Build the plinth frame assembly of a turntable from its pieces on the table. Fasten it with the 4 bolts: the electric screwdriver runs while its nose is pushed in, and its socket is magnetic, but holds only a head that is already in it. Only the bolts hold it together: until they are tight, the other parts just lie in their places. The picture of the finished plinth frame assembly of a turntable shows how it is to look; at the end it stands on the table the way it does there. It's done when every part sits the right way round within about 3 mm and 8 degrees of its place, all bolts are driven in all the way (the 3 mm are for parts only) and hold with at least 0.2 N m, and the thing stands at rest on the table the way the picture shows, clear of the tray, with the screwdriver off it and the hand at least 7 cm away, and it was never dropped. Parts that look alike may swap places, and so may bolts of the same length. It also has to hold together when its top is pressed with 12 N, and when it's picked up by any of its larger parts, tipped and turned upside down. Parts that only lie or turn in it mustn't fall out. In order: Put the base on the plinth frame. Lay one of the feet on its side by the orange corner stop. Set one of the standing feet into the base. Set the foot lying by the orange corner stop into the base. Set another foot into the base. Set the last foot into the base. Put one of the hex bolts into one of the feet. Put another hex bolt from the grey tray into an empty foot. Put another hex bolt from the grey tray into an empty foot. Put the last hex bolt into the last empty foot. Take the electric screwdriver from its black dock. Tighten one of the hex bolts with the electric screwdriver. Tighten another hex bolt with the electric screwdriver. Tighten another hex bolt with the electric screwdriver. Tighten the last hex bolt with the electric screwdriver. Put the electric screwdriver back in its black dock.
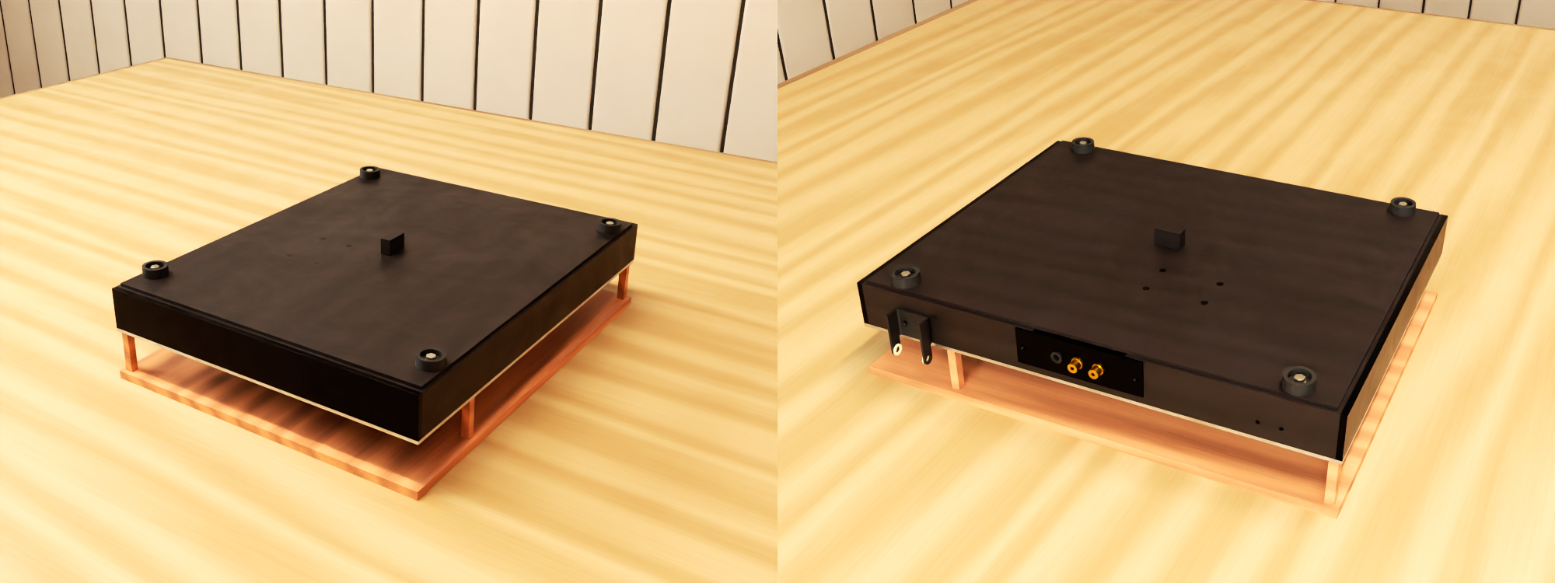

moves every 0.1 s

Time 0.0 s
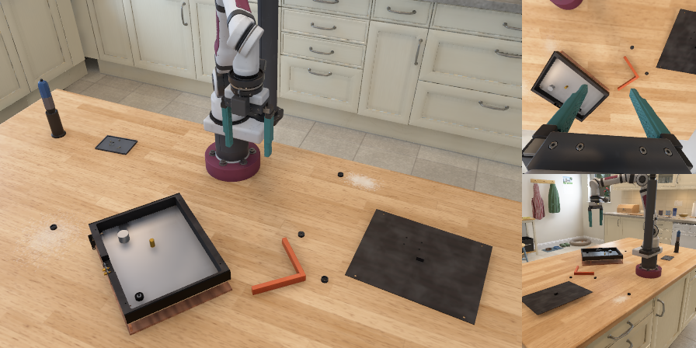C538 R493651463500600501591501458080

hold
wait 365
R501500500500500500460
R508500499500500500460
R519500498500499500460
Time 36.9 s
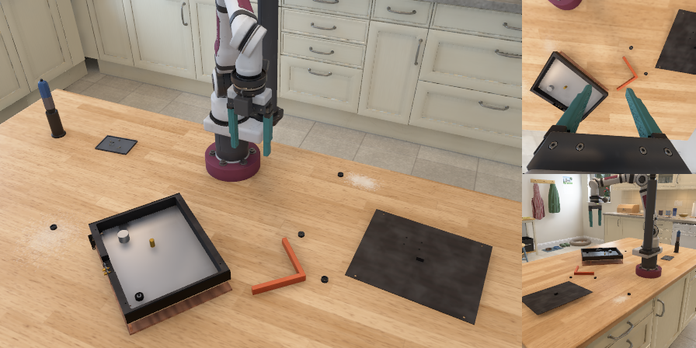C538 R495651463499600501591501458057

R532499496499496499464
R543499495499492499500
R550499494498486498500
R554499493498481497500
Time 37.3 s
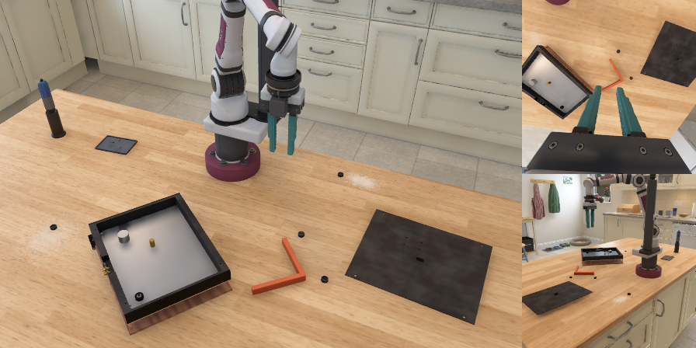C538 R514651461500600499596500472028

R555500493497478496500
R555502493497476495500
R555505493496475495500
R555508494496474495500
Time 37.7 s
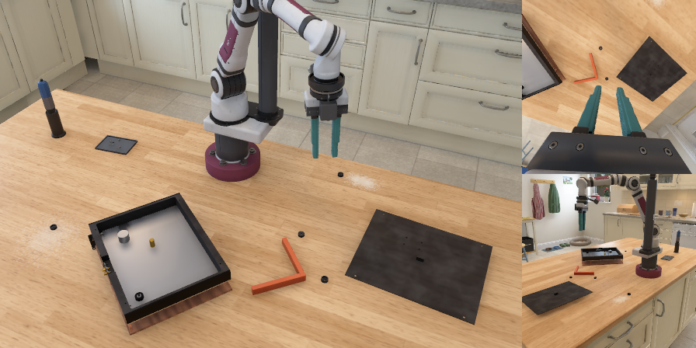C538 R537652458505600497600495507028

R554512494496474495500
R552516493496475495500
R549521493495476495500
R547526493495477495500
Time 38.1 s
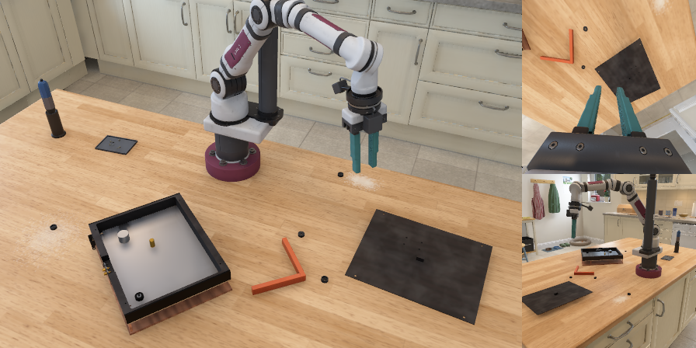C538 R559660455512599495590491542028

R545531494495477495500
R542535495495477495500
R537539495495478495500
R534541495495480495500
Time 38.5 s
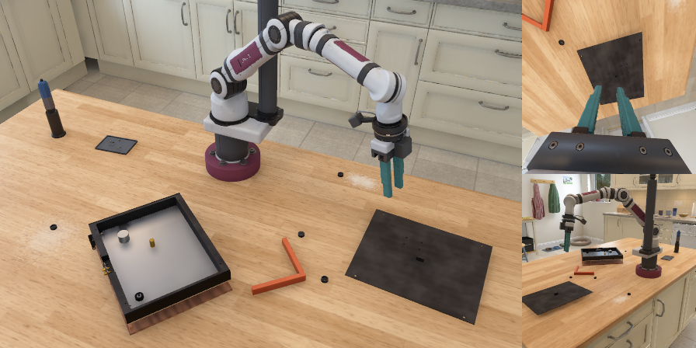C538 R574673454518598494574490566028

R530543495496481495500
R528546495496483496500
R525547495496486496500
R523548495496489497500
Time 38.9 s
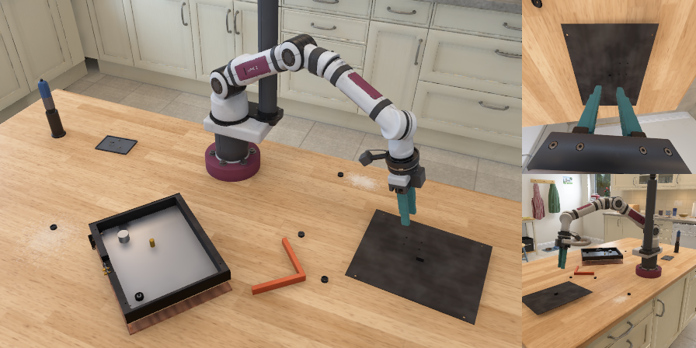C538 R586692452524597495556490583028

R520546495497492497500
R517544496498495498500
R512536497
R509527498
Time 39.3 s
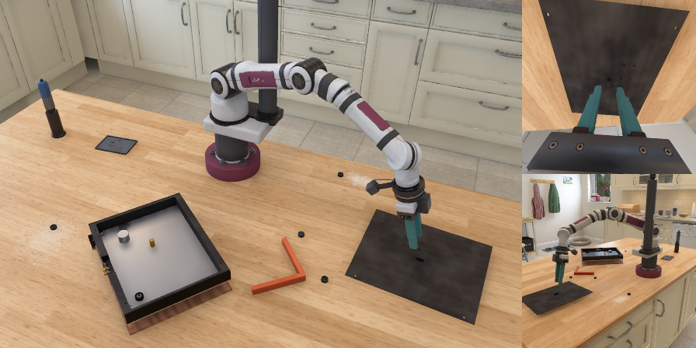C538 R593711451526596495548491587028

R505515498
R502506499
hold
hold
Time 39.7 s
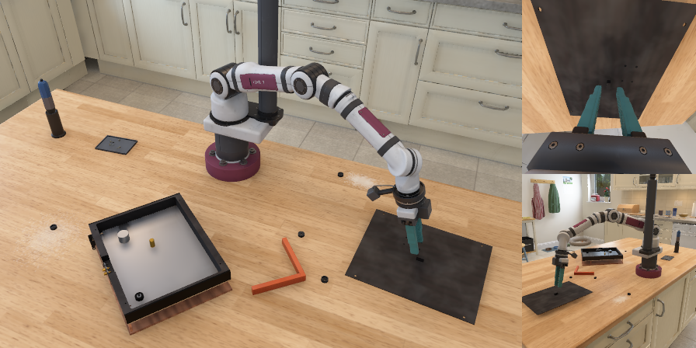C538 R594714451527596494549492587028

hold
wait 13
R501503499
R503508499
R505512498500499500500
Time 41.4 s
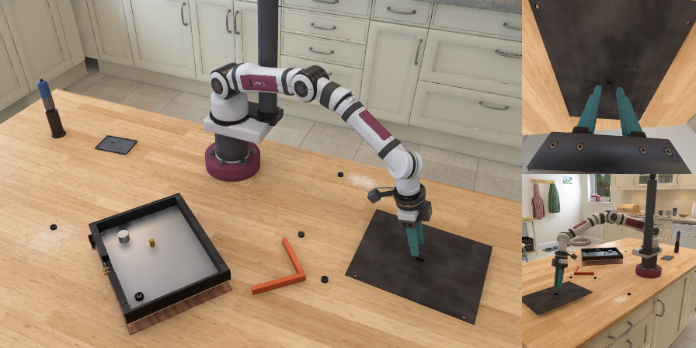C538 R595716450527596494548491587028

R506514498
R506514498
R505512499499500499500
R503511499
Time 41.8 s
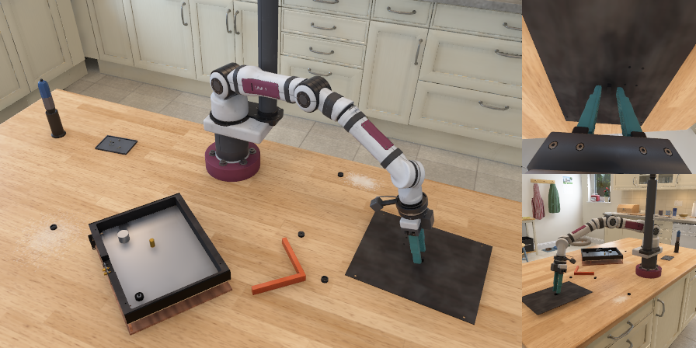C538 R597722450527596494548492587028

R503508499
R502505500500500500472
R501503500
hold
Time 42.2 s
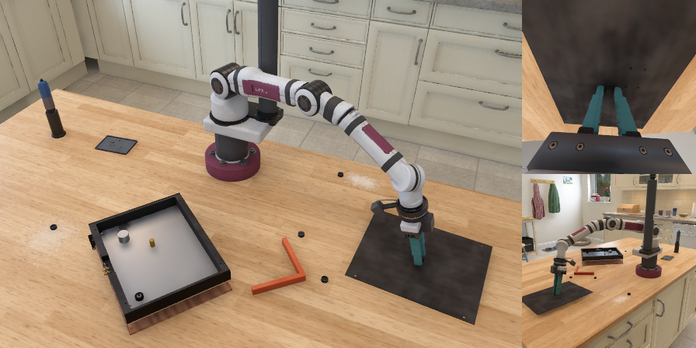C538 R598724450527596494548492588013

hold
hold
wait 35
R500497500
R500488500
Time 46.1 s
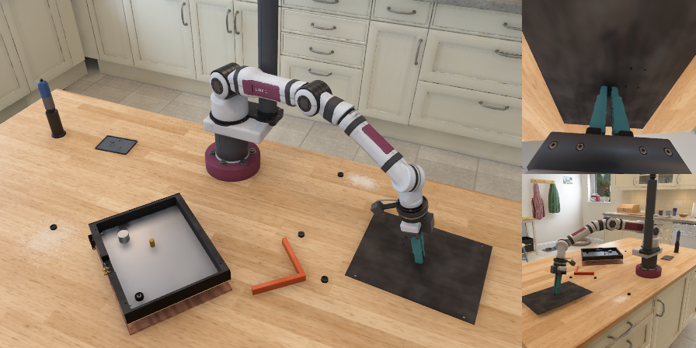C538 R598723450527596494548492588007

R497478498500501500500
R486471491500505500500
R474471483500510500500
R464476477500516501500
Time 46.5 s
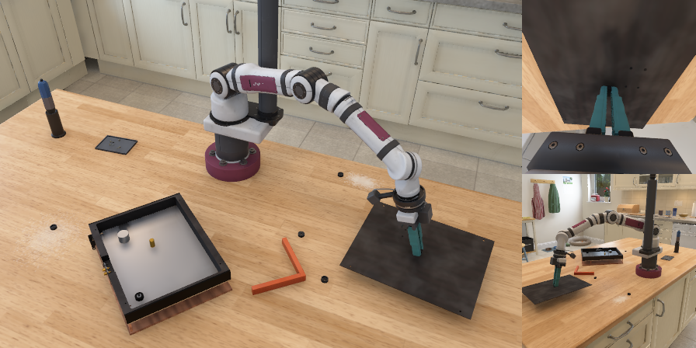C538 R592713446528596492554492584007

R459482475500521501500
R458487477500524501500
R460490480500525501500
R463493482500526502500
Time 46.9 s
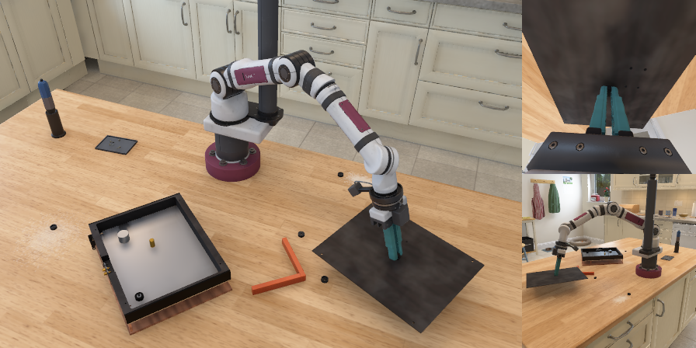C538 R577707437524596484575492565007

R465494484500526502500
R465495485500526501500
R465494486500526501500
R465495487500526501500
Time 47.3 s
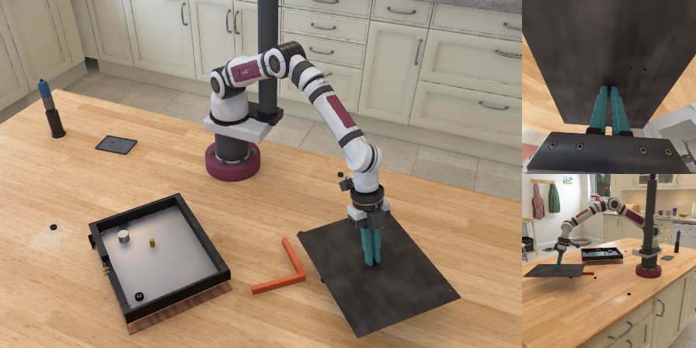C538 R560704429513596476596494529007

R465495489500526501500
R463496490500526501500
R463495490500526501500
R463496491500526502500
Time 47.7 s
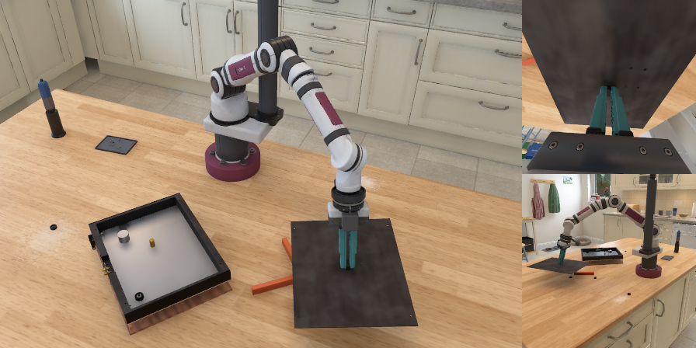C538 R545702425503596473599494491007

R463496492500526502500
R462496493500526501500
R462497494500526501500
R462497495500526501500
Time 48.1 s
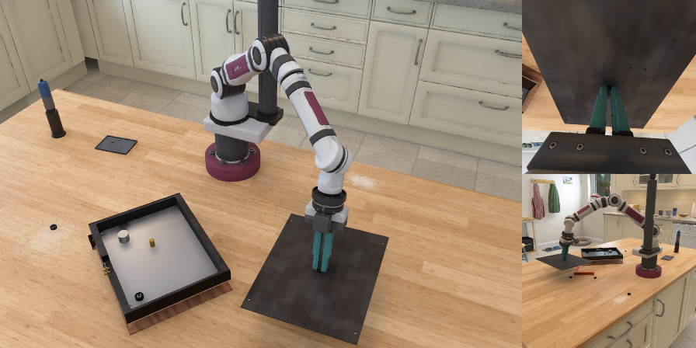C538 R529700422492596474589496455007

R462497496501526501500
R461498498501526501500
R460498499500526501500
R460498500500526501500
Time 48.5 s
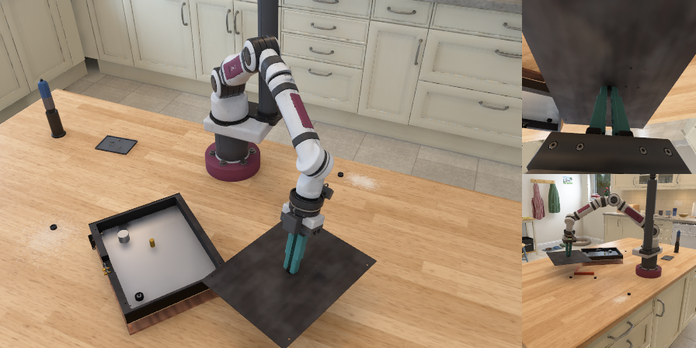C538 R512699421482596480567497426007

R461498502501526501500
R461498503501526501500
R462499504501526501500
R462499505501526501500
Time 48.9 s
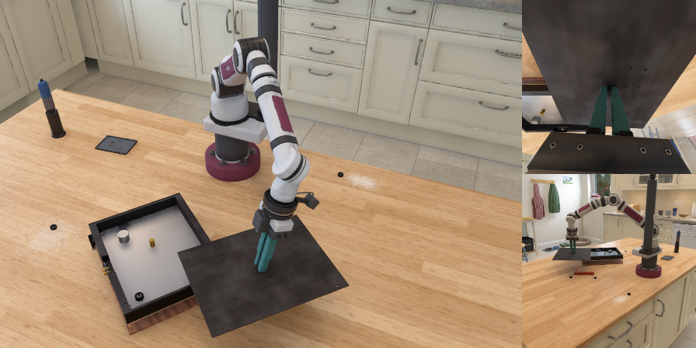C538 R496698423476596489534498406007

R463498507501526501500
R464498508500526501500
R464499509500526501500
R464499510501526501500
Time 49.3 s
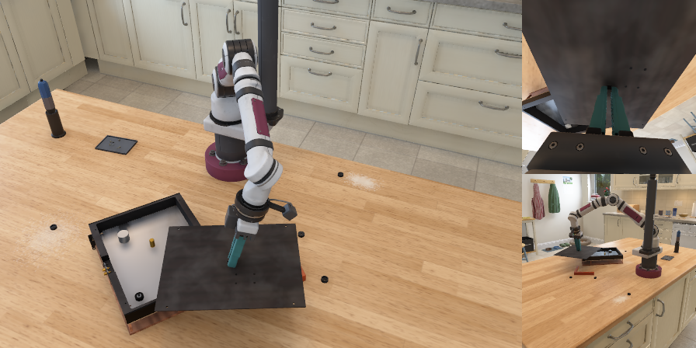C538 R482698426473596498501498400007

R466499510501525500500
R467500511501525500500
R467500513501525500500
R467500514501525501500
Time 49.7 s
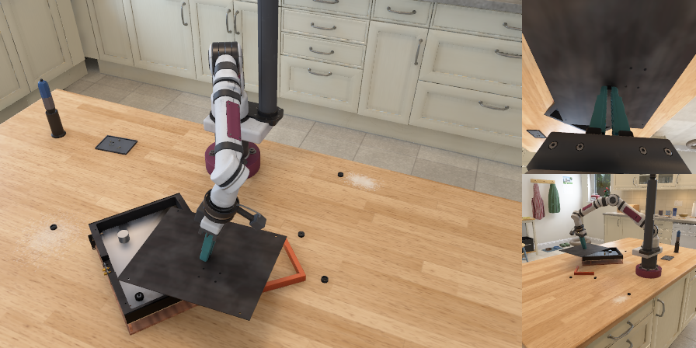C538 R468698431475596509464500407007

R467500514501525501500
R466501516501525500500
R464501520501525500500
R461502524500525500500
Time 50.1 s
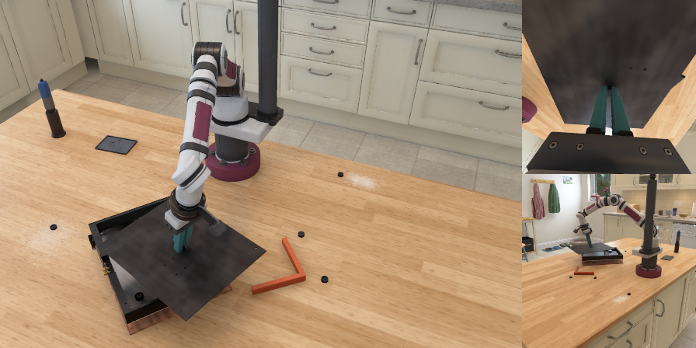C538 R454698438480596519433501426007

R460504526500523500500
R464509526501518500500
R471514523501512500500
R484519513501506501500
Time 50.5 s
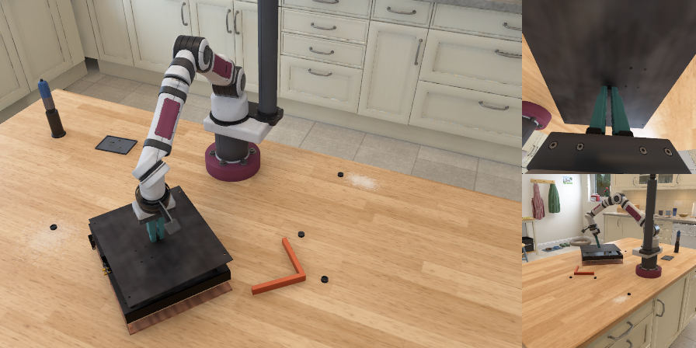C538 R437702451488596525413502451007

R495519504
R500512500
hold
hold
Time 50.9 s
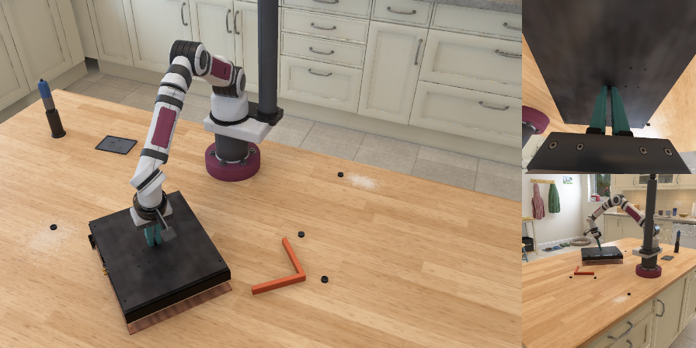C538 R436707452488596525412501453007

R500500500
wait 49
R500501499
R500501499499500500500
R500502499
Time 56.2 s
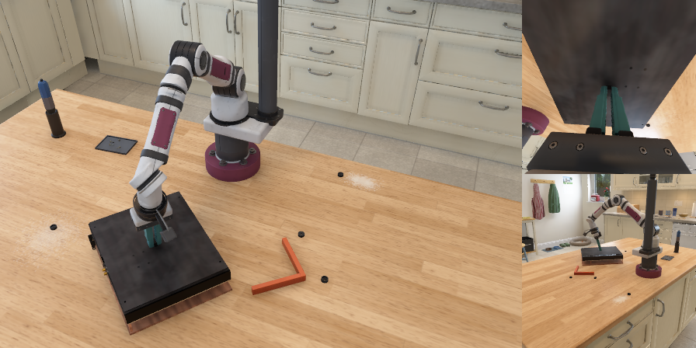C538 R436708451488596525412501453007

hold
R500502500
hold
hold
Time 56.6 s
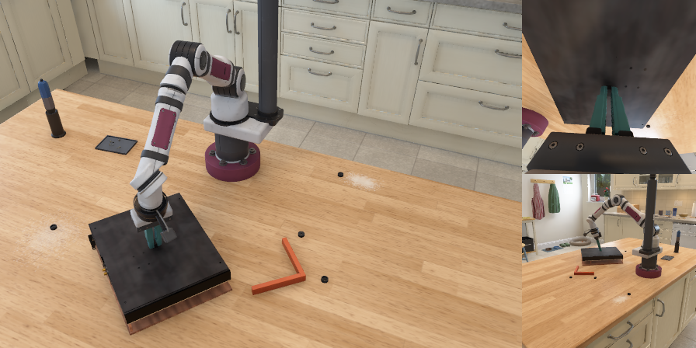C538 R436709451488596524412501453007

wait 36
R500501500
R500502500
R500502500500500500521
R500501500
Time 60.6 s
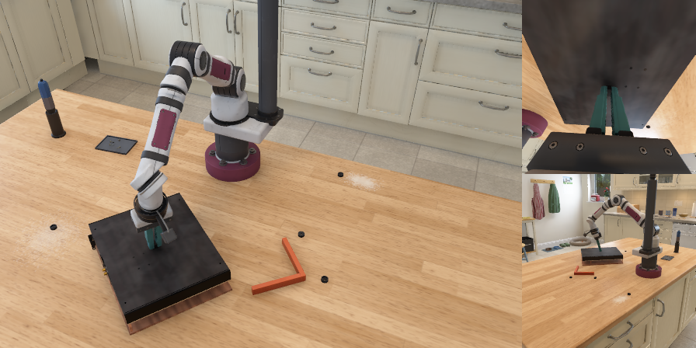C538 R436709451487596524412500453007

hold
hold
hold
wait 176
R500499500
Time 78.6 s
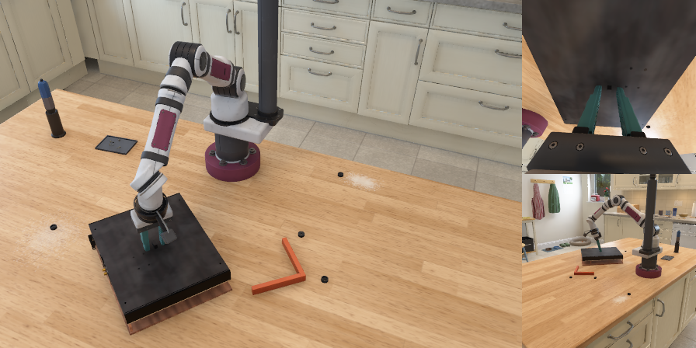C538 R436709451488596524412501453028

R500492500
R502483501
R517481505503500502500
R534485509508500504500
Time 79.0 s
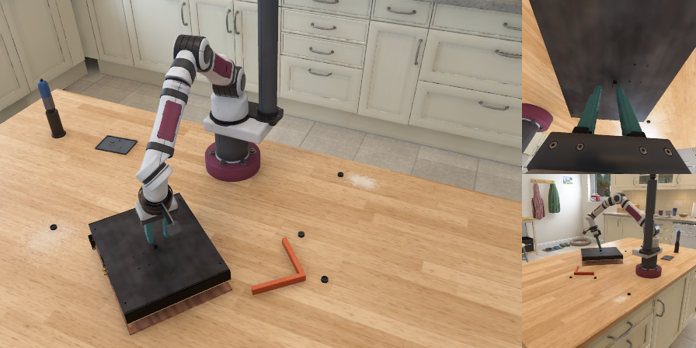C538 R441703453486595527412500453028

R544491513513498507500
R548495514515496508500
R549499515516493509500
R549500515515490509500
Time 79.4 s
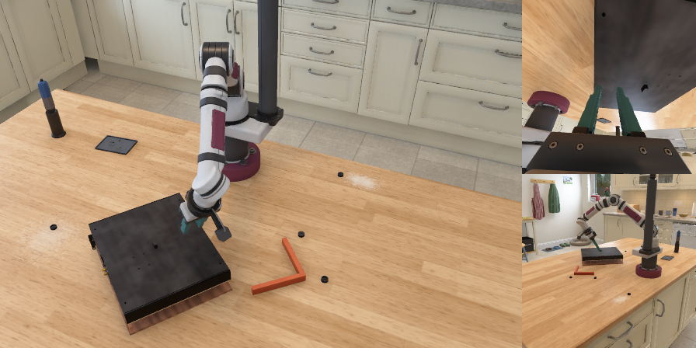C538 R460701458471585544416500446028

R549502515514488509500
R548503514513486510500
R547504514513486510500
R547505514512486510500
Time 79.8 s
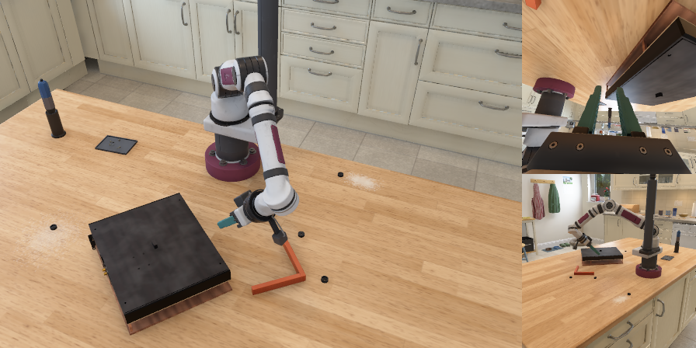C538 R480701463450571550429499430028

R547506514510486510500
R547506514508486509500
R548507514505486506500
R548509514503485503500
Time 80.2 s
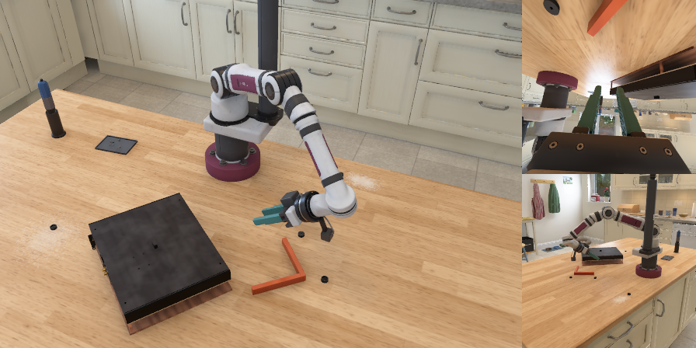C538 R501704469432559543446499416028

R548510514501485500500
R547511514500485499500
R544514513500487499500
R539517511501490500500
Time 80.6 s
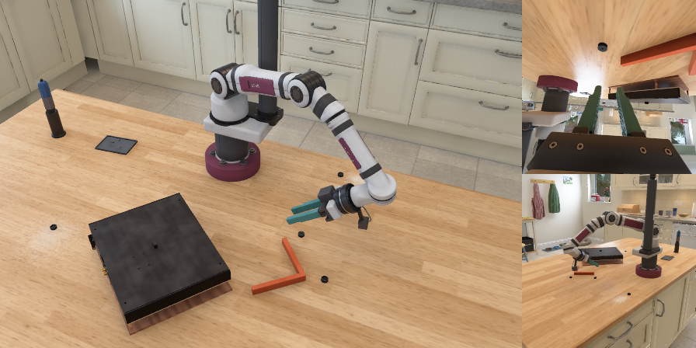C538 R520709474424559529464499407028

R526519507
R512520504500498499500
R504514501
hold
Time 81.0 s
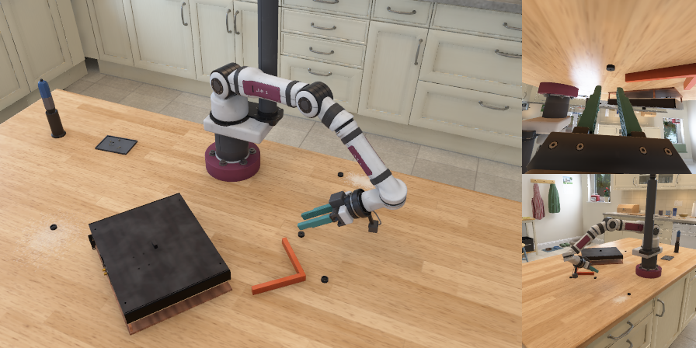C538 R525715475423559526467500405028

hold
hold
hold
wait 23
R499505500
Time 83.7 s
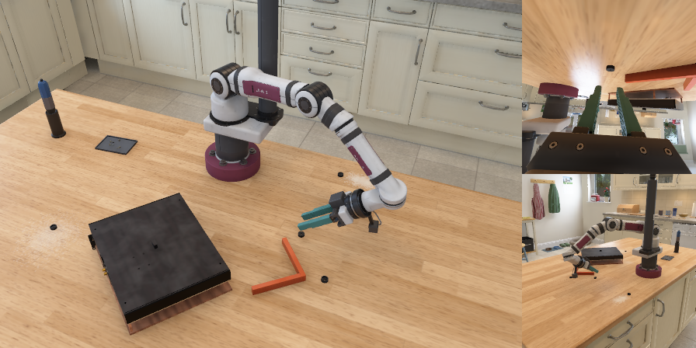C538 R525715475424559526467500406028

R499511501
R499514501
R499514500
R499512500
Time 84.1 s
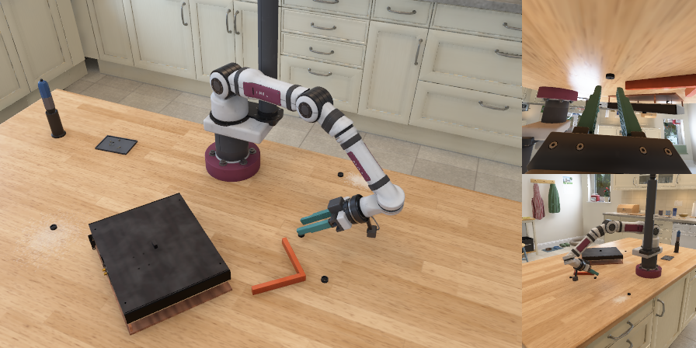C538 R524720475424559527467500406028

R500511500
R500509500
R500507500
R500506500
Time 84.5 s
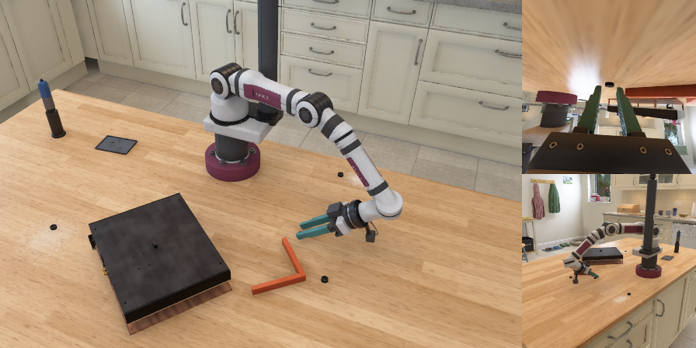C538 R524724475424559527467500406028

R500505500500500500496
hold
hold
R500500499500500500496
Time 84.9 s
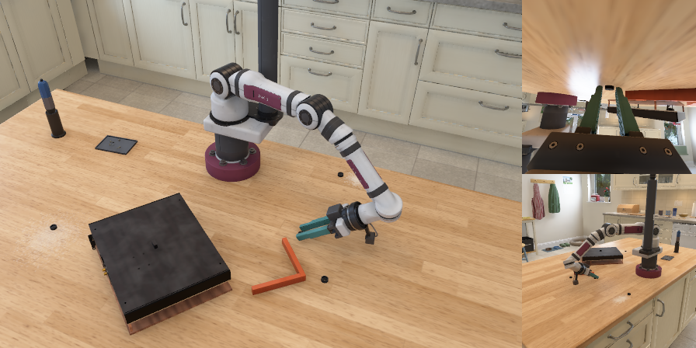C538 R524725475424559527467500406024

hold
R500500500500500500496
hold
R500500500500500500496
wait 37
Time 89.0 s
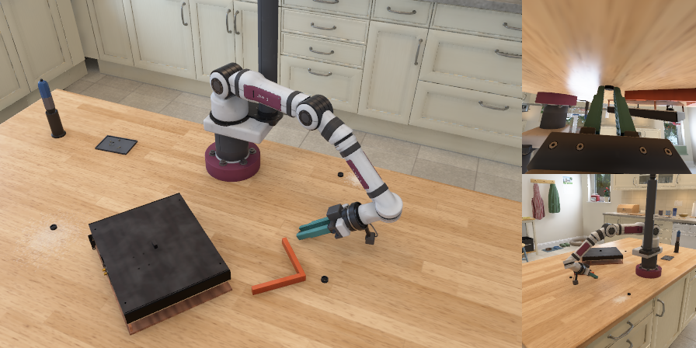C538 R524725475424559527467500406017

R500495500500499499500
R500485499501498499500
R498479497506493498500
R494478494514485496500
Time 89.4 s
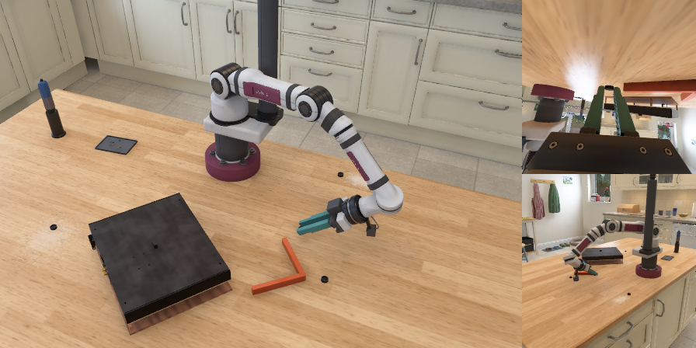C538 R523719474423560524475507403017

R491482493520478494500
R490487492523475494500
R490491492523474494500
R491493492523475495500
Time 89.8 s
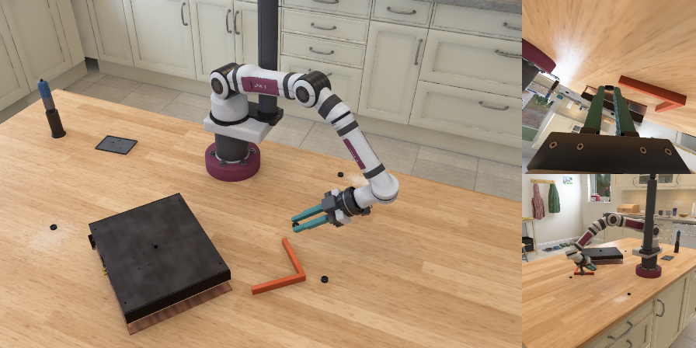C538 R519714470422561516512539409017

R491494492523474495500
R491496491524474496500
R491497491524474496500
R491497492523474496500
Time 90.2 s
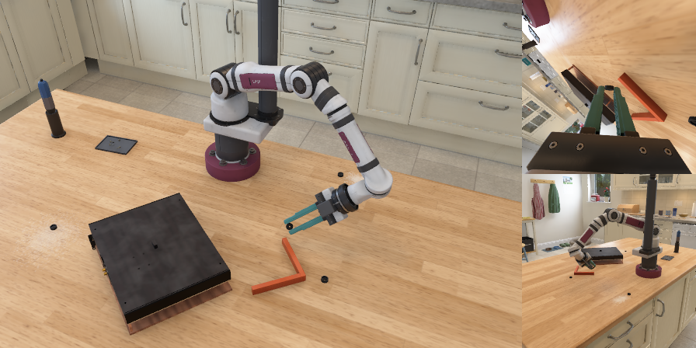C538 R516713467422562509542562434017

R491497492523474496500
R491498492523474497500
R490499492523474498500
R490500492523474499500
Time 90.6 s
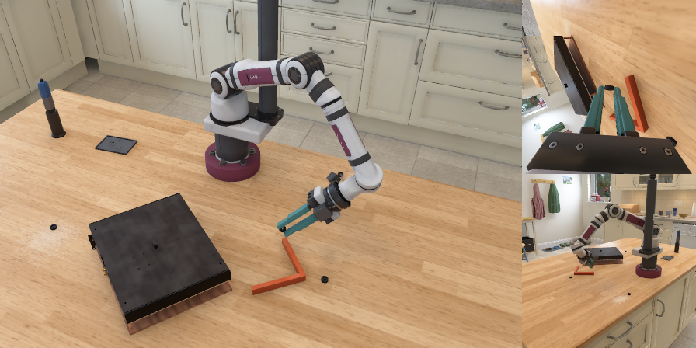C538 R512713463424565500564575485017

R491500492523473499500
R491501492523473499500
R490501493523473499500
R490502493522473499500
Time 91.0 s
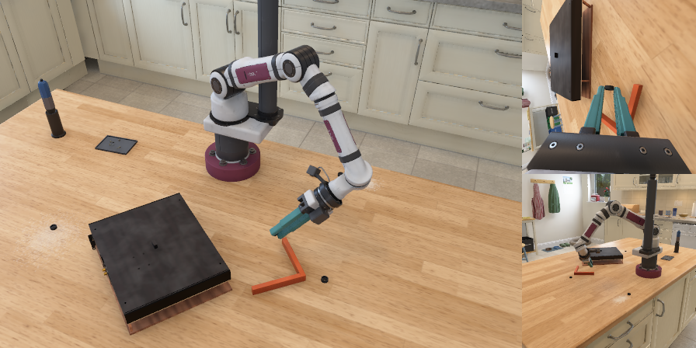C538 R508713460427568492561570536017

R491502493522473500500
R491503493522473500500
R491503494522472500500
R491503494521472500500
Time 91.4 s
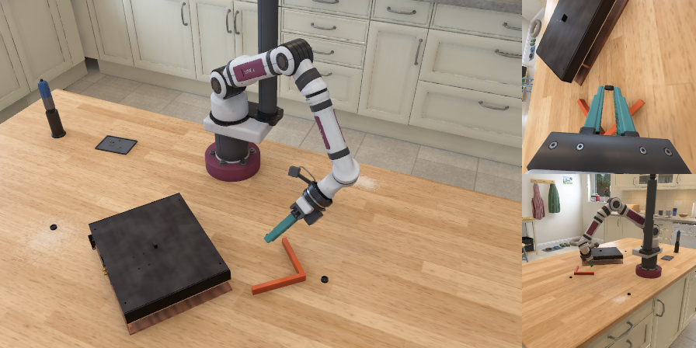C538 R504715458432572486539551577017

R491504494520472501500
R492505495520471501500
R491506495520471501500
R491507495520471501500
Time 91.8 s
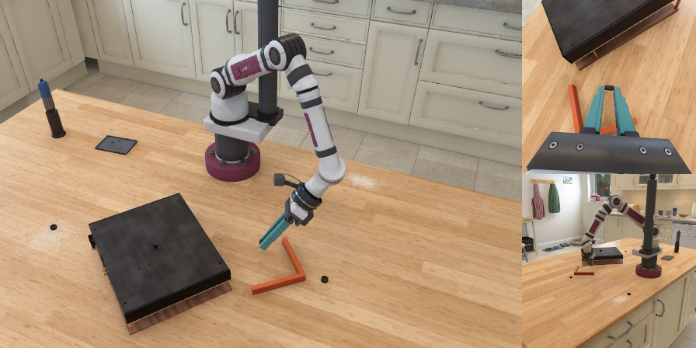C538 R500718456438576481501525597017

R491509495519472501500
R491512495517473501500
R492515496513478501500
R495518497508486500500
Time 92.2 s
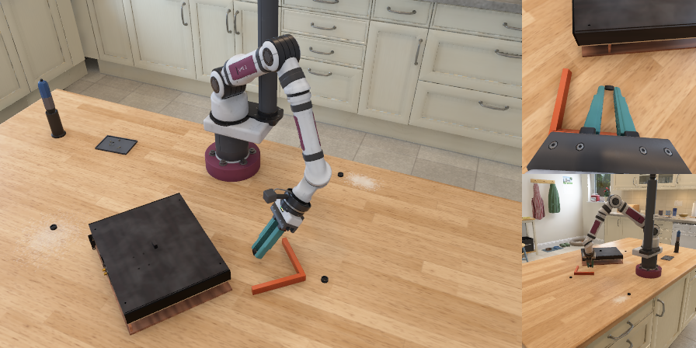C538 R497723454444580478466502594017

R498515499504494500500
R499508500
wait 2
R500499500500500500500
hold
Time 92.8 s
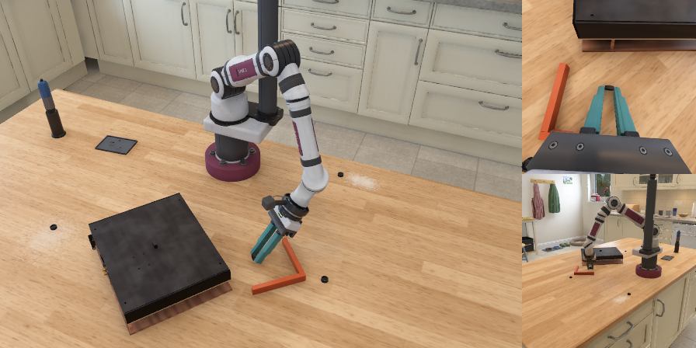C538 R496726454445581478463500593017

R500500500
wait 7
R500502500
R500504500500500500514
R500503500500500500511
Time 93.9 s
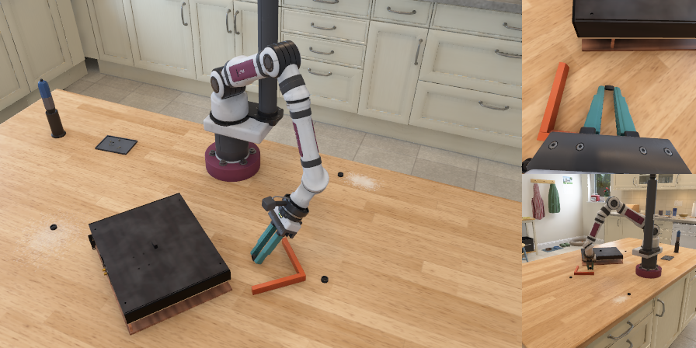C538 R496727454445581478464500593017

hold
hold
hold
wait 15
R500500500501500497500
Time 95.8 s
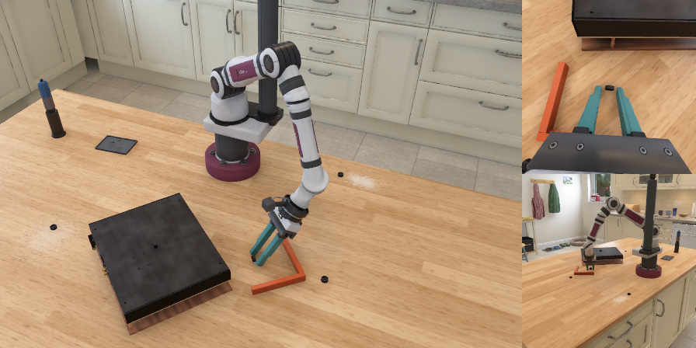C538 R496727454445581478464500593028

R500499500503500493500
R499498500505500487500
R498497500507500482500
R498497500509500479500
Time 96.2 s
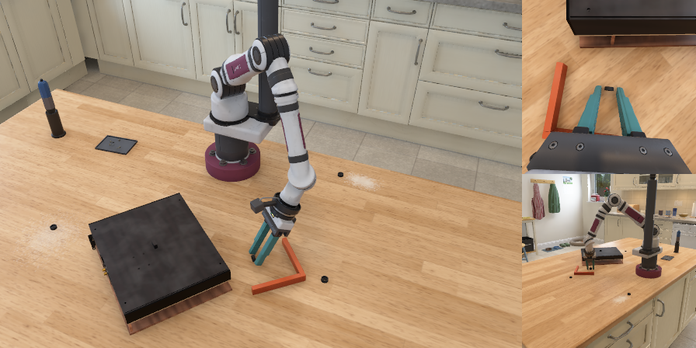C538 R496726454460590484464500593028

R498498499510501477500
R498499499509501476500
R498499499509501476500
R498500499509500476500
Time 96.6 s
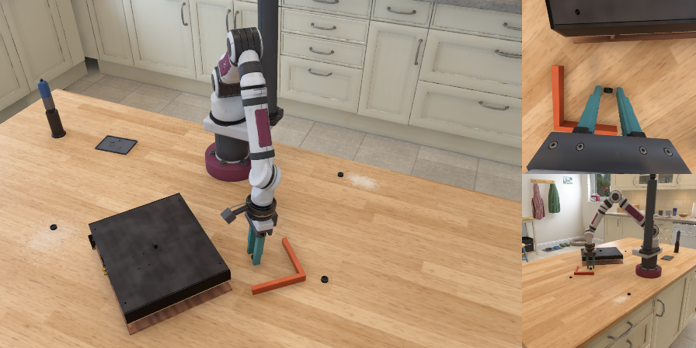C538 R495726454493600498465500594028

R499501499509500476500
R499502499509500477500
R499502500508500479500
R499502500506500482500
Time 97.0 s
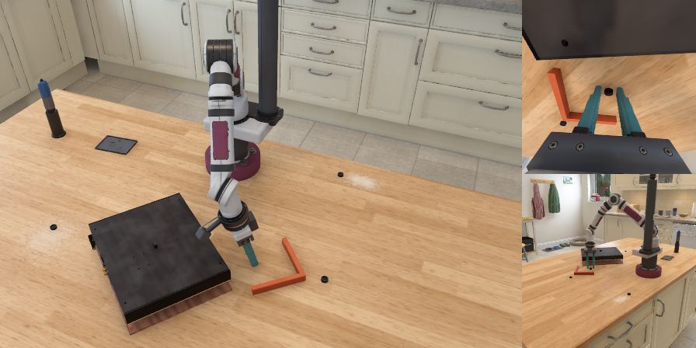C538 R495726454526596510465499594028

R500502499505500485500
R500502499503500490500
hold
hold
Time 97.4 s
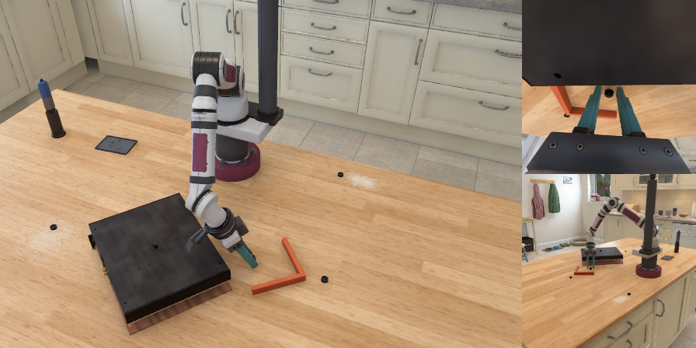C538 R495726454540591515465500594028

hold
hold
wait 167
R500496500
R499488500
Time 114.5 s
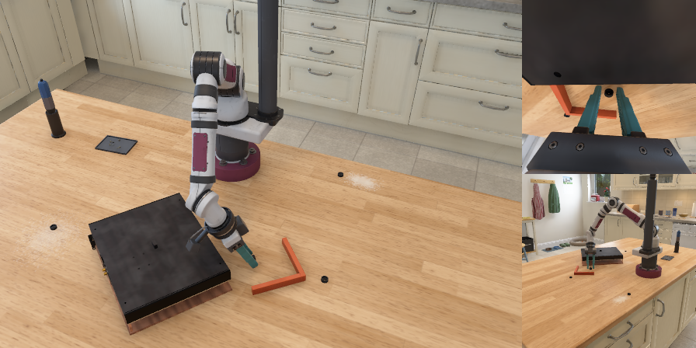C538 R495726454540591514465500594028

R504480499501499501500
R515475495501498503500
R527476491500496506500
R536481488500494510500
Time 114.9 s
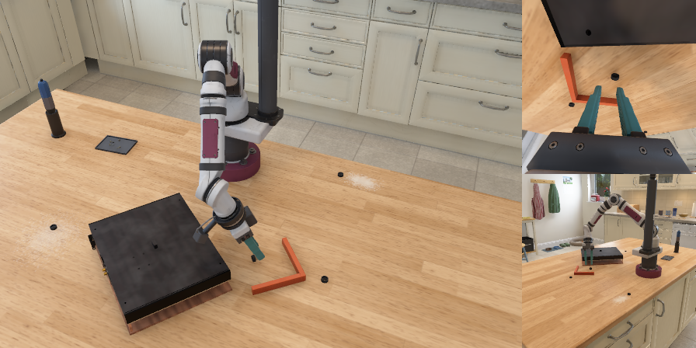C538 R501716452535592516463498593028

R542488485498493513500
R545493484496494513500
R546496484494495513500
R546500484492495512500
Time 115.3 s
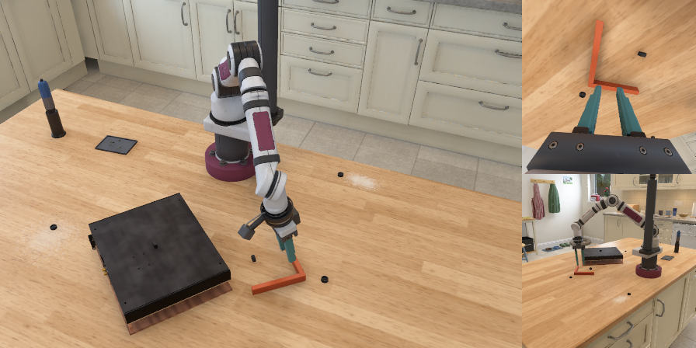C538 R519713445514598514455494589028

R545503484491496510500
R542508485490497508500
R533512488492498505500
R519517493495499502500
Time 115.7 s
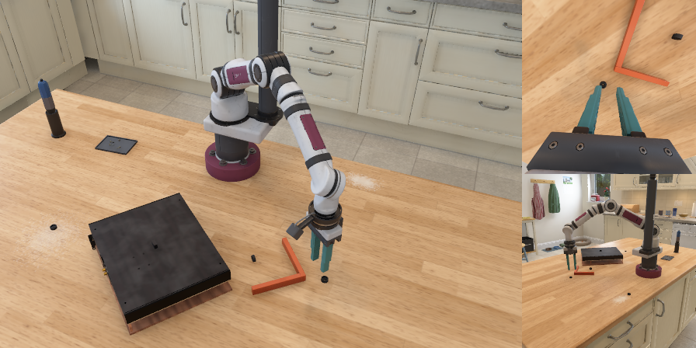C538 R535716439500600503451498587028

R508516497
R502510499
hold
hold
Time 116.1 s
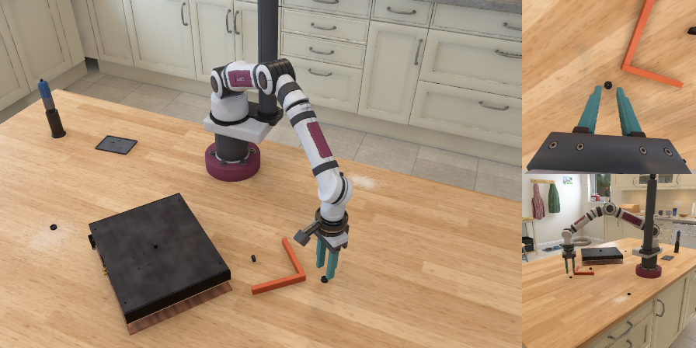C538 R538720439500600501451499587028

hold
R500500500
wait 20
R500501500
R501506500
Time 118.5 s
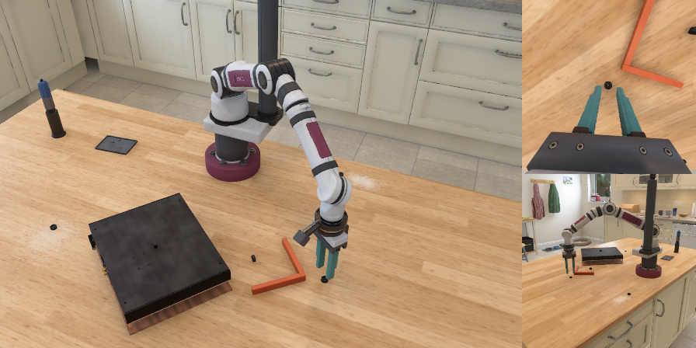C538 R538721439500600501451499587028

R501510499
R501512499
R501511500
R501509500
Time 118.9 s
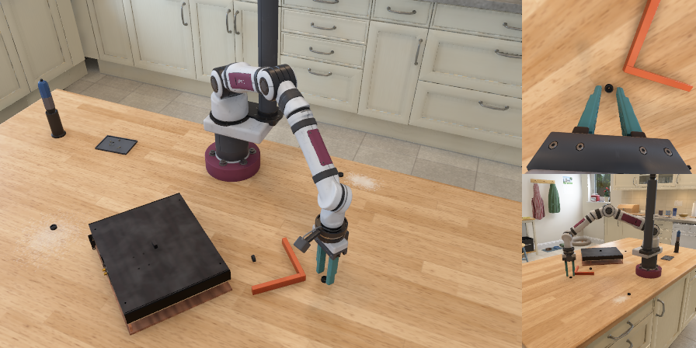C538 R538725438500600501451499587028

R500507500
R500506500
R500504500500500500496
hold
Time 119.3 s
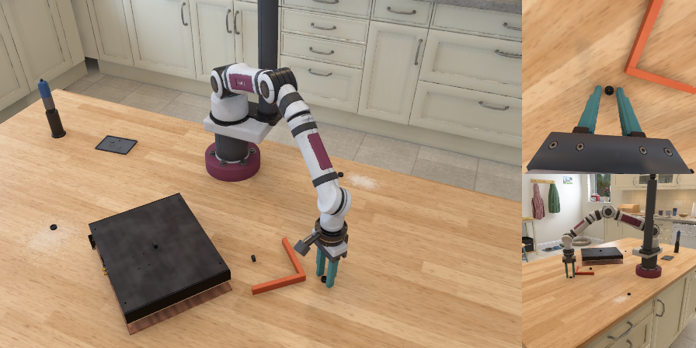C538 R538727438500600501451499587025

hold
R500500500500500500496
hold
R500500500500500500496
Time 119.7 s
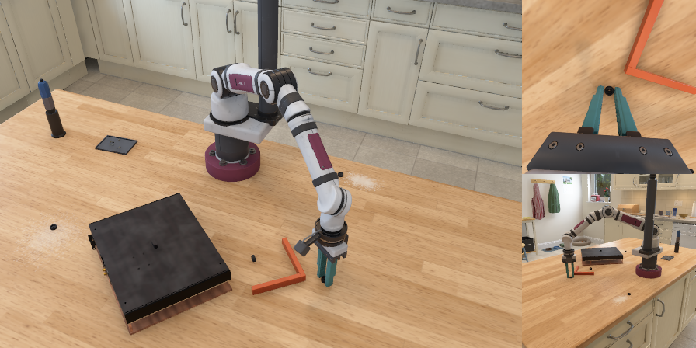C538 R538727438500600501451499587017

hold
R500500500500500500496
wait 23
R500494500
R500485500
R496473500500504500500
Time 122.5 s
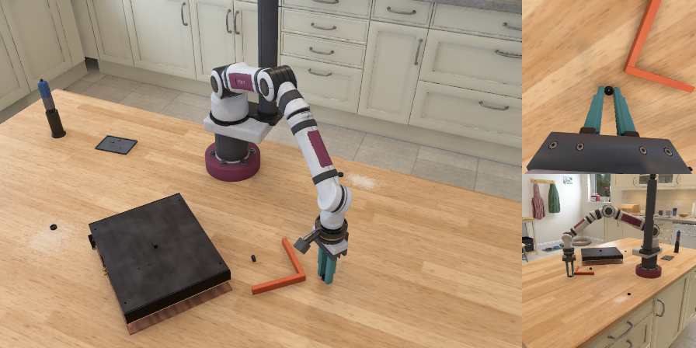C538 R538726438500600501451499587017

R490462500500509501500
R481459500500517501500
R471462500501525501500
R463467500501531500500
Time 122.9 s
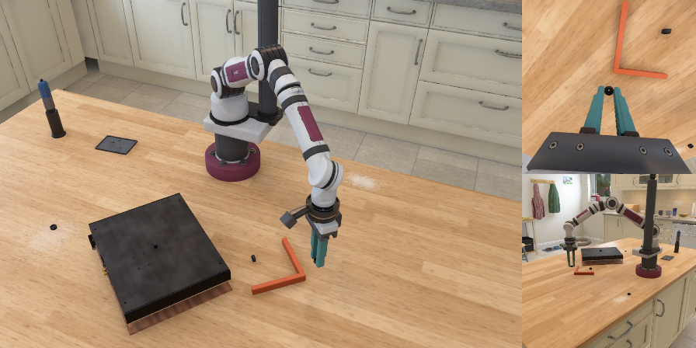C538 R531709438500600500472500596017

R458472500501533500500
R455478499501533501500
R452483499501534501500
R450487500501534501500
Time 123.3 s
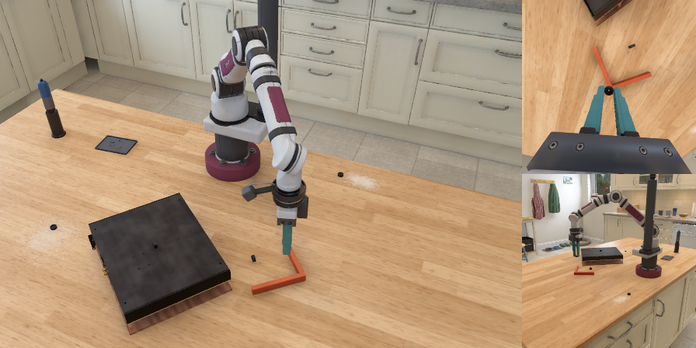C538 R513699437501600500520500598017

R449490500501534501500
R448494499501534501500
R450498499501534501500
R452503499501531501500
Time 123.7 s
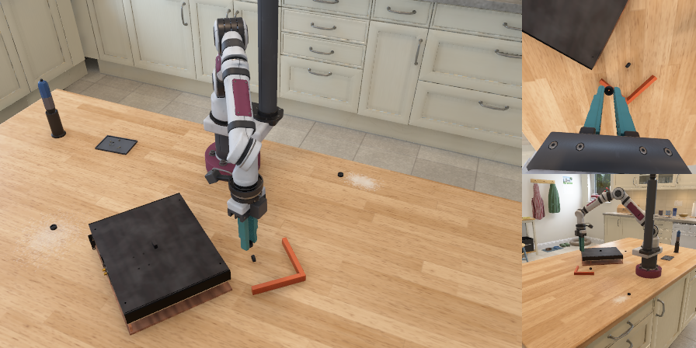C538 R491696437501600501564499577017

R455507498500525501500
R466512499500516501500
R481516500500508502500
R493514500
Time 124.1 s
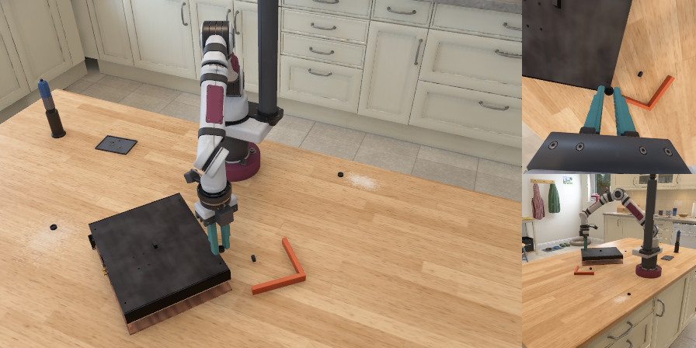C538 R478700436500600501581499558017

hold
hold
hold
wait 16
R500502500
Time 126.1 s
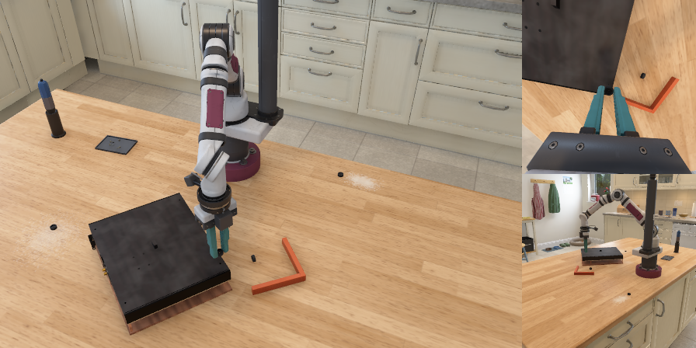C538 R477702436499600501582500558017

R499507499500500499500
R499512499499500499500
R500513499
R500511500
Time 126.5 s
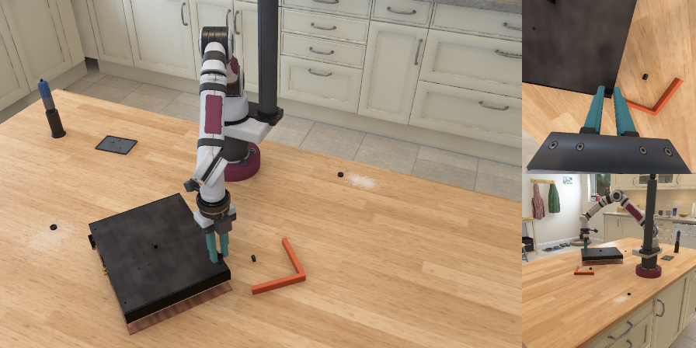C538 R477706436500600500582500558017

R500510500
R500508500
R500505500
R500503500500501500515
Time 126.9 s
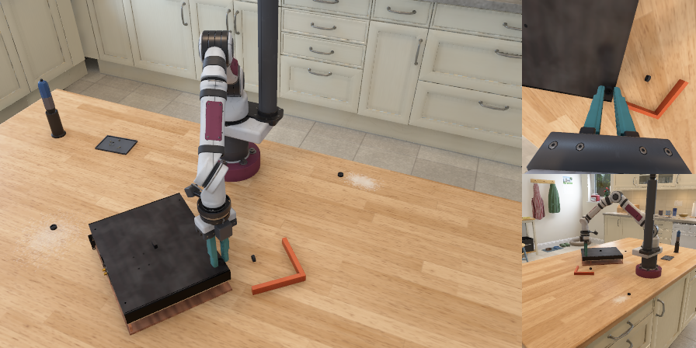C538 R477709436500600500582500558017

R500502500500501500511
hold
hold
hold
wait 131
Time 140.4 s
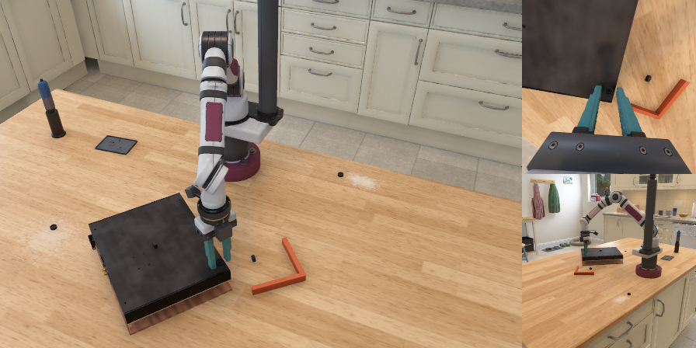C538 R477710436500600500582500557028

R500493500500499499500
R500484501
R502481504501491497500
R505484509503480495500
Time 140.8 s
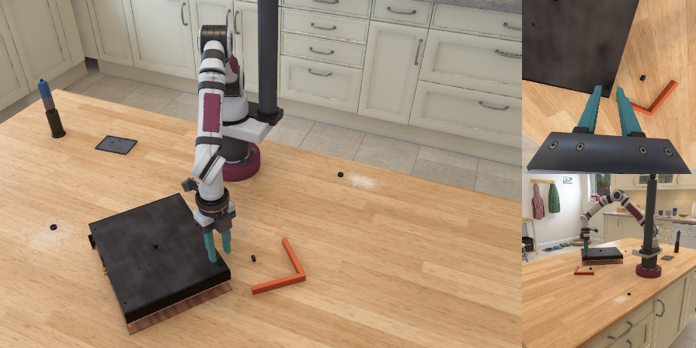C538 R478704437503600501576497565028

R507489512504473492500
R508496514503470490500
R509503515502469489500
R510507515500469488500
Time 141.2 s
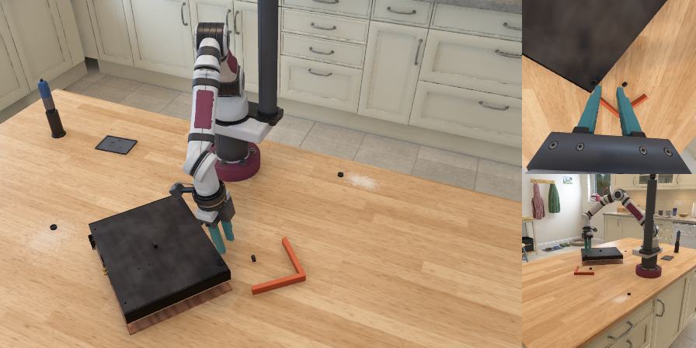C538 R481703443516598509540486590028

R510510513499470487500
R511513512497470487500
R511516511495470487500
R510518511494471486500
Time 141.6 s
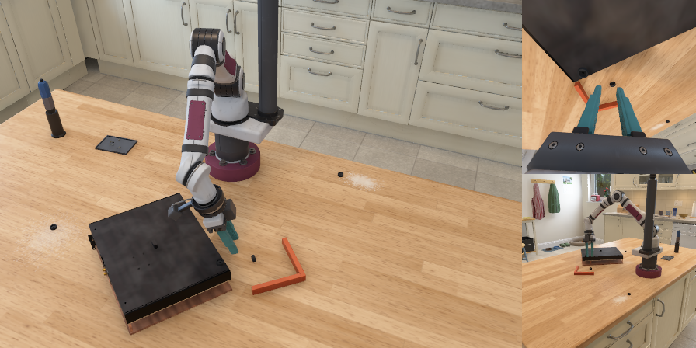C538 R486708449530595513495488599028

R511521510494473487500
R512523508493476488500
R511523506494484492500
R509520504497493496500
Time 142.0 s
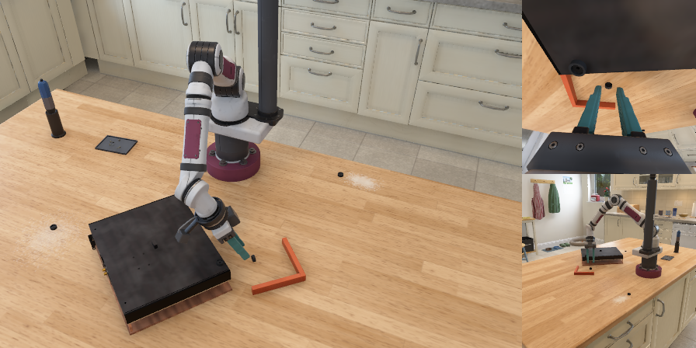C538 R491718452539591516465499594028

R506513502
hold
R500501500499500500500
R500500500
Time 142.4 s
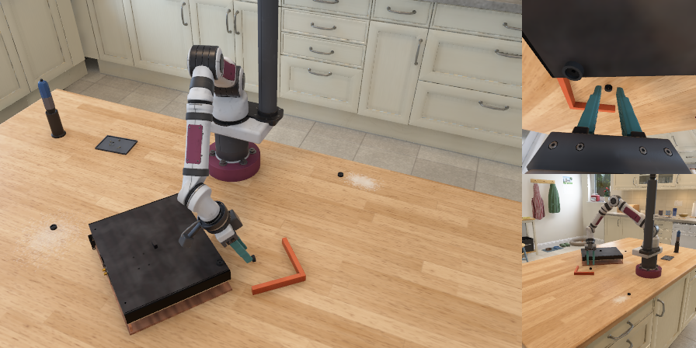C538 R492720453540591515465500594028

hold
hold
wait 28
R501503501
R504508501
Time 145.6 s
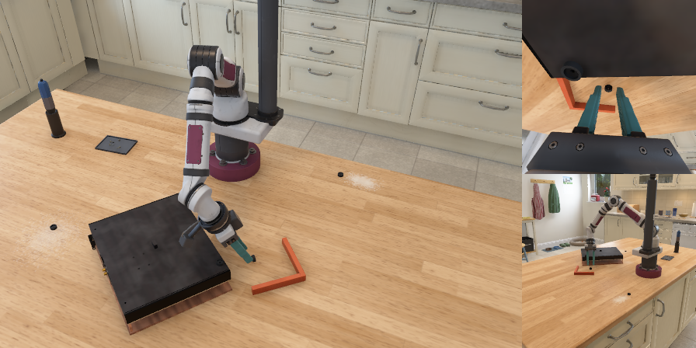C538 R492721453540591515465500594028

R505512502
R505512502
R504509501
R503506501
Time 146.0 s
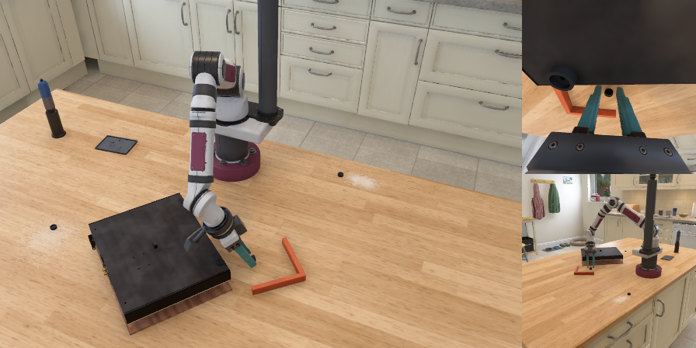C538 R494725453540591515465500594028

R501504501500500500496
hold
R500500500500500500496
hold
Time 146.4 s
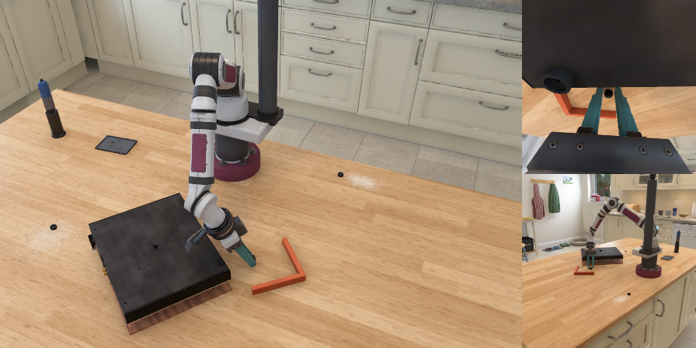C538 R494726454540590515465499594021

R500500500500500500496
hold
R500500500500500500496
hold
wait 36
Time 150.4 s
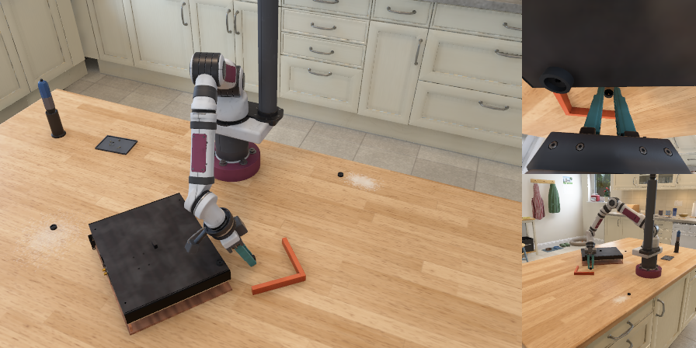C538 R494726454540590515465499594017

R500494500
R500485499
R496474496499500503500
R491465492498500506500
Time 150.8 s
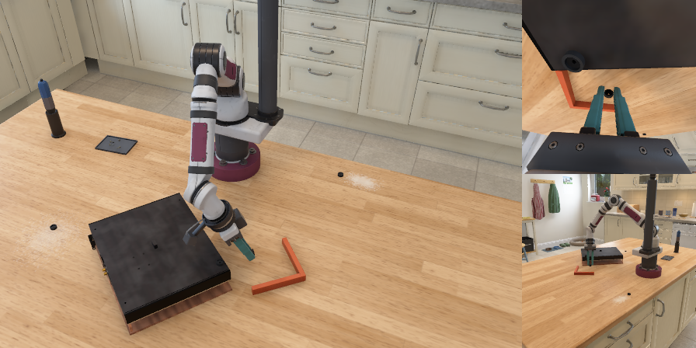C538 R493718452537592514465500594017

R483463485495500513500
R474464478492501521500
R467470472490501527500
R463475469489501530500
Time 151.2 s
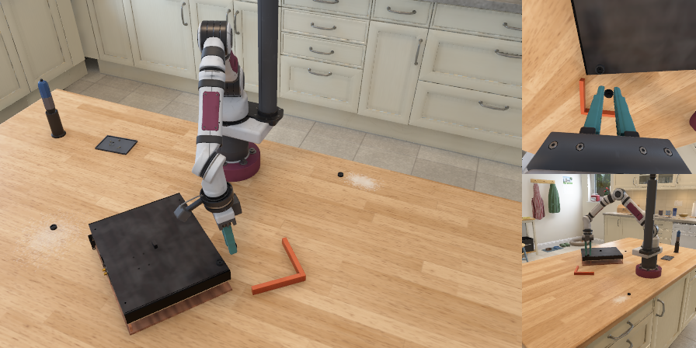C538 R481705443507600503466500594017

R460480467489501532500
R457483467488501533500
R455486467488501533500
R454488468488501533500
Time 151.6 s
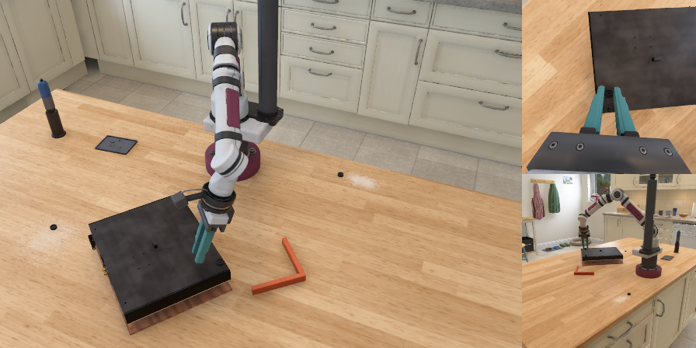C538 R463698430463592488468499595017

R454490469488501533500
R454493470488501533500
R453496471488501533500
R453498473488500532500
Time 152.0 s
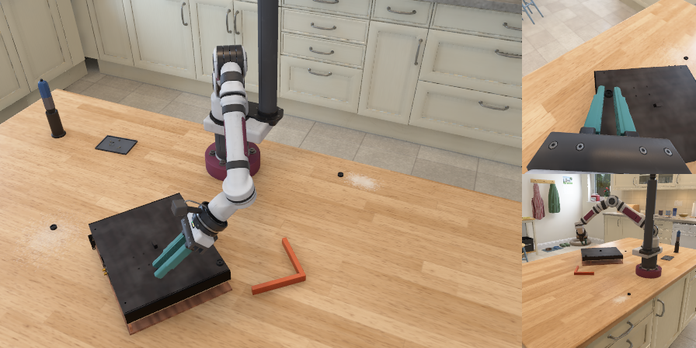C538 R443696418426563477470499595017

R456502476489499528500
R460507480492500522500
R471512486495500514500
R484516492
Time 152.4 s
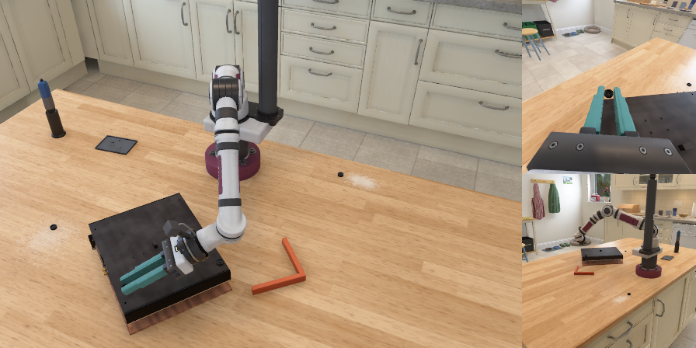C538 R428700411412539473471500596017

R494514497499499502500
hold
R500502500
hold
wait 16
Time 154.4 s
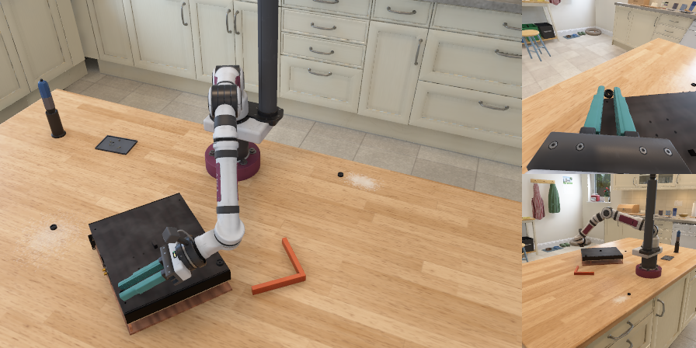C538 R427702410412539472470501595017

R500504500
R500508499500500499500
R500510499
R500510499500500499500
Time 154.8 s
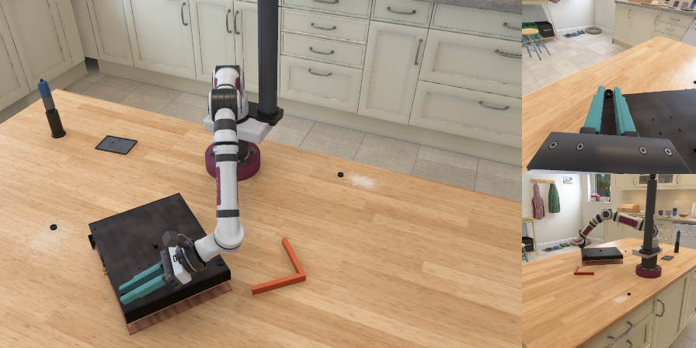C538 R427706410412539472470501595017

R500509500
R500507500
R500506500
R500504500500500500514
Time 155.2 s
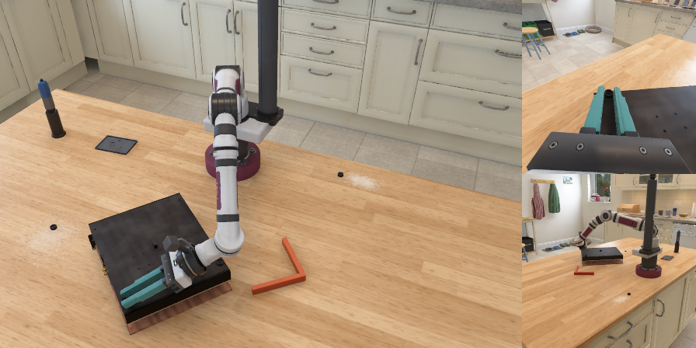C538 R427708410413540472470501595017

R500502500500500500511
hold
hold
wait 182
R501495501
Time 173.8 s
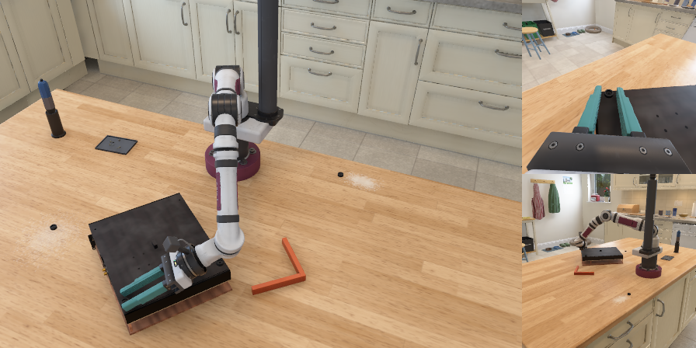C538 R427709410413540472470501595028

R503487502
R511484510499501498500
R522487522498503496500
R532492532498506494500
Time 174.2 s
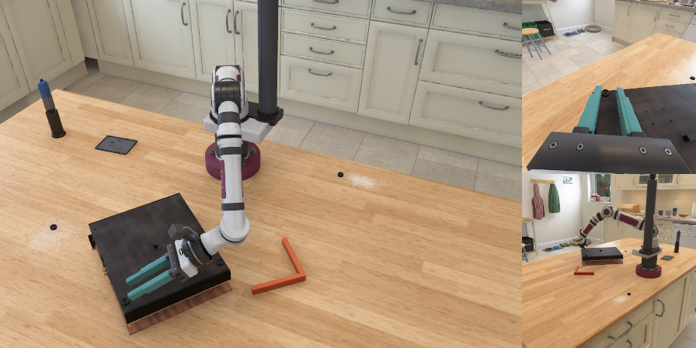C538 R430704413413541472471503596028

R537495536497508491500
R538498537497511489500
R538499538497514488500
R538500539497516487500
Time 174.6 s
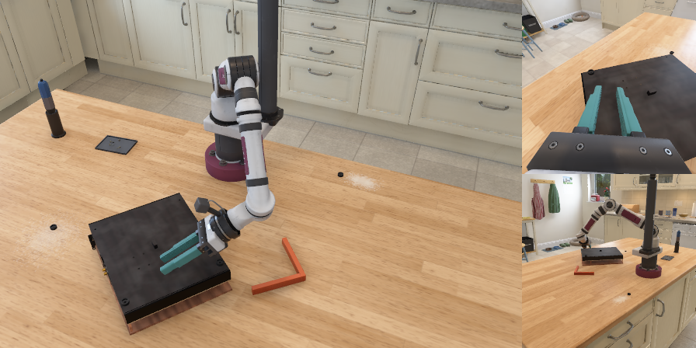C538 R448702429417552482486512598028

R539500539497517486500
R540501540497518487500
R540501541498519488500
R540501540499519488500
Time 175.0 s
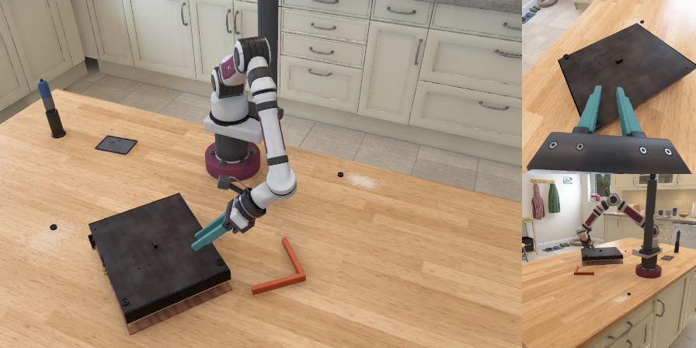C538 R465701446425566497512518598028

R540502540500519489500
R541502540501519490500
R541502540502519491500
R541502540502520491500
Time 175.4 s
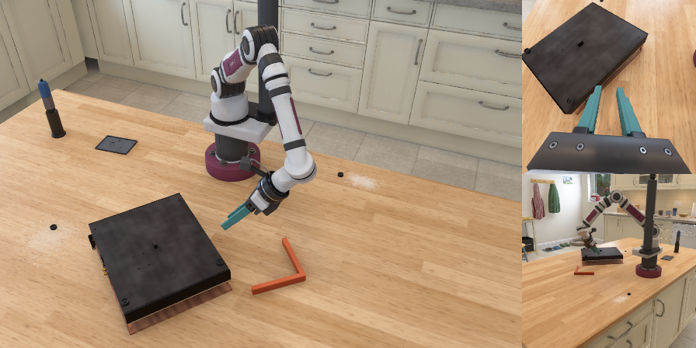C538 R482702462436575515538515591028

R540503541503520492500
R540503541504520494500
R541503540504520495500
R541503540505520495500
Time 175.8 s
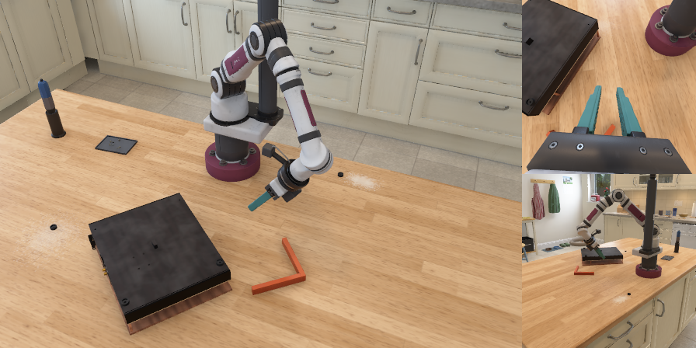C538 R499703478449579533563508577028

R541503540506521496500
R541504540506521497500
R541504540506520497500
R541504541507520498500
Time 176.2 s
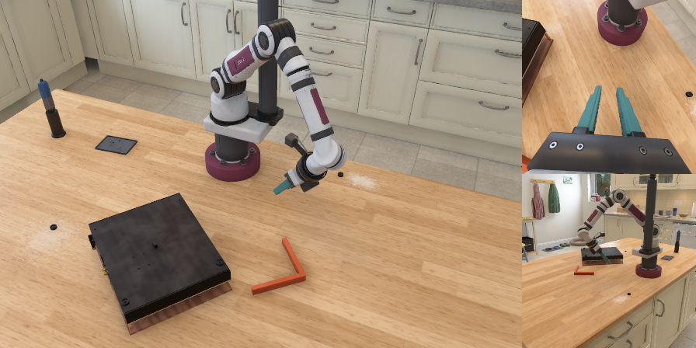C538 R516704495464578551582501557028

R542505541509521500500
R542505540509521501500
R541505539509521501500
R540506539509520501500
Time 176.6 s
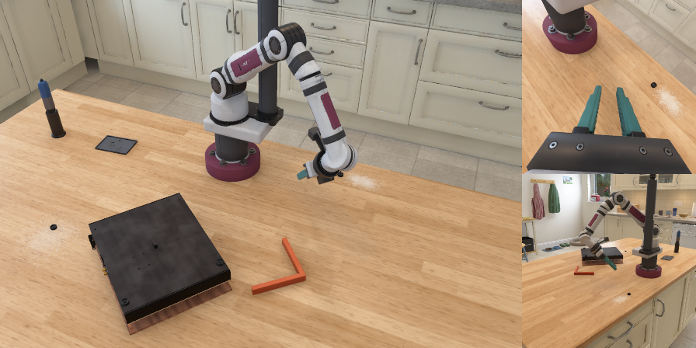C538 R533706512479571567595498532028

R541507539510519502500
R540509538509517503500
R539511537508515503500
R537513536507512502500
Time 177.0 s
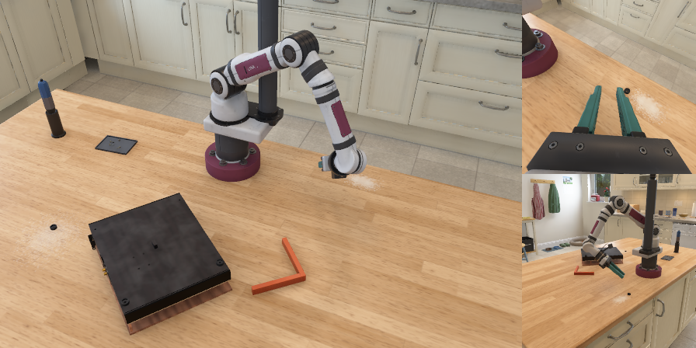C538 R550710527493561579600500509028

R534515532505509501500
R525517523503507500500
R514518513502504500500
R506515505
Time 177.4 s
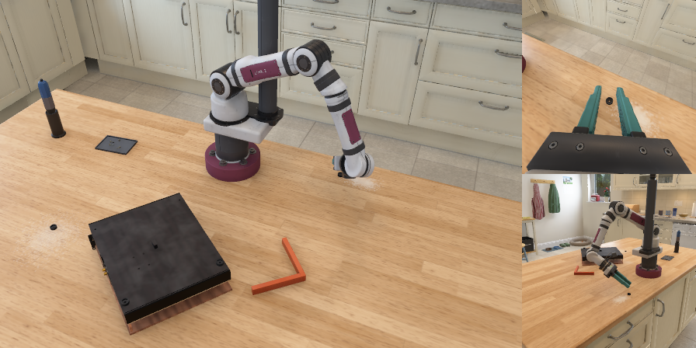C538 R560716537498557582600502501028

R502508501
hold
hold
hold
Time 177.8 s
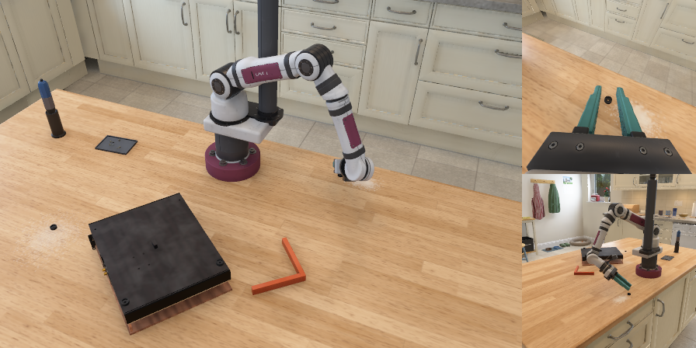C538 R560719538499557582600502500028

hold
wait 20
R500501500
R501505500
R501510500
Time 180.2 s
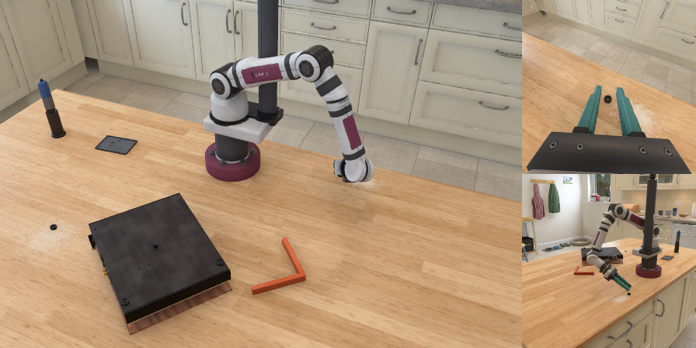C538 R561720538499557582600502500028

R501513500
R500512500
R500510500
R500508500
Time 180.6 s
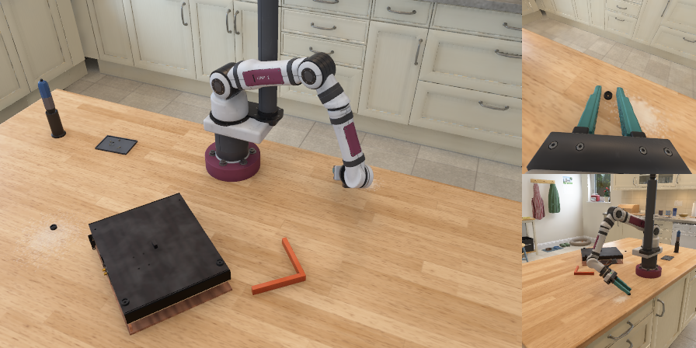C538 R561725538499557582600502500028

R500506500
R500504500500500500496
R500502500
R500501500500501500496
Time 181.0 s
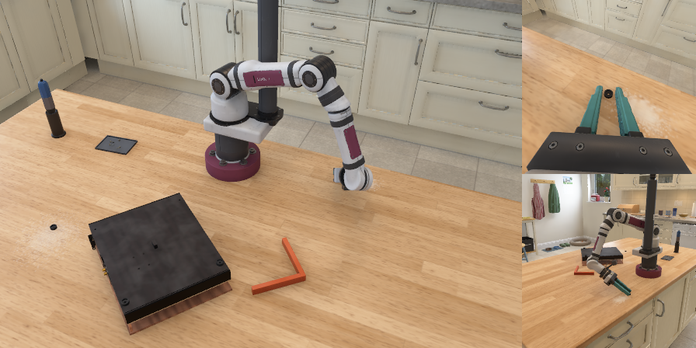C538 R561726538499557582600502500024

hold
R500500500500500500496
hold
R500500500500500500496
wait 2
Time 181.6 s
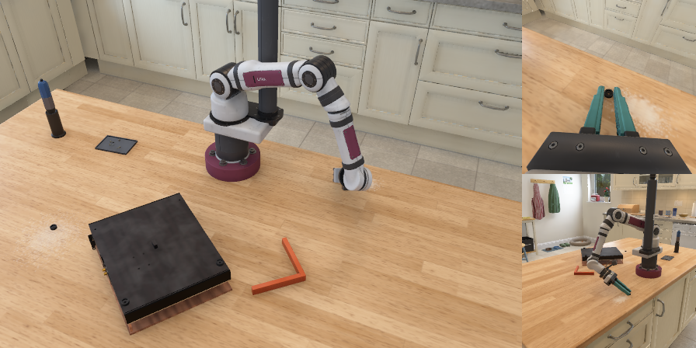C538 R561727538499557582600502499017

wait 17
R500497500
R500488499
R497477496500501500500
R490468488500504500500
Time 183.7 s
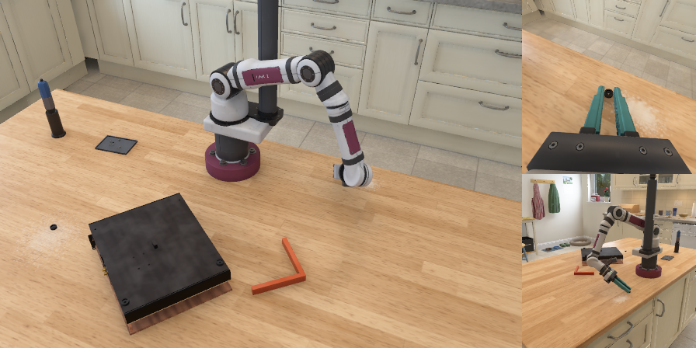C538 R560722537500557582600501498017

R483464480500507500500
R475468473501511501500
R469474469501515501500
R465480467501518501500
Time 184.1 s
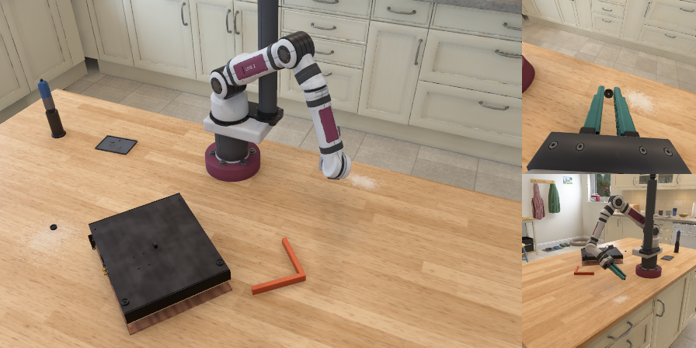C538 R551708527515557581598501482017

R463484467501520502500
R461486468501521502500
R459488469501520501500
R457490470501520501500
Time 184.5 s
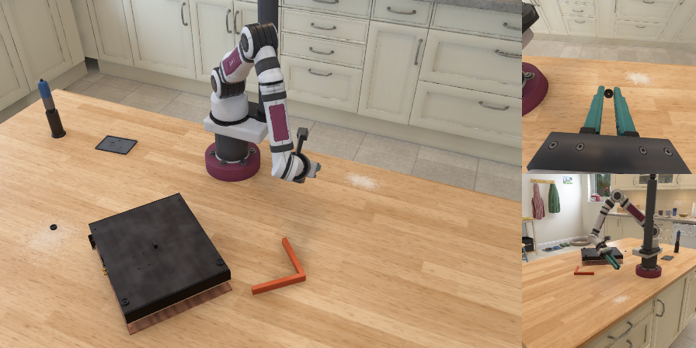C538 R534702513538556573588502452017

R455492472501520502500
R454493475500520502500
R453493477500520502500
R452494478501520501500
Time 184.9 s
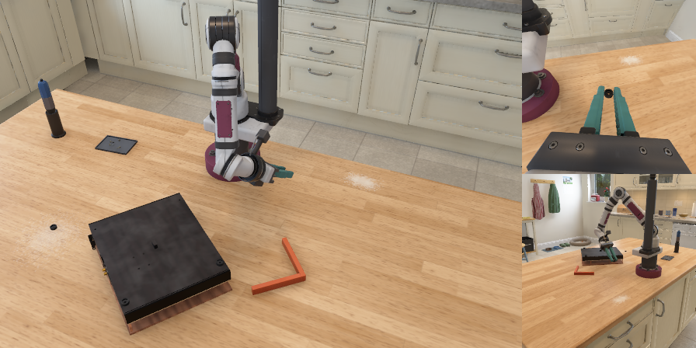C538 R515698502558557558569503428017

R451496480501520501500
R450496481501520501500
R449496483501520501500
R448497486501521501500
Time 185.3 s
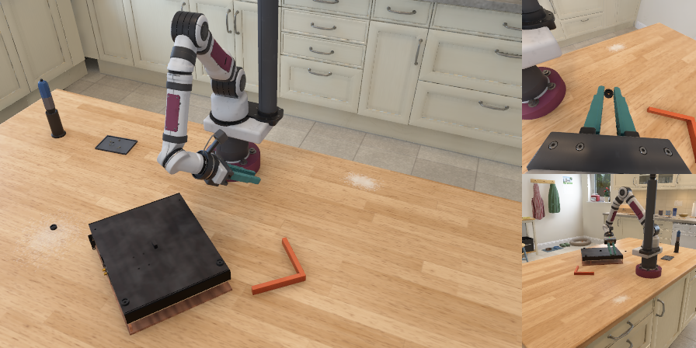C538 R494696494573556539544504411017

R448499489501521501500
R447500491501522501500
R446501494501522501500
R445503496501521501500
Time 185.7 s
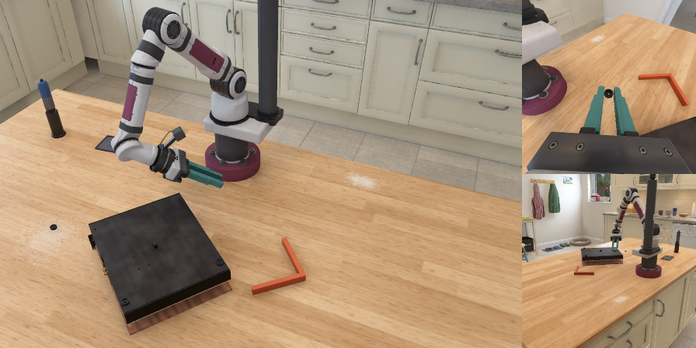C538 R472695491582556514514505401017

R446504497501518501500
R449507500501514501500
R457510502501511501500
R472515503
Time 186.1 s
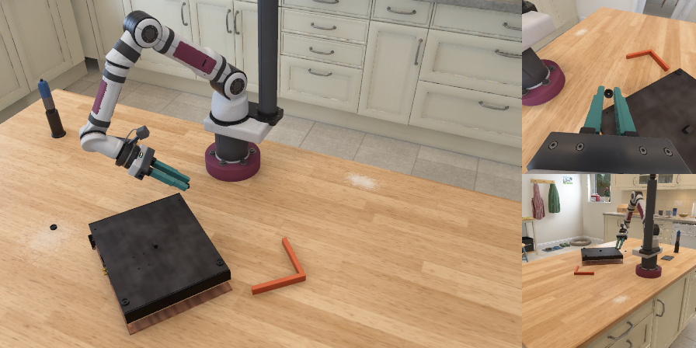C538 R451698490583556497491507401017

R486516502500502501500
R495511500
hold
hold
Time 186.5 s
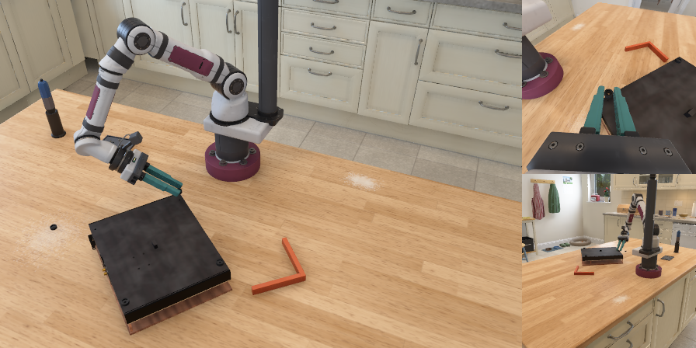C538 R447702491583556495490507401017

hold
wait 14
R500502501
R499506501500500501500
R499510501
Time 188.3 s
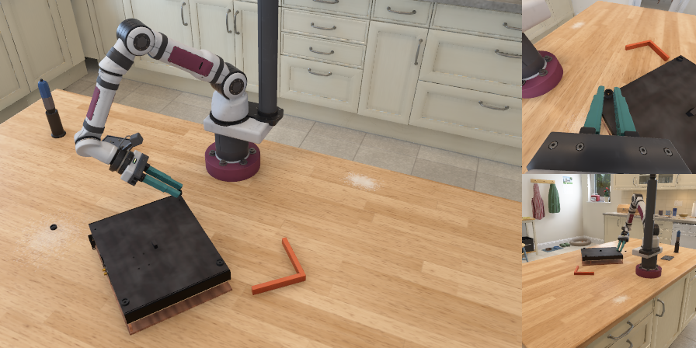C538 R447704491582557495490506401017

R499511500
R499510500
R500508500
R500506500
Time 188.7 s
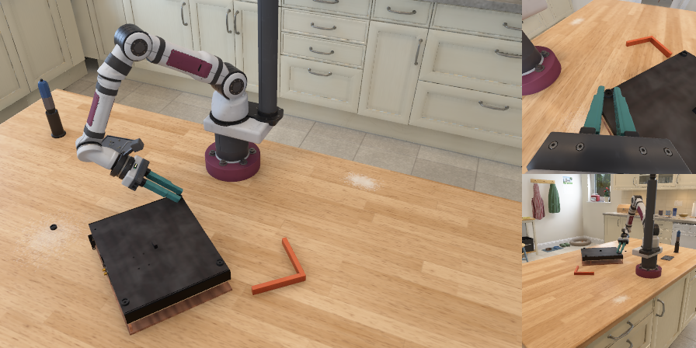C538 R447708491582557495490506401017

R500505500
R500503500500501500514
R500501500500501500511
hold
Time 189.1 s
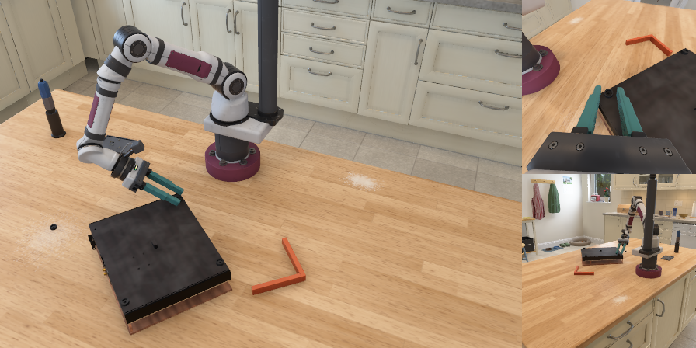C538 R447709491582557494489506401028

hold
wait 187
R500495500
R498486500
R486483499503501503500
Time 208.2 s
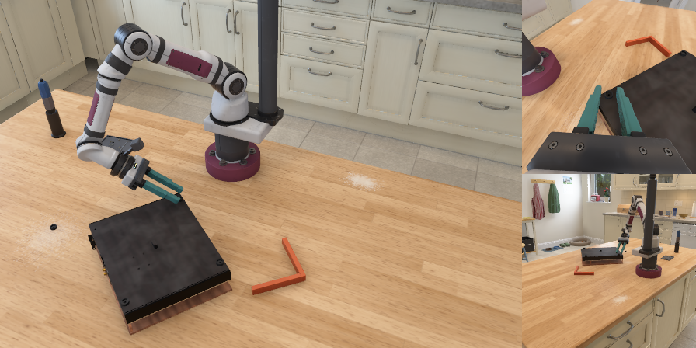C538 R446706491582557494489506401028

R470486498507503506500
R457491496512507509500
R450495495516511513500
R447499495518514516500
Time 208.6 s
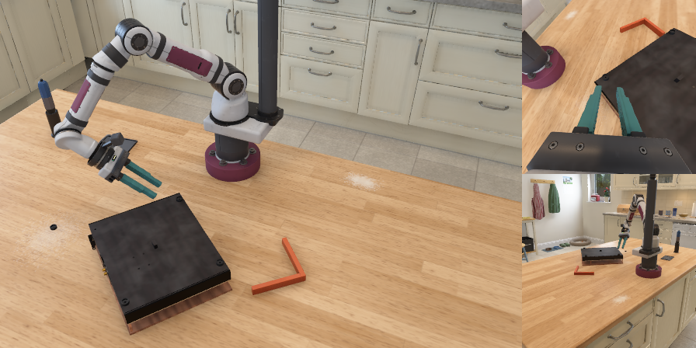C538 R430702490574568497478520405028

R445501495518516518500
R445503495516518519500
R446505495515520520500
R446506495513521520500
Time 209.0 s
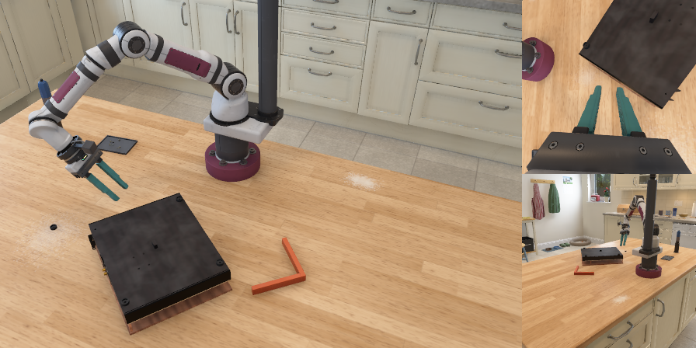C538 R407703489554584500448533421028

R445507494512522520500
R444509494510523521500
R444510495508525521500
R445512495506525521500
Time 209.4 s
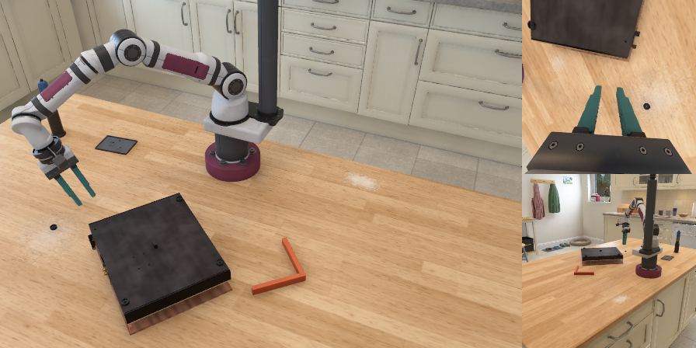C538 R384706487528596501418525448028

R446515495504525521500
R451519495502521518500
R459524496500516514500
R472525497500510509500
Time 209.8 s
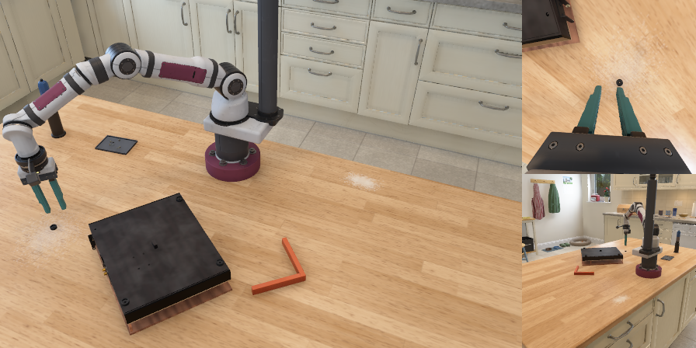C538 R365713486506600501403506476028

R485523498
R495516499499501503500
hold
hold
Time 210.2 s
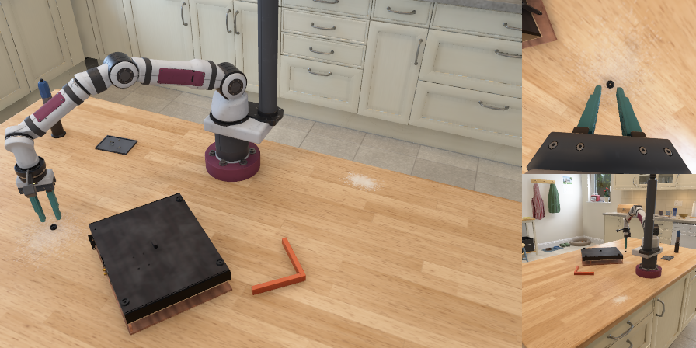C538 R361720486502600500402502480028

R500500500500500500500
hold
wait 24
R499504499
R498509499
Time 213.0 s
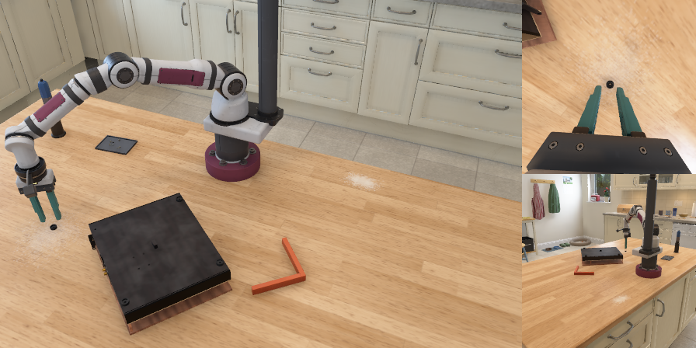C538 R361720485502600500402502480028

R499512499
R499512500
R500511500
R500509500
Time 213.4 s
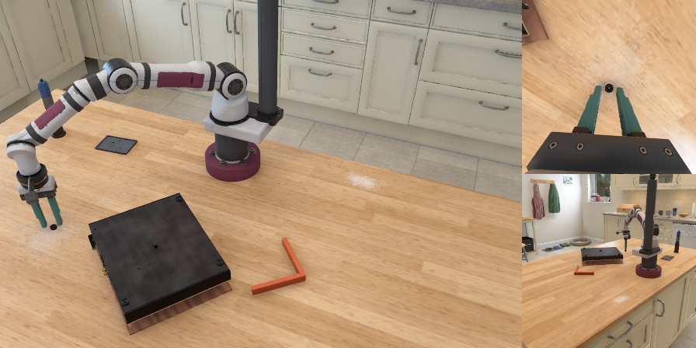C538 R360725485502600501402502480028

R500507500
R500505500
R500503500500500500496
hold
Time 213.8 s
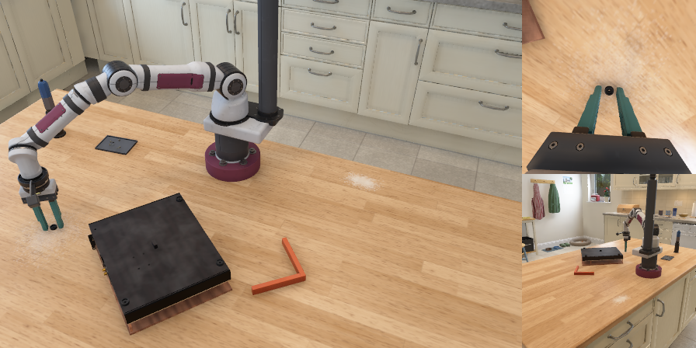C538 R361728485502600500402502480028

hold
R500500500500500500496
hold
R500500500500500500496
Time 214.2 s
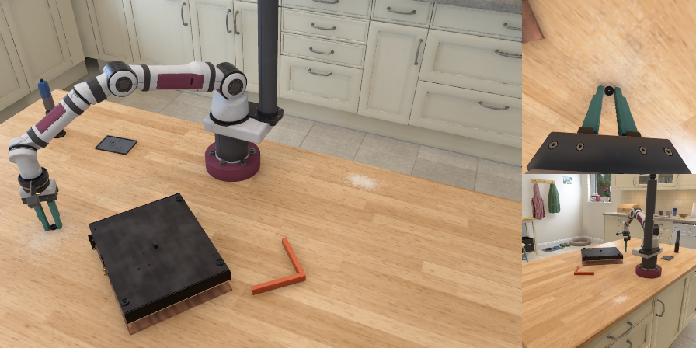C538 R361728485502600500402502480020

hold
R500500500500500500496
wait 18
R500494500
R500484499
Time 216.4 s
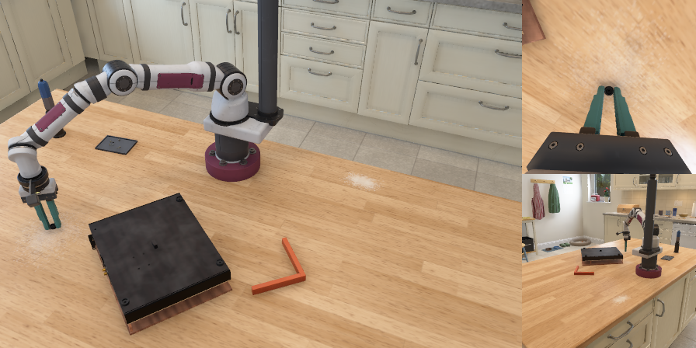C538 R360726485501600500402502480017

R503472498500502500500
R507460497500504500500
R515455493500507499500
R524456488500511499500
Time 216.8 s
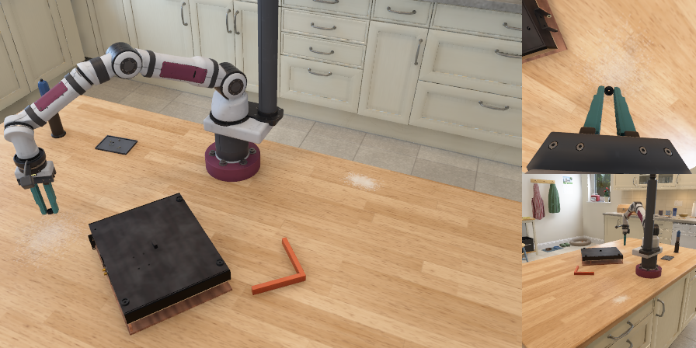C538 R365709483501600500401501488017

R533462484500513499500
R539469481500513498500
R543477478500513498500
R546485476500514498500
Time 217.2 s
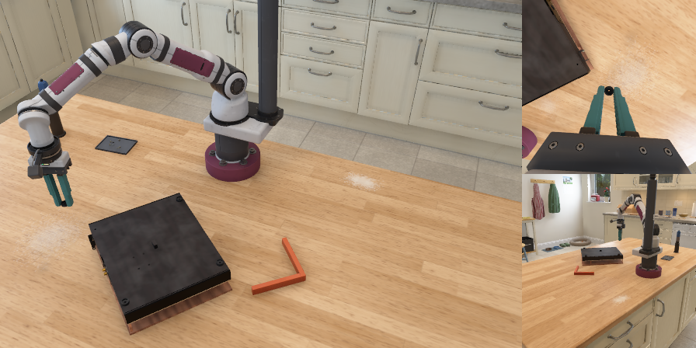C538 R381697474501600499400501507017

R546495476500514498500
R544504479500512498500
R532512484500508499500
R517517492
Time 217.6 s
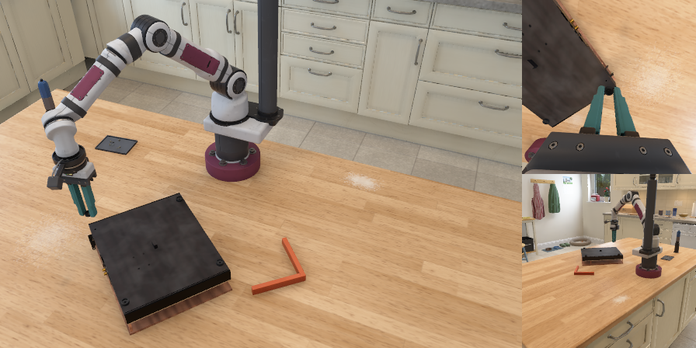C538 R396699467502600499402502521017

R507515497
R502507499
hold
R500500500
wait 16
R500503500
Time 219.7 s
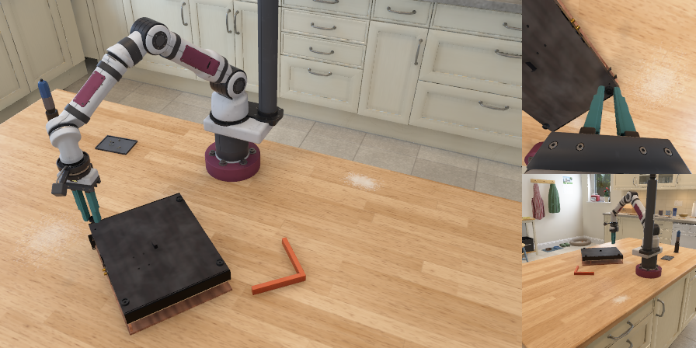C538 R398703466502600499402502522017

R499509499499500499500
R499512499
R500512499
R500510500
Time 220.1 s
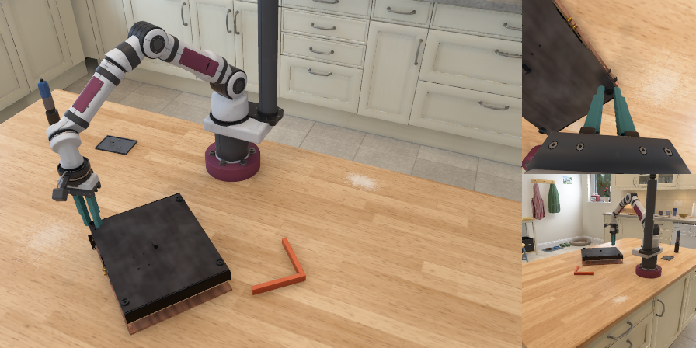C538 R397707466503600499402504522017

R500508500
R500507500
R500505500
R500503500500500500515
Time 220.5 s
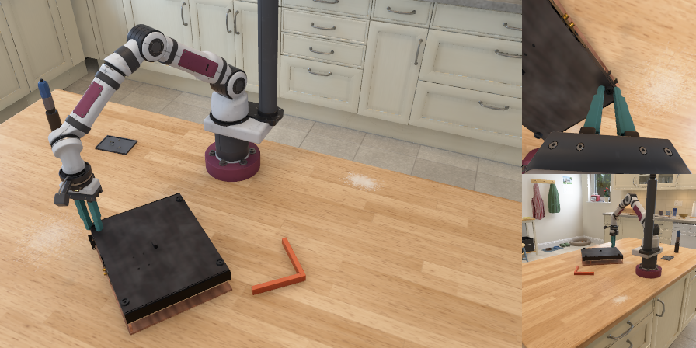C538 R397710466503600498402503522017

R500501500500500500511
hold
hold
hold
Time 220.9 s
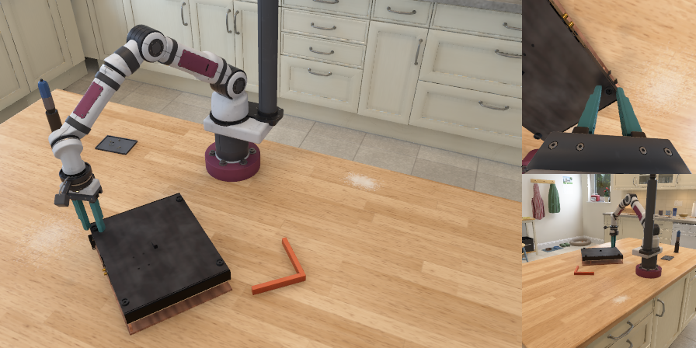C538 R397710466503600498402503522028

hold
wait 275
R501497500
R501488500
R508480497500497500500
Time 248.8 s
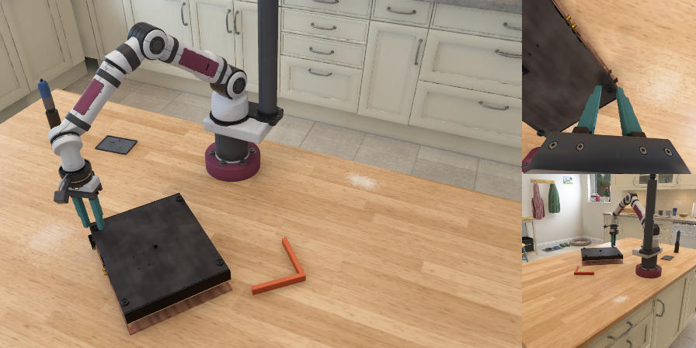C538 R398707466503600498402503521028

R523478492500489500500
R537480487500481500496
R545486484500476501500
R549492483501473501500
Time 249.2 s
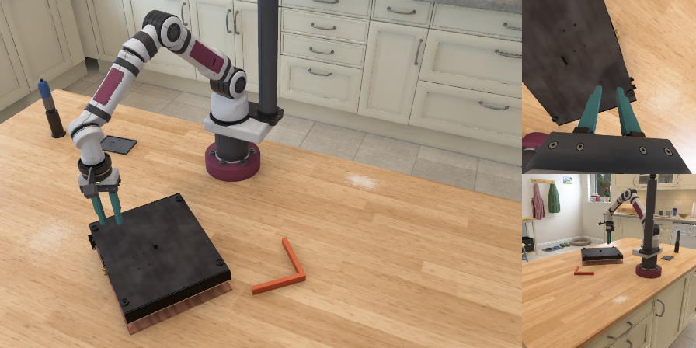C538 R413699460502600499400501493024

R550496482501473500500
R549500483501474499500
R546506485500476500500
R537511488500481500500
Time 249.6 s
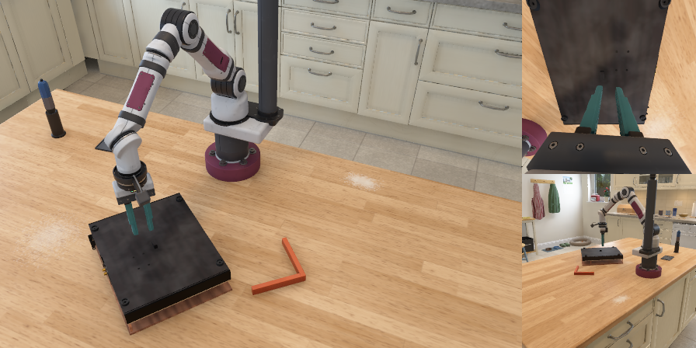C538 R430700454501600501408501462024

R522516493500490499500
R509516497
R503510499
hold
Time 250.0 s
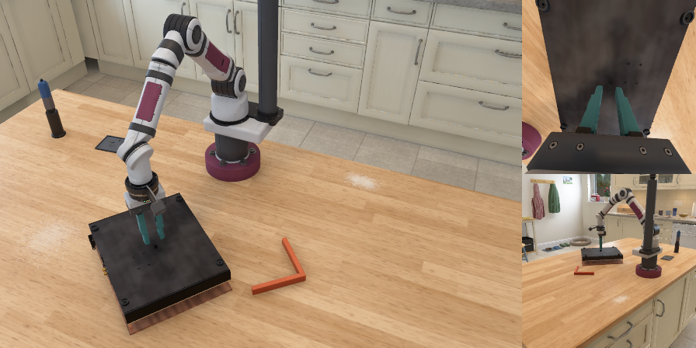C538 R436705452501600501411501454024

hold
hold
R500500500500499500500
hold
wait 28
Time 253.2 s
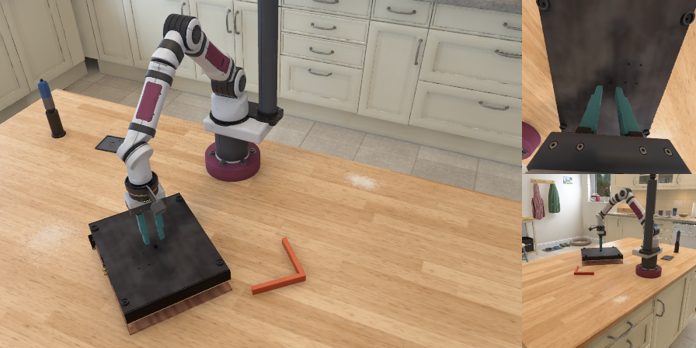C538 R436705452501600501412501453024

R500503499
R500507498
R500509498
R500507499
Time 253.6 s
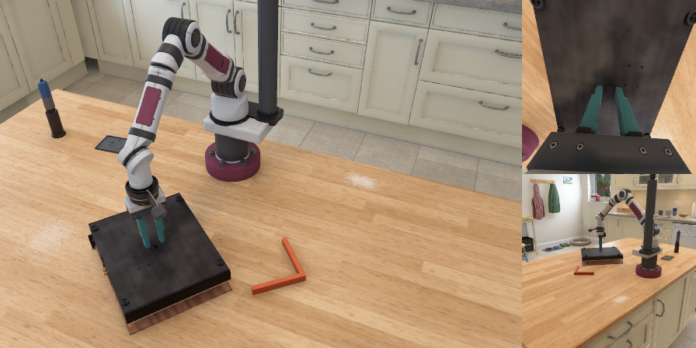C538 R436708451501600501412502453024

R500505500
R500504500500500500497
R500502500
R500500500500500500497
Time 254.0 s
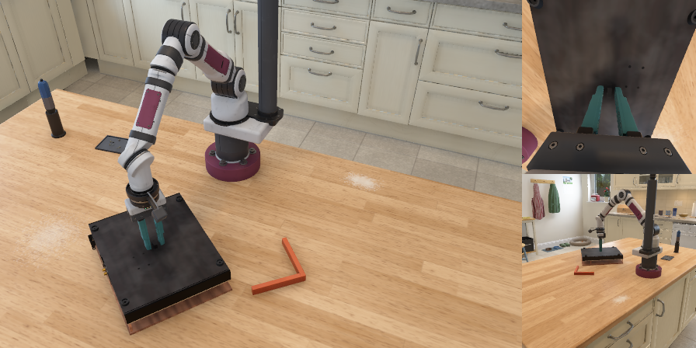C538 R436709451501600501412502453018

hold
R500500500500500500497
hold
R500500500500500500497
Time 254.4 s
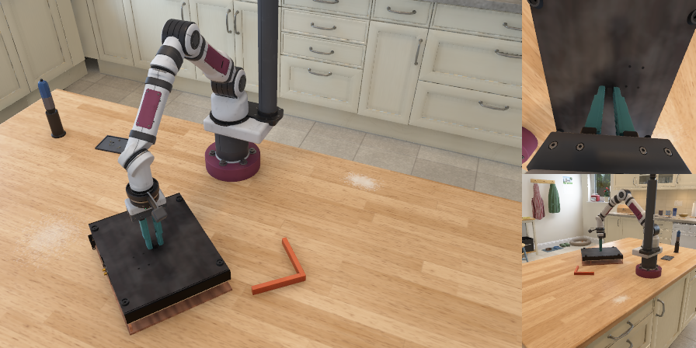C538 R436709451501600501412502453012

hold
R500500500500500500497
hold
R500500500500500500497
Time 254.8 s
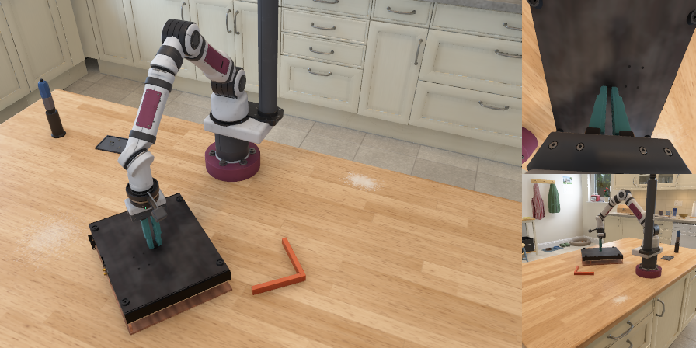C538 R436709451501600501412502453008

hold
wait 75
R500500500500501500515
hold
hold
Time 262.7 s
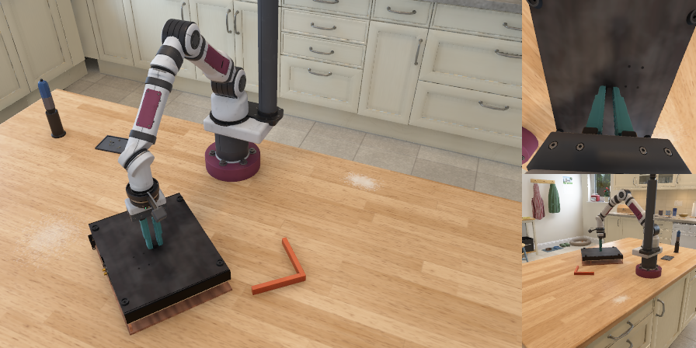C538 R436709451501600501412501453020

hold
hold
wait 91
R500500500500499500500
R500500500500499500497
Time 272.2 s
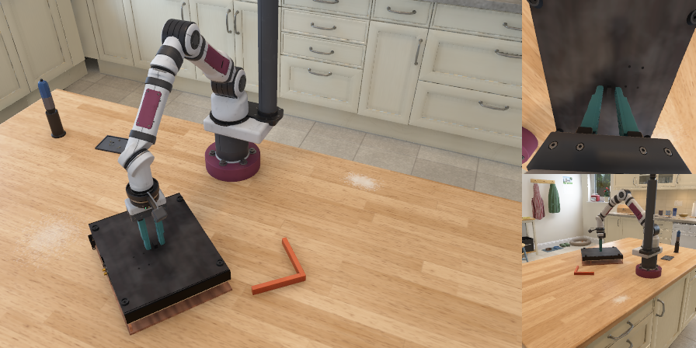C538 R436709451501600501412502453022

hold
hold
R500500500500500500497
hold
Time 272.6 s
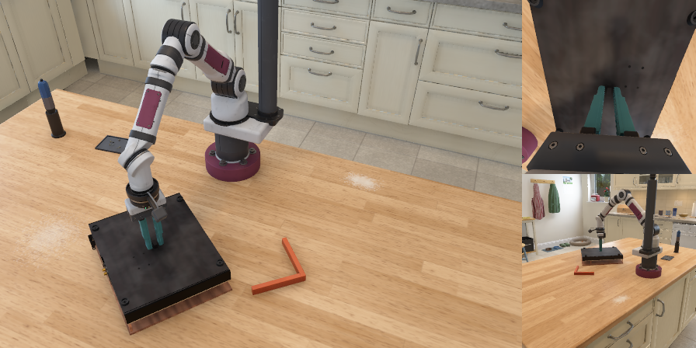C538 R436709451501600501412502453016

R500500500500500500497
hold
R500500500500500500497
hold
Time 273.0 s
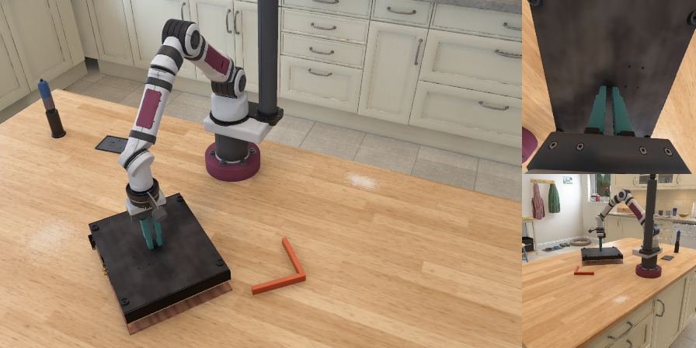C538 R436709451501600501412502453010

R500500500500500500497
hold
hold
hold
hold
hold
hold
hold
hold
hold
hold
hold
hold
hold
hold
hold
hold
hold
hold
hold
hold
hold
hold
hold
hold
hold
hold
hold
hold
hold
hold
hold
hold
hold
hold
hold
hold
hold
hold
hold
hold
hold
hold
hold
hold
hold
hold
hold
hold
hold
hold
hold
hold
hold
hold
hold
hold
hold
hold
hold
hold
hold
hold
hold
hold
hold
hold
hold
hold
hold
hold
hold
hold
hold
hold
hold
hold
hold
hold
hold
hold
hold
hold
hold
hold
hold
hold
hold
hold
hold
hold
hold
hold
hold
hold
hold
hold
hold
hold
hold
hold
hold
hold
hold
hold
hold
hold
hold
hold
hold
hold
hold
hold
hold
hold
hold
hold
hold
hold
hold
hold
hold
hold
hold
hold
hold
hold
hold
hold
hold
hold
hold
hold
hold
hold
hold
hold
hold
hold
hold
hold
hold
hold
hold
hold
hold
hold
hold
hold
hold
hold
hold
hold
hold
hold
hold
hold
hold
hold
hold
hold
hold
hold
hold
hold
hold
hold
hold
hold
hold
hold
hold
hold
hold
hold
hold
hold
hold
hold
hold
hold
hold
hold
hold
hold
hold
hold
hold
hold
hold
hold
hold
hold
R500499500
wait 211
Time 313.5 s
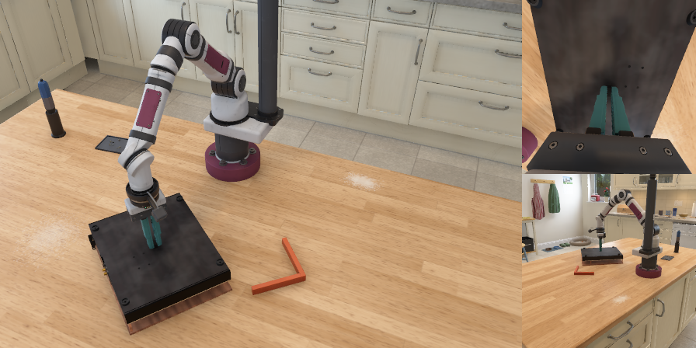C538 R436709451501600501412502453008

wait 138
R500500500
hold
hold
hold
hold
hold
hold
R500500500
hold
hold
hold
hold
hold
hold
hold
hold
hold
hold
hold
hold
hold
hold
hold
hold
hold
hold
hold
hold
hold
hold
hold
hold
hold
hold
hold
hold
hold
hold
hold
hold
hold
hold
hold
hold
hold
hold
hold
hold
hold
hold
hold
hold
hold
hold
hold
hold
hold
hold
hold
hold
hold
hold
hold
hold
hold
hold
hold
hold
hold
hold
hold
hold
hold
hold
hold
hold
hold
hold
hold
hold
hold
hold
hold
hold
hold
hold
hold
hold
hold
R500501500
R500501500500500500515
hold
hold
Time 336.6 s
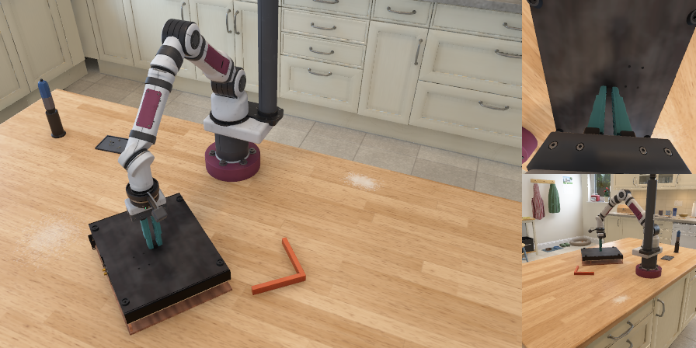C538 R436710451501600501412501453017

hold
hold
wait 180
R500498500
R500489501
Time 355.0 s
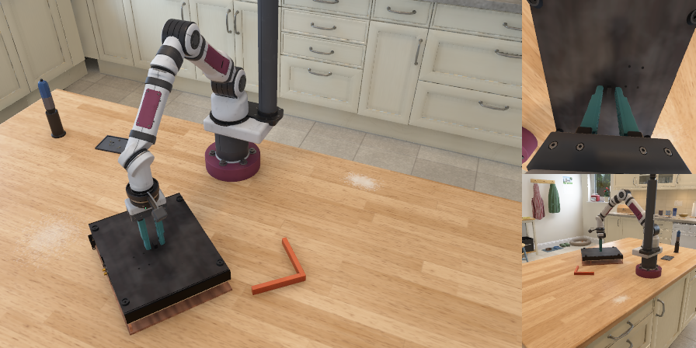C538 R436709451501600501412502453023

R497482504500499500500
R486482516500496500500
R474488528499492499494
R468493536499488499500
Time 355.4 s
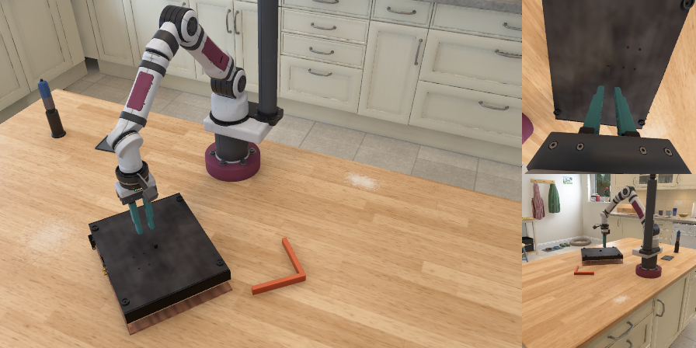C538 R429702459502600499416501446017

R468496540499484500500
R468498542499481500500
R469499543500479500500
R471500544500479501500
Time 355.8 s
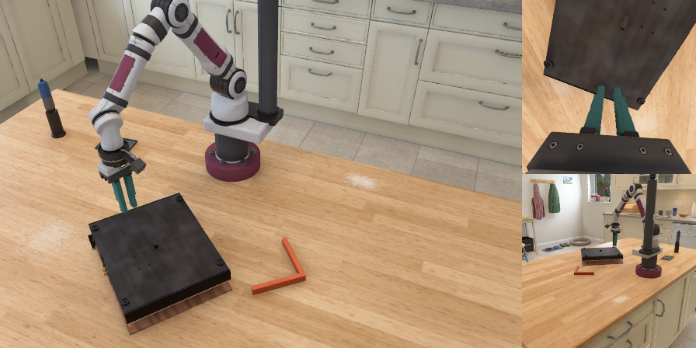C538 R416701477503600497434500425017

R473500545499479501500
R473500545499479501500
R473501546499479502500
R475503547499479503500
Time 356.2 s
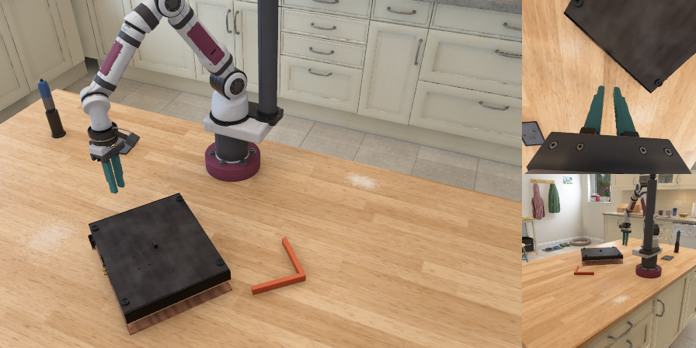C538 R405702495503600494460496409017

R477503547499479503500
R479503548500479503500
R480503549500479503500
R482504551501480504500
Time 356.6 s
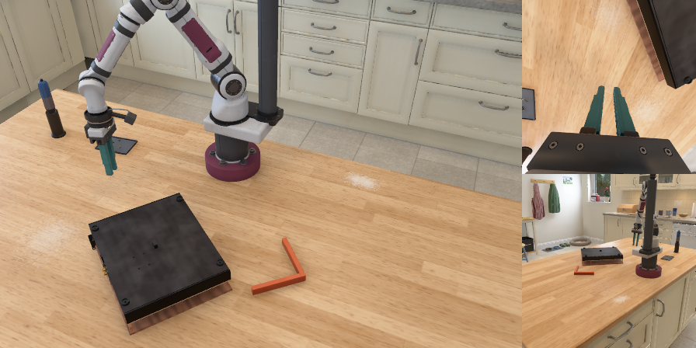C538 R396703515502600492489492401017

R483504551501480504500
R484505551501480504500
R486506551501479504500
R487507551502479505500
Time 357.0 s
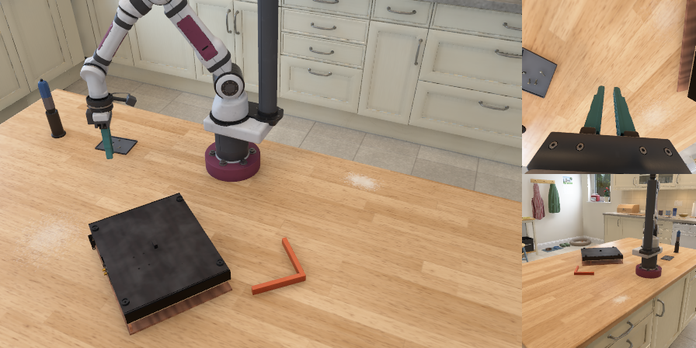C538 R390705536498600490519491402017

R488508552503479505500
R491509552503479505500
R493510552503479505500
R495512552504481504500
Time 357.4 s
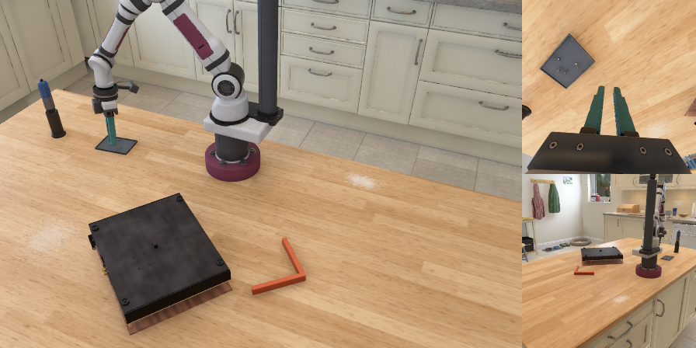C538 R387709557494599491548495412017

R495514551504484503500
R497518545503488503500
R498522537503491502500
R500523523
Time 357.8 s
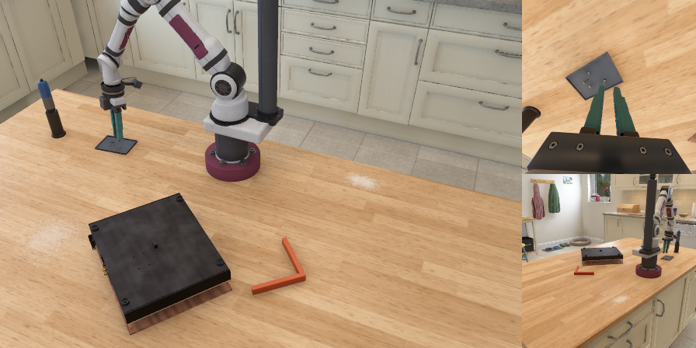C538 R386717574493599492561498421017

R500520510
R500512503
R500504501501500501500
hold
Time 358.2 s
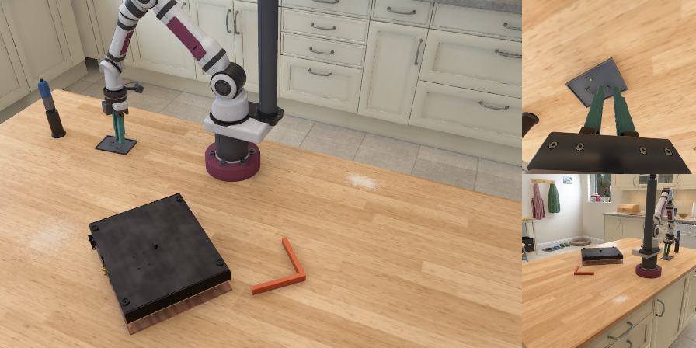C538 R386721575492599493562500421017

hold
hold
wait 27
R500503500500502500500
R499507500499505500500
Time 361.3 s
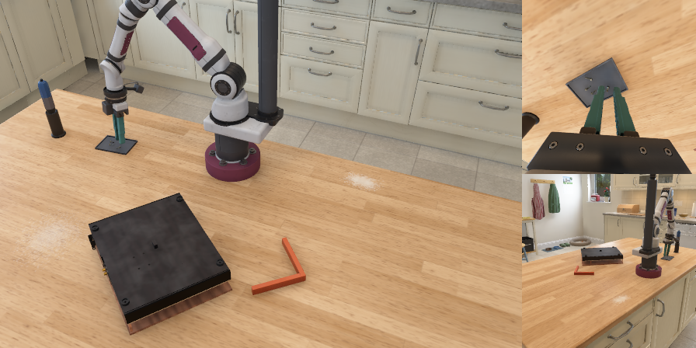C538 R386721575492599494561500421017

R499509500499506500500
R499509500500505500500
R500508500
R500507500
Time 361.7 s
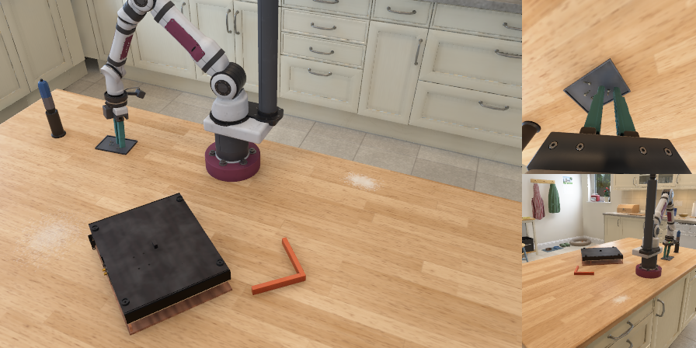C538 R386725575492599494556499417017

R500505500
R500503500500500500493
R500502500
R500501501500500500493
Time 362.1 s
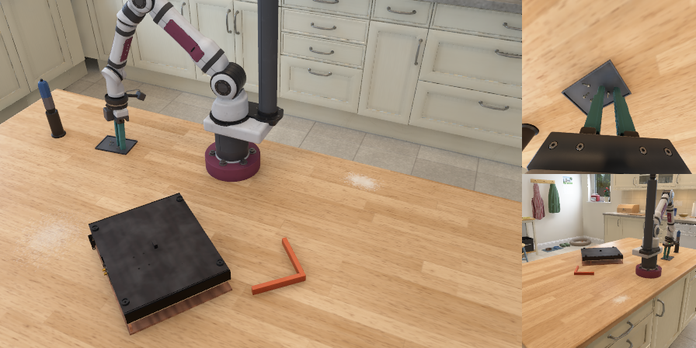C538 R386727575492599494555499417012

R500500500500500500495
R500500500500500500497
R500500500500500500497
hold
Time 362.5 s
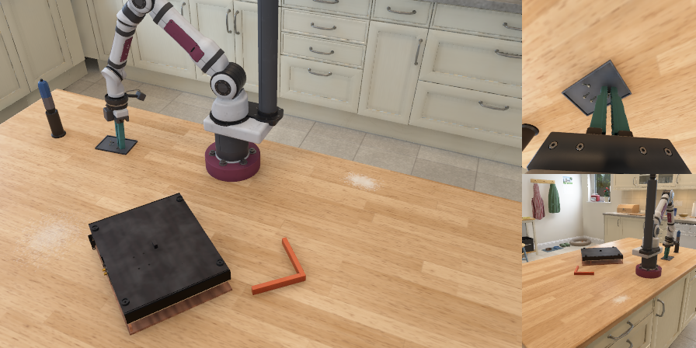C538 R386727575492599494555499417006

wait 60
R500497500
R501489500
R503479497499501499500
R508469489497503496500
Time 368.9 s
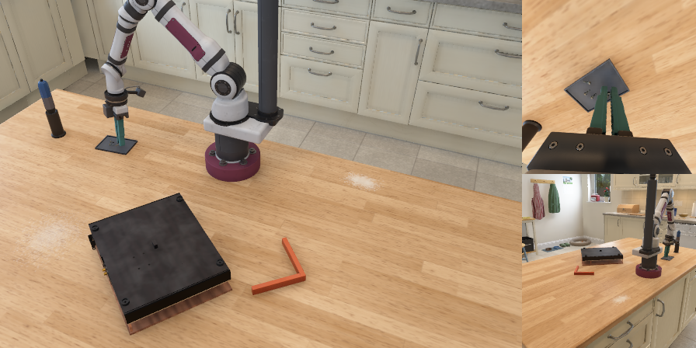C538 R386722575492599493555499417006

R516465480494505491500
R526468471492508485500
R532473464490511480500
R535477460490514476500
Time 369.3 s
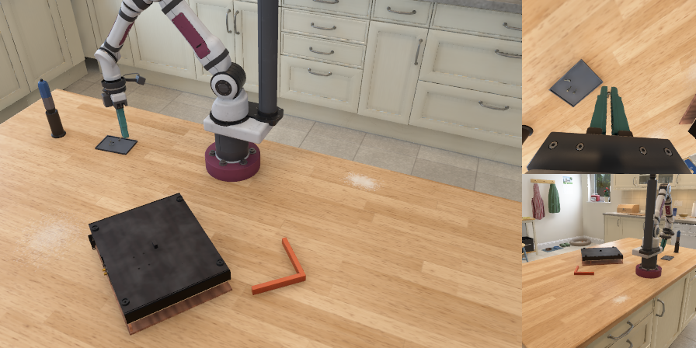C538 R396709564509598484543481412006

R536481458491514473500
R537485458492514471500
R537487457494513471500
R537489457497513470500
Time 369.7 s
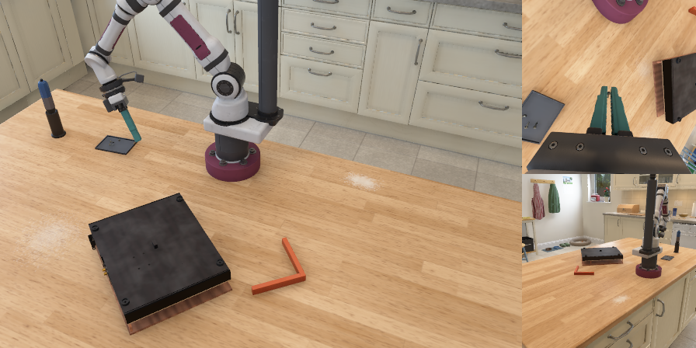C538 R411702546540587470514462409006

R538491457500512470500
R538493457502511470500
R537494457503511470500
R536495457505511469500
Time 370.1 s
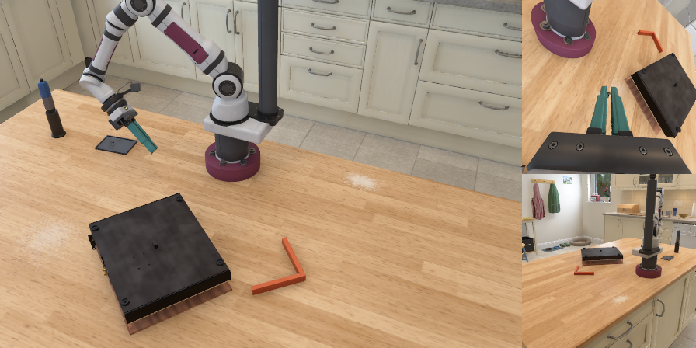C538 R424699531564568464486464408006

R536497457507509469500
R535499458509508470500
R534501459510507473500
R531505463509505478500
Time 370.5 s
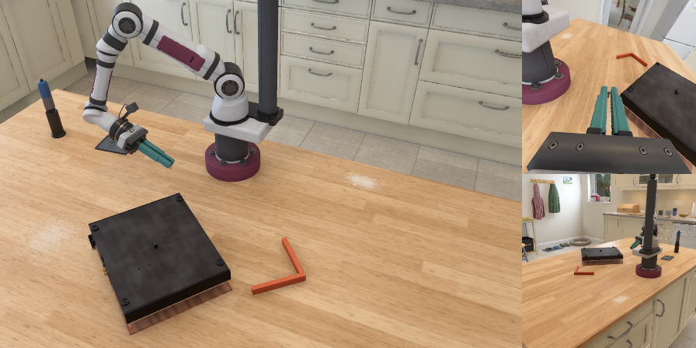C538 R441699511584538462463490408006

R526508469506504484500
R517511479503503491500
R509512489
R503508495
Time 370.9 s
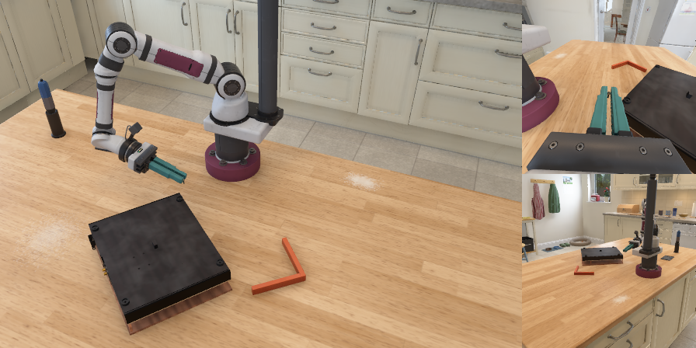C538 R449703502588527461459502409006

R501503498500501500500
hold
hold
hold
hold
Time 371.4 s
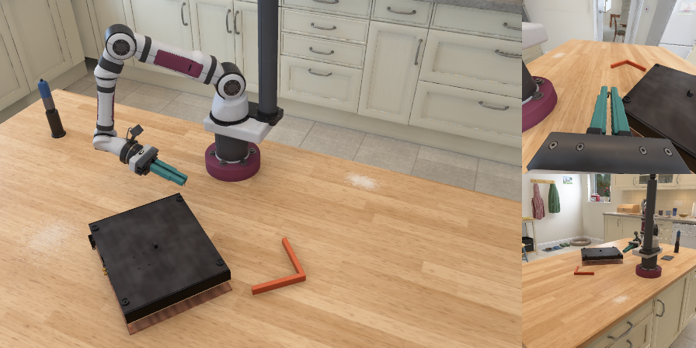C538 R449704501588527461459502409006

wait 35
R499500498
R498500494
R498500491
R498500489500500501500
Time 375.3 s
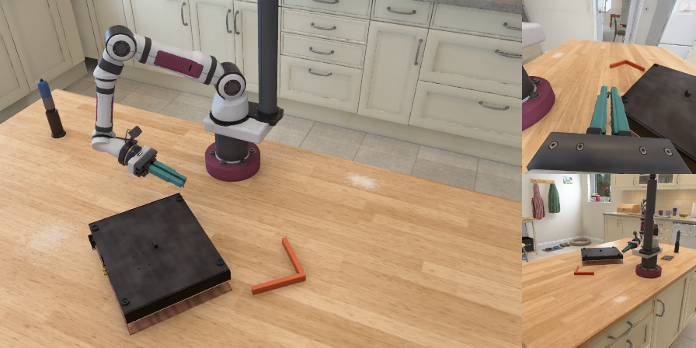C538 R449704499588527461459502409006

R497500489499500501500
R497500489
R498501489
R498501489499501501500
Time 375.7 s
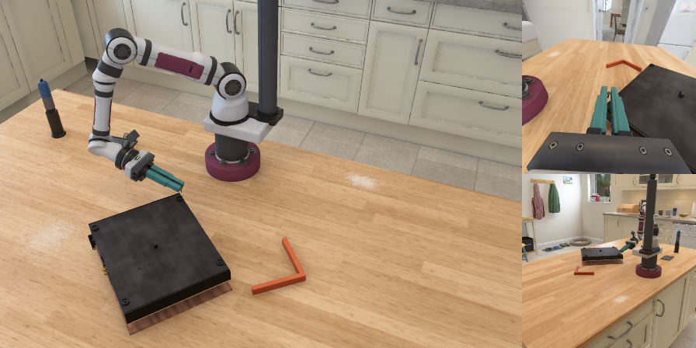C538 R448704494588528461459501409006

R498503490
R498505493
R499505496
hold
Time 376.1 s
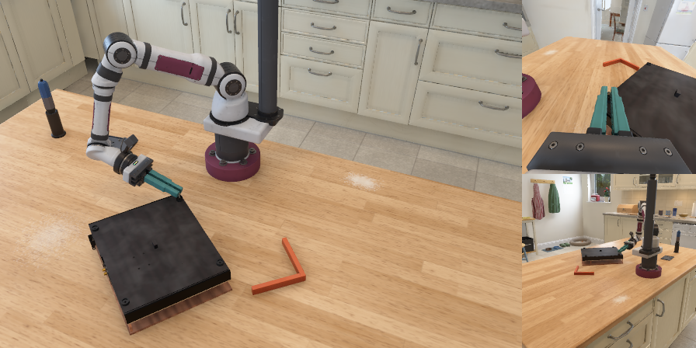C538 R447705491587528460459500409006

hold
hold
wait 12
R499500499
hold
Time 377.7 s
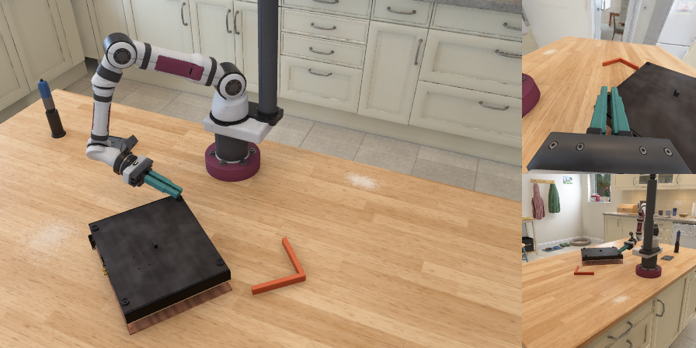C538 R447706491587528460458500409006

R500501499500500499500
hold
R500502500
hold
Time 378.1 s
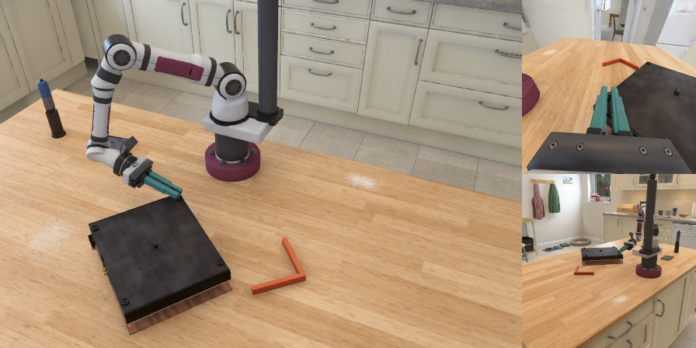C538 R447706491588527460458500409006

R500502500
R500502500
R500502500
R500502500
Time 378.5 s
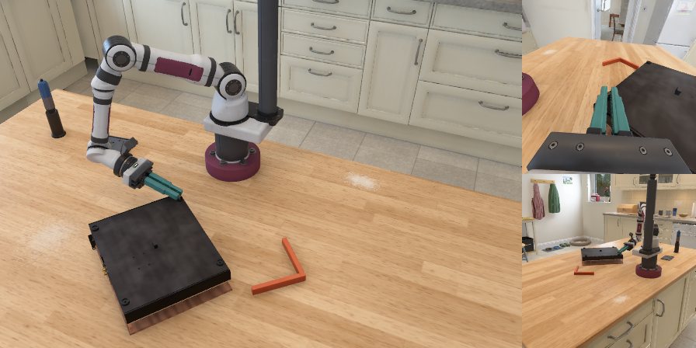C538 R447707491588527460458500409006

hold
hold
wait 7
R500501500500500500514
hold
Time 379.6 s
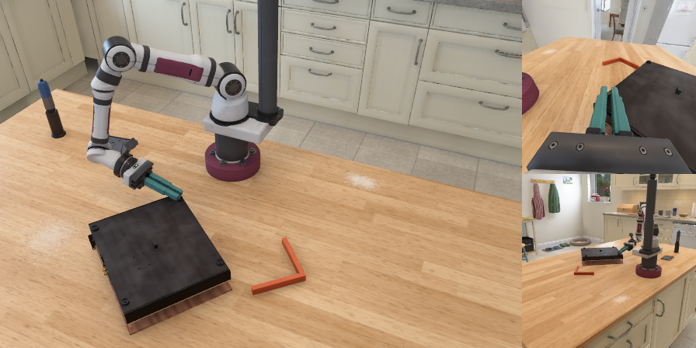C538 R447707491588527460458500409015

hold
hold
hold
hold
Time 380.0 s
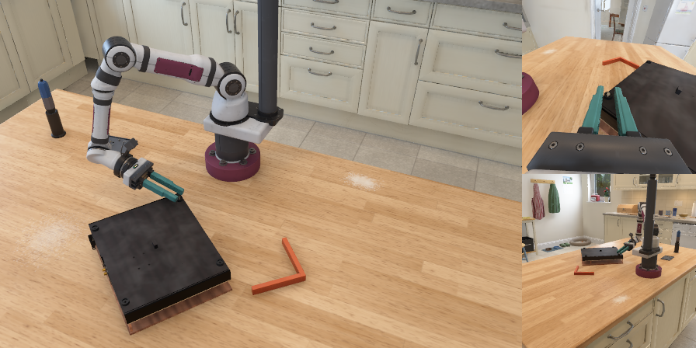C538 R447707491588527460458500409020

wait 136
R499497500
R499489501
R495483507501500501500
R485484521504500503500
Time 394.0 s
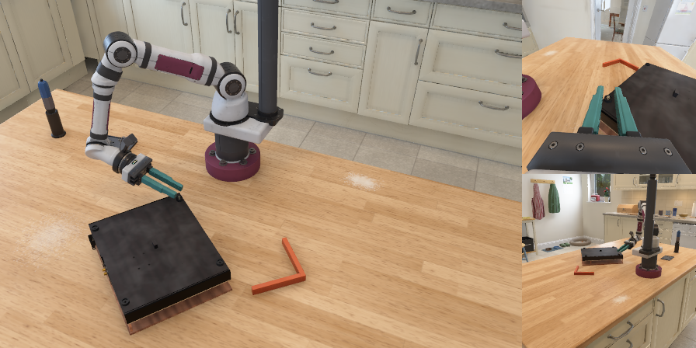C538 R446703492587528460458500409020

R476489533507500506496
R472494541510500510500
R471498544513500513500
R470500545516501515500
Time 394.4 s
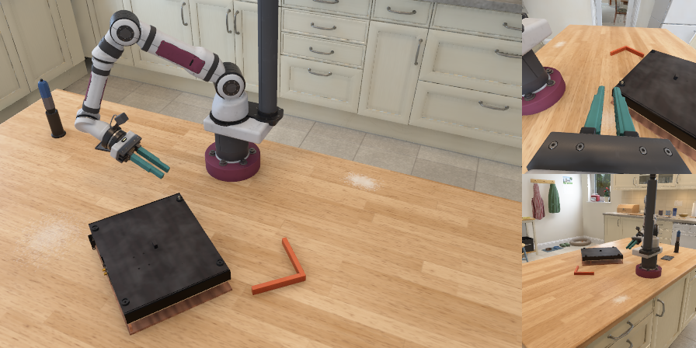C538 R435700508582545464456507410016

R468501546517503516500
R468502546517504516500
R468503546517505516500
R468503547517506517500
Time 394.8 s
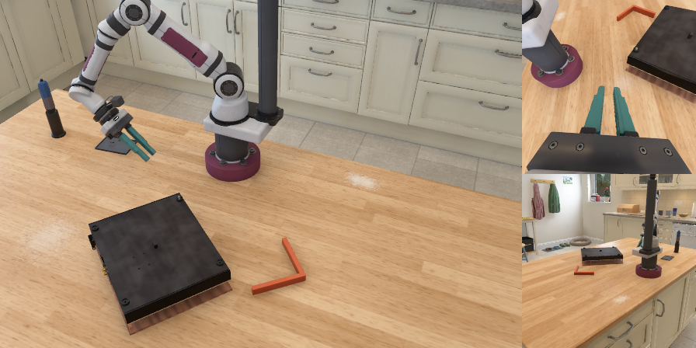C538 R421701528567569472448517416016

R468504548517506518500
R469505547516507518500
R468506547516508519500
R467507547516509519500
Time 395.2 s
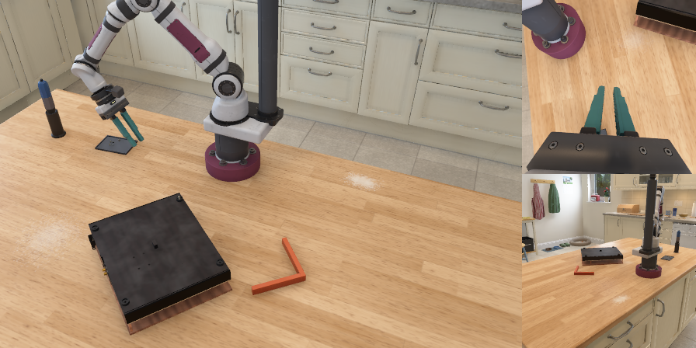C538 R410702545547586482436520426016

R466508548515510519500
R466510548514511521500
R467512547514511521500
R467515546513510520500
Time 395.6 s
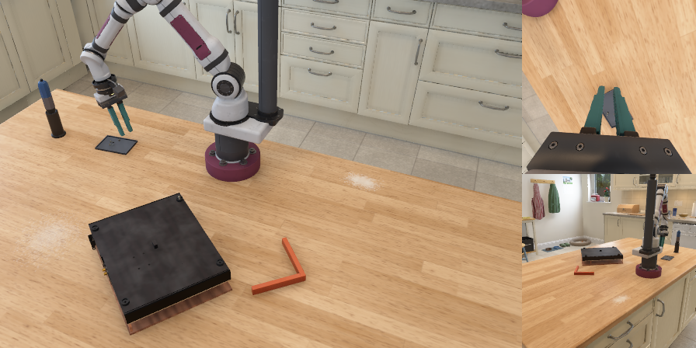C538 R395706568517599498419512442016

R469518544511509518500
R474523537508506514500
R480526528506504509500
R489524516
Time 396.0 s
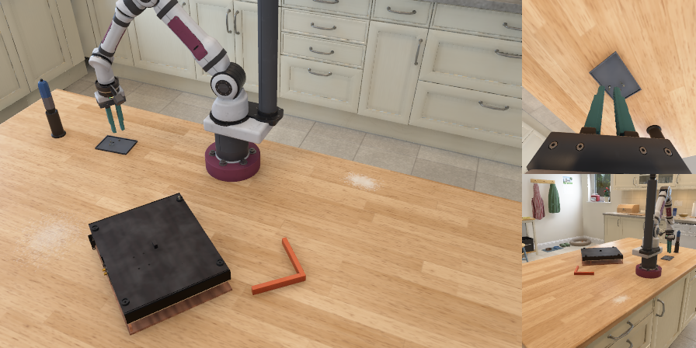C538 R384715583498600508413503452016

R496519506502501503500
R499511501
hold
R500501500
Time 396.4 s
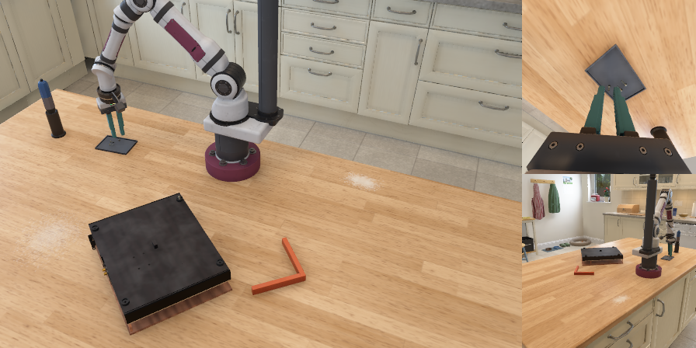C538 R383720585496599510412501452016

hold
hold
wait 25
R500501500500500500494
R500504499500501500500
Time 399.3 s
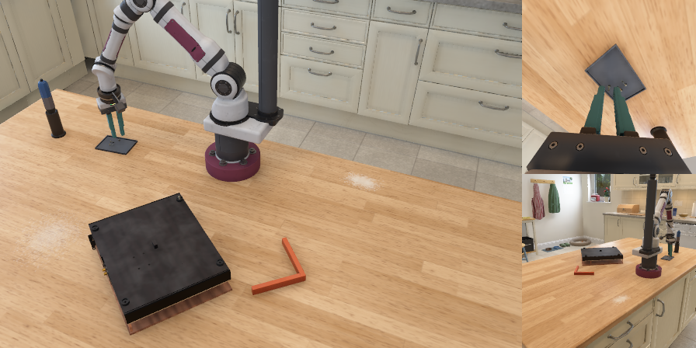C538 R383721585496599510412501452016

R500508499500503500500
R500510499
R500509499
R500508499500501500500
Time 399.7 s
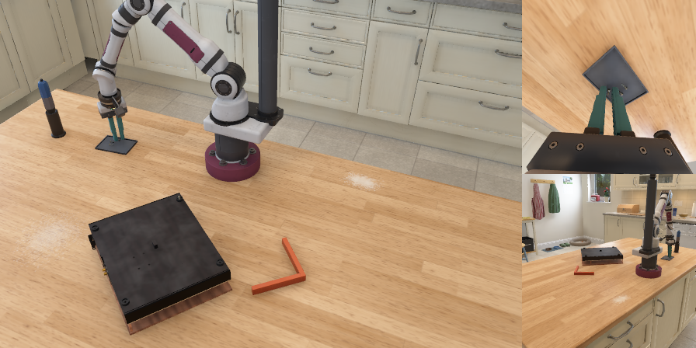C538 R383724585496599510411501455010

R500506500
R500504500
R500503500500500500496
R500502500
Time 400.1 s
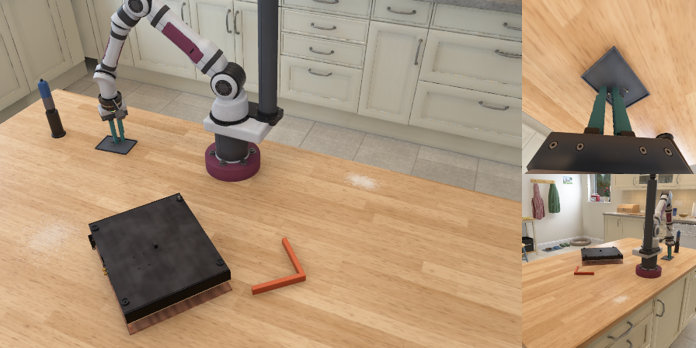C538 R383727584497599510411502455010

hold
R500501500500500500497
hold
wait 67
R500500500
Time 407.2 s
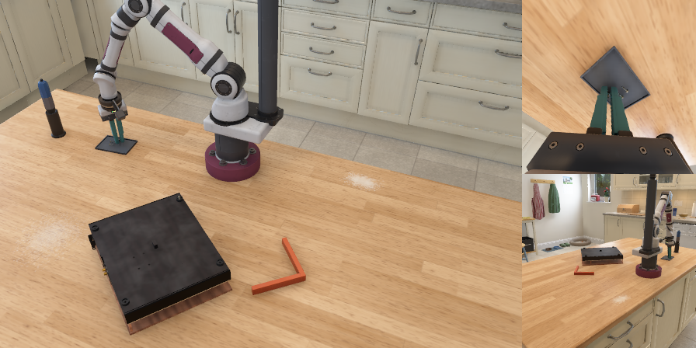C538 R383727585496599511411502455006

R500492500
R501482498
R509474488499499498500
R518470476497498497500
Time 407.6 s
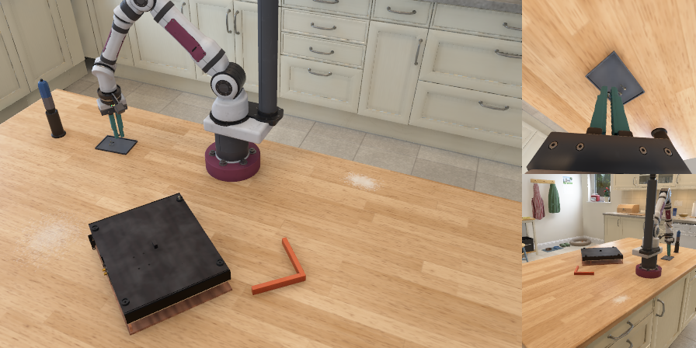C538 R385718581498600510411502454006

R525471466496496495500
R529476459495495492500
R532481456493494490500
R533485454492492488500
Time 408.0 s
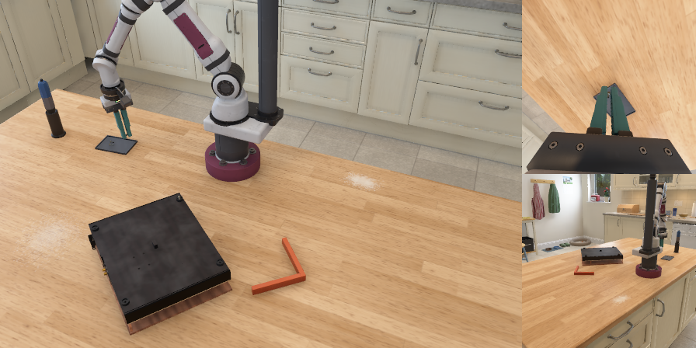C538 R397709564507600502415507447006

R533487453491491487500
R533488452490491486500
R534490451489492486500
R534491451489492487500
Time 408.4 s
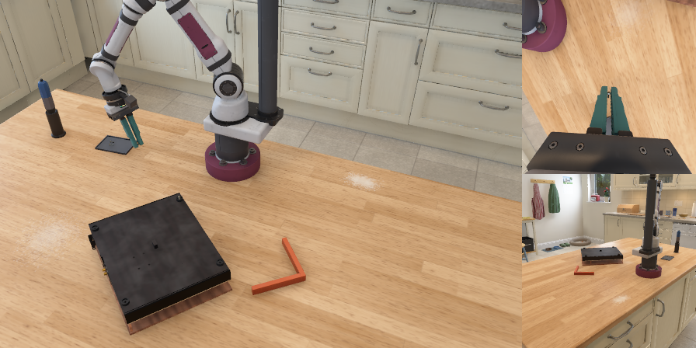C538 R411704544525596492425515436006

R534492451489491487500
R534493452489491486500
R535493452489491486500
R534493452489492486500
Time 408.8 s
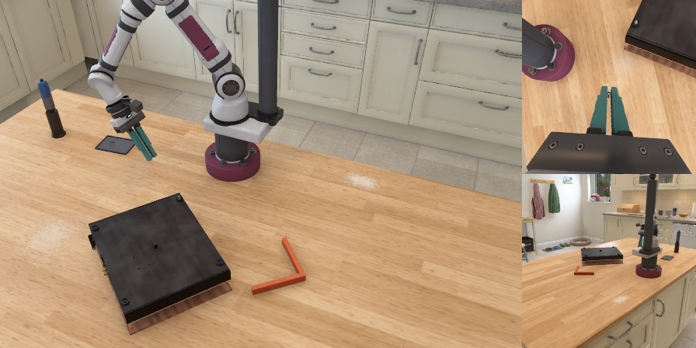C538 R425701523544588484437517424006

R534494451489492486500
R535496452489492486500
R534496452488492487500
R533496452488493486500
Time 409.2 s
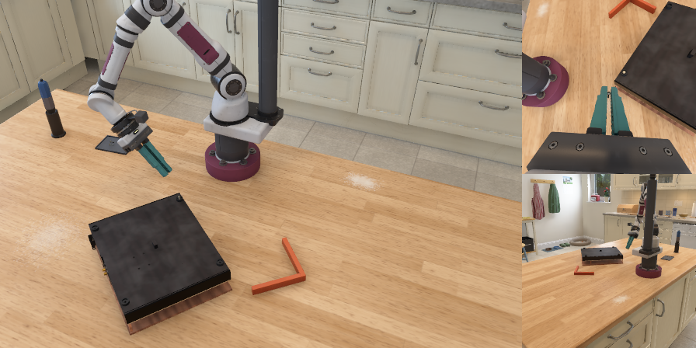C538 R438700505559578479448517416006

R533497452489493486500
R532497453489493486500
R533498453488493485500
R533498453488494485500
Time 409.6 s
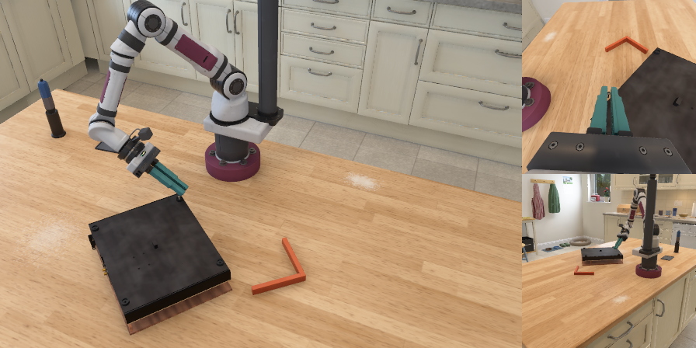C538 R451699485576561477462513409006

R532498453489495485500
R532499453489495485500
R532501453490496486500
R531503453491497488500
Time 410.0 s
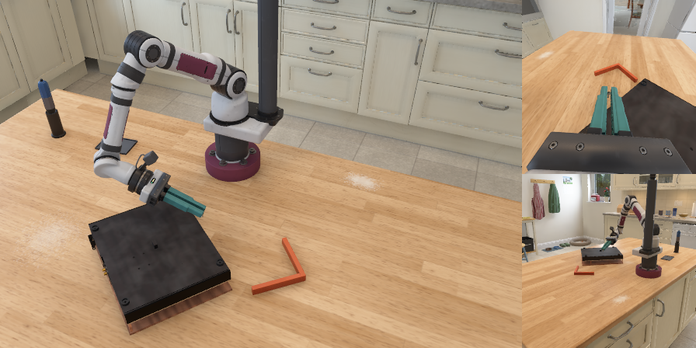C538 R467698463590538477473506404006

R530504455492498490500
R528506460494499492500
R521509470496500495500
R513512481
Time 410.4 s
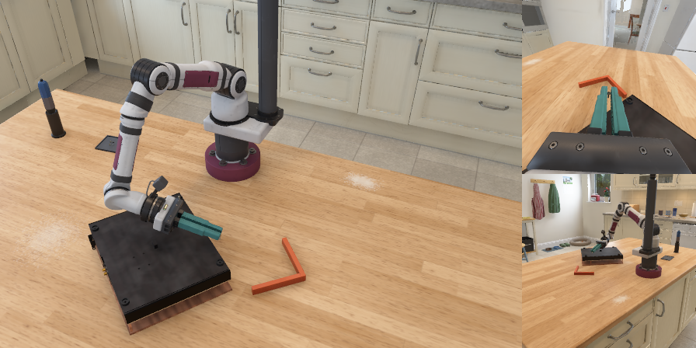C538 R477701448593528478476502403006

R506510491
R502505497
hold
hold
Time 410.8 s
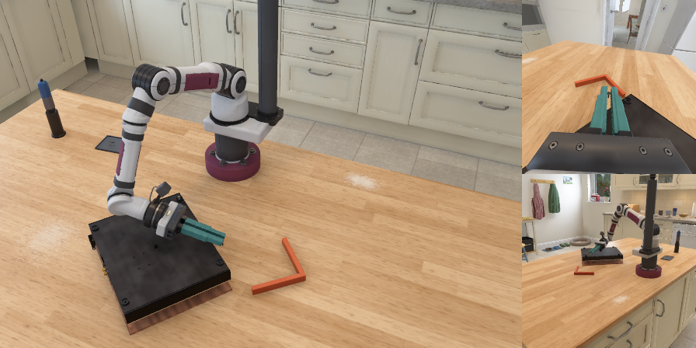C538 R478703447593528477475501403006

hold
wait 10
R500500499
R499500495
R499500491
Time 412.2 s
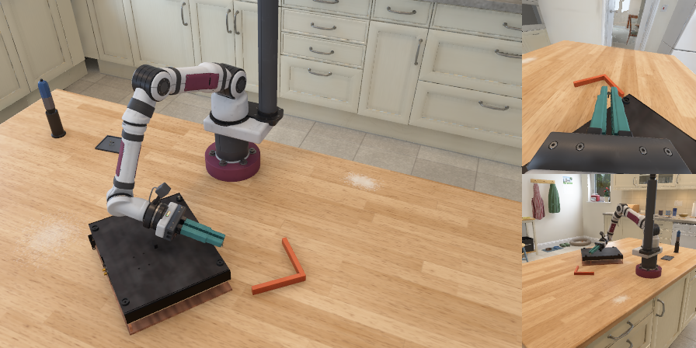C538 R478703445593528477475501403006

R499500489
R499500488501500499500
R498500488
R498500488
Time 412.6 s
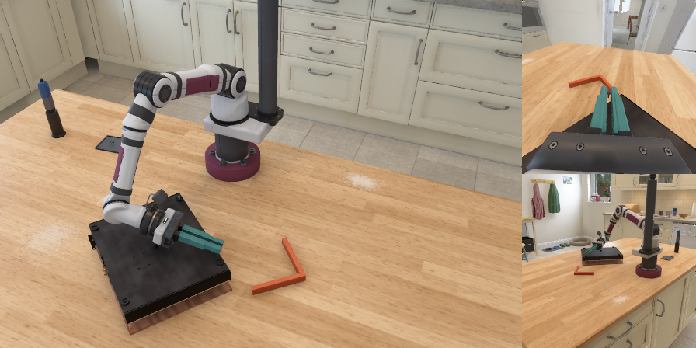C538 R477703440594527477476503403006

R499501489
R499502489
R499504491
R499506494501501500500
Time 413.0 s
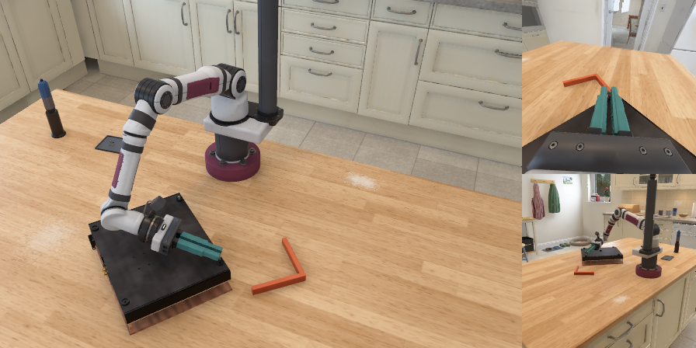C538 R477705436594527477476503403006

hold
R500501499500500500500
hold
hold
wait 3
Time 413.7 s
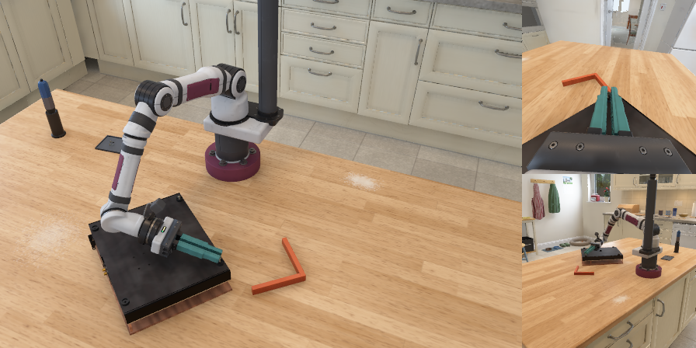C538 R476705436594527477476503403006

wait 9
R501500500500500501500
R501501500
hold
R500502500
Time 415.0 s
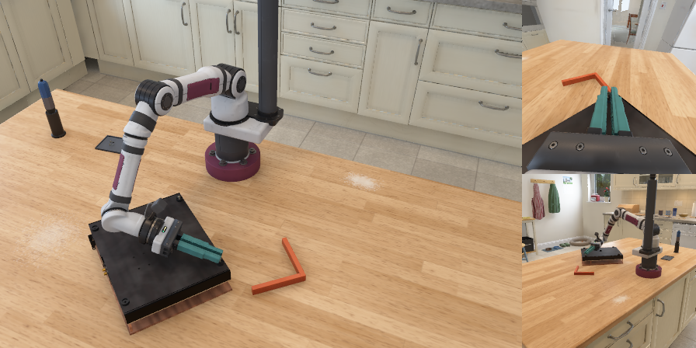C538 R477706436593528477476503403006

R500502500
R500502500
R500502500
R500502500
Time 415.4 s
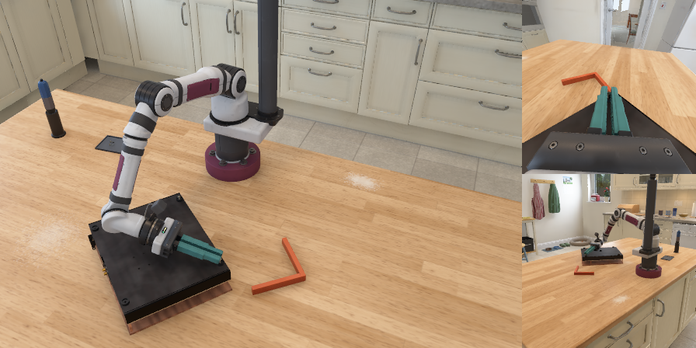C538 R477706436593528477476503403006

R500503500
hold
R500501500
R500501500
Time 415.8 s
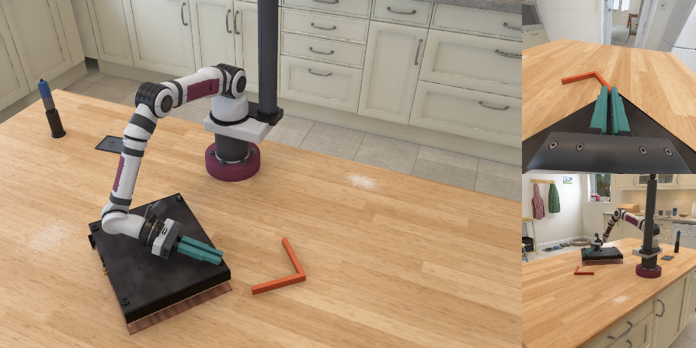C538 R477707436593528477476503403006

hold
hold
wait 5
R500500500500500500514
hold
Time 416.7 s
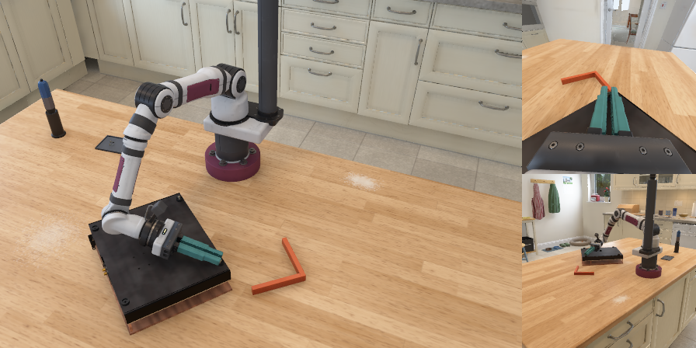C538 R477707436593528477476503403006

hold
hold
hold
hold
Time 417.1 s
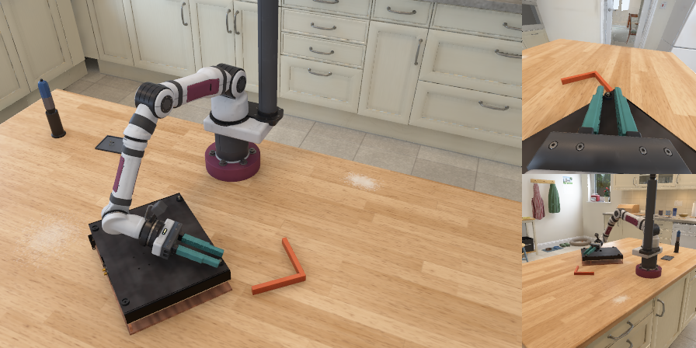C538 R477707436593528477476503403020

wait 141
R500499500
R499493502
R497485505
R488484516502502502500
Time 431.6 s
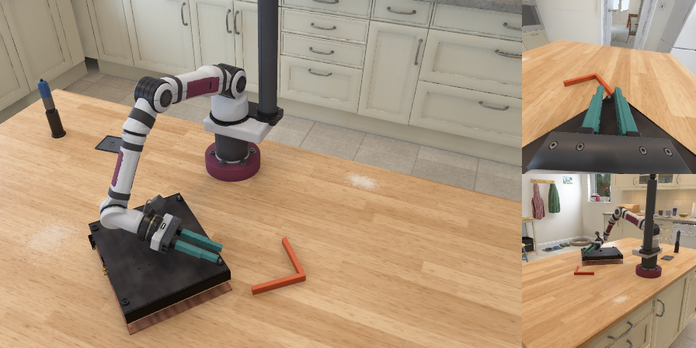C538 R476703438593529477475503403020

R479488531504503503496
R472492541505504505500
R469496545507505507500
R468498547509507508500
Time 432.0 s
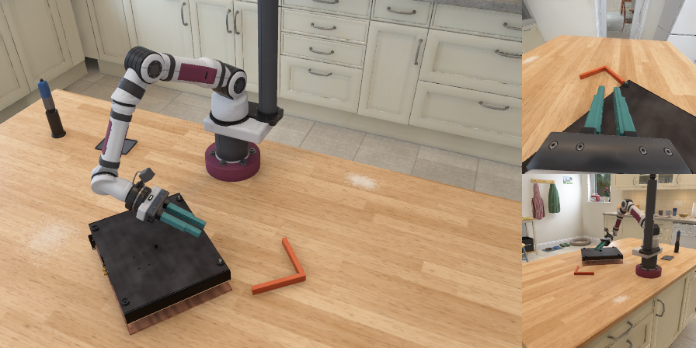C538 R464700455588538472466508406016

R468499548511508509500
R468500547512509510500
R468500547513510510500
R468500546513510510500
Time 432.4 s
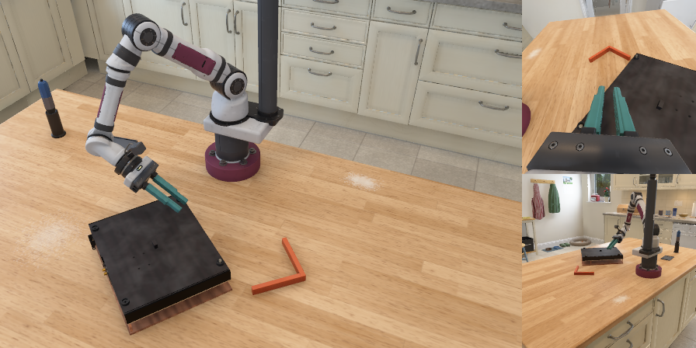C538 R450700475577555466450517415016

R468501546513510510500
R468502547513511510500
R468502547513512510500
R468503547513512509500
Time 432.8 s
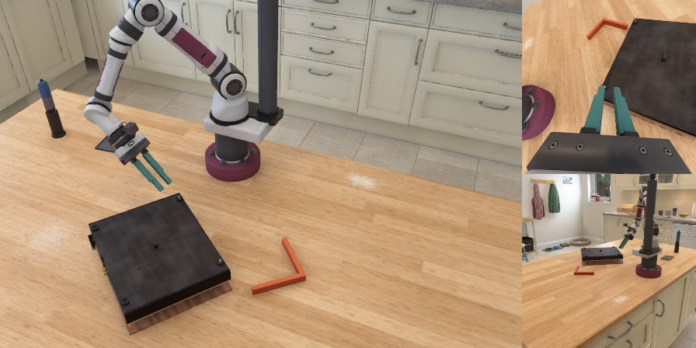C538 R437700495562570464433523429016

R468504547513512509500
R468504547513513509500
R468504547513513509500
R467504548513513508500
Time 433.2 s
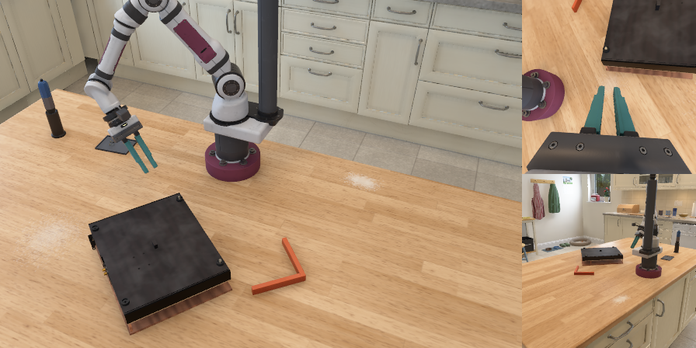C538 R424701515546582467418525448016

R466505548513514508500
R466505548513514508500
R466505548513514509500
R466506548513515509500
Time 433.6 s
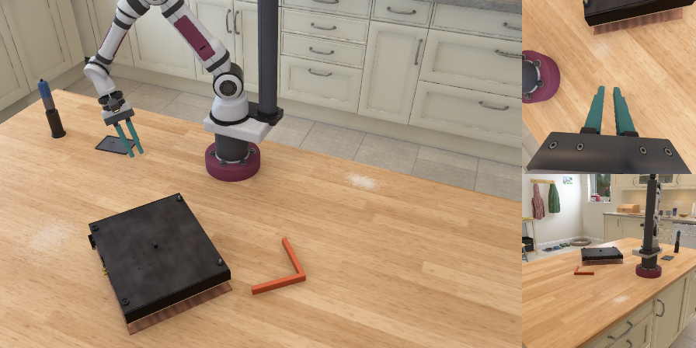C538 R410703535530592473407522471016

R466506549513515509500
R466507549513516508500
R465508548512516508500
R466509548512515508500
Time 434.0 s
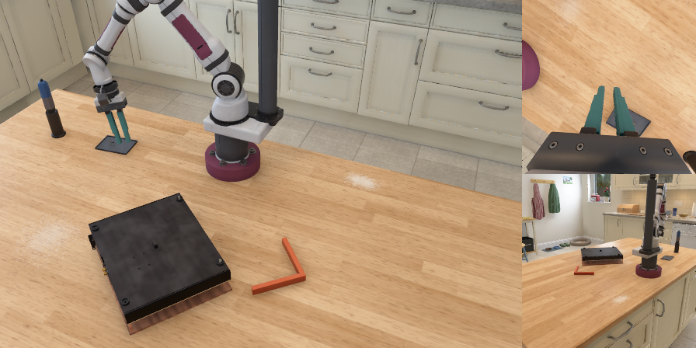C538 R396706555515597483401515496016

R467510549512515508500
R467512548511514508500
R468514547510512507500
R471517543508509505500
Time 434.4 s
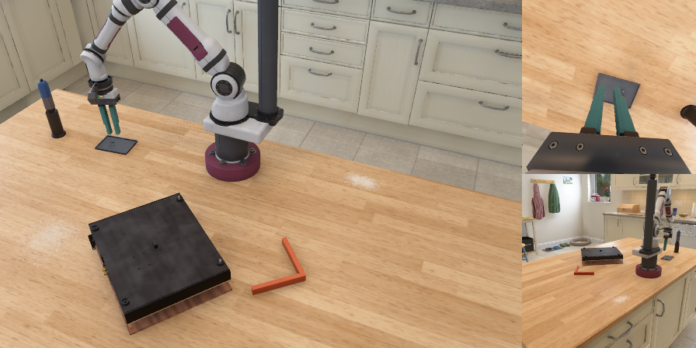C538 R383711575505600495401505516016

R474521537506507504500
R483523525
R492523513502501502500
R496515505
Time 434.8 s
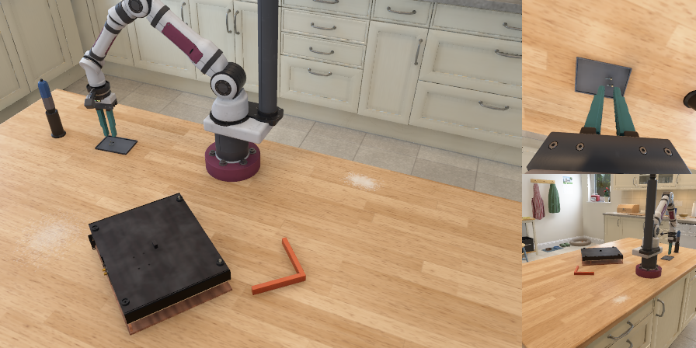C538 R378721584502600498402502521016

R498506501
R500501500
hold
hold
hold
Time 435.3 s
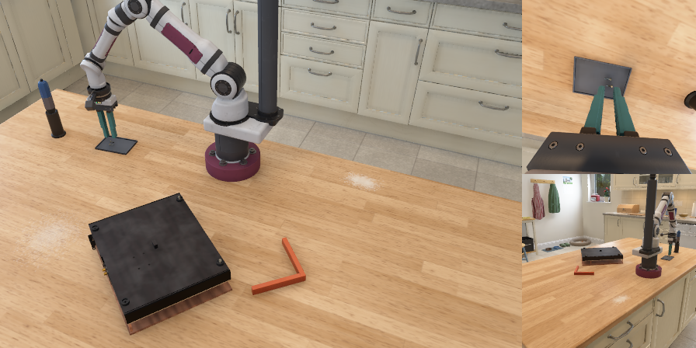C538 R377721584501600499402502520016

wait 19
R500502500500500501505
R500506500500498501500
R500509500499497501500
R500510500
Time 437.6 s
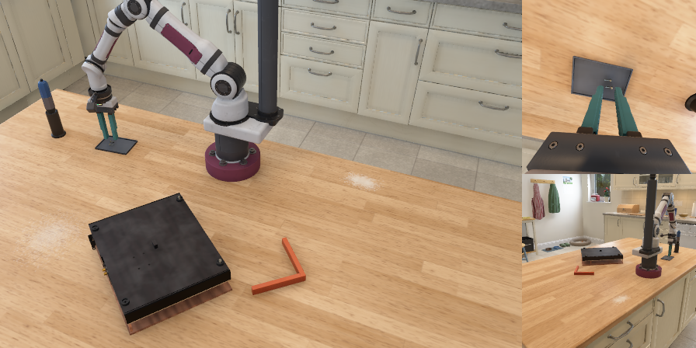C538 R377723584500600498402501518021

R499509500500499500500
R500507500
R500505500
R500504500
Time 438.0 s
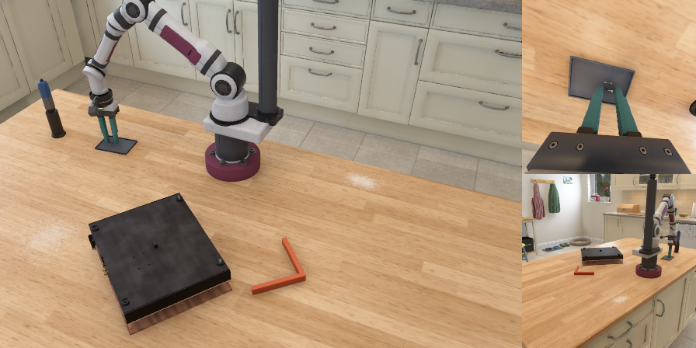C538 R377727584501600498402501517021

R499503500500500500497
R500501500
R500501500500500500497
hold
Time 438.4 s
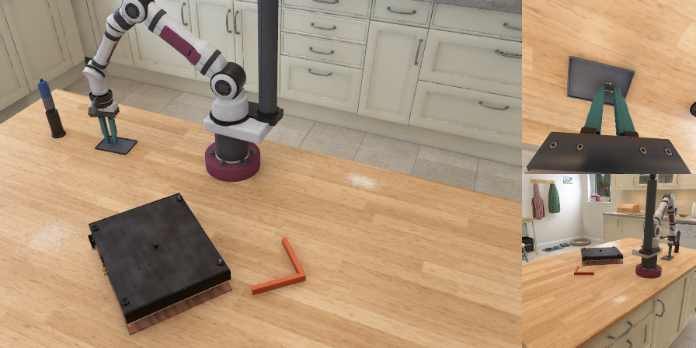C538 R377727584500600499401501517016

R500501500500500500497
hold
R500501500500500500497
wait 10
R500500501
R498499502
R497499503
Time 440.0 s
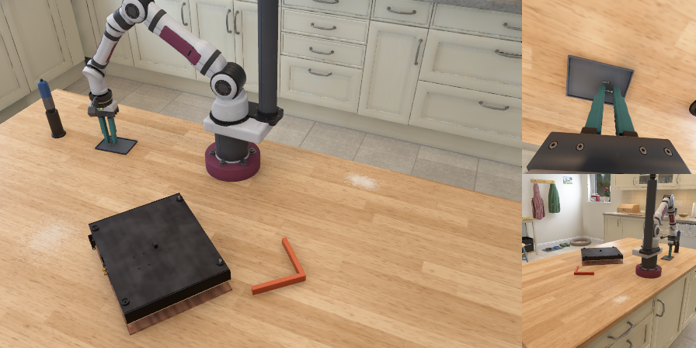C538 R377727585500600499401501517015

R498500503
R499502502500500500506
hold
hold
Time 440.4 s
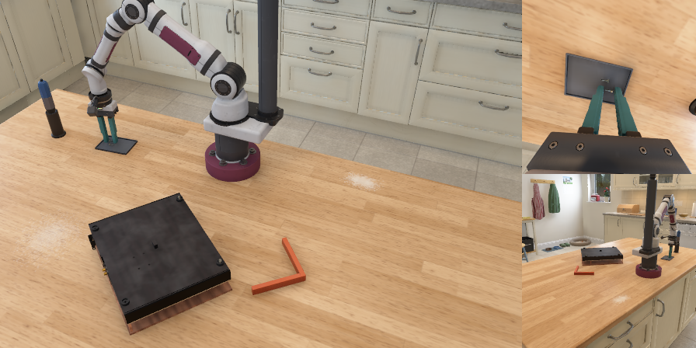C538 R376727585500600499401501517021

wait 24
R500499500
R500493500500503500500
R500488500500508500500
R500489500499518499500
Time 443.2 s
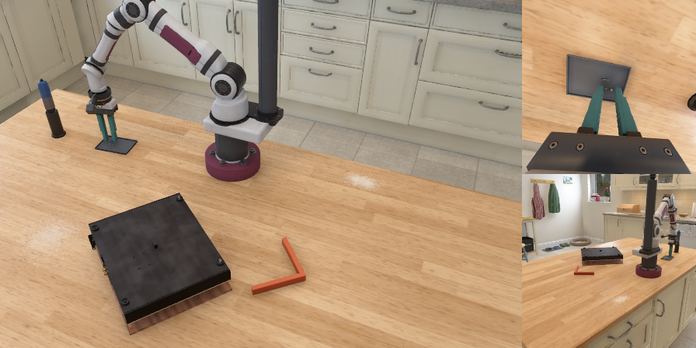C538 R376725585500600499403501522021

R499492500499527497497
R499495501500532497500
R499496500501533497497
R499496500501533497500
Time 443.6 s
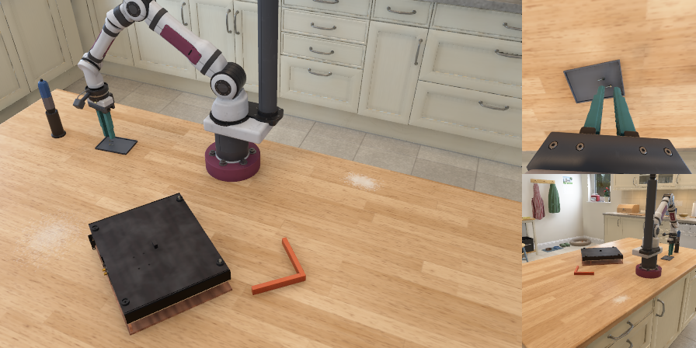C538 R376722585503600498421504562017

R499496500501533497500
R498496500501534497500
R497497500502534497500
R497498501503534497500
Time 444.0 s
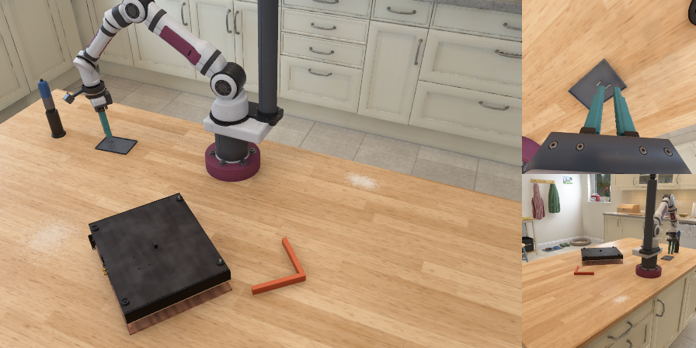C538 R376720585507600497460505592017

R498499500503533497500
R497499500503531497500
R497500500502527498500
R498503501502520499500
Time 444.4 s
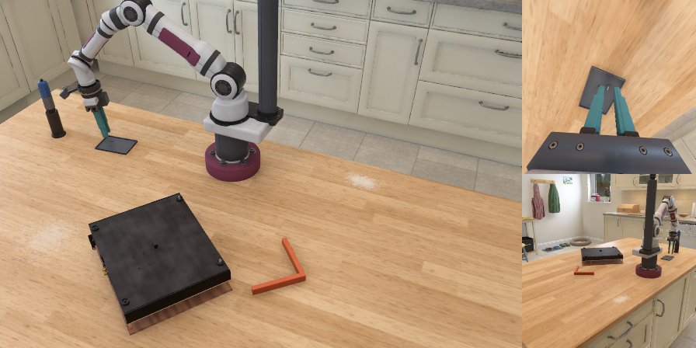C538 R375720585510599498505502600017

R500505501501513499500
R500504500501506499500
hold
hold
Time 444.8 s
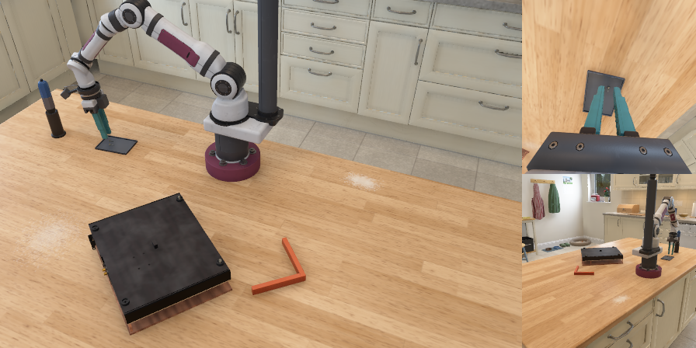C538 R375721585512599498517500599017

hold
hold
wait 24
R500501500500501500496
R500505500499502501500
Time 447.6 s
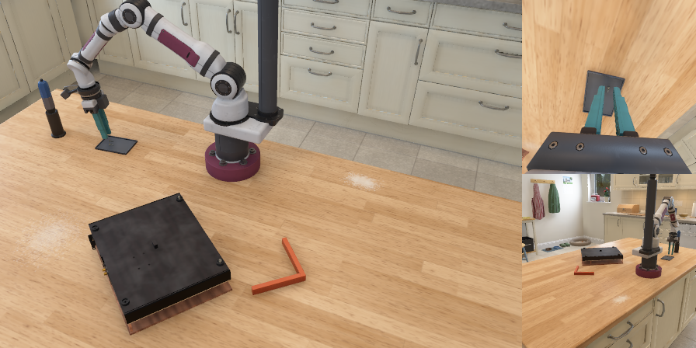C538 R375722585511599498517500598013

R500509500499503501500
R501510499
R501509499
R500507500500501500500
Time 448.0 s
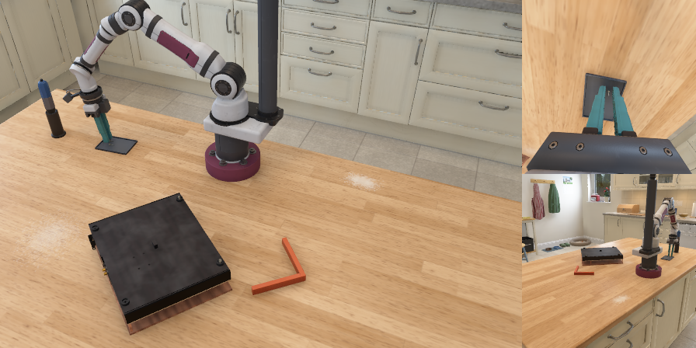C538 R375725584511599497520501598013

R499505500
R500504500
R500503500500500501495
hold
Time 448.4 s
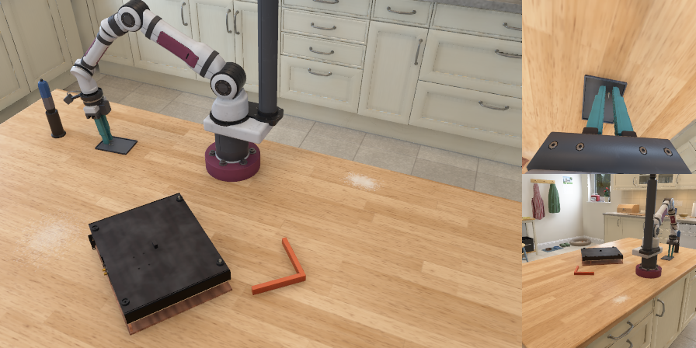C538 R375727584510599497520501598013

R500501500500500500495
R500502500500500500496
R500501500500500500497
hold
hold
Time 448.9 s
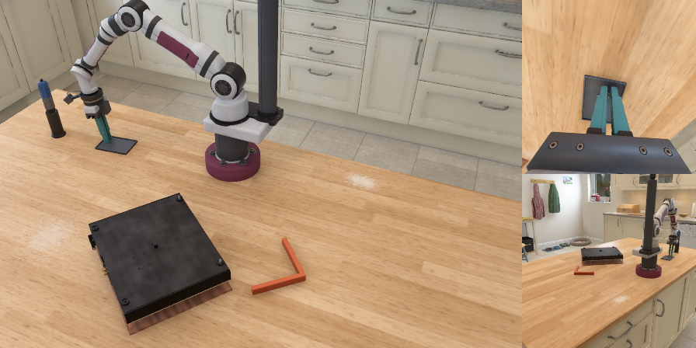C538 R375727585510599497520501598006

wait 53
R500495499
R500485499
R501475491498497499500
R502468478495492499500
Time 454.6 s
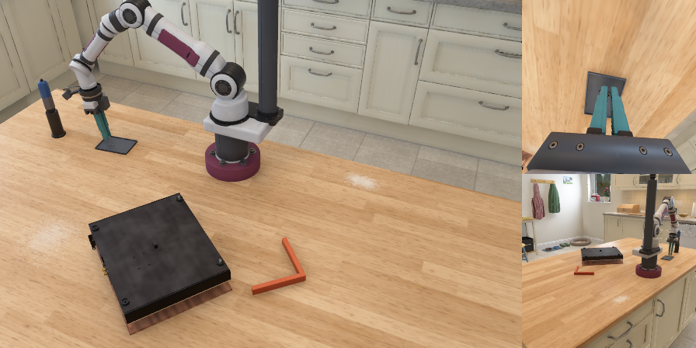C538 R375721583510599496519502598006

R503467464490486498500
R505471454486481498500
R506476448482476498500
R506481447479474499500
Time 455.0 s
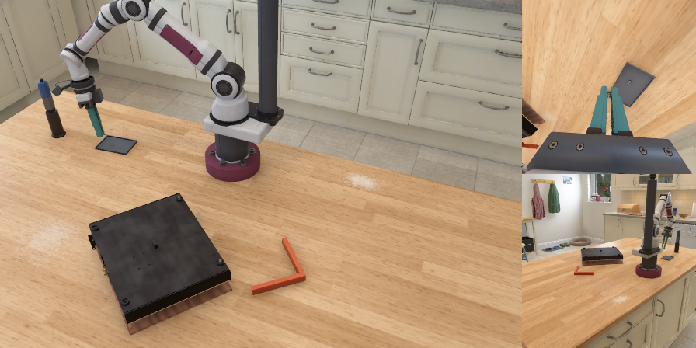C538 R377709566515597482493519598006

R506485446477473501500
R507487445476473503500
R507489444475474505500
R507490445475475506500
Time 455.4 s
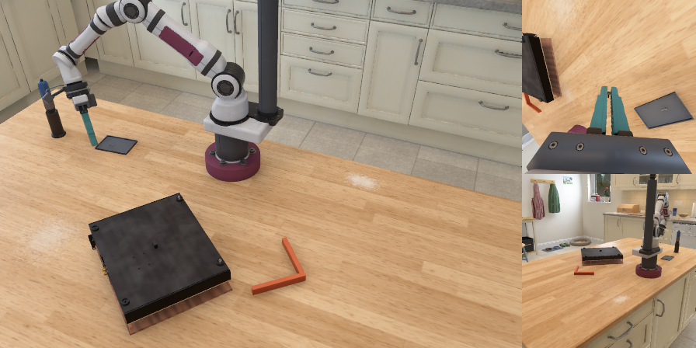C538 R379703543522588459457547577006

R507491444475476508500
R506492443474477510500
R506493442473479512500
R507494443473480513500
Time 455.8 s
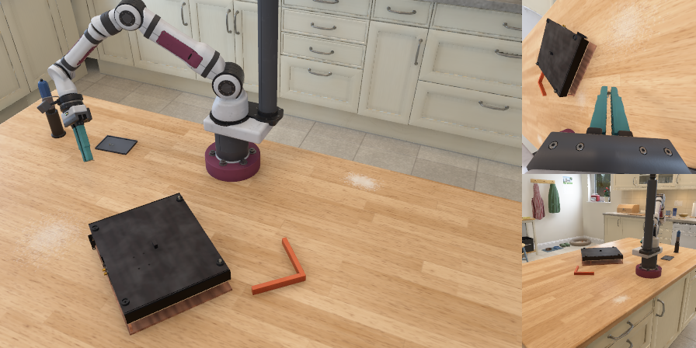C538 R381700523528576441432559543006

R508495444473482515500
R508496443473484516500
R507497444473486518500
R507498445473487520500
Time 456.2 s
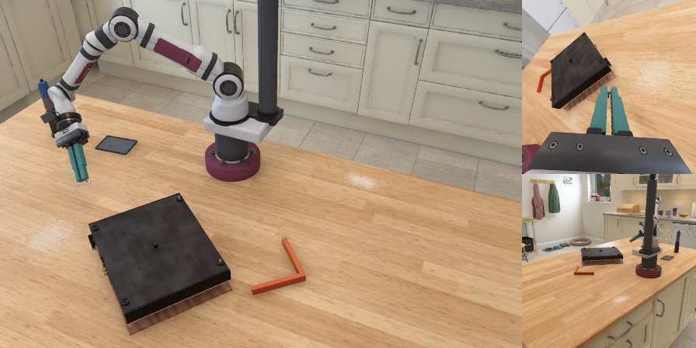C538 R384699496531554422412547498006

R507499446473490520500
R507501445475492520500
R507503447479495518500
R506505452483497514500
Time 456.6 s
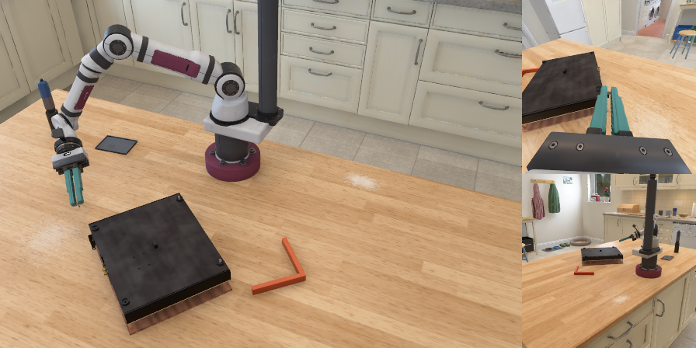C538 R387699473530534411405516474006

R504509463489499509500
R502512477494500505500
R501511489
hold
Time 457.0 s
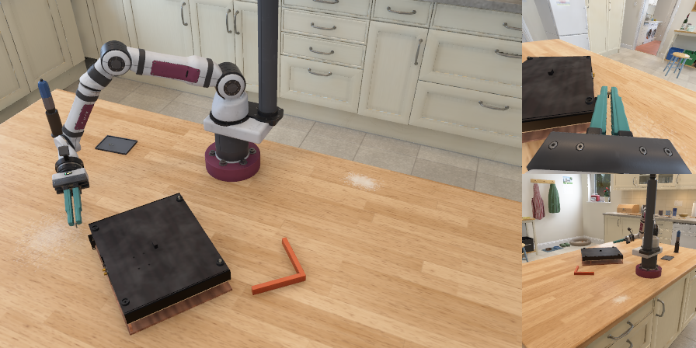C538 R388703462529527408404504472006

hold
hold
hold
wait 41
R504500501
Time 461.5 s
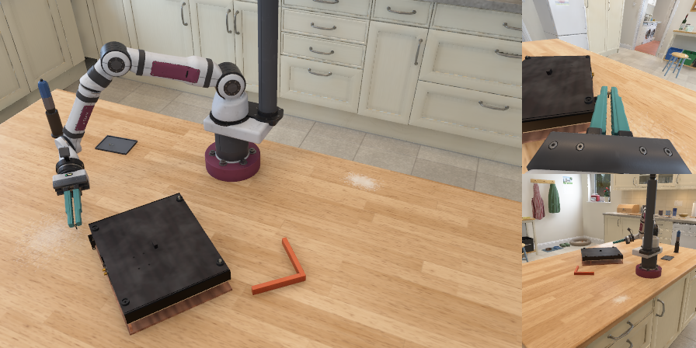C538 R388704461528527408404504472006

R509500503
R513500505499500501500
R513500505
R513500504499500500500
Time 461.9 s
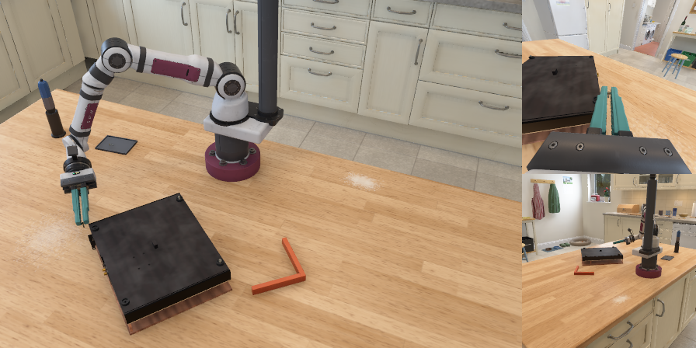C538 R392704463527526407404503473006

R513501504
R511503504499500500500
R508505503
R505505502500500500500
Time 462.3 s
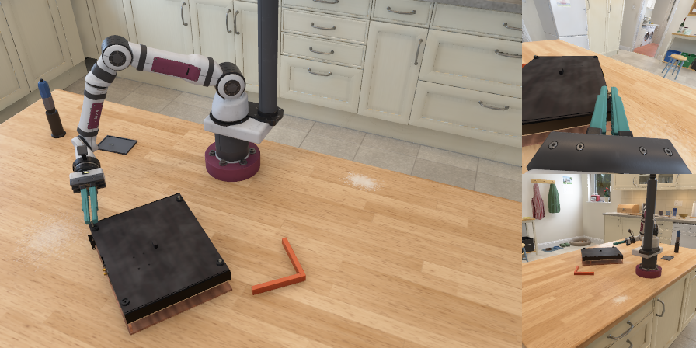C538 R397705464527525407404503473006

hold
hold
hold
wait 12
R500501500
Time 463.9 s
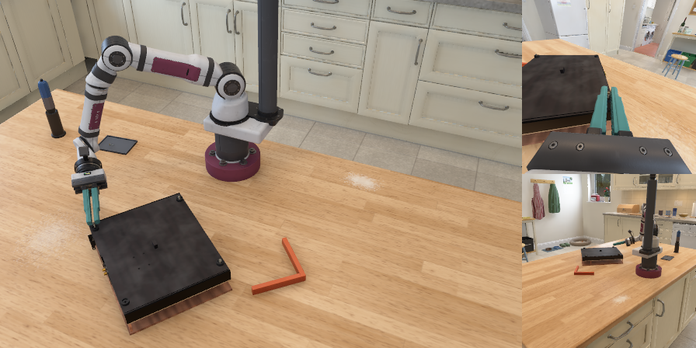C538 R397706465527525407404503473006

R500502500
R500502500
R500502500
R500502500
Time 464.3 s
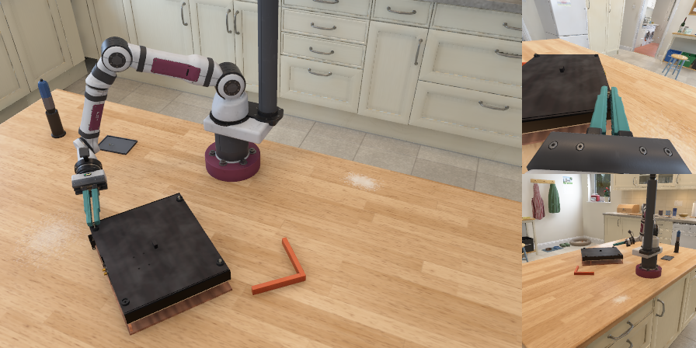C538 R397706465527525407404503473006

R500502500
R500503500
hold
R500500500500500500500
hold
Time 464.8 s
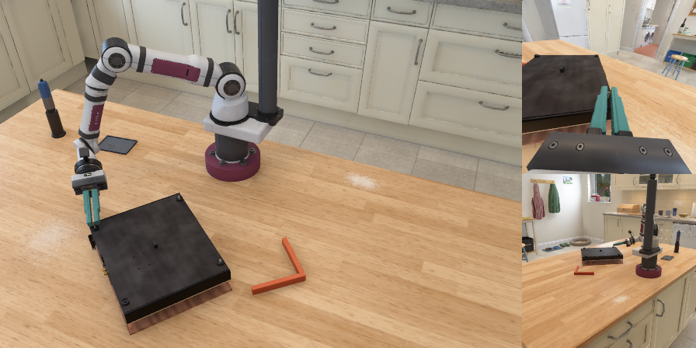C538 R397706465527524407404503473006

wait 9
R500499500
hold
R501500501499501500500
hold
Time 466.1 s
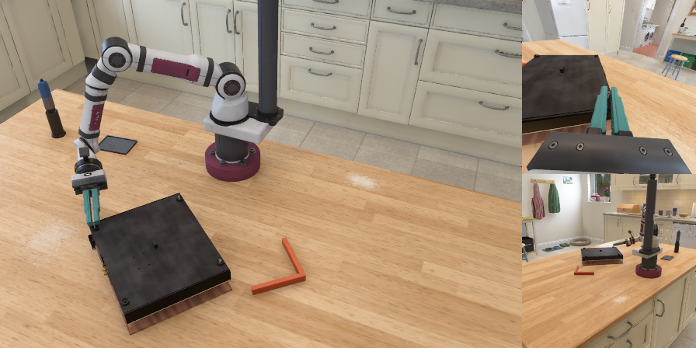C538 R397706465526524407404503474006

hold
R500501500
R500502500
hold
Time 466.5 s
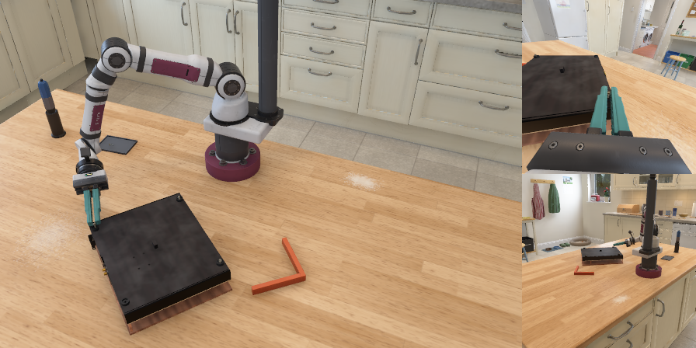C538 R398706465526523406404503474006

R500503500
hold
R500500500500500500500
hold
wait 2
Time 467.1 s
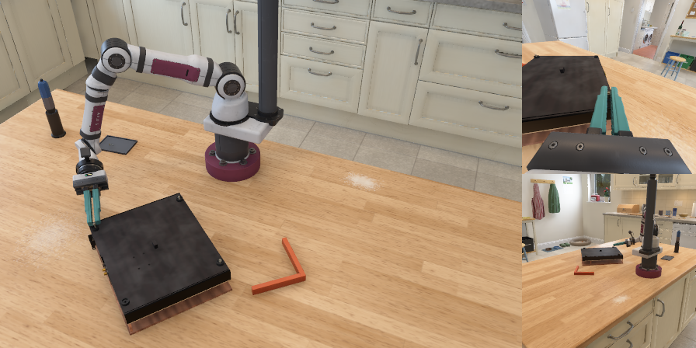C538 R398706465526523406404503474006

hold
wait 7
R500499500
hold
R500500499
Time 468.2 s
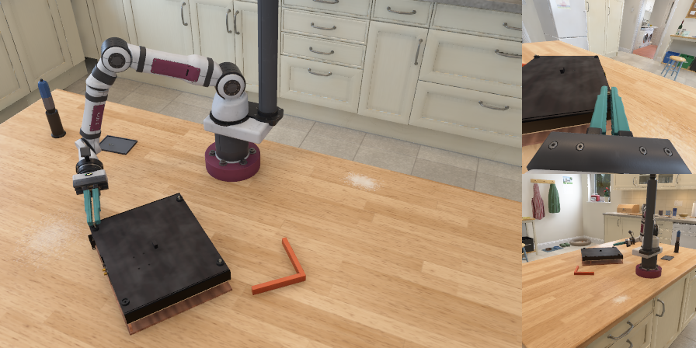C538 R398706465526523406404503474006

hold
R500501500
R500501500
R500502500
hold
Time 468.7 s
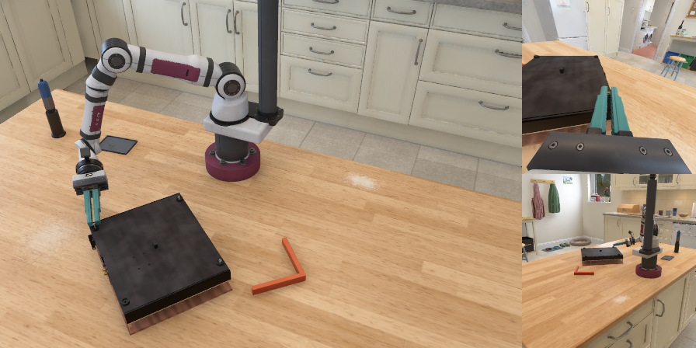C538 R398706465526523406404503474006

R500503500
R500500500
hold
hold
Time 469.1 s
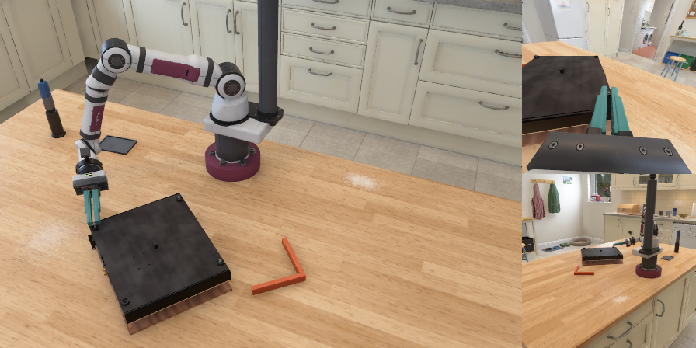C538 R398706465526523406404503474006

hold
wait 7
R500499500
hold
R499500501
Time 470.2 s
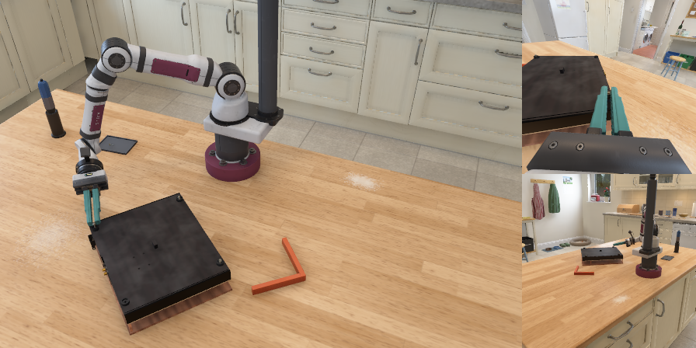C538 R398706465526523406404503474006

hold
hold
R500501500
R500502500
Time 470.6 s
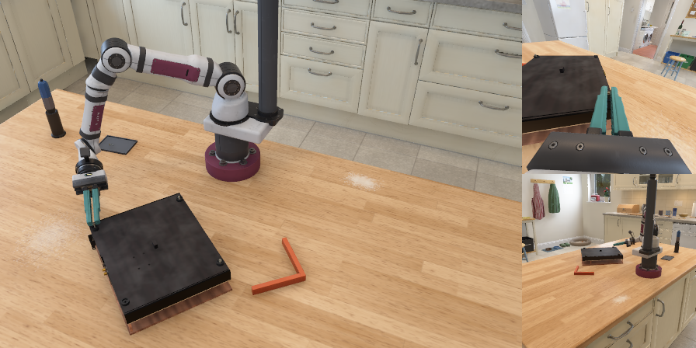C538 R397706465526523406404503474006

R500502500
R500503500
R500500500
hold
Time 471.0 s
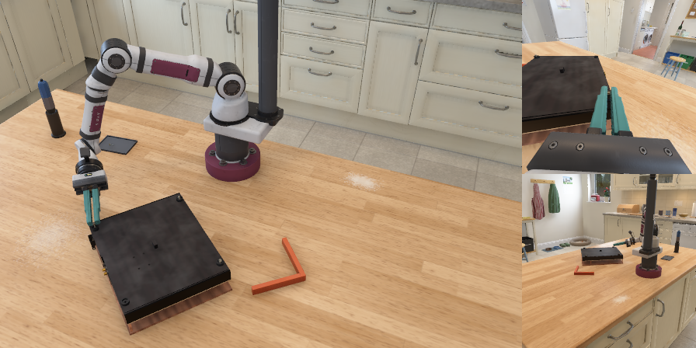C538 R397706465526523406404503474006

hold
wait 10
R500499500
R500499499
R500500498500500499500
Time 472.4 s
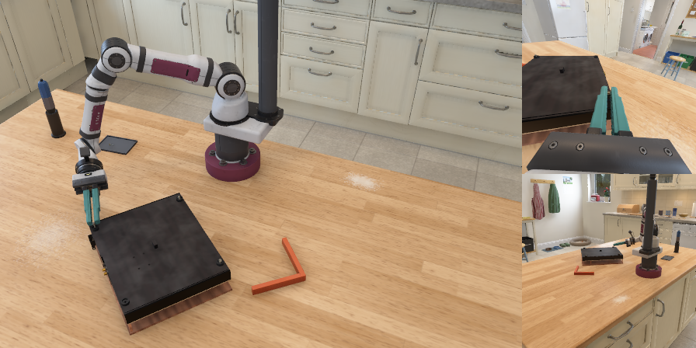C538 R397706465526523406404503474006

hold
R500501500
R500501500
R500502500
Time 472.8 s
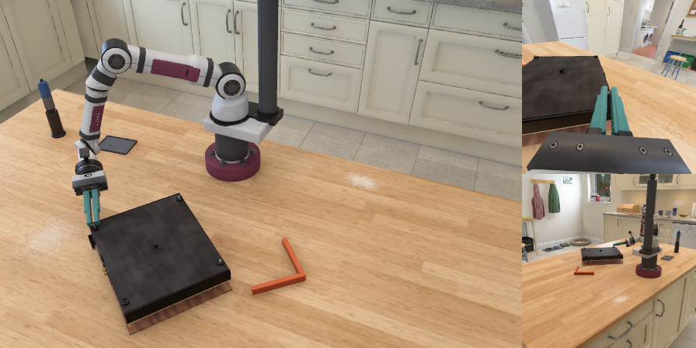C538 R397706465526523406404504474006

hold
R500501500
hold
hold
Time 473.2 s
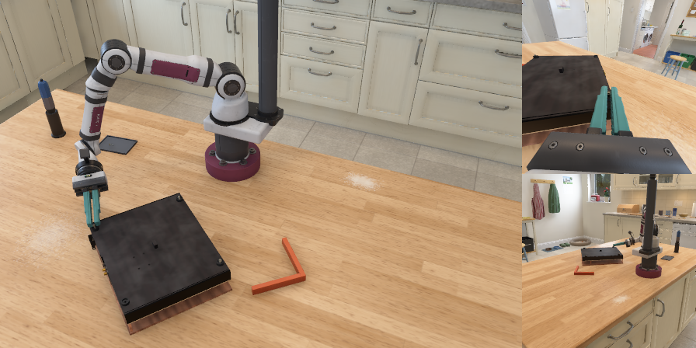C538 R397707465526523406404504474006

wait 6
R500500500500500500514
hold
hold
hold
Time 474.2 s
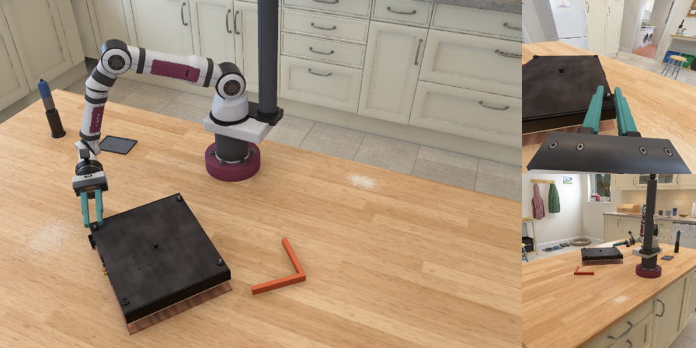C538 R397707465526523406404504474020

hold
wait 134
R500497501
R499489503
R498483511502500497500
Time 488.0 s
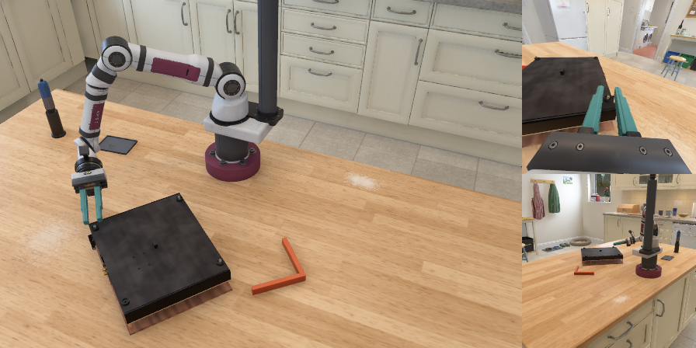C538 R397704466526523406404504474020

R495485528506500493500
R492490542511500488496
R490494550517501482500
R489497552521502479500
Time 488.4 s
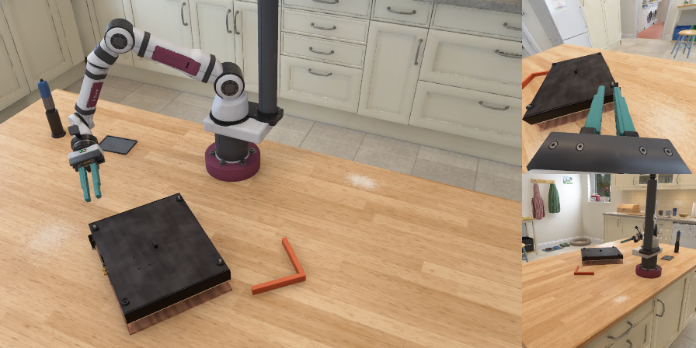C538 R394700484531534411406528479016

R489499553524504478500
R489500553527507479500
R489502553528509480500
R488503552528512482500
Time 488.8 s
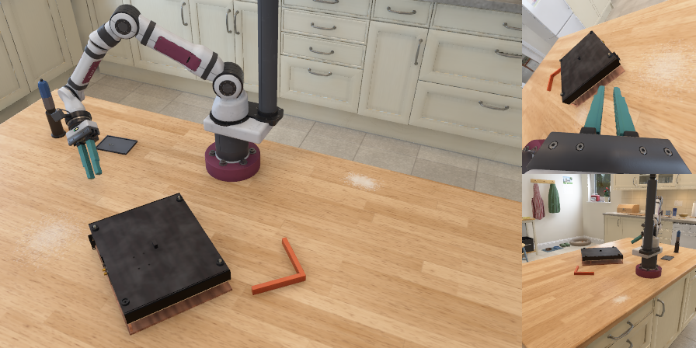C538 R390700506535555424419558505016

R488504552528514484500
R489504552528516485500
R490504552528517487500
R490505552528519489500
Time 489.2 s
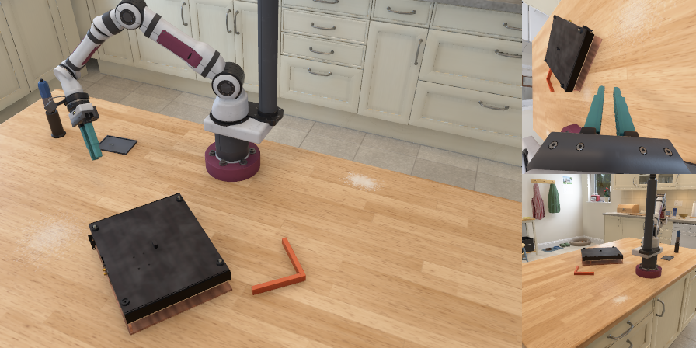C538 R386701525533572439436564541016

R489506551528521491500
R489507550527522493500
R489507549526524495500
R489508548526525496500
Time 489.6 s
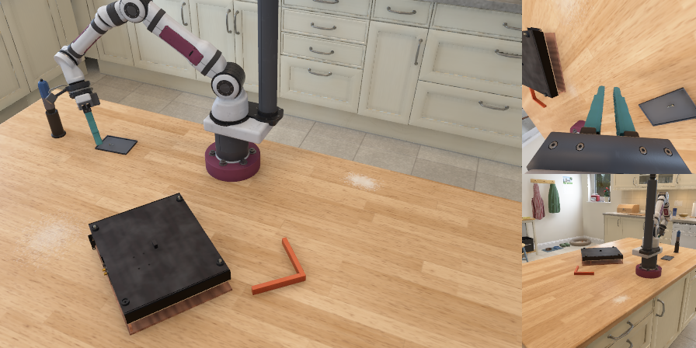C538 R382703549525589463467544583016

R490510546525525498500
R490512546524526500500
R490515548523526502500
R490519548521524504500
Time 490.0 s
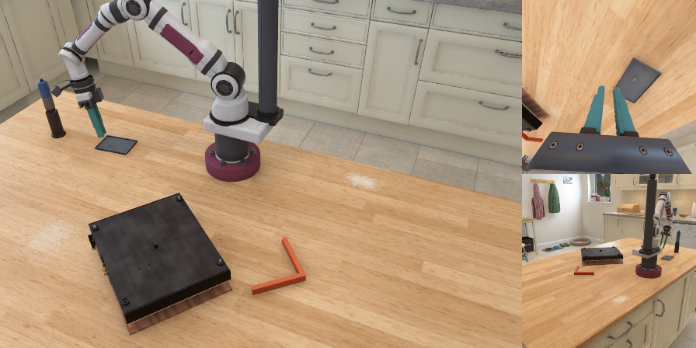C538 R378709568516598486501514599016

R491524543516519504500
R493527534511513503500
R496526519506507502500
R498520507
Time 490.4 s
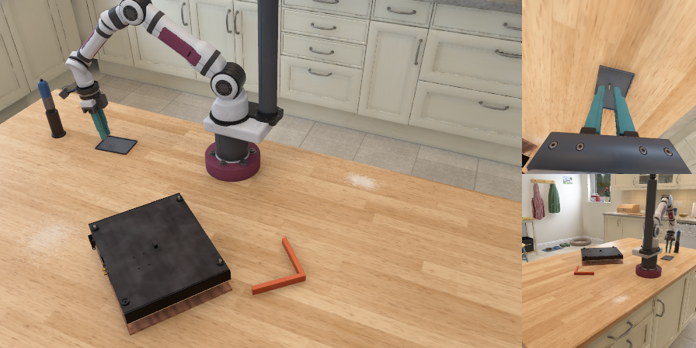C538 R376718579512599496517502599016

R500510502
R500503501
hold
hold
hold
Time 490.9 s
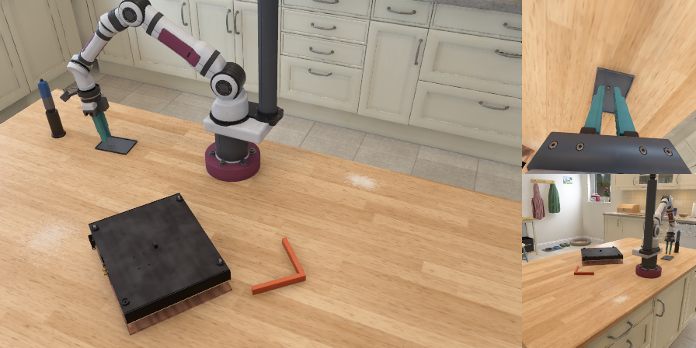C538 R376721580511599497517501598016

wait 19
R500501500
R500506499500500499500
R500509499
R500510500500500499500
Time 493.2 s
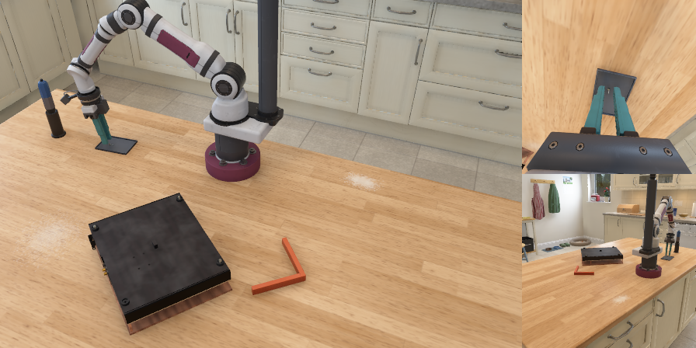C538 R376723579512599497517501598016

R500508500
R500507500
R501506500
R500504500
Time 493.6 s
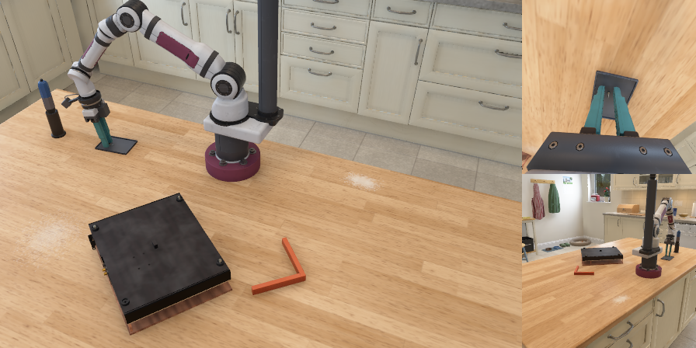C538 R376726579513599497517501598016

R500502500500500500493
R500501500
R500501500501500500495
R500500500500500500497
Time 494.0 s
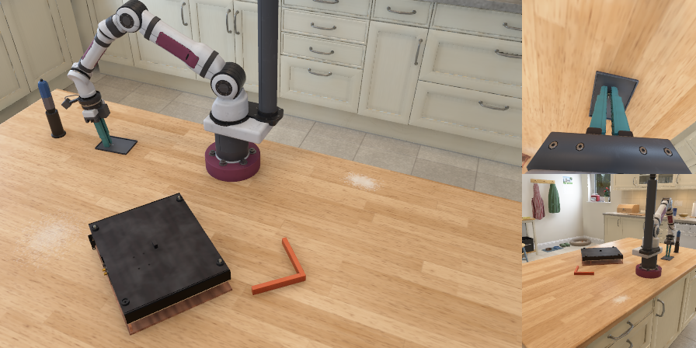C538 R376727579513599498517500598006

R500500500500500500500
hold
R500500500500500500497
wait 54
R500497499
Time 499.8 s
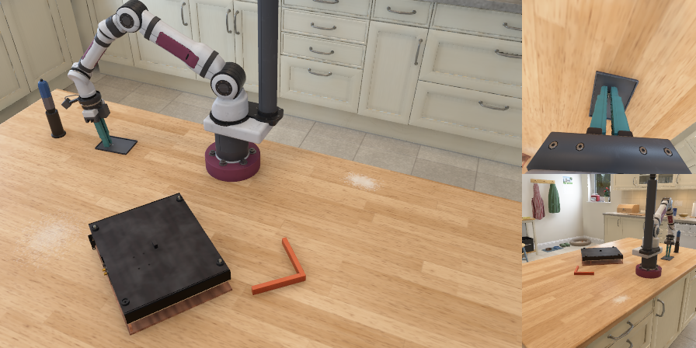C538 R376727579513599497517500598006

R500488499
R500479494499499500500
R499472482498496499500
R499470468496492499500
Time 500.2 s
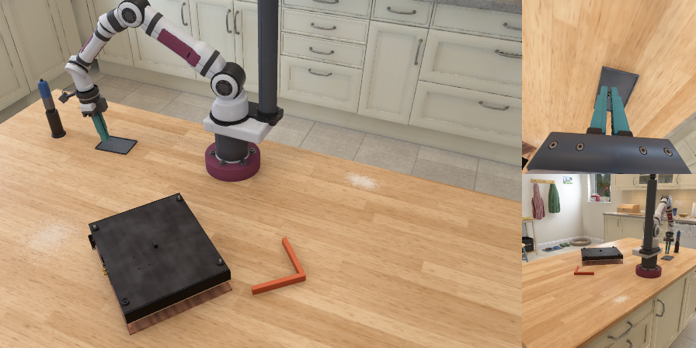C538 R376719576513599497515502599006

R499474458493488499500
R500479452491485499500
R502483448489481499500
R504487445486478499500
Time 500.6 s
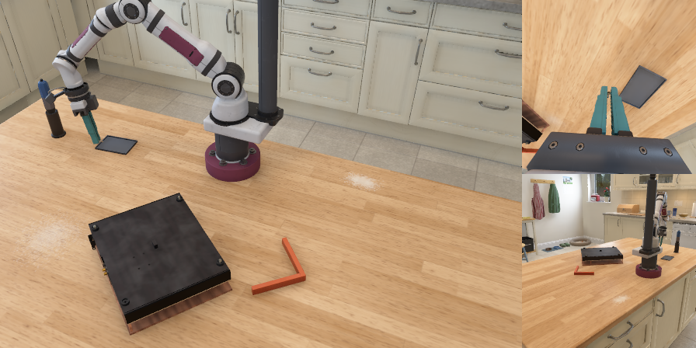C538 R376709557515598489494512599006

R505489445485477499500
R506490446484477499500
R507490446484477500500
R509491445483477501500
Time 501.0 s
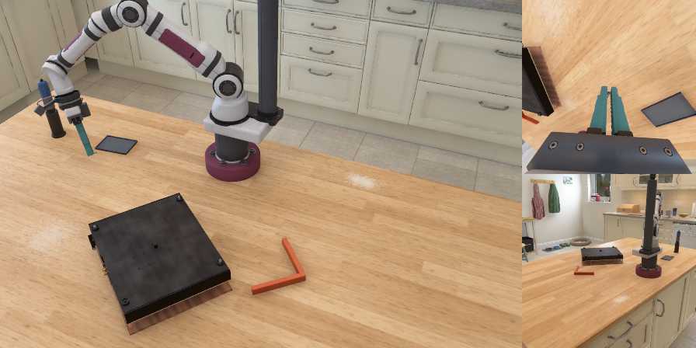C538 R378705535522594475462532587006

R511493445483478502500
R512494446483478502500
R514494446483479502500
R515494446482479502500
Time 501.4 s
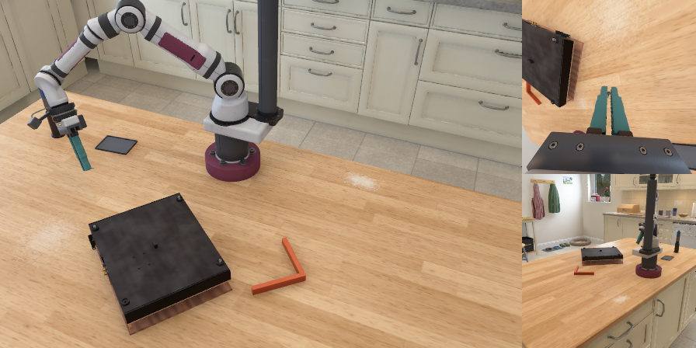C538 R383702512529588462437548561006

R517495447482480502500
R518495448482480503500
R519495448481480504500
R520496448481481504500
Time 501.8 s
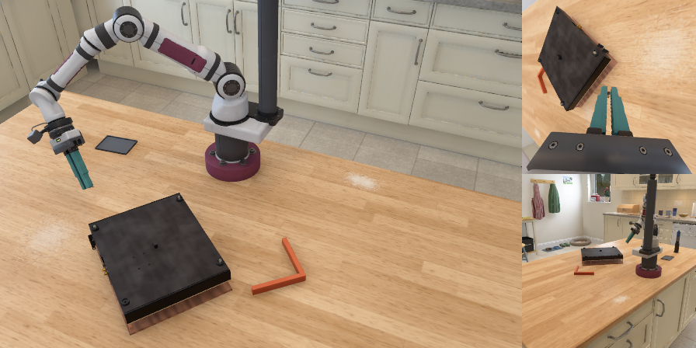C538 R390700490539578451421555527006

R521497449480482504500
R523498450480482504500
R524498450480483504500
R526499451479483504500
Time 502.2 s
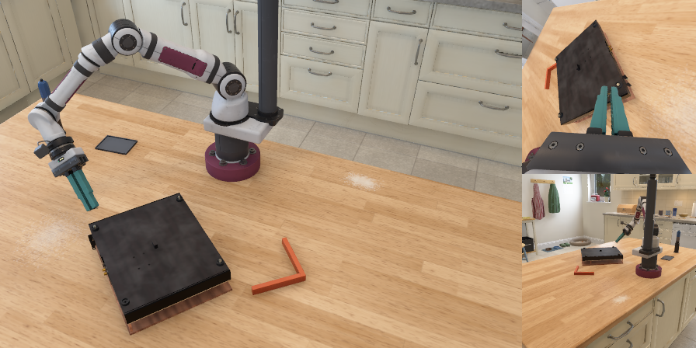C538 R399699469548566443416553490006

R527499452478484504500
R528498453478485505500
R529498454477485505500
R531499455477486505500
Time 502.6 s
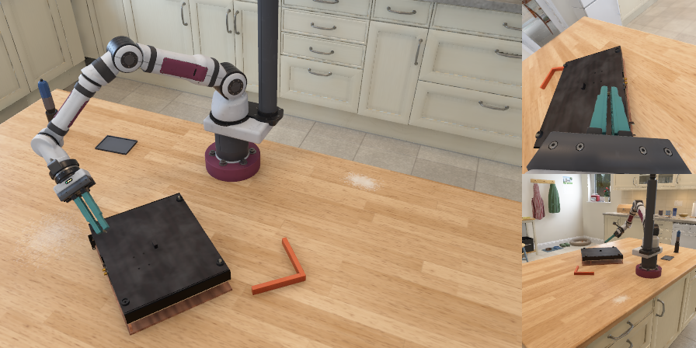C538 R410698449558552437419538456006

R532501456477487504500
R533502458478489504500
R533503459481491504500
R533504460484493503500
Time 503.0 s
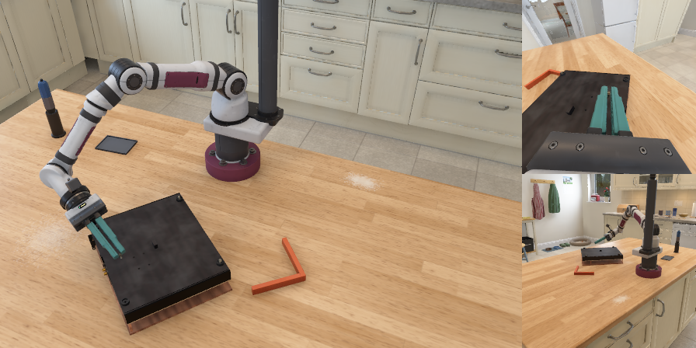C538 R424699430567536435427516434006

R531505464487495502500
R527508471490497501500
R518511481494499501500
R509512490
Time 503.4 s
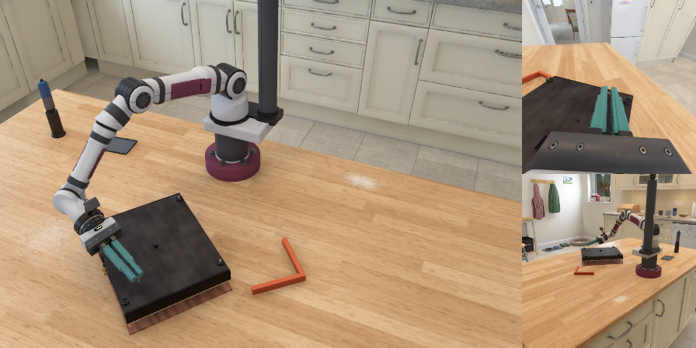C538 R435702418570529434431505428006

R503507496
hold
R500501500
hold
hold
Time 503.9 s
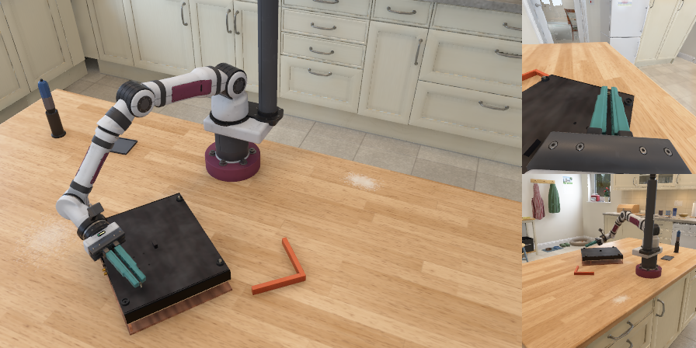C538 R435704417569528434430504429006

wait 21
R500500499
R497500497
R494500494500499500500
R492500492500499501500
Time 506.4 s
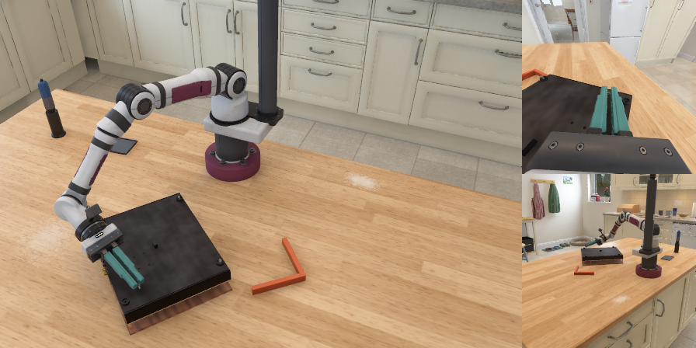C538 R434704416570528434431505428006

R492500492
R492500492
R492500491
R492500491
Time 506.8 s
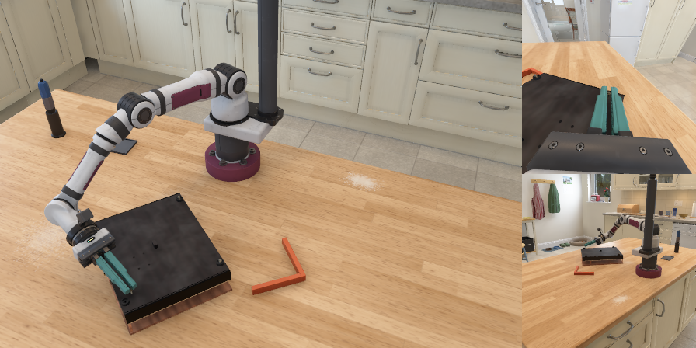C538 R431704413570529435431504428006

R492502492500500501500
R493504494
R495504495
R497503497
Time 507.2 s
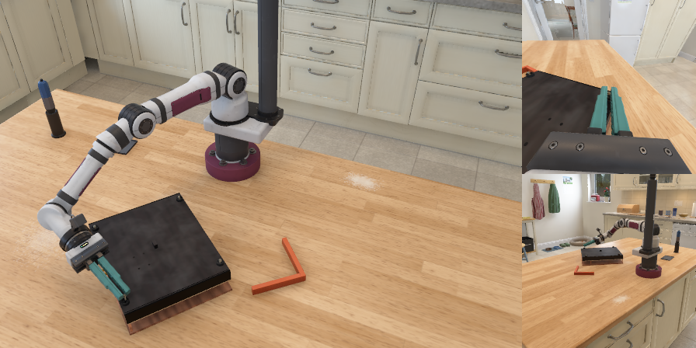C538 R428705410570530435432504427006

hold
hold
R500500500
hold
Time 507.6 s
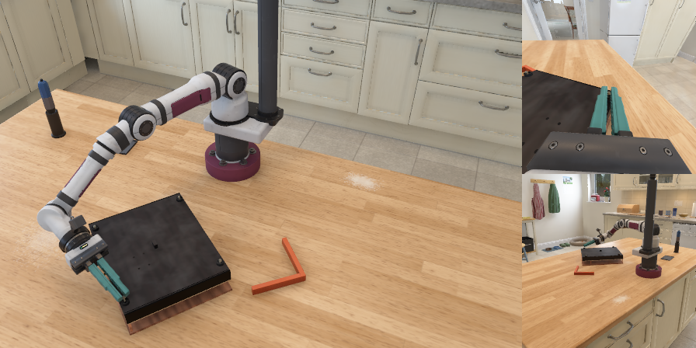C538 R428705409570530435431504428006

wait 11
R500501500
R500502500
R500502500
R500502500
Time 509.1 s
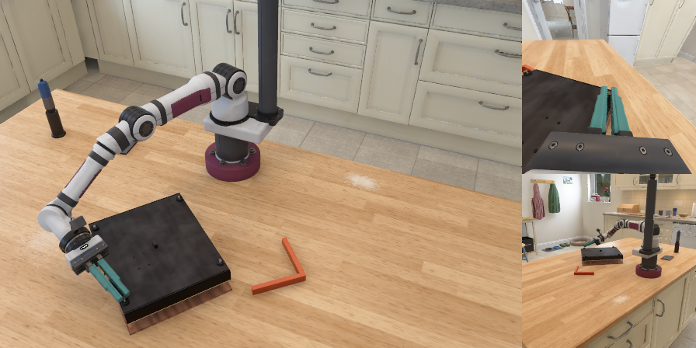C538 R428706409570530435431504428006

hold
R500502500
R500502500
R500502500
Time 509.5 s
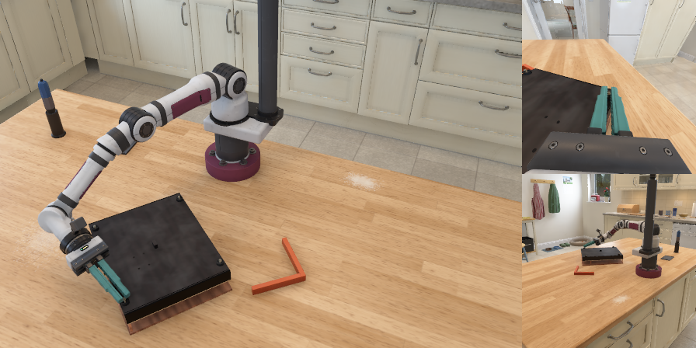C538 R428707409570530435431504428006

hold
R500501500
hold
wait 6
R500500500500500500514
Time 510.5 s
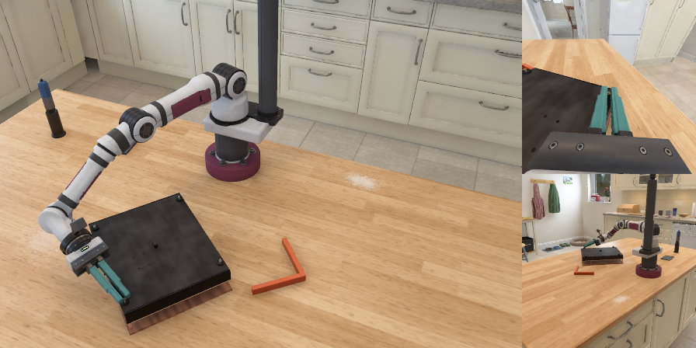C538 R428707409570530435431504428006

hold
hold
hold
hold
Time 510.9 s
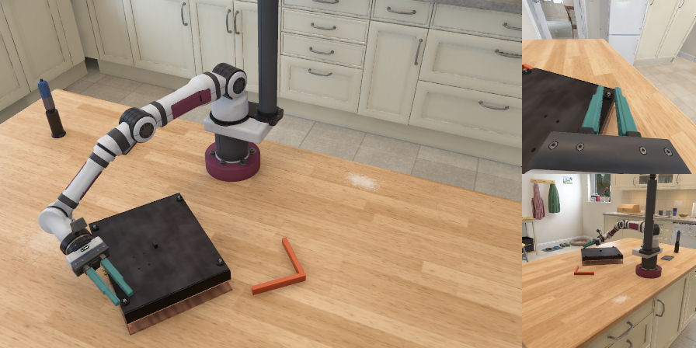C538 R428707409570530435431504428020

hold
hold
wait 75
R500498500
R500489500
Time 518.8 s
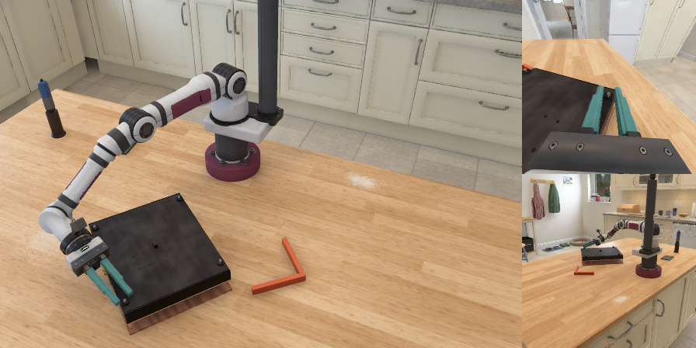C538 R428707409570530435431504428020

R498479503
R493471514501500502500
R487468526503500503530
R482471536504499504500
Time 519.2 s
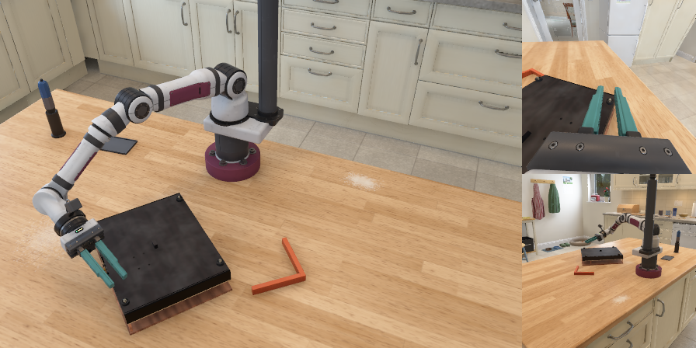C538 R426698413569532435431503428020

R478477543505498506500
R477482546507497507500
R476485547509497508500
R475487549510497509500
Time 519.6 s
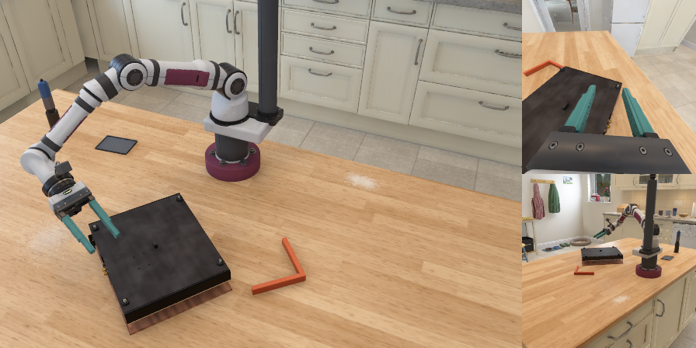C538 R416688431566543438431503428050

R475488550510498510500
R475490549510498511500
R475491549510497511500
R475492549511497511500
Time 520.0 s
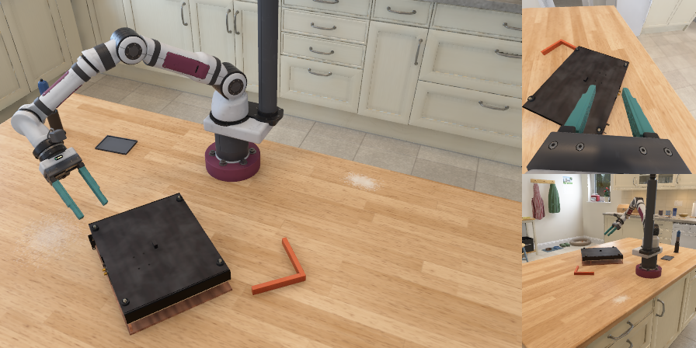C538 R405683454559562448432502426050

R474493550511497511500
R474494550510497511500
R474494550510498511500
R473494550511498511500
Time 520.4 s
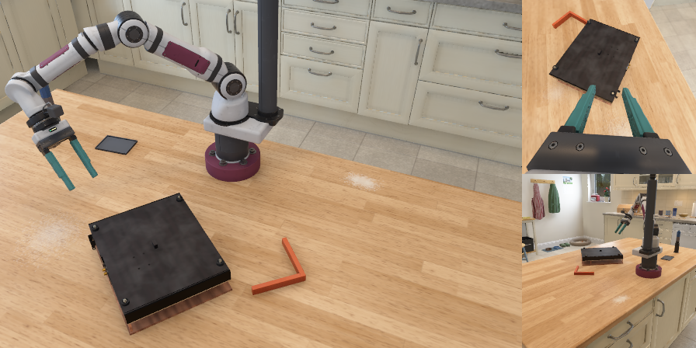C538 R394680475549577458434502425050

R472495550511498511500
R473496551510498511500
R474496552510498511500
R474497552510498511500
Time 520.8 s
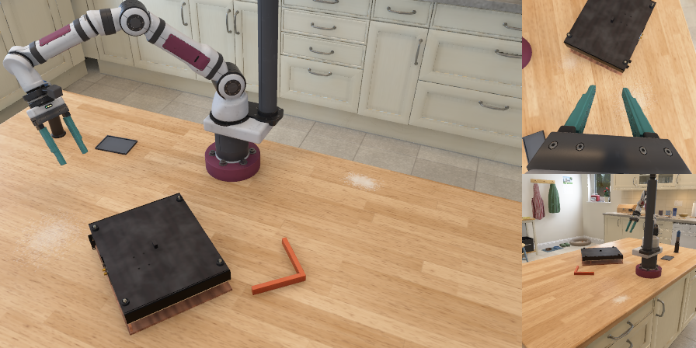C538 R383678497537588471435502424050

R473498552510498512500
R473498553510498512500
R473498552510499512500
R472498552510499512500
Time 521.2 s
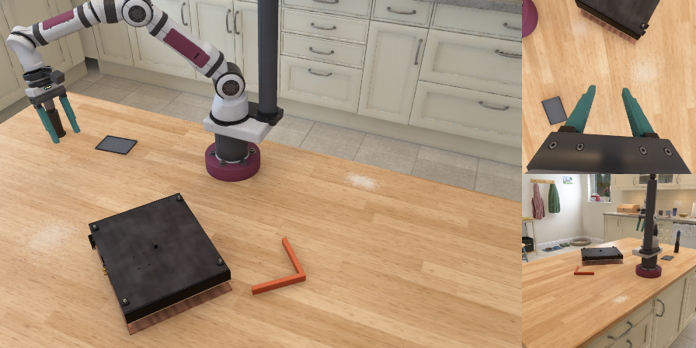C538 R372676519522596483437501423050

R472499552510498512500
R472499552510498512500
R472498552510499512500
R472498552510499512500
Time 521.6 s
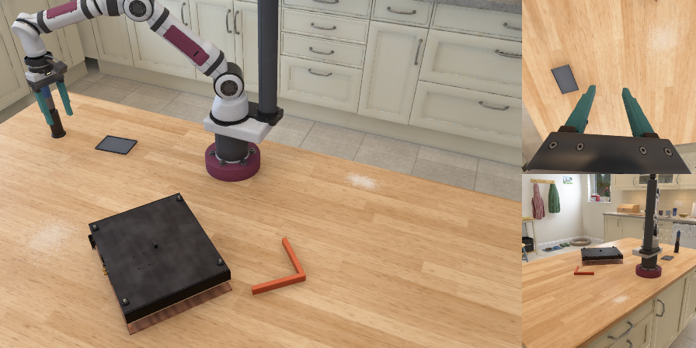C538 R360676540506600496438500422050

R472499552511499513500
R472500552511499513500
R472500552510499513500
R473501551509498512500
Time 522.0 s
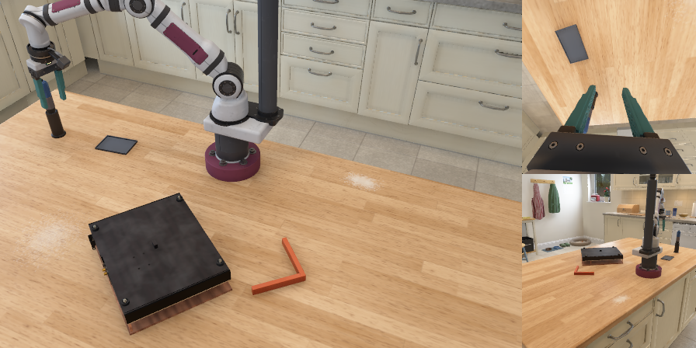C538 R349675562489599510439501421050

R473502551508498511500
R472503551507499510500
R472504551507500509500
R474505547506500507500
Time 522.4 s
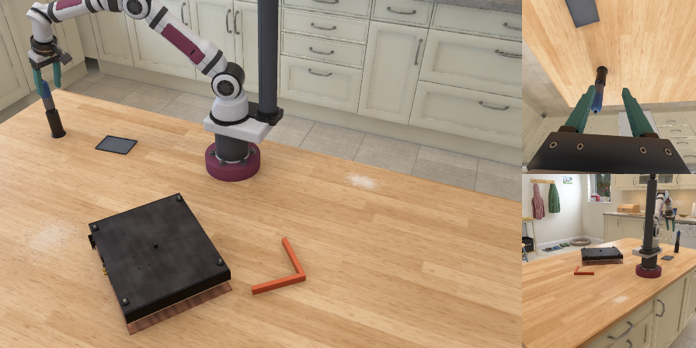C538 R338676583476595518441500420050

R477508540504500505500
R483513527
R489515514501500502500
R494510505
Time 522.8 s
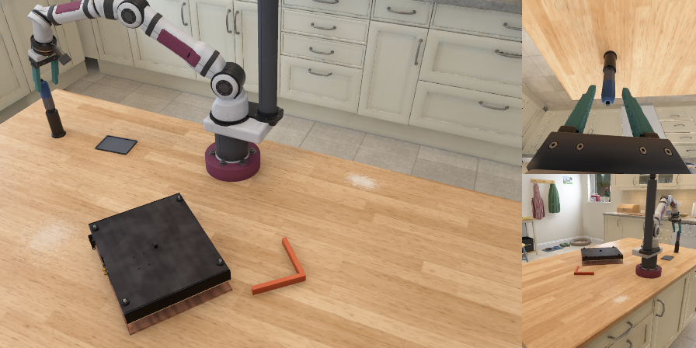C538 R331681595472594521441501419050

R498504502
hold
hold
hold
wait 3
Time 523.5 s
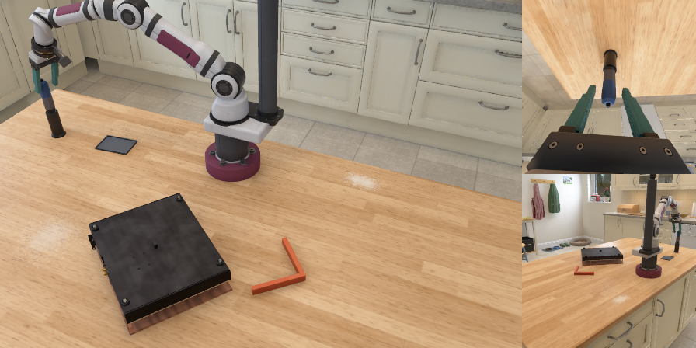C538 R331682596471593522441500420050

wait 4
R499502500
R497509502
R495516503
R493520504
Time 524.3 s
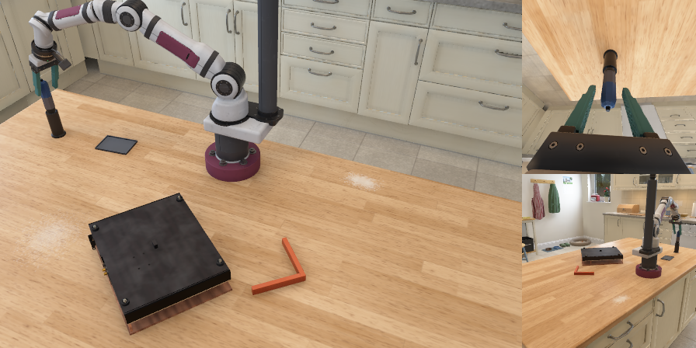C538 R330686596471593522441500420050

R492523505500501501500
R491524506
R492523506
R494518504
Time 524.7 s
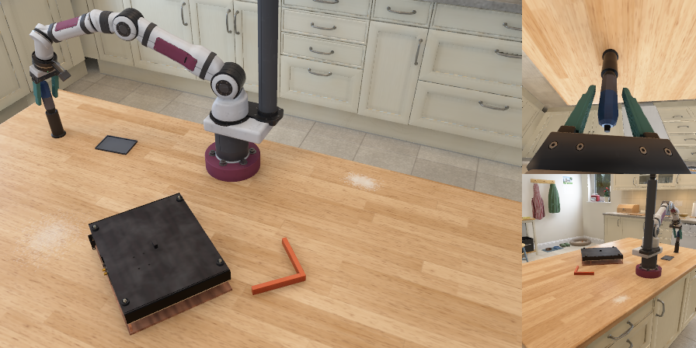C538 R327694598471593522440500420050

R496512503501500500460
R498506501501500500460
R499502500500500500460
R500500500500500500460
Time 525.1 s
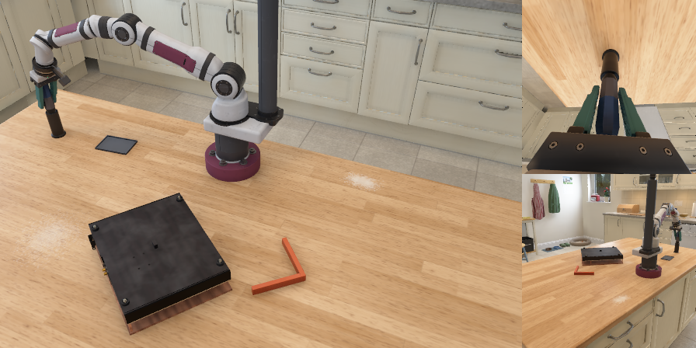C538 R325699599471593522440501420029

R500500500500500500471
hold
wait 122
R500491500
R500478500
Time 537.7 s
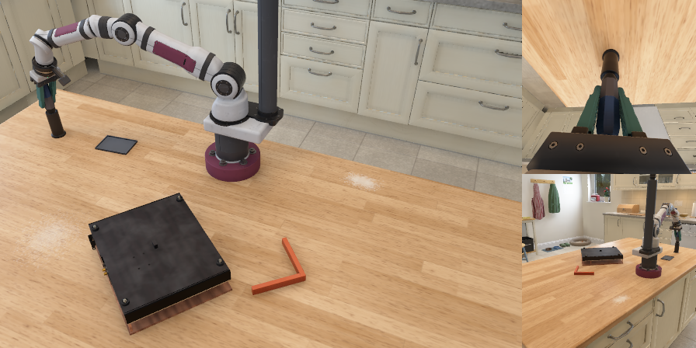C538 R325698599472593522440501420029

R500462500
R500453500
R501454492500499500500
R504460481500498500500
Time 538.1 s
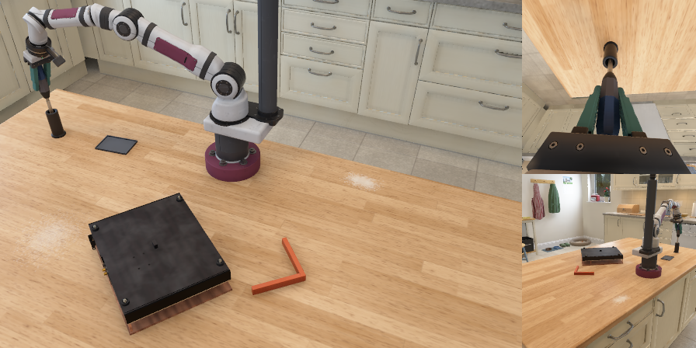C538 R325681598471593522440500420029

R508471468500496500500
R513484454498494500500
R516492448499492500500
R519494446500490499500
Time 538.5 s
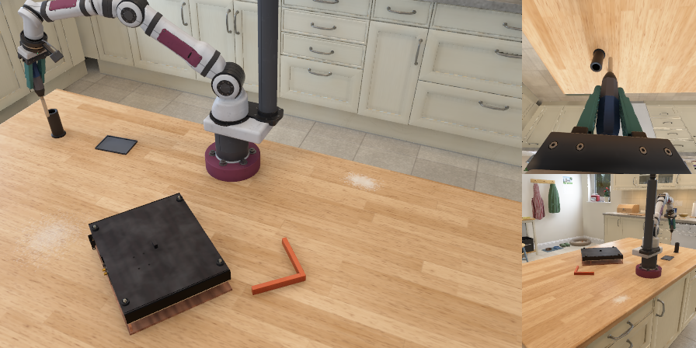C538 R330673581469593520447500415029

R520495447500488499500
R522496448499487499500
R523497448499486499500
R523497448499484499500
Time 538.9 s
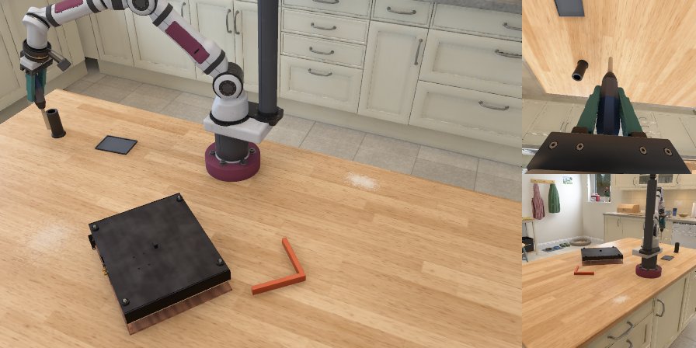C538 R338671559466593514463501407029

R525497449499484499500
R526497449499484499500
R527497450500484499500
R529498451500484499500
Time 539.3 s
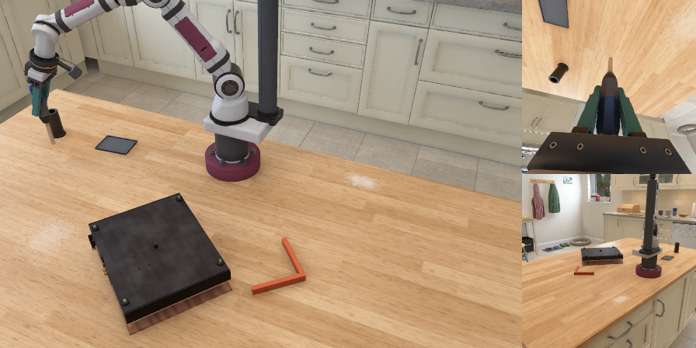C538 R349670537464593506486501401029

R530499452499485499500
R530498452499485499500
R532498453499484499500
R534498454499484499500
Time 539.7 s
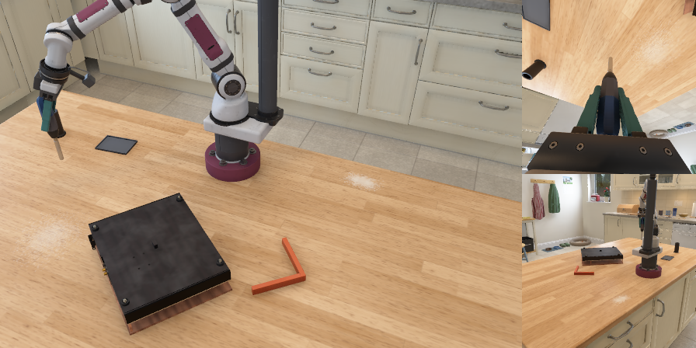C538 R361669517463593498508501400029

R536498455499485499500
R536498457500485500500
R538499457500484500500
R539500458499484499500
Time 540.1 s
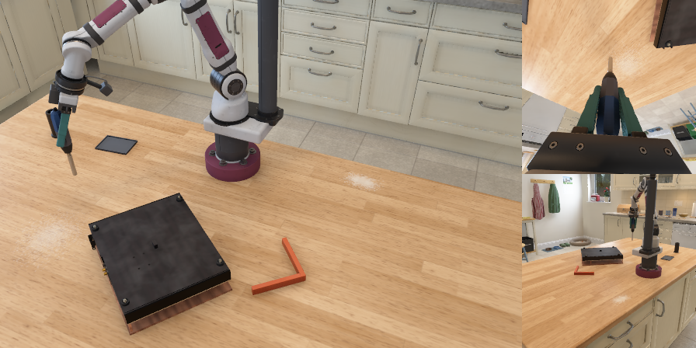C538 R377669499464593490529501404029

R540499459499485499500
R541499459499485499500
R542500460500484499500
R543500461500484499500
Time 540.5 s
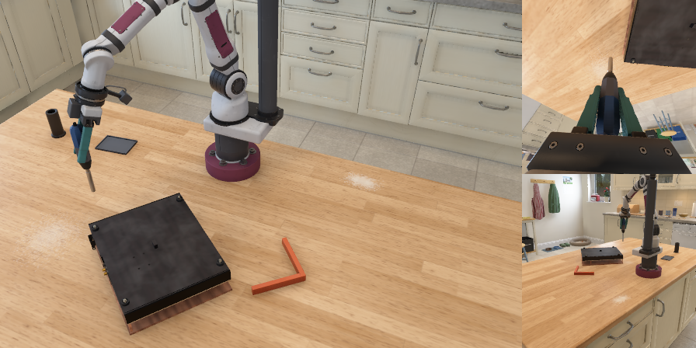C538 R393669481467593483549501413029

R545500463499484499500
R545499464499484499500
R546499465499484499500
R547499467500484499500
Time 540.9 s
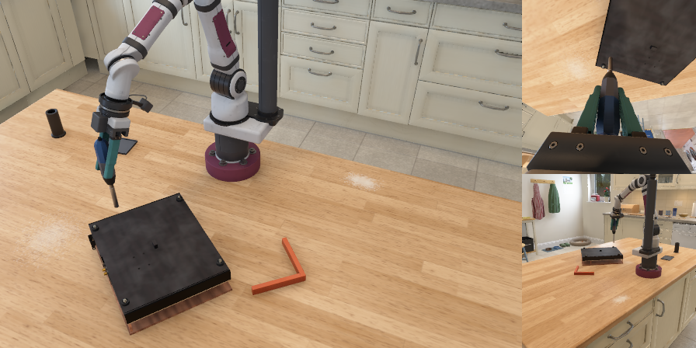C538 R410669468471593477565501424029

R548500468500484499500
R548501469499484499500
R549501470499483499500
R550501471499483498500
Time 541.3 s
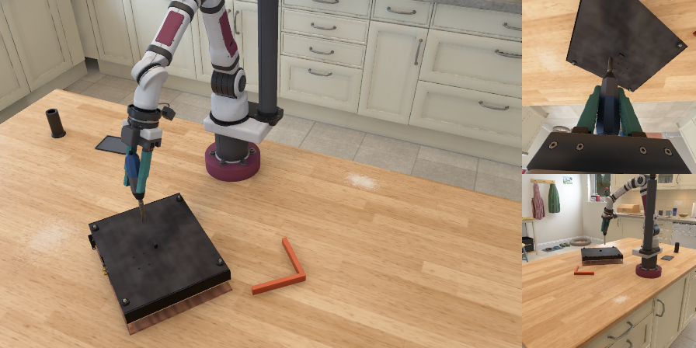C538 R432669453478593471582502443029

R550501472500484498500
R550502473500485499500
R551502475499486499500
R552503477499487499500
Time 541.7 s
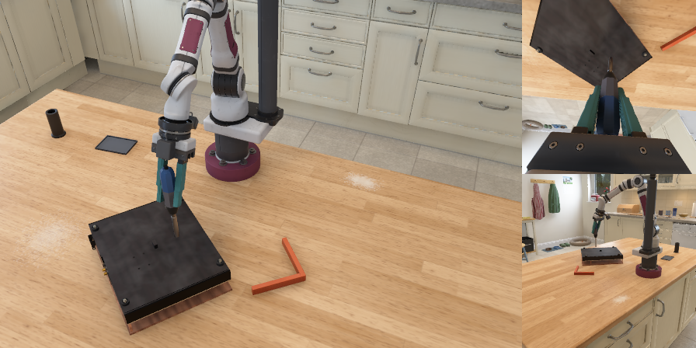C538 R453670441485593467592501462029

R551504480499489499500
R547505482500492499500
R537507486500494499500
R524510491
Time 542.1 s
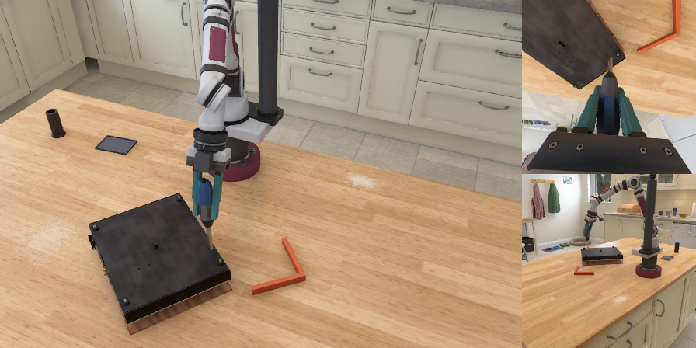C538 R472673434489593466596501473029

R512508495
R505503498
R501500500
hold
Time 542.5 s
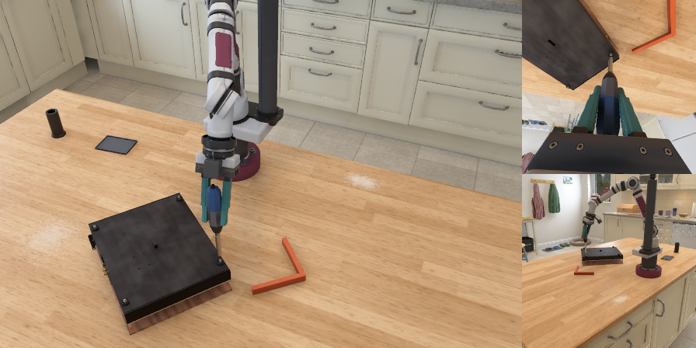C538 R475675433490593465597500474029

hold
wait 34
R500502500
R501506499501499500500
R501508499
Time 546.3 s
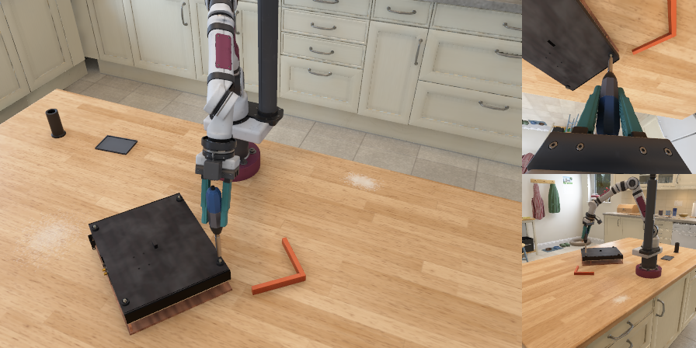C538 R475677433491594466597500474029

R501507499501500500500
R500505500
R500504500
hold
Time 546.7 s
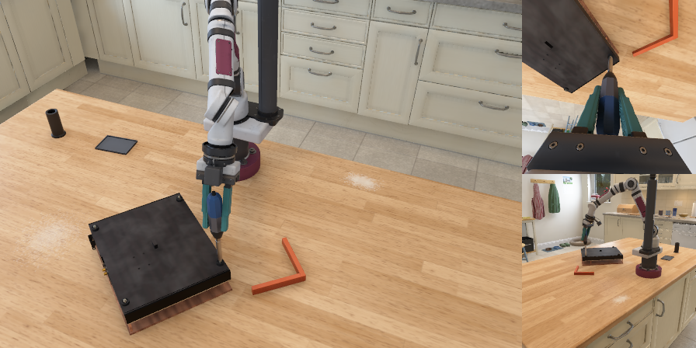C538 R475679432491594467597501474029

hold
hold
hold
hold
R500500500
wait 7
R500499501
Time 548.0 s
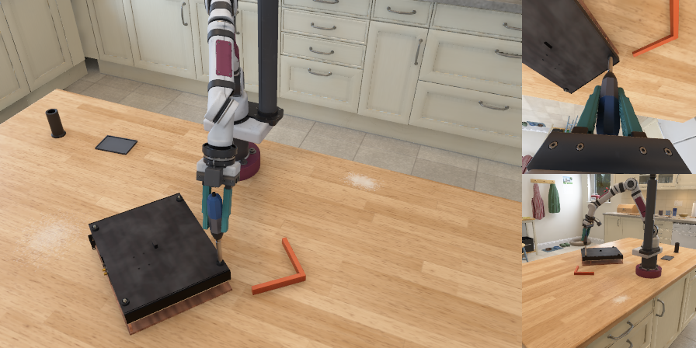C538 R475680432491594467597501474029

hold
R500500501
hold
R500501500
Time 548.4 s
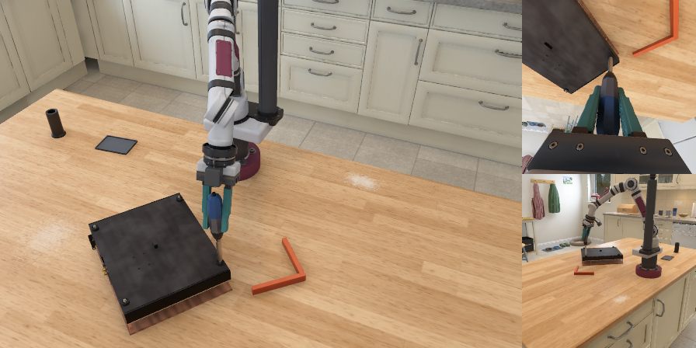C538 R475680433491594467597501474029

R500502500
R500502500
R500502499
R500503499
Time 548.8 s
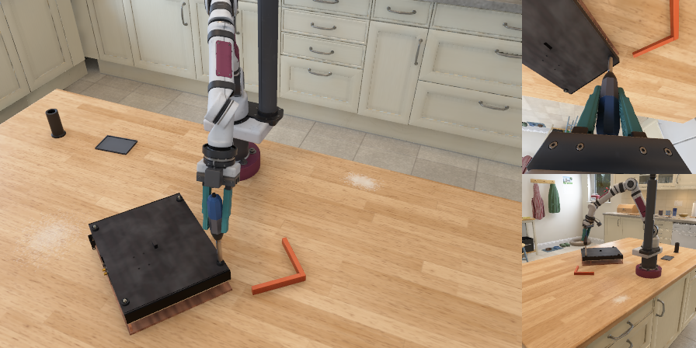C538 R476680432491594467597501474029

R500503500
R500504500
R500505500
R500505500
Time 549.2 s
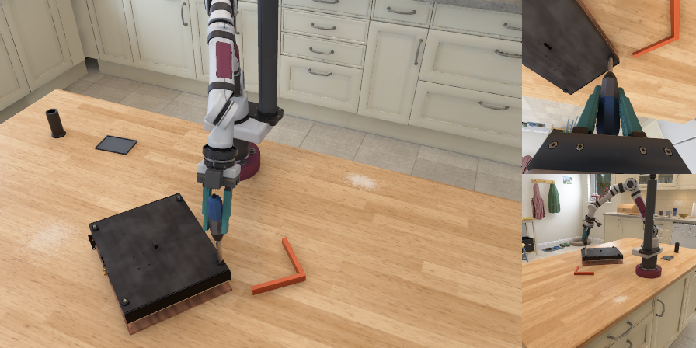C538 R476681433491594467597501475029

R500506500
R500506500
hold
R500507500
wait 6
R500508500
hold
hold
hold
hold
hold
R499509500
hold
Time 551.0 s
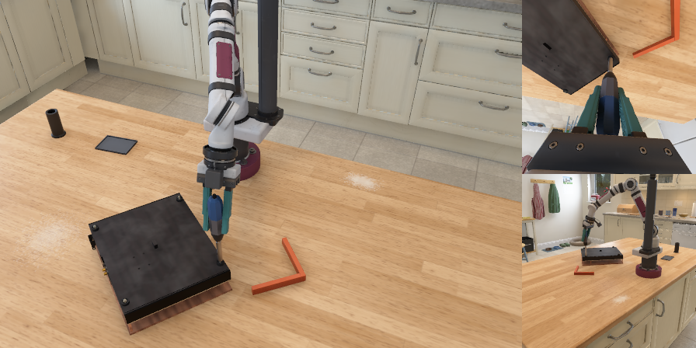C538 R476681433491594467597501475029

R500499500
hold
hold
hold
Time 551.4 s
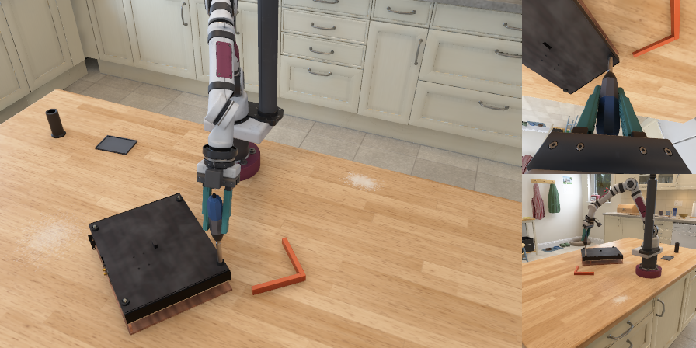C538 R476681432491594466597501475029

hold
hold
hold
hold
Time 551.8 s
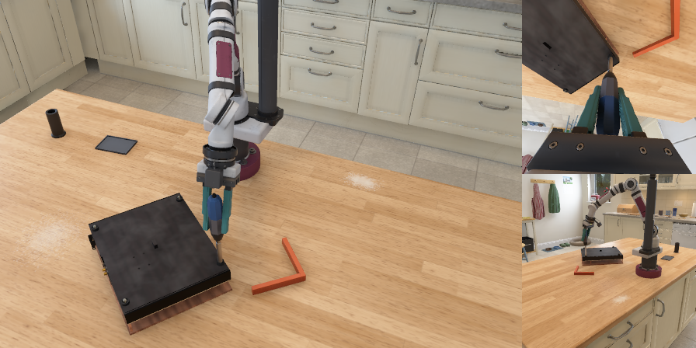C538 R476681432491594466597501475029

hold
hold
hold
hold
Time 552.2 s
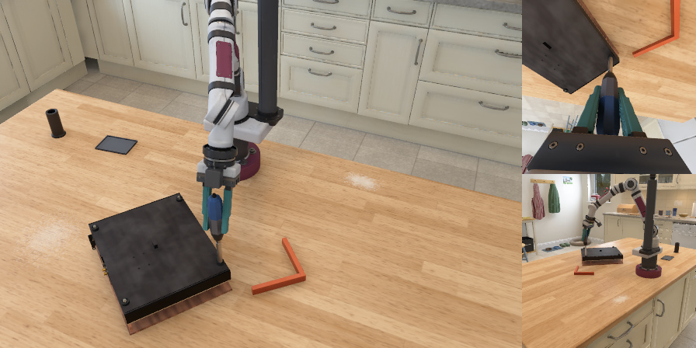C538 R476681432490594466597501475029

hold
hold
hold
hold
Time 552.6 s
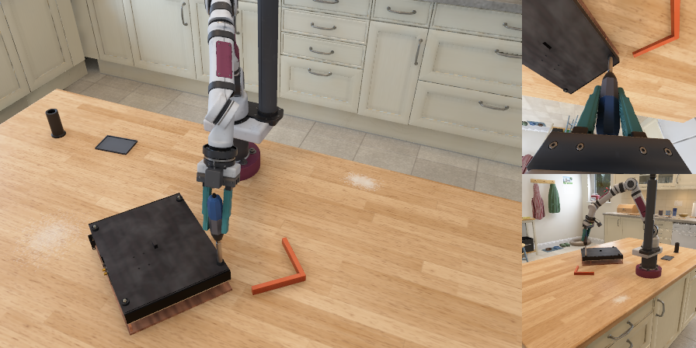C538 R476681432490594466597501475029

hold
hold
hold
hold
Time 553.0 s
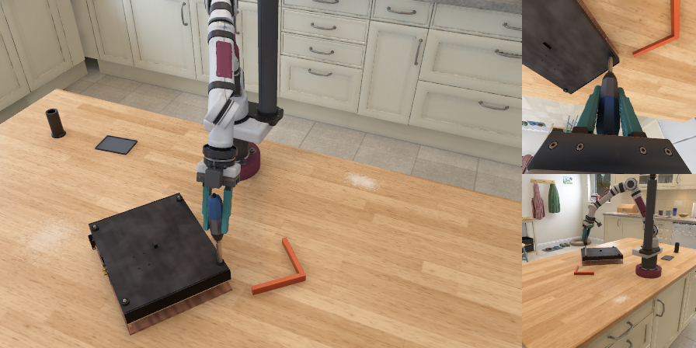C538 R476681432490594466597501474029

hold
hold
hold
hold
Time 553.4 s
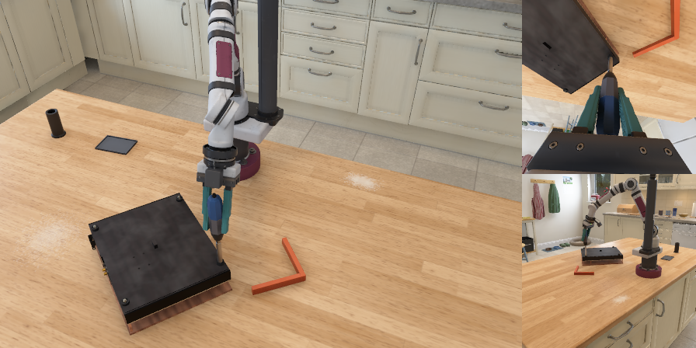C538 R476681432490594466597501474029

R500502500
R500503500
R500504501
R500504501
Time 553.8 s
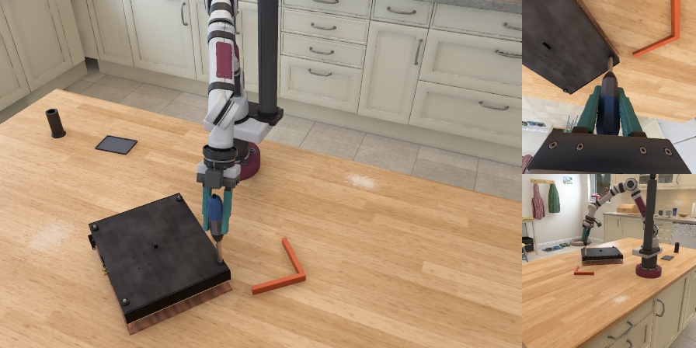C538 R476681432491594466597501475029

R500505500
R500506500
hold
R500506501
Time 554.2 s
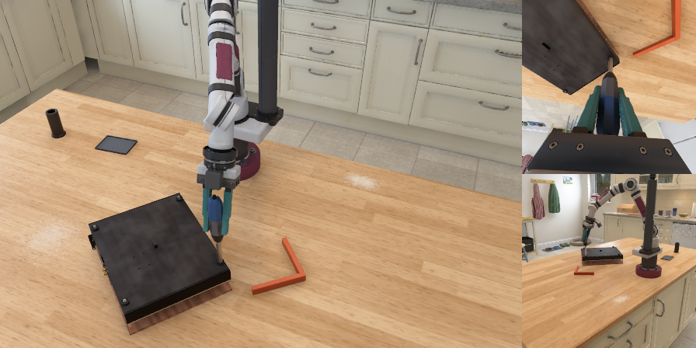C538 R476682433490594466597501474029

hold
R500506500
hold
hold
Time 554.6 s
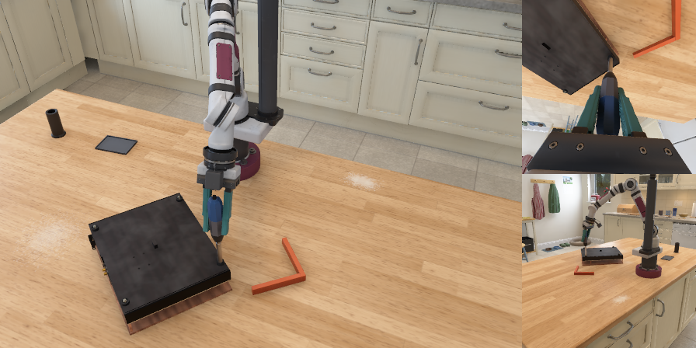C538 R476682432490594466597501474029

hold
hold
R500506500
hold
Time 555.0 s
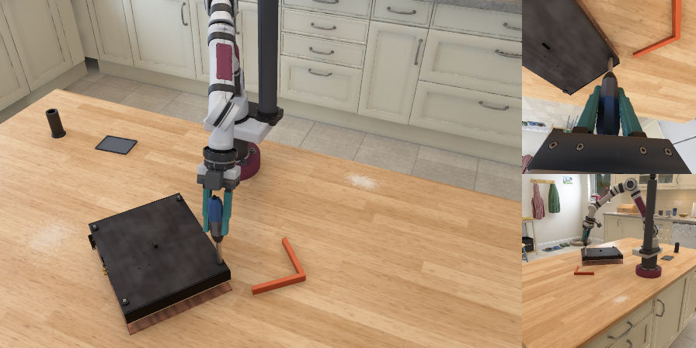C538 R476682432490594466597501475029

hold
R500506501
hold
R500506500
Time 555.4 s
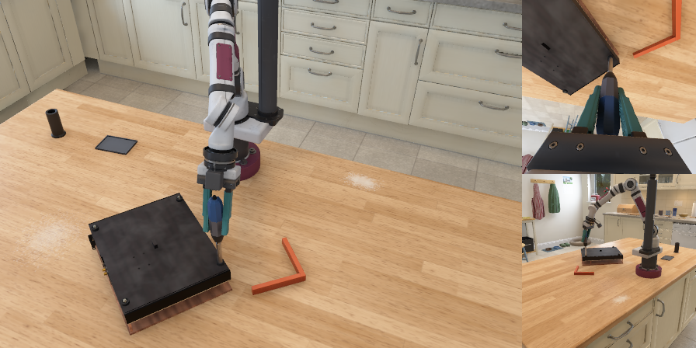C538 R476682433490594466597501475029

R500506500
hold
hold
R500506500
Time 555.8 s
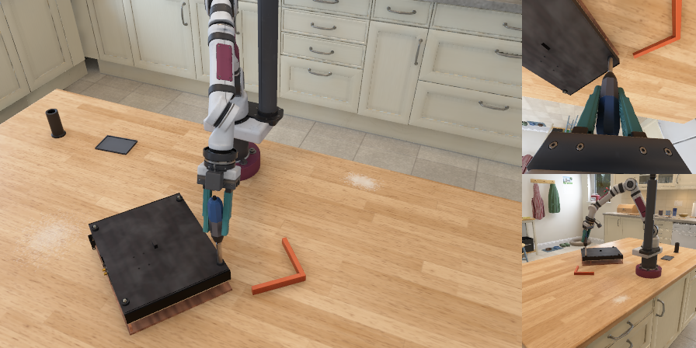C538 R476682433490594466597501475029

hold
hold
R500506501
hold
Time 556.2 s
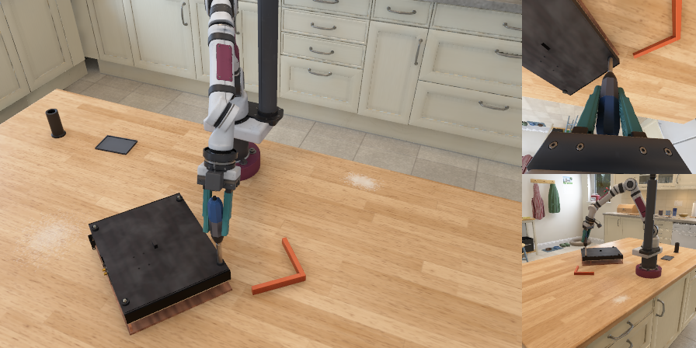C538 R476683433490594466597501475029

R500506500
hold
hold
R500506501
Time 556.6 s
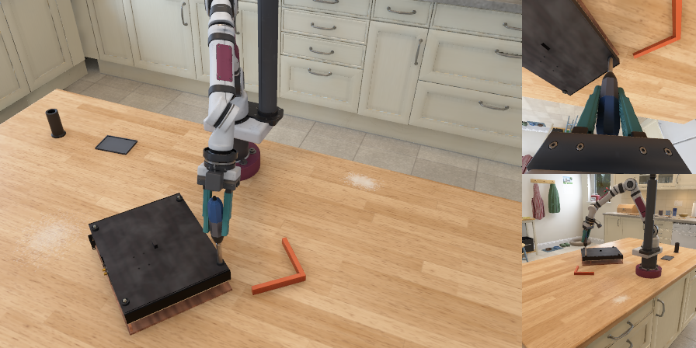C538 R476683432490594466597501475029

hold
R500506500
hold
R500506500
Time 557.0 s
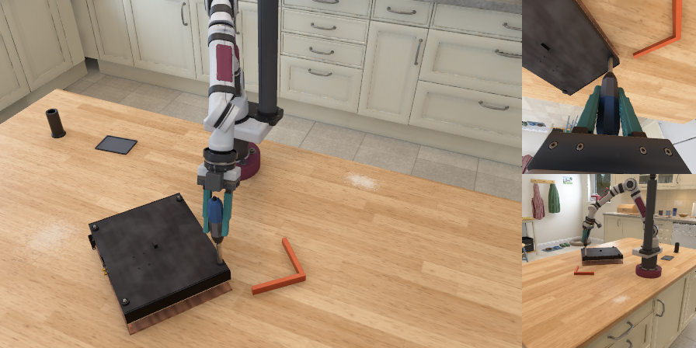C538 R476683432490594466597501475029

hold
hold
R500506501
hold
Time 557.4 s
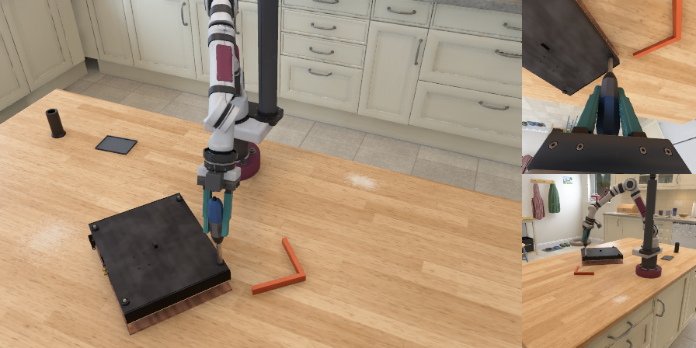C538 R476683433490594466597501475029

R500507500
hold
hold
hold
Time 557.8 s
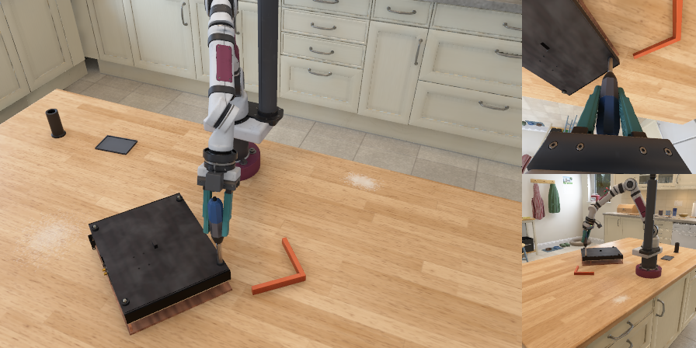C538 R476683432491594466597501476029

hold
hold
hold
hold
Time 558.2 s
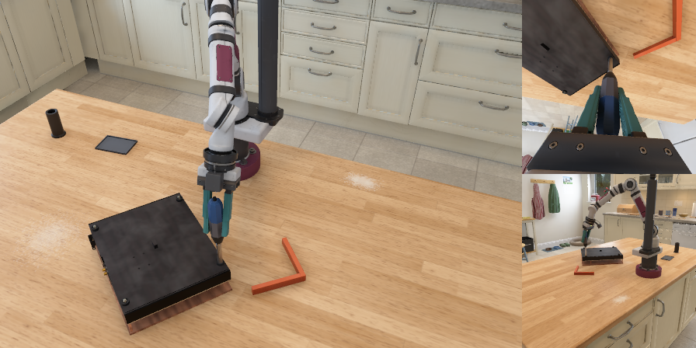C538 R476683432490594466597501475029

hold
hold
hold
hold
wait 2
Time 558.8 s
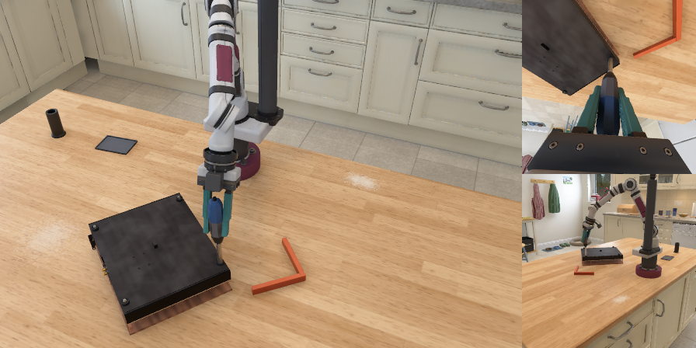C538 R476683432490594466597501475029

hold
hold
hold
hold
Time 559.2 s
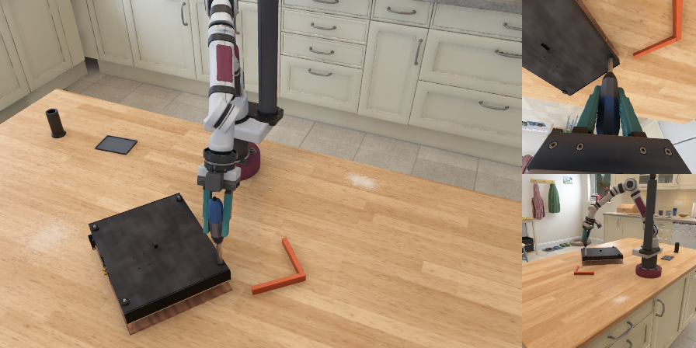C538 R476683432490594466597501475029

hold
hold
hold
R500505500
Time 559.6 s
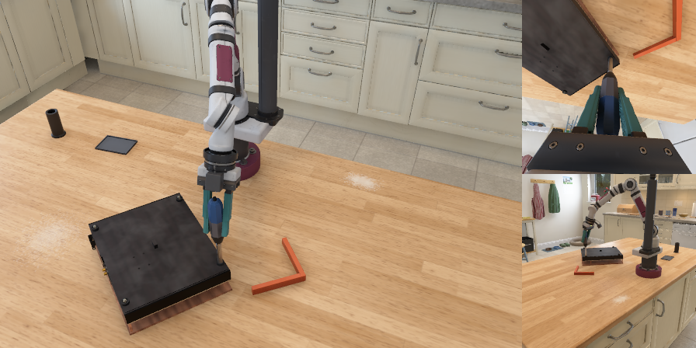C538 R476683432490594466597501475029

R500502500
R500499500
R500496500
R500493500
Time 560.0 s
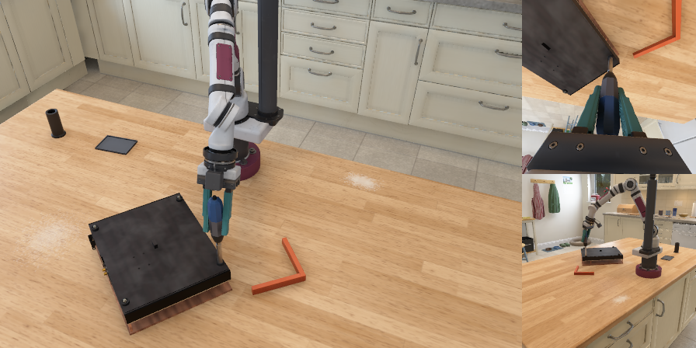C538 R476682432490594466597501475029

R500490500
R500486500
R500487500
R500491500
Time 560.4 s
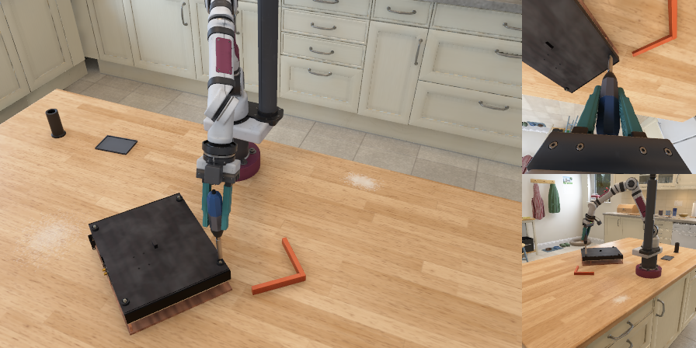C538 R476678433491594467597501474029

hold
hold
hold
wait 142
R495498498
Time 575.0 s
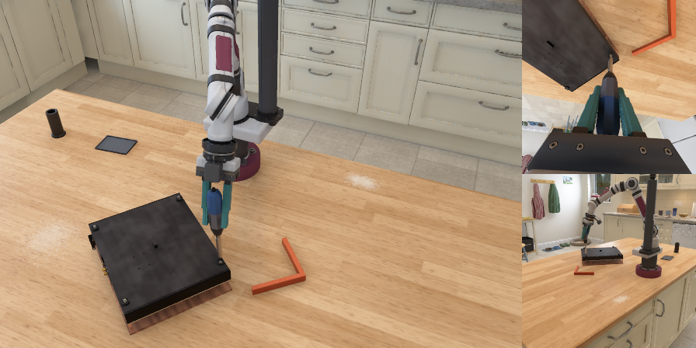C538 R475677433491594467597501475029

R488497493
R478495488500502500500
R469494483500505500500
R461492479499508501500
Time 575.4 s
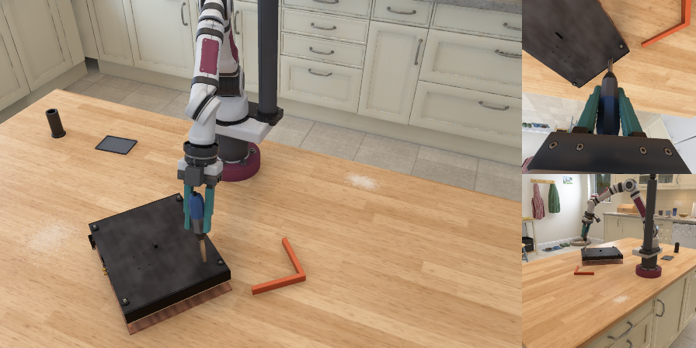C538 R465675427490594468595500470029

R457492477499509501500
R456493477499510501500
R456493477499511501500
R456493476499511501500
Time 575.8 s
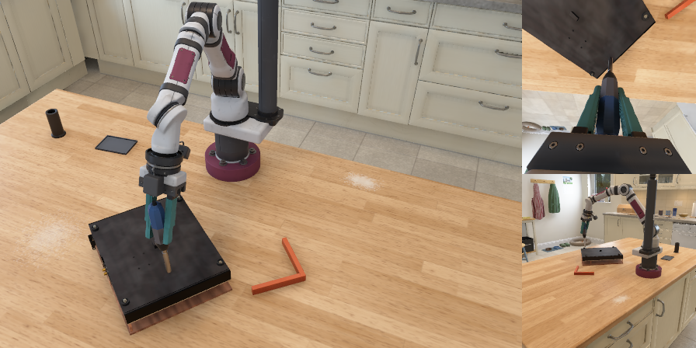C538 R446672417485594470590501456029

R455494476499511501500
R457498478499510501500
R461501480499509501500
R471506484499506501500
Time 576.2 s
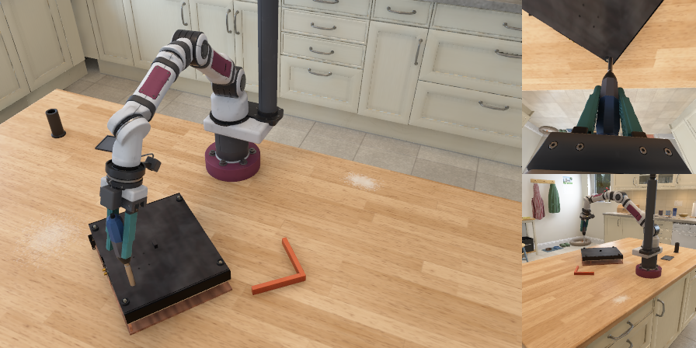C538 R429672409481594472583501444029

R483511490499503501500
R492510496
R498504499499501500500
R500500500
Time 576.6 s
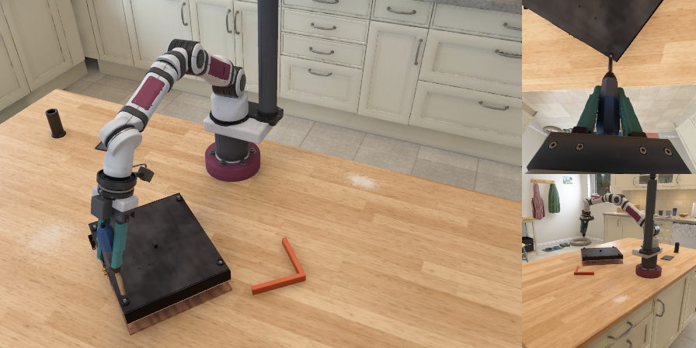C538 R426676407480594471582500443029

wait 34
R500500500
R500504498500500501500
R500507497
R500507498
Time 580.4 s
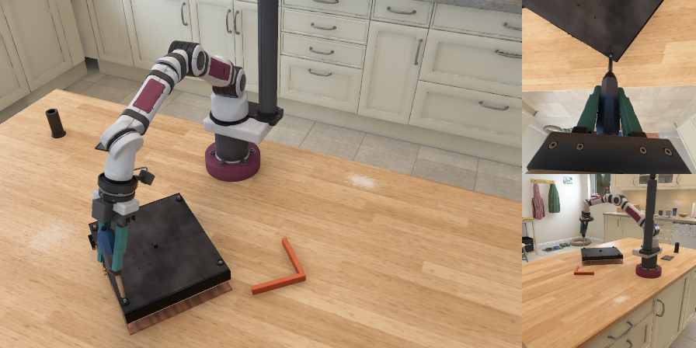C538 R426677406479593472582501443029

R500505500
R500504500
R500502500
hold
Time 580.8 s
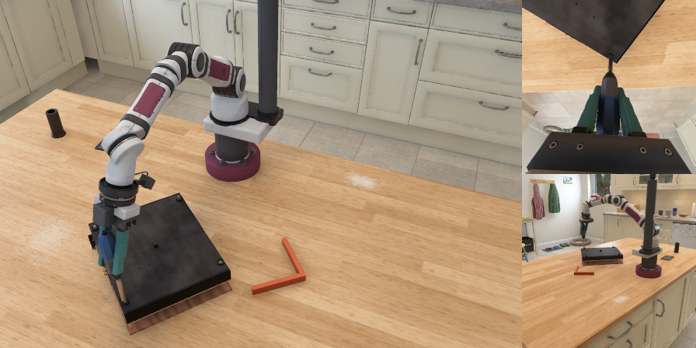C538 R426680406479593471582501443029

hold
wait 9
R500499501
R501499502499500501500
R501501502
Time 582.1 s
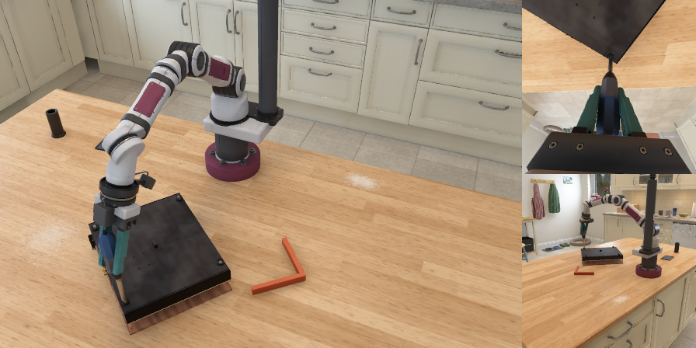C538 R426680407478593471582501443029

R500501500
R500502500
R500502500
hold
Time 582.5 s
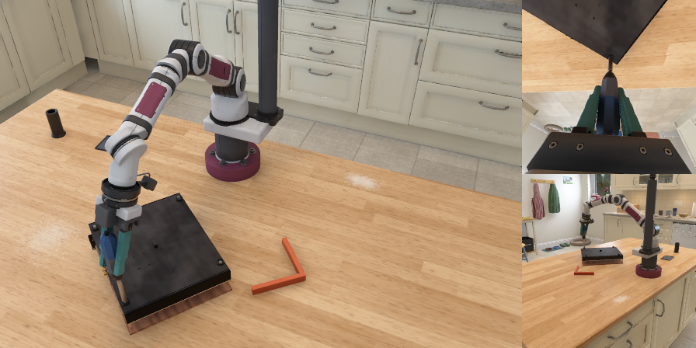C538 R426681407478593471582501443029

R500501500
hold
R500503500
R500504500
R500504500
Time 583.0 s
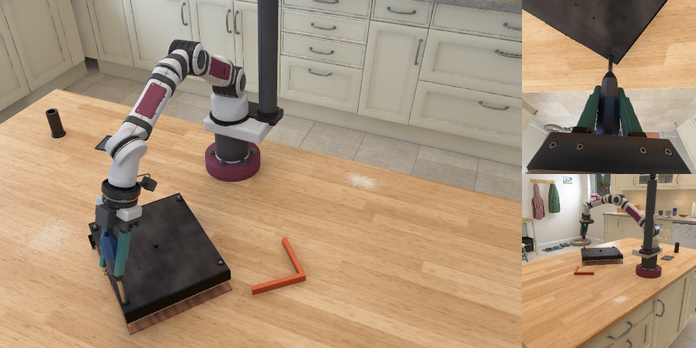C538 R426681407478593471582501443029

R500506500
R500508500
R500507500
R500507500
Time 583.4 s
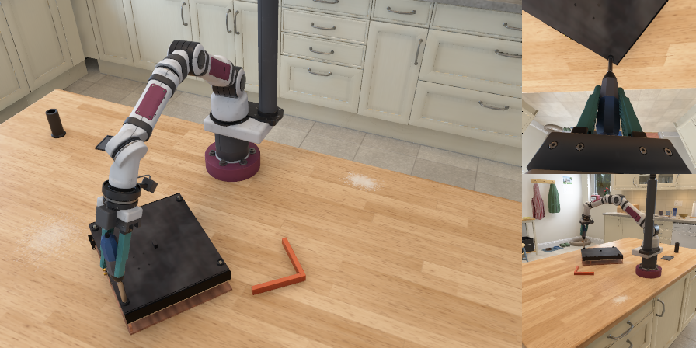C538 R426682407478593471582501443029

hold
R500507500
hold
R500507500
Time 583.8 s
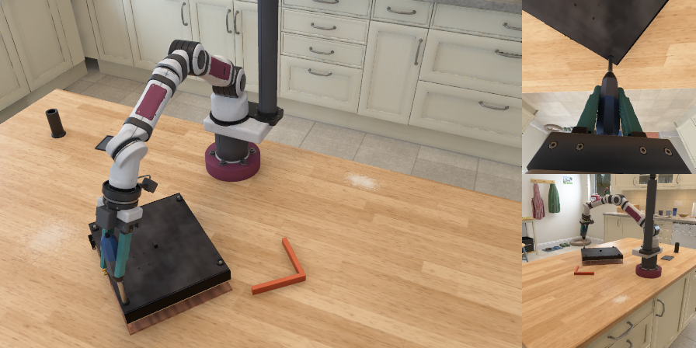C538 R426682407478593471582502443029

hold
R500507500
hold
R500507500
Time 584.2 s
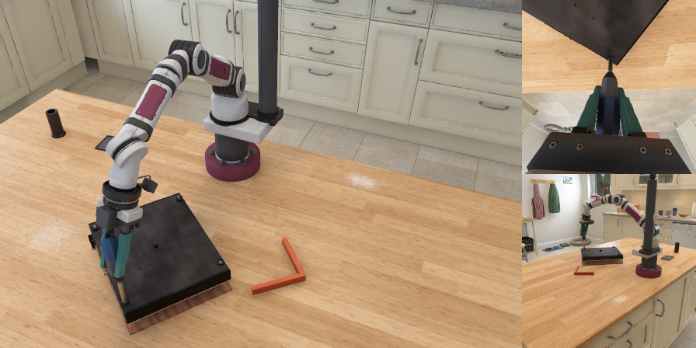C538 R426682407478593471582502443029

hold
R500507500
hold
R500507500
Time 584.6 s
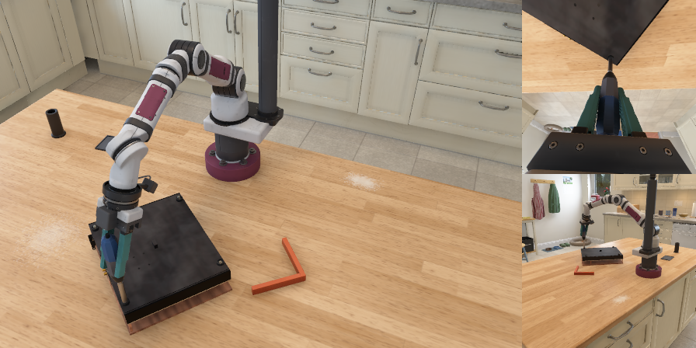C538 R426682407478593471582502443029

hold
R500507500
hold
R500507500
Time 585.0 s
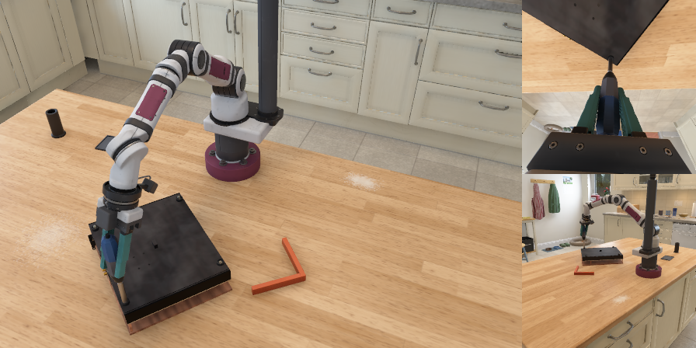C538 R426682407478593471582502443029

R500508500
hold
hold
hold
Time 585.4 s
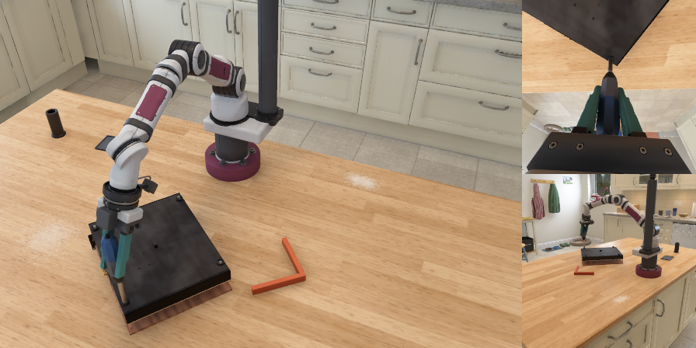C538 R426682407478593470582502443029

hold
hold
R500508500
hold
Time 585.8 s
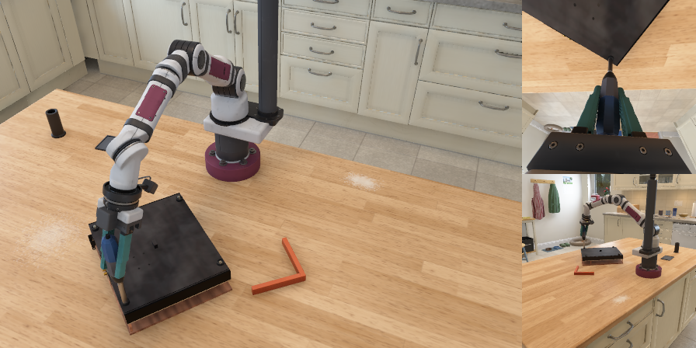C538 R426683407478593470582502443029

hold
hold
R500508500
hold
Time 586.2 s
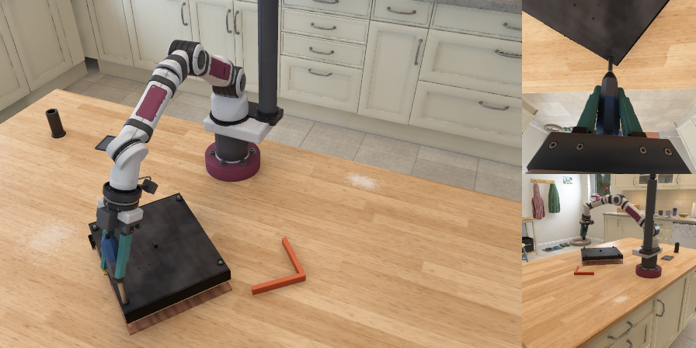C538 R426683407478593470582502443029

hold
R500508500
hold
hold
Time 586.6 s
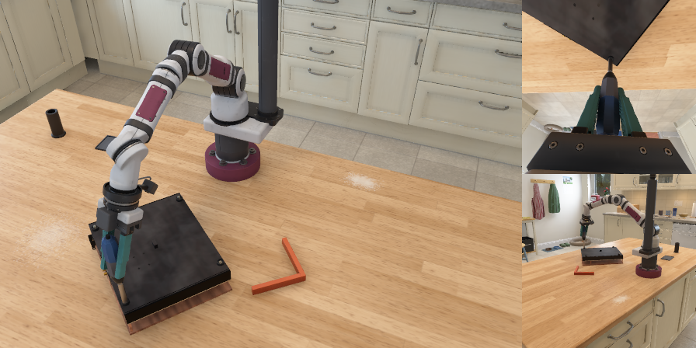C538 R426683407478593470582502443029

R500508500
hold
hold
R500508500
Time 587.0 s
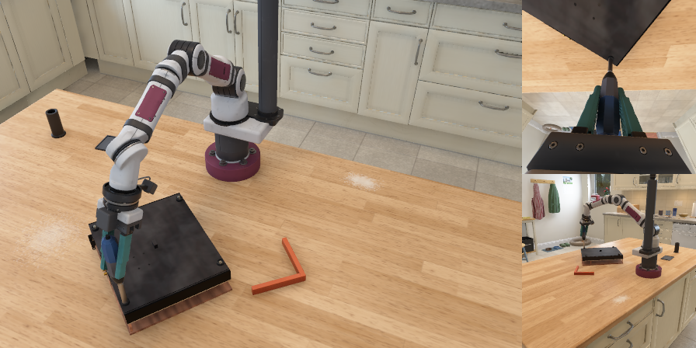C538 R426683407478593470583502444029

hold
hold
hold
hold
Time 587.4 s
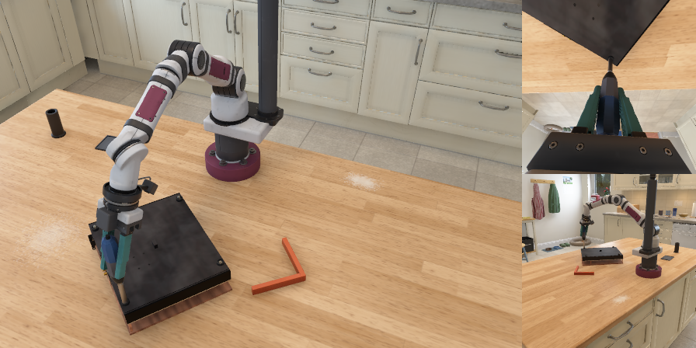C538 R426683407478593470582502443029

hold
hold
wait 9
R500507500
R500504500
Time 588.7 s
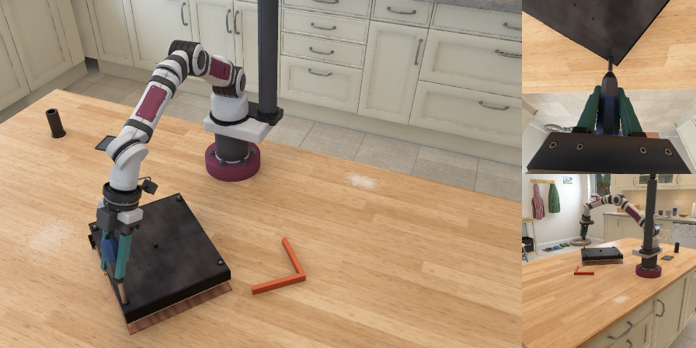C538 R426683407478593470582502443029

R500500500
R500497500
R500494500
R500490500
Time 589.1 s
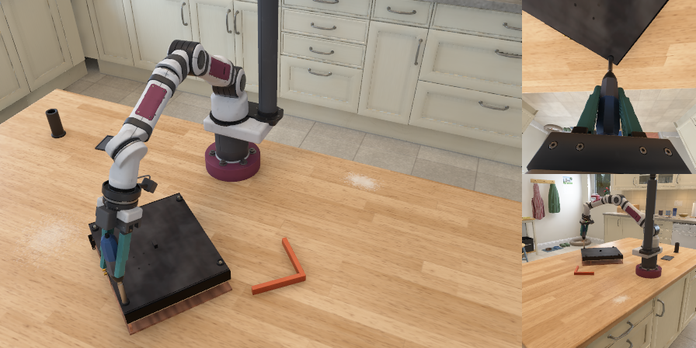C538 R426682407478593471582501443029

R500485500
R500487500
R500491500
R500495500
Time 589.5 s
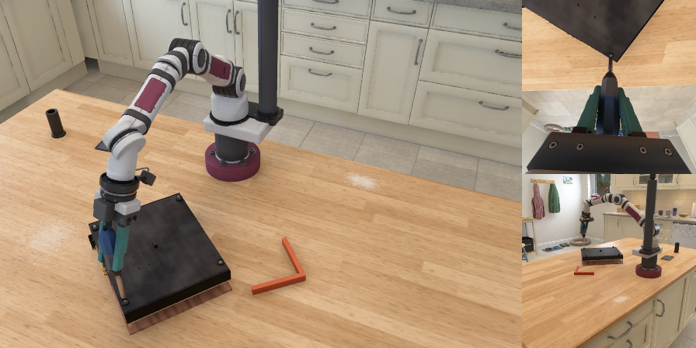C538 R426677407478593471582501443029

hold
hold
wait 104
R498498504
R493497512500502500500
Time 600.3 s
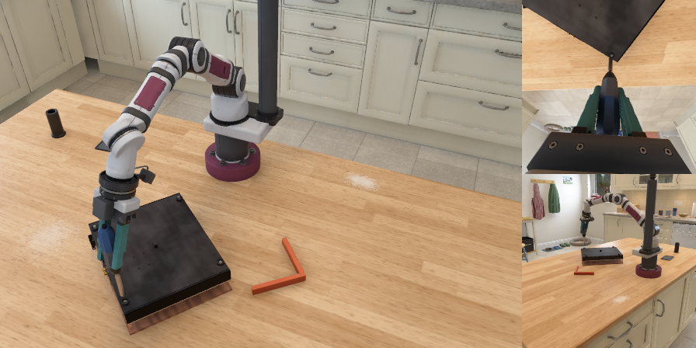C538 R425676408478593471582501442029

R485495523500506500500
R478494534501514500500
R474493540501521499500
R473494541501526499500
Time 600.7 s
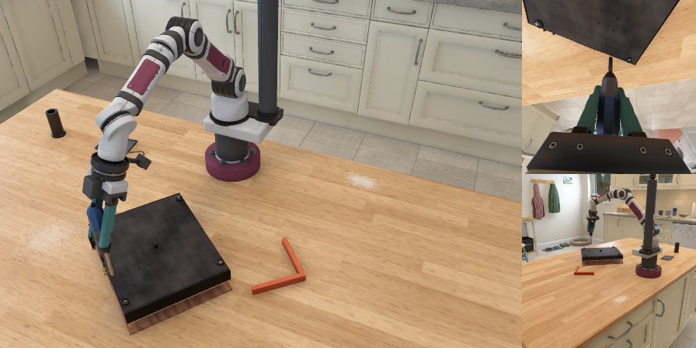C538 R416674422472593476567501426029

R473494540501528500500
R473493540501529500500
R475493541501529500500
R476495541501529500500
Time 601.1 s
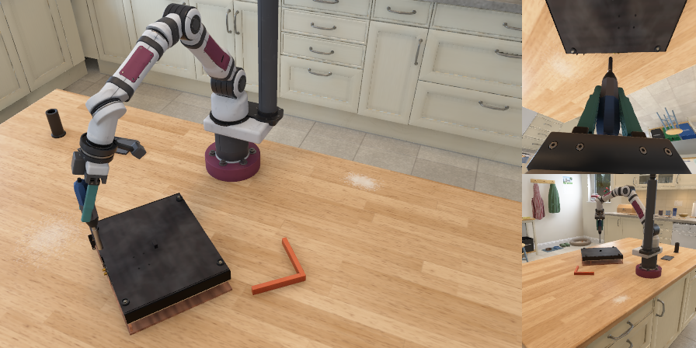C538 R405672439465593489532501405029

R477496541501529500500
R479497541500529500500
R481498541500528500500
R484501540501527500500
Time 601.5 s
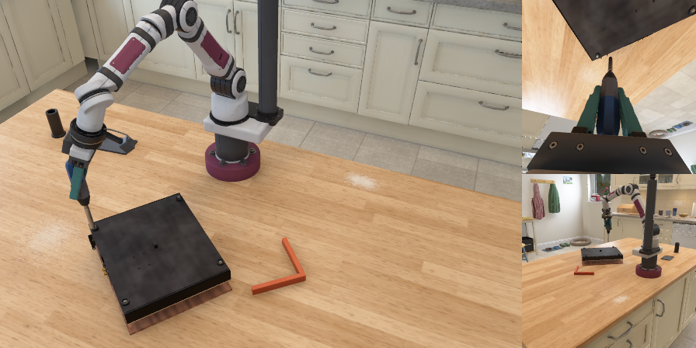C538 R396671457464593503491500400029

R488505534501521500500
R492511524501513500500
R495511513501507500500
R498506505
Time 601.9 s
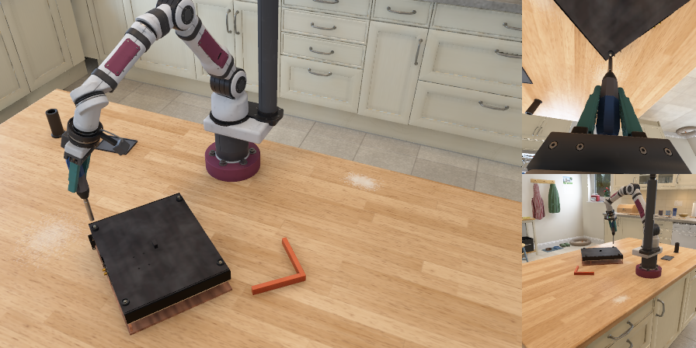C538 R393675466466593510474501403029

R500501501
hold
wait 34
R500502500
R500507500
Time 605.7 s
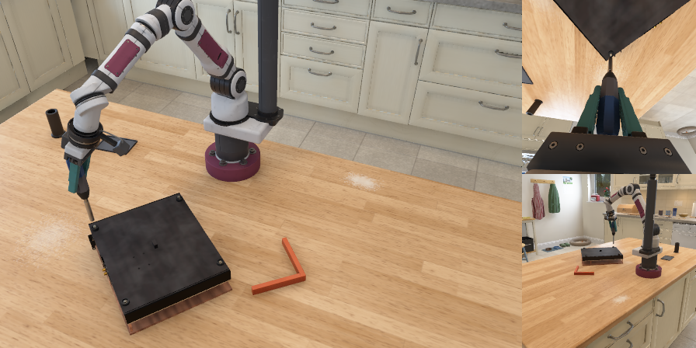C538 R393676466466593511474501403029

R500509500
R501507500
R501504500
R500503500
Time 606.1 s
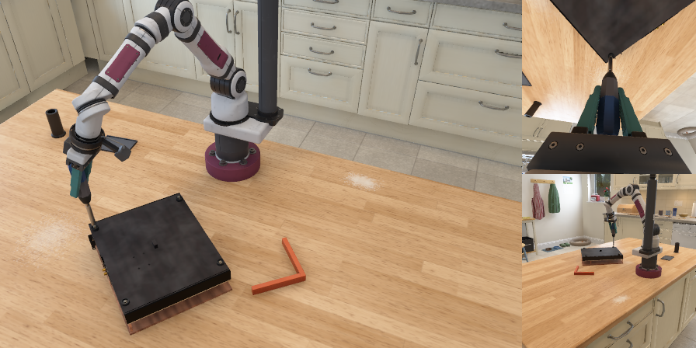C538 R394679466465593511474501403029

R500502500
hold
hold
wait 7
R500501500
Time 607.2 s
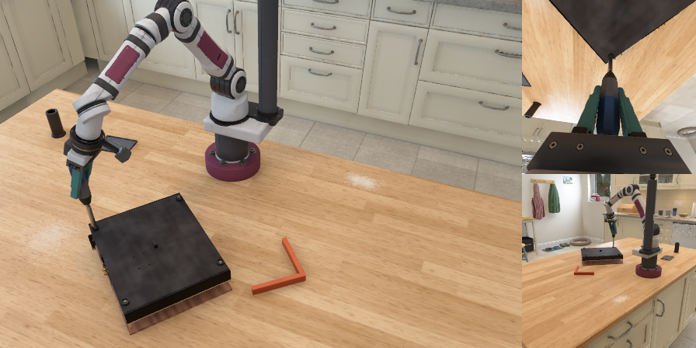C538 R394680466466593511474501403029

hold
R500501500
R500501500
R500501500
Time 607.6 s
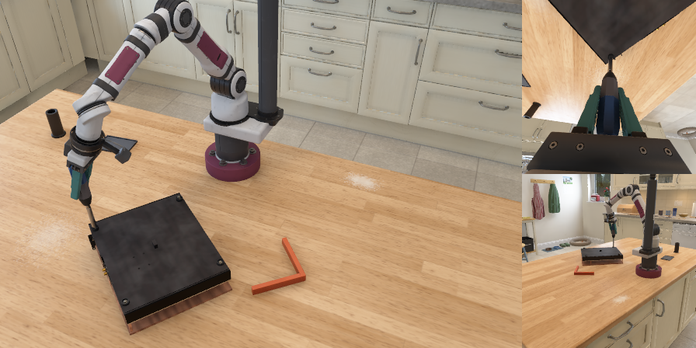C538 R394680466466593510474501403029

R501501499
R501502499
hold
hold
R500502500
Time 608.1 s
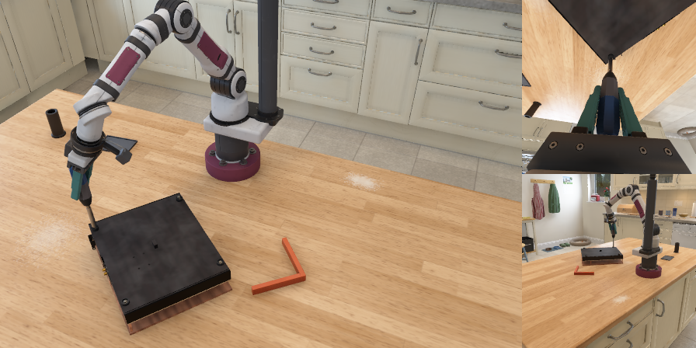C538 R394680466465593511474502403029

R500503500
R500504500
R500505500
R500505500
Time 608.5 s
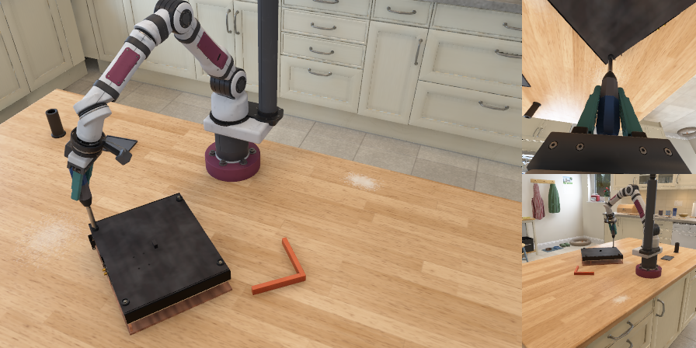C538 R394681466465593511474502403029

R501506499
R500505500
R500505500
hold
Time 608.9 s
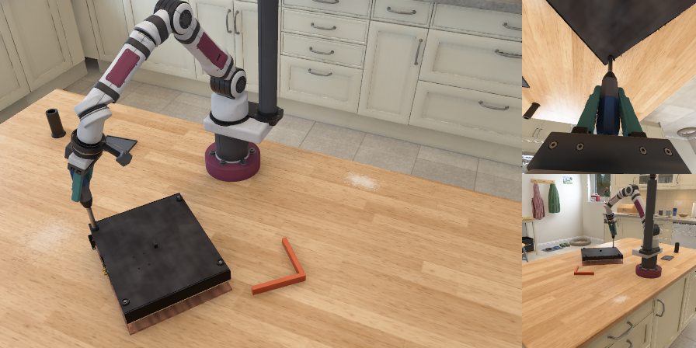C538 R394682466465593511474501403029

hold
hold
R500505500
hold
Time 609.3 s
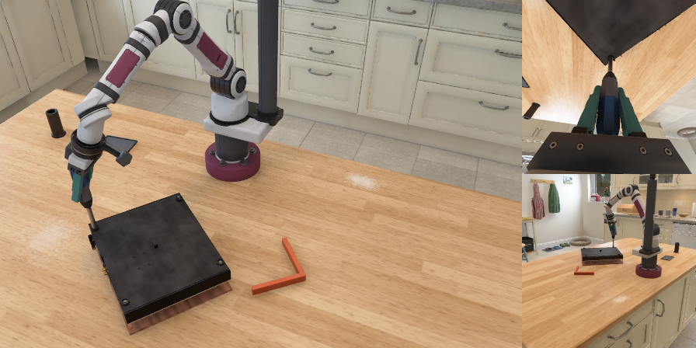C538 R394682465465593511474502403029

hold
hold
hold
hold
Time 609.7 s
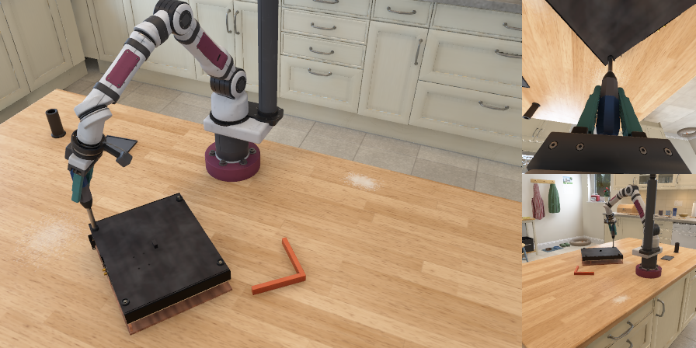C538 R394682465465593511474502403029

hold
R500505501499500500500
hold
hold
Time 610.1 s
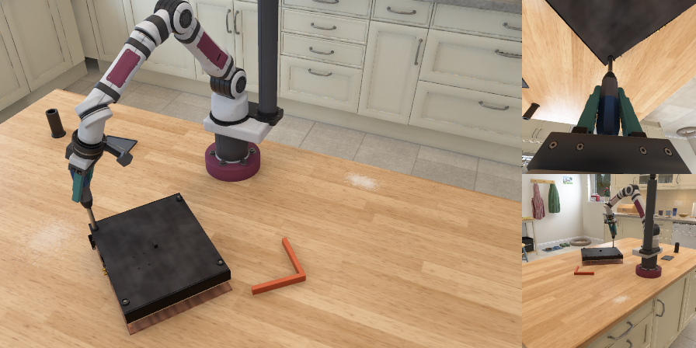C538 R394682466465593510474501403029

hold
R500505500
hold
hold
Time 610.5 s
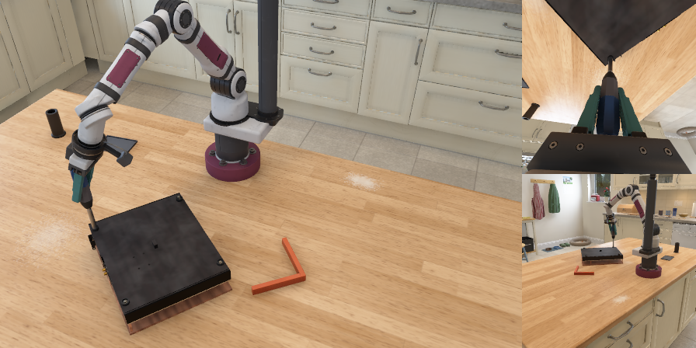C538 R394682466465593510474501403029

hold
R500505500
hold
hold
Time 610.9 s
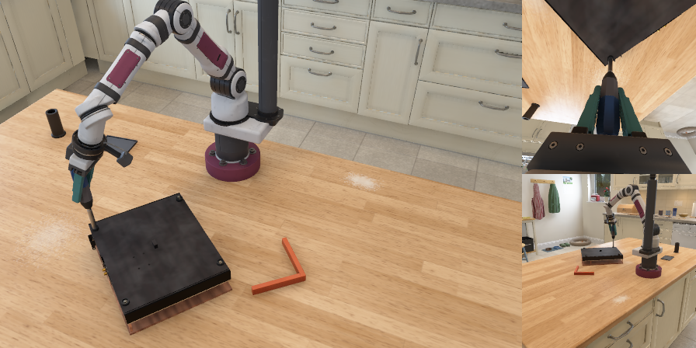C538 R394682466465593510474501403029

R500505500
hold
hold
R500505500
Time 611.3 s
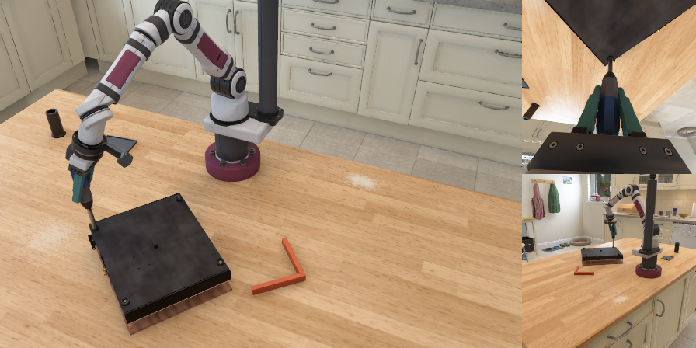C538 R394683466465593510474501403029

hold
hold
R500505500
hold
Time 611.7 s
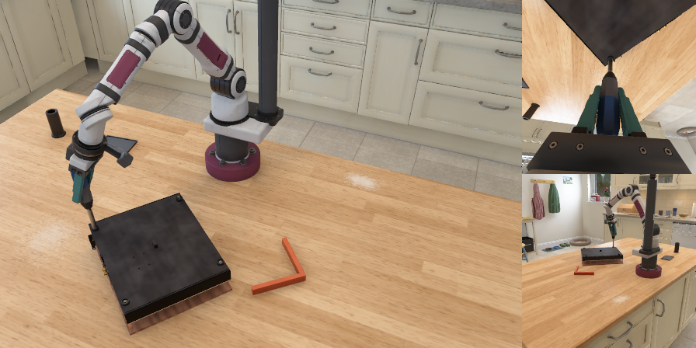C538 R394683466465593510474501403029

R500505500
hold
R500505500
hold
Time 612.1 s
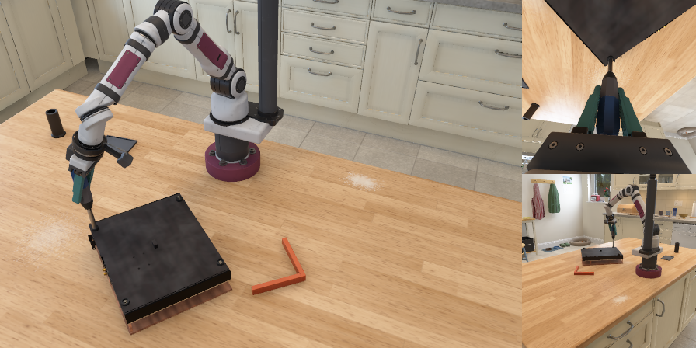C538 R394683466465593510474501403029

hold
R500505500
hold
hold
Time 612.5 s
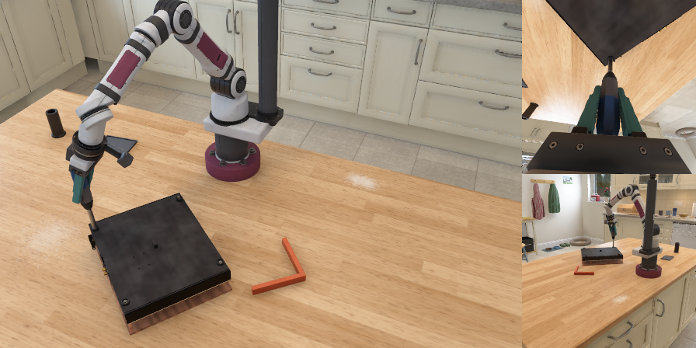C538 R394683466465593510476501403029

R500505500
hold
hold
hold
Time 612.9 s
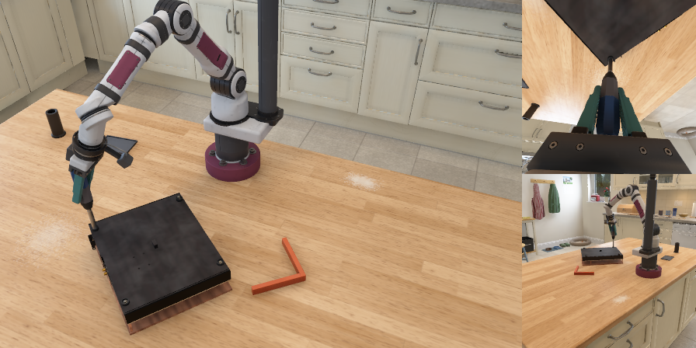C538 R394683466465593510474501403029

hold
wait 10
R500502500
R500500500
R500497500
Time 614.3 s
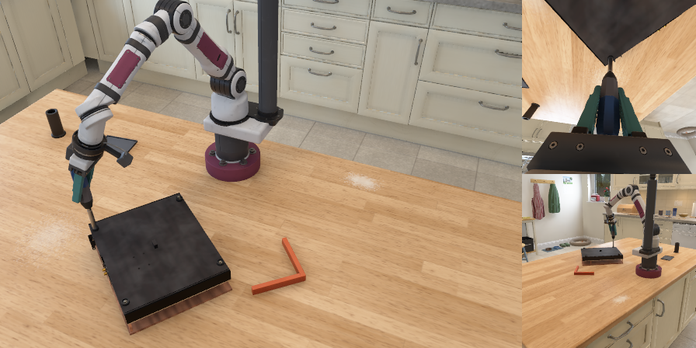C538 R394682466465593510474501403029

R500494500
R500491500
R500487500
R500488500
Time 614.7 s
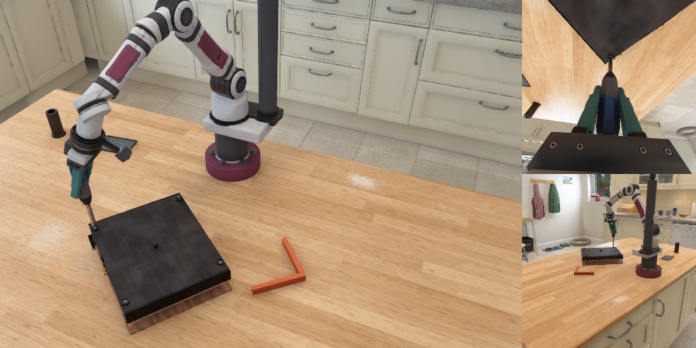C538 R394679466466593510474501403029

R500489500
R500493500
hold
R500499500
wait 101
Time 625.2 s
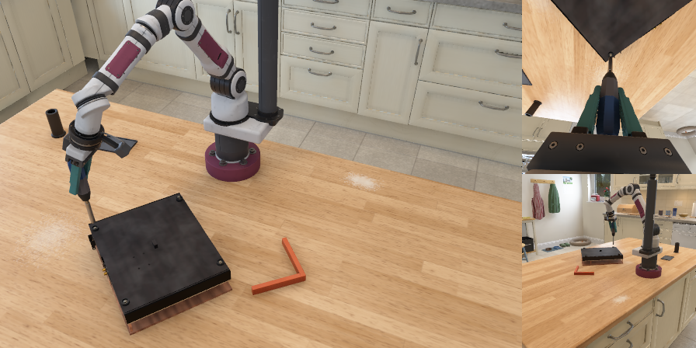C538 R394676466465593510474501403029

R504498502
R512497506500501500500
R522495512500504500500
R531494518500509499500
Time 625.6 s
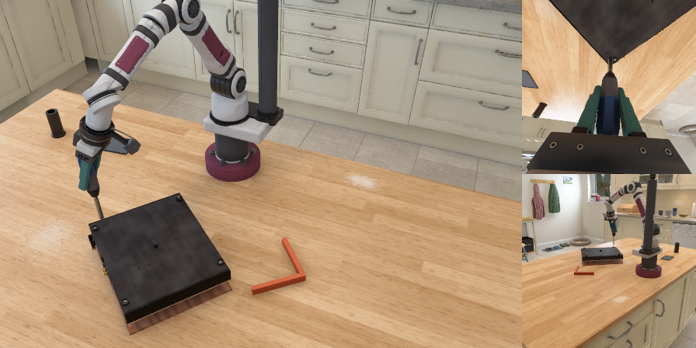C538 R400675469465593511471500404029

R538493523500514499500
R542493526501518499500
R544493527501520499500
R545494527501522499500
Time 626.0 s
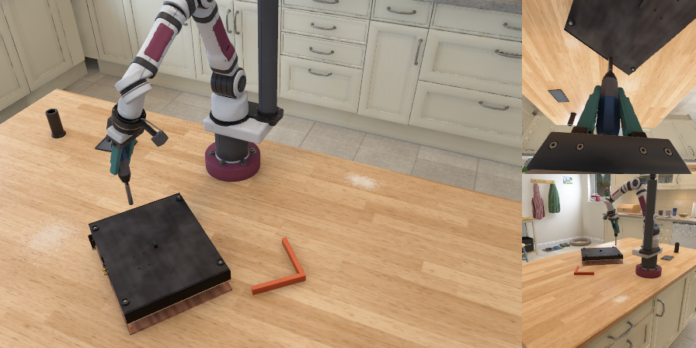C538 R418672480469593519447500415029

R545495526501522499500
R544495527501522499500
R543497526500521499500
R540501523500519498500
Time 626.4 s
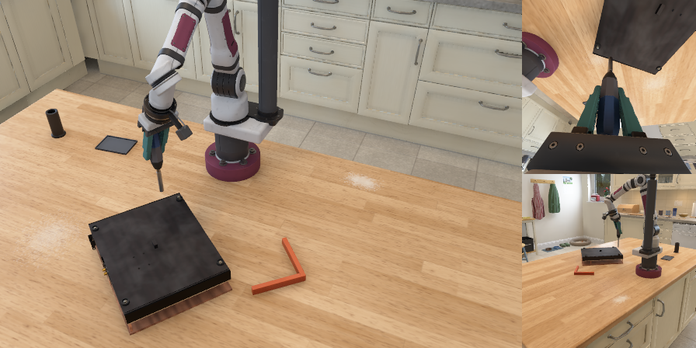C538 R436671491476593527424499434029

R531506518501514498500
R519511511501508499500
R509510505
R503505501
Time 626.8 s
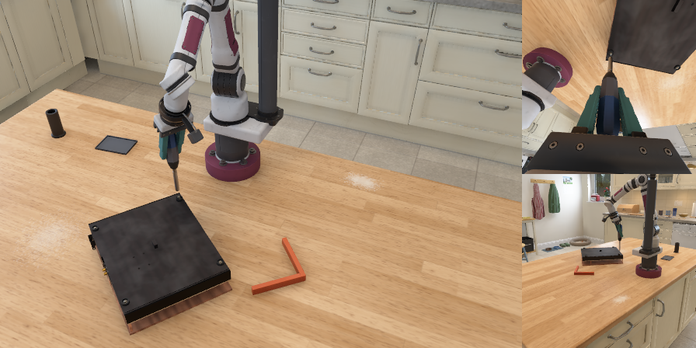C538 R443675495479593530418501442029

R501501500
hold
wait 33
R500500500
R500503500
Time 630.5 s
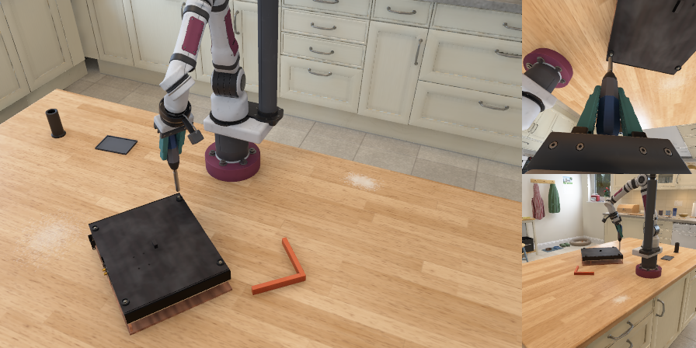C538 R443675495480593530418501442029

R500507500499500501500
R500508499
R500507499
R500505500
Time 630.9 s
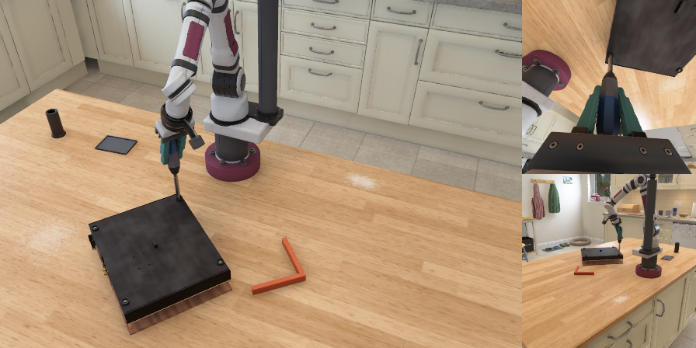C538 R443679495479593529418500442029

R500503500
R500501500
hold
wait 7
R500500500
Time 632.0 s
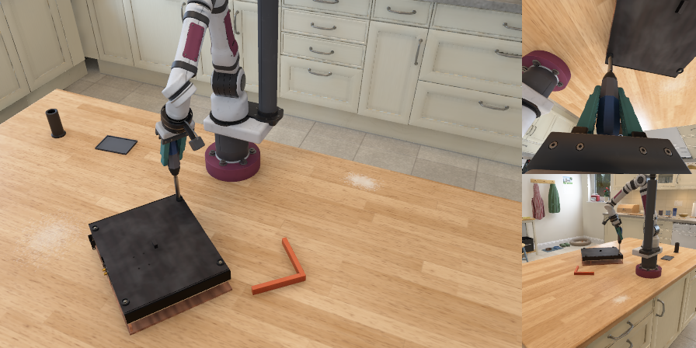C538 R443680495479593529418500442029

R500501500
R500502500
hold
R500501500
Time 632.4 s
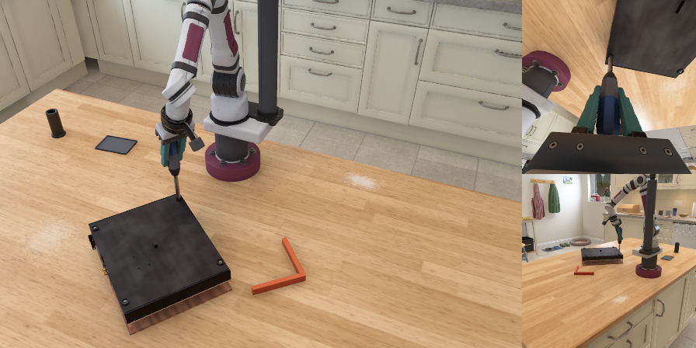C538 R443680495479593529418500442029

R501502500
hold
R501502499
hold
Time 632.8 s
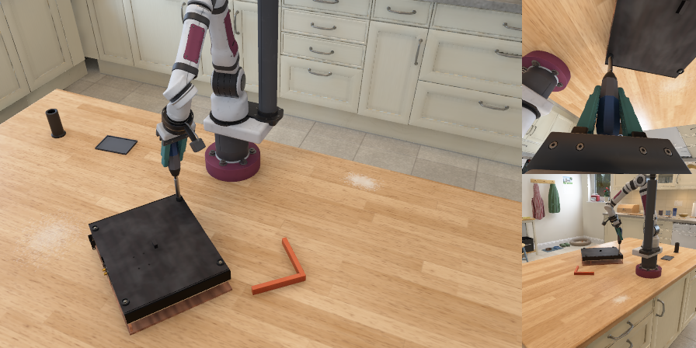C538 R444681495479593530418500442029

hold
R500501500
R500502500
R500503500
R500503500
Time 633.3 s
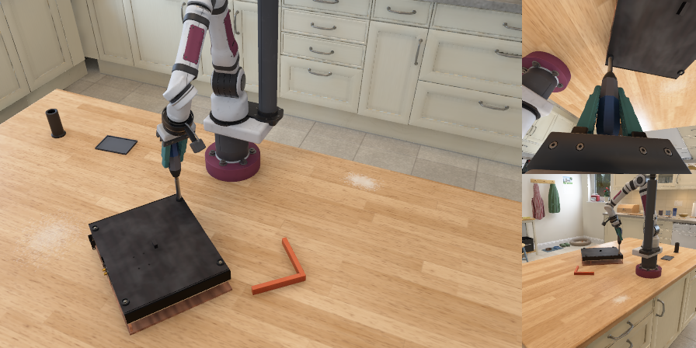C538 R444681495479593529418500442029

R500503500
R500503500
R500503500
R500504500
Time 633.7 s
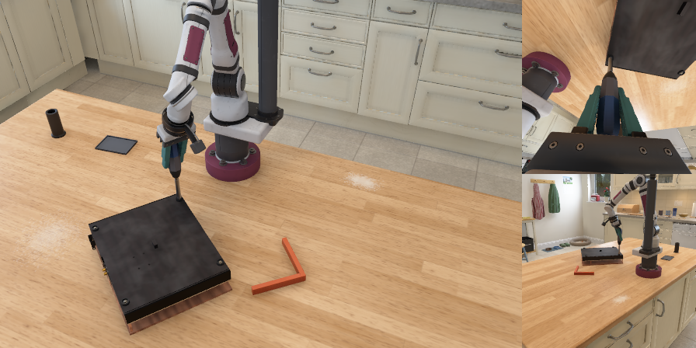C538 R444681495479593530418500442029

hold
hold
hold
hold
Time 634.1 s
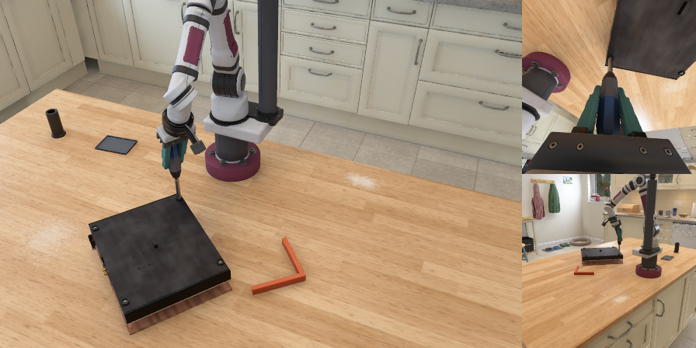C538 R444682495479593530418500442029

hold
R500503500
hold
hold
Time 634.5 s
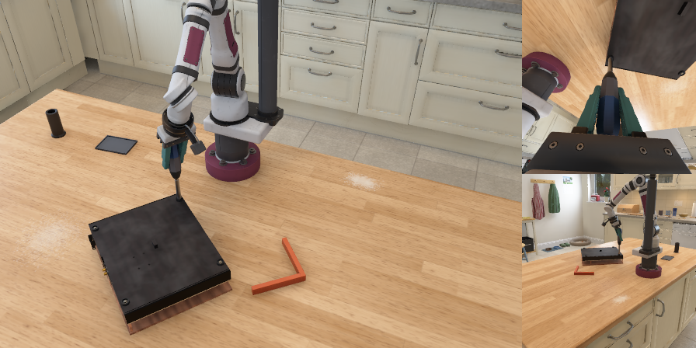C538 R444682495479593530418500442029

hold
R500503500
hold
hold
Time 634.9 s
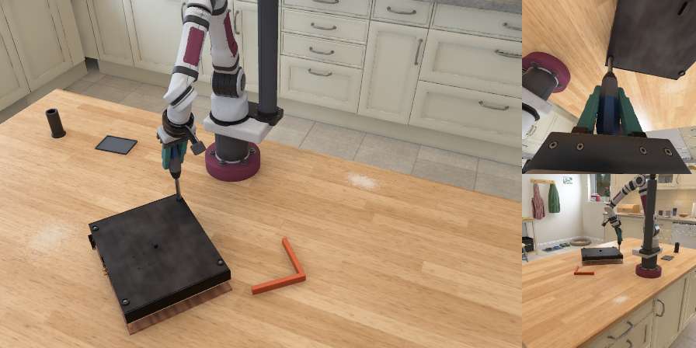C538 R444682495479593530418500442029

hold
hold
R500503500
hold
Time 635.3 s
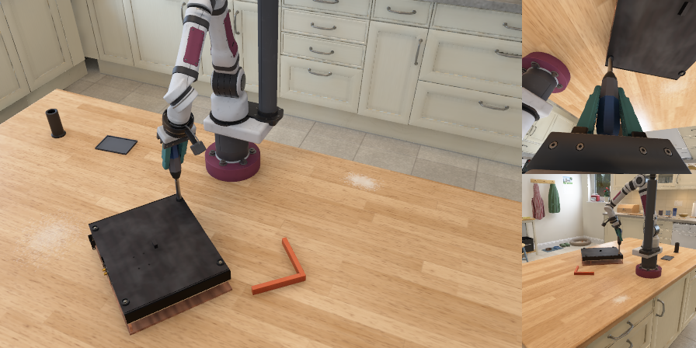C538 R444682495479593530418500442029

hold
hold
R500503500
hold
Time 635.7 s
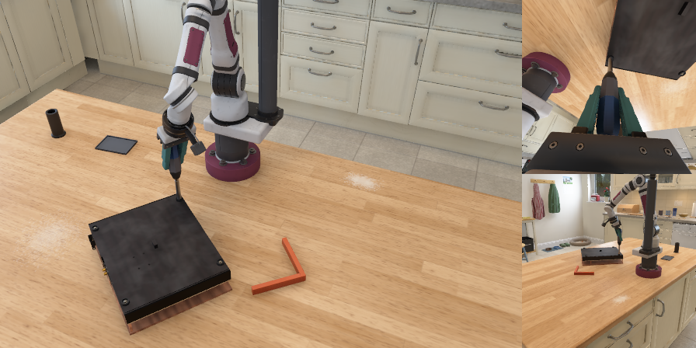C538 R444682495479593530418500442029

hold
hold
R500503500
hold
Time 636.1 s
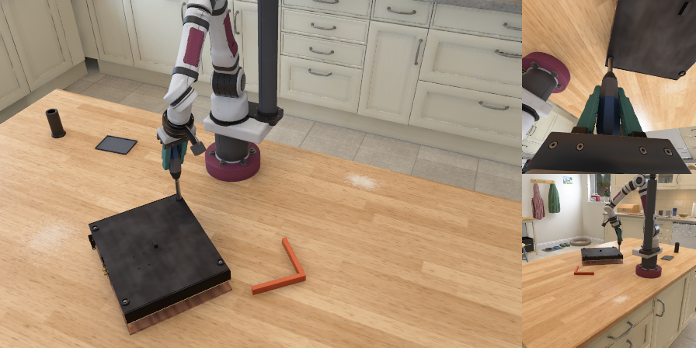C538 R444683495479593530418500442029

hold
hold
R500503500
hold
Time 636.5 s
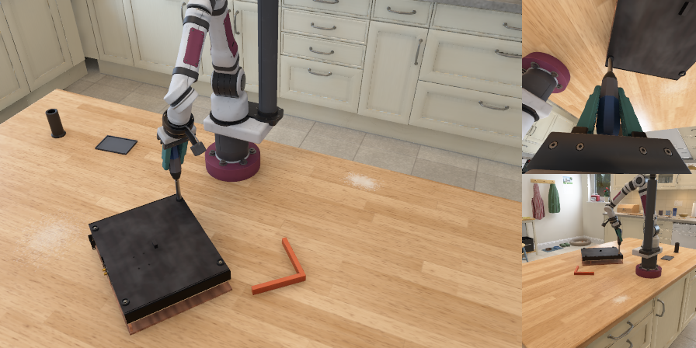C538 R444683495479593530418500442029

hold
hold
R500503500
hold
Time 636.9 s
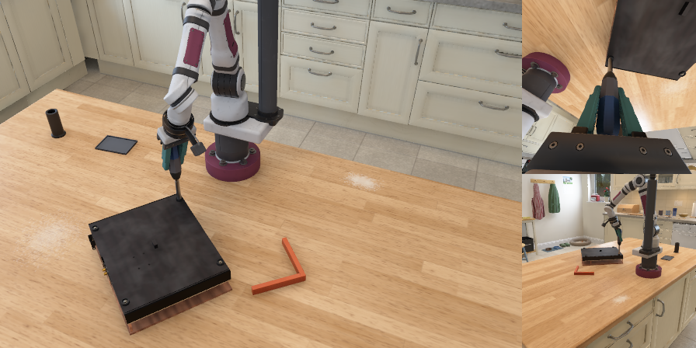C538 R444683495479593530418500442029

hold
hold
R500503501
hold
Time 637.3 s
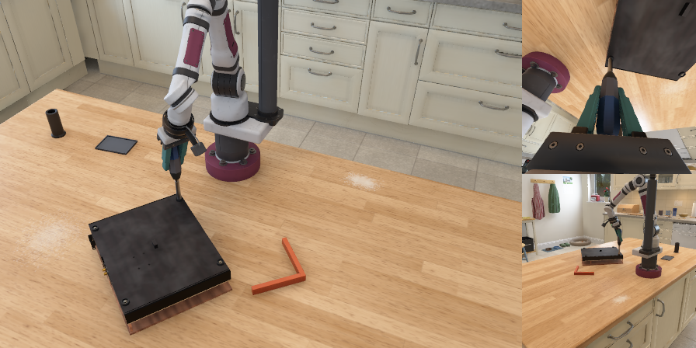C538 R444683495479593529419500442029

hold
R500503500
R500503500
hold
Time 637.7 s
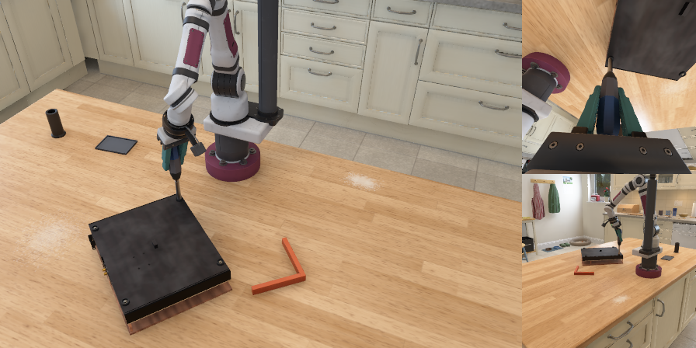C538 R444683495479593530418500442029

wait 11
R500502500
R500500500
R500497500
R500495500
R500494500
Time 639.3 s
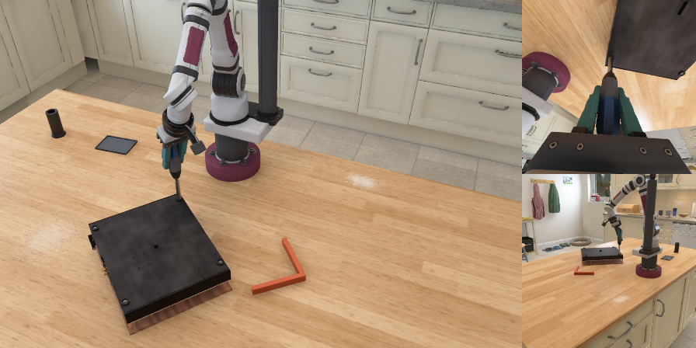C538 R444682495479593529418500442029

R500490500
R500488500
R500489500
R500491500
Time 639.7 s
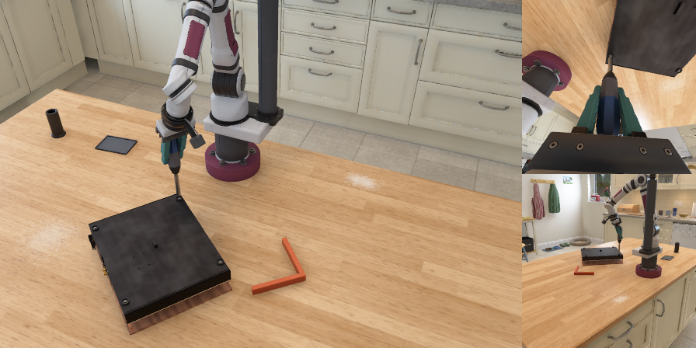C538 R444678495479593529418500442029

R500494500
hold
hold
hold
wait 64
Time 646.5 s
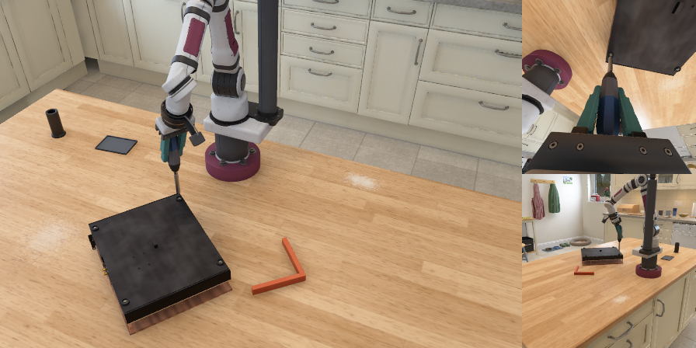C538 R444676495479593529418500442029

R499499501
R492499507
R482499514
R471498521
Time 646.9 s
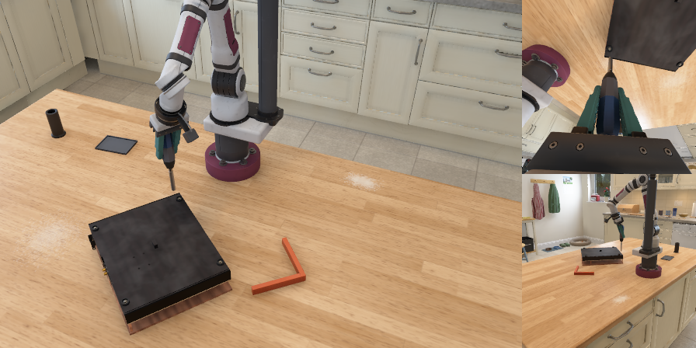C538 R440676498479593529418500442029

R462497526
R456496528500499501500
R453496527501498501500
R452496526501498501500
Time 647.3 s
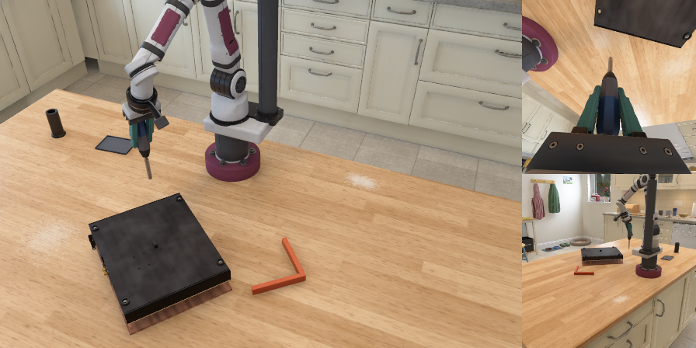C538 R423676509480594528419500442029

R451495525501498501500
R451495524501498502500
R451495524501498502500
R451496524501497501500
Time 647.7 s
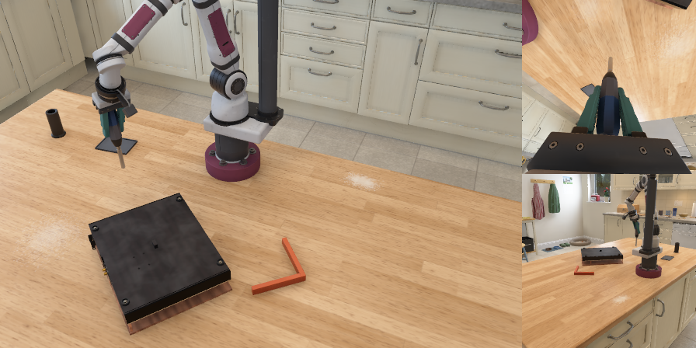C538 R400674521480594528420501439029

R450496524
R450497525501498502500
R452497527501498502500
R452496528501497502500
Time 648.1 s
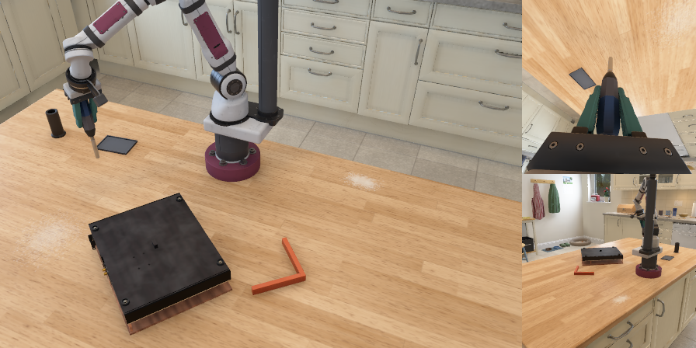C538 R380673532479594527422501437029

R453496529
R455497531500498501500
R456497533500497501500
R457497535
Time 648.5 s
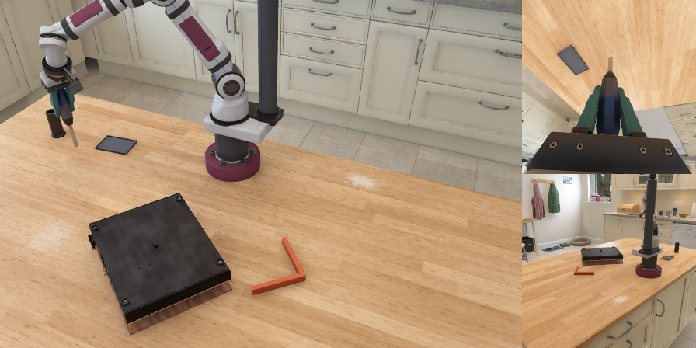C538 R363673543478594526424501435029

R458497537501498501500
R460497539501498501500
R463497540501498502500
R465498541501497502500
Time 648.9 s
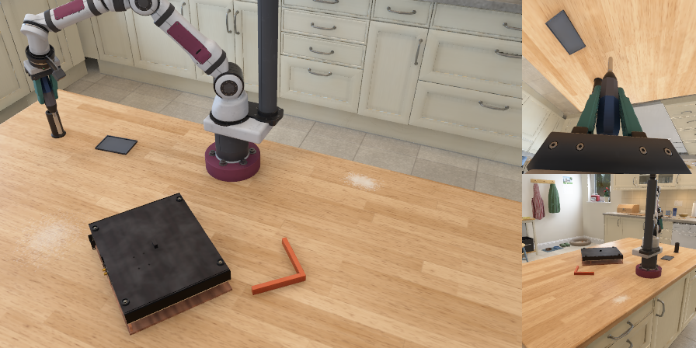C538 R347672559478594526426501433029

R466498543
R469499546501498501500
R471499548501498501500
R474500548501498501500
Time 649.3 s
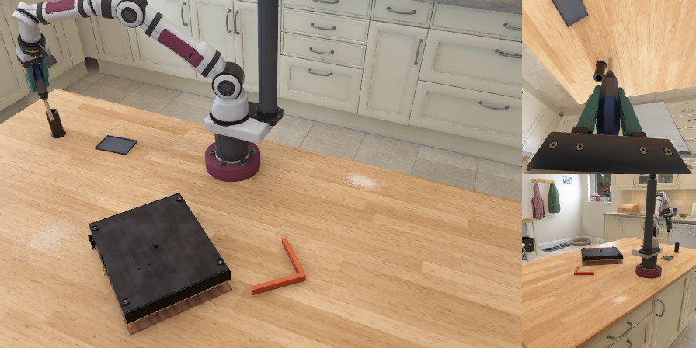C538 R333672581477594525428501430029

R477502549501498501500
R480508548
R484515543
R490528527
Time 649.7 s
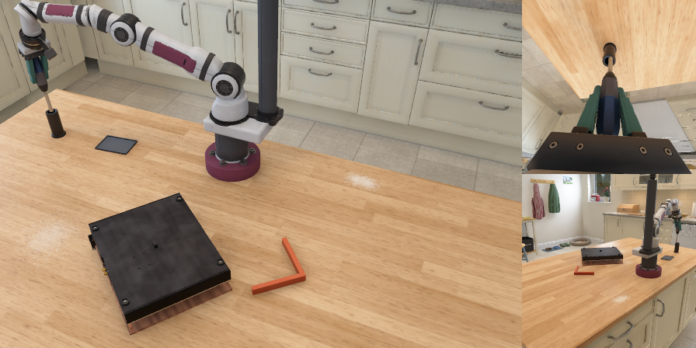C538 R326677599476594525429501429029

R495539510501499501500
R498537501
R500527499
R500514499
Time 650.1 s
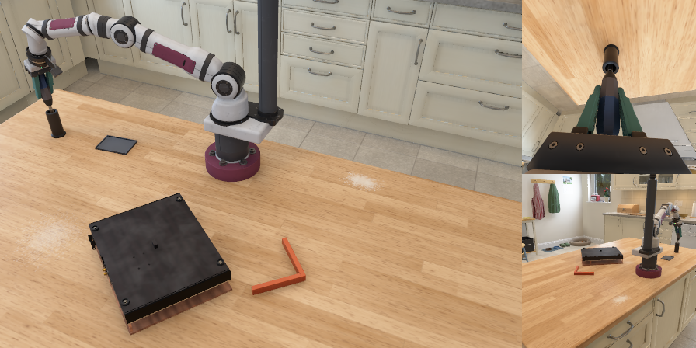C538 R325691600476594526430501429029

hold
hold
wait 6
R500500500
R500505500
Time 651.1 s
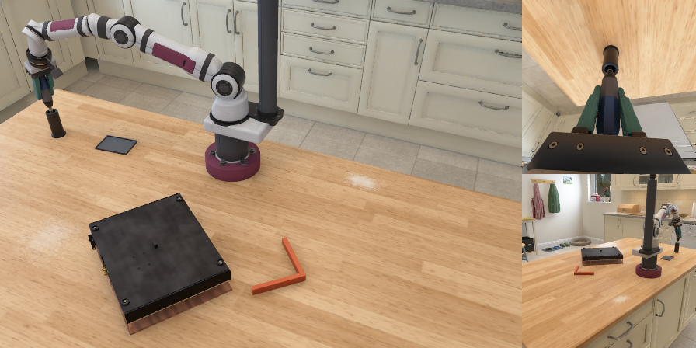C538 R325692600475594525430501429029

R501510500
R501512500
R500510500
R500509500
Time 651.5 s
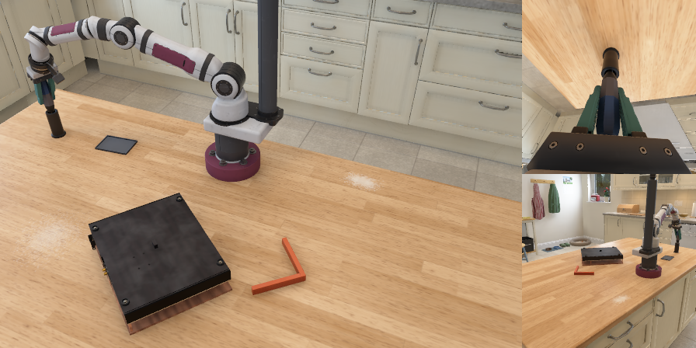C538 R325696600475594525430501429029

R500507500
R500505500
R500503500500500500521
hold
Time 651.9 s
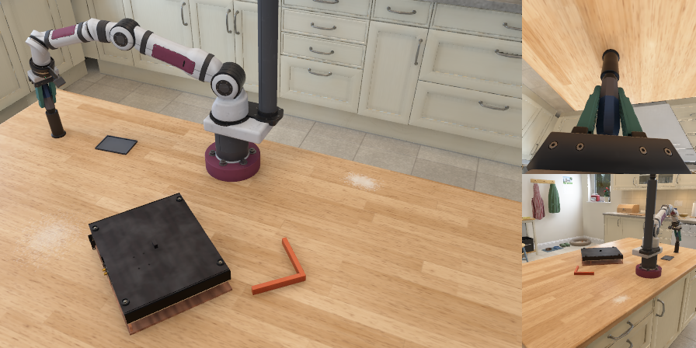C538 R325699600475594525430501429030

hold
R500501500
hold
hold
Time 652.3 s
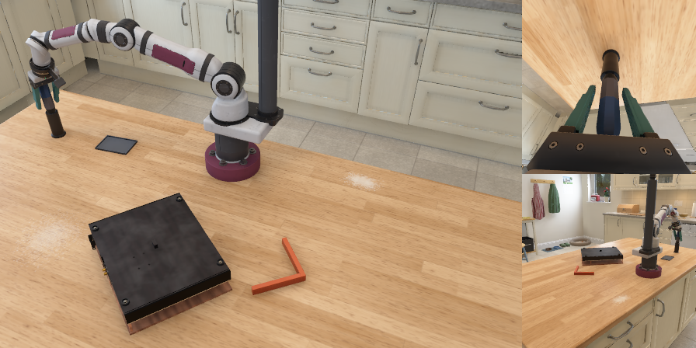C538 R325699600476594525430501429050

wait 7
R501498500
R503489497
R506479494
R508471492
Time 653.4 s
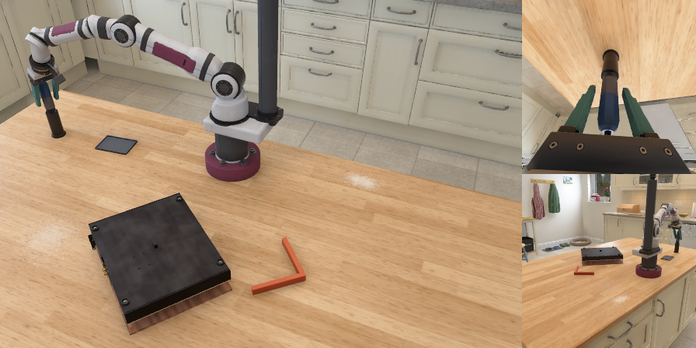C538 R327695599475593526430501429050

R510468491
R509471492
R507477494
R503487496
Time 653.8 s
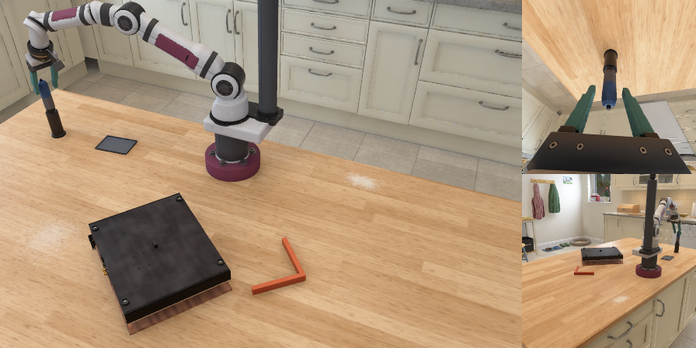C538 R330683596475593526430501429050

hold
R500500500
hold
hold
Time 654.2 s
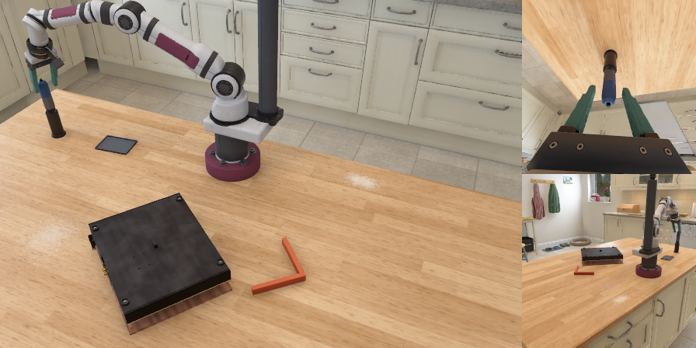C538 R330682595476594525430501429050

hold
hold
hold
hold
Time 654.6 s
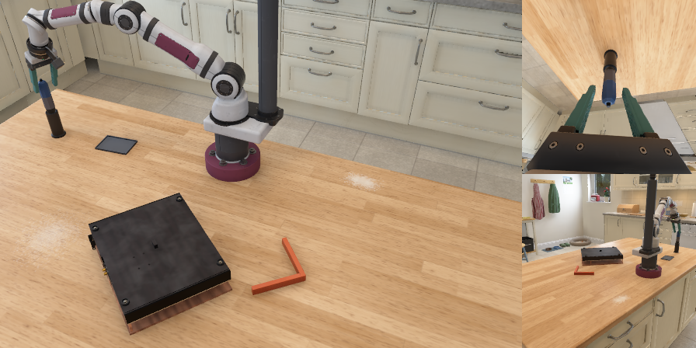C538 R330682595476594525430501429050

done
